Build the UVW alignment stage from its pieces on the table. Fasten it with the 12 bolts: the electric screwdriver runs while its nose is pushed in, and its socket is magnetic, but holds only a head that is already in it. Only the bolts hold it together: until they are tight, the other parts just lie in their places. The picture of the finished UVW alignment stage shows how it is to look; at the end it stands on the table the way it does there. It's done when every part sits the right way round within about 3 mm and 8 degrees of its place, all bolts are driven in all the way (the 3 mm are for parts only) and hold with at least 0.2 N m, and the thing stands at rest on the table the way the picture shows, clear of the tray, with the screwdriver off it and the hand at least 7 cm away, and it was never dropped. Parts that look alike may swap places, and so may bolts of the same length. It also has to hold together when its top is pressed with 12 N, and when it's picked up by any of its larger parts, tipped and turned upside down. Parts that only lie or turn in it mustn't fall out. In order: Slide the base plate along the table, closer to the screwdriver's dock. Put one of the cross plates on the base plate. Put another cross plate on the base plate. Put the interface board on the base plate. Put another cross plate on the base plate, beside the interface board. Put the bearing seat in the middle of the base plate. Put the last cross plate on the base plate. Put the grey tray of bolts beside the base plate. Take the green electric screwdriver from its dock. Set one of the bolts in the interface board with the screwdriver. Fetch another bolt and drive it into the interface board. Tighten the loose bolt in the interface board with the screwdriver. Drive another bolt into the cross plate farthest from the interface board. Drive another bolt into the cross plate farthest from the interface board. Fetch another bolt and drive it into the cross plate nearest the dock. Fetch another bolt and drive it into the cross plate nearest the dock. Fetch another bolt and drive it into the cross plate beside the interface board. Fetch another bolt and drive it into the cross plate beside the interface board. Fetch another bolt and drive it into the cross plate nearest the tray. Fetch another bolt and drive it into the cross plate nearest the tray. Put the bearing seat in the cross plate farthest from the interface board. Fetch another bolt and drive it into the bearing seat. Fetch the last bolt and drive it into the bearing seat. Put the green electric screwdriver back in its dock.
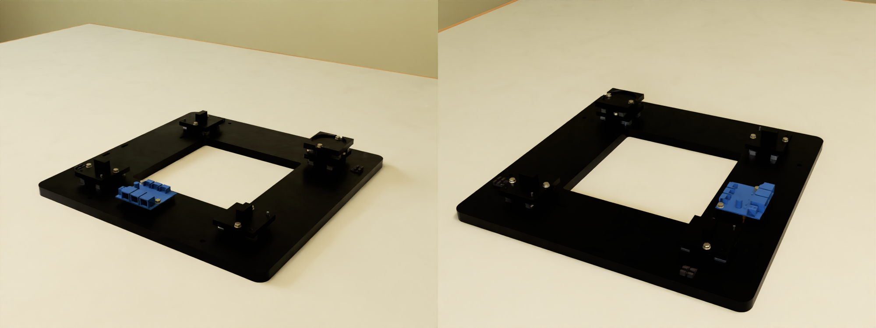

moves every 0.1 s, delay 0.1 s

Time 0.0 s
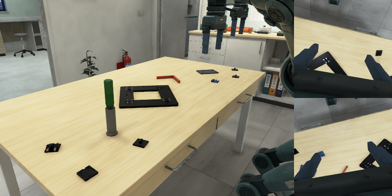C522 R618533541499600499437499422110e678511571 L565540468499600500436500424110e589497397

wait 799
L499501500
L496502499502498501500
L491503498503497502500
L487504497505495503500
L483506497506494504500e502505489
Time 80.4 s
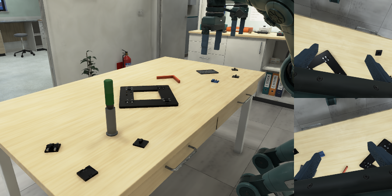C522 R618533541499600499437499422110e678511571 L563541467498600502437500422110e588498395

L480508495508493505500
L476509495509491506500e502509483
L473511494511490506500e502510482
L470513493512490507500
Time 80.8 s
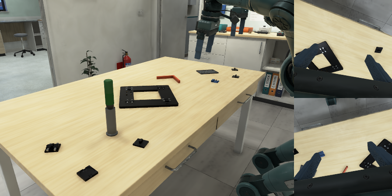C522 R618533541499600499437499422110e678511571 L555544465490599513446505416110e589501389

L468515493513490508500e501518478
L468516494514490508500e502520478
L468517495516490508500e501523477
L469519497518491508500e500527477
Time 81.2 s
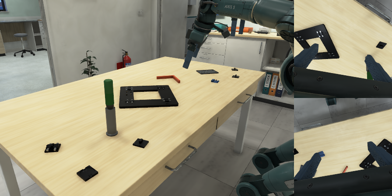C522 R618533541499600499437499423110e678512571 L541550463477593529458517411110e589508380

L472520501519492507500e499530478
L476521506520494507500e498534480
L480521512521496508500e497537483
L486519519522500509500e496540486
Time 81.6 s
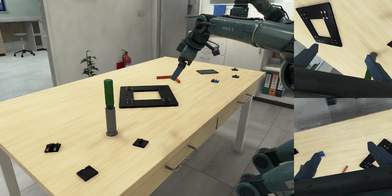C522 R618533541499600499437499422110e678511571 L529558463463579549465538414110e589521371

L491515526521506514500
L495509532517514524500
L499501534510520535500e490542499
L504495534504522544500
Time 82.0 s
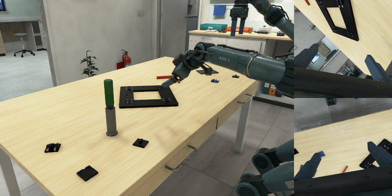C522 R618533541499600499437499422110e678512571 L525564473455551573448551432110e586539367

L509489535501522550500
L515488534500520552500
L519481533504517549500
L522476531508515543500
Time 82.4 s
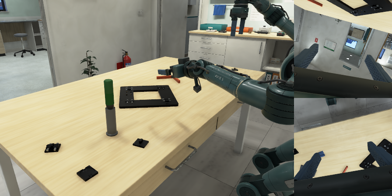C522 R618533541499600499437499423110e678511571 L529561488457517589410501457110e582555370

L523472529513515533500e487520518
L525472528514516523500
L530477527512518517500e485510522
L535482526509521515500
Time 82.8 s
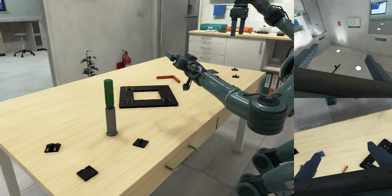C522 R618533541500600499437499423110e678512571 L539550501478484596412460474110e577564377

L542492526505523515500
L546499525501525516500e485501526
L548509522496525517500
L547518519491525518500
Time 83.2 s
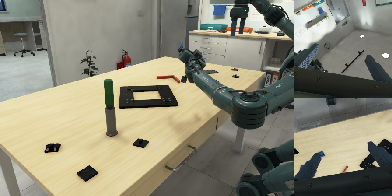C522 R618533541500600499437499422110e678511571 L557545512516474595419441498110e570565388

L544526515488524518500
L538533510484523519500
L530538505480521520500
L521541500478518521500e490476523
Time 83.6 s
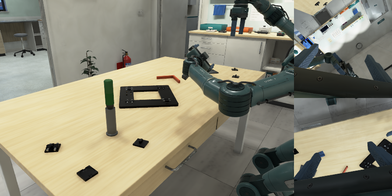C522 R618533541500600499437499422110e678511571 L575556518553499585443426535110e564561399

L510543495476514521500
L499541490475511521500
L490537486474508521500
L482534483474505522500e498473517
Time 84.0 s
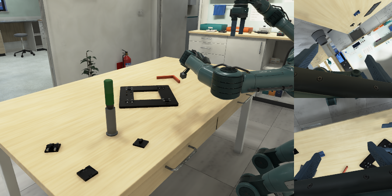C522 R618532541500600499437499422110e678512570 L580574516563544564477432569110e561551408

L474528481475502522500
L470521480477500521500e501473513
L467515479478498520500
L465508478480496519500
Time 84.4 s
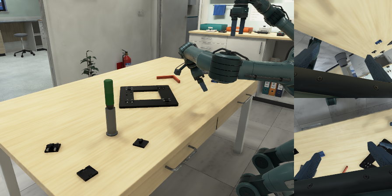C522 R618533541499600499437499422110e678512571 L570586508546580538498458591110e560541414

L466504478482495518500
L468500479484495517500e504480506
L471496482487495515500
L475494484489495513500
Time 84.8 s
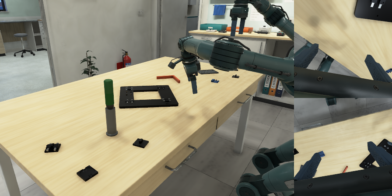C522 R618533541500600499437499422110e678512571 L556588499520597516499484599110e562532418

L479494486491495510500
L483494489493496508500
L489495492495498506500
L494497496497499504500e502493502
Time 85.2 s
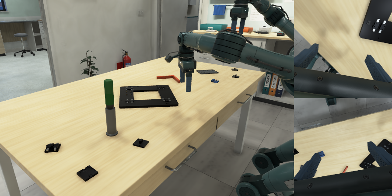C522 R618533541500600499437499422110e678512571 L546586493504600503494497600110e563528419

hold
hold
hold
hold
hold
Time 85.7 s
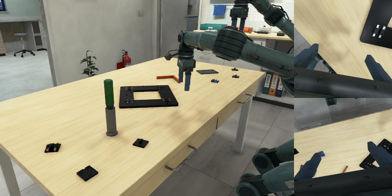C522 R618533541499600499437499422110e678511571 L545585492500600501493499600110e563526419

hold
L500502499
L499506499
L499512500500500500494
L500519500
L501524499
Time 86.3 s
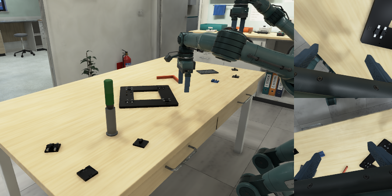C522 R618533541499600499437499422110e678511571 L544588492500600501493499600110e563527419

L500525499500499500504
L500522499
L501516500
L501509500
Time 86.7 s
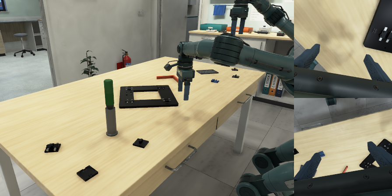C522 R618533541499600499437499422110e678511571 L545598491501600501492499600104e562531419

L500504500
hold
hold
hold
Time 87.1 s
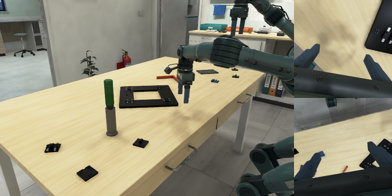C522 R618533541499600499437499422110e678511571 L545600491500600501492499600104e562532420

hold
B503500500
B514500500
B529500500
B543500500
B553500500
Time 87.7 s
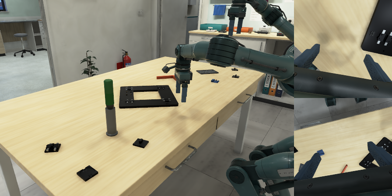C522 R614532544499600500437499422110e673511574 L541600495500600501492499600104e557532423

B557500500
B555500500
B548500500
B536500500
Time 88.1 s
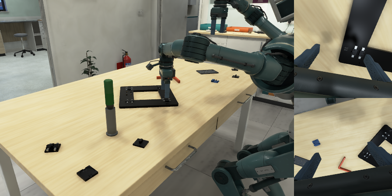C522 R595533560500600499437499423110e656511589 L522600510500600501492499600104e540532438

B521500500
hold
hold
hold
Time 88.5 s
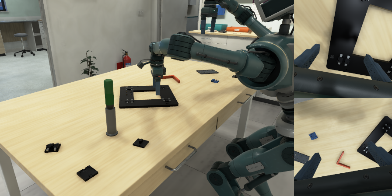C522 R587533567500600499437499422110e647511596 L514600517501600501492499600104e531532445

hold
hold
hold
hold
hold
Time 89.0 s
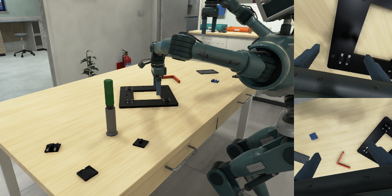C522 R588533566499600499437499422110e648511596 L515600516500600501492499600104e532532445

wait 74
L500500500500500500496
L500504500
L500508500
L500515500
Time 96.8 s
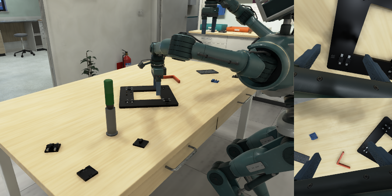C522 R588533566499600499437499422110e648511596 L515601516500600501492499600100e532532445

L500520501
L500523502
L499521502
L499519501
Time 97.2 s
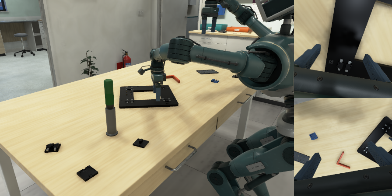C522 R588533566499600499437499422110e648511596 L515609517500600501492499600100e531535446

L499516500
L500514500
L500512500
L500509500
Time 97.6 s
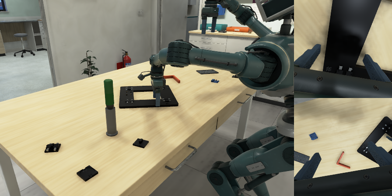C522 R588533566499600499437499422110e648511596 L515616517500600501492499600100e530538447

L500506499
hold
L499501500
L499500500500500500460
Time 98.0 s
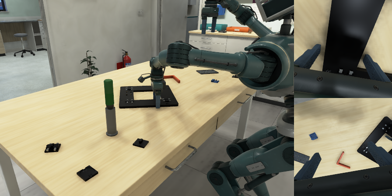C522 R588533566499600499437499422110e648511596 L515618517500600501492499600100e530540447

L500500500500500500460
L500500500500500500460
L500500500500500500460
L500500500500500500460
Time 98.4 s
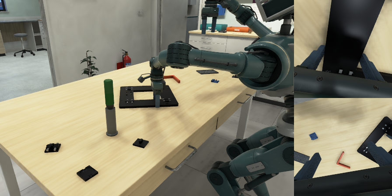C522 R588533566499600499437499422110e648511596 L514618517500600501492499600080e530540447

L500500500500500500490
L500500500500500500490
L500500500500500500490
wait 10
L500499498
L501499496
L503499492
L505498487
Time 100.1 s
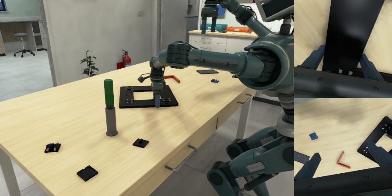C522 R588533567500600499437499423110e648511596 L514618517500600501492499600080e530540447

L508498481
L511498476
L513498472
L514498470e504496475
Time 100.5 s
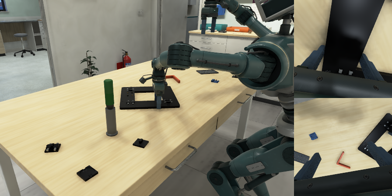C522 R588533567500600499437499423110e648511596 L516618511499600502493498600080e530539442

L514498470
L514499470
L514499470
L515500469
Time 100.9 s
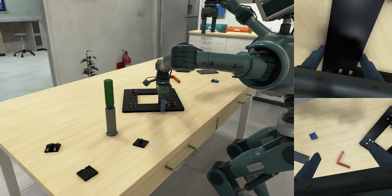C522 R588533566500600499437499422110e648511596 L521618502499600503493497600080e532539431

L515499467
L515499466
L516500466
L515500468e511510474
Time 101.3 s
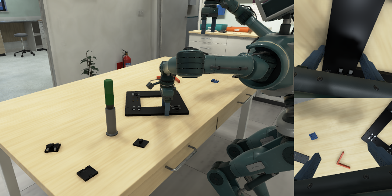C522 R588533567500600499437499422110e648511596 L525618492499600504493496600080e535541420

L515493469
L515494468
L513495472
L512495477
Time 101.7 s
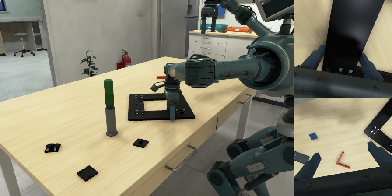C522 R587533566500600499437499422110e648511596 L530618481499600502493498600080e541544409

L511496481
L509496485
L506496488498499499500
hold
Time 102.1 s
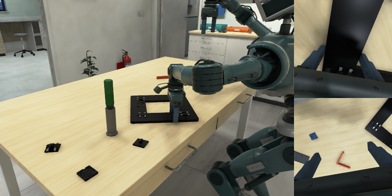C522 R588533566500600499437499422110e648511596 L533617476499600502493498600080e545547403

L503496495
L502496498
L501496500
hold
hold
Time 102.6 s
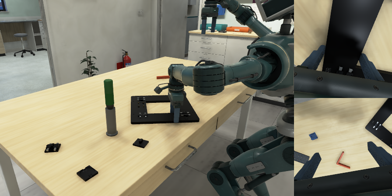C522 R588533566500600499437499422110e648511596 L533617475500600501493499600080e546547402

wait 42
L500504501499499500518
hold
hold
hold
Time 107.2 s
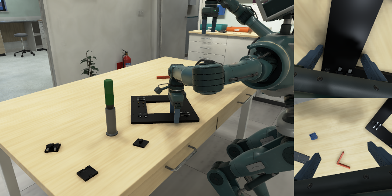C522 R588533566499600499437499422110e648511596 L533618475500600501493499600094e545547403

hold
L501500499
R501501502
R505503505500501500500e508499503 L500498499
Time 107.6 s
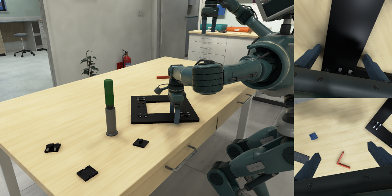C522 R588533566500600499437499422110e648511596 L533618475500600501492499600098e545547403

R510507511500503500460e517498506 L500494499
R514512518500506500460e526496509 L500490500
R517517525500508500460e533495511 L500484500
R521519530500509500460e539495510 L500478500
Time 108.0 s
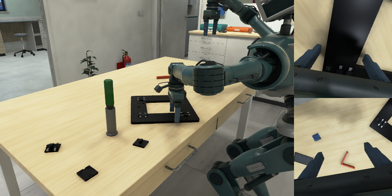C522 R592537572499600500432499427090e654511598 L533615475500600501492499600098e545547402

R525520533500510500460 L500475499
R527521535500510500460e537512514 L500474500
R528523537500510500462 L500478501
R530522537500511500500 L500485500
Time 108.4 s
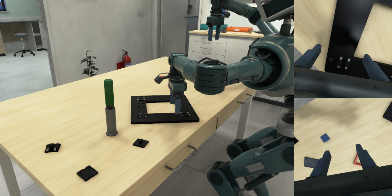C522 R603546586499600500422499437054e670512604 L533604475500600501492499600098e546546401

R529522536500511500500 L500491499
R528522536500510499500
R528522536500510499500e531517505 L500499500
R527523536500511500500
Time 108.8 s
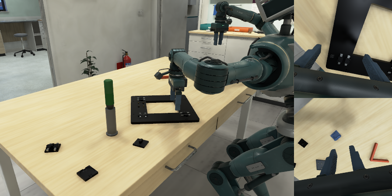C522 R615555602499600499413499450030e685521609 L533601474500600501492499600098e547546401

R527523535501511500500
R527524535500510500500
R528523535500510500500
R528523534500510500500
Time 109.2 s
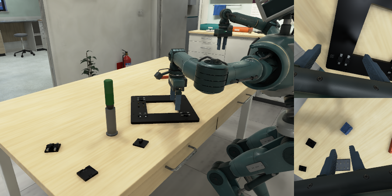C522 R627565617499600499407498464030e697529610 L533601475500600501492499600098e546546401

R528522534501510499500
R528522535501511499500
R528522535500511500500e518511495
R530522534500511500500
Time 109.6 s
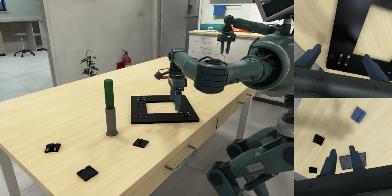C522 R639575632499600500402499479030e707537609 L533601474500600501492499600098e546546401

R531521534500510500500
R530522535501510500500
R528523536501510500500
R529524537500511500500
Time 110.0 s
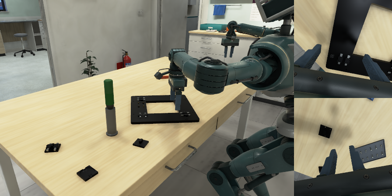C522 R651585647499600500400499494030e713542607 L533601475500600501492499600098e546546401

R530526538500511500500
R530526537501510500500
R527523534501509499500
R522518529501509500500
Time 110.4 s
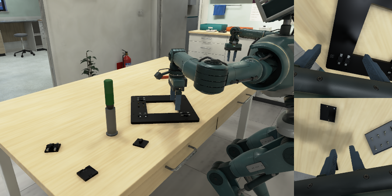C522 R664595663499600500401499510030e714545607 L533601475500600501492499600098e546546401

R516514523501507500500
R510509515501504500500
R505504508500502500500
R502501503
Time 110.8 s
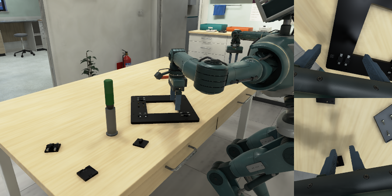C522 R670601671499600500402499519030e711546608 L533601475500600501492499600098e546546401

hold
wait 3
B500499500
B500494500
B500486500
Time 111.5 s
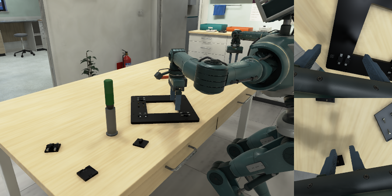C522 R671601672499600500402499519030e711546609 L533601475500600501492499600098e547546401

R501501501 B501478499
B501472499
B501469499
B501469499
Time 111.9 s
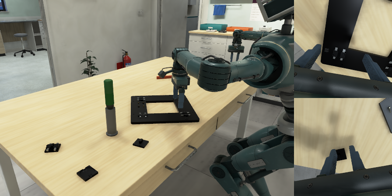C522 R676601678499600500402499519030e716546615 L538601481500600501492499600098e551546408

B501471499
B500476499
B500483500
B500492500
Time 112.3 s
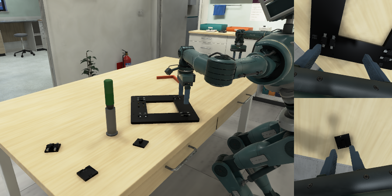C522 R684601688499600500402499520030e724546625 L546601491500600500493500600098e559546418

hold
hold
hold
hold
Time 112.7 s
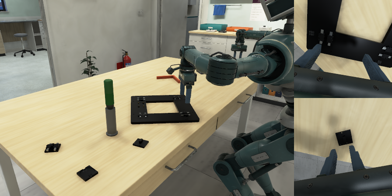C522 R686601689499600500402499520030e726546626 L547601493500600501493499600098e560546419

hold
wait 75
R500500500500500500492
R499504500
R498509499
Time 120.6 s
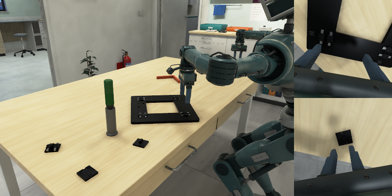C522 R686601689499600500402499520024e726546626 L547601493500600501493499600098e560546419

R496516497
R496522496
R497524498500499500500
R499523499
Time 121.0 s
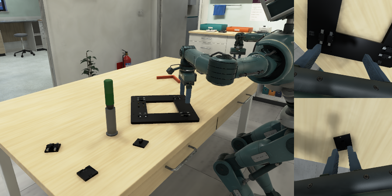C522 R684609688499600500402499520022e726547626 L547601493500600501493499600098e560546419

R500519500
R500514500
R500509500
R500505500
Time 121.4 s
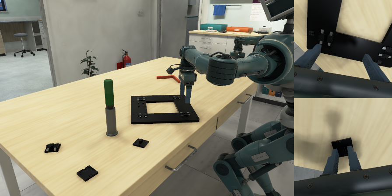C522 R684616688499600500402499519022e725549627 L547601493500600501493499600098e560546419

hold
hold
R499499500500500500478
hold
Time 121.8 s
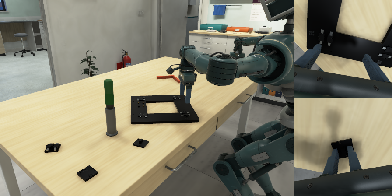C522 R684617688499600500402499519021e725549627 L547601493500600501493499600098e560546419

hold
hold
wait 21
L500498500
R500499500 L500494500
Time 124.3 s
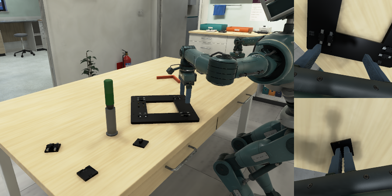C522 R684617688499600500402499519007e725549627 L547601493500600501493499600098e560546419

R500496500 L500487500500500500470
R501489500 L500477501
R500483498 L500467501
R498477497500501500500 L500459500
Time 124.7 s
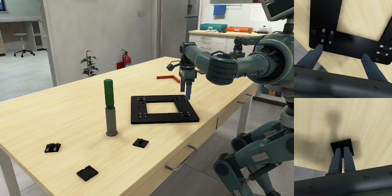C522 R684614688499600500402499519007e725549627 L547596493500600501493499600087e560545420

R493475493500503500500 L500455499
R487478486500505500500 L501453499
R480483479500506500500 L501452499
R474490472500508500500 L501453499e498481508
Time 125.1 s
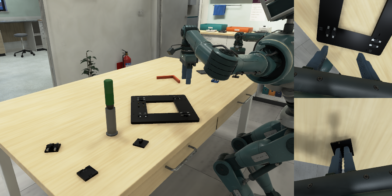C522 R681605685499600500403499523007e727547626 L547577493500600501493499600068e559541421

R469495467499510500500 L500456499
R467497465499510500500 L500462500
R467497465500510500500 L500471501
R469497466500511500500e494495502 L500480501
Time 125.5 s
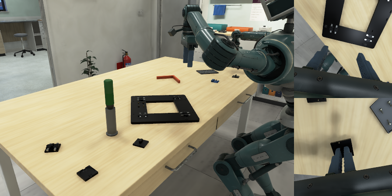C522 R669602672499600500406499535007e728547625 L548558492500600501493499600068e558533425

R469499466499511501500 L500488500
R468500466499510501500
R468501466500510500500
R467499466500511500500
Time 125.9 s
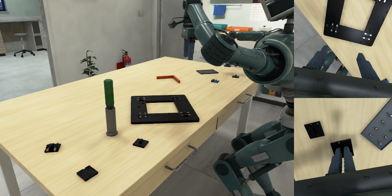C522 R655601657499600500413499549007e724545627 L548552493500600501493499600068e558531427

R468498466499511500500
R469497465499511500500e478490506
R468497465500511500500
R468498464500510501500
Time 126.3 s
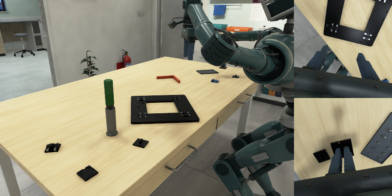C522 R642601642500600500422500563007e716542629 L548552493500600500493500600068e558531427

R468499464500510501500
R468499464500511500500e467491503
R467499464500511500500
R466500465500511500500
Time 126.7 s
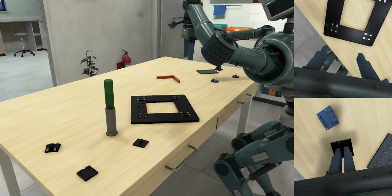C522 R628600626500600500433500574007e703539631 L548552493500600500493500600068e558531427

R466500466499511501500
R466500467499510501500e461492496
R466499467500510501500
R468498466500511500500
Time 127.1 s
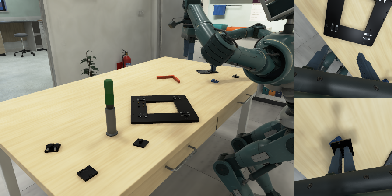C522 R613600612499600500445500584007e686536631 L548552493500600500493500600068e558531427

R469497465500511500500
R469497465500510500500
R469497465500510501500
R468498466500511501500e462494481
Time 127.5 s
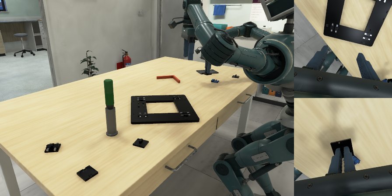C522 R600599597500600500459500591007e669533626 L548552493500600500493500600068e558531427

R468499466500511500500
R469500467500510500500
R470500467500510501500
R469500466500510501500
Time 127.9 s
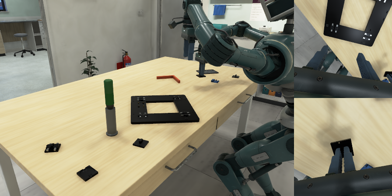C522 R586598582500600500474500597007e652532617 L548552492500600500493500600068e558531427

R469499467500510500500
R473499470500509500500 L500500500
R479499476500507501500
R486500484500505501500
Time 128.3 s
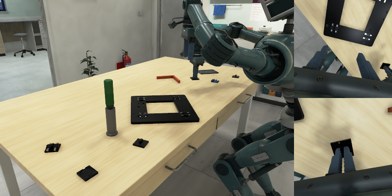C522 R574598568501600500488500599007e639533605 L548552493500600500493500600068e558531427

R492500492
hold
hold
hold
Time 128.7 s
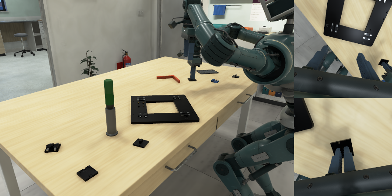C522 R570598564500600500493500600007e635533601 L548552493500600500493500600068e558531427

hold
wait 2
B500502500
B500505500
B500509500
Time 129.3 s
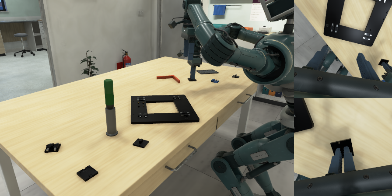C522 R569598564500600500493500600007e635533601 L547552492500600500493500600068e558531427

B500512500
B500515500
B500517500
B500520500
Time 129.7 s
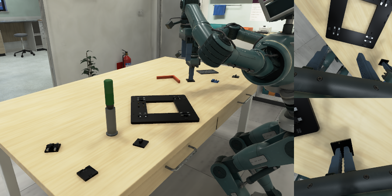C522 R566598559500600500493500600007e632533597 L544552488500600500493500600068e555531423

B500523500
B500526500
B500528500
B500530500
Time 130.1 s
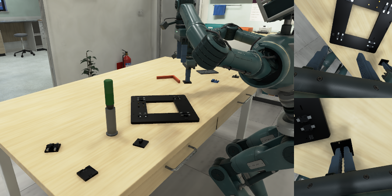C522 R559598552500600500493500600007e626533590 L537552480500600500493500600068e549531416

B500531500
B500533500
B500535500
B499537500
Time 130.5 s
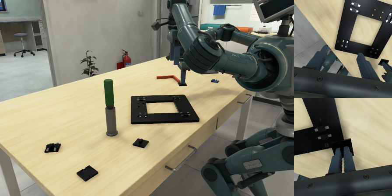C522 R551598541500600500493500600007e617533580 L529552470500600500493500600068e540531406

B499538501
B500539501
B500540500
B500540500
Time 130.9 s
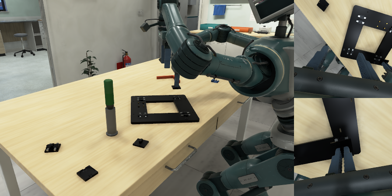C522 R540598528500600500493500600007e607533567 L518552457500600500492500600068e530531393

B500540500
B500540500
B500540500
B500540500
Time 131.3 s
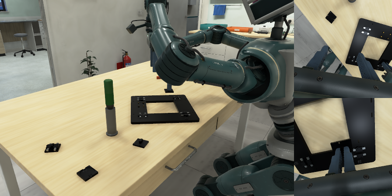C522 R529598515500600500493500600007e596533554 L507552444500600500492500600068e519531380

B500539500
B500538500
B500537500
B500535500
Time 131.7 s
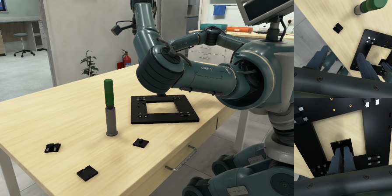C522 R518598502500600500493500600007e585533541 L496552431500600500492500600068e508531367

B500533500
B500531500
B500530500
B499528500
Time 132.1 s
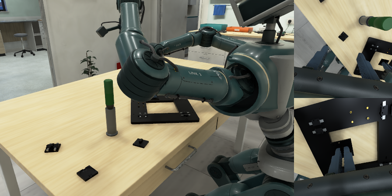C522 R509598492500600500493500600007e575533530 L487552420500600501492499600068e499531356

B499525500
B500522500
B500519500
R500500500 B500517500
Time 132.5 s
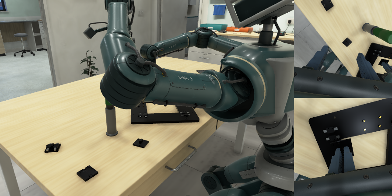C522 R503598484500600500493500600007e568533522 L481552412500600501492499600068e492531348

B500514501
B500511501
B500508500
B500505499
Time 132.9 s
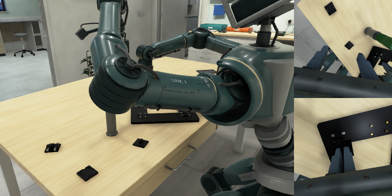C522 R499598479500600500492500600007e564533517 L477552408500600501492499600068e488531343

hold
hold
hold
hold
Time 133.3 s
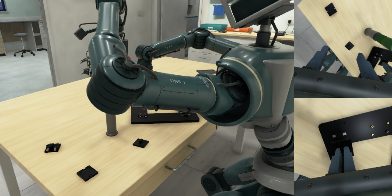C522 R499598479500600500493500600007e564533516 L477552407500600500492500600068e487531342

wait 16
R500501500 L498501500500501500500
R499503499 L495504501500504500500
R498506498 L489509502500508500500
R497509498 L482515502500513500500
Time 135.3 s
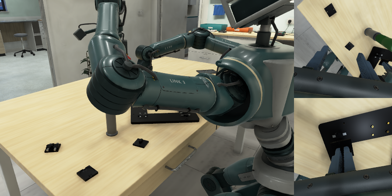C522 R498599478500600500493500600007e563533516 L476553408500600500495500600068e487531342

R496512497 L475521503500518500500
R496513496 L470526505500522500500
R497512496 L467529506500525500500
R498508497 L464530506500527500500
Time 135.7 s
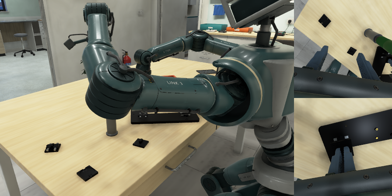C522 R497603477500600500493500600007e562536515 L466561409500600500520500598068e485534343

R499504498 L462531507500528500500
L462531507500528501500
L462530507501528501500e493502513
R500500500 L462529507501527501500
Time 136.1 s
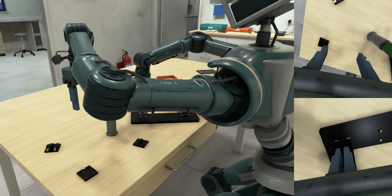C522 R496606476500600500493500600007e561537514 L450574412501600500557500582068e482537347

L461528507500527501500
L462529506500527500500
L463529506500527500500
L464528507501527501500
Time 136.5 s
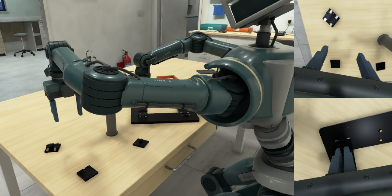C522 R496606476500600500493500600007e561537514 L433587414501600500584499554068e478539355

L467526508501525501500
L472522506500521501500
L479517504500516501500
L486510502501510501500
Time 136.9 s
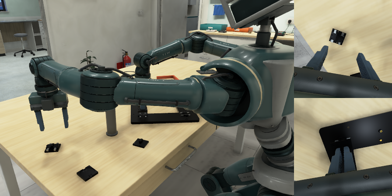C522 R496606476500600500493500600007e561537514 L419598417501600499598499520068e474542366

L492505501501505500500
L497502501500502500500
hold
L500500500
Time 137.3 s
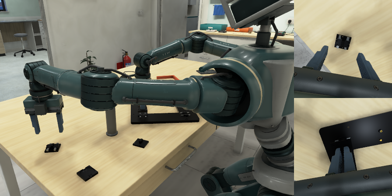C522 R496606476500600500493500600007e561537514 L415601417501600500599499510068e474544370

hold
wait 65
L500500500500500500492
L500504500
L500509501
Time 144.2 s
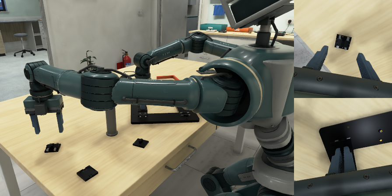C522 R496606476500600500493500600007e561537514 L415601417501600500599500510067e474544370

L499517501
L498523501
L498526501
L498525501
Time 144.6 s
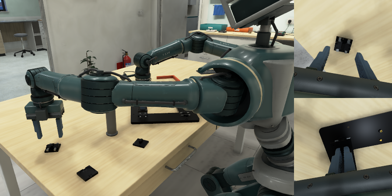C522 R496606476500600500493500600007e561537514 L415608417501600500599499511060e473546371

L499521500
L500516499
L500510500
L501506500
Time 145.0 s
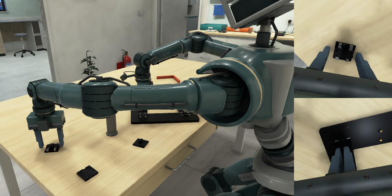C522 R496606476500600500493500600007e561537514 L414617418501600500599499510060e473550372

L501503501
hold
hold
L500500500500500500460
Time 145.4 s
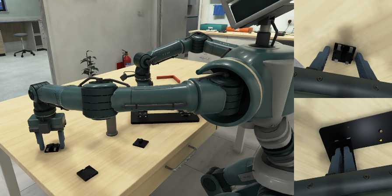C522 R496606476500600500493500600007e561537514 L414619418501600500599499510060e473551372

L500500500500500500460
L500500500500500500460
L500500500500500500460
L500500500500500500490
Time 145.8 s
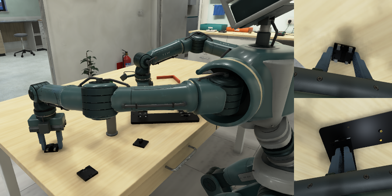C522 R496606476500600500493500600007e561537514 L414619418501600500599500510046e473551372

L500500500500500500490
L500500500500500500490
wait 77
R500501500
R500503500 L500499500
R500505501 L499496500
R501507501 L499491500
R501509502 L500485500e500490499
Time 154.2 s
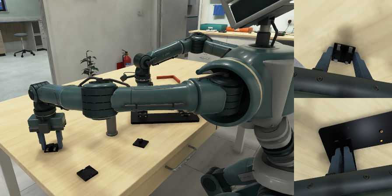C522 R496607476500600500493500600007e561538514 L414618418501600500599499510046e473551372

R500509501 L501478500
R500508500 L501474500
R501507500 L501476499
R500505500 L501478499
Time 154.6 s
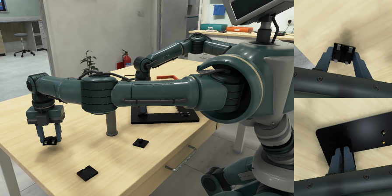C522 R497611477500600500493500600007e560539514 L414610418500600500599500511046e473546371

R500503500 L501484499
R500502500 L501491500
R500502500 L500497500
hold
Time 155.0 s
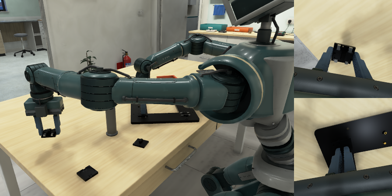C522 R497612477500600500493500600007e560540514 L415603417500600500599500510046e473544370

hold
hold
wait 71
R500502500500500500514
hold
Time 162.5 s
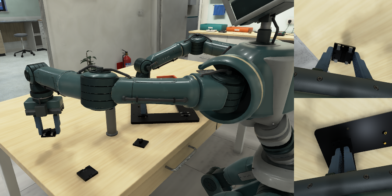C522 R497612477500600500493500600007e560540514 L415603417500600500599500510046e473544370

hold
hold
hold
R500498500
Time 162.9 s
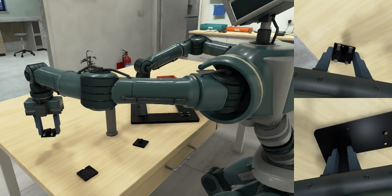C522 R497612477500600500493500600021e560540514 L415603417501600500599500510046e473544370

R499495500
R500490500
R502485501
R507482506500499500500
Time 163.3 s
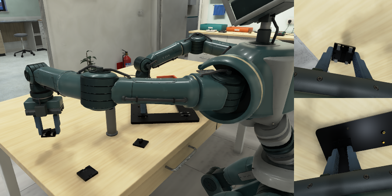C522 R497609477500600500493500600021e561539514 L415603417501600500599500510046e473544370

R512481512500498500540
R520484521500496500540
R526489528500495499540
R531494534500493499540
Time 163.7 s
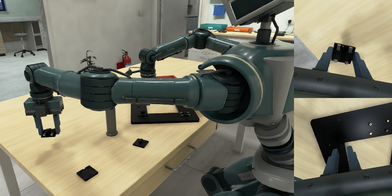C522 R503602483499600500488500599021e566534520 L415603417501600500599499510046e473544370

R534498536500492500540
R534501537500492500540
R533502537500493499540
R532501538500493499534
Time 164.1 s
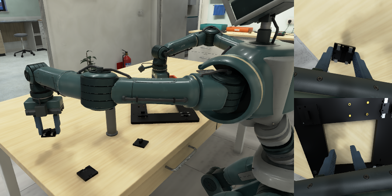C522 R517601499499600500477500597038e581533533 L415603417501600500599499510046e473544370

R533500538500492500500e541499519
R535500537500492500500
R536500537500493499500
R536500537500493499500
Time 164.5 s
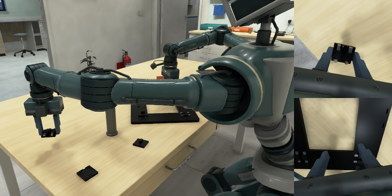C522 R532601515499600500466500594068e599533542 L415603417501600500599499510046e473544370

R535500537500492499500
R534499537500492500500
R533499537500493500500e540503504
R534498537501493500500
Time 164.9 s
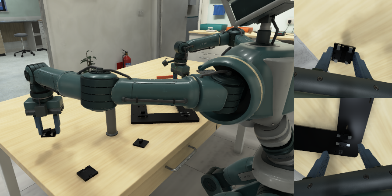C522 R546601531499600500456500590068e618536546 L415603417501600500599499510046e473544370

R534498537501492500500
R534499536500492499500
R533499536500493499500
R535500537500493500500
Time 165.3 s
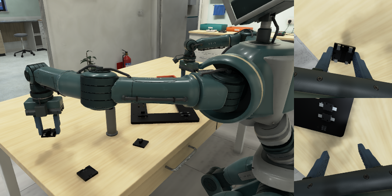C522 R561601547499600500446499584068e635538546 L415603417501600500599500510046e473543370

R537501538500492500500
R535502537500492500500
R533502536501493499500
R533502535501493499500
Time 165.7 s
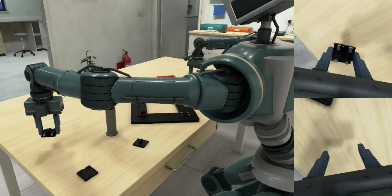C522 R576601563498600500437499578068e648542544 L415603417501600500599500510046e473543370

R533501535500492500500
R534500536500492500500
R534499536500492500500
R534498536500492500500
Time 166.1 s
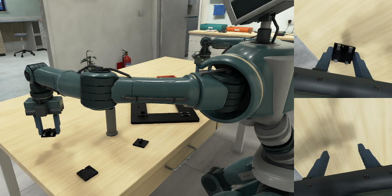C522 R590601578499600500429499570068e655545541 L415603417501600500599500510046e473543370

R534498537501493500500e504498498
R534499539501493499500
R535500539501492499500
R535501537500492500500
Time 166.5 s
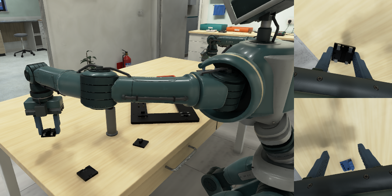C522 R605601594499600500421499562068e657545540 L415603417500600500599500510046e473543370

R534500534500493500500
R529500529501494500500
R522500524501495500500
R514500517501496499500
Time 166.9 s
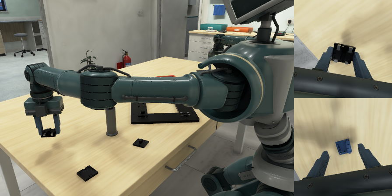C522 R618601608498600500416498554068e654545541 L415603417500600500599500510046e473543370

R507500510
R503500505
R501500502500500500500
R499500500
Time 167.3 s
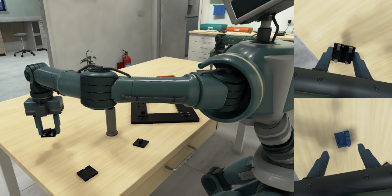C522 R622601612499600501414499552068e651545543 L415603417501600500599500510046e473543370

hold
hold
hold
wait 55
R500502500500500500492
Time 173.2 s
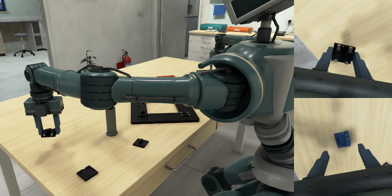C522 R621601612499600500414499551068e651545543 L415603417501600500599500510046e473543370

R500506500
R499513499
R500520498
R500525499
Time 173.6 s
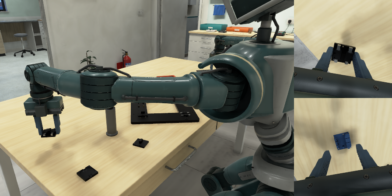C522 R621605612499600500414499551060e651545543 L415603417501600500599500510046e473543370

R499525500
R498523500
R500518500
R501513500
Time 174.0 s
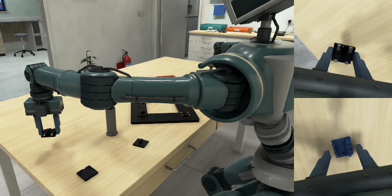C522 R621615611499600500414499551060e650548543 L415603417501600500599500510046e473543370

R501508500
R500505500
hold
hold
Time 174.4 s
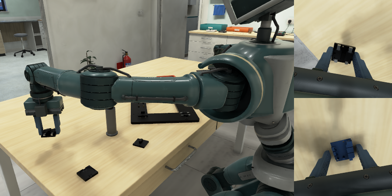C522 R621618611499600500414499551060e649549543 L415603417501600500599500510046e473543370

R501500500500500500460
R501500500500500500460
R500500500500500500460
R500500500500500500460
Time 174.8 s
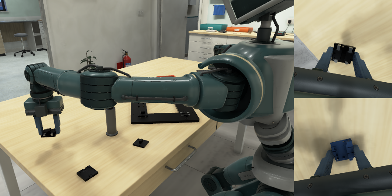C522 R621618611499600500414499551045e650549543 L415603417501600500599500510046e473543370

R500500500500500500490
R500500500500500500490
R500500500500500500490
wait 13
R500499500
R500498500
R500493499
R500486499
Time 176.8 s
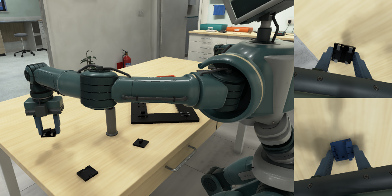C522 R621618611499600500414499551045e650549543 L415603417501600500599500510046e473543370

R499478498
R496473496500499500500
R490473491500498500500
R482477486500498500500
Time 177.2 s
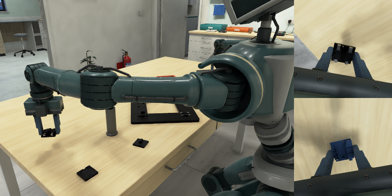C522 R620608610499600501414498551045e652547542 L415603417501600500599500510046e473543370

R474484480500497500500
R468491476499496500500
R464497473499495500500
R461499471499495500500
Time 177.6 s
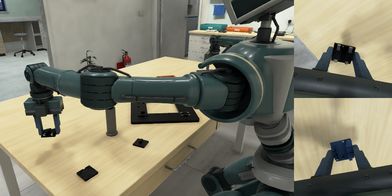C522 R608602601499600500411499546045e654546541 L415603417501600500599500510046e473543370

R461499470500495500500
R461499471500495501500
R462498472499494501500e489494504
R464497471499494500500
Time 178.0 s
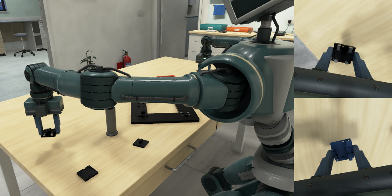C522 R592601588499600500408499539045e652545542 L415603417500600500599500510046e473543370

R464497469500495500500
R464500467500495500500
R463500467500495500500
R464499468499495500500
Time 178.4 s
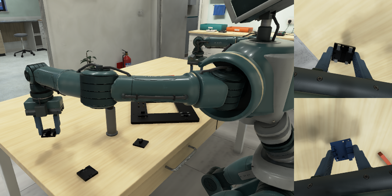C522 R576601575499600500405499532045e646543544 L415603417501600500599500510046e473543370

R464498469499495501500e477493505
R463497470500495501500
R463498469500495500500
R463500468500495500500
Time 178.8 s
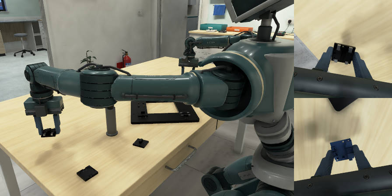C522 R561600562499600500403499525045e636541547 L415603417500600500599500510046e473542370

R463500469500495500500
R462499470500495501500e465495500
R462500470500494501500
R463500470500494500500
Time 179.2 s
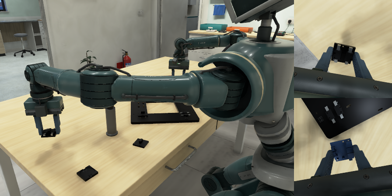C522 R545600548499600500402499517045e622540547 L415603417500600500599500510046e473543370

R462500470500495500500
R461499470500495500500
R461498470500495501500
R462498470499495501500e462496487
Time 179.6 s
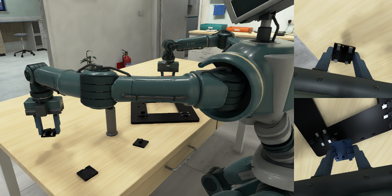C522 R528600535500600500400500509045e605539545 L415603417500600500599500510046e473543370

R464498470500495500500
R464498470500495500500
R464498470500495501500
R463498471500495501500
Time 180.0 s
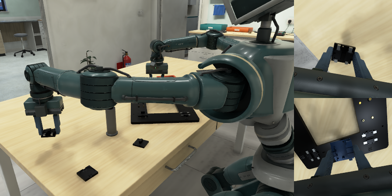C522 R513599522500600499400500502045e588538538 L415603417500600500599500510046e473543370

R464499471500495500500
R465503472500495500500
R470508477500496501500
R477512483500497501500
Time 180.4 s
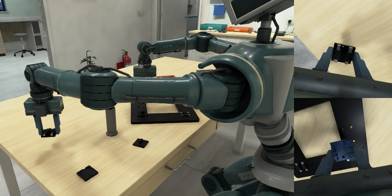C522 R498599510500600499400500495045e572539528 L415603417500600500599500510046e473543370

R486515490
R494517496
R499515499
R500510500
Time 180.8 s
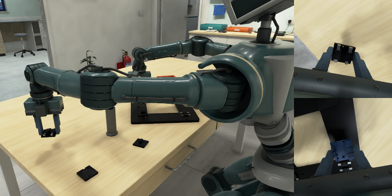C522 R493606506499600499400499493045e566543522 L415603417501600500599500510046e473543370

R500505500
hold
hold
R500500500
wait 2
R500500500500499500500
hold
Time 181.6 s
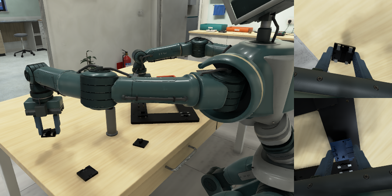C522 R493608506499600499400499493045e566545522 L415603417501600500599500510046e473543370

hold
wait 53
R500501500
R501503501
R501506502501501500500
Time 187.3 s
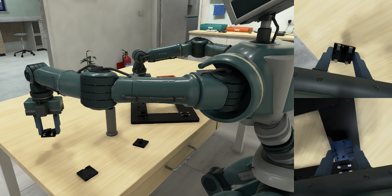C522 R493608506499600499400499492045e566545522 L415603417501600500599500510046e473543370

R501509503
R500511503500501500500
R500510502
R500507500
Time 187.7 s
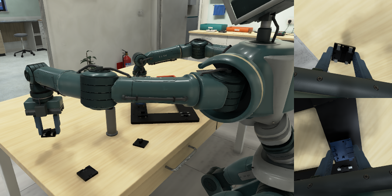C522 R493612508499600500400499493045e566547522 L415603417501600500599500510046e473543370

R500505499
R500504500
R500503501
R500502501
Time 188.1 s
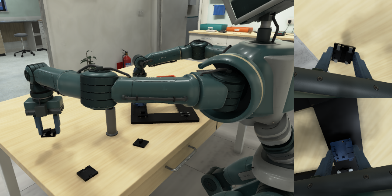C522 R493614507499600499400499493045e566548522 L415603417501600500599500510046e473543370

hold
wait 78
R500502500501500500514
hold
hold
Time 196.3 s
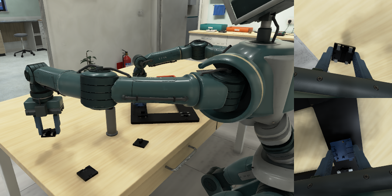C522 R493614507499600500400499493049e566548522 L415603417500600500599500510046e473543370

hold
R500499500 L502498500500501500500
R500498500 L506496499500504500500
R501495500 L511493497500508500500
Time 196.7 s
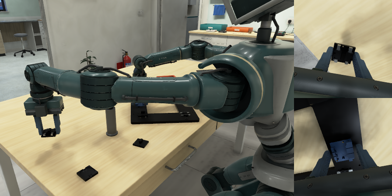C522 R493615507499600500400499493059e566548522 L415603418501600500600499510046e473543370

R501492500 L520488496500514500500
R500488500 L528483495500519500500
R499483501 L535478492500524500500
R499479501 L540474490500528499500
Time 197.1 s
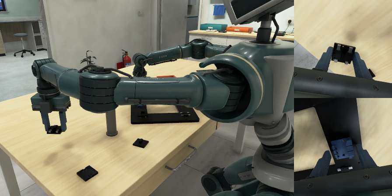C522 R493612507499600500400499493059e566547522 L423598416500600499600500491046e475541362

R500479500 L541473492500529499500
R500483500 L541474494500529499500
R500487500 L541476496500529499500
R500491500 L542477496500529499500
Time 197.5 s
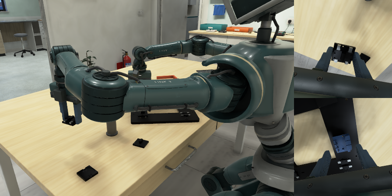C522 R493603508499600500400499493059e566543522 L440587413499600500587501451046e480540349

R500496500 L544477494499529499500
L545476493499529499500
L544476492500529499500
L544475492500529499500e508495489
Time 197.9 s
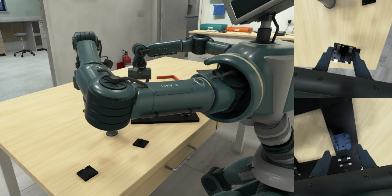C522 R493601508499600500400499493059e566541522 L458577411499600500559500419046e484540342

L544475494499529499500
L543479498499529499500
L541487505500529499500
L538496513500530499500
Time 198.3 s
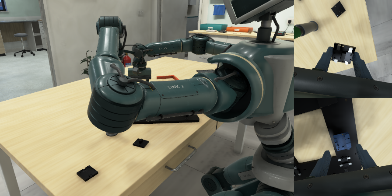C522 R493601508499600500400499493059e566541522 L477567409499600500521500402046e487538339

L535507521499530499500
L532516527500530499500
L530520530500530499500e488490527
L529521532500529499500
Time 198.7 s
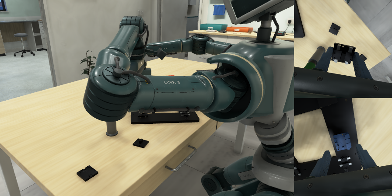C522 R493601508499600500400499493059e566541522 L492569417499600500477499403046e483535345

L529522534501529500500
L529523533501529500500
L529523533501529500500
L528523534500528499500e490497549
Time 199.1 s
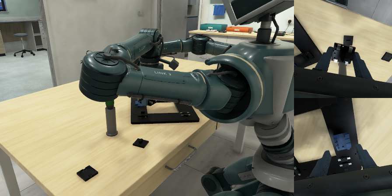C522 R493601508499600500400499493059e566542522 L505579431499600500438499422046e477532361

L527523535500528499500
L526522535501529500500
L525522534501529500500
L524521532500527500500
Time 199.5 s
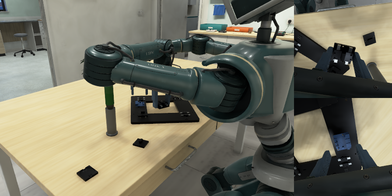C522 R493601508499600500400499493059e566541522 L517589445499600500411499454046e474532383

L522519528500524500500e505506542
L519515523501519500500
L513510515501513500500
L509506509500507499500
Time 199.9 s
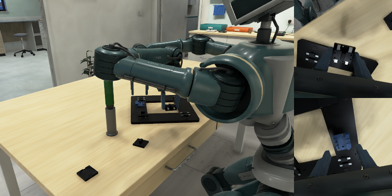C522 R493601508499600500400499493059e566542522 L526597457499600500401499488046e476535401

L504503504500503499500
hold
hold
hold
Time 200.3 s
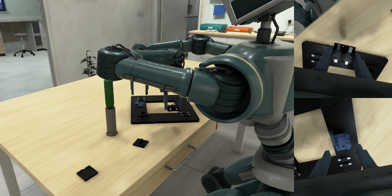C522 R493601508499600500400499493059e566542522 L529599459500600500400500495046e476537404

hold
B500499500
B500494500
L500499500500500501500 B500487500
B500479500
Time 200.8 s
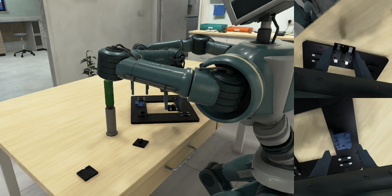C522 R493601509499600500400499493059e567542523 L529598460500600501400500495046e477537405

B500473500
B500469500
B500468500
B501468500
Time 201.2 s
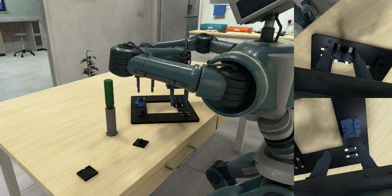C522 R501601518499600500400499493059e574542531 L537598469499600501400499495046e484536413

B501469500
B500473500
B500479500
B500486500
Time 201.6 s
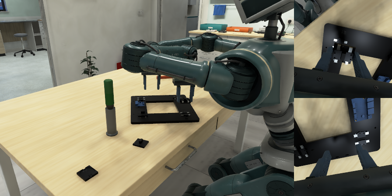C522 R509601528499600500400499493059e582542541 L545598479499600500400499495046e492536424

B500493500
hold
hold
hold
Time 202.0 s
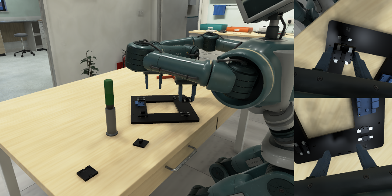C522 R511601530499600500400499493059e585542544 L547598481499600501400499495046e495536427

hold
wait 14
L500501500
L499504499
L499508499
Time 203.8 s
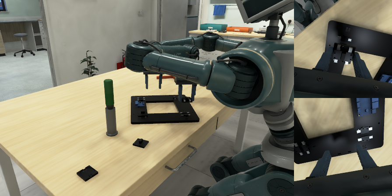C522 R511601530499600500400499493059e585542544 L547598481499600501400499495046e495536426

L500511498
L500514498
L498515498
L498513499
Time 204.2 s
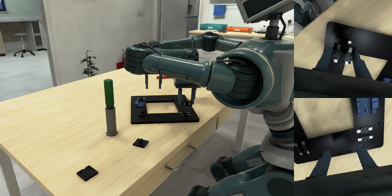C522 R511601530499600500400499493059e585542544 L547603480499600500400499495046e494539426

L499509499
L500505500
L500502500
hold
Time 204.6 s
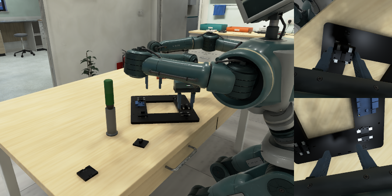C522 R511601530499600500400499493059e585542544 L546607480499600501400500495046e494542426

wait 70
L500500500
L500502500
L500504501
L500507501500499500500
L500509501
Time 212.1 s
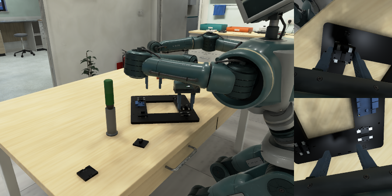C522 R511601530499600500400499493059e585542544 L546608480500600500400500495046e494542426

L500510501
L500509501
L500507500
L500505499
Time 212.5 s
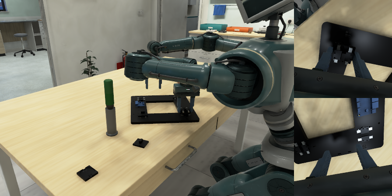C522 R511601530499600500400499493059e585542544 L546612481500600500400500494046e494544427

hold
L501502499
hold
hold
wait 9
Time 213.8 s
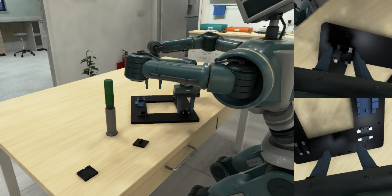C522 R511601530499600500400499493059e585542544 L546613480499600501400499494046e494545427

L500502500
hold
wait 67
L499501500500500500514
hold
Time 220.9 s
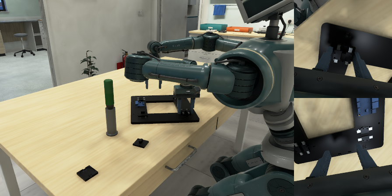C522 R511601530499600500400499493059e585542544 L546614480500600500400500494046e494545427

hold
hold
L501499500
L501497500
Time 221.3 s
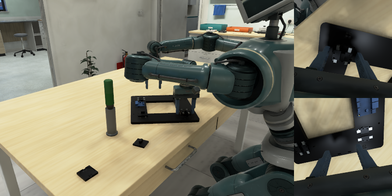C522 R511601530499600500400499493059e585542544 L546614480500600500400500494060e494545427

L501494500
L501489501
L500483500500499500500
L497479498500496500500
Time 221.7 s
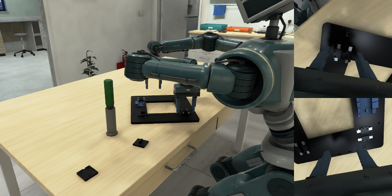C522 R511601530499600500400499493059e585542544 L546612480500600501400500494060e494544427

L494479494500491500470
L489483488500484500500
L484488483499478500500e495490474
L480493480499472500500
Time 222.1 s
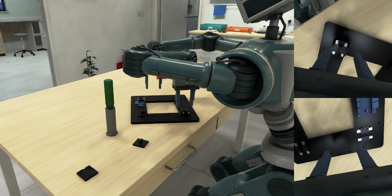C522 R511601530499600500400499493059e585542544 L544603478499600501402500481049e493540422

L479497479500469500500
L479500477500467500500
L479501476500467500500
L478501475500467500500
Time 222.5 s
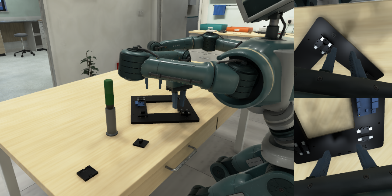C522 R511601530499600500400499493059e585541544 L535601469500600500420500440030e491539408

L478500474500467501500e503500460
L477500475499467501500
L478500476499468500500
L478500477500468500500
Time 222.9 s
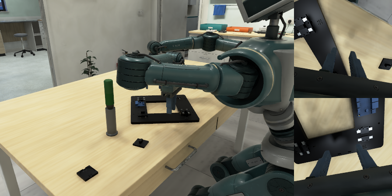C522 R511601530499600500400499493059e585541544 L525601458499600500457499410030e492539391

L478500477500467500500
L478500476500467500500
L477500476500467500500
L477500477500468500500
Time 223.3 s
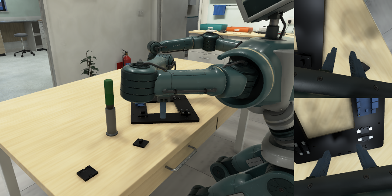C522 R511601530499600500400499493059e585541544 L515601448500600500505500400030e496542375

L476500478499468500500
L477499478499467500500
L477499477500467501500
L478501478500468501500
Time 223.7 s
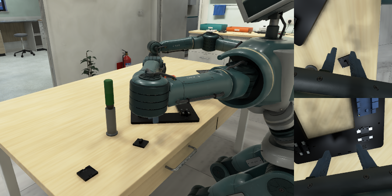C522 R511601530499600500400499493059e585541544 L505601438501600499551499414030e503545363

L480502479500470500500
L483502481500474500500
L486501484500479500500
L490499489499486500500
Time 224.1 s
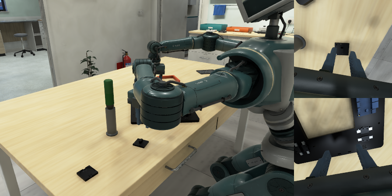C522 R511601530499600500400499493059e585541544 L496602429500600500583500444030e509547354

L495499494499492500500
hold
hold
L500500500
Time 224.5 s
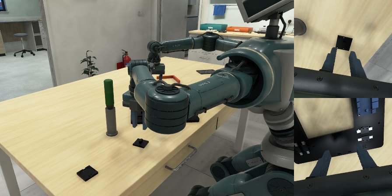C522 R511601530499600500400499493059e585541544 L494602425501600499590499457030e511548352

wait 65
L500501500500500500492
L500504500
L500509500
L500517499501499501500
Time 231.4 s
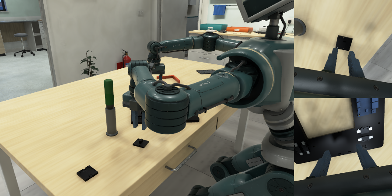C522 R511601530499600500400499493059e585541544 L494602425501600499590499457022e510548352

L500523498
L501524499
L502521500
L502517499
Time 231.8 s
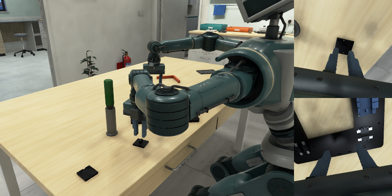C522 R511601530499600500400499493059e585541544 L494611425500600500591500458022e511549352

L500512499
L500508500
L500504501
hold
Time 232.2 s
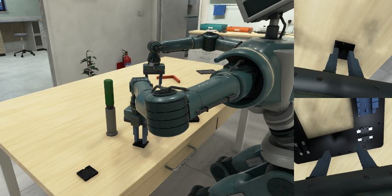C522 R511601530499600500400499493059e585541544 L494617425500600500591500458022e511550352

hold
L500500500500500500478
hold
hold
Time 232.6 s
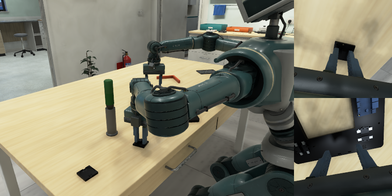C522 R511601530499600500400499493059e585541544 L494617425500600500591500458017e511550352

hold
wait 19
R501500501
R504499503 L500499500
R509498506500501500471 L500497500
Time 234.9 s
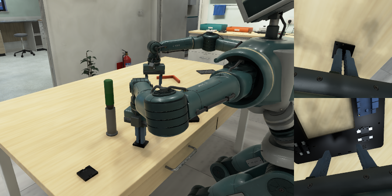C522 R511601530499600500400499493059e585541544 L494617425500600500591500458007e511550352

R517495510500502500500 L500490500
R524492515500503500500 L500484501
R530489520500504500500 L501478503
R534488524500504500500 L502476508500499500500
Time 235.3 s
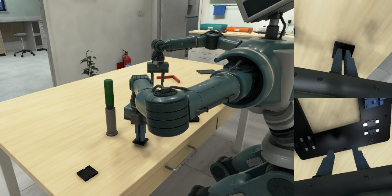C522 R518599534499600500400499496037e591540550 L494613425500600500591500458007e511549352

R536487526500504500500 L504478516500497500500
R537487526499504499500 L505482525500496500500e483490522
R538488525499504499500 L507487533500495500500
R538488524500504500500 L508492540500494499500e476487538
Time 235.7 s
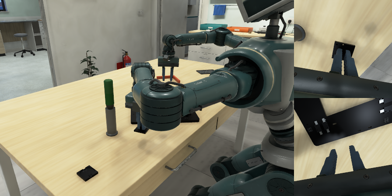C522 R533593544498600500400498502030e607536560 L496604431500600500592500461007e507547357

R539488523500505500500 L508496543500494499500
R539486523500505499500 L507496544500493500500
R538486524500504499500 L508498544500493500500
R537488524500504499500 L507500545500493500500
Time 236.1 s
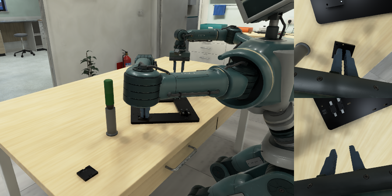C522 R549588555498600500400498509030e624535566 L499601449500600500595499470007e497542374

R537488525500504499500 L505500545501493500500e489492546
R536487525500504500500 L502498543501493500500
R537486525500504500500 L496497542501494500500
R539486524500504500500 L489498541500494500500
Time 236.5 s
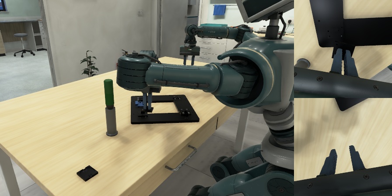C522 R565583565498600500401498515030e640535568 L501601468501600500598499480007e492539394

R540487525500505499500e535500496 L483497540500493500500
R539488526500505499500 L479497539500493501500e502498536
R537488525500504500500 L476497539501493501500
R537488524500504500500 L474497540501493501500
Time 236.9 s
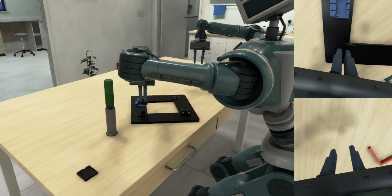C522 R581577576498600501402498521030e655535567 L495600485501600499599499490007e491539411

R538488523500504499500 L475499539500494500500
R538487524500504499500 L476499538500494500500
R538486524500505500500 L479498532501494501500
R537486525500505500500 L483497525501495501500
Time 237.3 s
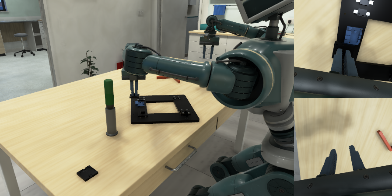C522 R597572586499600501404498527030e667538565 L484599502502600499600498499007e494540428

R537486523500504499500 L488497517
R538487523500504499500 L493499510500498500500
R539488524500504500500 L497500504
R539488526500504500500
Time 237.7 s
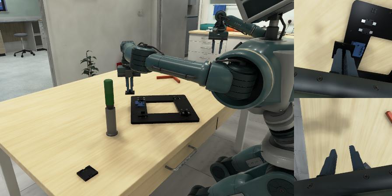C522 R613566597499600500406499533030e674540562 L479598510501600500600499505007e498541437

R537488526500504499500e508494495
R537487525500505499500e508487494
R537486524501505500500e507486494
R538487523501504500500e505487495 L500500500
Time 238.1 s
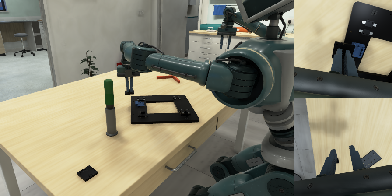C522 R630560607499600500408499539030e678538560 L479598510501600500600499505007e498540438

R537487524500504499500
R535487524500504499500e496486499
R531489521501504499500
R525490517501503500500
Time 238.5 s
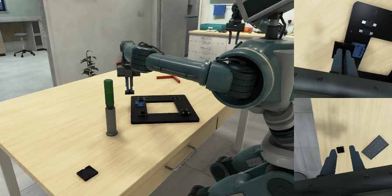C522 R646555618498600500411499545030e678532559 L479598510501600500600499505007e498540438

R518493512
R511495507500501499500
R505498503
hold
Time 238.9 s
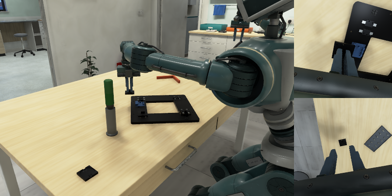C522 R654552623498600500412498547030e676529559 L479598510501600500600499505007e498540438

hold
hold
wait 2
B500495500
B500487500
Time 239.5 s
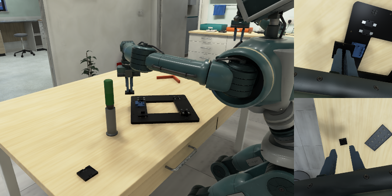C522 R654551623499600500412499548030e675529559 L479598510501600500600499505007e498540438

B500479500
B500473500
B500469500
B500469499
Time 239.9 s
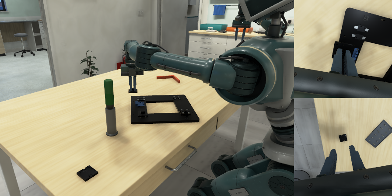C522 R659551629499600500412499548030e680529565 L484598516501600500600499505007e503540444

B500472499
B500478500
B500485500
B500493500
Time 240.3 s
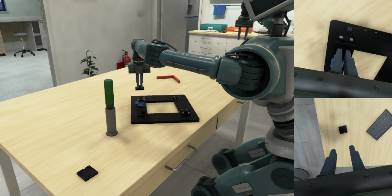C522 R667552638499600500412499548030e688529574 L492598525501600500600499505007e511540453

hold
hold
hold
hold
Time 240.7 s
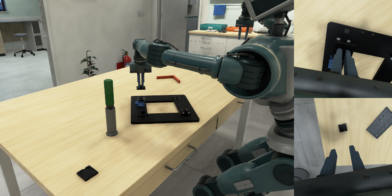C522 R668551640499600500412499548030e689529575 L493598527501600500600499505007e512540454

hold
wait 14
R500504500 L500502500
R500509500 L499504499
R500519501 L499508499
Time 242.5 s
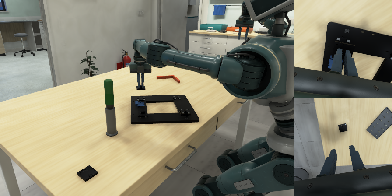C522 R668552640499600500412499548030e690529575 L493598527501600500600499505007e512540454

R500528501 L500510499
R500539500 L501512498
R500546500 L500513498
R499550500 L499511499
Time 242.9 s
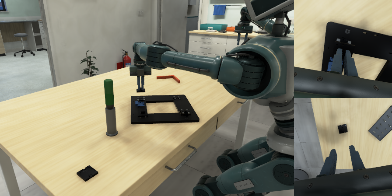C522 R668564640499600500412499548030e694535575 L493602526501600500600499505007e512542454

R499550500 L498507501
R500549500
R500548500
R499542500
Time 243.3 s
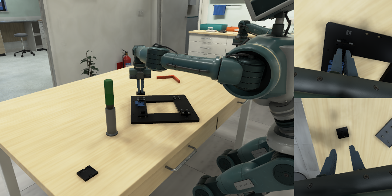C522 R668585640499600500412499548030e698544573 L492606526501600500600499505007e512544454

R500534500
R500523500
R500514501
R500506501
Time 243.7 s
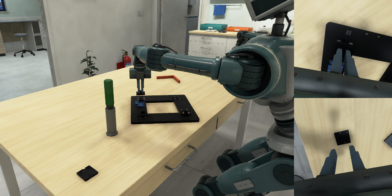C522 R668600640499600500412499548030e700547572 L492606526501600500600499505007e512544454

hold
R500500500
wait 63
L500502500
L501504500500499500500
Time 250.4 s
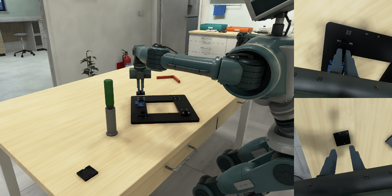C522 R668601640499600500412499548030e700547572 L492606526501600500600499505007e512544454

L501508500
L501510500
L501510500500500501500
L501509500
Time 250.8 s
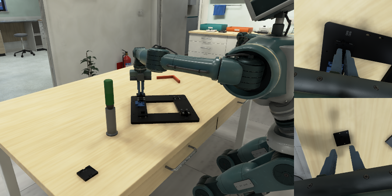C522 R668601640499600500412499548030e700547572 L493609526501600500600499506007e511545454

L500507500
L500505500
hold
L501502501
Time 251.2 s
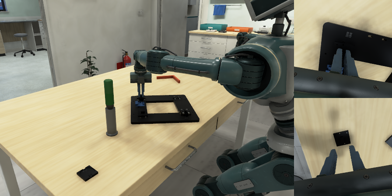C522 R668601640499600500412499548030e700547572 L493612526500600500600500506007e511547454

hold
hold
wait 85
L500501501500500500514
hold
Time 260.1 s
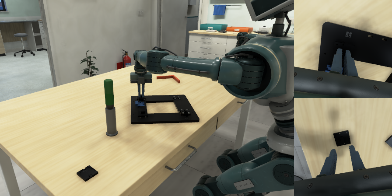C522 R668601640499600500412499548030e700547572 L493612526500600499600500506008e512547454

hold
hold
hold
L500498500
L501496500
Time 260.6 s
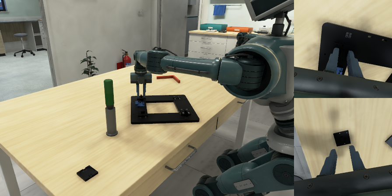C522 R668601640499600500412499548030e700547572 L493612526500600499600500506021e512547454

L501490499
L501484498
L502477493500499500500
L503474486500498500540
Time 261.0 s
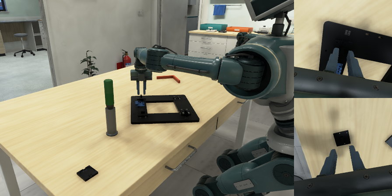C522 R668601640499600500412499548030e700547572 L494607526500600499600500506021e511545454

L504474477500497500540
L505476471500496500540
L507478464500494499536
L509480459500494499500
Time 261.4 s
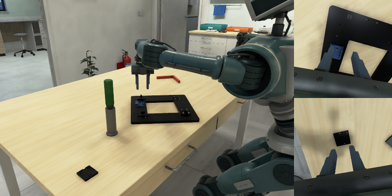C522 R668602640499600500412499548030e700547572 L496596515500600500599500511046e508539443

L509481457499494499500
L508480456499494500500
L507480456500494500500
L507480456500494499500
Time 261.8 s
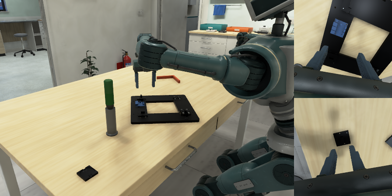C522 R668602640499600500412499548030e700547572 L499588497500600500598500520068e505535425

L506480456499494499500e505492459
L506479457499494499500
L506478457499494500500
L506477457499493500500
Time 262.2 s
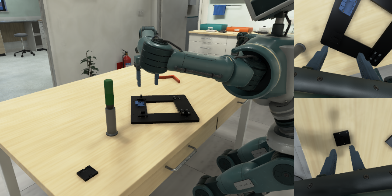C522 R668602640499600500412499548030e700547572 L502579478501600500596499529068e507532406

L507478455500493499500
L507481454500494499500
L505483453499494500500
L502485454499494499500
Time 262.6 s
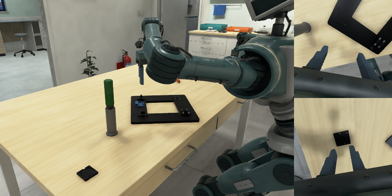C522 R668601640499600500412499548030e700547572 L505570459500600501593499538068e513533389

L496492456500494499500
L488500458500493499500
L480509461499493500500
L475516464499494500500
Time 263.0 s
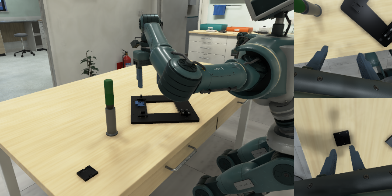C522 R668601640499600500412499548030e700547572 L502568441501600501588499547068e520539375

L472519465499494500500
L470519466500494500500
L469520467500494500500
L469521467499494500500
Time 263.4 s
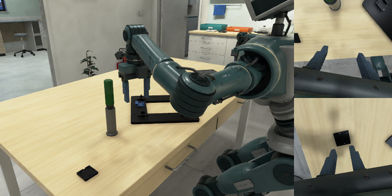C522 R668601640499600500412499548030e700547572 L490576426501600501584498554068e526546366

L470521467499493501500
L470521468500494501500
L470521468500494500500
L471520468500494500500
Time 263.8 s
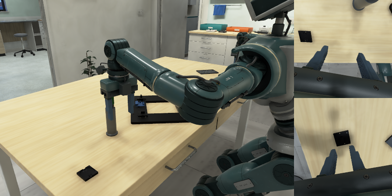C522 R668601640499600500412499548030e700547572 L477585412501600501579499562068e530548363

L471519467500494501500
L470519467500494501500
L471520467500494500500
L473519468500494501500
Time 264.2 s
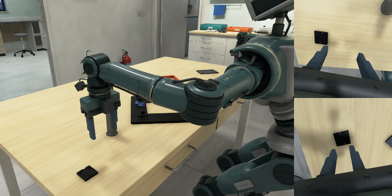C522 R668601640499600500412499548030e700547572 L465593398502600501573498569068e531549362

L477516472499495501500
L481512477499496501500
L487509485500497501500
L492506492
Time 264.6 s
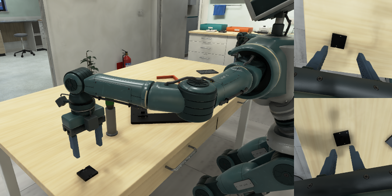C522 R668602640499600500412499548030e700547572 L456600386501600501568499574068e528548365

L495503497500499500500
hold
hold
hold
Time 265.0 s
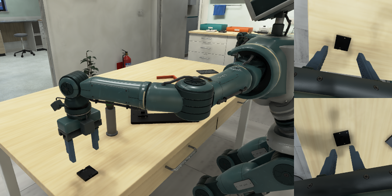C522 R668601640499600500412499548030e700547572 L454601385501600501567499574068e527548366

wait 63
L500500500500500500492
L500503499
L501508499
L501516498
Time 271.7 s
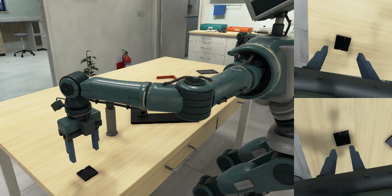C522 R668602640499600500412499548030e700547572 L454602385501600501567499574068e527548366

L500523498499500501500
L500527498
L500527499
L499522499
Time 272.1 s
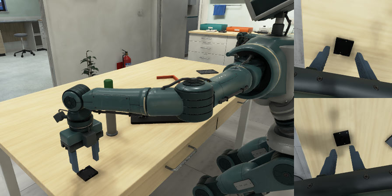C522 R668601640499600500412499548030e700547572 L455612384500600500567500574060e527549365

L499517499
L500511500
L500507501
L500504501
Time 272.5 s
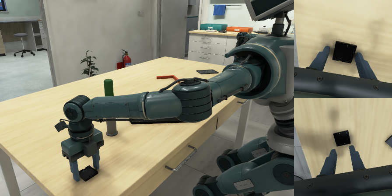C522 R668601640499600500412499548030e700547572 L454618384500600500567500574060e527549366

hold
L500500500500500500460
L500500500500500500460
L500500500500500500460
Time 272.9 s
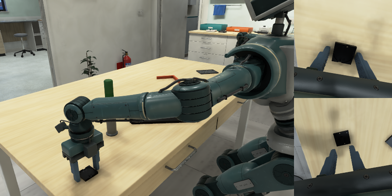C522 R668601640499600500412499548030e700547572 L454619384500600500567500574054e526550366

L500500500500500500460
L500500500500500500490
L500500500500500500490
L500500500500500500490
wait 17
L500498500
L500494501
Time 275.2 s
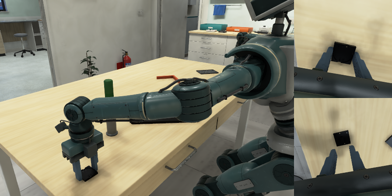C522 R668601640499600500412499548030e700547572 L454619384500600500567500574046e526550366

L500487502
L500480502
L501472502
L503468505500499500500
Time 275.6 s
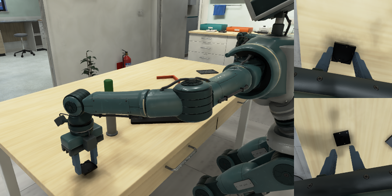C522 R668601640499600500412499548030e700547572 L454612385500600500567500574046e527549366

L507467513500497500500
L511469523500496500500
L515471532500494499500
L518472537500493499500
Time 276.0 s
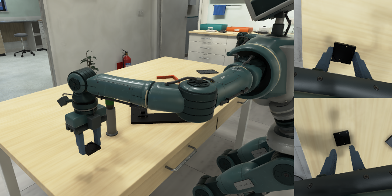C522 R668601640499600500412499548030e700547572 L458598392500600500563500577046e528548365

L521474538500493500500
L523475538500492500500
L523474541501492499500
L522472543501493499500
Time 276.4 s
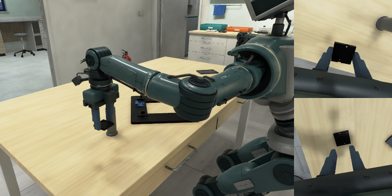C522 R668601640499600500412499548030e700547572 L467587408500600500554500584046e528548365

L521473541500493499500
L521473540500492499500
L523473539500492500500e488488516
L523473539500492500500
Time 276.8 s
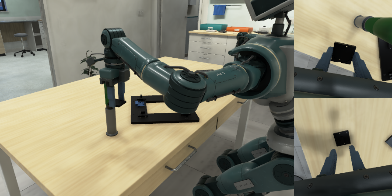C522 R668601640499600500412499548030e700547572 L476575425500600500544500590046e523545371

L522476540501492500500
L521483540501493499500
L521492540500493499500
L520501539500492500500e489491521
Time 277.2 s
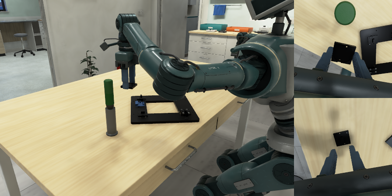C522 R668602640499600500412499548030e700546572 L486566442500600501534499594046e517540379

L520511539500492500500
L521517539501493500500
L522522540501493499500
L522524541501492499500
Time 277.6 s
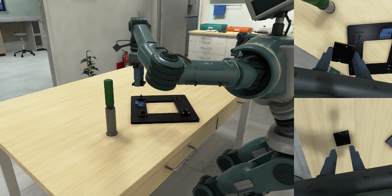C522 R668601640499600500412499548030e700547572 L495572459500600501523499597046e512538388

L522525542501492500500e490498530
L523525543500493500500
L524525543500493500500
L524525543501492500500
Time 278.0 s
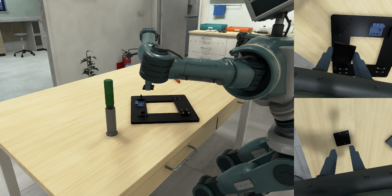C522 R668601640499600500412499548030e700547572 L505582477501600500512500599046e507537401

L523525541501492500500
L522524538501492500500
L519525536500493500500
L516526532500494500500
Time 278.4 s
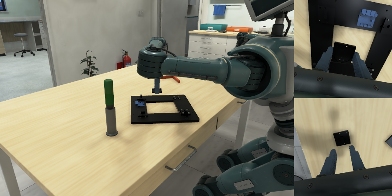C522 R668601640499600500412499548030e700547572 L515593495501600501500499600046e505539418

L512526524501496500500
L508526514501498500500
L504527506
L502528501500499500500e500509503
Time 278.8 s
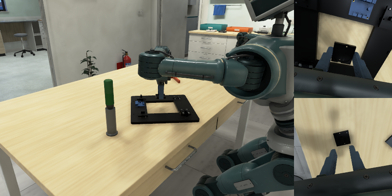C522 R668601640499600500412499548030e700547572 L519604504501600501495499600046e505544429

L501525499
L500518500
L500512500
L500507499
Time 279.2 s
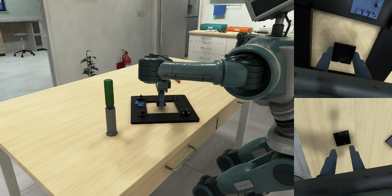C522 R668601640499600500412499548030e700547572 L520614504501600501494499600046e505548431

hold
L500501500
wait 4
L501501499
L501503499
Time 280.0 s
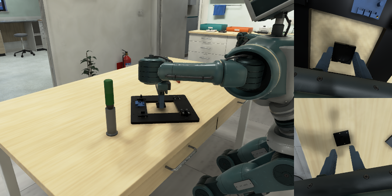C522 R668601640499600500412499548030e700547572 L520615503501600501494499600046e505549431

L500504500
L500505500
L500505500
L500505500
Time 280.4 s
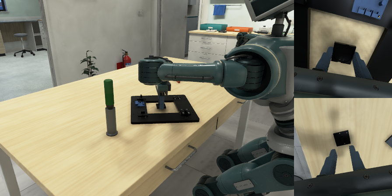C522 R668601640499600500412499548030e700547572 L520617503501600501494499600046e505550431

L500505500
L500505500
L500503500
L500500500
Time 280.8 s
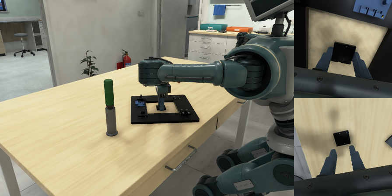C522 R668601640499600500412499548030e700547572 L520619503501600501494499600046e505550431

hold
hold
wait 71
L500500501500500500514
hold
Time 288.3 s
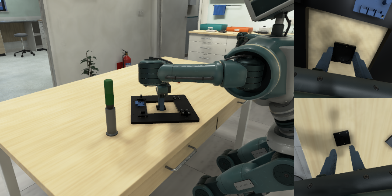C522 R668601640499600500412499548030e700547572 L520619503501600501494499600046e505551431

hold
hold
R500502500500500500492 L500499500
R500505499 L500498499
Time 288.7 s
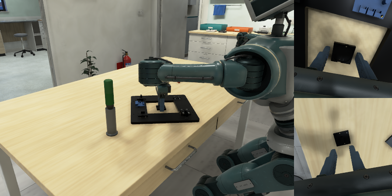C522 R668602640499600500412499548029e700547572 L520619503501600501494499600060e505551431

R499511498 L500494499
R499519496 L500487499
R499523496 L500480499
R499523497 L498474498
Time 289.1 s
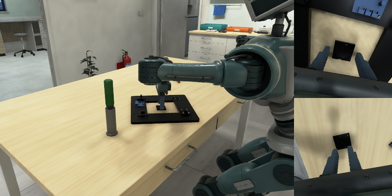C522 R667608639499600500412499548022e700548572 L520615503501600501494499600060e505549430

R498520498 L494471495500501500500
R498515498 L489474491
R499510499 L483480485500502500500
R500506500 L474488478500502500500
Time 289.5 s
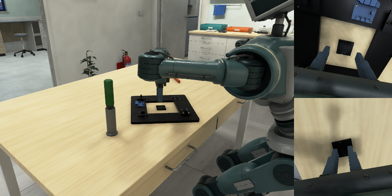C522 R667615638499600500412499548022e700549572 L516604500501600501496499600060e504545427

R501503499500501500478 L470494475500503500500
L473499478
R500501500500500500500 L479501483499502500500
L485501488499502500500
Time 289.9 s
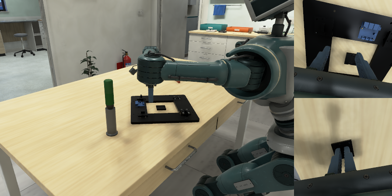C522 R667616638499600500413499549007e700549572 L505601491501600502499498600060e504544416

L490501493
hold
hold
hold
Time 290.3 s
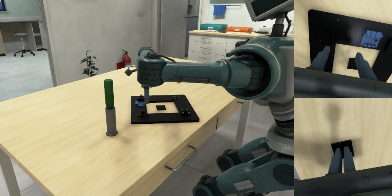C522 R667616638499600500413499548007e700549572 L502602488501600501501499600060e505544413

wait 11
R500500500
R500498500
R500492500
R499485499
R497479497
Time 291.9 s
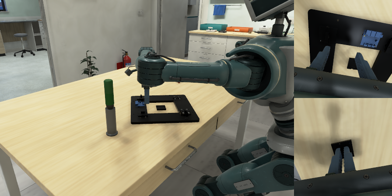C522 R667615638499600500413499548007e700549572 L502602488501600501501499600060e505544414

R493476495500501500500
R487477490500503500500
R481480485500505500500
R473487478500506500500
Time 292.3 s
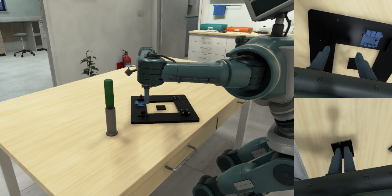C522 R664606636499600501413499550007e702549571 L502602488501600501501499600060e505544414

R466492473499507500500
R465497470499508500500
R466499469499508500500
R466500469500508500500
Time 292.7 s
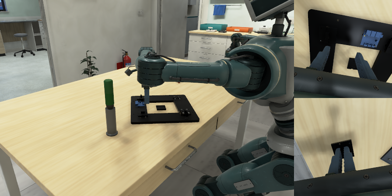C522 R651602625499600500419499559007e702549570 L502602488501600501501499600060e505544414

R465499469500508501500
R464499468500508501500
R464498468499508500500
R464498468499508500500
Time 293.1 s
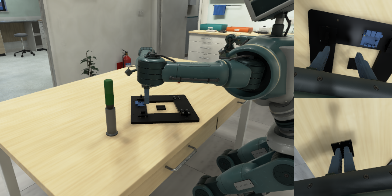C522 R636601611499600501427499568007e700548572 L502602488501600501501499600060e505544414

R465498468500508500500
R465499468500508501500
R465500469500508501500
R465499470499509500500
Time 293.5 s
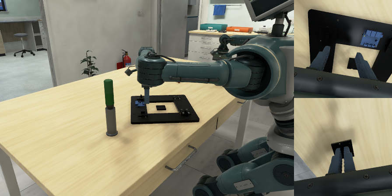C522 R621601597500600501435499576007e693544576 L502602488501600501501499600060e505544414

R466498470499509500500e472486511
R466499470500508500500
R465498470500508501500
R465499470500508501500
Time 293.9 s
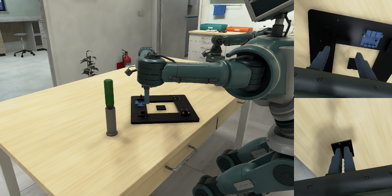C522 R606600584500600500445500584007e681539581 L502602488501600501501499600060e505545414

R467498470500508500500
R467499470500508500500e461487505
R466499471500508500500
R465500471499508501500
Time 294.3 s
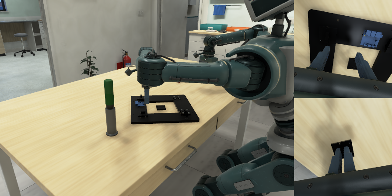C522 R592600571500600500456500590007e665534584 L502602488501600501501499600060e505544414

R465499471499508501500
R465497469500508501500e457490495
R465496468500508500500
R464497467500508500500
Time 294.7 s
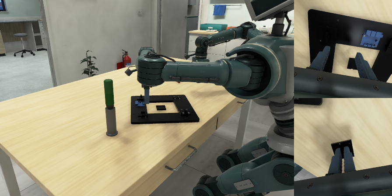C522 R577599558500600500467500594007e647530583 L502602488501600501501499600060e505544414

R464498468500508500500
R465499469500508501500
R466500470500508501500e461496482
R466499471500508500500
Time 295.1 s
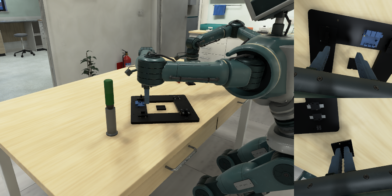C522 R562598545500600500478500598007e628528578 L502602488501600501501499600060e504544414

R467498471500508500500
R471502474500507501500
R476509479500505501500
R483513487500503500500 L500500500
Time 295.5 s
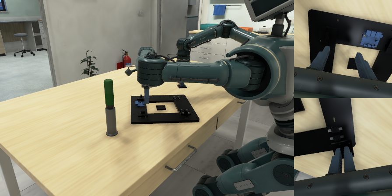C522 R548599532500600500490500599007e612528569 L502602488501600501501499600060e505544414

R491514492500502500500
R496512496
R498509498
R499505500
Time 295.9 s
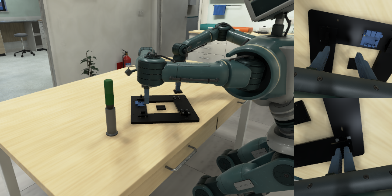C522 R543604528500600500493500600007e606531566 L502602488501600501501499600060e505544413

hold
hold
hold
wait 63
R500502500
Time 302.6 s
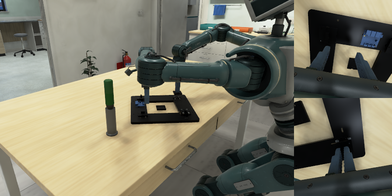C522 R543605528500600500493500600007e606532565 L502602488501600501501499600060e505544413

R500504501
R500507501
R500510501500500501500
R500511501
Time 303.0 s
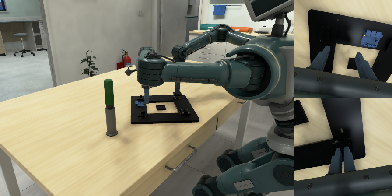C522 R543608528500600500493500600007e606533566 L502602488501600501501499600060e505544413

R500509502
R500507501
R500506501
hold
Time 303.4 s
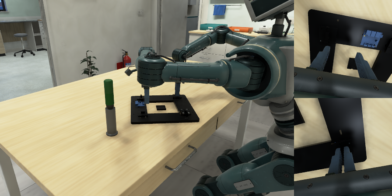C522 R543611529499600500493500600007e606535566 L502602488501600501501499600060e505544413

R501502500
hold
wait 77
R501502500500500500514
hold
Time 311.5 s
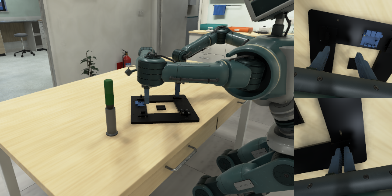C522 R543612529499600500493500600007e606535566 L502602488501600501501499600060e505544413

hold
hold
R500499500
R499497500
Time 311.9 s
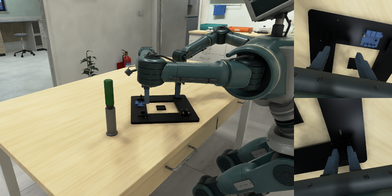C522 R543612529499600500493500600021e606535566 L502602488501600501501499600060e505545413

R499492500
R499487501
R501483504
R505481510
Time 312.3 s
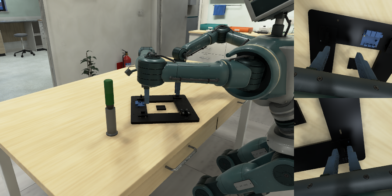C522 R543608529499600500493500600021e606534566 L502602488501600501501499600060e505544413

R509482519500499500540
R513485529500499500540e521490513
R516491536500499499540
R517496542500498499540
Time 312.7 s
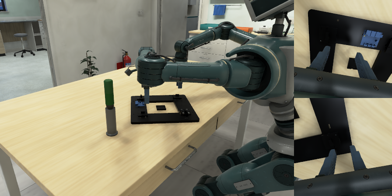C522 R547601539499600500492500600038e613530570 L502601488501600501501499600060e505544413

R519500546500498500540
R521500547500498500540
R521500546500498500540
R519500547500498499540
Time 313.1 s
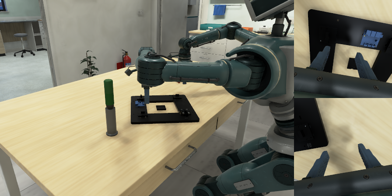C522 R555600558499600500489500599074e625530578 L502602488501600501501499600060e505544413

R517501548500498499532
R517500549500498500500e522503507
R519501549
R519502549501498500500
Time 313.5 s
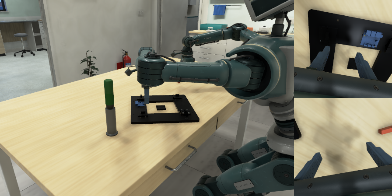C522 R563601579499600499486500599109e636533582 L502602488501600501501499600060e505544413

R519504549
R519502548500498500500
R519500547500498500500
R518500547500498500500
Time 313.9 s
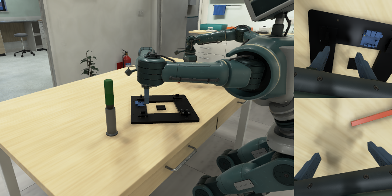C522 R571601599499600499483500599110e644536584 L502602488501600501501499600060e505544413

R517501544501498500500
R516500539
R513499530501499500500
R508499519
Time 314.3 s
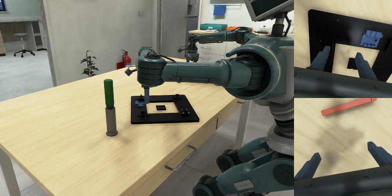C522 R578602617499600500481500598110e646538585 L502602488501600501501499600060e505544413

R504500510e497497499
Le500497500
R500499500500500500500e499499500
hold
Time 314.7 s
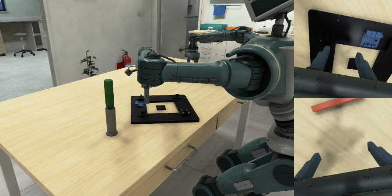C522 R579601621499600500480500598110e645537584 L502601488501600501501499600060e505544413

hold
hold
R500500500
B500499500
B500496500
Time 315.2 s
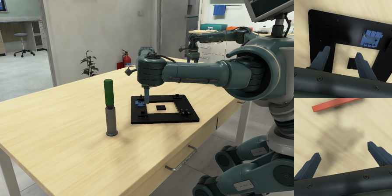C522 R580601621499600500480500598110e645538584 L502601488501600501501499600060e505544413

B500491500
B500487500
B500482500
B500478500
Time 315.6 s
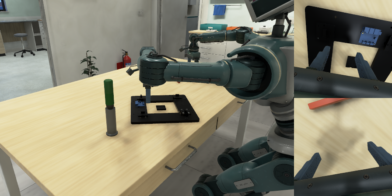C522 R582601624499600500480500598110e647538587 L504602491501600501501499600060e507544416

B500474499
B500472499
B500469500
B501466500
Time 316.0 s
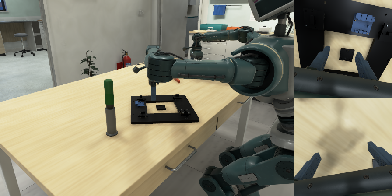C522 R589601632499600500480500598110e654538595 L511602499501600501501499600060e513545424

B501464500
B500463499
B500462499
B500461499
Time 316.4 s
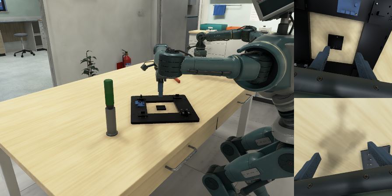C522 R598602643499600500481500598110e664538607 L520602511501600501501499600060e523545436

B500461500
B500463500
B500465500
B501466500
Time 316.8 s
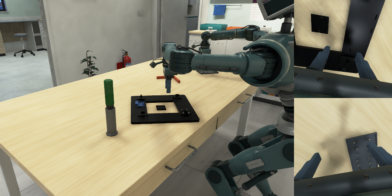C522 R609601656499600500481500598110e675538619 L531601523501600501501499600060e534544449

B501468500
B500472499
B500475499
B500479500
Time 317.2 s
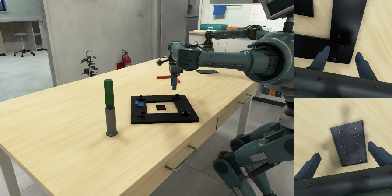C522 R618602667499600500481500598110e683538630 L540602534501600501501499600060e542544459

B500483500
B500487500
B500491500
hold
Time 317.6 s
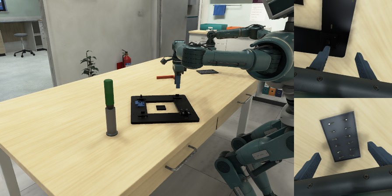C522 R623601672499600500481500598110e689538635 L545601540501600501501499600060e547544465

hold
hold
hold
hold
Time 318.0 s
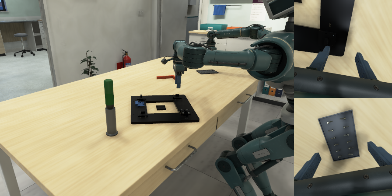C522 R624601673499600500481500598110e689538636 L545602541501600501501499600060e548544466

hold
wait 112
R500502500
R499506499
R498513498
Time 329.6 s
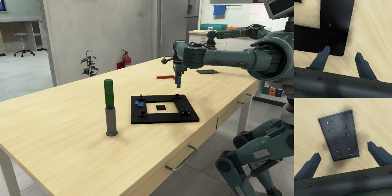C522 R624602673499600500481500598110e689538636 L545602541501600501501499600060e548544466

R497521496
R498526495
R498526496
R499522498500499500500
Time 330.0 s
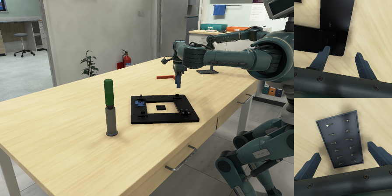C522 R623611671499600500481500598110e688541637 L545602541501600501501499600060e548544466

R499518500
R499512501
R499508502
R499504502
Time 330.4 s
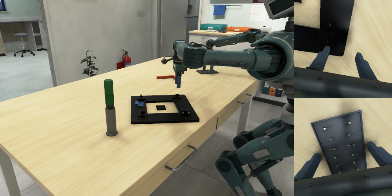C522 R622618671499600500480500598110e687545637 L545602541501600501501499600060e548544466

hold
hold
R500500500500500500460
R500500499500500500460
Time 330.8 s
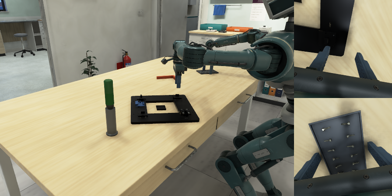C522 R622619672499600500480500598108e686546637 L545602541501600501501499600060e548544466

R500500499500500500460
R500500500500500500460
R500500500500500500490
R500500500500500500490
R500500500500500500490
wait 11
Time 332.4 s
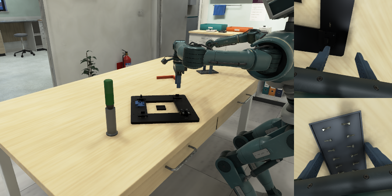C522 R622619672499600500480500598096e686545637 L545602541501600501501499600060e548544466

hold
hold
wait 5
R501499501 L498497497500503500500
R501497501 L495494494500507500496
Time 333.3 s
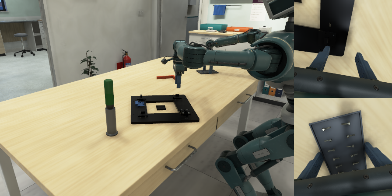C522 R622619672499600500480500598096e686545637 L545601541501600501502499600060e548544466

R501492501 L490489488500512500500
R500485500 L486485482500517500500
R499475499 L481478475500523500500
R499467498 L477474471500528500500
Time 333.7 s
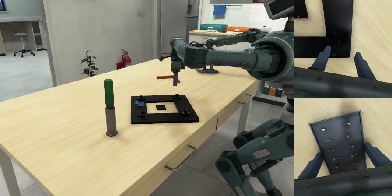C522 R622616672500600500480500598096e687545637 L540596535501600501522499598056e548544461

R501468494500498500500 L476472470500530500500
R501473489500495500500 L476472471500531500500
R501482481500490500500 L475472470500531500500
R501487474500487500500 L474472469500531500500
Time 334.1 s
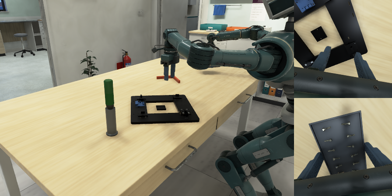C522 R623605668500600500475500597096e690540637 L530584522501600500562499579056e551541452

R502492469500485500500e513492500 L475472469500531500500
R501493467500484500500 L475471470500531500500
R502494466500484500500 L474472471500531501500
R502493465500484500500 L473473472500531501500
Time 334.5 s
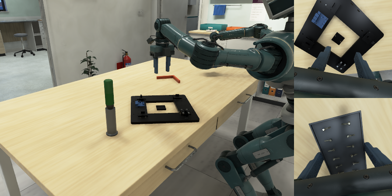C522 R624602655499600500454499589096e695537637 L518572509501600500590499544056e553539447

R503493466499483500500 L473473473500530500500e502489500
R502492466499483500500 L475474474499530500500
R502493467500483500500 L479477476499526501500
R501494466500483500500 L484482479500521501500e503488500
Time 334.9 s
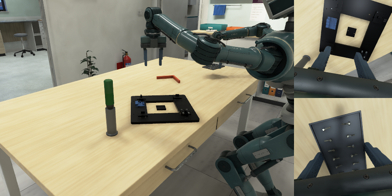C522 R625601641499600500433500574096e699536636 L507561498501600500600499501056e553535446

R501495466500483500500e500495499 L490487484500515500500
R501494465500484500500 L494491489500510500500
R502494464500484500500 L497496494
R502494464499484500500
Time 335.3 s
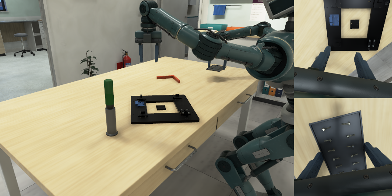C522 R626599626499600500417499556096e700534636 L503556492501600500598499481056e554531446

R501494469499485500500
R500495476500488500500 L500500500
R500496484500491500500
R500497490500495500500
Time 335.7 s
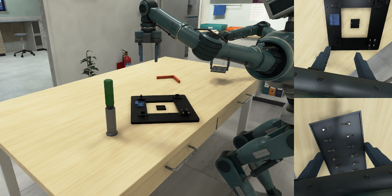C522 R626598614499600500407499537096e698533636 L503556492501600500598499481056e554531446

R500497495500498500500
hold
hold
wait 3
B500503500
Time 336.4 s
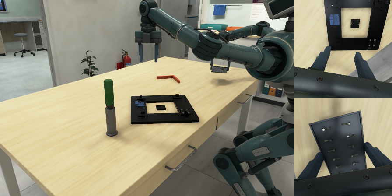C522 R626598612499600500406499534096e697533636 L503556492501600500598499482056e554531446

B500507500
B500512500
B500517501
B500521501
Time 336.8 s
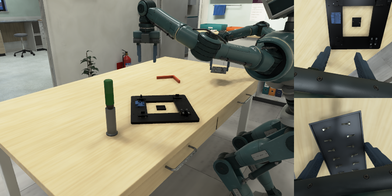C522 R624598610499600499406499535096e695533634 L500556489501600500598499482056e553531444

B500525501
B500529500
B499532500
B499535501
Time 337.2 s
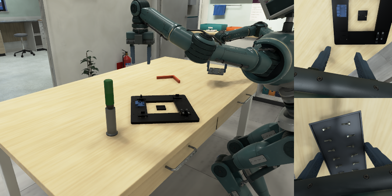C522 R616598601499600499406499534096e688533626 L493556480501600500598499482056e546531436

B500536501
B500537501
B500538501
B499538501
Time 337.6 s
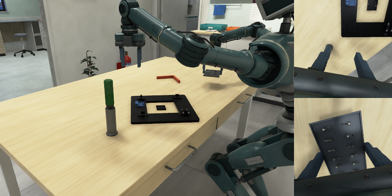C522 R606598589499600499406500534096e678533614 L483556468501600500598499482056e536531424

B500536501
B500535501
B500533501
B499530500
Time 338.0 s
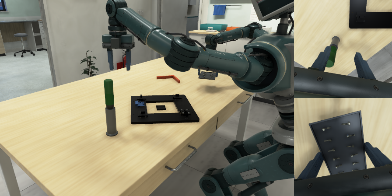C522 R596598577499600499406499534096e668533602 L473556455501600500598499482056e526531412

B499526500
B500523500
B500519501
B500514501
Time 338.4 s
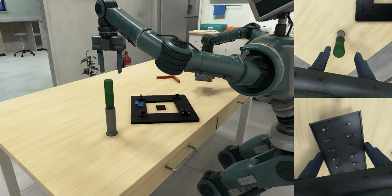C522 R589598568499600500406499534096e660533593 L466556447501600500598499482056e519531403

B500509500
hold
hold
hold
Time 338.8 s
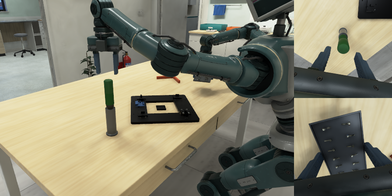C522 R587598566499600500406500534096e657533590 L464556444501600500598499482056e516531399

hold
hold
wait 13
R500499500
R501503500
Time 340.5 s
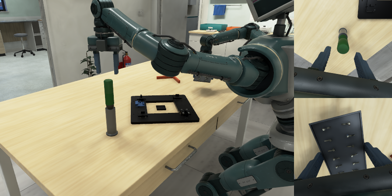C522 R587598566499600500406499534096e658533590 L464556444501600500598499482056e516531399

R501508500
R500513501
R500518501
R500522500
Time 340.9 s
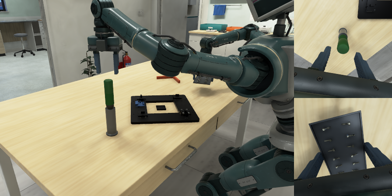C522 R587603566499600500406499534096e657535590 L464556444501600500598499482056e516531399

R500521499
R499518499
R499512499
R500506499
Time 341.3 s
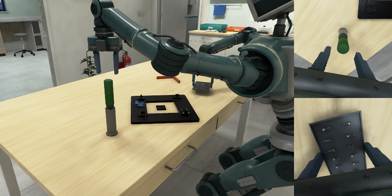C522 R587613566499600500406499534096e656539591 L464556444501600500598499482056e516531399

R500501499
hold
hold
hold
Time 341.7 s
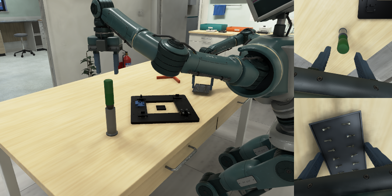C522 R587615566499600499406499534096e655540591 L464556444501600500598499482056e516531399

hold
R500497500
R500498500
R500500500
R500501500
R501502501
R501502500
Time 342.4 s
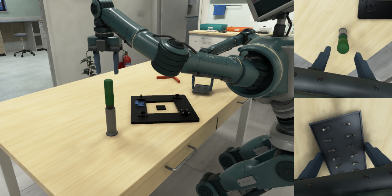C522 R586616566499600499406499534096e655541591 L464556444501600500598499482056e516531399

R501502500
R500502499
R500502499
R499501500
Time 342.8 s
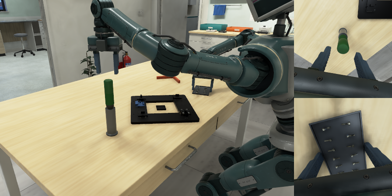C522 R587619566499600500406500534096e655542591 L464556444501600500598499482056e516531399

R500497500
hold
hold
hold
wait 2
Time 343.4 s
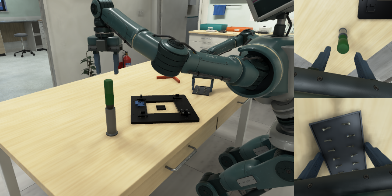C522 R587619566499600500406500534096e655542591 L464556444501600500598499482056e516531399

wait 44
R500497499500500500514
R500500499
R500500500
hold
L500500500500500500503
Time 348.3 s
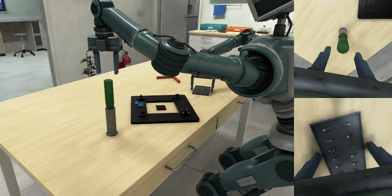C522 R587618566499600500406499534110e654542591 L465556444501600500598499482056e516531399

L500502500
R500498499 L500505500500500500497
R500494500 L500510500
R500488500 L500515500
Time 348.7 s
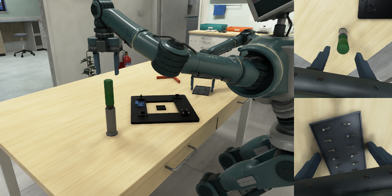C522 R587618566499600500406500534110e655542591 L464557444501600500598499482057e517532399

R500482501 L500522499
R500477500 L500528499500500501500
R500474501 L500531498
R500474501 L499532498
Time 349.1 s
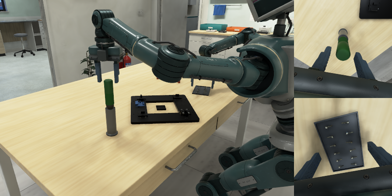C522 R587611566499600500406499534110e656539591 L464566444500600500598500482054e517536396

R500479501 L499530499
R500486499 L500526500
R500493498 L501519500
L500513500
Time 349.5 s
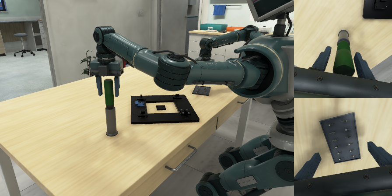C522 R587602566499600500406499534110e657536591 L464578444500600500598500483054e518540393

L500509500
L500505500
L500502500
hold
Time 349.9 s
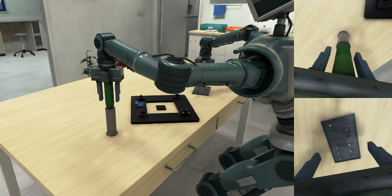C522 R587601566499600500406500534110e657536591 L464583444500600500598500483054e518542392

L500500500500500500460
L500500500500500500460
L500500500500500500460
L500500500500500500460
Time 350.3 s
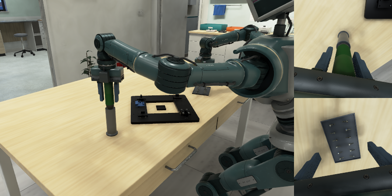C522 R587602566499600500406500534110e657536591 L464583444500600500598500483043e518542392

L500500500500500500466
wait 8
L500498500
L499496501
L500492501
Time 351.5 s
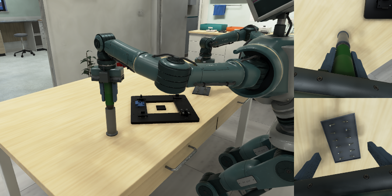C522 R587602566499600500406500534110e657536591 L465583444500600500598500483033e518542392

L500486500
L500478499
L500471499
L500465499
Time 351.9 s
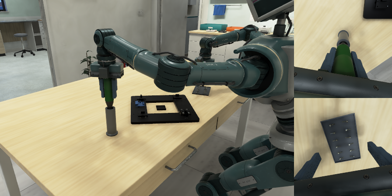C522 R587602566499600500406500534110e657536591 L464578443500600500598500483033e518540393

L500461499e499484509
L500458500
L500458501
L500463502e500480512
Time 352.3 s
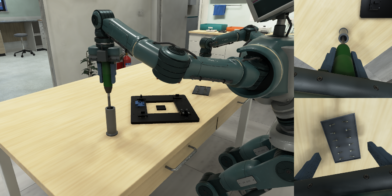C522 R587602566499600500406500534110e657536591 L464562443500600500598500483033e517534396

L501470501e502478508
R500500500 L501479500
L500487500e503489504
L500494500
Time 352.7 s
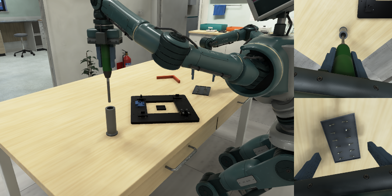C522 R587601566499600500406499534110e657535591 L465549444500600500598500482033e517527400

hold
L500498500
hold
L500499500
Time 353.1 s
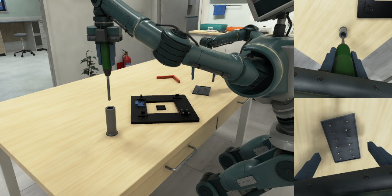C522 R587601566499600500406500534110e657536591 L464547443500600500598500483033e518525401

hold
hold
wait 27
R500500500500503500500 L503499503
R499500500500507500460 L507499507501500499500
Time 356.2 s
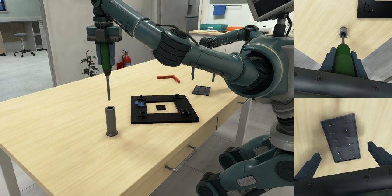C522 R586601566499600500406500534110e657536591 L464547444500600500598500483033e518525401

R499501500500513500460 L512499514501500498500e502494501
R499501500500520500460 L516500521501501497500e504489502
R499501500500528500460 L523500528502500496500e504489503
R498502499500533500460e497496499 L528501533503500496500
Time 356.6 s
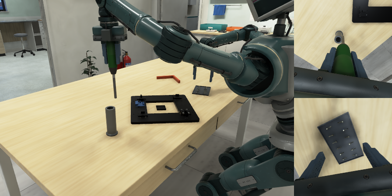C522 R586602566499600500417500555085e657536591 L470548451503600501598497482033e518523401

R497502498500535500460 L530501536503500495500
R497501499500535500460 L530501538503500495500
R497502499500535500460 L529501538503500495500
R497503499500536500460 L529501538503500495500e498494515
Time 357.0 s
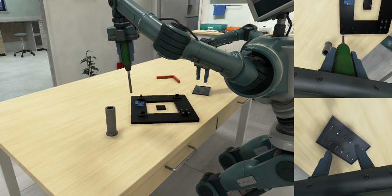C522 R585602565500600500455500589049e655534590 L483549466510599505598491482033e518521405

R497503499500536500465 L530502536503500495500
R497502500500536500500e496496499 L532501535503500495500
R498504500500532500500 L532501535503500495500
R497506499500528500500 L530501535503500495500
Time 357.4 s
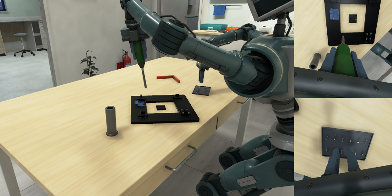C522 R583604565500600500506500600013e653534590 L496550481517598509597485482033e517519411

R498510499500521500500 L529501535503500495500
R499512499501514500500 L529500535503500495500e500495520
R501511499500507500500 L530501536503500495500
R501509499500503500500 L531501537503500495500
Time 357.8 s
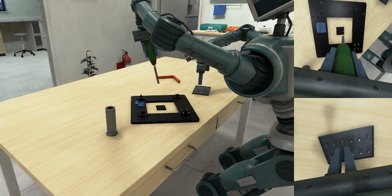C522 R582608565500600500533500595008e652535590 L508551497524596513596478481033e516518419

L530502537503500495500
R500502500 L527502537503500495500
L527501536503500495500
L528501535503500495500
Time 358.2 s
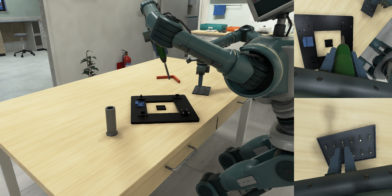C522 R582610565500600500534500594008e651536590 L521552513531594517594472480033e516517430

L526500531503500496500
L522500526503500497500
L517499519502500497500
L512499512
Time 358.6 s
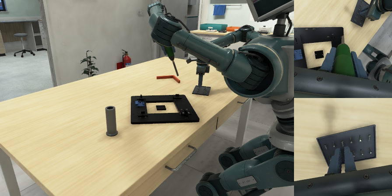C522 R582610565500600500534500594008e651536590 L531553525536591520592468479033e517518440

L506499506
L501499501501500500500
hold
hold
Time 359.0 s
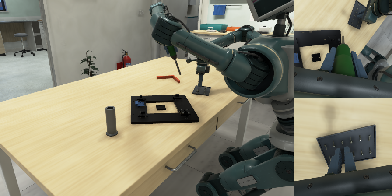C522 R582610565500600500534500594008e651536590 L534553528537590521592467479033e518518443

L500499500
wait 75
R500502500
R501506499500502500500
R501510500500504500500
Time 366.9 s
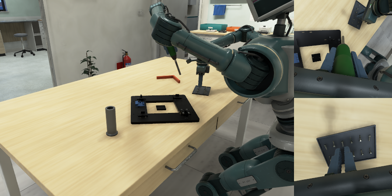C522 R582611565500600500534500594008e651536590 L534553527537590521592467478033e518518443

R501514500500505501500
R500514500
R501511499500502500500
R500507500
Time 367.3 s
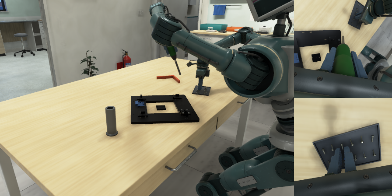C522 R583616565500600500539500592008e651538590 L534553528537590521592467478033e518518443

R500505500
hold
hold
R500499500500500500491
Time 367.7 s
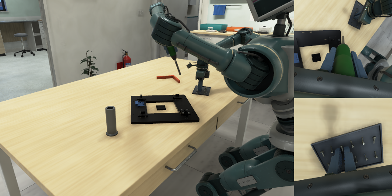C522 R583618565500600500540500592008e650539591 L534553527537590521592467478033e518518443

hold
hold
R500500500
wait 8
R500499500 L501502501
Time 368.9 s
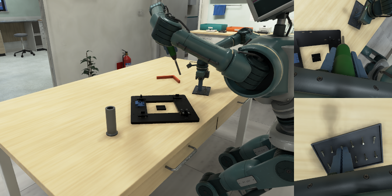C522 R583618565500600500540500592002e650539591 L533553527537590521592467478033e518518443

R500498500 L503505503
R499494500e501494499 L505511504
R499490500499499501500 L507516504e499504502
R496487496498496504500 L508518504
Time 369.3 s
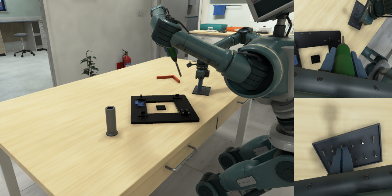C522 R582616565499600500540500592002e650538590 L535556529537590521592467478033e518519443

R492486493497493507500 L510515505
R487488489496489512500 L508512503
R483489486494485516500 L504507501
R481491483494482519500 L501503500
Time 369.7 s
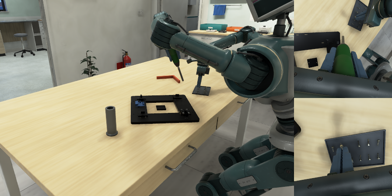C522 R578610561487599494527510596002e654537591 L538563530537590521592467478033e517521444

R479493482494481521500
R478494481495481523500
R478494480496482524500
R478494481498483525500
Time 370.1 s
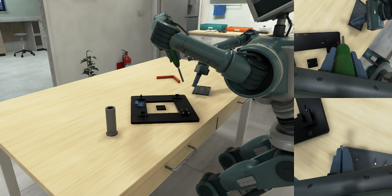C522 R569607553460589479495521598002e660542592 L539563530537590521592467478033e517521444

R478493482499483525500
R479493481500484526500
R480493480501486526500e503513500
R483493482501488524500
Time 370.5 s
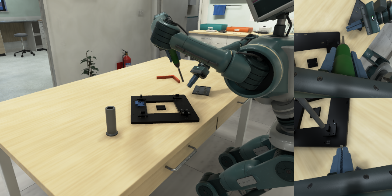C522 R560604545437570466465514593002e663549592 L539563530537590521592467478033e517521444

R485493485501490520500
R489495490501493515500
R493497493501495510500
R497498497
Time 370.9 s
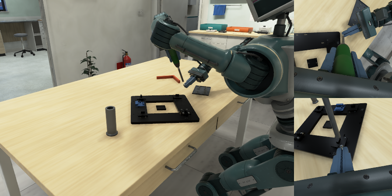C522 R554602539426552458451501587002e663554592 L539563530537590521592467478033e517521444

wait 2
R500500500
R500500500500500501500
hold
R500500500500500500500
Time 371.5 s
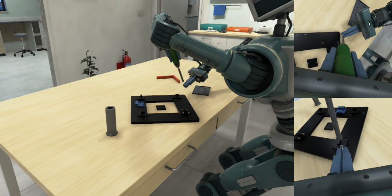C522 R554601539425550457450499587002e662555592 L539563530537590521592467478033e517521444

hold
R500500500
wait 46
L500500500
L501502501
L502505501
L502508501
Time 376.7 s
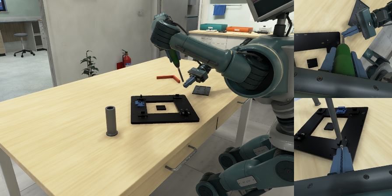C522 R554601539425550457450499587002e662555592 L539564531537590521592467478033e517521444

L502509501
L502507501
L502505502
R500499500 L503505502
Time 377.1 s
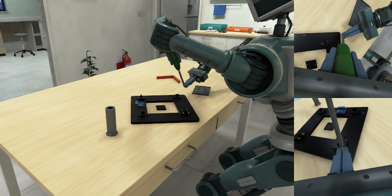C522 R554601539425550457450499587002e662555592 L540567531538590521592467478033e516523445

L503506501
L503506501
L502505501
hold
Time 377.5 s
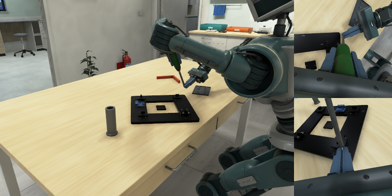C522 R554602539425551457450499587002e662555592 L540569531537590521592467479033e516523445

hold
hold
L501502500
L501501500
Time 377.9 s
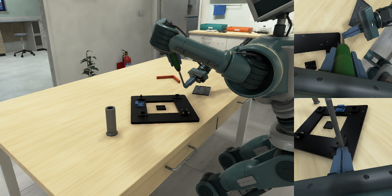C522 R554602539425551458450499587002e662555592 L540569532537590521592467479033e516523445

L500500499
L500498499
L499498499
L500498500
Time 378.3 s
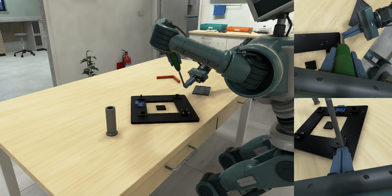C522 R554602539425551457450499587002e662555592 L540569531537590521592467479033e516523445

L500499500
L500499500
hold
hold
hold
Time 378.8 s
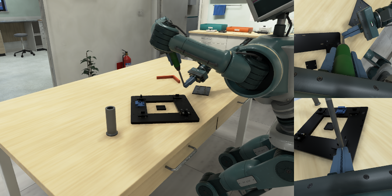C522 R554601539425550457450499587002e662555592 L540568531537590521592467478033e516523445

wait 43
R500500500500500500514
R500500500500500500510
hold
hold
R501500500
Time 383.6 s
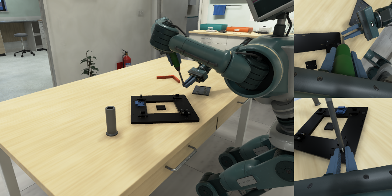C522 R554601539425550457450499587012e662555592 L540568531537590521592467478033e516523445

R502499501 L499496499
R504498502 L498494498
R508496504500501499500 L494492497
R511496506500502497497 L489491495499500502500
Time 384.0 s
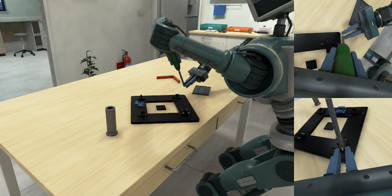C522 R555601539425550457450499587012e663555592 L539567531537590521592467478033e516523444

R514496509500505492506 L481491492497500504500
R516498510501509487500 L473493489496500506500
R516501511502514481500 L463497485495500509500
R515505512502517477500e492482501 L456499482494500511500e502491495
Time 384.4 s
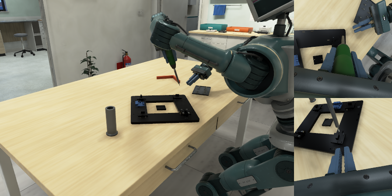C522 R560599543428558463457504590008e668551591 L532564528533593517593471479033e517521443

R515506512502519475500 L453500482493499512500
R516507511502520473500 L453501482493500513500
R517506510502520473500 L455504482493500513500
R518505510502520473500 L459507483494500511500
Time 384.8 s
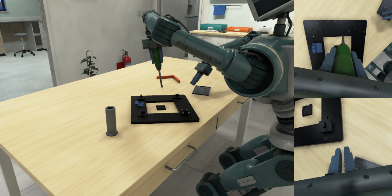C522 R567602548446582482485512598008e663544592 L512564520516598508597486482033e517518442

R519505509503520473500 L468510487495500509500
R519505508502519474500 L477513491496500507500
R516506508502516477500e474487495 L486515495
R513508507502513481500 L494514498
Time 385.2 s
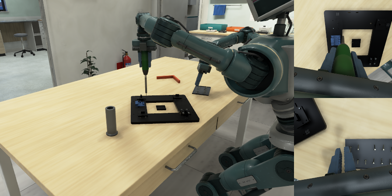C522 R575604552479598496518508598008e652538591 L498569514502600501598498483033e517519441

R508510504501509487500 L498510500500500501500
R505511502500506492500 L500506500
R503510501
R500507500500501499500 L500500500
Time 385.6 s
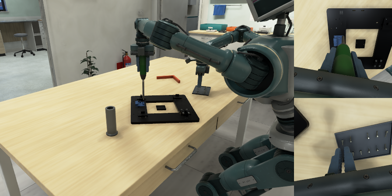C522 R579608554499600500533501594008e645536589 L496573514501600500598499483033e516521441

hold
hold
hold
hold
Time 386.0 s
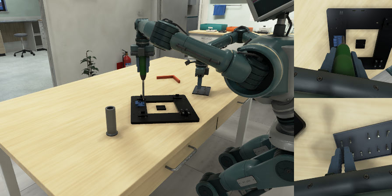C522 R579610554500600500534500594008e644537589 L496574514501600500598499483033e516521441

hold
hold
hold
hold
hold
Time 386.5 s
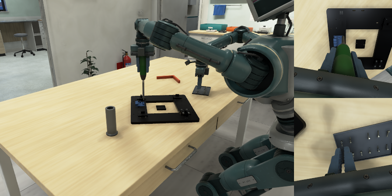C522 R579610554500600500534500594008e644537589 L496574514501600500598499483033e516521441

hold
hold
hold
hold
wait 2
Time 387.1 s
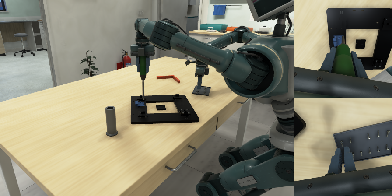C522 R579610554500600500534500594008e644537589 L496574514501600500598499483033e516521441

hold
hold
hold
hold
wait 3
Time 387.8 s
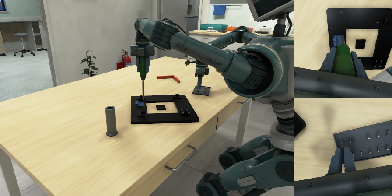C522 R579610554500600500534500594008e644537589 L496574514501600500598499483033e516521441

hold
hold
hold
hold
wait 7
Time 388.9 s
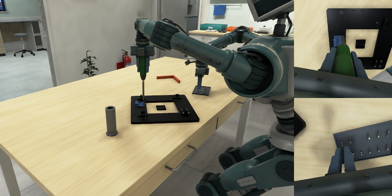C522 R579610554500600500534500594008e644537589 L496574514501600500598499483033e516521441

hold
hold
hold
hold
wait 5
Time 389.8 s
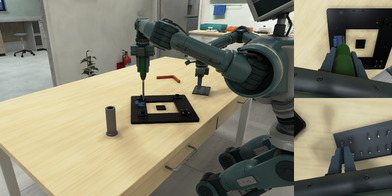C522 R579610554500600500534500594008e644537589 L496574514501600500598499483033e516521441

hold
hold
hold
hold
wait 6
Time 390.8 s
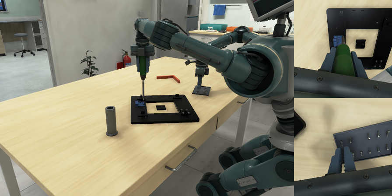C522 R579610554500600500534500594008e644537589 L496574514501600500598499483033e516521441

hold
hold
hold
hold
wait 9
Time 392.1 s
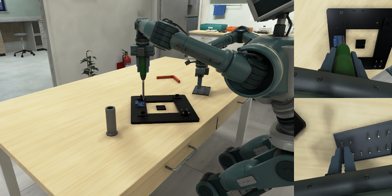C522 R579610554500600500534500594008e644537589 L496574514501600500598499483033e516521441

hold
hold
hold
hold
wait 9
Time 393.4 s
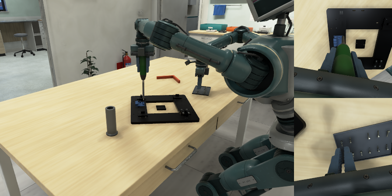C522 R579610554500600500534500594008e644537589 L496574514501600500598499483033e516521441

hold
hold
hold
hold
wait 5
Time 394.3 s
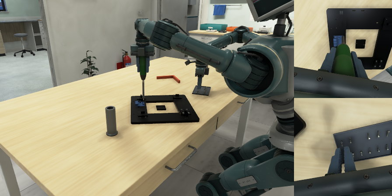C522 R579610554500600500534500594008e644537589 L496574514501600500598499483033e516521441

hold
hold
hold
hold
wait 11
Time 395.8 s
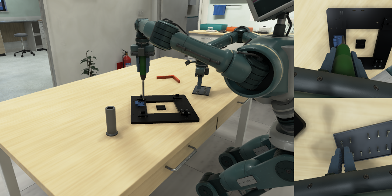C522 R579610554500600500534500594008e644537589 L496574514501600500598499483033e516521441

hold
hold
hold
hold
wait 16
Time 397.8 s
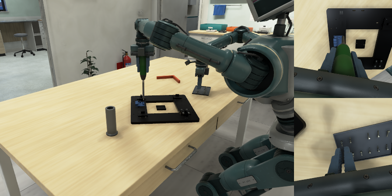C522 R579610554500600500534500594008e644537589 L496574514501600500598499483033e516521441

hold
R500503500 L500501499
R500507500 L500503497
R500511500 L499505497
R500512500501500500500 L499505497
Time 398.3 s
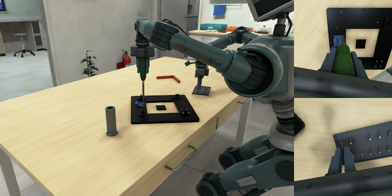C522 R578612554500600500534500594008e644538589 L496575513501600500598499483033e516522441

R500511500 L500504498
R500508499 L501503499
R500506499
R501505500 L500500500
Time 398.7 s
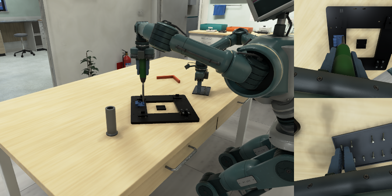C522 R578616554500600500534500594008e642540589 L496577512501600500598499483033e515523440

R501504501
hold
R501503501 L499500500
L499501500
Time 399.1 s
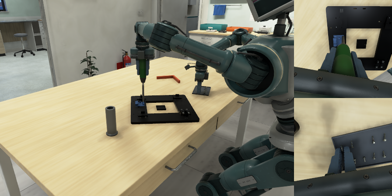C522 R578617554500600500534500594008e642541589 L496577512501600500598499483033e515523440

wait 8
R501501501
R501499501
R500498501
R499497501 L501499500
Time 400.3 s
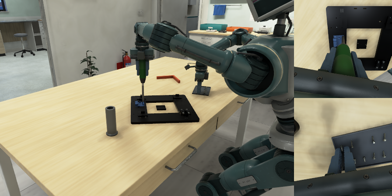C522 R579617554500600500534500594008e643541589 L496578512501600500598499483033e515523440

R499498501
R500500500
R501502500
R501503500
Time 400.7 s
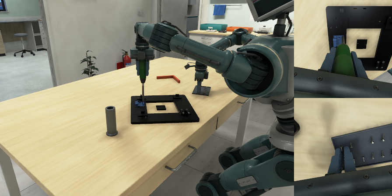C522 R578616555500600500534500594008e642540589 L496578512501600500598499483033e515523440

R500504501
R500504500
hold
hold
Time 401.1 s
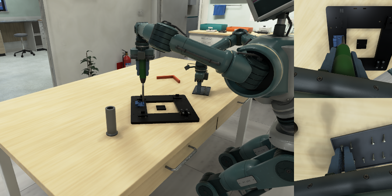C522 R578618555500600500534500594008e642541589 L496578512501600500598499483033e515523439

hold
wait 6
L500500501
hold
L501500500
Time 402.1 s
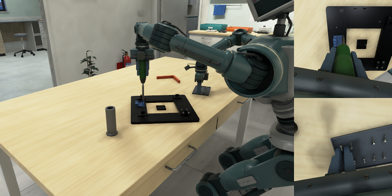C522 R578618554500600500534500594008e642541589 L496578512501600500598499483033e515523440

L501501500
L500501499
L500501499
hold
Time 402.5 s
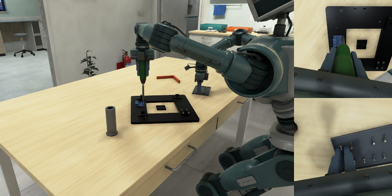C522 R579618554500600500534500594008e642541589 L496578512501600500598499483033e515523440

hold
hold
hold
hold
hold
hold
hold
hold
hold
hold
hold
hold
hold
hold
hold
L500501500
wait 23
L500500500
L500499500
L500498500
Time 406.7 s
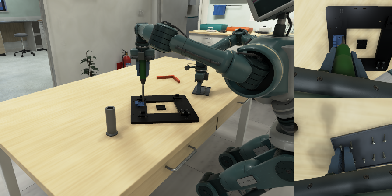C522 R579618554500600500534500594008e642541589 L496578512500600500598500483033e515523439

L500496500e502496501
hold
L500498500
L500501500
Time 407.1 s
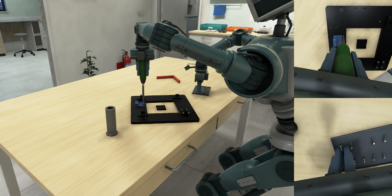C522 R579618554500600500534500594008e642541589 L496578512501600500598499483033e515522440

L499502500
L499502500
hold
L500502500
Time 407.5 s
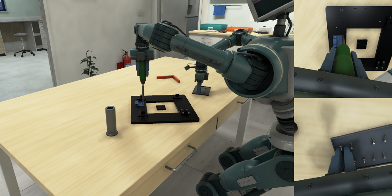C522 R579618554500600500534500594008e642541589 L496578512501600500598499483033e515523440

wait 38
R500500500500500500492 L499502500
L499503500
L499504500
L500506501
L500507500
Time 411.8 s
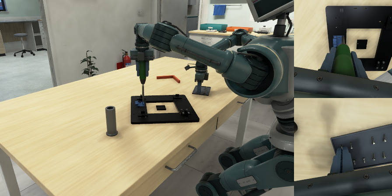C522 R579618554500600500534500594001e642541589 L496579512501600500598499483033e515523440

hold
hold
hold
hold
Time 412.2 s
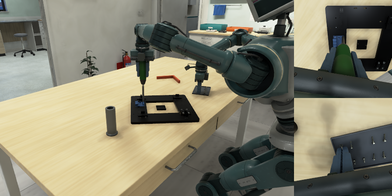C522 R579618554500600500534500594001e642541589 L496579512501600500598499483033e515523440

L500505500
hold
R500499500
R500496500
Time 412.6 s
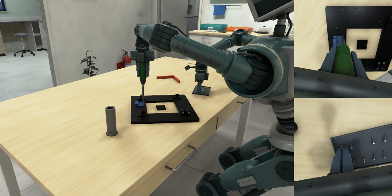C522 R579618554500600500534500594002e642541589 L496579512500600500598500483033e515523440

R500492500
R499488499499498502500e504492500
R495487498498496505500 L499504499
R491487496497493509500 L499502500
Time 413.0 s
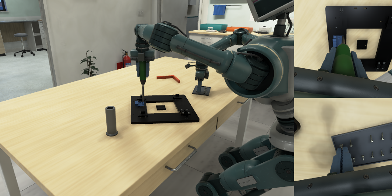C522 R579615554499600500533500594002e643539589 L496579512501600500598499483033e515523440

R487489493496488513500 L499501500
R484491491495485517500 L500500501
R481494490493483521500 L500499501
R480495489493482523500
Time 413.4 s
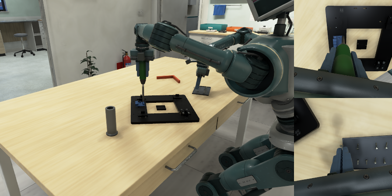C522 R574610551481598493517510598002e649540591 L496579512501600500598499483033e515523440

R480494489495482523500
R480492489496482524500 L500499500
R481492489498483525500
R481492488499485526500
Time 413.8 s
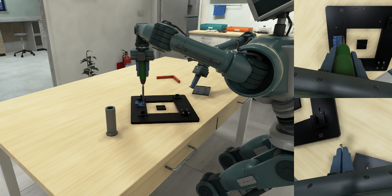C522 R565607547454586476485519597002e658546592 L496579512501600500598499483033e515523440

R482492487500486526500
R483492489500487525500e507512500
R486493491500489522500 Le501500501
R489494493500491517500
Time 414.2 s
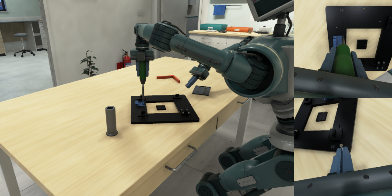C522 R558603541432564464459508591002e662552592 L496579512501600500598499483033e515523440

R493496495501494512500
R496500496500497507500
R498500499500499503500
hold
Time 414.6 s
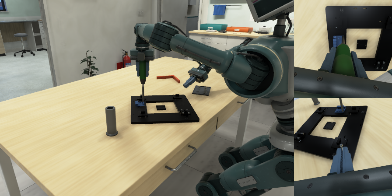C522 R554602539425550457450499587002e663555592 L496579512501600500598499483033e515523440

hold
hold
hold
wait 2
L500498500
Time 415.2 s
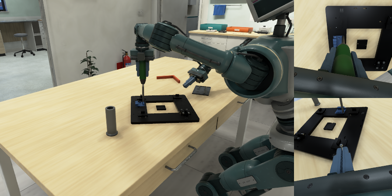C522 R554602539424550457450499587002e663555592 L496579512501600500598499483033e515523440

L500497500
L500495500
L500491500
L500489500
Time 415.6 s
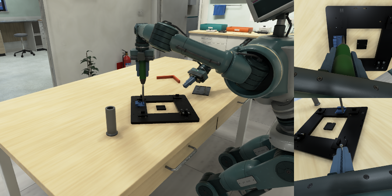C522 R554602539424550457450499587002e663555592 L496578512501600500598499483033e515523440

L500488500
L501485500
L506482502501500498500
L513482504502500497500
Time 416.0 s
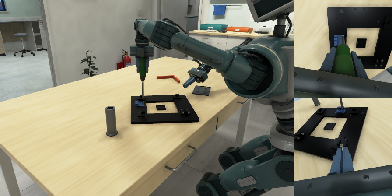C522 R554602539424550457450499587002e662555592 L496573512501600500598499483033e516521440

L522482507503500494500
L531482511504500492500
L539483515506500489500
L545485518507500488500
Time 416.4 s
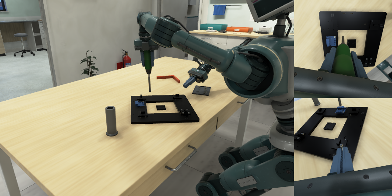C522 R554602539424550457450499587002e662555592 L505566515509600504598492482033e517519440

L548487519508500487500e500499502
Re501503500 L548489520508500487500
L542493518507500488500e500502504
L536498516505500490500
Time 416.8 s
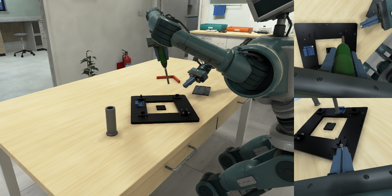C522 R554602539424550457450499587002e663555592 L524560524526595515595477481033e517519441

L527502512504500493500
L518508507503500495500
L510508504
L505506502
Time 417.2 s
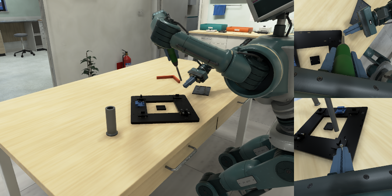C522 R554602539424550457450499587002e663555592 L537562529537591521592468479033e517521443

hold
hold
hold
L500499500
hold
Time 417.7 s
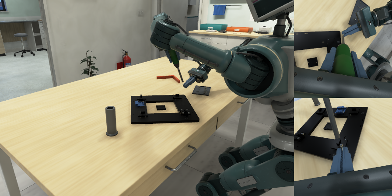C522 R554602539424550457450499587002e663555592 L538564529537590521592467479033e517521443

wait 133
L500500500
L501502502
L502504504
L503505504
L503506503
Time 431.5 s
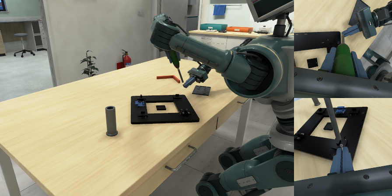C522 R554602539424550457450499587002e663555592 L538565530537590521592467479033e517522444

L503506502
L503505502
L502505502
L503505502
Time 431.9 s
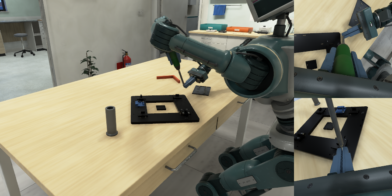C522 R554602539425550457450499587002e663555592 L539567531537590521592467479033e517523445

R499497499 L503505501
L503504501
hold
hold
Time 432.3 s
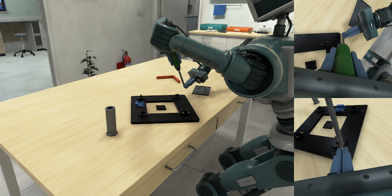C522 R554603540425551458450499587001e663555592 L540568532537590521592467479033e516523445

hold
hold
L500500500
L500499500
L499498500
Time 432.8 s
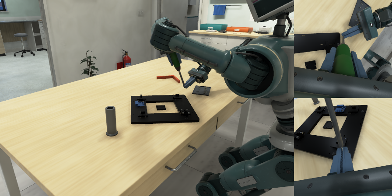C522 R554602540425551458450499587002e663555592 L540568532537590521592467479033e516523445

L499497500
L499497500
hold
hold
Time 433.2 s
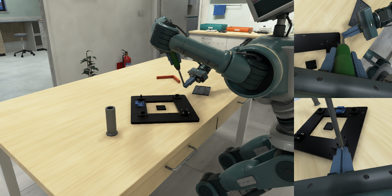C522 R554602539424550457450499587002e663555592 L540567531538590521592467479033e517523445

hold
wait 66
R500500499500500500515
R500500499500500500510
R500500500
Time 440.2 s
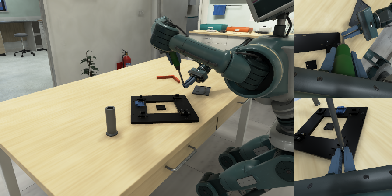C522 R554602539424550457450499587011e663555592 L540567532537590521592467479033e517523445

hold
hold
R502499501 L499497500
R504498502 L498495499
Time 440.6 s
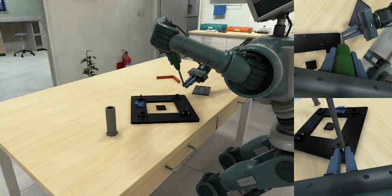C522 R554602539424550457450499587012e662555592 L540567532537590521592467479033e516523445

R507496504500500499500 L496491497
R511494506500501497497 L491489494499500501500
R516495508500504492506 L483489489498500503500
R520497510500507486500 L476492485497500505500
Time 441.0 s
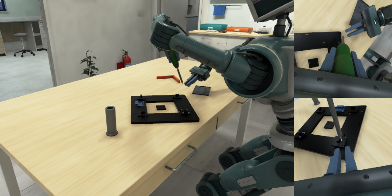C522 R558600541426552458452501588008e666554592 L537564530536591520592468479033e517522444

R523501510499510480500 L468496481496500507500e500493488
R525504510499513475500 L464500478495500508500
R527505511500515472500 L460502475495500509500
R528505511501516472500 L457502474495500510500
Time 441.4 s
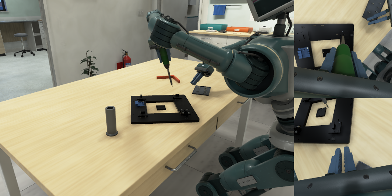C522 R568600546439573469469514594008e670548591 L523563521526595514595477481033e517519440

R527505511502518472500 L456500473495500510500
R527506512503519472500 L457500473494500510500e501495489
R526506513505520473500 L459501474494500510500
R526505512507520475500 L461502477495500509500
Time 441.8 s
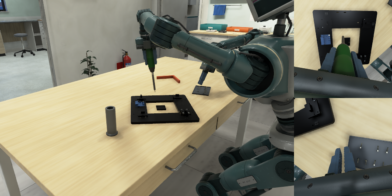C522 R579603551467593484502517598008e666542591 L504564510512599507598489482033e516519434

R524506510507518478500 L467507481496500508500
R520509508506516481500 L474512485496500506500
R514511505504511486500 L484515491497500504500
R509511503503507491500 L493516495
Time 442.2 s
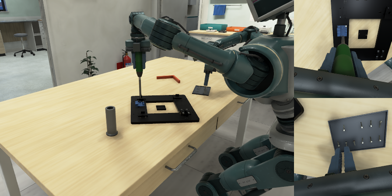C522 R588606555494600498530504595008e659537591 L491567502502600500598498482033e515520431

R505510501e493498499 L498513498500500501500
R502507500 L500508499
R501504500500500500500 L501503500
hold
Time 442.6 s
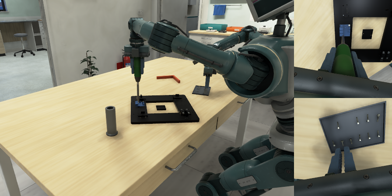C522 R590610556500600500534500594008e655537591 L490573501500600500598500483033e515522430

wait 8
L500499500
hold
hold
hold
hold
hold
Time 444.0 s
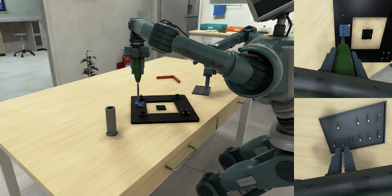C522 R590610556500600500534500594008e655537591 L490573501500600500598500482033e514522430

hold
hold
hold
hold
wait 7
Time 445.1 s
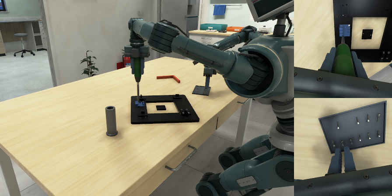C522 R590610556500600500534500594008e655537591 L490573501500600500598500483033e514522430

hold
hold
hold
hold
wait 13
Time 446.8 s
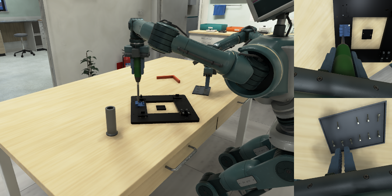C522 R590610556500600500534500594008e655537591 L490573501500600500598500483033e514522430

hold
hold
hold
hold
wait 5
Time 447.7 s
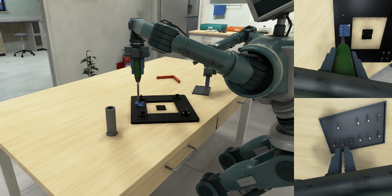C522 R590610556500600500534500594008e655537591 L490573501500600500598500483033e514522430

hold
hold
hold
hold
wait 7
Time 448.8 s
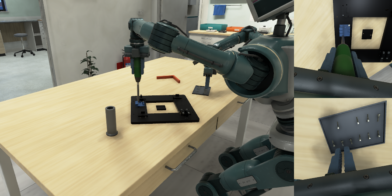C522 R590610556500600500534500594008e655537591 L490573501500600500598500483033e514522430

hold
hold
hold
hold
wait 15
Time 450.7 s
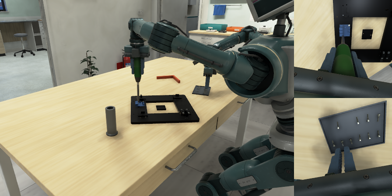C522 R590610556500600500534500594008e655537591 L490573501500600500598500483033e514522430

hold
hold
hold
hold
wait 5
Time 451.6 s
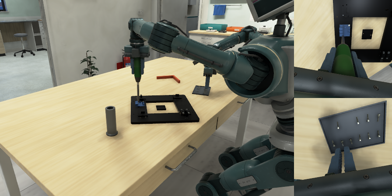C522 R590610556500600500534500594008e655537591 L490573501500600500598500483033e514522430

hold
hold
hold
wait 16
R500502500 L500501500
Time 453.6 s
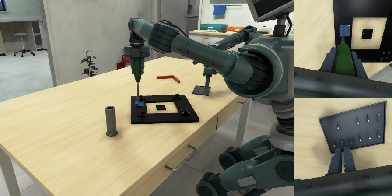C522 R590610556500600500534500594008e655537591 L490573501500600500598500483033e514522430

R499505500500501500500 L501503499
R499509500 L501506499
R500512499500502500500 L501507499
R501513499 L501506499
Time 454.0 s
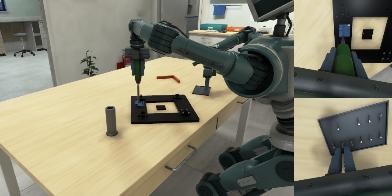C522 R590613556500600500535500594008e655538591 L490575501500600500598500482033e514523430

R500511499500501500500 L501504500
R500509499 L500503500
R500506500 L499502500
R500503501 L499501500
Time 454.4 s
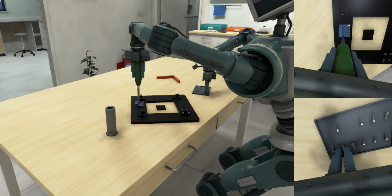C522 R590617555500600500536500593008e653540591 L490577501500600500598500482033e514524429

hold
hold
R501500500500500500492
hold
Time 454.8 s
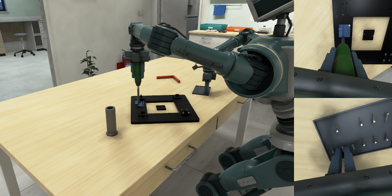C522 R590618555500600500537500593007e653541591 L490577501501600500598499483033e514524429

hold
hold
hold
hold
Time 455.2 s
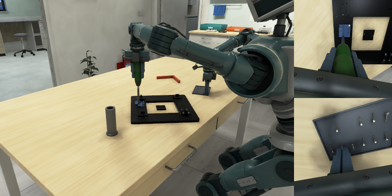C522 R590618555500600500536500593002e654541591 L490577501501600500598499482033e514524429

hold
hold
hold
hold
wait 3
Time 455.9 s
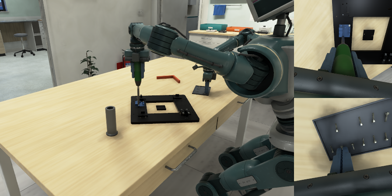C522 R590618555500600500537500593002e654541591 L490577501501600500598499483033e514524429

L501500500
L501501500
L501501500
L500501500
L500502500
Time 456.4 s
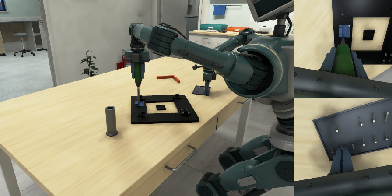C522 R590618555500600500536500593002e654541591 L490578501500600500598500482033e514524429

hold
L501501500
hold
hold
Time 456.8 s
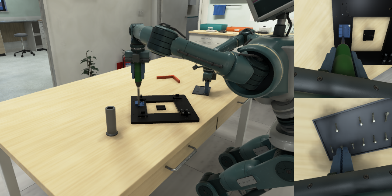C522 R590618555500600500536500593002e654541591 L491578501500600500598500483033e514524429

hold
hold
hold
hold
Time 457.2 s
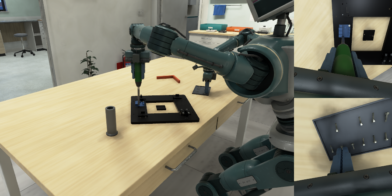C522 R590618555500600500536500593002e654541591 L491578501500600500598500483033e514524429

hold
hold
hold
L500501500
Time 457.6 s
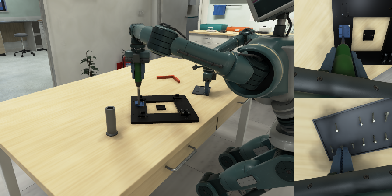C522 R590618555500600500536500593002e654541591 L491578501500600500598500483033e514524429

hold
hold
hold
hold
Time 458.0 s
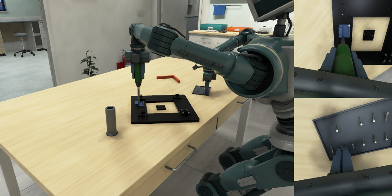C522 R590618555500600500536500593002e654541591 L491578501500600500598500483033e514524429

hold
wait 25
R500499500 L500502500
R500498499 L501503501
R499495500 L501505501
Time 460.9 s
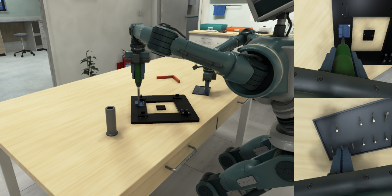C522 R590617555500600500536500593002e654541591 L491579501500600500598500483033e514524429

R498491500499499501500 L501505501
R494488499498497504500 L500505501
R490487496497493507500 L500505501
R484488493496489511500 L500505500
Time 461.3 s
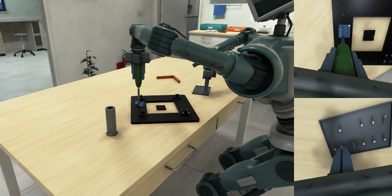C522 R589613555496600498533503594002e655540591 L491579501500600500598500483033e514524430

R479490490494486516500 L500504500
R475493488493483520500 L500504500
R472494487494482522500
R471494488495482523500e511510501
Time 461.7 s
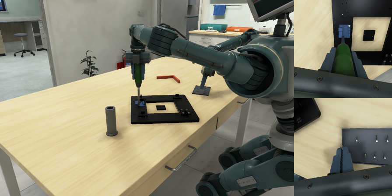C522 R580609550474596486509516598002e660542591 L491579501500600500598500483033e513525430

R472494488496482524500 L500504500
R472493488497483525500
R473492488498484526500 L500504499
R472492488500485526500
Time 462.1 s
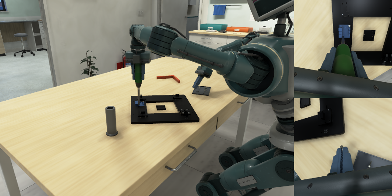C522 R568606545448580472478519596002e663547592 L491579501500600500598500483033e513524429

R473493488501486526500 L500502500
R476494490501488524500 L500501500
R481494493501490520500 L500500500
R487495495501494514500 L500500500
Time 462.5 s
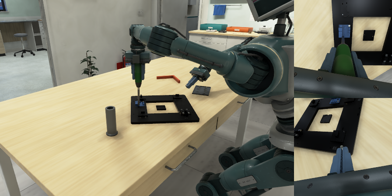C522 R557603540429558460455505589002e664553592 L491579501500600500598500483033e513524429

R492497496501496509500 L500499500
R496499498500498505500
L501499499
hold
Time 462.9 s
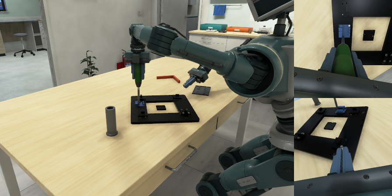C522 R554602539425550457450499587002e663556592 L491579501500600500598500483033e513524429

hold
L500499500
hold
hold
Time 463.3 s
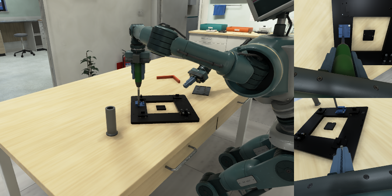C522 R554602539425550457450499587002e663556592 L491579501500600500598500483033e513524429

hold
L501500500
L501501500
L500503500
L500505500
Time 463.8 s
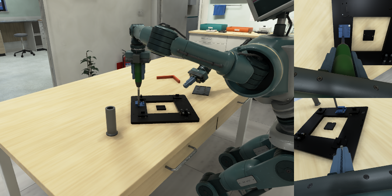C522 R554602539425550457450499587002e663556592 L491579501500600500598500483033e513524429

L500506499
L500506499
L500506499
hold
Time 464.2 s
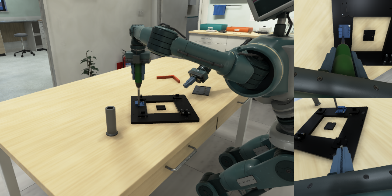C522 R554602539424550457450499587002e663556592 L491580501500600500598500483033e513525429

L501506500
hold
hold
L500505500
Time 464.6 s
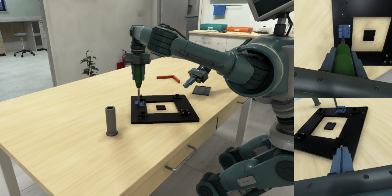C522 R554602539425550457450499587002e663556592 L491580501499600500598501483033e513525429

hold
L500506500
hold
hold
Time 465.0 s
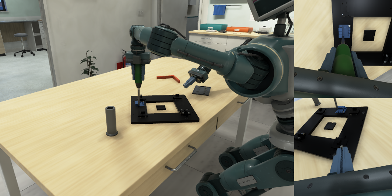C522 R554602539425550457450499587002e663556592 L491580501500600500598500483033e513525429

hold
hold
L500506500
hold
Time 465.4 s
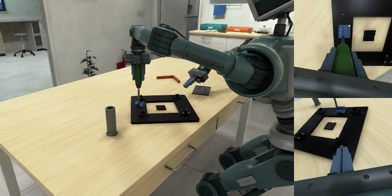C522 R554602539425550457450499587002e663556592 L491580501500600500598500483033e513525429

L500506500
hold
hold
hold
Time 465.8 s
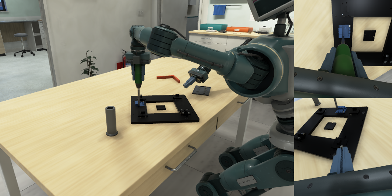C522 R554602539425550457450499587002e663556592 L491580501500600500598500483033e513525429

hold
hold
hold
hold
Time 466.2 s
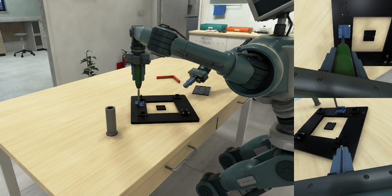C522 R554602539425550457450499587002e663556592 L491580501500600500598500483033e513525429

hold
hold
hold
hold
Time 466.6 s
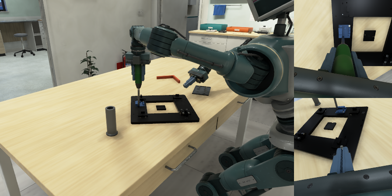C522 R554602539425550457450499587002e663556592 L491581501500600500599500483033e513525429

hold
hold
L501504500
L501503499
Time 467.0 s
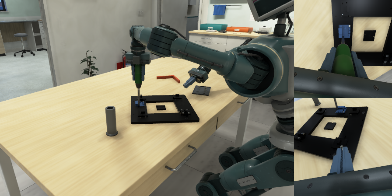C522 R554602539425550457450499587002e663556592 L491581501500600500598500483033e513525429

L500500499
L500497499
L501492501
L502486504e504492505
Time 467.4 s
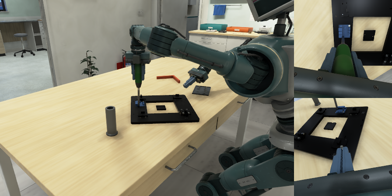C522 R554602539425550457450499587002e663556592 L491580501500600500598500483033e513525429

Re498496500 L504480508
L505482512
L507489516
L509496519
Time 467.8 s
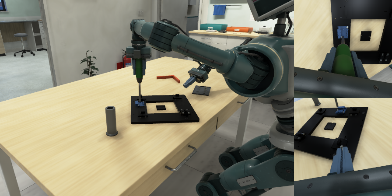C522 R554602539424550457450499587002e663555592 L492574504501600500598499482033e515521432

L509499518
L506500515
L504501509
L502502504
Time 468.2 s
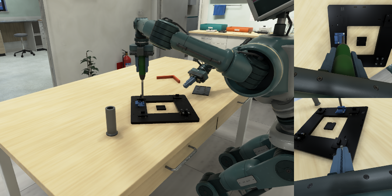C522 R554602539425550457450499587002e663555592 L495573511501600500598499482033e516521439

L501502501
hold
hold
hold
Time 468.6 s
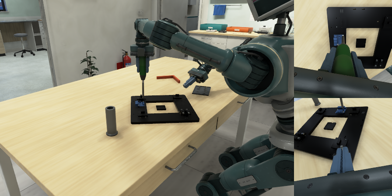C522 R554602539425550457450499587002e663555592 L496574512500600500598500482033e516521440

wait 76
L500500500
L500502500
L500504500
L500505500
L500504500
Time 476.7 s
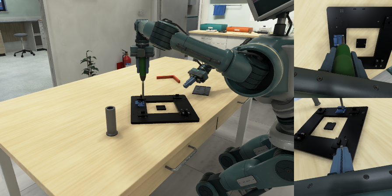C522 R554602539425550457450499587002e663555592 L496575512500600500598500482033e515521440

L500504500
L500504500
L500504500
L501504500
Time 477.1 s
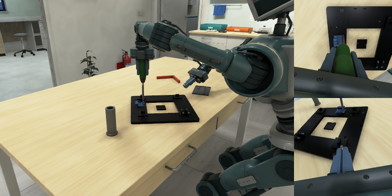C522 R554602539425550457450499587002e663555592 L496577512500600500598500483033e515522440

L501505500
L500505500
L500506500
L500506500
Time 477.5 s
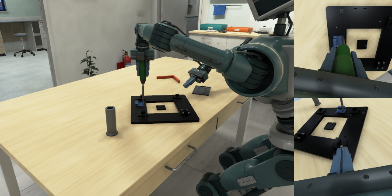C522 R554602539425550457450499587002e663555592 L496579512500600500598500483033e515523440

L500506499
hold
L498505499
L498506501
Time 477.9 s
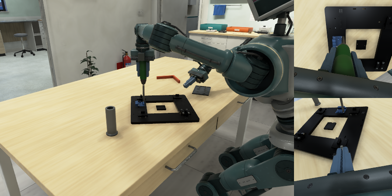C522 R554602539424550457450499587002e663555592 L496579512501600500598499482033e515523439

hold
L499506501
hold
L499506500
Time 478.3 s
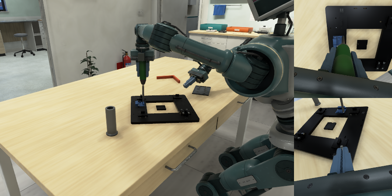C522 R554602539425550457450499587002e663555592 L496579512500600500598499483033e515523440

hold
L499506500
hold
L499506500
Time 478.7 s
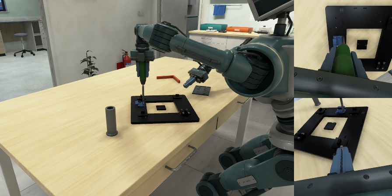C522 R554602539425550457450499587002e663555592 L496580512501600500598499483033e515524440

L500506500
hold
hold
hold
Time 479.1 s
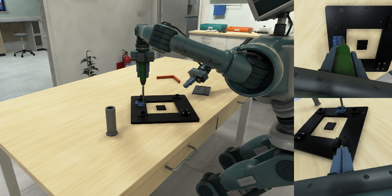C522 R554602539425550457450499587002e663555592 L496580512500600500598500482033e515524440

L500506500
hold
hold
hold
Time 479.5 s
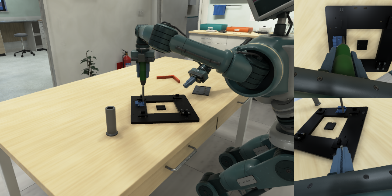C522 R554602539424550457450499587002e663555592 L496580512500600500598500483033e515524440

hold
hold
hold
hold
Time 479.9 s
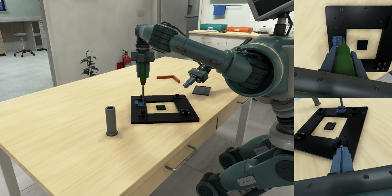C522 R554602539425550457450499587002e663555592 L496580512500600500598500483033e515524440

hold
L499505500
hold
hold
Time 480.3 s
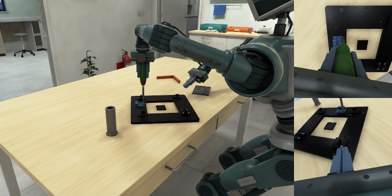C522 R554602539425550457450499587002e663555592 L496580512500600500598500482033e515524440

hold
hold
hold
hold
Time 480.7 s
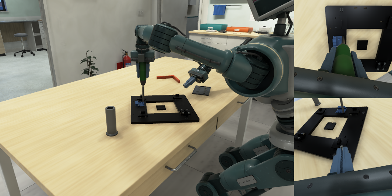C522 R554602539425550457450499587002e663555592 L496580512500600500599500483033e515524440

hold
hold
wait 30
L500504500
L500501500
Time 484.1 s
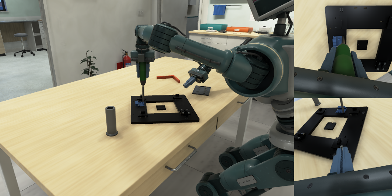C522 R554602539425550457450499587002e663555592 L496581512500600500598500482033e515524440

L500497500
L500490501
L501480501
L505469502501500499500
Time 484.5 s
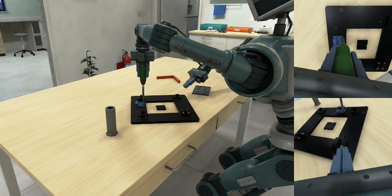C522 R554602539425550457450499587002e663555592 L496579512501600500598499482033e515523440

L513468504502500497500
L520471507503500494500
L530476511505500491500
L537480514506500490500e504494501
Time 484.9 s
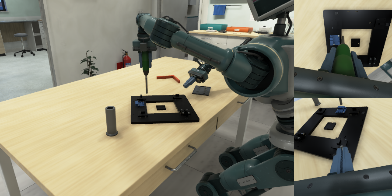C522 R554602539425550457450499587002e663555592 L501567514505600503598495483033e517519440

L542484516507500488500
L544487518507500487500
L545488519507500487500
L543491518507500489500
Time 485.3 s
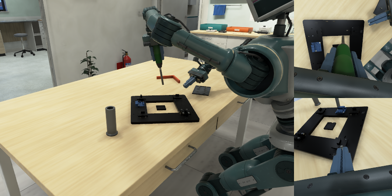C522 R554602539425550457450499587002e663556592 L518560521522597512596481481033e517518441

L537497515506500491500
L529503511504500493500e499503502
L520506507503500495500
L512507504
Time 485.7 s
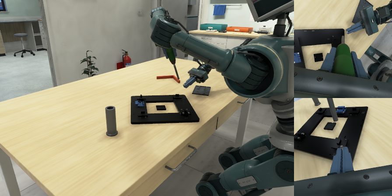C522 R554602539425550457450499587002e663556592 L534558527535592520593469479033e517519442

L505507503
L502505502500500499500
hold
L500500500
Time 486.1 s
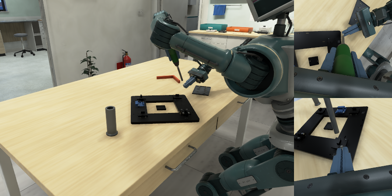C522 R554602539425550457450499587002e663556592 L537562529537591521592467479033e517521443

hold
hold
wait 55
L502502501
L504506503
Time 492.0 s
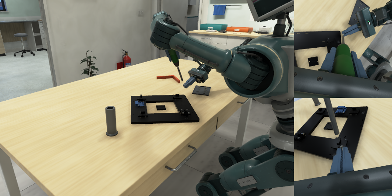C522 R554602539425550457450499587002e663556592 L537562529537590521592467479033e517521443

L505510504
L505511504
L505509503
R500499500 L504507502
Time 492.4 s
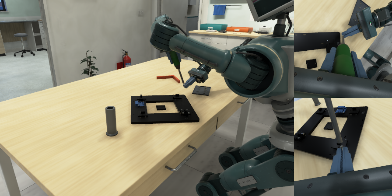C522 R554602539425550457450499587002e663556592 L540566531537590521592467479033e516522444

L502505501
L501505501
L502505501
L502506502
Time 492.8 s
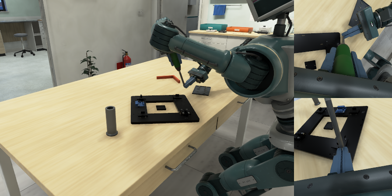C522 R554602539425550457450499587001e663555592 L541569531537590521592467479033e516523445

L503505502
L502504502
hold
hold
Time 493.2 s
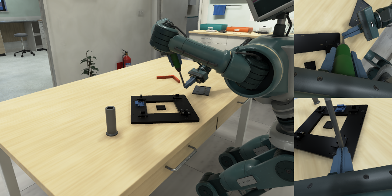C522 R555603539425551457450500587001e663556592 L541570532537591521592467479033e516524445

hold
L501501501
L500500500
L500499500
L500499500
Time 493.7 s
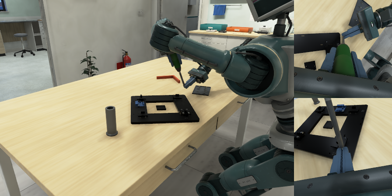C522 R555603539425551457450500587002e663555592 L541569532537591521592467479033e516524446

L500498500
L500498500
hold
L500499500
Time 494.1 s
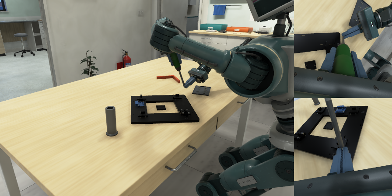C522 R554602539425550457450499587002e663555592 L540569532537591521592467479033e516523445

hold
L500500500
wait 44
R500499499500500500514
R500500499500500500510
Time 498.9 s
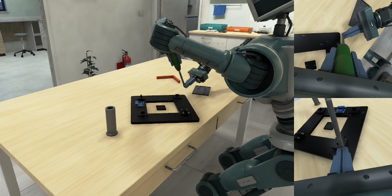C522 R554602539425550457450499587002e663555592 L540568531537591521592467479033e516524445

hold
hold
hold
R501499501 L500498499
R502498502 L500496499
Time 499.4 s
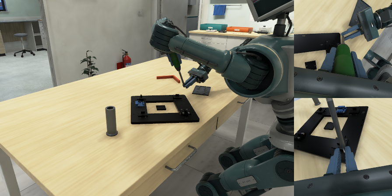C522 R554602539425550457450499587012e663555592 L540569532537591521592468479033e516524445

R506497504500500499500 L498492497
R511495506500501498497 L497489493500500501500
R516496510500503493506 L498488485499500503500
R519498513499505488500 L499489476498500504500e501487482
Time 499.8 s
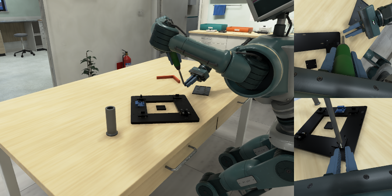C522 R557600541425551458451500587012e666555592 L540566530537591521592468479033e516523444

R522501514499508482500 L501492467496500506500
R525503514499512476500 L503494459495500508500
R526504515500515472500 L506496453495500509500
R526505515501516471500 L507498451494500509500
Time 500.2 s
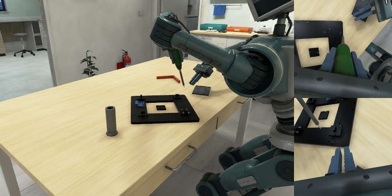C522 R566600546436568465463512592008e671549591 L540563517528595516595475480033e516517434

R527505515502517472500e491480500 L508498451494500509500
R528505516503519472500 L509497451494501510500
R529504515505520473500 L508497452494501509500
R530504514506520474500 L506500453494500509500e507496469
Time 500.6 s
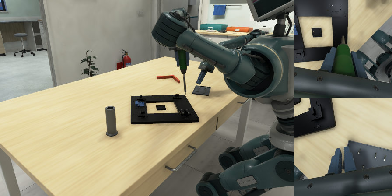C522 R577603553461590480494519598008e668542591 L544562496514599509598488482033e518515419

R528506514507519477500 L505505459495500508500
R525509513507517480500 L505509467496500506500
R518511510506513485500 L504513478496500504500
R512512507504508490500 L502515488
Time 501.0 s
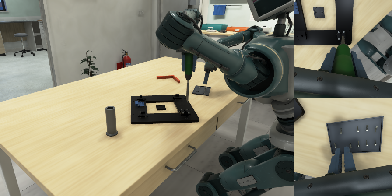C522 R589605559490599496526507596008e663537591 L546564478503600502598498482033e520515407

R506510504502504494500 L501514495499500501500
R502508502 L500510499
R500505500 L500505500
R500502500
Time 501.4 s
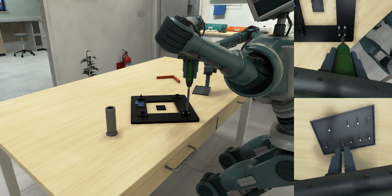C522 R592609561500600500534500594008e660537591 L546570475500600500598500482033e520517405

hold
L500499500
hold
hold
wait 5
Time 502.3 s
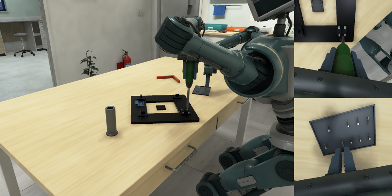C522 R592610561500600500534500594008e660537591 L546571475500600500598500482033e519517405

hold
hold
hold
hold
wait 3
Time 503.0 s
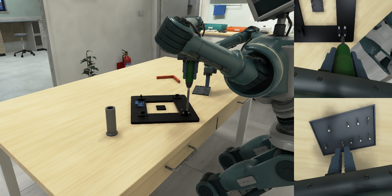C522 R592610561500600500534500594008e660537591 L546571475500600500598500482033e519517405

hold
hold
hold
hold
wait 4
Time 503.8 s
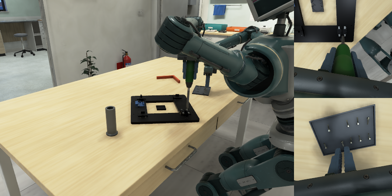C522 R592610561500600500534500594008e660537591 L546571475500600500598500482033e519517405

hold
hold
hold
hold
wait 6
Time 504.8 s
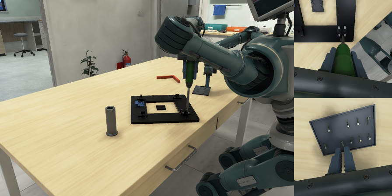C522 R592610561500600500534500594008e660537591 L546571475500600500598500482033e519517405

hold
hold
hold
hold
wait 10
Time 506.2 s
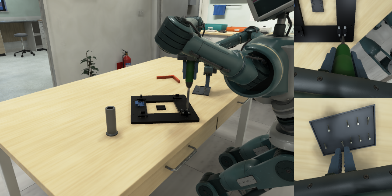C522 R592610561500600500534500594008e660537591 L546571475500600500598500482033e519517405

hold
hold
hold
hold
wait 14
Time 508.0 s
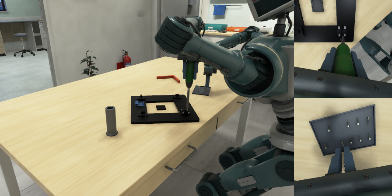C522 R592610561500600500534500594008e660537591 L546571475500600500598500482033e519517405

hold
hold
hold
hold
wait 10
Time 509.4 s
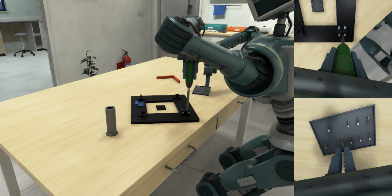C522 R592610561500600500534500594008e660537591 L546571475500600500598500482033e519517405

hold
hold
hold
hold
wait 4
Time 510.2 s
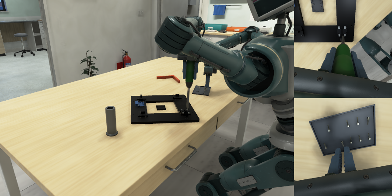C522 R592610561500600500534500594008e660537591 L546571475500600500598500482033e519517405

hold
hold
hold
hold
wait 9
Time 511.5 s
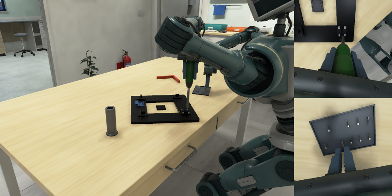C522 R592610561500600500534500594008e660537591 L546571475500600500598500482033e519517405

hold
R500502500500499500500 L500501500
R500506501500498500500 L500504500
R501510501500496500500 L500507500
R501513501500494501500 L500508500
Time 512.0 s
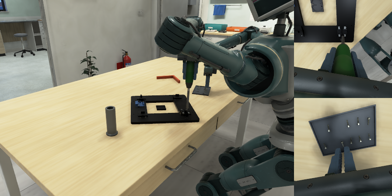C522 R592611561500600500533500595008e660538591 L546572475500600500598500482033e519518406

R501513500500494501500 L500507499
R501512500 L500505499
R500509500 L500503499
R500505501 L500502499
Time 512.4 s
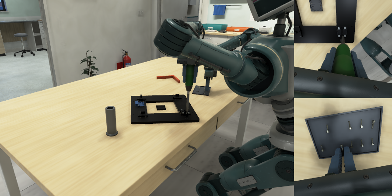C522 R592616561499600500526500597008e659540591 L546575475500600500598500482033e519519406

R500502500 L500501500
L500500500
hold
R500500500500499500492
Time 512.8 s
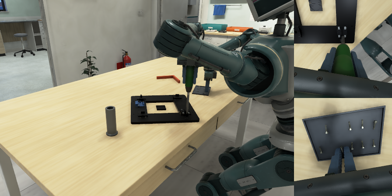C522 R592618562499600500526500597008e659541591 L546576475500600500598500482033e518519405

Re498496499
R500500500500500500500 Le502497499
hold
hold
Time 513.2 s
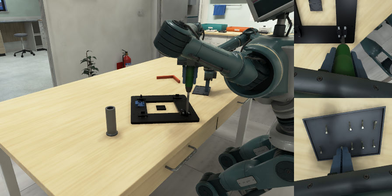C522 R592618562499600500525500597001e659540591 L546576475501600500598499482033e519519405

hold
hold
hold
hold
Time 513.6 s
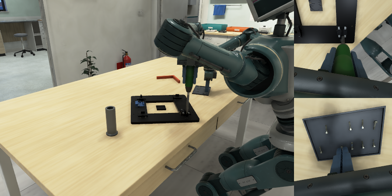C522 R592618562499600500525500597001e659540591 L546576475500600500598500482033e519519405

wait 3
R500499500 L500500500
R500498499 L499501500
R499493498 L500503500
R498489498500499501500 L500504500
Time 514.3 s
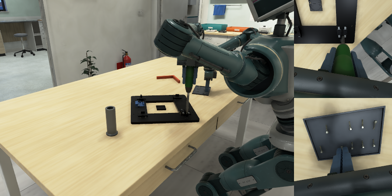C522 R592617561499600500525500597002e659540591 L546576475501600500598499482033e519519405

R493486496498496504500 L500505500
R487486493496493509500 L500506500
R479487489494489514500 L500505500
R472490486493485519500 L500504499
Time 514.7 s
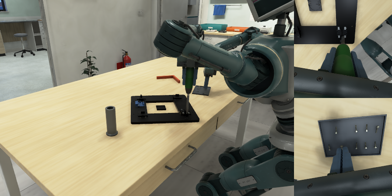C522 R588611559490599496518506598002e661539591 L546578475501600500598499482033e518520405

R467492483493483523500
R465493481493482525500 L500504500
R465492480494482526500
R466490482495482528500
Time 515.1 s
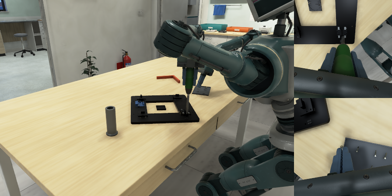C522 R575608551462590480489517598002e664543592 L546578475500600500598500482033e518520405

R466490482497484529500e503514500 L499504500
R467492482498485529500 Le500501499
R470493482499487527500 L499504499
R475492485499489524500
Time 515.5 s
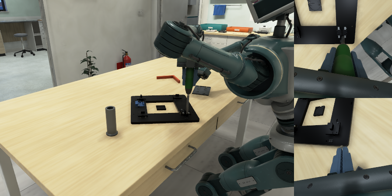C522 R561603544435567464460510591002e664549592 L546578475501600500598499482033e519520405

R482495489500492518500 L500505499
R488496493500495512500
R494498496500498507500
hold
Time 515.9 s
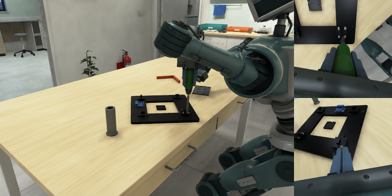C522 R554601539425551457450499587002e662554592 L546578475501600500598499482033e519520405

hold
R500500500 L500504500
hold
L500504500
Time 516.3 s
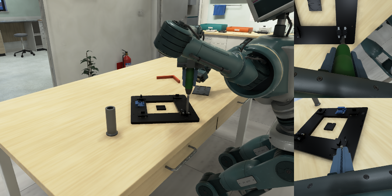C522 R554601539424550457450499587002e662555592 L546578475500600500598500482033e519520405

L500505500
hold
hold
L499505500
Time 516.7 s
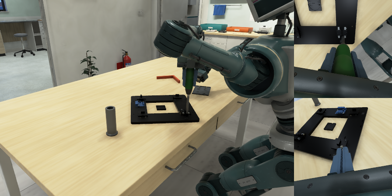C522 R554601539425550457450499587002e662555592 L546578475500600500598500482033e518520406

hold
L500506500
L500506500
hold
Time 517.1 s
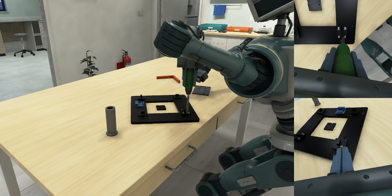C522 R554601539425550457450499587002e662555592 L546579475500600500598500482033e518520406

L500506500
hold
L500506500
L500507500
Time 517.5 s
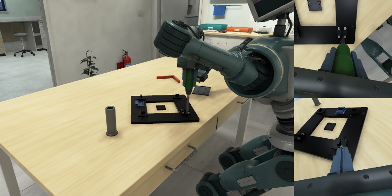C522 R554601539425550457450499587002e662555592 L546579475500600500598500482033e518520406

hold
hold
hold
hold
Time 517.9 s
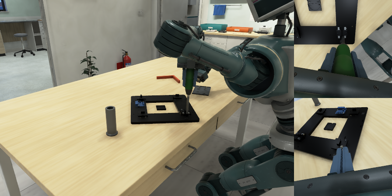C522 R554601539425550457450499587002e662555592 L546579475500600500598500482033e518520406

hold
hold
hold
hold
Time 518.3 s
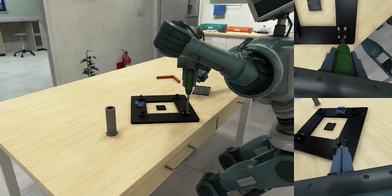C522 R554601539425550457450499587002e662555592 L546579475500600500598500482033e518520406

hold
hold
hold
hold
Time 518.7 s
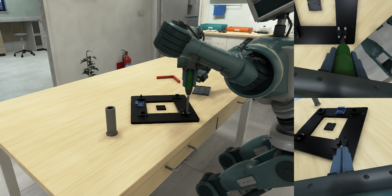C522 R554601539425550457450499587002e662555592 L546579475500600500598500482033e518520406

L500505500
L499504500
L499501500
L499496500
L499489501
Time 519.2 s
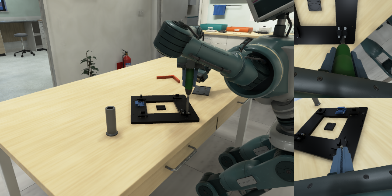C522 R554601539425550457450499587002e662555592 L546578475501600500598499482033e518520406

L499481503
L499472507501500499500
L498471516502500497500
L495474526503500495500e501489515
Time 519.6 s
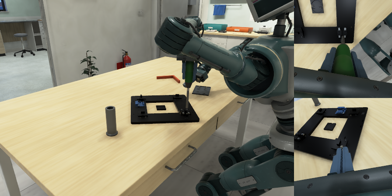C522 R554601539425550457450499587002e662555592 L546570477502600501598498482033e519518406

L494481536504500493500
L493487543505500491500
L491491547506500491500
L489492548506500491500e496500531
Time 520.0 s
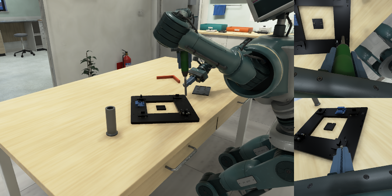C522 R554601539425550457450499587002e662554592 L543563493513599506598488482033e519515415

L489490548506500490500
L489490547506500491500
L490492547506499491500
L492496544506499491500
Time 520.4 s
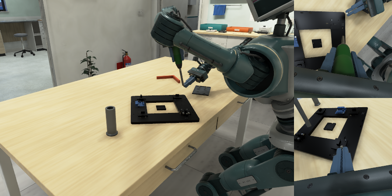C522 R554601539425550457450499587002e662554592 L538559513527595514595476480033e517516430

L495501537505500493500
L499505528504500495500
L503507519503500497500
L504508511502500498500
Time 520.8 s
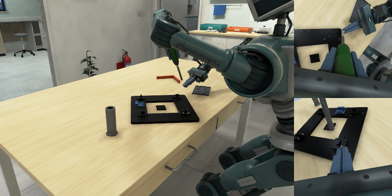C522 R554601539425550457450499587002e662554592 L537560528536591520592468479033e517519442

L504507505
L502504502
L501502500
hold
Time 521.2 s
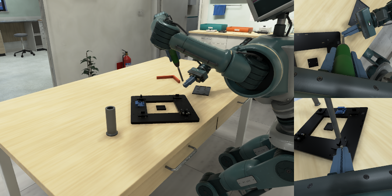C522 R554601539425550457450499587002e662554592 L538563530537591521592468478033e517521444

hold
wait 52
L501501501
L502504502
L504507503
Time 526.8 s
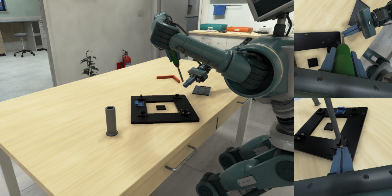C522 R554601539425550457450499587002e662554592 L538563530537591521592468478033e517522444

L505508503e501500502
L504508502
R500499500 L503506501
L502505501
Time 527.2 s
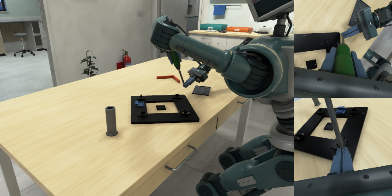C522 R554601539425550457450499587002e662555592 L540567531537591521592468478033e517522445

L503507501
L503507501
L502506501
L502504501
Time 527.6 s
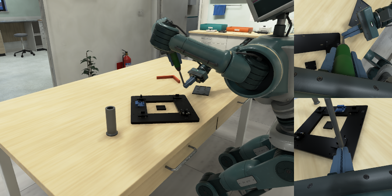C522 R554602539425551458450499587002e662554592 L541569532537591521592468479033e516523445

hold
hold
hold
L501502500
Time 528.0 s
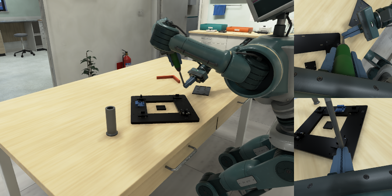C522 R554602540425551458450499587001e662554592 L541569532537591521592468479033e516523445

L500501500
L500499499
L499498499
L500498499
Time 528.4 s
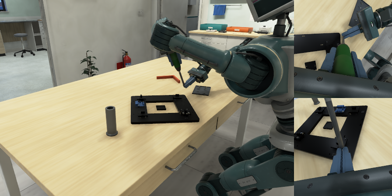C522 R554602540425551458450499587002e662554592 L540569532537591521592467479033e516523445

L499498500
hold
hold
hold
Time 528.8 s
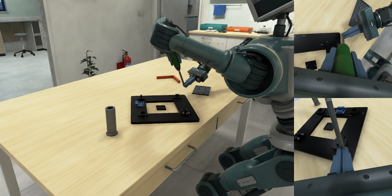C522 R554601539425550457450499587002e662554592 L540568532537591521592467478033e516523445

hold
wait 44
R500500499500500500514
R500500499500500500510
R500500500
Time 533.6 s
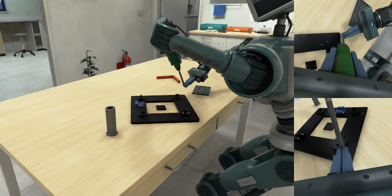C522 R554601539425550457450499587005e662554592 L540568532537591521592467478033e517523445

L501499499
hold
R502499501 L500497499
R505498502 L499495499
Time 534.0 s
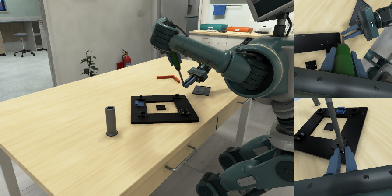C522 R554601539425550457450499587012e662554592 L540568532537591521592468478033e516523445

R508497505499500499500 L498491496
R511496508499501496497 L497489491499500501500
R516496513499504491506 L497489482498500504500
R520497519499506486500 L498491473497500506500
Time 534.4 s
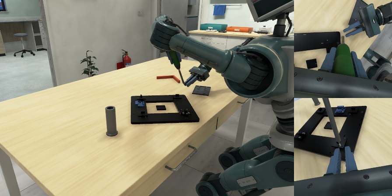C522 R557600541426552457451501587008e666554592 L539565530536591520592468479033e517522444

R523501525499509480500 L501495464495500508500
R524505529500512475500 L503498456494500510500e502485469
R524507533500515472500 L505499451493500511500
R524507535501517471500 L507499448493500512500
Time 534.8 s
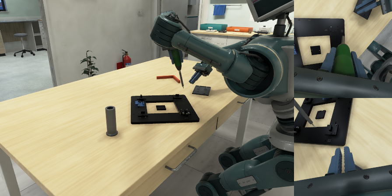C522 R566600551438570465464514592008e672548591 L540563515525596514596478480033e517517433

R524507534502518472500 L507500450493500512500
R525505533504519473500 L506502454493500511500
R526503533506520473500 L504506461494500509500
R527504533507520474500e486483499 L502510469495500507500
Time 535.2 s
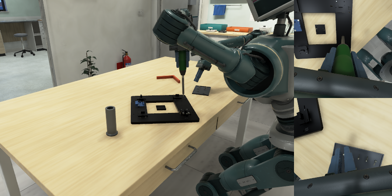C522 R576603566463591480496520598008e670542591 L542564494508600505598493482033e519513419

R524506530508519478500 L502513480496500504500e502501489
R519508527507516481500 L503514489
R513511519506511486500 L502510496
R508512511504507491500 L500507498
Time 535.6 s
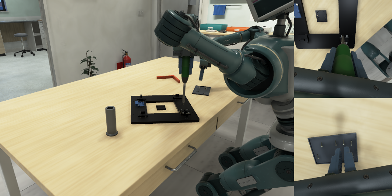C522 R586605578492600496527506596008e665537591 L543569485501600500598499482033e519514414

R504510505502504496500 L500503499
R501507501 L501500499500500501500
L500499500
hold
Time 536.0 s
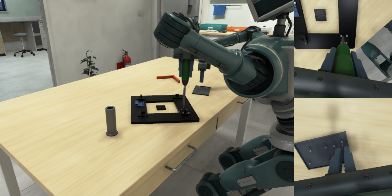C522 R588609581500600499534501594008e662537591 L544571484501600500598499482033e519515413

R500500500
hold
hold
hold
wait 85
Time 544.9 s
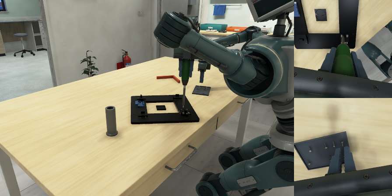C522 R588610581500600500534500594008e662538591 L543571484500600500598500482033e519514413

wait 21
R500501500500501500500 L501500500
R501505499500503500500 L501503499
R501509499501505500500 L501506499
R501512498501506500500 L500507499
R501512497500506500500 L500507500
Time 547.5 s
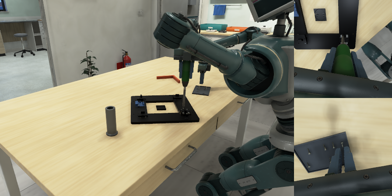C522 R588612581500600500539500592008e662538591 L544573484500600500598500482033e519515413

R500510498 L501505500
R500508500500502500500 L501503501
R500506500 L501503501
R500505500 L501504501
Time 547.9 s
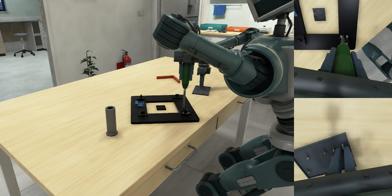C522 R589616580500600500543500590008e661540591 L544575484500600500598500482033e518516414

R500503501
R500502501 L501503500
hold
hold
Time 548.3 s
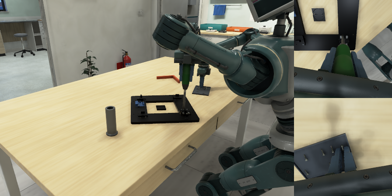C522 R589618580500600500543500590008e660540591 L544576484500600500598500482033e518516414

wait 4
R500500500500500500492
L500500500
L500502500
L500503500
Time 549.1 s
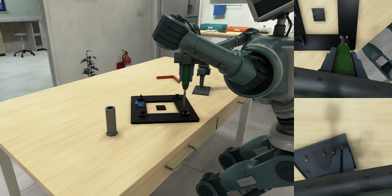C522 R589618580500600500543500590002e660541591 L544576484500600500598500482033e518516414

L500504500
L500506500
L500507500
L500506500
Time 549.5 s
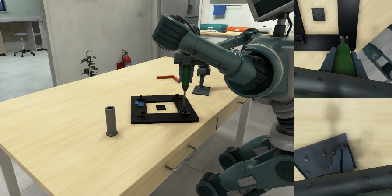C522 R589618580500600500543500590002e660540591 L544577484500600500598500482033e518517414

hold
L500505500
hold
L500505500
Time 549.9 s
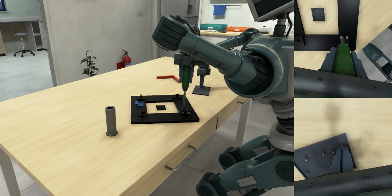C522 R589618580500600500543500590002e660541591 L544578484500600500598500482033e518517415

R499499500
R499495500500499500500 L500505500
R499490500
R496487495498497503500 L500505500
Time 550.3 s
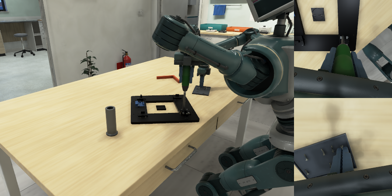C522 R588617580500600500543500590002e660540591 L544578484500600500598500482033e518517415

R491486489497493507500
R485488482495489511500 L500505500
R480490477494485515500
R477492473494482519500
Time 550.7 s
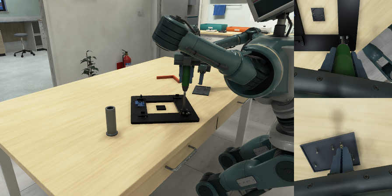C522 R585611576490599496534507594002e663540591 L544578484500600500598500482033e518517415

R474494470494480522500e509507500 L500505500
R473495469495480523500 Le500500499
R473494470496481524500 L500506500
R473493470497482525500
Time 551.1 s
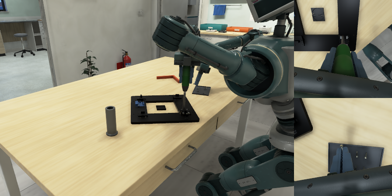C522 R574608564465592482502520598002e666543591 L544578484500600500598500482033e518517415

R473493469499482525500
R473492469500483526500 L500506500
R474491470501485527500
R476491473501487525500 L500506500
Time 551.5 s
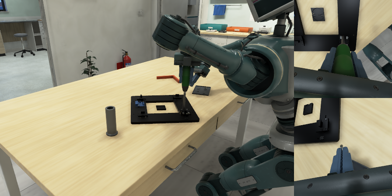C522 R563605551441574468470517594002e666549592 L544578484500600500598500482033e518517415

R480492476502489521500
R485495482502492516500
R490497488501495511500 L500506500
R495499494500498506500
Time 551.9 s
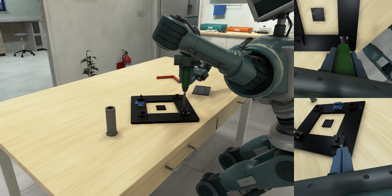C522 R555601540427554458452502588002e663555592 L544579484500600500598500482033e518517415

R498500498 L500506500
hold
L501506500
hold
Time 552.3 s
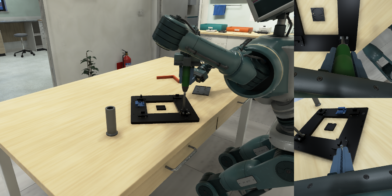C522 R554601539425550457450499587002e663556592 L544579484500600500598500482033e518517415

hold
L500506500
hold
hold
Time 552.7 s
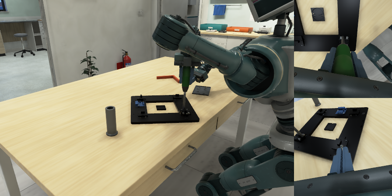C522 R554601539425550457450499587002e663556592 L544579484499600499598500482033e518517415

hold
hold
hold
hold
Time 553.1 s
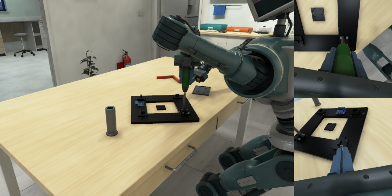C522 R554601539425550457450499587002e663556592 L544579484500600499599500483033e518517415

hold
hold
hold
hold
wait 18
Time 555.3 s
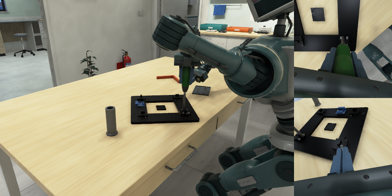C522 R554601539425550457450499587002e663556592 L544579484500600499598500482033e518517415

hold
hold
hold
hold
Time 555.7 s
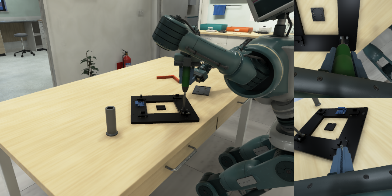C522 R554601539425550457450499587002e663556592 L544579484500600499598500482033e518517415

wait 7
L500504499
L500500499
L500494499
L500486501500500499500
L500476503501500498500
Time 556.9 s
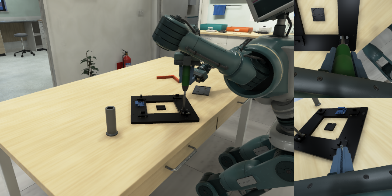C522 R554601539425550457450499587002e663556592 L544577484500600500598500482033e518517414

L499471511502500497500
L495472521503500495500e503490511
L493477531504500493500
L493483538505500491500
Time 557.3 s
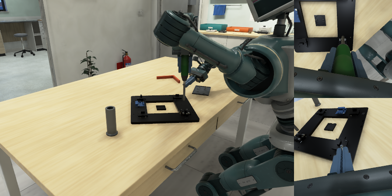C522 R554601539425550457450499587002e663556592 L543566490506600503598494482033e519514416

L493489543506500489500
L492492547507500488500
L492492548508500489500
L493491548508500489500
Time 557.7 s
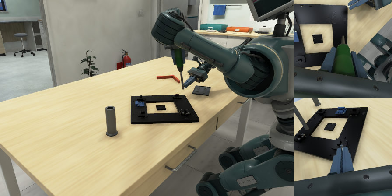C522 R554601539425550457450499587002e662556592 L540562509523597511596480481033e517515427

L495493542506499490500
L497497535505499492500e501506525
L499502525504500495500
L501506516503500497500
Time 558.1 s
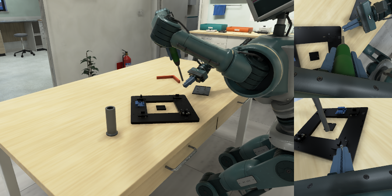C522 R554601539425550457450499587002e662556592 L538560526535592520593469479033e517518440

L501508509
L501507504
L501504501
hold
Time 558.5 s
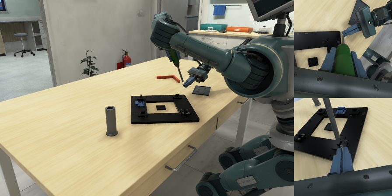C522 R554601539425550457450499587002e662556592 L538563529537591521592468479033e517521443

L500499500500500499500
hold
hold
hold
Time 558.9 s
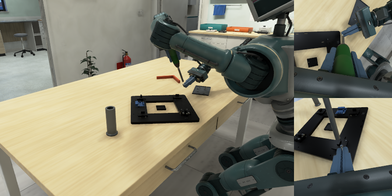C522 R554601539425550457450499587002e662556592 L538563529537590521592467479033e517521443

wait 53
L500501500
L501504501
L501507503
L502507503
L502507503
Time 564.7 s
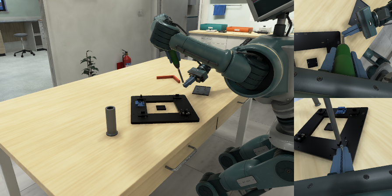C522 R554601539425550457450499587002e662556592 L539565530537590521592467479033e516522444

L502506502
L502505502
L503505502
L504505502
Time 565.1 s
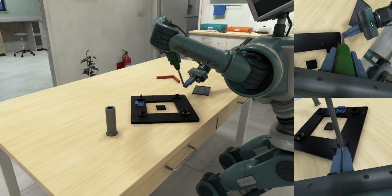C522 R554602539425550457450500587002e662556592 L539567531537590521592467479033e516523445

L503505502
L503504501
hold
L502503500
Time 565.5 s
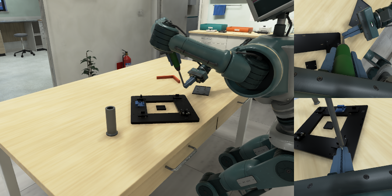C522 R554602539425551457450500587001e663556592 L540568532537590521592467479033e516523445

R499496499 L501502501
L500501501
L500500500
L500499499
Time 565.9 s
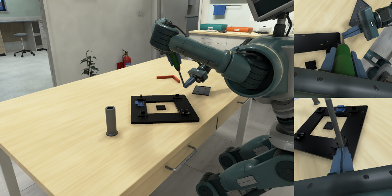C522 R554602539425551457450500587002e663556592 L540569532538590521592467479033e516523445

L500498499
L500498500
hold
L500499501
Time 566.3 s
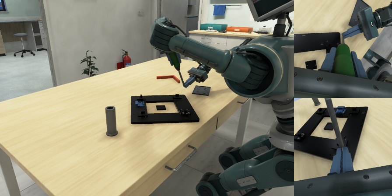C522 R554601539425550457450499587002e662556592 L540568531538590521592467479033e516523445

hold
hold
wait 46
R500500499500500500515
R500500499500500500510
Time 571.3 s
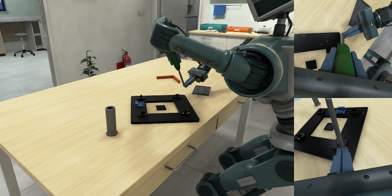C522 R554601539425550457450499587002e663556592 L540567531538590520592467479033e516523445

L500499500
hold
R501500501
R502499502 L499496499
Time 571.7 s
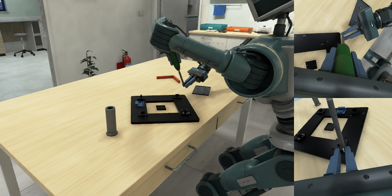C522 R554601539425550457450499587012e662555592 L540568531537590521592467479033e516523445

R505498503501499500500 L497494498
R508496504502498500500 L494491495500500501500
R511495506505497500497 L490490490499500502500
R513496508510493500506 L484490483498500503500e500492486
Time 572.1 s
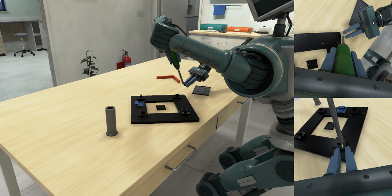C522 R556600540425551457449498586012e665555592 L538566531537591521592467479033e516522444

R513498508516489500515 L479492475498500504500
R510501509521485500500 L473495467497500506500
R508502509525482500492 L469499462495500507500
R507504509527480500500 L467499462495500508500
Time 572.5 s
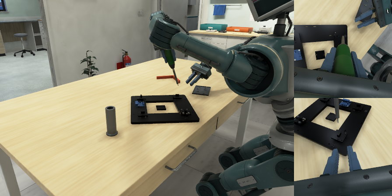C522 R561599544431560458437480575023e668552591 L530563520531593518594473480033e516520436

R508504508527479500500e491487501 L467499462495500508500
R508504509526477499500 L465499461495500508500
R508503509525476498500 L465499459495500508500
R509504509524475497500 L465499458495500508500
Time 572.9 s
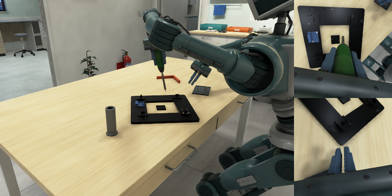C522 R564601548443575465419457539007e665548592 L515562504520597511597483481033e515519424

R510503510522474496500 L465498458496500508500e505502473
R509502510521473496500e487490499 L466500460496500508500
R508502510520472495500 L468502463495500508500
R508502509519471494500 L475506470496500506500
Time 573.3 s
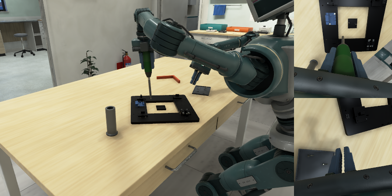C522 R568603552459587474411455491007e661545592 L500563486508600505598493482033e516521412

R508503509517471493500 L482511478497500504500
R508503509515471493500 L490514487498500503500
R509502509514470492500 L495514494
R509502509513469491500e484490497 L498512498
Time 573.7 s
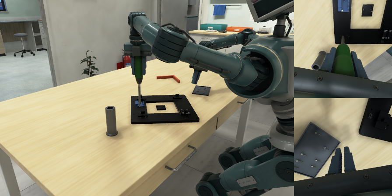C522 R572604556477596484422471445007e654541591 L492567476501600500598499482033e517524406

R508502509511470491500 L499508499
R508505508510473492500
R507508507508478493500
R505510505505485495500
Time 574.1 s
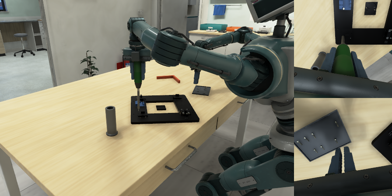C522 R575605560494600494451492413007e648538590 L491571475501600500598499482033e516526405

R503510502503491497500
R502508501
R501505501501498499500
R500503500
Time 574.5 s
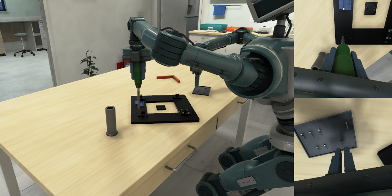C522 R577609561499600499465499406007e645539590 L491571475501600500598499482033e516526405

R500501500500500500500
R500500500
hold
hold
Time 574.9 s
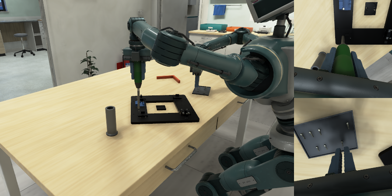C522 R577610561500600499466499406007e645539590 L491571475501600500598499482033e516526405

hold
hold
hold
hold
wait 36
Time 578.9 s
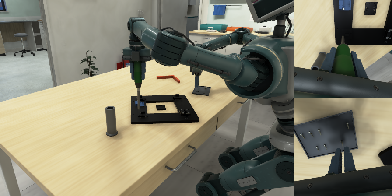C522 R577610561500600499466499406007e645539589 L491571475501600500598499482033e516526405

hold
hold
hold
hold
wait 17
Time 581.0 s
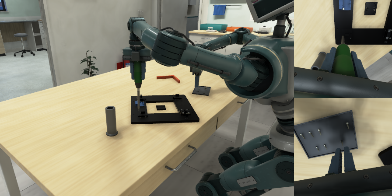C522 R577610561500600499466499406007e645539589 L491571475501600500598499482033e516526405

hold
hold
hold
hold
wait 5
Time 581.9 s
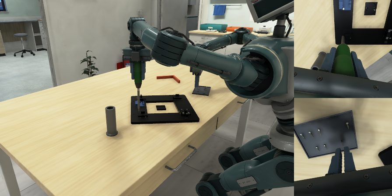C522 R577610561500600499466499406007e645539589 L491571475501600500598499482033e516526405

hold
hold
hold
hold
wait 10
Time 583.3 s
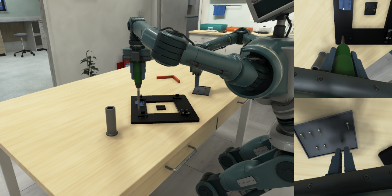C522 R577610561500600499466499406007e645539589 L491571475501600500598499482033e516526405

hold
hold
hold
hold
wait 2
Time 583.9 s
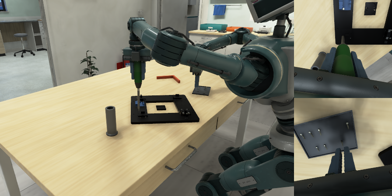C522 R577610561500600499466499406007e645539589 L491571475501600500598499482033e516526405

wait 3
R500501500500501500500 L501501500
R500505500500502500500 L501504501e500498499
R500510501500503500500 L501507501
R500514502500504501500 L500508501
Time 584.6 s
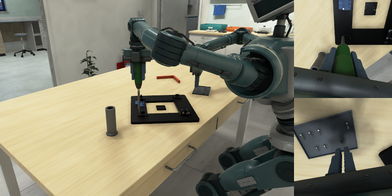C522 R577610561500600499465499406007e645540590 L491572475501600500598499482033e516526405

R500515501500505501500 L500508500
R500512500 L499505499
R500509500500501500500 L500503499
R500506500 L499505500
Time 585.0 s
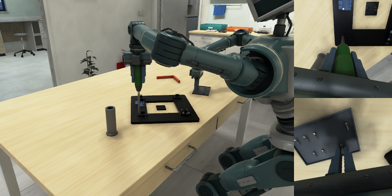C522 R577616562499600499459499409007e644542590 L491575476501600500598499482033e516527405

R499504500
L500504500
hold
hold
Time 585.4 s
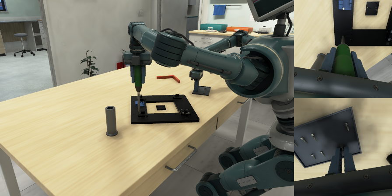C522 R577618562499600499459499409007e644543590 L491575476500600500598500483033e516527405

R500500500500500500493
L499502500
hold
hold
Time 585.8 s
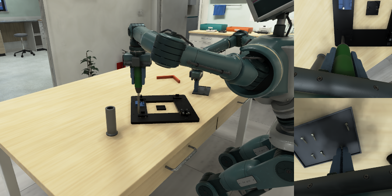C522 R576618562499600499459499409002e644543590 L491577475501600500598499482033e516527405

hold
hold
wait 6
R500499500 L500499501
R500497500 L501500501
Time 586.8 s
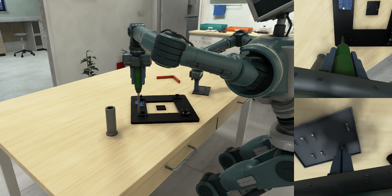C522 R576618562499600499459499409002e644543590 L491577476501600500598499482033e516527405

R499493500500501500500 L500503501
R499489499499502501500 L500505500
R498487498498506502500 L500507500501500500500
R497487496496511503500 L499507500
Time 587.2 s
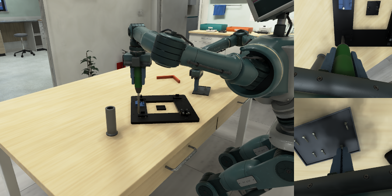C522 R576615562498600499458498409002e644542590 L491577476500600499598499482033e516527405

R494489494494517505500 L499506500
R491492492492523508500e511499502 L499506500
R490496491490526509500
R489497490489527509500
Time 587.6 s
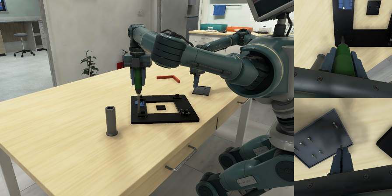C522 R574610559490599492438487422002e648541590 L491578476501600499598499482033e516527405

R488498490488527508500
R488497490486527507500 L499505499
R489497490485527507500 L499506499
R489497489484527506500
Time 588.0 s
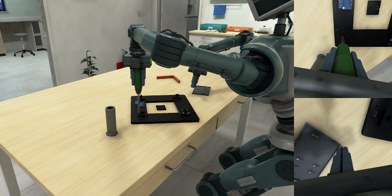C522 R569609555473595482416468456002e653544591 L491578475501600500598499482033e516527405

R489497489483526505500e510505501
R489496491482525505500
R490496490481525504500 L499506501
R490496490479524503500
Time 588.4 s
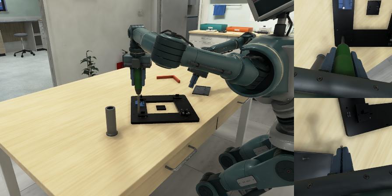C522 R565607550457586473410455501002e657547592 L491578475501600500598499482033e516528404

R489495490478523503500 L500506500
R490495490478522503500
R491496490477521502500 L500506500
R490496490476520501500 L499506501
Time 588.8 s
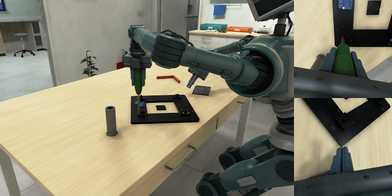C522 R561605545443574465420459544002e661551592 L491578475500600500598500482033e516528404

R490495490475519501500
R490495491475518500500e503507500
R492496492478515500500 L500506500e500502498
R493496493481512500500
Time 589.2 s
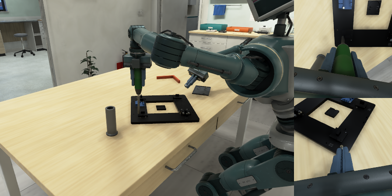C522 R556603541431559458438481576002e663555592 L491578475500600499598500482033e516528405

R496497495486509500500 L500507500
R497500497492506500500 L499507501
hold
R499500500499500500500
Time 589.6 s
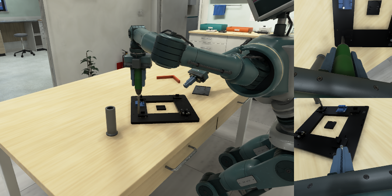C522 R554602539425550457449498586002e663557592 L491579475500600499598500482033e516528405

hold
L500507500
R499501500
hold
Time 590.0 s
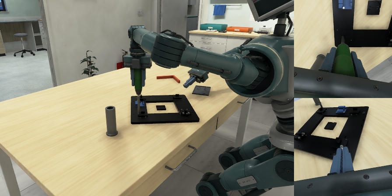C522 R554602539425550457449499586002e663557591 L491579476500600499598500482033e515528405

hold
hold
hold
hold
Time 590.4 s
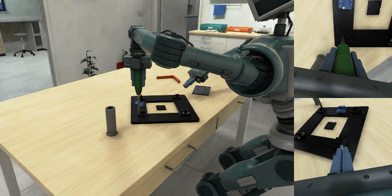C522 R554602539425550457449499586002e663557592 L491579475500600499598500482033e516528405

hold
hold
hold
hold
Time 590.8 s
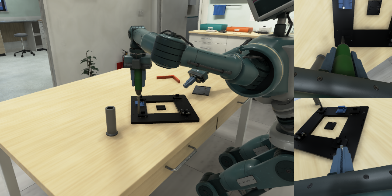C522 R554602539425550457449499586002e663557591 L491579475500600499598500482033e516528405

hold
hold
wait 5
L499504500
L499501500
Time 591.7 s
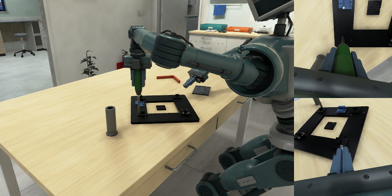C522 R554602539425550457449499586002e663557592 L491579475500600499598500483033e516528405

L499497500
L500491501
L501482503501500500500
L505471507502500499500
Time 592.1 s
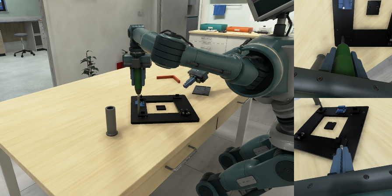C522 R554602539425550457449499586002e663557592 L491578475501600500598499482033e516528405

L512471513502500498500
L518475520502500496500
L525482528503500494500e500488520
L530489534504500493500
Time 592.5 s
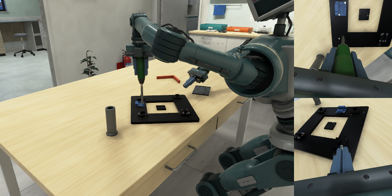C522 R554602539425550457449499586002e663557592 L496566481504600503598497483033e516523408

L532491539504500492500
L532492541505500492500
L531494541505500492500e500494528
L531494540505500492500
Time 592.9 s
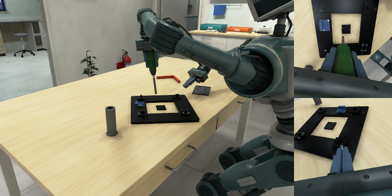C522 R554602539425550457449499586002e663557592 L509562497515599508597487482033e515520419

L533492539505500492500
L534491537505500492500
L533490536505500492500
L531493535505500492500e504497526
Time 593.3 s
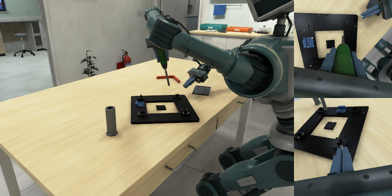C522 R554602539425550457449499586002e663557592 L523559513526595515595477481033e516519431

L527498531504500494500
L522503526503500495500
L516507518502500497500
L510509510502500498500
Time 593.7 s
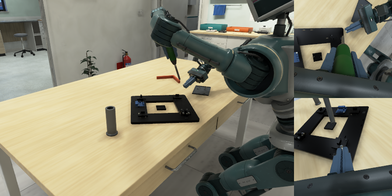C522 R554602539425550457449499586002e663557592 L535559527535591520593469479033e517519442

L505507504
L501504501
hold
L500500500
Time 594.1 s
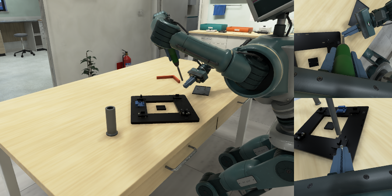C522 R554602539425550457449499586002e663557592 L537562530537590521592467478033e517520443

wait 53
L501500500
L502502500
L503506501
L504509502
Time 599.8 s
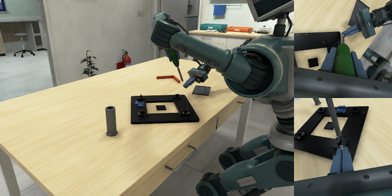C522 R554602539425550457449499586002e663557592 L538563530537590521592467478033e517521443

L505511502
L504508502
R500499500 L503506502
L502505502
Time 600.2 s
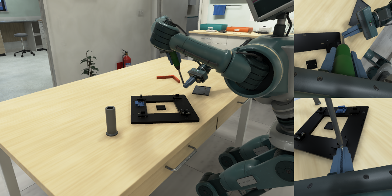C522 R554602539425550457449499586002e663557592 L540567531537590521592467478033e516522444

L502505501
L503506501
L503506502
L503505501
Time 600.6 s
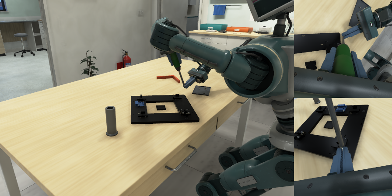C522 R554603539426551457449499586002e663557592 L540569531537590522592467478033e516523445

hold
R499495498499500502500
L502502501500500500500
L501502501
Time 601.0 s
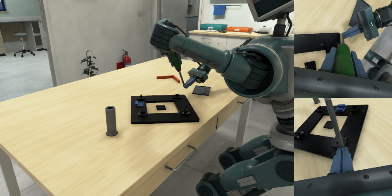C522 R554603539426551457450499586001e663557592 L541569532537590521592467478033e516523445

hold
L500501500
L499499499
L499498499
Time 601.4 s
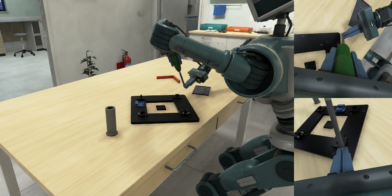C522 R555603539425551457450500586002e663557591 L541569532537590521592467478033e516523445

L499498499
L500498499
hold
hold
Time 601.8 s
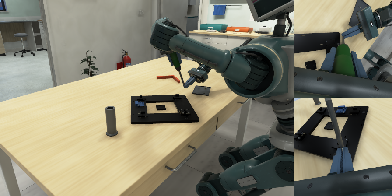C522 R554602539425550457450499586002e663557591 L540568531537590521592467479033e516523444

hold
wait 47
R500500500500500500514
R500500500500500500510
hold
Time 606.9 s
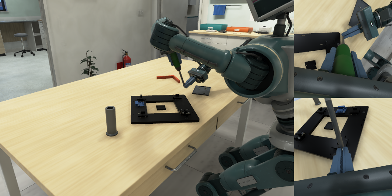C522 R554602539425550457450499586007e663557591 L540568531537590521592467479033e516523444

hold
L500498500
R501499501 L499496499
R503497502 L498494499
R507496503501499500500 L495491496
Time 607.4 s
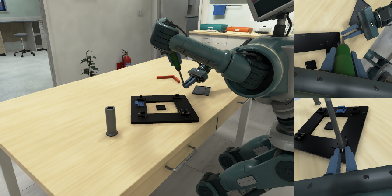C522 R554602539425550457450499586012e663557591 L540568531537591521592467479033e516523444

R510495505503498500497 L491489492499500501500
R513495507508495501506 L485489484498500503500
R515496506514491500500 L480491475497500505500e500491481
R515499505520487500500 L474494466496500507500
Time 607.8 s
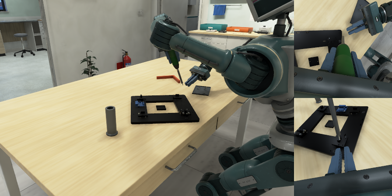C522 R558600541426552457447494584008e668556591 L536564527535592520593469479033e516521442

R513501504524483500500 L469496459496500508500
R512504505526481500500 L467499456495500509500
R511504505527479499500 L467501455494500509500
R511504505526478499500 L468501455494500509500e501499468
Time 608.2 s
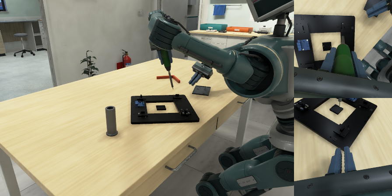C522 R564600543436566461429469564008e669552591 L524563511524596514596479481033e516519429

R511503505525476498500 L469500455494500509500
R512503505524475497500 L469500456494500509500
R512503505523474497500 L468502459494500509500
R512503505522473497500 L472506464495500508500
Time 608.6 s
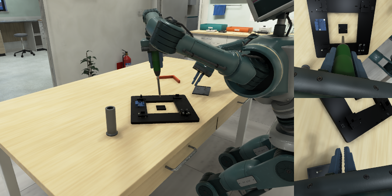C522 R569602546450580468414454521008e666548592 L510563492511599506598490482033e516520415

R512502505521473496500e487487500 L479509470496500507500e503505479
R512502504519472494500 L487512480
R512502504517471494500 L493513489499500502500
R513503505516470493500 L497512496499500501500
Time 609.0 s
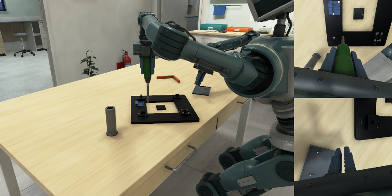C522 R574603548466591478413460471008e661544592 L501567479501600501598499482033e517523406

R513502507515470492500 L499508499
R513501506514470491500 L500504500
R512502505512469491500e484490498
R511504505510472491500
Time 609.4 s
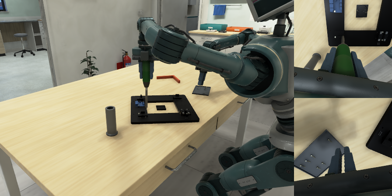C522 R580604551484598488432480429008e655541591 L500571478500600500598500482033e517524405

R510507505508476492500
R507510503506482494500
R504511502504488496500
R503510500502494498500
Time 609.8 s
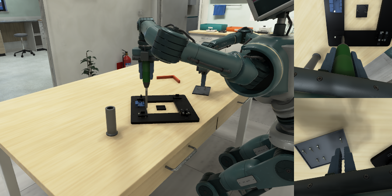C522 R584606553498600497461496408008e649539590 L500571478501600500598499482033e517524405

R502507499 L500499500
R501504499
hold
hold
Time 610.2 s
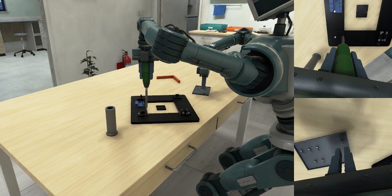C522 R585610553500600499466499406008e648540590 L500571478500600500598500482033e517524405

hold
hold
hold
hold
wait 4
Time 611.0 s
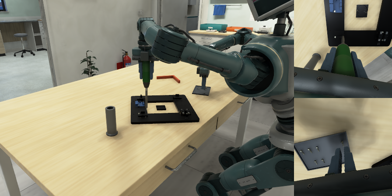C522 R585610553499600499466499406008e648540590 L500571478501600500598499482033e517524405

hold
hold
hold
hold
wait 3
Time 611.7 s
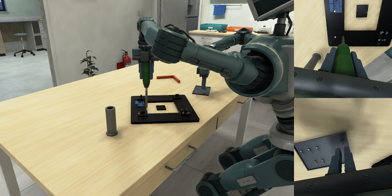C522 R585610553499600499466499406008e648540590 L500571478500600500598499482033e517524405

hold
hold
hold
hold
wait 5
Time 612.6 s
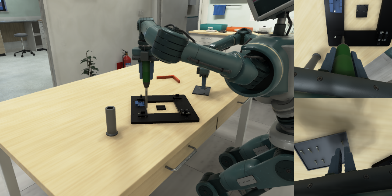C522 R585610553499600499466499406008e648540590 L500571478500600500598500482033e517524405

hold
hold
hold
hold
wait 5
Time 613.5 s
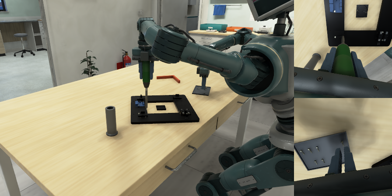C522 R585610553499600499466499406008e648540590 L500571478500600500598499482033e517524405

hold
hold
hold
hold
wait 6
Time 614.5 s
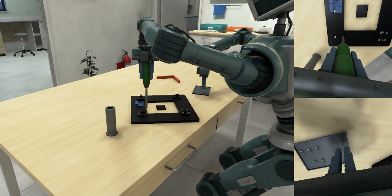C522 R585610553499600499466499406008e648540590 L500571478500600500598499482033e517524405

hold
hold
hold
hold
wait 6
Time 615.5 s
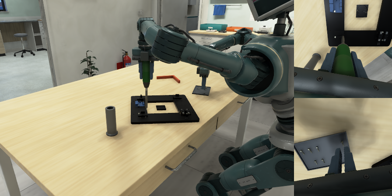C522 R585610553499600499466499406008e648540590 L500571478500600500598499482033e517524405

hold
hold
hold
hold
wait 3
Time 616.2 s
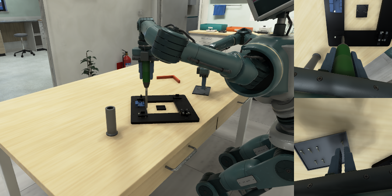C522 R585610553499600499466499406008e648540590 L500571478500600500598499482033e517524405

hold
hold
hold
hold
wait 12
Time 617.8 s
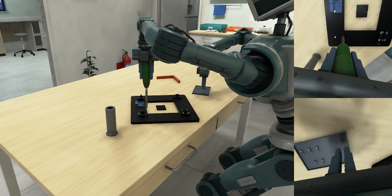C522 R585610553499600499466499406008e648540590 L500571478500600500598499482033e517524405

hold
hold
hold
hold
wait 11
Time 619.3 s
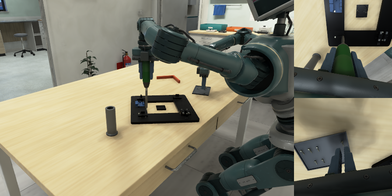C522 R585610553499600499466499406008e648540590 L500571478500600500598499482033e517524405

hold
hold
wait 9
R500501501 L501500500
R500505501 L501502499
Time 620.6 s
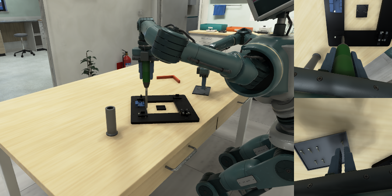C522 R585610553499600499466499406008e648540590 L500571478500600500598500482033e517524405

R500509501501499500500 L500505499
R500512500 L500506500
R500513500 L500506501
R500510499 L500505501
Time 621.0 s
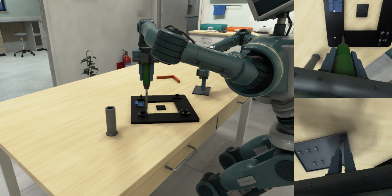C522 R585613553500600500467500406008e648542590 L500574478501600500598499482033e516525405

R499506499 L500504500
R499504500 L500503500
R500504500 L500504500
R500504500
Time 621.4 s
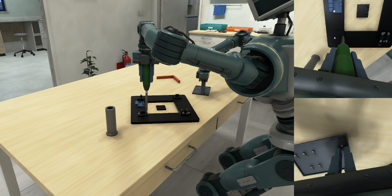C522 R584616553500600500467500406008e647543590 L500575478500600500598500482033e516525405

R500503500 L501503500
R500503500
hold
L500503500
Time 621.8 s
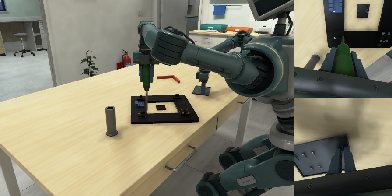C522 R584617553499600500467499406007e647544591 L500575478500600500598500482033e516525405

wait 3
R500501500
R500499500
R500498501
R500497501
hold
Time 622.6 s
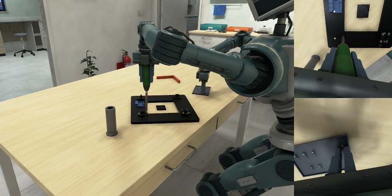C522 R585617553499600500467499406008e647544591 L500575478500600500598500482033e516525405

R500500500
R500503500
R500505500
R500504500
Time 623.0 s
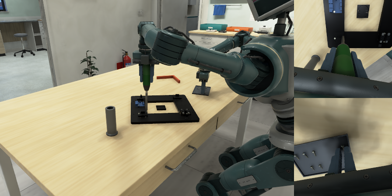C522 R585617553499600500467500406008e647544591 L500575478500600500598500482033e516525405

R500503500
hold
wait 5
L501501499
L501500499
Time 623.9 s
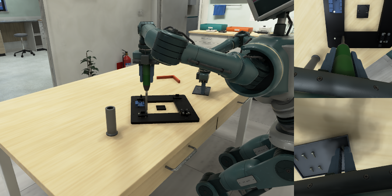C522 R585618553499600500467500406008e647544591 L500575478500600500598500482033e516525405

L500498499
L500498498
hold
L500499500
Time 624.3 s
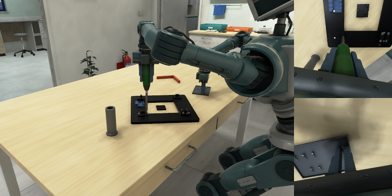C522 R585618553500600500467500406008e647544591 L500575478501600500598499482033e516525405

L500501501
L500503500
L500503500
L500502500
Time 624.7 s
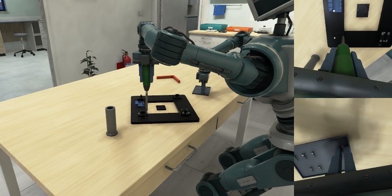C522 R585618553500600500467500406008e647544591 L500575478500600500598499482033e516526405

hold
hold
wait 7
R500501500500500500492 L500500500
L500501500
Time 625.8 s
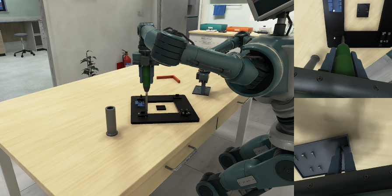C522 R585618553500600500467500406008e647544591 L500576478500600500598500482033e516526405

L500502500
L501504500
L501505500
L500506499
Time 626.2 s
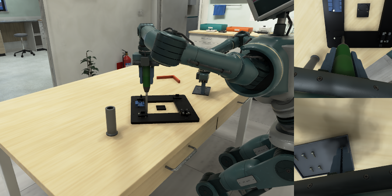C522 R585618553500600500467500406002e647544591 L500577478500600500598500482033e516526405

L500506499
L500506500
hold
hold
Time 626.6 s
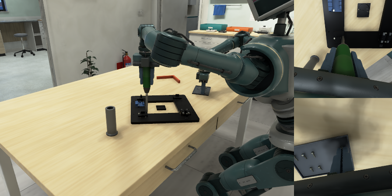C522 R585618553499600500467500406002e647544591 L500578478500600500598500483033e516527404

R500500500
hold
R499497500
R499492501 L500505499
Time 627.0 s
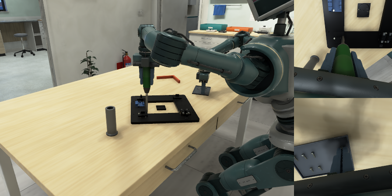C522 R585618553500600500467500406002e647544591 L500578478500600500598500482033e516527404

R498488500499502501500
R497487498498506502500 L501505500
R495488497496511503500e506494500
R493490497494516505500 L500505500e501500500
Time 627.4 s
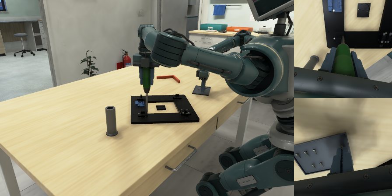C522 R584614553498600498463498407002e648543591 L501578478500600500598500483033e516527404

R491492496492521507500 L500505500
R489495495491525508500
R487498495490527508500 L500506500
R486498495489527508500
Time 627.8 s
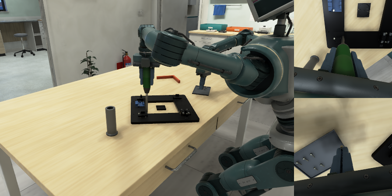C522 R580610551487599490438484423002e652543591 L501578478500600500598500483033e516526404

R486497494488527508500
R487497494487526507500
R487497494485526506500
R487497494484525505500
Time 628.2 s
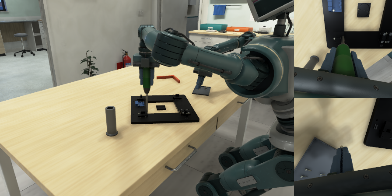C522 R575609548471594481417465457002e657546592 L500578478500600500598500482033e516526404

R487496494484525505500e508505500 L500506499
R486496494483524504500
R486496494481523503500
R486497494480523503500 L500505500
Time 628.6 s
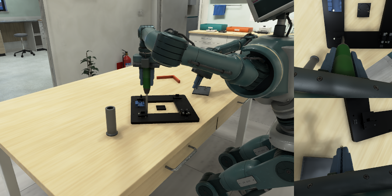C522 R569607545456586473411454499002e660549592 L500578478500600500598500482033e516527404

R486496495480522503500
R487496494479521502500 L500506500
R487496495478521501500
R486496496477520501500
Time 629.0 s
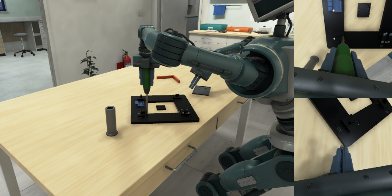C522 R563605543443575465419458541002e662553592 L500579478500600500598500482033e516527404

R487495495476519501500 L499505500
R488495494476517500500e502507499
R489496494477515500500 L500506500
R490497495480513500500 L500506500
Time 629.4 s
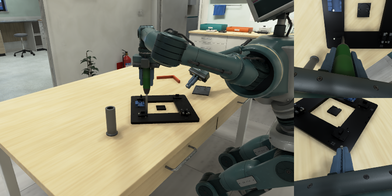C522 R558603540432561459436478573002e664557591 L500579478500600500598500482033e516526405

R493498496484511500500
R495498498489507500500
R497499499494504500500
R498499500
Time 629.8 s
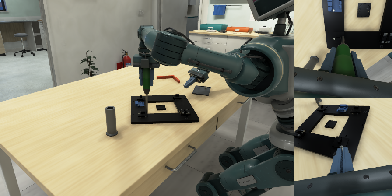C522 R555602539426551456448498586002e664560591 L500579478500600500598500482033e516526405

hold
hold
hold
hold
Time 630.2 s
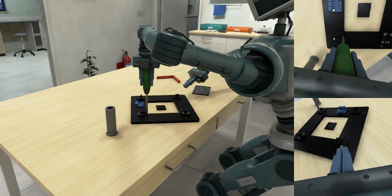C522 R554602539425550457450499586002e664560591 L500579478500600500598500483033e516526405

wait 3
L500504500
L500503500
L500499500
L501494500
L502486501
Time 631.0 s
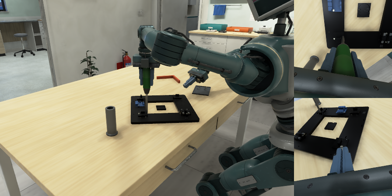C522 R554602539425550457450499586002e664560591 L500578478500600500598500483033e516526404

L504475504501500499500
L507470510502500498500
L512474517502500496500
L519479526503500494500
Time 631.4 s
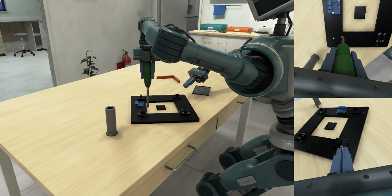C522 R554602539425550457450499586002e664560591 L502570480502600501598498482033e517523406

L524485535504500493500
L527490540505500492500
L529493542505500491500e500493530
L530494542506500491500
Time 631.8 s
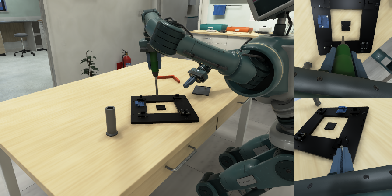C522 R554602539425550457450499586002e664560591 L511563494512599507598489482033e516520416

L531493542506500491500
L531491542506500491500
L530491541506500491500
L527492539505500491500e504498529
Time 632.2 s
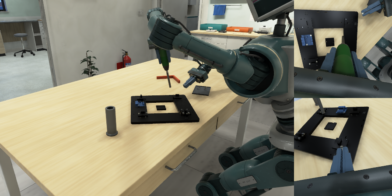C522 R554602539425550457450499586002e664561591 L525561512525596514596478481033e516518430

L523497535504500492500
L519502528504500495500
L515507519503500497500
L510508511
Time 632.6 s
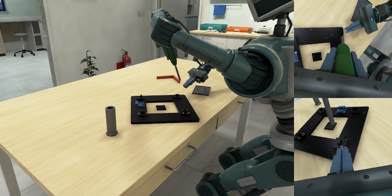C522 R554602539425550457450499586002e664561591 L535560527535591520593469479033e517519441

L505507506501500499500
L502505502
hold
hold
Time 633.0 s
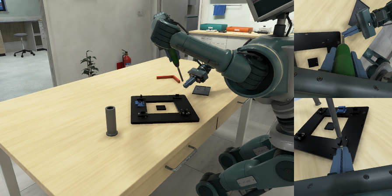C522 R554602539425550457450499586002e664561591 L538563530537590521592467478033e517520443

hold
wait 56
L502501500
L503504501
L504507502
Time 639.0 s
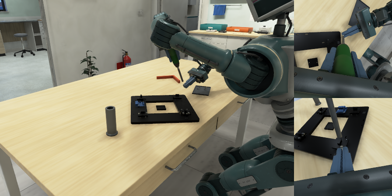C522 R554602539425550457450499586002e664561591 L538563530537590521592467478033e517521443

L505509502
L505508502
L504507501
L502506501
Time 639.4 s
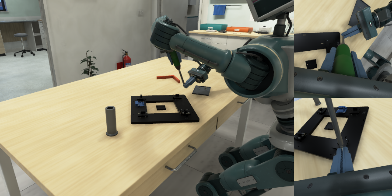C522 R554602539425550457450499586002e664561591 L540567531537590521592467478033e517522444

L502506501
L502506501
L502506500
L502506500
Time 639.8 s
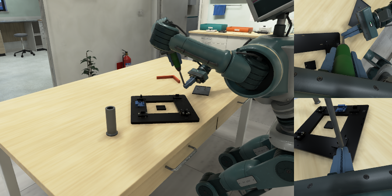C522 R554603539426551457450500586002e664561591 L541569531537590522592467478033e516523444

L502505501
hold
hold
hold
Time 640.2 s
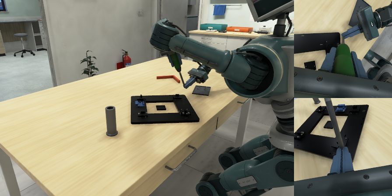C522 R554603539426551457450499586001e664561591 L541570531537590521592467479033e516523445

L501501500
L501500500
L501499499
L501499499
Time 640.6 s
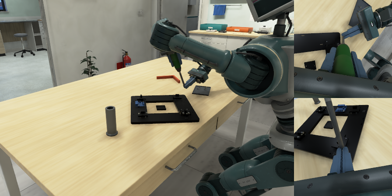C522 R554602539425551457450499586002e664561591 L541569531537590521592467479033e516523444

L500498499
L500498500
L500498500
hold
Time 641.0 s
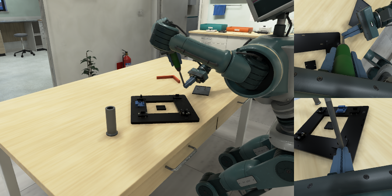C522 R554602539425550457450499586002e664561591 L541569531537590521592468479033e516523444

R500499500
hold
hold
hold
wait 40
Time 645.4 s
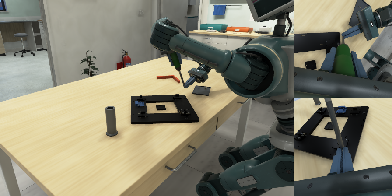C522 R554602539425550457450499586002e664561591 L541568531537590521592468478033e516522444

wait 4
R499500500500500500515
R499500500500500500510
R500500499
hold
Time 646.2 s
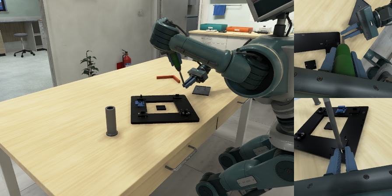C522 R554602539425550457450499586011e664561591 L541569531537591521592467478033e516522444

R501499500 L500498500
R503498502 L498496499
R505496504 L496493498
R509495506502499500500 L492491498499500501500
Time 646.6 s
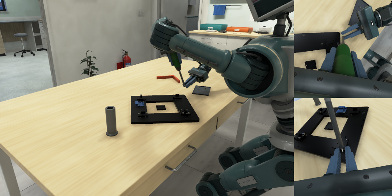C522 R555601539425550457450499586012e664561591 L540568531537590521592467478033e516522444

R512495508506497500497 L486490498498500502500
R515496509511493500506 L477490499497500504500
R516498510516489500500 L467492500497500507500
R515500512522485500500 L457494502495500510500e507492513
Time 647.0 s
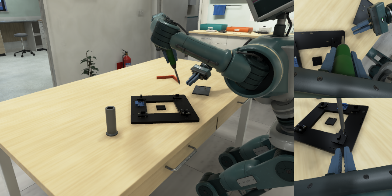C522 R560599543428555458444489582008e669558591 L532564530533593518593471479033e517521445

R515503513525482500500 L452496503494500511500
R515504513527479500500 L450498502493500512500
R515504513527478499500 L451500501493500512500
R514503513526477498500e497488501 L452501501494500512500
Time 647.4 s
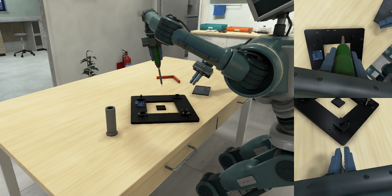C522 R567601548439570463425463554008e672555591 L512563531518598509597484481033e520519452

R515504513524476498500 L456504501494500511500e511502524
R515504513523475497500e496491501 L462508501495500509500
R515505513522474496500 L472513501496500507500e506512517
R514501513522472496500e493489501 L483513502
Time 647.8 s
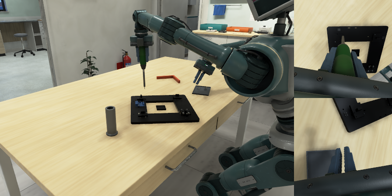C522 R573602554453583471412454509008e671552591 L494565531504600501598497482033e524520462

R516503512520471495500 L492515502499500502500e501510505
R516501513518471495500e494490501 L497509501
R517504513517471493500 L500507500e500506499
R516501513516470493500e492490500 L500500500
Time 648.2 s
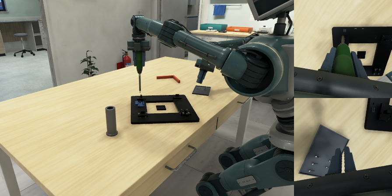C522 R580603560470593480416464459008e669549591 L491571532501600500598499482033e524523464

R517503512514470492500
R515500514513469491500
R515502513511470491500 L501498500
R513505511509474491500
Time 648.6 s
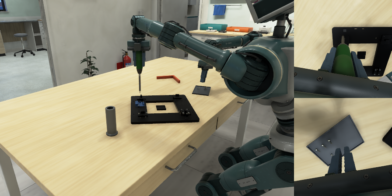C522 R587604566488599491441486421008e665545592 L491571532501600500598499482033e525525465

R510507509507479493500
R506509506505485495500
R504511503503491497500
R502510501
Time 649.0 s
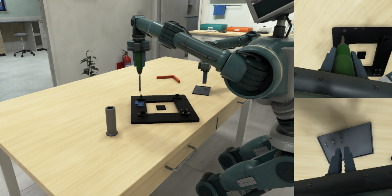C522 R590607569499600498464498407008e662545592 L491571532501600500598499482033e525525465

R500507500501499500500
hold
R500500499
hold
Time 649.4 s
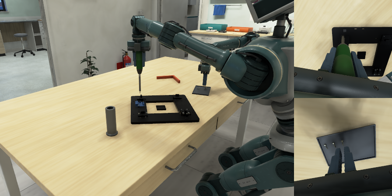C522 R590610569499600499466499406008e662546592 L491571532501600500598499482033e525525465

hold
hold
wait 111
R500502500500501500500 L500501498
R500505501500503500500 L501503496
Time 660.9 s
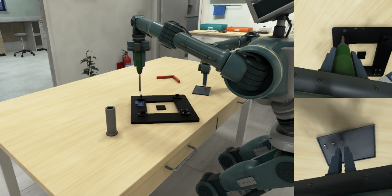C522 R590610569499600499466499406008e662546592 L491571532501600500598499482033e525525465

R500510501500505500500 L501505495
R500514500500507500500 L501506496
R501515500500506500500 L501506498
R500513500500503500500 L501505498
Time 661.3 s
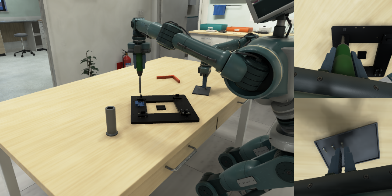C522 R590614569499600499459499409008e661548592 L492574530501600500598499482033e523525462

R500509500 L501503499
R500506499 L501502500
L501503500500500500500
hold
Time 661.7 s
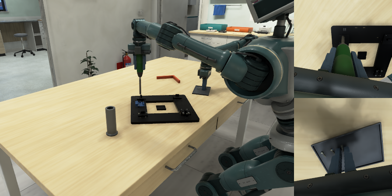C522 R591618569499600499457499410008e661550592 L492575530500600500598500482033e522525461

R500501500
R500501500500500500492
hold
L500502501
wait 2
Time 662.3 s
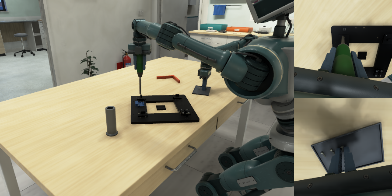C522 R591618569499600499457499410008e661550592 L492575530500600500598500482033e522525461

hold
hold
hold
hold
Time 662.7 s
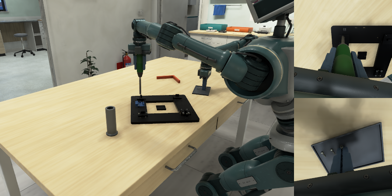C522 R591618569499600500457499410002e661550592 L492575530500600500598500482033e522525461

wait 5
L501500501
L500499501
L500498501
hold
L501498500
L501500500
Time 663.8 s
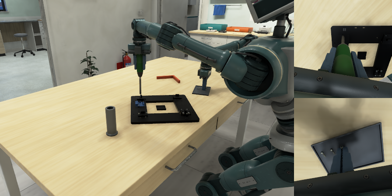C522 R591618569499600499457499410002e661550592 L492575530501600500598499482033e522525461

L500502500
L500503500
L500504500
hold
L499504500
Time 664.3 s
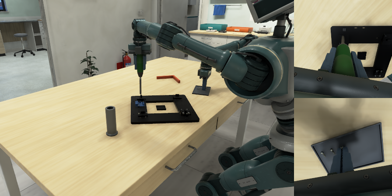C522 R591618569499600499457499410002e661550592 L492575530500600500598500482033e522525461

hold
hold
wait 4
L500502500
L499500500
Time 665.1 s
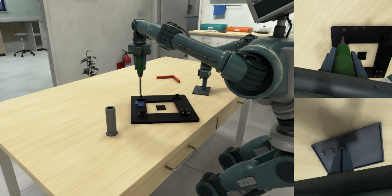C522 R591618569499600499457499410002e661550592 L492575530501600500598499482033e522525461

L499499500
L499498500
hold
hold
L500500500
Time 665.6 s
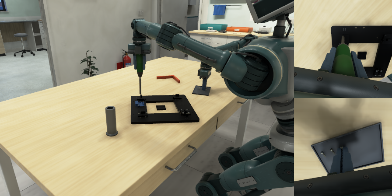C522 R591618569499600499457499410002e661550592 L492575530501600500598499482033e522525461

L500501500
L500502500
L500503500
L500504500
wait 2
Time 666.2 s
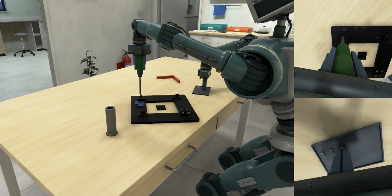C522 R591618569499600499457499410002e661550592 L492575530500600500598500482033e522525461

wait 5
L500502500
L499500501
L500497501
L500495500
L501493500
hold
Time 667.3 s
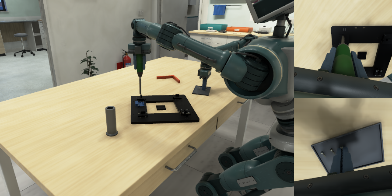C522 R591618569499600499457499410002e661550592 L492574530501600500598499482033e522525461

hold
hold
hold
hold
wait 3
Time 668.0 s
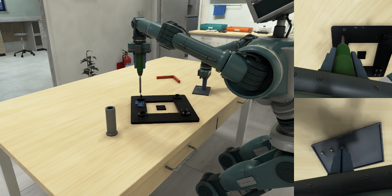C522 R591618569499600499457499410002e661550592 L492573530501600500598499482033e523525461

hold
hold
hold
hold
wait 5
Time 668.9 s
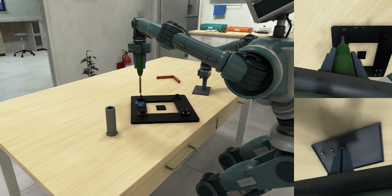C522 R591618569499600499457499410002e661550592 L492573530501600500598499482033e523525461

hold
hold
hold
hold
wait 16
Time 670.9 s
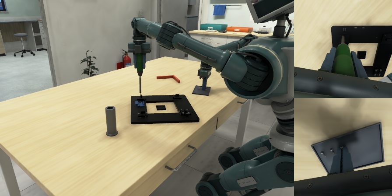C522 R591618569499600499457499410002e661550592 L492573530501600500598499482033e523525461

hold
hold
hold
hold
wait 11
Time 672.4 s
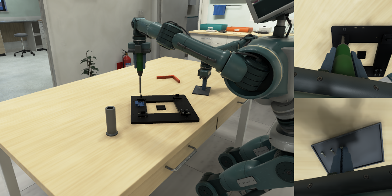C522 R591618569499600499457499410002e661550592 L492573530501600500598499482033e523525461

hold
hold
hold
hold
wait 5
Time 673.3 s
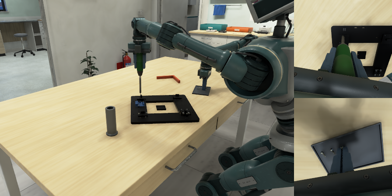C522 R591618569499600499457499410002e661550592 L492573530501600500598499482033e523525461

hold
hold
hold
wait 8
L500500500
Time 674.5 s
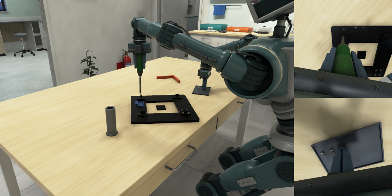C522 R591618569499600499457499410002e661550592 L492573530501600500598499482033e523525461

L500501501
L499502502
L500503502
L500503501
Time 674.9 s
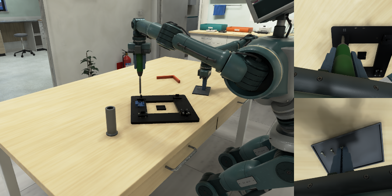C522 R591618569499600499457499410002e661550592 L492574530501600500598499482033e523525462

L500503500
L499502500
hold
L499503500
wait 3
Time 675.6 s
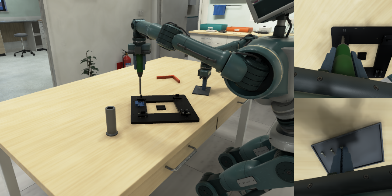C522 R591618569499600499457499410002e661550592 L492575530501600500598499482033e523526462

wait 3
L500502501
L500500501
L500499501
L500498501
L500496500
hold
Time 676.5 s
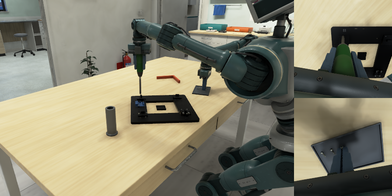C522 R591618569499600499457499410002e661550592 L492575531501600500598499482033e523526462

hold
L500501500
L500502500
L500503500
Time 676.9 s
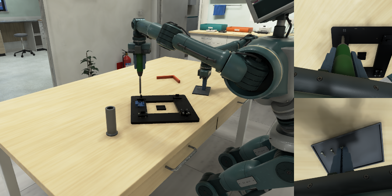C522 R591618569499600499457499410002e661550592 L492574531501600500598499482033e523525462

L500502500
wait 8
L500501500
L500499500
L499498500
L499496500
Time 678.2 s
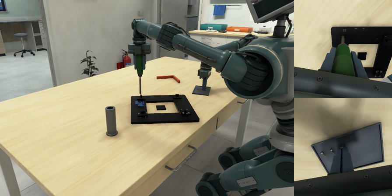C522 R591618569499600499457499410002e661550592 L492575531501600500598499482033e523525462

L500497500
L500499499
L499501499
L499502499
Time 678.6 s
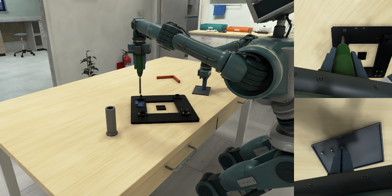C522 R591618569499600499457499410002e661550592 L492574530501600500598499482033e523525462

L500503500
L501503500
hold
hold
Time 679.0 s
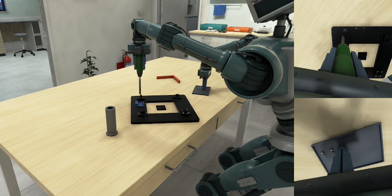C522 R591618569499600499457499410002e661550592 L492575530500600500598500482033e522525461

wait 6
L500501500
L500499500
L501497500
L501496500
hold
L500499500
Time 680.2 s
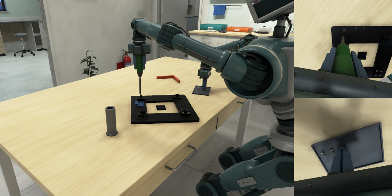C522 R591618569499600499457499410002e661550592 L492574530501600500598499482033e522525462

L500501500
L500502500
L500502501
L499502501
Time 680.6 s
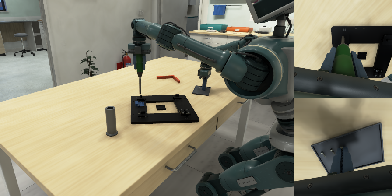C522 R591618569499600499457499410002e661550592 L492575530501600500598499482033e522525461

hold
L500500500
hold
hold
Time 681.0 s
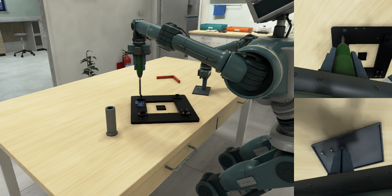C522 R591618569499600499457499410002e661550592 L492576530501600500598499482033e522526462

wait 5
R500500500 L500500500
R500499500 L500502500
R500495500 L500503500
R499490499500501500500 L501504500
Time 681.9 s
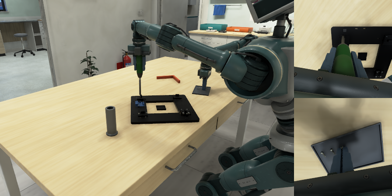C522 R591618569499600499457499410002e661550592 L492576530501600500598499482033e522526462

R497486497499505501500 L501504500
R494486495497509503500 L501506500
R491488492494515505500
R488491490492520507500 L500505500
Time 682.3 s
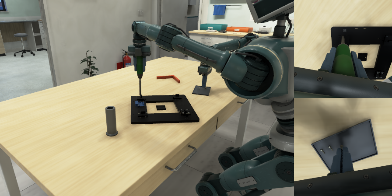C522 R589612567496600497449495414002e661548592 L492577530500600500598500482033e522526461

R486494488491524508500
R483497487490527509500 L500505500
R483498487489528509500e506502500
R484497487487527508500
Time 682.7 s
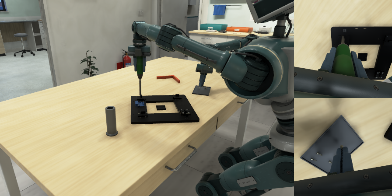C522 R583610562481597487423477440002e663550592 L492577530500600500598500482033e522527461

R484496487486527507500 L500505500
R483497487484527507500
R483497486483526506500 L500505500
R484497486483525505500
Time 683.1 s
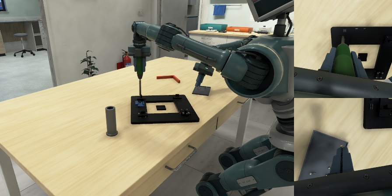C522 R576608556464591477410460481002e666551592 L492578530500600500598500482033e521526461

R484496487482524505500 L500505500
R483496488480524504500
R483496488479523503500e501505500 L500505500
R482496487478522503500
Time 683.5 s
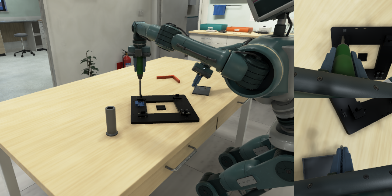C522 R569606550450580469414456525002e667555591 L492578530500600500598500482033e521526461

R482495487478521503500 L500505500
R483495487477520502500 L500505500
R484495488476519501500
R484495488475519501500 L499506500
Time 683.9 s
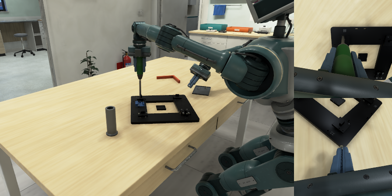C522 R561604544436567461429469563002e666558591 L492578530500600500598500482033e522527461

R485495488476517500500
R488495490479514500500
R491496493484510500500
R493497495490506501500 L499505500
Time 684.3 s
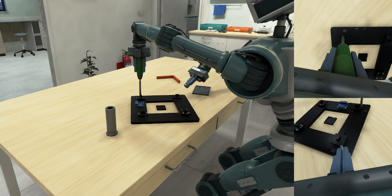C522 R555602540427553457446493584002e665562591 L492578530501600500598499482033e522527461

R496499497495503500500
R498500499498502500500
hold
hold
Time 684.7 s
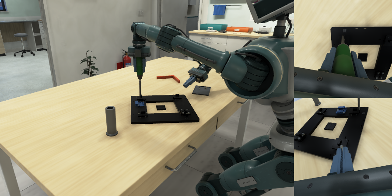C522 R554601539425550457450499587002e665563591 L492578530501600500598499482033e522527461

L500505501
L500506501
hold
hold
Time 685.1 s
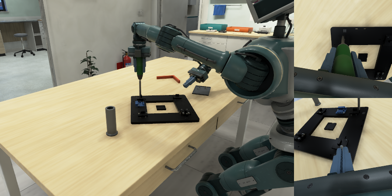C522 R554601539425550457450499587002e665564591 L492579530501600500598500482033e522527461

L499505501
hold
hold
hold
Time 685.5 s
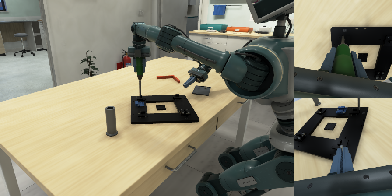C522 R554601539425550457450499587002e665564591 L492579530501600500598499482033e522527462

hold
hold
hold
hold
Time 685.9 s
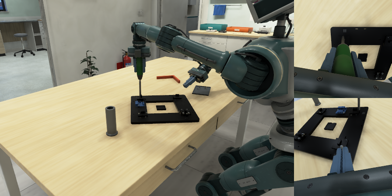C522 R554601539425550457450499587002e665564591 L492579530501600500599499483033e522527462

hold
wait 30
L499504500
L499502501
L500499501
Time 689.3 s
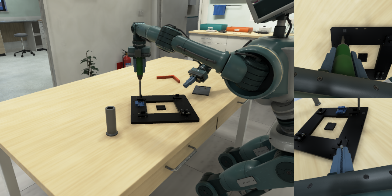C522 R554601539425550457450499587002e665564591 L492579530501600500598499482033e522527462

L500495501
L502487500
L504477500501500500500
L510472499502500498500
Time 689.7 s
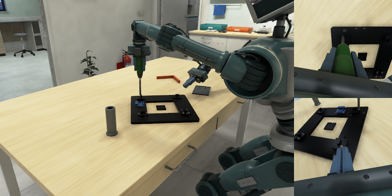C522 R554601539425550457450499587002e665564591 L492575531501600500598499482033e522526462

L517475498503500495500
L528479498504500493500
L538483498505500491500e496489480
L545487498506500489500
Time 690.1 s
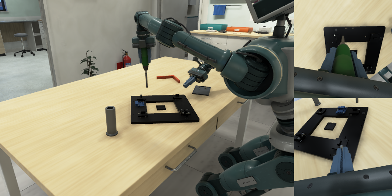C522 R554601539425550457450499587002e665563591 L501565530508600505598493482033e522522458

L549488497507500488500
L550489497507500487500
L550489497506500488500
L545493498505500489500e495499485
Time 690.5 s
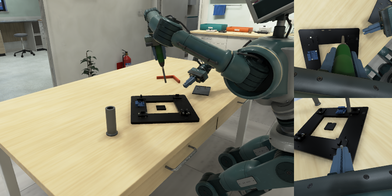C522 R554601539425550457450499587002e665564591 L522561529525596515596478481033e519519448

L537499499505500491500
L527504499504500493500
L518508500502500495500
L511507501
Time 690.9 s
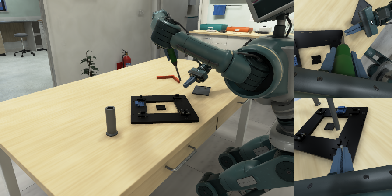C522 R554601539425550457450499587002e665563591 L536561528535591520593469479033e517520443

L505506502
L502503501
hold
L500500500501500500500
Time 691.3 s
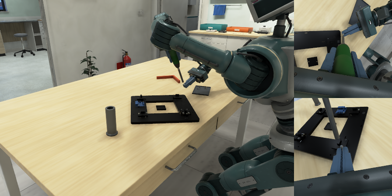C522 R554601539425550457450499587002e665563591 L538564529537591520592468479033e517521443

hold
hold
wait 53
L501502502
L503505504
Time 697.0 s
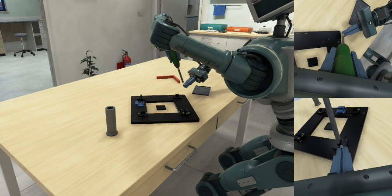C522 R554601539425550457450499587002e665563591 L538564529537591521592468479033e517522443

L504507504
L504506503
L504506502
L503505502
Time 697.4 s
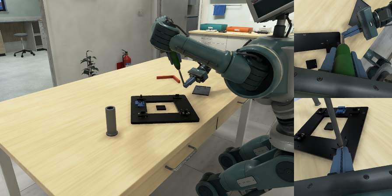C522 R554601539425550457450499587002e665563591 L540567531537591521592468479033e517522444

R500499500 L503505502
L503506502
L503506501
L502505501
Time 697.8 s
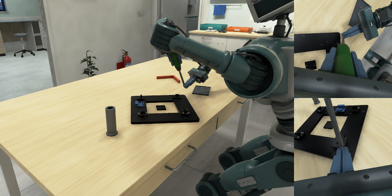C522 R554602539425551457450500587002e665563591 L541569531536591521592468479033e517523445

hold
hold
hold
L501501500
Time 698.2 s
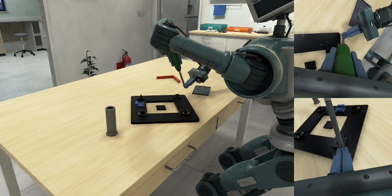C522 R554602539425551457450499587002e665563591 L541569532537591521592468479033e516523445

L501500500
L501499500
L501498499
L500498499
L500498499
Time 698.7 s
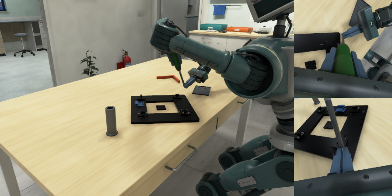C522 R554602539425551457450499587002e665563591 L541568531536591521592468479033e516523445

L500498500
hold
hold
hold
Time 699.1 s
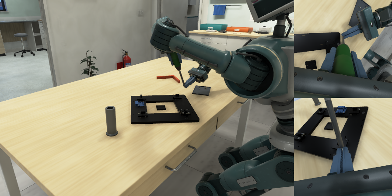C522 R554601539425550457450499587002e665563591 L541568531536591521592468479033e517523445

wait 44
R500499500500500500514
R500500500500500500510
L500499500
hold
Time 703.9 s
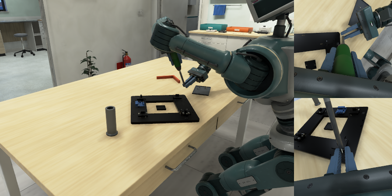C522 R554601539425550457450499587012e665563591 L541568531537591521592468479033e517523445

hold
R502500501 L499497499
R504498502 L498496499
R507496504501499500500 L496493498
R509495507503498500497 L492491496499500501500
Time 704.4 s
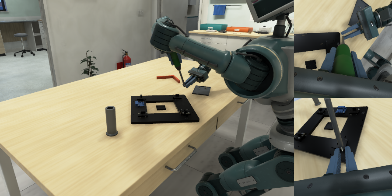C522 R555601539425550457450499587012e665563591 L540567531537591521592468479033e517523445

R511494509507495500506 L485490494498500503500
R512495510512492500515 L476491493497500505500
R512498512518488500500 L466494492496500508500e505491501
R511501513523484500492e501490501 L459498491494500510500
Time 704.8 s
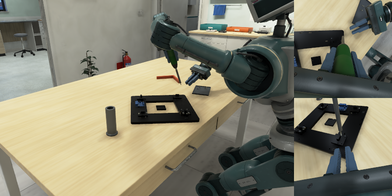C522 R559599543428554457444490582016e670560591 L534564529533593519593471479033e517521444

R510503514526481500500 L455500490493500511500
R509503514527479500500 L450500490493500512500
R510504514526478499500 L450500491494500512500
R510505515525477498500 L454499492494500512500
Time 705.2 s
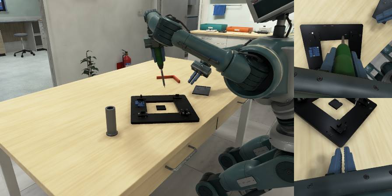C522 R564600549438569462426464556007e670557591 L515563525518598510597484481033e519519446

R511504515525475498500 L461503494494500511500
R511503515524474497500 L469509495495500509500
R511503515522473496500 L479514497497500506500
R510504514520473496500e489490501 L487515498
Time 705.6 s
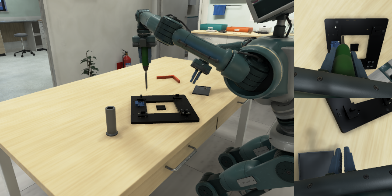C522 R568602555453583471412454511007e667554592 L498565522503600501598497482033e520519450

R510503514519472495500 L494513499
R510502514518471494500 L499510499
R511502514517470493500 L501505500
R512502514516470493500
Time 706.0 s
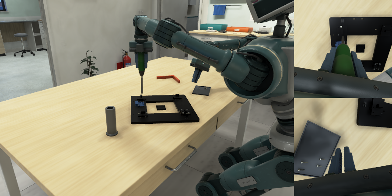C522 R573603562469593480415463462007e662550592 L494571521501600500598500482033e519521450

R511502514514469492500
R511502514512469491500
R510504514510472491500 L500499500
R508506514509475492500
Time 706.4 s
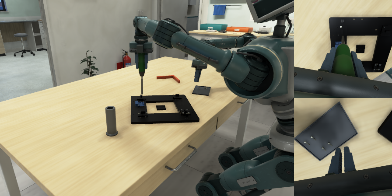C522 R578604568487599490439484422007e657548592 L494571521501600500598500482033e519522450

R506509510507481493500e491496499
R505510506505487495500 Le502498501
R503509503503493498500
R502508501501497499500 L500497500500500501500
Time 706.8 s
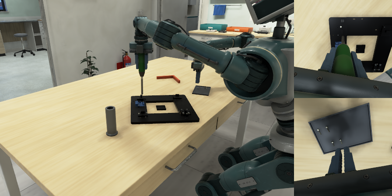C522 R580608572499600498464498407007e653547591 L494572521501600500598499482033e519522450

R501507500
L500500500
hold
L501499500
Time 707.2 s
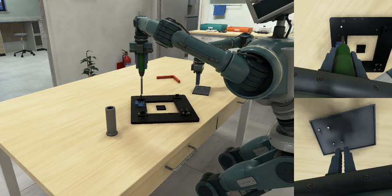C522 R581610573500600499466499406007e653547591 L494572521500600500598500482033e519521450

hold
hold
hold
hold
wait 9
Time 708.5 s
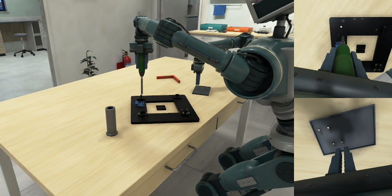C522 R581610573500600499466499406007e653547591 L494571521500600500598500482033e519521450

hold
hold
hold
hold
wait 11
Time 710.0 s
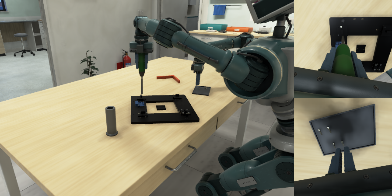C522 R581610573500600499466499406007e653547591 L494571521500600500598500482033e519521450

hold
hold
hold
hold
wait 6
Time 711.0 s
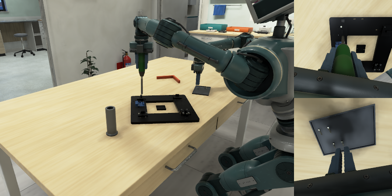C522 R581610573500600499466499406007e653547591 L494571521500600500598500482033e519521450

hold
hold
hold
hold
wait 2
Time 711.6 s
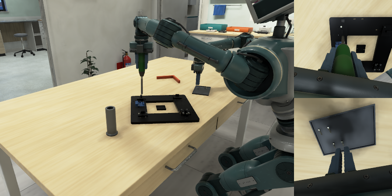C522 R581610573500600499466499406007e653547591 L494571521500600500598500482033e519521450

hold
hold
hold
hold
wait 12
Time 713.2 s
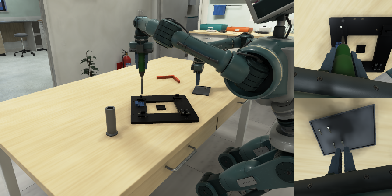C522 R581610573500600499466499406007e653547591 L494571521500600500598500482033e519521450

hold
hold
hold
hold
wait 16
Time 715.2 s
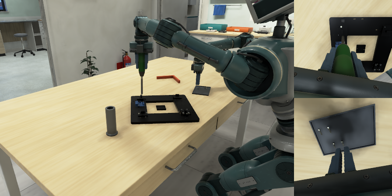C522 R581610573500600499466499406007e653547591 L494571521500600500598500482033e519521450

hold
hold
hold
hold
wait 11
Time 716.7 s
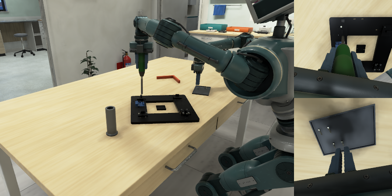C522 R581610573500600499466499406007e653547591 L494571521500600500598500482033e519521450

hold
hold
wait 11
R500503500500499501500 L500501500
R500507499500497501500 L500503501
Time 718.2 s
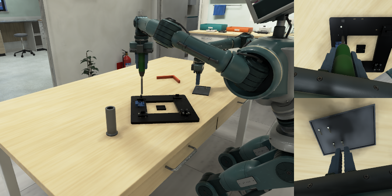C522 R581610573500600499466499406007e653547591 L494571521500600500598500482033e519521450

R500512499500495500500 L500505501
R500514500500494500500 L500505500
R500513500500496500500 L500504500
R501510499500498500500 L500503500
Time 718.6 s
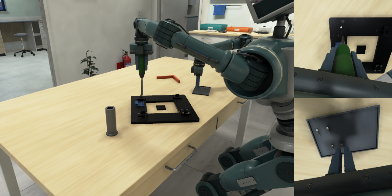C522 R581614572499600499472499404007e653549592 L494574522500600500598500482033e519522450

R500507499 L500502500
R500505500 L500502500
hold
R500501500
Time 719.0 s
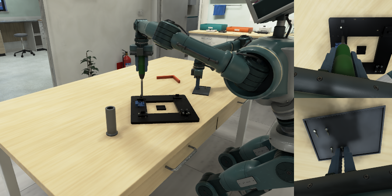C522 R581618572499600499474499404007e653551592 L494575522500600500598500482033e519523450

R500501500500500500493
hold
hold
hold
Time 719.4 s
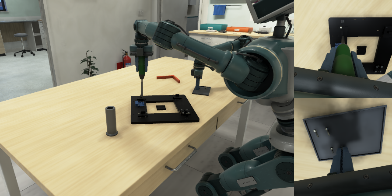C522 R581618573499600499474499404001e653551592 L494575522500600500598500482033e519523450

hold
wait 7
R500500500 L500500500
R500499500 L500501500
R500496500 L500503500
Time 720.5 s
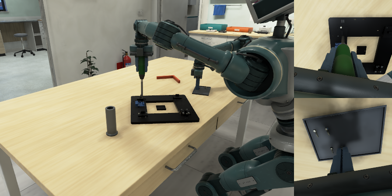C522 R581618572499600499474499403002e652551592 L494576522500600500598500482033e519523450

R500491499500501501500 L500504500
R499487498499503501500 L501505500
R497486496497507502500 L501505500
R495489493496513504500 L500506500
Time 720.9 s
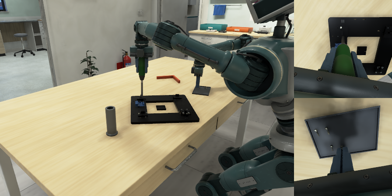C522 R580614572498600498471498404002e653550592 L495577521499600500598501482033e518523450

R492492490494519506500
R490494488492523507500 L500505500
R489496487490526508500
R489498486489527508500 L500505500
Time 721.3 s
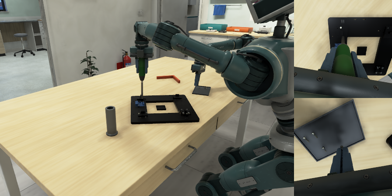C522 R577610567488599490445485418002e655550592 L495577521500600500598500482033e518523450

R488498486489527507500
R488497486488527507500 L499505500
R488496486486527506500 L500507500
R488496486485526505500 L500506500
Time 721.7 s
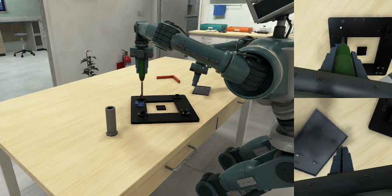C522 R572609561472594482420466450002e659553592 L494578521500600500598500482033e518523450

R488497487484526505500e507503500
R488496487483525505500
R488496486482524504500
R488496486481524503500
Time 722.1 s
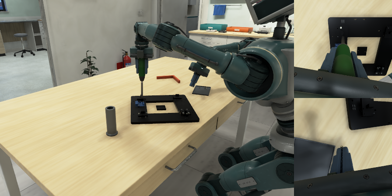C522 R567607555457586473412454492002e662554592 L495578521500600500598501482033e518524450

R489497487480523502500
R489497488479522502500
R489497487479522502500
R489497487478521501500 L500506500
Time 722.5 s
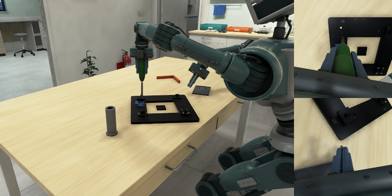C522 R562606549444576466418455535002e664558592 L495578521499600500598501482033e518524450

R489496487477520500500
R490496488476519500500
R490496487475518500500
R491496488476516500500
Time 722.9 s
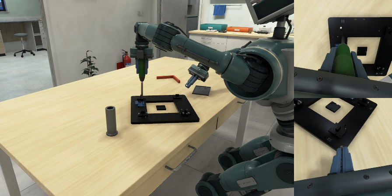C522 R558604543433562460433474570002e665562591 L495578521499600500598501482033e518524450

R492496489480513500500 L500506500
R494496492484510500500e500502499
R496498495489507499500
R498499498494504499500 L500506500
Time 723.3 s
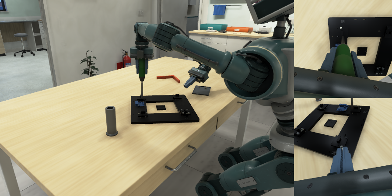C522 R555602539426551457447496585002e665565591 L495578521500600500598500482033e518524450

R499500499498502500500 L500507501
hold
hold
hold
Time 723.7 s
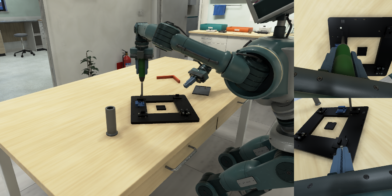C522 R555602539425550457450499587002e665565591 L495579521500600500598500482033e518524450

hold
hold
hold
hold
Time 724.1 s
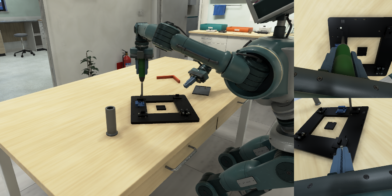C522 R555602539425550457450499586002e665565591 L495579521500600500598500482033e518524450

hold
hold
hold
hold
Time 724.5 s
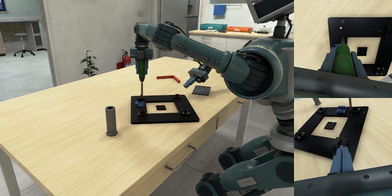C522 R555602539425550457450499586002e665565591 L495579521500600500598500482033e518524450

hold
hold
hold
hold
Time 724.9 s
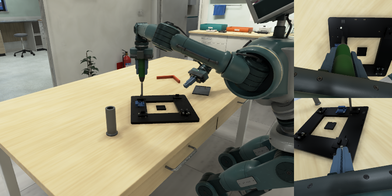C522 R555602539425550457450499586002e665565591 L494579521500600500599500483033e518524450

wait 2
L500504500
L501502500
L501498500
L501493501
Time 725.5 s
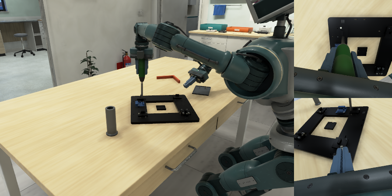C522 R555602539425550457450499586002e665565591 L495578521500600500598500482033e518524450

L502486501500500499500
L506474501501500498500
L515471501502500496500
L525473503504500494500
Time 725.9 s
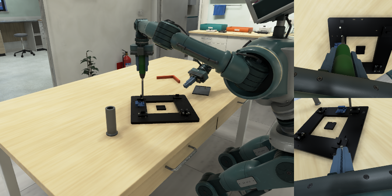C522 R554602539425550457450499586002e665565591 L496573522501600500598499482033e519522450

L535478505505500491500
L545482507507500488500
L551486508507500486500
L552487508508500486500
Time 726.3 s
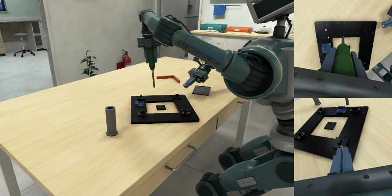C522 R554602539425550457450499586002e665565591 L510563524513599508598488482033e519519447

L550489508508500487500e498499491
L545492508507500488500
L536498507505500491500
L525504506503500494500
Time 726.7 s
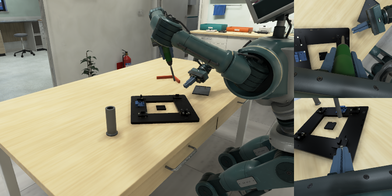C522 R554602539425550457450499586002e665565591 L531559527531593519594472480033e518519443

L514507504
L507507502
L503505501500500499500
hold
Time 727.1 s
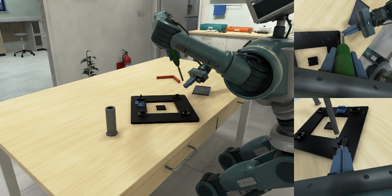C522 R554602539425550457450499586002e665565591 L538562529536591521592468479033e517521443

hold
hold
L500499500
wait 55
L501500500
L502503501
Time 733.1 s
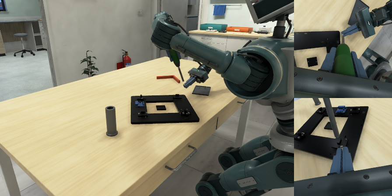C522 R554602539425550457450499586002e665565591 L539562529537591521592467479033e517521443

L502507503
L503510504
L504510504
R500500500 L503508503
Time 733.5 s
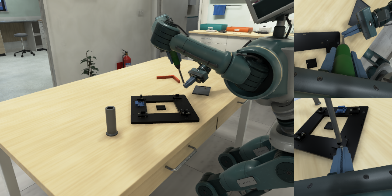C522 R554602539425550457450499586002e665565591 L540566531537591521592467479033e517522444

L502506502
L502505501
R500499500 L503505501
L504506502
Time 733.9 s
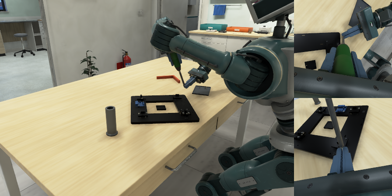C522 R555602539425551457450499586002e665565591 L541568531537591521592467479033e517523445

L503506502
hold
L502504500
hold
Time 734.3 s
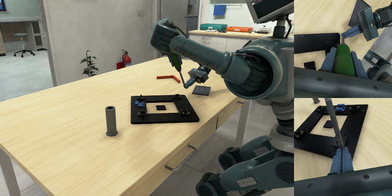C522 R555603539425551457450499587002e665565591 L541570532537590521592467479033e517524445

hold
hold
L501501500
L500500500
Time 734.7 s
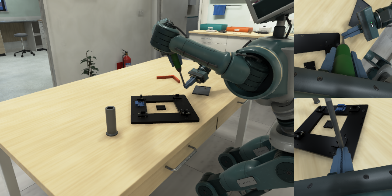C522 R555603539425551457450499587002e665565591 L541570532537591521592467479033e517524445

L500499500
L500499500
L500498499
hold
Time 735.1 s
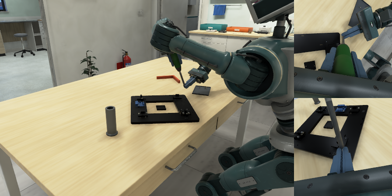C522 R555602539425551457450499587002e665565591 L541569532537591521592467479033e517524445

L500499499
hold
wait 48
R500500500499500500515
R500500500499500500510
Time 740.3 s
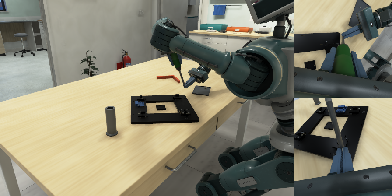C522 R554602539425550457450499586002e665565591 L541569531537591521592467479033e517524445

hold
hold
R501499500 L500498501
R502497501 L498496500
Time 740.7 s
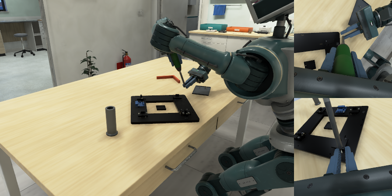C522 R554602539425550457450500586011e665565591 L541569531537591520592467479033e517524445

R505495503501500500500 L497494500501500501500
R508495505503499500500 L497490499500500502500
R511495508506496500497 L499489498499500503500
R514496510510492500506 L501489498497500506500
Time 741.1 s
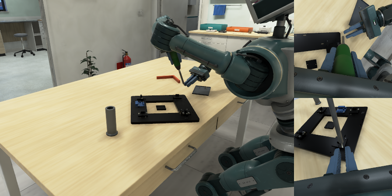C522 R557600541425551457449497586011e668564591 L540566531535591520593469479033e517523445

R516497513516489500500 L504492498495500509500e510481508
R516500514522485500500 L508495499493500512500
R515502515526482500500 L511498499492500514500
R515504515527480500500 L512501500491500515500
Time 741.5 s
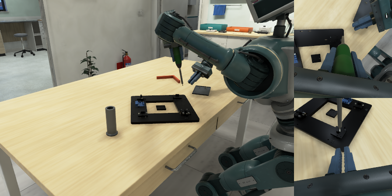C522 R564599546433562459434476571008e672560590 L542563530521597513596481481033e521516448

R515503516527478499500 L511504499492500513500
R515504516526477498500 L509508499494500511500
R515504515524476498500 L505511499496500508500
R516503515523475497500 L503513499497500504500
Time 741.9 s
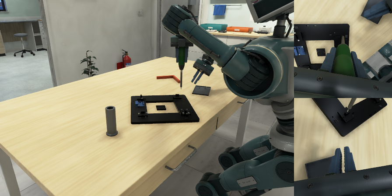C522 R570601553446577467417456532008e672557591 L546566530503600502598497482033e528510455

R517503515522474497500 L502513499499500502500
R517502515521473496500 L500510499
R518503516520472495500 L500505499500500500500
R517503516519471494500
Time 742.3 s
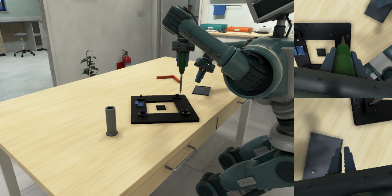C522 R577602560461589475411457484008e672554591 L547571530500600500598500482033e528510457

R517503516517470493500e494491501
R516501516516470493500 Le502498500
R517501516514469492500e493493501
R518502515513469491500
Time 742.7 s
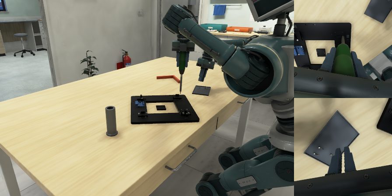C522 R585604567479597485426474438008e669552591 L547572530500600500598500482033e528509457

R516501515511470491500
R515507512509474491500
R511509511508479493500
R507510508506485495500
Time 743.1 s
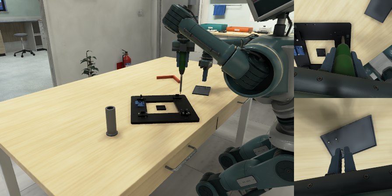C522 R591605573495600495456494411008e667550592 L547572530500600500598500482033e528509457

R504511505503491497500 L500499500
R502509502
R501506500
R500503499
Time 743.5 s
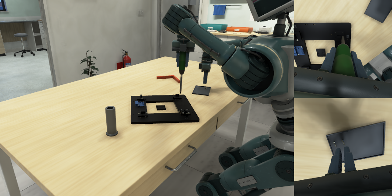C522 R593609575499600499466499406008e666551592 L547572530500600500598500482033e528509457

hold
hold
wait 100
R500502500500498500500 L500500500
R500505499501496500500 L500502500
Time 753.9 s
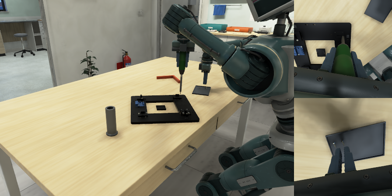C522 R593610575499600499466499406008e666551592 L547572530500600500598500482033e528509457

R500510499501494500500 L501504500
R500514499500493500500 L501506501
R500515499500494500500 L501506501
R500513499500496500500 L500505500
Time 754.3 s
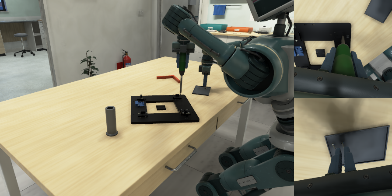C522 R592613574499600499473499404008e666553592 L547573530500600500598500482033e528510458

R500509499500498500500 L500503499
R500506500 L500502499
R500504500
L500503500
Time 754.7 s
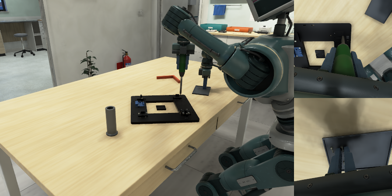C522 R592618574499600499477499403008e665554592 L547575530500600501598500482033e527510458

R500501500500500500492
hold
hold
hold
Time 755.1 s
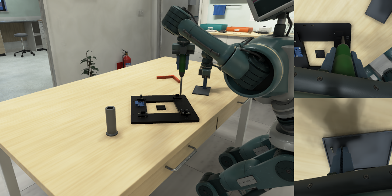C522 R592618574499600500477500403002e665554592 L547575530500600501598500482033e527511458

hold
hold
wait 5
L499500500
L499499500
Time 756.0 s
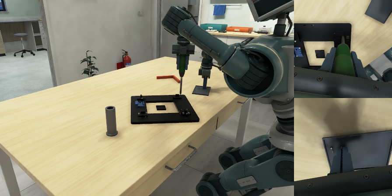C522 R592618574499600500477500403002e665554592 L547575530500600501598500482033e527511458

L500498500
L501496500
hold
L499499500
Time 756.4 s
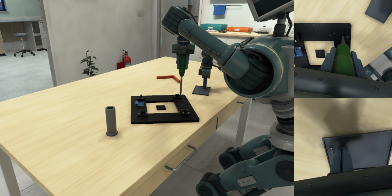C522 R592618574500600500477499403002e665554592 L547574530500600500598500482033e528510458

L499501500
L499503500
L500503500
L500502500
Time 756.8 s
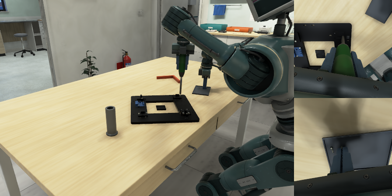C522 R592618574500600500477499403002e665554592 L547575530500600500598500482033e527511458

hold
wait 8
L500500500
R499499500 L500501500
R499497500 L500502499
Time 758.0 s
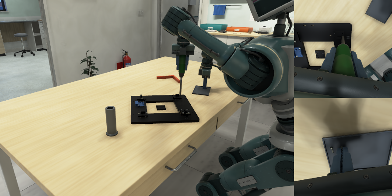C522 R592618574500600500477500403002e665554592 L547576530500600500598500482033e527511458

R500492499 L500503499
R499488498499503501500 L500504500
R496486496497508502500 L500505500
R492488493495514504500 L500506501
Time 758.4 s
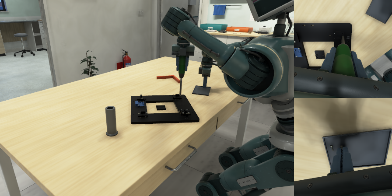C522 R592615574499600499476499403002e665553592 L547577530500600501598500482033e527511458

R489490490494519506500 L499506501
R486493487492523507500
R484496486491526508500
R483498486490528508500 L500504501
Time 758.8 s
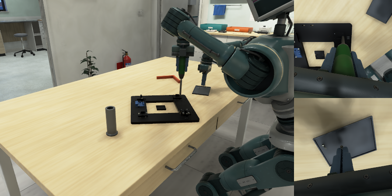C522 R588610570490599492452488413002e666553592 L547578530500600500598500482033e527512459

R483498486489528508500
R483497486487527507500e504502500 L500505500
R484497486486527506500 Le500500500
R484496486485527505500 L500504500500500500500
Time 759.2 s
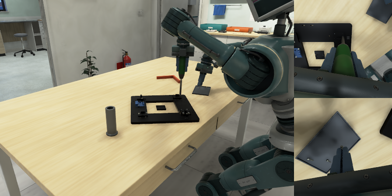C522 R581609563474595483424469443002e667555591 L547578530500600500598500482033e527512459

R483495486484526505500
R483497486483525505500 L500506500
R483496486482525504500
R484497486481524503500
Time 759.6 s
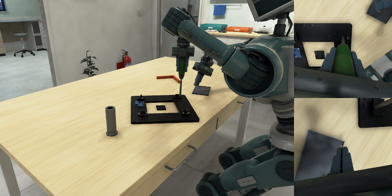C522 R574608557459588474412455484002e668556591 L547578530500600500598500482033e527511459

R484496485480524503500
R485496485479523502500
R485496485478522501500 L500505499
R485496486477521501500
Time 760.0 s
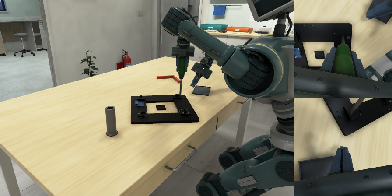C522 R567606550446577467416454529002e668560591 L547578530500600500598500482033e527511459

R485495486477520501500 L500506499
R485496487476519500500
R484496486475518500500
R485496487476516500500 L499505500
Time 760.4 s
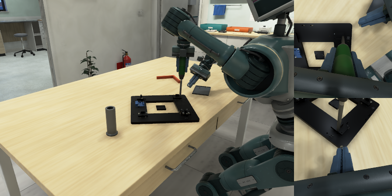C522 R560604544435564460431470566002e668564590 L547578530500600500598500482033e527511458

R487496489479514499500 L499506500
R490497492484511499500
R493498495489508500500
R496499497494504500500 L500506499
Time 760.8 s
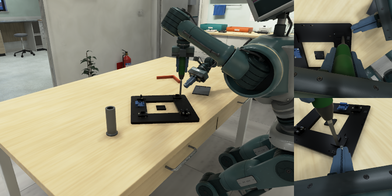C522 R555602539427552457446494584002e666568589 L547578530500600500598500482033e527512459

hold
hold
R500500501500500500500 L499506499
hold
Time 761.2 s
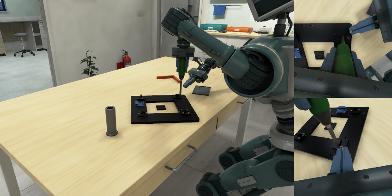C522 R554602539425550457449499586002e665569589 L547579530500600500598500482033e527512458

hold
L500506499
hold
hold
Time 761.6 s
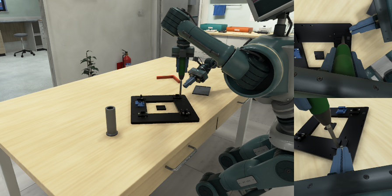C522 R554601539425550457449499586002e666569589 L547579530500600501598500482033e527512458

hold
hold
hold
hold
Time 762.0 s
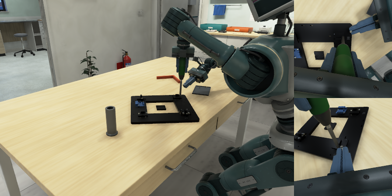C522 R554601539425550457449499586002e666569589 L547579530500600501598500482033e527512458

hold
hold
hold
hold
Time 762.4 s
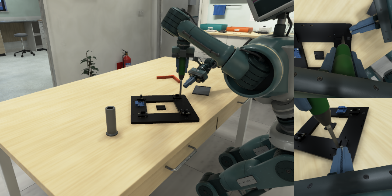C522 R554601539425550457449499586002e666569589 L547579530500600501598500483033e527512458

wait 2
L499504499
L499502499
L499498499
L499493499
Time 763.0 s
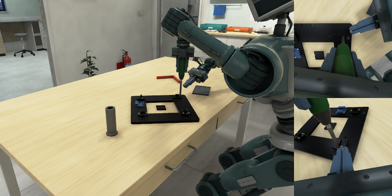C522 R554602539425550457449499586002e666569589 L547578530500600501598500482033e527512458

L499485499
L498475499500500499500
L497472499502500496500
L493473499504500494500
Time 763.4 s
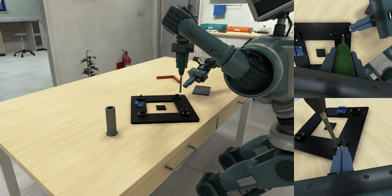C522 R554601539425550457449499586002e666569589 L546571529502600501598498482033e527510457

L490476499506500490500
L488481499508500487500
L486486499508500486500
L487489499508500486500
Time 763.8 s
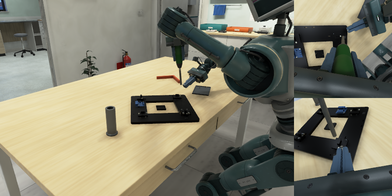C522 R554601539425550457449499586002e666569589 L542562529517598510597485481033e523512450

L490494500507500487500
L493498501506500489500
L496502501504500493500
L500505502503500496500
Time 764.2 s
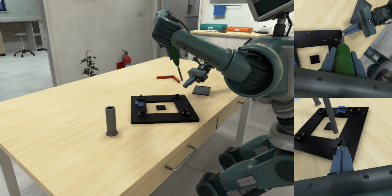C522 R554602539425550457449499586002e666569589 L538561529534592519593470479033e518518444

L503506502
L503506502
hold
hold
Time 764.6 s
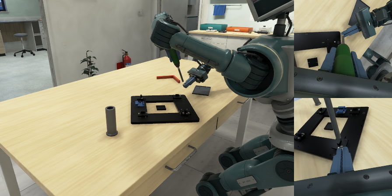C522 R554602539425550457449499586002e666569589 L539563530536591521592468479033e517521444

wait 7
L500499500500500499500
hold
hold
hold
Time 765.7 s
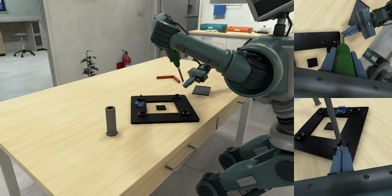C522 R554602539425550457449499586002e666569589 L539563530537591521592467479033e517521444

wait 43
L501502500
L502506501
L502508502
L502508503
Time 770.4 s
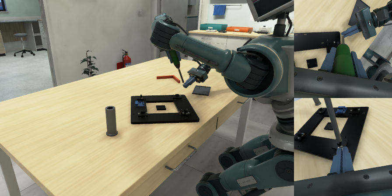C522 R554602539425550457449499586002e666569589 L539565530537591521592467479033e517521444

L503507502e501499502
L504506502
L504504501
L503506501
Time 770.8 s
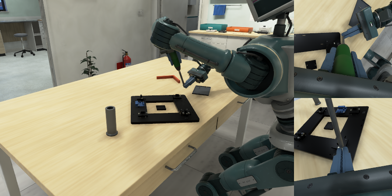C522 R554602539425550457449499586002e666569589 L540568531537591521592468479033e517522445

R499497499 L503506501
L503506501
hold
L502505500
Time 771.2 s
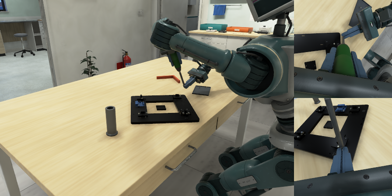C522 R554602539426551457450499586001e666569589 L541569532536591521592468479033e517522445

L502503500
L501502500
L501500500
L501499500
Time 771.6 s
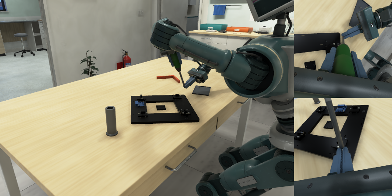C522 R554602539426551457450499586001e666569589 L541569532537591521592468479033e517522445

L500498500
L500498500
L499498499
L500498499
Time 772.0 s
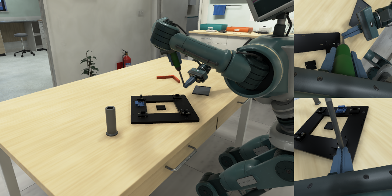C522 R554602539425550457449499586001e666569589 L540568531537591521592468479033e517522445

L500498499
hold
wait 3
L500499500500500500500
hold
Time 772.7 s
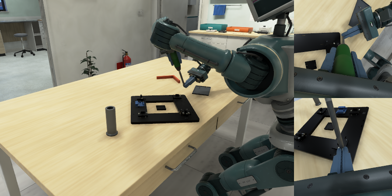C522 R554601539425550457449499586001e666569589 L540568531537591521592468479033e517522445

hold
hold
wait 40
R500501500500500500515
R500501500500500500510
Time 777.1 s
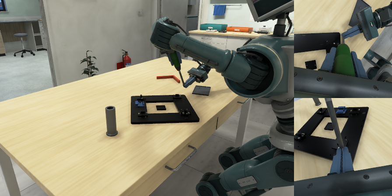C522 R554601539425550457449499586002e666569589 L540568531537591521592468479033e517522445

hold
hold
hold
R502499500 L500498499
R503497501 L499496499
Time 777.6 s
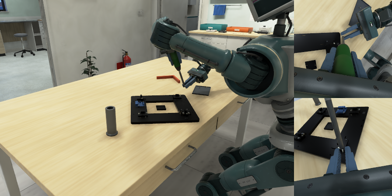C522 R554602539425550457449499586012e666569589 L540568531537591521592468479033e517522445

R507495504501501499500 L498492498
R510494508502501497500 L496490498499500502500
R515495511504500493500 L496490497498500505500
R519496512506500489500 L497491496496500507500
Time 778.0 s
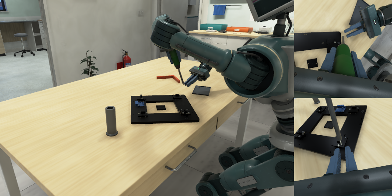C522 R557600541426553458450499587012e668567589 L539565530535592520593469479033e517521444

R521499513510500483500 L497494495494500510500
R522502514513500477500e490479504 L498497496492500513500
R523504514515500474500 L499500497492500515500
R525504514516500472500 L500502497492500515500
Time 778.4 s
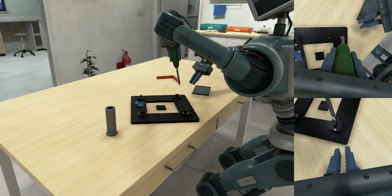C522 R566600547444577468450499586012e669560591 L538563529519598511597483481033e520514447

R526504514516500472500 L500506496493500512500
R525501515516500472500 L500510497494500510500
R522500514514500475500e470481500 L499513499496500506500
R518500512512500479500 L499514500498500503500
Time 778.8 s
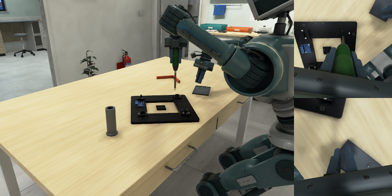C522 R577601553479597488449499586012e658553592 L538567527502600501598498482033e525509452

R513500509509500484500 L500512500
R508499506506500490500 L501507500
R504500503503500495500 L500504500
hold
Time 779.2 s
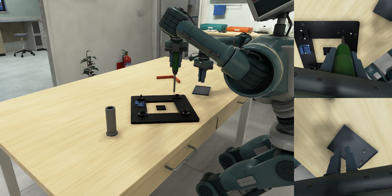C522 R582601556499600500449499586012e650548591 L538571528501600500598499482033e525511454

R500500500
hold
hold
hold
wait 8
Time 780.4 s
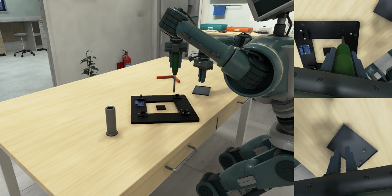C522 R582601557499600500449500586012e649548591 L538572528501600500598499482033e525512454

hold
hold
hold
hold
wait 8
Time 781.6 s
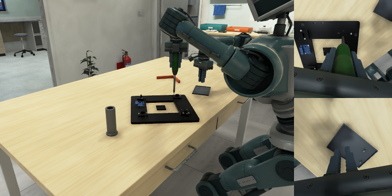C522 R582601557499600500449500586012e649548591 L538572528501600500598499482033e525512454

hold
hold
hold
hold
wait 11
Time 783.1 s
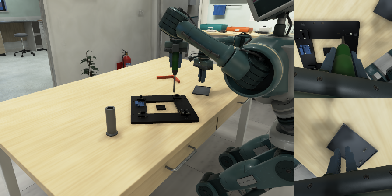C522 R582601557499600500449500586012e649548591 L538572528501600500598499482033e525512454

hold
hold
hold
hold
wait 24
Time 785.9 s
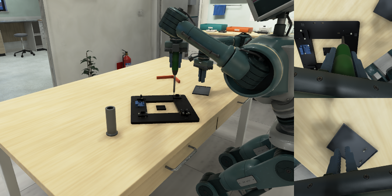C522 R582601557499600500449500586012e649548591 L538572528501600500598499482033e525512454

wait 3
L501500500
L501502500
L501504500
L500506500
L500506500
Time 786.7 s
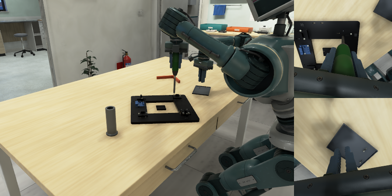C522 R582601557499600500449500586012e649548591 L538573528501600500598499482033e524512454

L499504500
L500502500
L501502500
L501501500500500501500
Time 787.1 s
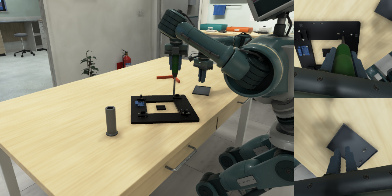C522 R582601557499600500449500586012e649548591 L538575528501600500598499482033e524513454

hold
L500499500
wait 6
L500500500
L500502500
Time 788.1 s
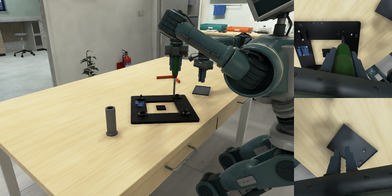C522 R582601557499600500449500586012e649548591 L538576528500600500598500482033e524513454

L500504499
L500505499
L500505499e501499500
L500506500
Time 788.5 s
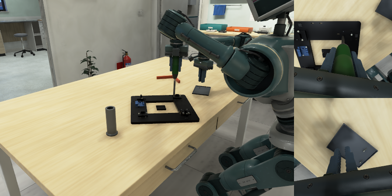C522 R582601557499600500449499586012e649547591 L538577527500600500598500482033e524513454

hold
hold
hold
L499504500
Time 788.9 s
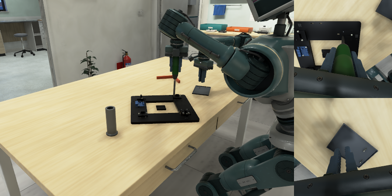C522 R582601557499600500449499586012e649548591 L538577527500600500598500482033e524513454

L499505500
hold
hold
hold
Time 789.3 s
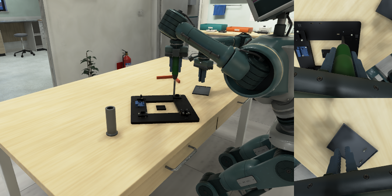C522 R582601557499600500449499586012e649548591 L538578528500600500598500482033e524513454

L500505500
L500505499
hold
L500505500
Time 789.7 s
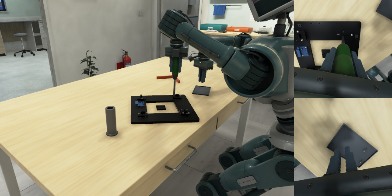C522 R582601557499600500449499586012e649548591 L538578527500600500598500482033e524513454

hold
L500506500
hold
hold
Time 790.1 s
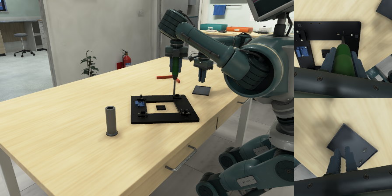C522 R582601557499600500449499586012e649548591 L538578528500600500598500482033e524513454

hold
hold
L499506499
hold
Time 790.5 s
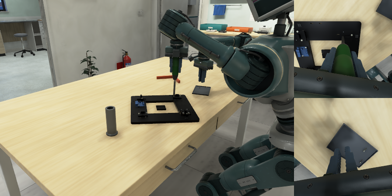C522 R582601557499600500449499586012e649548591 L538578528500600500598500482033e524513454

hold
hold
L500505500
hold
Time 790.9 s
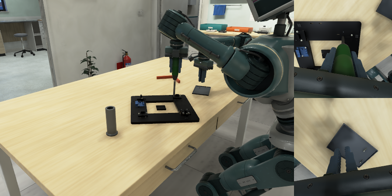C522 R582601557499600500449499586012e649548591 L538578527500600501598500482033e524514454

L500506500
hold
L500507500
hold
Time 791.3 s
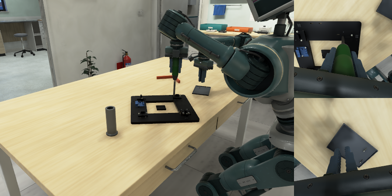C522 R582601557499600500449499586012e649548591 L538579527500600500598500482033e524514454

hold
hold
hold
hold
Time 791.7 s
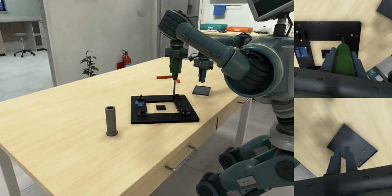C522 R582601556499600500449499586012e649548591 L538579528500600500598500482033e524514455

hold
hold
hold
hold
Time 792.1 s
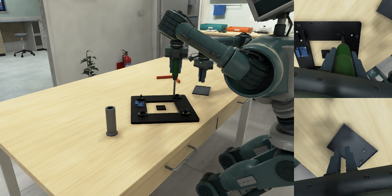C522 R582601557499600500449499586012e649548591 L538579528500600500598500482033e524514455

hold
hold
hold
hold
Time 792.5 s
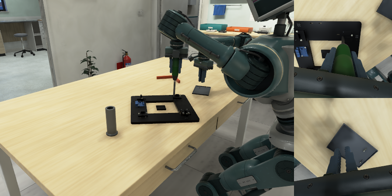C522 R582601557499600500449499586012e649548591 L538579528500600500599500483033e524514454

hold
hold
hold
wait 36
L500503500
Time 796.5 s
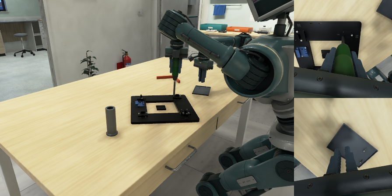C522 R582601557499600500449499586012e649548591 L538579528500600500598500482033e524514455

R498500500500501500500 L499499500
R494500498500503500500 L499493500
R487500496500507500540 L498486498
R480500493500511500540 L496476496
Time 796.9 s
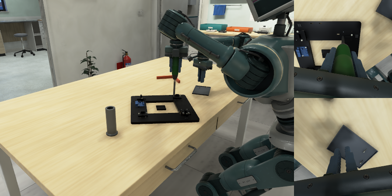C522 R580601556499600500452500588012e648548591 L538577528500600500598500482033e524513454

R473499491500515500540 L491473491
R466500490500519500540 L483478484
R465500490500520500533 L475485475
R469500490500518500500 L469492468e491500467
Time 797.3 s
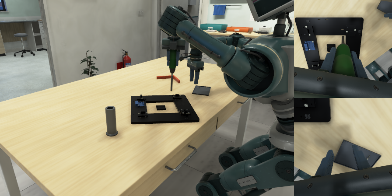C522 R568601552500600500474500597048e637548588 L532567522500600500598500482033e524510449

R476500492500513500500 L468496467499500500500
R484500495500509501500 L472497471
R491500498500505501500 L478498479
R497501499 L485499487
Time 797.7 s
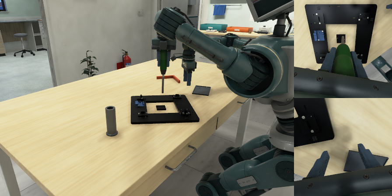C522 R559601549500600500492500600068e626548584 L520566509500600500598500482033e520512436

L492499493
hold
hold
hold
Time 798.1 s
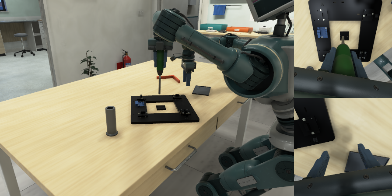C522 R558601549500600500493500600068e626548584 L517566507500600500598500482033e519513432

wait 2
B500501500
B500504500
B500509500
B500515500
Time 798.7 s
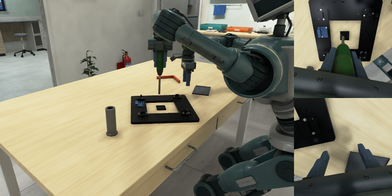C522 R558601548500600500493500600068e625548583 L516566506500600499598500482033e518513432

B500519500
B500523500
B500527501
B500531501
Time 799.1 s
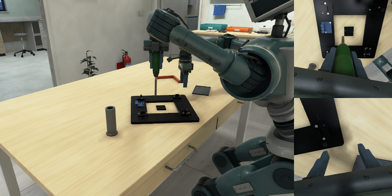C522 R552601542500600500493500600068e621548577 L511566500500600499598500482033e514513426

B500533501
B500535500
B500537500
B501538500
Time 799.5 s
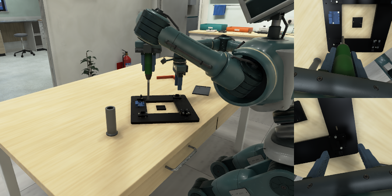C522 R543601531500600500492500600068e611548567 L501566488500600499598500483033e505513415

B501538501
B500537501
B500536500
B500534500
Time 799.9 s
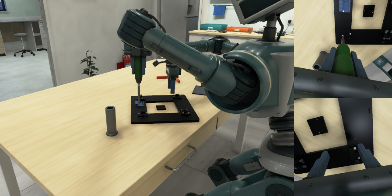C522 R532601518500600500492500600068e601548554 L491566476500600499599500483033e494513402

B500532500
B500529501
B500526501
L500499500 B500522500
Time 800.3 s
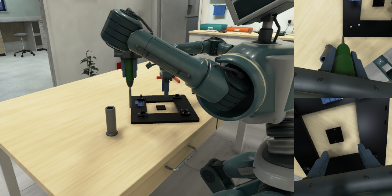C522 R523601508500600500492500600068e592548544 L482566465500600500599500483033e485513392

B500517500
B500512500
B500508500
hold
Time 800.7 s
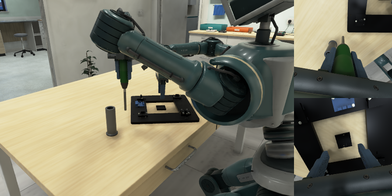C522 R519601502500600500492500600068e587548538 L478566460500600500599500483033e480513385

hold
hold
hold
hold
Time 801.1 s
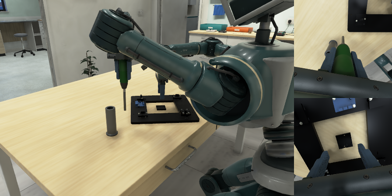C522 R519601502500600500492500600068e586548537 L477566460500600499599500483033e480513385

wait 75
R500500500500500500492
R500503501
R500508501
R501517502
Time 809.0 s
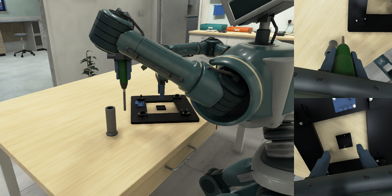C522 R519601502500600500492500600060e586548537 L477566460500600500599500483033e480513385

R501524503
R501526502
R500525502
R499520501
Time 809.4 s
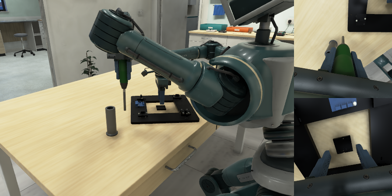C522 R519610503500600500492500600060e587552537 L477566460500600499599500483033e480513385

R499516501
R500511501
R500507501
hold
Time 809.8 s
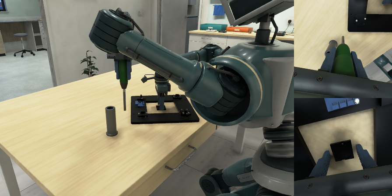C522 R519618504500600500492500600060e587556537 L477566460500600499599500483033e480513385

hold
R500500500500500500460
R500500500500500500460
R500500500500500500460
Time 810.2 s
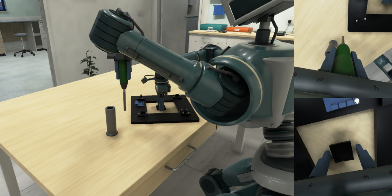C522 R519618504500600500492500600055e587556537 L477566460500600499599500483033e480513385

R500500500500500500460
R500500500500500500490
R500500500500500500490
R500500500500500500490
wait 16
R500499499
R500497499
R500493499
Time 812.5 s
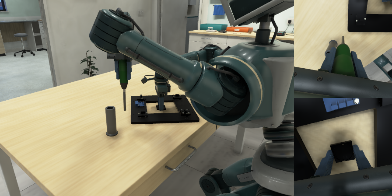C522 R519618504500600500492500600046e586556537 L477566460500600499599500483033e480513385

R500487500
R501481500
R503474498
R508472493
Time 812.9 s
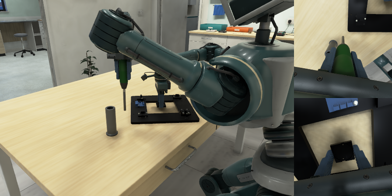C522 R519613504500600500492500600046e587554537 L477566460500600499599500483033e480513385

R515472487
R522479479
R528487471
R532493468
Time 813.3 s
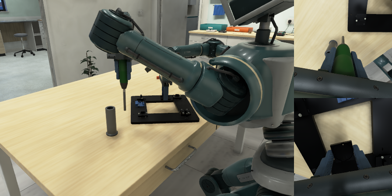C522 R525602498499600500492500600046e589549539 L477566460500600499599500483033e480513385

R535494468
R532496470e504494501
R527500474 Le500500500
R520505481e498501500
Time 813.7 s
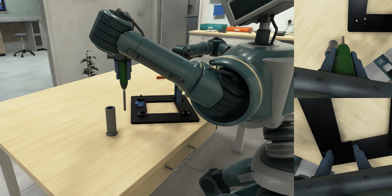C522 R539600485499600500492500600046e591547539 L477566460500600500599500483033e480514385

R513508487 Le499495500
R509511493e500508500
R504509498
R501504501
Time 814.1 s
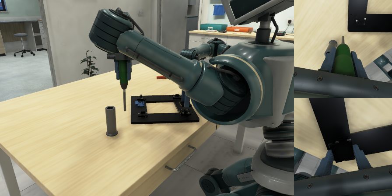C522 R545603479500600500492500600046e591549539 L477567460500600499599500483033e480513385

hold
hold
hold
hold
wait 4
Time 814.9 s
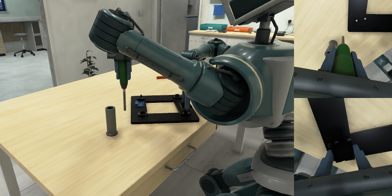C522 R545604479500600500492500600046e591549540 L477566460500600499599500483033e480513385

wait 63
R500500500500501500500
R500503501499501498500
R499506502498501496500
R499509502498500495500
R499509502498500494500
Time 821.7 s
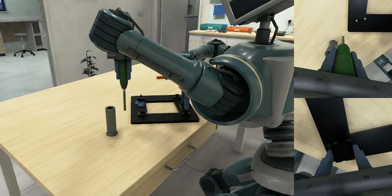C522 R545606480504600498493502600046e591550540 L477566460500600499599500483033e480513385

R500508501
R501506500
R501504499500500500500
hold
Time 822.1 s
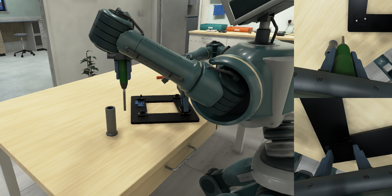C522 R545609480508600497494504600046e590552539 L477566460500600499599500483033e480513385

R501501499
R502501498
R502500498
R502501498
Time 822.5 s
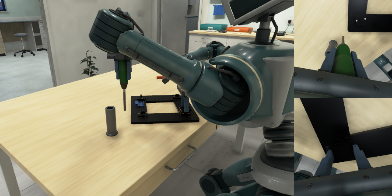C522 R546609480508600497494504600046e590552539 L477566460500600500599500483033e480513385

hold
R502501499
R502502500
R501503500500500500500
R501503500500500502500
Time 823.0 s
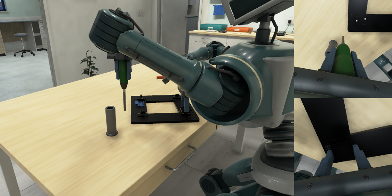C522 R546609480508600497494504600046e590552539 L477566460500600499599500483033e480513385

R500504500501500503500
R500504500501500504500
R499505500502500504500
R499505501501500503500
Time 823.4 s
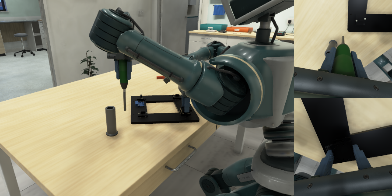C522 R546609479504600498493502600046e591552539 L477566460500600500599500483033e480513385

R499506501501500502500
R499506501500500502500
hold
hold
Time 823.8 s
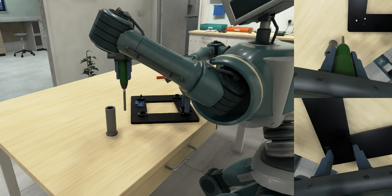C522 R546609480500600500493500600046e592552540 L478566459500600500599500483033e480513385

hold
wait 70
R501504501
R500501501
R500499501500500498500
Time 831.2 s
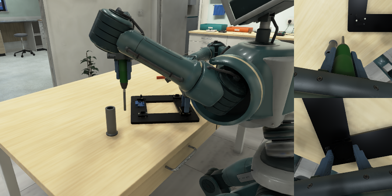C522 R545609480499600500493500600046e592552540 L477566460500600500599500483033e480513385

R500498501499500495500
R499497501498500494500
R500497501498500494500
R500499501498500495500
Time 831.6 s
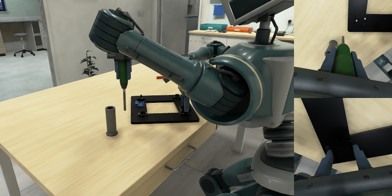C522 R545608480505600498493502600046e591552539 L477566460500600499599500483033e480513385

R500503500
R500504500
R500503500
hold
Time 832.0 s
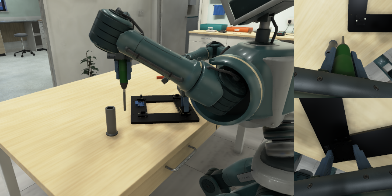C522 R545609480510599496494504600046e590553539 L477566460500600500599500483033e480513385

R501501499
R502501498
R503501498
R502501498
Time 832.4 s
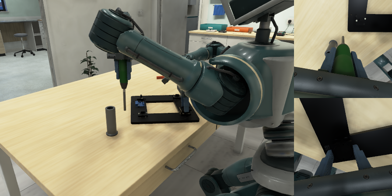C522 R546609480509599497494504600046e590553539 L477566460500600499599500483033e480513385

hold
R501502499500500500500
R501503499
R501503499500500502500
R500504499501500503500
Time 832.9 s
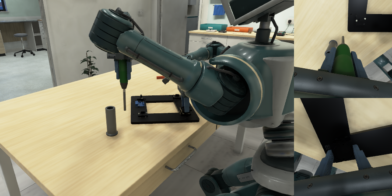C522 R546609480509600497493504600046e590553539 L477566460500600500599500483033e480513385

R500505500501500503500
R500505500501500504500
R500506500501500504500
R499506500501500503500
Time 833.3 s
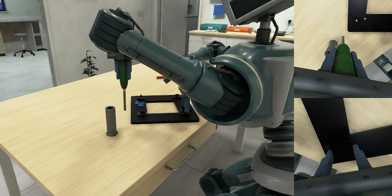C522 R546609480504600499493501600046e591552539 L477566460500600500599500483033e480513385

hold
R499506501500500501500
hold
hold
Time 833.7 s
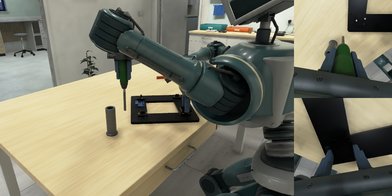C522 R546609480501600500493500600046e592552540 L477566460500600500599500483033e480513385

hold
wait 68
R501505500
R501503500
R500501501500500498500
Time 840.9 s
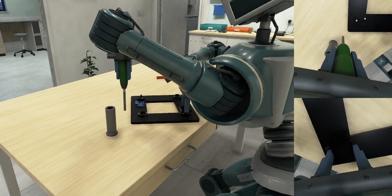C522 R545609480500600500493500600046e592552540 L477566460500600500599500483033e480513385

R500499501499500496500
R499497501498500495500
R499496500497500494500
R499498500498500495500
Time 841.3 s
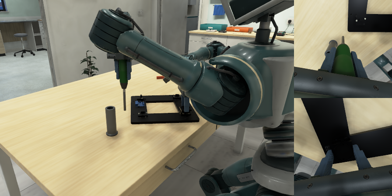C522 R545608480506600498493502600046e591552539 L477566460500600499599500483033e480513385

R500502500499500497500
R501505500
hold
hold
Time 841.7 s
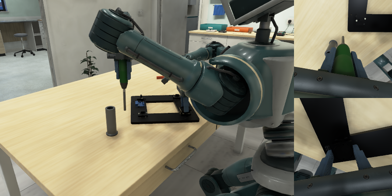C522 R545609480510599496493504600046e590553539 L477566460500600500599500483033e480513385

R501501500
R502501499
hold
R502501498
hold
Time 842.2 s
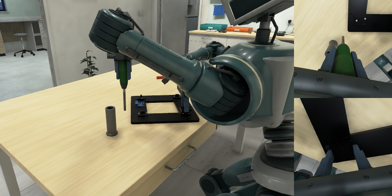C522 R546609480509599497493504600046e590553539 L477566460500600499599500483033e480513385

R502502499
R501503498
R501503498500500501500
R501504498500500502500
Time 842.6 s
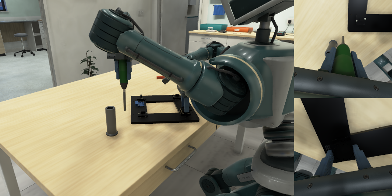C522 R546609479509600497493503600046e590553539 L477566460500600499599500483033e480513385

R501505498501500504500
R501505499501500504500
R500505499500500504500
R500506499500500503500
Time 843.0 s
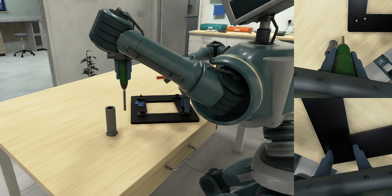C522 R546609479503600500493501600046e591552539 L477566460500600500599500483033e480513385

hold
hold
R500506499500500500500
hold
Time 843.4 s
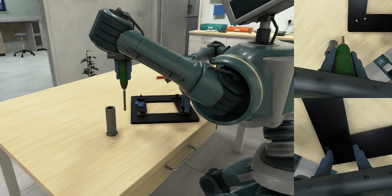C522 R546609479501600500493500600046e592552540 L477566460500600500599500483033e480513385

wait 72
R500505500
R501503500
R501501500499500498500
R500499501498500496500
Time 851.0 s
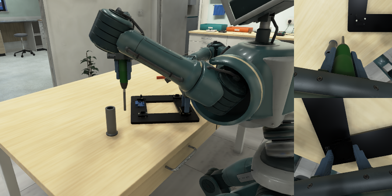C522 R546609479500600500493500600046e592552540 L477566460500600500599500483033e480513385

R499498501498500494500
R499498501498500494500
R500500500498500496500e498497499
R500502500
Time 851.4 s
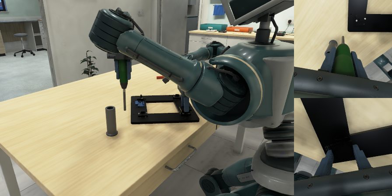C522 R545609480508600497493503600046e590552539 L477566460500600499599500483033e480513385

R500503500
R500503500
hold
R501502499
R502502499
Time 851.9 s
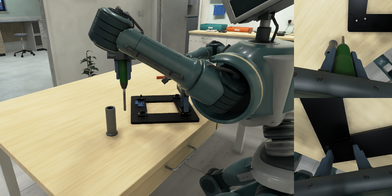C522 R545609480509600496493504600046e590552539 L477566460500600499599500483033e480512385

hold
R502502499
R502502499
hold
hold
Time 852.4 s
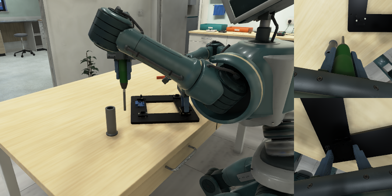C522 R546609480509600497493504600046e590552539 L477566460500600500599500483033e480512385

R502503499500500501500
R501503499501500502500
R501504500501500503500
R501505500501500504500
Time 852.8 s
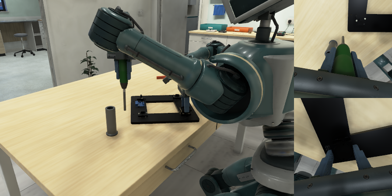C522 R546609480506600498493503600046e591552539 L477566460500600500599500483033e480512385

R501505500501500504500
R501505500501500503500
hold
hold
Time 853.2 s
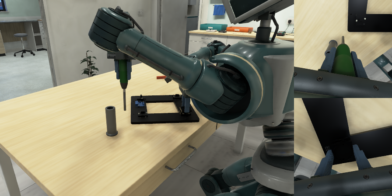C522 R546609480500600500493500600046e592552540 L477566460500600500599500483033e480512385

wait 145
R500504501
R500502501
R500501501501501501500
R500499500
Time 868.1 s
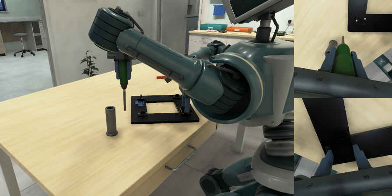C522 R546609480501600499493501600046e592552540 L477566460500600500599500483033e480512385

R501498499501500503500
R500497499502500505500
R500498499503500506500
R501499499502500505500
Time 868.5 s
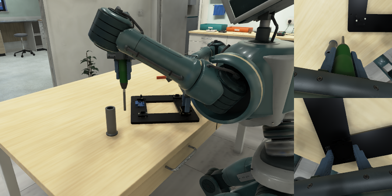C522 R546608479496600501494498600046e592551540 L477566460500600499599500483033e480512385

R501499499501500503500
hold
R500500500
hold
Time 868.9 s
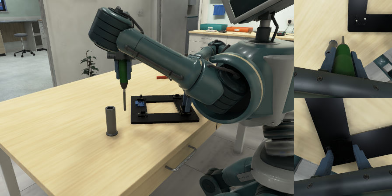C522 R546608479491600504494496600046e593551540 L477566460500600500599500483033e480512385

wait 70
R500501500
R500502500
R500502501
R500502501
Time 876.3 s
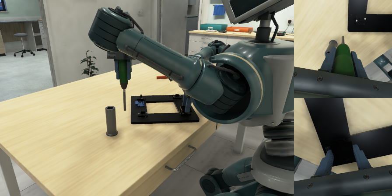C522 R546609479492600504494496600046e593551540 L477566460500600499599500483033e480512385

R500502501
hold
hold
hold
hold
hold
hold
hold
hold
hold
hold
hold
hold
hold
hold
R500501500
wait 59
R499502500
R499502501
R498502501
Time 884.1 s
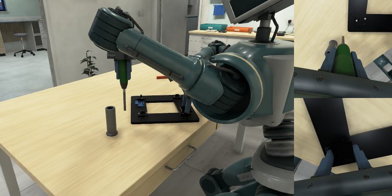C522 R546609479491600503494496600046e593552540 L477566460500600500599500483033e480512385

R498502501501500501500
hold
R499502501
hold
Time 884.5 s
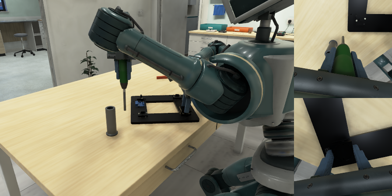C522 R545609480491599504494495600046e593552540 L477566460500600500599500483033e480512385

R499501501
R499501501500499500500
hold
hold
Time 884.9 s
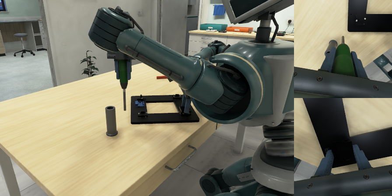C522 R545609480491600504493496600046e593552540 L477566460500600500599500483033e480512385

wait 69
R499501501500500500500
R499501501499500499500
R499502501499501498500
R500503501499501497500
R500503501499500497500
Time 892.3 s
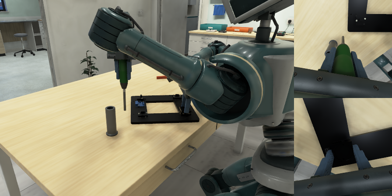C522 R545610480494600502493497600046e593552540 L477566460500600500599500483033e480512385

R500503501499500497500
R500504501499500497500
R500504501499500497500
hold
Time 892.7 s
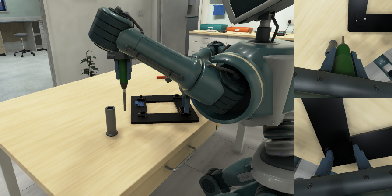C522 R545610480499600501494499600046e592552540 L477566460500600500599500483033e480512385

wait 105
R499502500
R499501501
R499499501
R499495501
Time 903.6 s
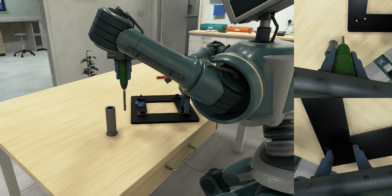C522 R545610480500600500494500600046e592552540 L477566460500600500599500483033e480512385

R499492500500499500500
R500492501500496500500
R500493500500491500500
R500494500500484500500
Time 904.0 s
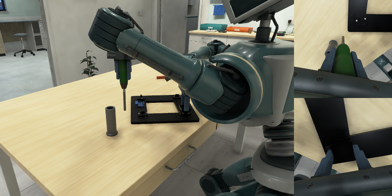C522 R545607480500600500489500599046e592551540 L477566460500600500599500483033e480512385

R500496500500477500500
R501498500500472500500
R502499500500469500500
R501499499500468500500
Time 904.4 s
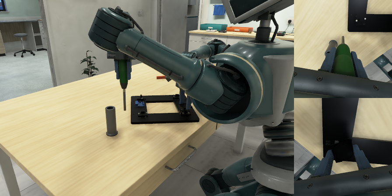C522 R545605480500600500455500590046e592550540 L477566460500600499599500483033e480512385

R500499500500468500500e500496500
R500499500500467500500
R501499500500467500500
R501500500500467500500
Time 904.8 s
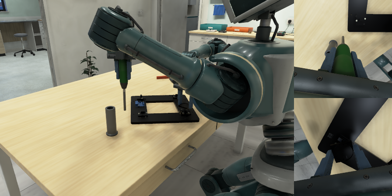C522 R546605480500600500419500559046e592549540 L477566460500600499599500483033e479511385

R500500500500468500500
R500499500500468500500
R500499500500467500500
R501500500500467500500
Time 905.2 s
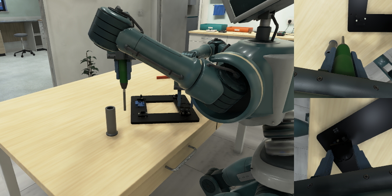C522 R546605480499600500401499514046e592549540 L477566460500600499599500483033e479512385

R501500500500467500500
R500499500500467500500
R500499500500467500500
R500500500500467500500e500496500
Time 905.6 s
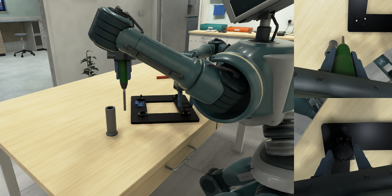C522 R546605480499600499406499466046e592549540 L477566460500600499599500483033e479512385

R500500500500468500500
R500499500500468500500
R501499499500467500500
R501499500500467500500
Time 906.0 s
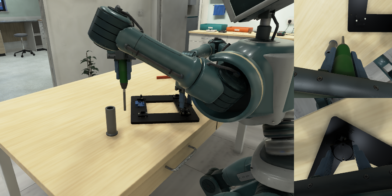C522 R546605480500600499432499426046e592548540 L477566460500600499599500483033e479511385

R500499500500467500500
R500498501500468500500
R501498500500469500500
R501499500500472500500
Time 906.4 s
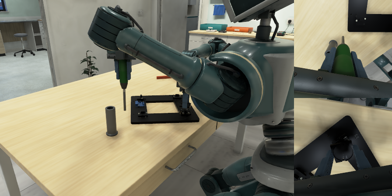C522 R546604481500600499474499403046e592548540 L477566460500600499599500483033e479511385

R500500500501476500500
R500500500501484500500
R500500500500490500500
hold
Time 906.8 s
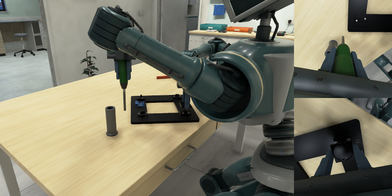C522 R546604481500600500504500400046e592548540 L477566460500600499599500483033e479511385

hold
hold
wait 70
R501504500501500502500
R501507499502499504500
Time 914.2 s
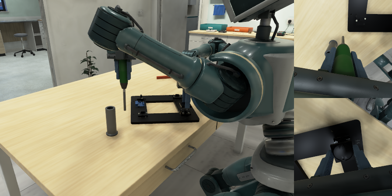C522 R546604481500600499506499400046e592548540 L477566460500600499599500483033e479511385

R502510498503499506500
R502510498503500506500
R502508499502500504500
R501504500
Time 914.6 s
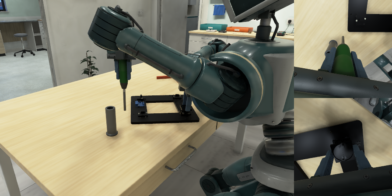C522 R547608480493600503507504400046e593550540 L477566460500600499599500483033e479511385

R500503500
R500503500
hold
hold
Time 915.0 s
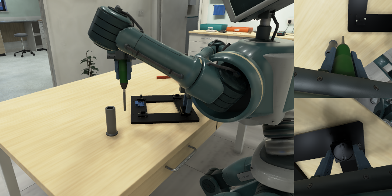C522 R547609480491600504507504400046e593551540 L477566460500600500599500483033e479511385

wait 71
R500501501
hold
R499500502500501500500
hold
R498500502
hold
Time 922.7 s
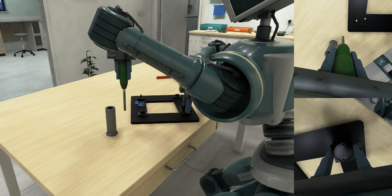C522 R547609481491600503507504400046e593551540 L477566460500600499599500483033e479511385

hold
R499500501
hold
hold
hold
hold
hold
hold
hold
hold
hold
hold
hold
hold
hold
hold
hold
hold
hold
hold
hold
hold
hold
R499499501
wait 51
R499500501
R499501501500500499500
R500502501500500498500
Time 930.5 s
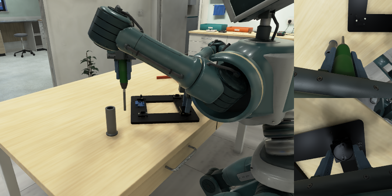C522 R546609480491600503506504400046e593551540 L477566460500600500599500483033e479511385

R500502501499500497500
R500502501499500497500
R500502501499500497500
R500502501500500497500
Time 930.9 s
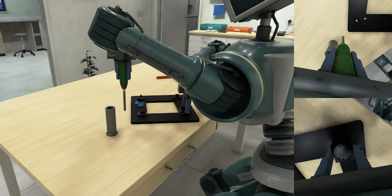C522 R546610480496600501506502400046e593551540 L477566460500600500599500483033e479511385

R500502501500500497500
R500502501
R500502501
hold
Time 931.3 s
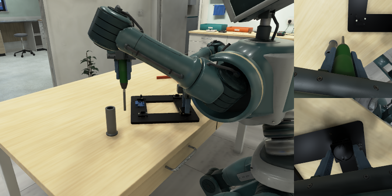C522 R546610481500600501506501400046e592551540 L477566460500600500599500483033e479511385

R500502501500500500500
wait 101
R500502501500500500514
hold
hold
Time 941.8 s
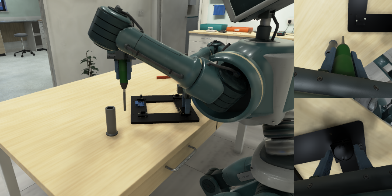C522 R546610481500600500506500400054e592552540 L477566460500600500599500483033e479511385

hold
L501498501
R500498500 L504496504501500498500
R500495500 L508493508503500496500
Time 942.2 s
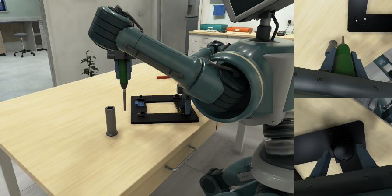C522 R546611481500600500506500400060e592552540 L478566460500600500599500483033e479511385

R499491499 L513489514505500492500
R499487500 L517484521507500489500
R498484506500501500500 L521479527509500485500
R499483515500503500460 L524477530510500484500
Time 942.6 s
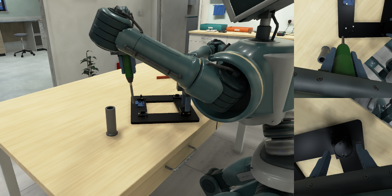C522 R546606481500600501506501400060e592550540 L484560467513599508598488482033e479512387

R499486525500506500460 L523479528509500485500
R499489534500508500460 L520482523507500487500
R498495542500510500462 L513487516505500491500
R498500547500510500500 L507492510504500495500
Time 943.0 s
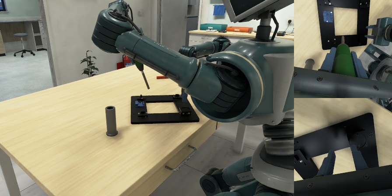C522 R545601493500600500497500400033e599547542 L493552478534592519593470480033e479514393

R499502549500511500500
R500502548499511500500
R500501547500511500500e522498503
R499501545500510500500
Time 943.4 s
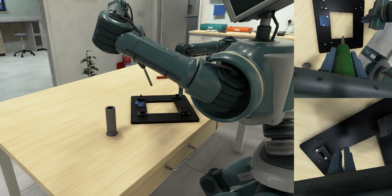C522 R545601513500600499481499402007e612548545 L494551480536591522592468479033e479515394

R499500540500509500500
R500500533500507500500 L500500500500500499500
R499499522501505500500 L500499500
R498499513501503500500
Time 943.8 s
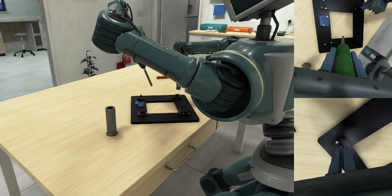C522 R544601529500600499469499405007e617547545 L494551480537591521592468479033e479515394

hold
R500500501500501500500
R500500500
hold
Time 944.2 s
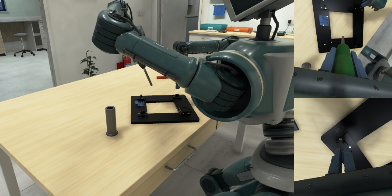C522 R544601531500600499467499406007e618547545 L494551480537590521592467479033e479515394

R500500500
hold
B500498500
B500494500
B500489500
B500484500
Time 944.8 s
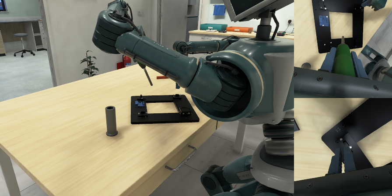C522 R544601532500600499466499406007e618547546 L494551481537590522592467479033e479515395

B500480500
B500476499
B500472499
B500469500
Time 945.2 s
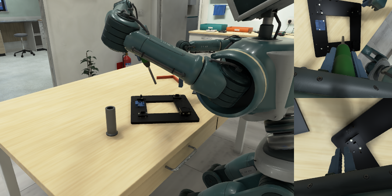C522 R550601538500600499466499406007e624547552 L500551487537590521592467479033e484515401

B500466500
B500464499
B500463499
B500462500
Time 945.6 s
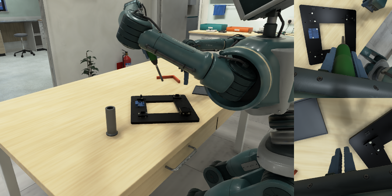C522 R559601549500600499466499406007e633547563 L509551498537590521592467479033e494515413

B500462500
B500463500
B500464499
B500466499
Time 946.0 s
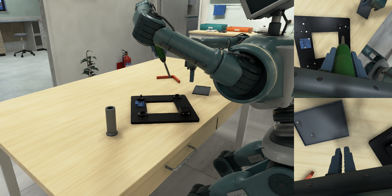C522 R570601562500600499466499406007e643547576 L519551511537591521592468479033e504515425

B500468499
B500472500
B500475500
B500479500
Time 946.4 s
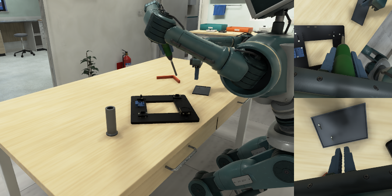C522 R579601573500600499466499406007e652547586 L528551521537591521592468479033e513515436

B500483500
B500488500
B500493500
hold
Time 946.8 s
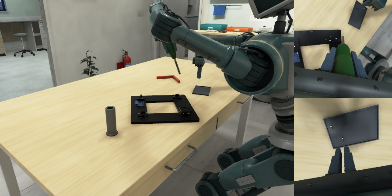C522 R584601578500600499466499406007e657547592 L533551527537591521592468479033e518515442

hold
hold
hold
hold
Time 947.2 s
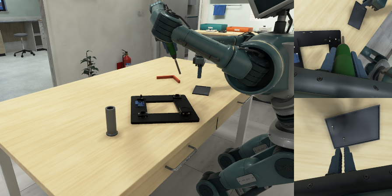C522 R584601579500600499466499406007e658547592 L534551528537590521592467479033e518515442

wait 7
R500502500
R499504500
R499508500
R499512499
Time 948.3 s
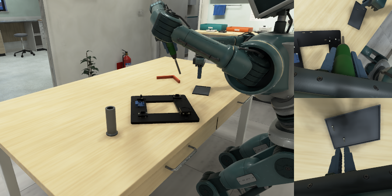C522 R584602579500600499466499406007e657547592 L534551528537590521592468479033e518515442

R499515499
R499515500
R499512500
R500508499
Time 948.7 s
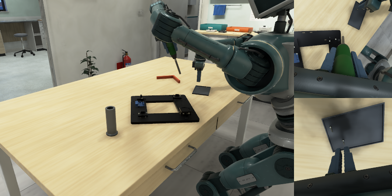C522 R583608579500600499466499406007e657550592 L534551528537590521592468479033e518515442

R500505499
hold
hold
hold
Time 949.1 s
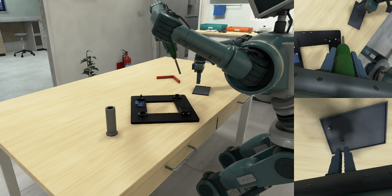C522 R583610578500600499466499406007e657551592 L534551528537590521592467479033e518515442

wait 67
R500501500
R500504500500501500500
R500508500
R500512499500502500500
R501514499500503501500
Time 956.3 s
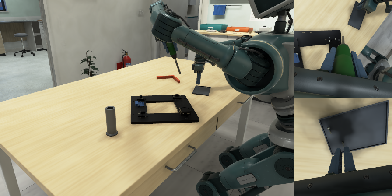C522 R583612578500600499465499406007e657551592 L534551528537590521592468479033e518515442

R500512500
R500509501
R500507500
R501505500
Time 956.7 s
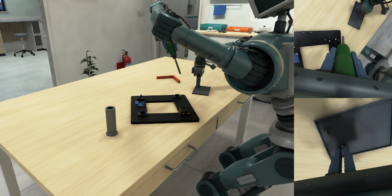C522 R583617578499600499463499407007e657554592 L534551528537590521592468479033e518515442

hold
hold
R500501500500500500493
hold
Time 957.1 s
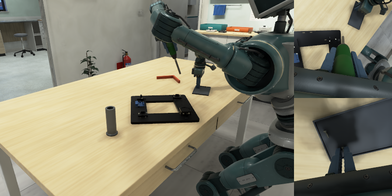C522 R583618578499600499463499407007e657554592 L534551528537590521592468479033e518515442

hold
hold
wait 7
L500500500
R500500499 L501503500
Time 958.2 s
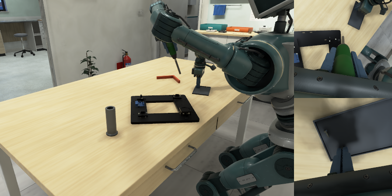C522 R583618578499600499463499407002e657554592 L534551528537590521592468479033e518515442

R500498499 L503508501
R500493499500501500500 L505513503
R499488499499503501500 L506517504
R496485496497507502500 L506518504
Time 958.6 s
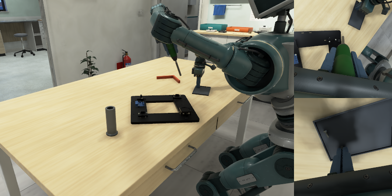C522 R583617578499600499462499407002e657554592 L535555528537591521592468479033e517516442

R494486492496512504500 L506516504
R492489488494518506500 L505511503
R491493486492523508500 L504506502
R489495484490526508500 L502502501
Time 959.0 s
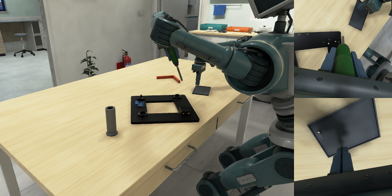C522 R581611575493600494447491416002e658553592 L537562530537591521592467479033e517519443

R488496483488528508500
R488496482487528508500e509502500
R488496482487528508500
R486496482485527507500
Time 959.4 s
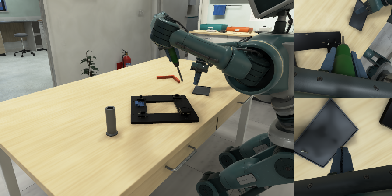C522 R576609568477596484421472446002e662554592 L538563530537590521592467479033e517519444

R486497482484526506500
R486497483483526505500
R486496484482526505500
R487495483480525504500
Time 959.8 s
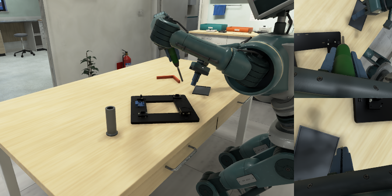C522 R570608560461589475410457488002e664557592 L538563530537590521592467479033e517519444

R488496483479523503500
R488495483479523503500
R488494483478523503500
R488495484477521502500
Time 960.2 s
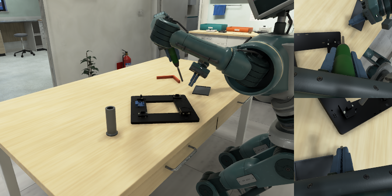C522 R564606553446577466416456533002e666561591 L538563530537590521592467479033e517519444

R488496485476520501500
R488495484475519501500
R489495483475518500500
R490496485477515500500e500507498
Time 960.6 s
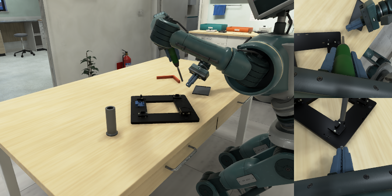C522 R559603546434563460433474569002e667565590 L538563530537590521592467479033e517519444

R492497488480513500500
R494498492486509500500
R496498495492506500500
R498499498496503500500
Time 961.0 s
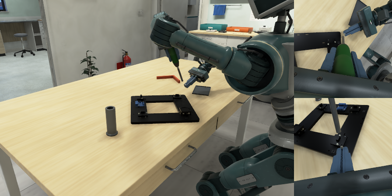C522 R556602540426551456448497585002e667568589 L538563530537590521592468479033e517519444

hold
R500500500
hold
hold
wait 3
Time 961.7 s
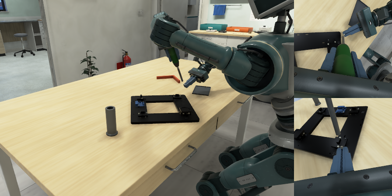C522 R555602540425550457450500586002e667568589 L538563530537590521592467479033e517519444

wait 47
L501501500
L504503501
L506507503
L508510505
L506510504
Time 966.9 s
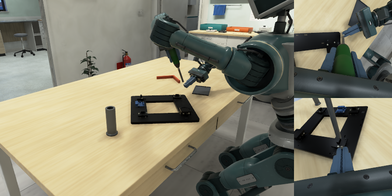C522 R555602540425550457450500586002e667568589 L539564531537590521592468479033e516520444

R500499500 L503507503
L502505502
L503505502
L504506501
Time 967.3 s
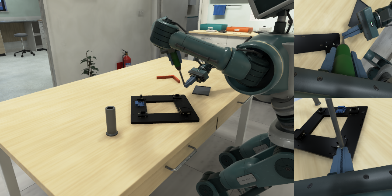C522 R555602540425550457450500586002e667568589 L541568532537590521592467479033e516521446

L504506501
L503506501
hold
L502504500
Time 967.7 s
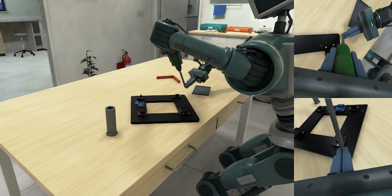C522 R555603540425551457450500587002e667568589 L542569533537590521592468479033e516521446

L502505500
L501503500
L501502500
L501501500
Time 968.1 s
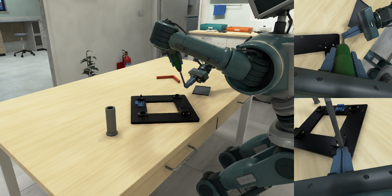C522 R555603540425551457450500587002e667568589 L542570533537590521592467479033e516522446

L501500500
L501499500
L500499500
L500498500
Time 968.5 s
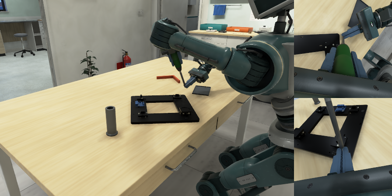C522 R555602540425551457450500587002e667568589 L542569533537591521592467479033e516521446

Le501496500
L500499500
hold
hold
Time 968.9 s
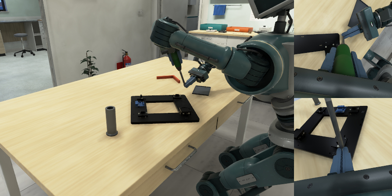C522 R555602540425550457450500586002e667568589 L541568533537591521592467479033e517520446

hold
hold
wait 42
R500500500500500501514
R500500500500500501510
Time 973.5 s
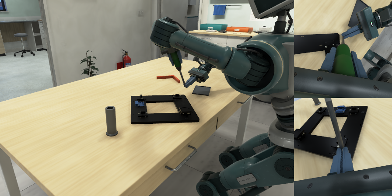C522 R555602540425550457450499586002e667568589 L541568533537591521592467479033e517520446

hold
R500500499
R501500500 L500498500
R503499501 L500496499
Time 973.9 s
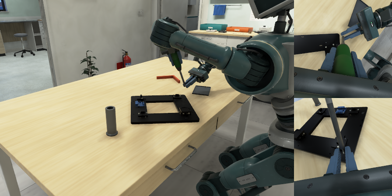C522 R555601540424549457450499586012e667568589 L541569533537591521592467479033e517520446

R506497504501499500500 L499493497
R510495505502498500500 L497490493500500501500
R513494508506496500497 L497489487499500502500
R515495510511493500500 L499489479498500504500
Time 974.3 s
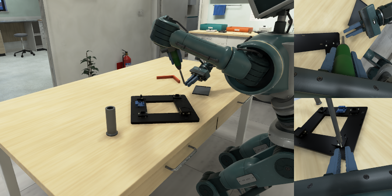C522 R558600542425550456448497585012e670567589 L541566531536591521592468479033e517519445

R516498513517489500500 L502491471496500506500
R517501515523485500500 L505493462495500507500
R516503516526482500500 L508495457495500508500
R515504517527480499500 L509496455495500509500
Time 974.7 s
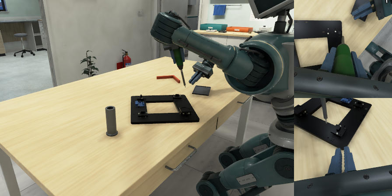C522 R565600547433562459434475571007e674563590 L542563517527595516595476480033e517515436

R515504518527478499500 L510496455494500510500e506486470
R515504518526477498500 L511495455494500510500
R516503517525476498500 L511495456494500509500
R517503517523474497500 L509497457494500509500
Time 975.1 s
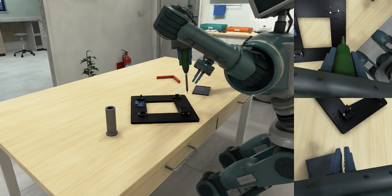C522 R572601555446577467416455532007e675559590 L547561498513599509598489482033e519510423

R518502518522473496500 L507500461494500508500
R518502517521473496500 L505505468495500506500
R517502517520472495500 L503510476497500504500
R517503518519471494500 L502514486498500503500e501502491
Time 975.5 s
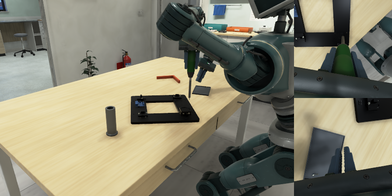C522 R579602562462589476412457482007e674556591 L549563482502600501598498482033e521509413

R517503518517470493500e495491502 L501513493
R518503518515470493500 L501509498
R518502517514470492500 L500504499
R518502518513469491500
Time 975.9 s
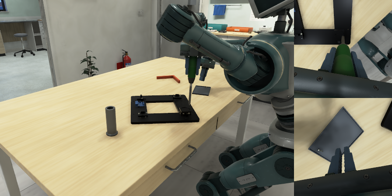C522 R587604570479597485427475437007e672553591 L550568480500600500598500482033e521510411

R516503517511470491500 L500500500
R514506515509474491500
R511509512508480493500
R507511508505486495500
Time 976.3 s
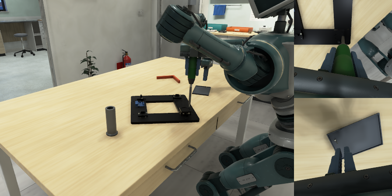C522 R593605578496600496456494410007e670552592 L549568480500600500598500482033e521510410

R504511503503491497500
R501509501
R500507500
hold
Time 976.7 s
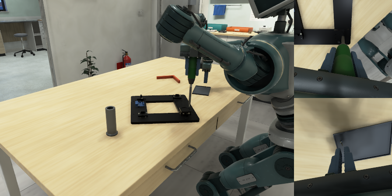C522 R595610579499600499467499406007e669553592 L549568480500600500598500482033e521510410

hold
hold
hold
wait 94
R500503500500499500500 L501501499
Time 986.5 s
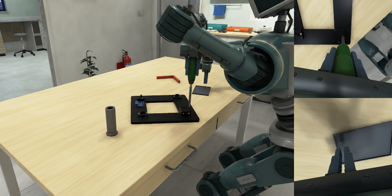C522 R595610579499600499466499406007e669553592 L549568480500600500598500482033e521510410

R500506500500497500500 L501503498
R500510500500496500500 L501505498
R500512500500495500500 L501505498
R500511500 L501504498
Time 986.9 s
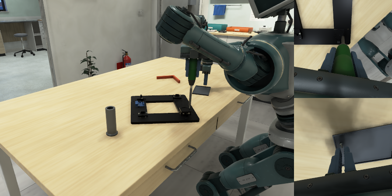C522 R594613579499600499470499404007e669554592 L550570479500600500598500482033e520511410

R500508500500498500500 L500501499
R500506501
R500505501
R500505500
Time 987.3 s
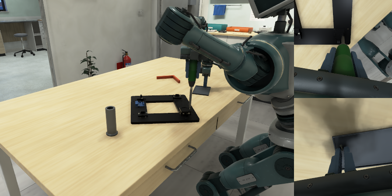C522 R594617579500600499473499404007e668555592 L550571479500600500598500482033e520511410

R500504500
hold
hold
hold
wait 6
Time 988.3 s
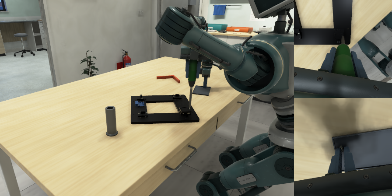C522 R594618579500600499473499404007e668556592 L550571479500600500598500482033e520511410

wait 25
L500500500
L500501500
L499502500
L499502500
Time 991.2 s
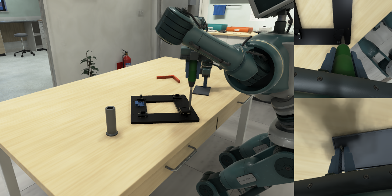C522 R594618579500600499473499404007e668556592 L550571479500600500598500482033e520512410

L500503500
L501503500
L501504500
L500503500
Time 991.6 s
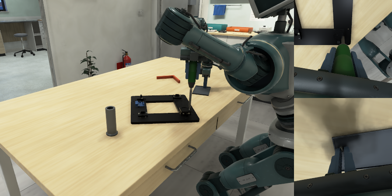C522 R594618579499600499473499404007e668556592 L550572479500600500598500482033e520512410

L499502500
hold
hold
hold
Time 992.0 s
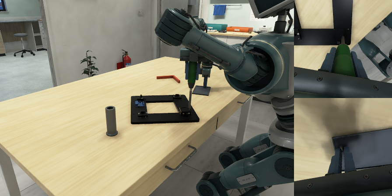C522 R594618579500600499473499404007e668556592 L550573479501600500598499482033e520512410

hold
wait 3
R500500500500500500492
L500501500
L500503500
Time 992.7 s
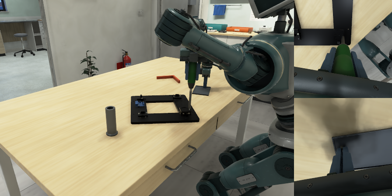C522 R594618579500600499473499404002e668556592 L550573479501600500598499482033e519512410

L500504500
L500504500
L500506500
L500507500
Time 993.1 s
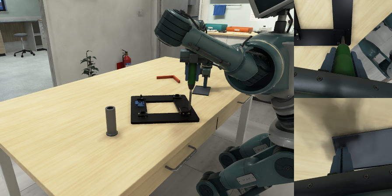C522 R594618579499600499473499404002e668556592 L550574479501600500598499482033e519513410

hold
L500505500
hold
hold
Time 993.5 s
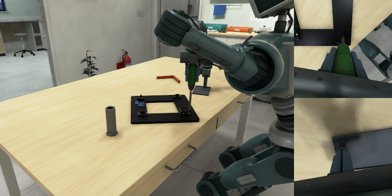C522 R594618579499600499473499404002e668556592 L550575479500600500598500483033e519513411

R500499500 L500505499
R500496501
R499492500500501501500 L500505499
R497490498499502501500
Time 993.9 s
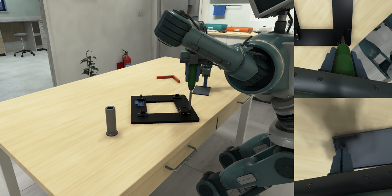C522 R594617579499600499473499404002e668556592 L550575479500600500598500483033e519513411

R495488496498506502500
R493487494497511503500 L500505500
R490489490495516505500
R487492486493521507500 L500505499
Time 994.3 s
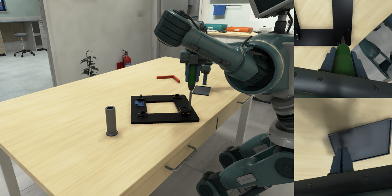C522 R592612577495600496462495408002e668555592 L550575479500600500598500483033e519513411

R485496483491525508500e504499500
R484498483490527508500 L499505499
R483497483489527508500 L499505500
R482497483487527507500
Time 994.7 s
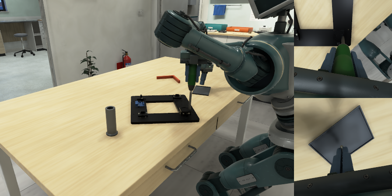C522 R586610570481597488433478429002e669555592 L550575479500600500598500482033e519514410

R482497483486527506500
R483497483485527506500
R483496482485526506500 L500505500
R483497482484525505500
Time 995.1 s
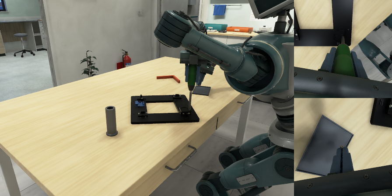C522 R579608562466591478414460467002e670557591 L550575479501600500598499483033e519514411

R482497483482524504500
R483498484481524503500 L499505500
R483497484481524503500
R483495484480523503500 L499505500
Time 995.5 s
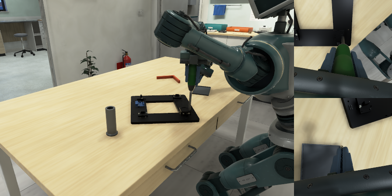C522 R571607555452582470413453511002e670560591 L550575479501600500598499482033e519514411

R483495483479522502500 L500506500
R483495483478521501500e497506499
R483495484477520501500
R484495484476519500500 L500506500
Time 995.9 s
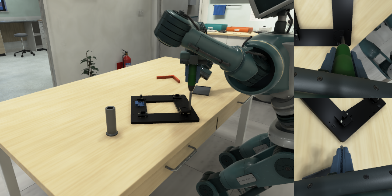C522 R564605548439571464424461551002e669564590 L550576479500600500598500483033e519513411

R483495484475518500500
R483494485476517500500
R486495488479514500500
R489497490482511500500
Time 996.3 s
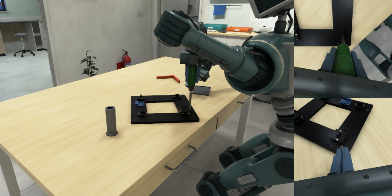C522 R557602541429557458441485579002e667568589 L550576479500600500598500483033e519513411

R492499494487508500500
R495499496492505500500
hold
hold
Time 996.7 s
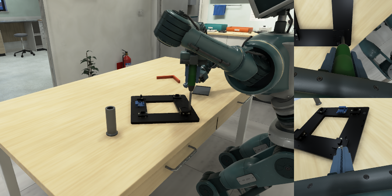C522 R554601538425550456449499586002e666572588 L550576479500600500598500483033e519513411

hold
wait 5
L500504500
L500502500
L500498500
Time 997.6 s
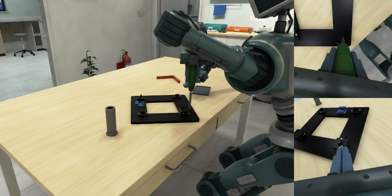C522 R554601538425550456449499586002e666572588 L550576479500600500598500483033e519513411

L499494500
L499488502
L498480505501500499500e504492498
L496477512502500498500
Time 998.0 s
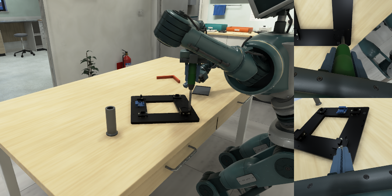C522 R554601538425550456449499586002e666572588 L549573479501600500598499482033e519513411

L494480520503500496500
L493484531504500493500
L492488540504500492500
L490491543505500491500
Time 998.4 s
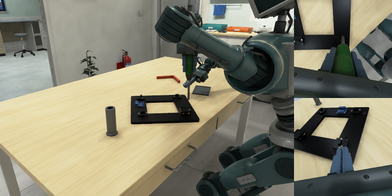C522 R554601538425550456449499586002e666572588 L547565487507600504598494482033e519511414

L489492543506500491500e497502526
R500500499 L489492543506500491500
L491492544506500491500
L491493545506500491500
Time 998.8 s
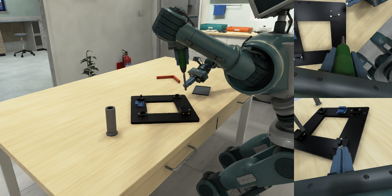C522 R554601538425550456449499586002e666572588 L543562506520597511597482481033e518512426

L490494543506500491500
L491496538505500493500
L495499531504500494500
L499503522503500496500
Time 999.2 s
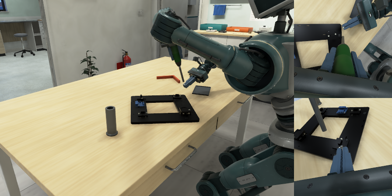C522 R554601538425550456449499586002e666572588 L539559524533593518594471479033e517516439

L502507513502500497500
L503508507
L502506503
L501503501
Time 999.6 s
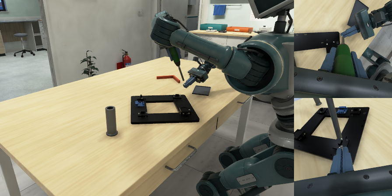C522 R554601538425550456449499586002e666572588 L539562531537591521592467478033e517519445

hold
hold
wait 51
L500500499
L500503499
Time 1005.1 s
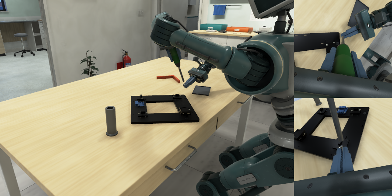C522 R554601538425550456449499586002e666572588 L540563531537591521592468478033e517519445

L501507498
L501509498e499500497
L502508499
L502506500
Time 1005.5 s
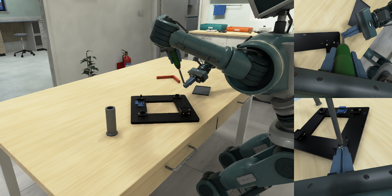C522 R554601538425550456449499586002e666572588 L540566531537591521592468478033e516520444

R500500500 L502506501
L502505501
L502506501
L502505501
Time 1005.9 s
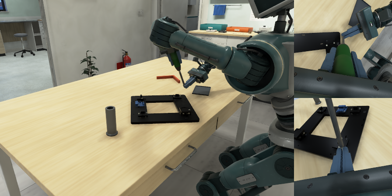C522 R554602538425551457449499586002e666572588 L540568531537591521592467478033e516520444

L502505501
L502504501
hold
hold
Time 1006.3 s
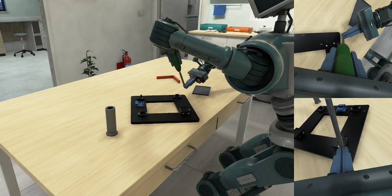C522 R554603539426551457449499586002e666572588 L541569531537591521592467478033e516520444

L501501500
L501500500
L501499500
L500498500
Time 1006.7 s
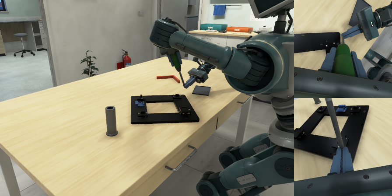C522 R554602539426551457449499586002e666572588 L541569531537591521592468479033e516520445

L500498499
L500498499
hold
hold
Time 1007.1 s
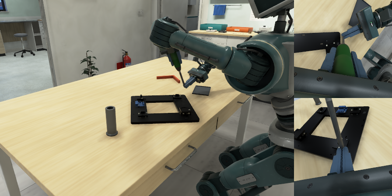C522 R554602538425550456449499586002e666572588 L541568531537591521592468479033e516520444

L501499500
hold
hold
hold
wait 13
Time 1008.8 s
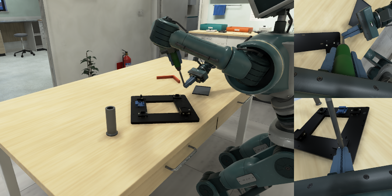C522 R554601538425550456449499586002e666572588 L541568531536591521592468479033e516520444

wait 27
R500499500500501500515
R500500500500501500510
R500500499500500500500
L499500501501499500500
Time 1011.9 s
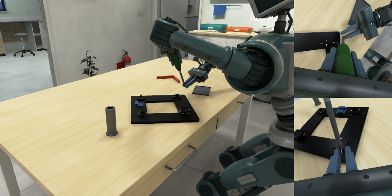C522 R554601538425550457450499586016e666572588 L541568531537591520592467478033e516520444

L499499500
R501500501 L499497499
R503499502 L499494499
R506497504501500499500 L497491496
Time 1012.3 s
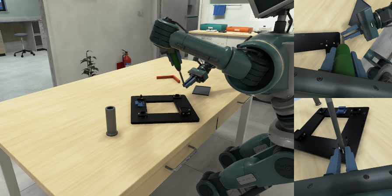C522 R554601538425550457450499586012e666572588 L541568531537590521592467479033e516520444

R510495505501500498500 L495489492499500501500
R514495508503500494500 L495489484498500503500
R517497510506500490500 L497489475497500506500
R519499513510500484500 L499491464496500508500
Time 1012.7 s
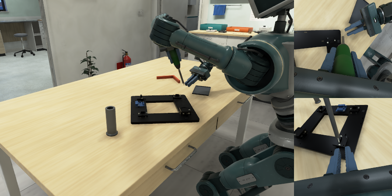C522 R558600541427554458450499586012e669569589 L539564527535592520593469479033e516518441

R522501514512500478500 L500493455494500509500
R524501515514500474500 L501495449493500511500e505487464
R526502516516500473500e477477506 L502497447493500511500
R526502517516500472500 L503498447493500511500
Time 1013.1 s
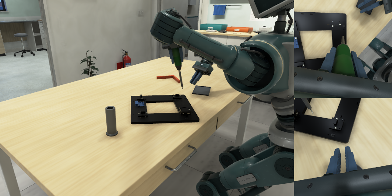C522 R567600546447579469449499586012e667562591 L539561509522597513596481481033e517513428

R526501517516500472500 L502498449493500511500
R523501516515500474500 L501501455494500510500
R520502513513500478500 L501505463495500508500e504499475
R514502510509500483500 L501510474496500505500
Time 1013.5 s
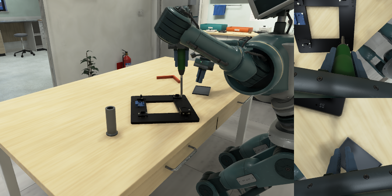C522 R578601553481598490449499586012e656554592 L540561488506600504598495483033e520512413

R509501506506500489500 L501513485497501503500
R505500503504500494500 L500513493
R502500501 L500509498
R501500501500500499500 L501505500
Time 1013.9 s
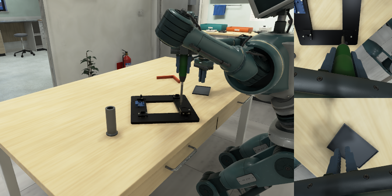C522 R582601556499600500449500586012e650551592 L540566480500600500598500482033e520513408

hold
R500500500
hold
hold
hold
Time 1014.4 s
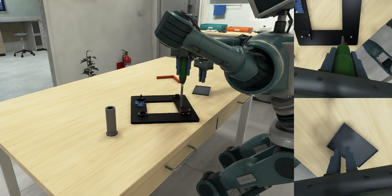C522 R583601557500600500449500586012e650551592 L540568480500600500598500482033e519514408

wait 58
L500501500
L501504500
L502507499
L502507499
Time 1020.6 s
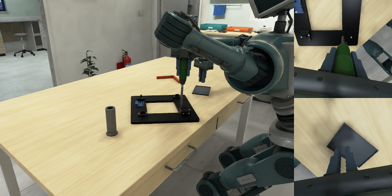C522 R583601557500600500449500586012e650551592 L540569480500600500598500482033e519514408

L501507500
L501506500
L501504500
L501502500
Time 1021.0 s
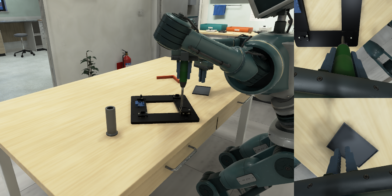C522 R583601557500600500449500586012e650551592 L541572480500600500598500482033e519515409

L501501500
L501501500
hold
hold
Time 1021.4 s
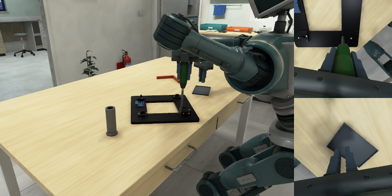C522 R583601557500600500449500586012e650551592 L541573480500600500598500482033e518515409

hold
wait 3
L500500500
hold
L501502500
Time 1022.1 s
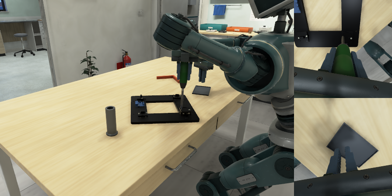C522 R583601557500600500449500586012e650551592 L541573480500600500598500482033e518515409

L500504500
L500506500
L500507499
L500506499
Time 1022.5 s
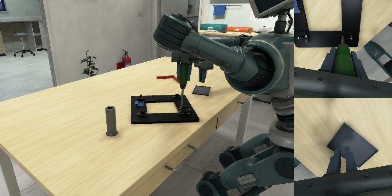C522 R583601557500600500449500586012e650551592 L541574480500600500598500482033e518516409

hold
L500505500
hold
L500505500
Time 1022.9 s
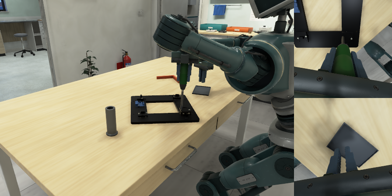C522 R583601557500600500449500586012e650551592 L541575480500600500598500482033e518516409

hold
L500506499
hold
hold
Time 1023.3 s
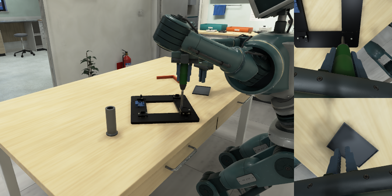C522 R583601557500600500449500586012e650551592 L541575480500600500598500482033e518516409

Le501499500
hold
hold
L500506499
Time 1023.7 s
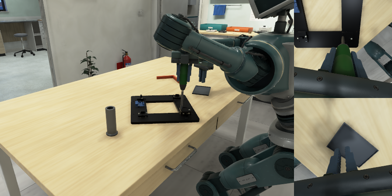C522 R583601557500600500449500586012e650551592 L541575480500600500598500482033e518516409

hold
L500506500
hold
hold
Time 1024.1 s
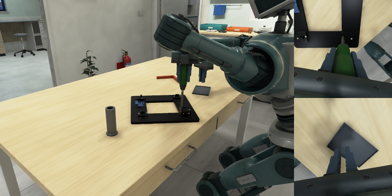C522 R583601557500600500449500586012e650551592 L541575480500600500598500482033e518516409

L500507499
hold
hold
hold
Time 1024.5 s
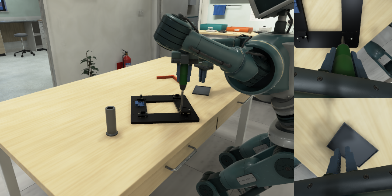C522 R583601557500600500449500586012e650551592 L541575480500600500598500482033e518516409

hold
hold
L499507500
hold
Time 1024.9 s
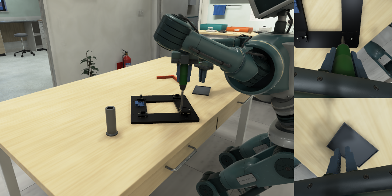C522 R583601557500600500449500586012e650551592 L541575480500600500598500482033e518516409

hold
L500507499
hold
hold
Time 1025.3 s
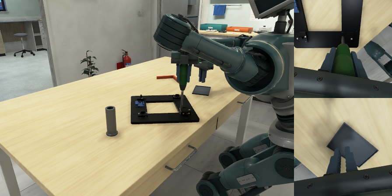C522 R583601557500600500449500586012e650551592 L541576480500600500598500482033e518516409

L500507500
hold
hold
hold
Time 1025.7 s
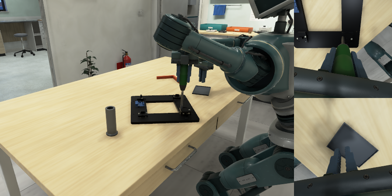C522 R583601557500600500449500586012e650551592 L541576480500600500598500482033e518516409

hold
hold
hold
hold
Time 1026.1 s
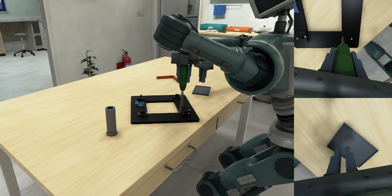C522 R583601557500600500449500586012e650551592 L541576480500600500598500482033e518516409

hold
hold
hold
hold
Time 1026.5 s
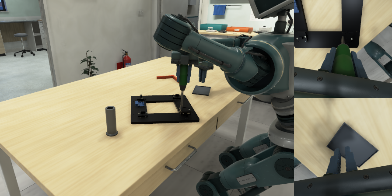C522 R583601557500600500449500586012e650551592 L541576480500600500598500482033e518516409

hold
hold
hold
hold
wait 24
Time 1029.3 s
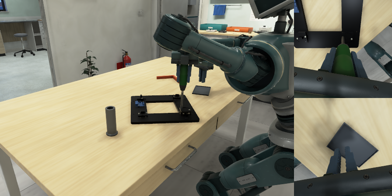C522 R583601557500600500449500586012e650551592 L541576480500600500598500482033e518516409

L500505500
L500504500
L500500500
L500495500
L499489499
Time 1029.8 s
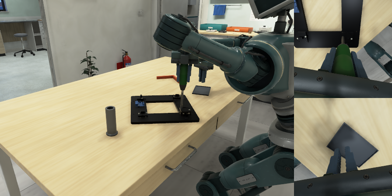C522 R583601557500600500449500586012e650551592 L541575480500600500598500482033e518516409

L497482498
L490476496
L481477493
L471481487
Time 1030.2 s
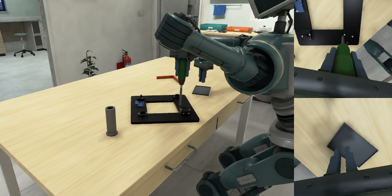C522 R583601557500600500449500586012e650551592 L538568479500600500598500482033e519515407

L465485482e504508478
L461489480
L459490481
L458491481
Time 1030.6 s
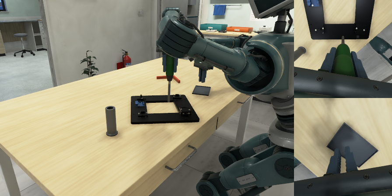C522 R583601557500600500449500586012e650551592 L522562472501600500598499482033e521518398

L458491481
L457491480e503506490
L456490478
L457490478
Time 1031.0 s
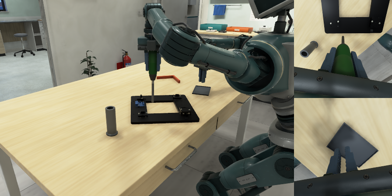C522 R583601557500600500449500586012e650551592 L504558463501600500598499482033e522523393

L458491479
L459490480
L458488481e499495504
L458488481
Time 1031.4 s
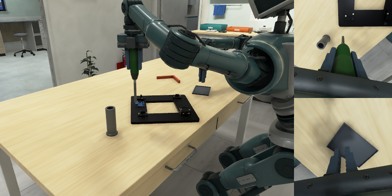C522 R583601557500600500449500586012e650551592 L486554454501600500598499482033e522524392

L458490482
L462492484
L468493487
L477494491
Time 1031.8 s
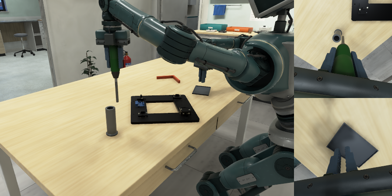C522 R583601557500600500449500586012e650550592 L470550446501600500598499482033e520522396

L486496495
L493498498
hold
hold
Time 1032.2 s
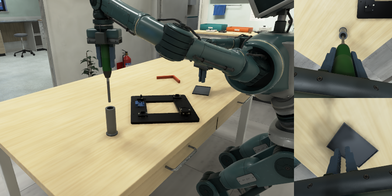C522 R583601557500600500449500586012e650550592 L464550444500600500598500482033e519521399

hold
L500498500
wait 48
L501501500
L501503500
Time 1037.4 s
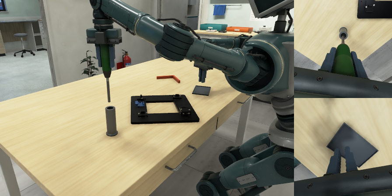C522 R583601557500600500449500586012e650550592 L464549444500600500598500482033e519521399

L501507500
L501510500
L501512500
L501513500
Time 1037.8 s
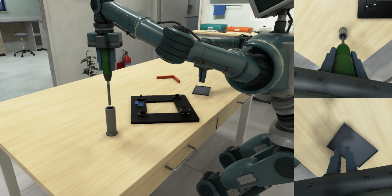C522 R583601557500600500449500586012e650550592 L464553444500600500598500482033e519522398

L500513500
L500513500
L500516501
L501520501e502505494
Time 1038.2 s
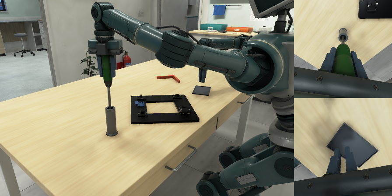C522 R583601557500600500449500586012e650550592 L464559444500600500598500482033e519525396

L501525500
L501528499
L501529499
L501528500
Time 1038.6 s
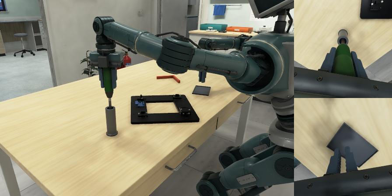C522 R583601557500600500449500586012e650551592 L465571444500600500598500482033e519528394

L500522500
L499517499
L500512500
L501509500
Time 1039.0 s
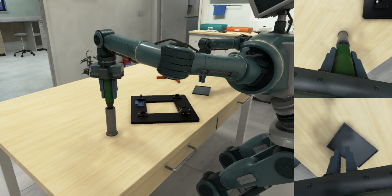C522 R583601557500600500449500586012e650551592 L465580444500600500598500482033e519532392

L501506500
L500503500
hold
hold
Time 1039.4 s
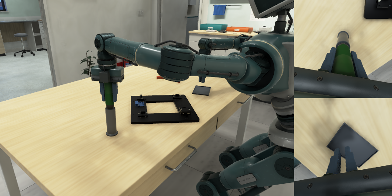C522 R583601557500600500449500586012e650551592 L465583444500600500598500482033e519533391

hold
hold
hold
L501501501500500500523
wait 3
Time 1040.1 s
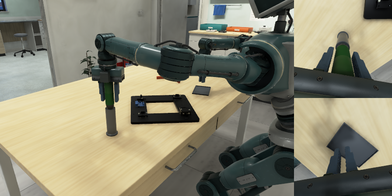C522 R583601557500600500449500586012e650551592 L465583444500600500598500482048e519533392

hold
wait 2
L500499499
L500496499
L500491499
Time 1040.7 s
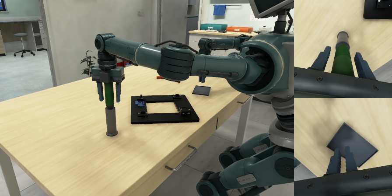C522 R583601557500600500449500586012e650551592 L465583444500600500598500482056e519533392

L499487500
L500479500
L501470499
L501464499e502486504
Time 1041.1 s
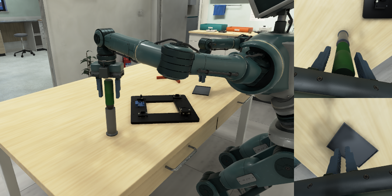C522 R583601557500600500449500586012e650551592 L465577443500600500598500482056e519532392

L501462499
L501464500
L501469502
L500478501
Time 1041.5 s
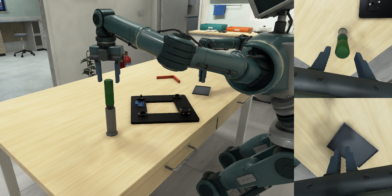C522 R583601557500600500449500586012e650551592 L465562443500600500598500482056e520526394

L499485501
L499492500
hold
hold
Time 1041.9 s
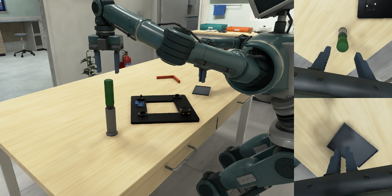C522 R583601557500600500449500586012e650551592 L465554444500600500598500482056e520523397

hold
hold
hold
hold
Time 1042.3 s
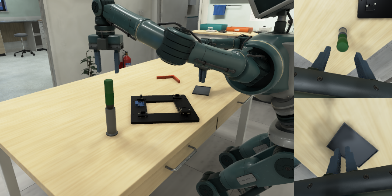C522 R583601557500600500449500586012e650551592 L465554444500600500598500482056e520523397

hold
hold
hold
hold
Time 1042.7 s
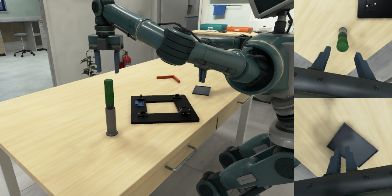C522 R583601557500600500449500586012e650551592 L465554444500600500598500482056e520523397

done
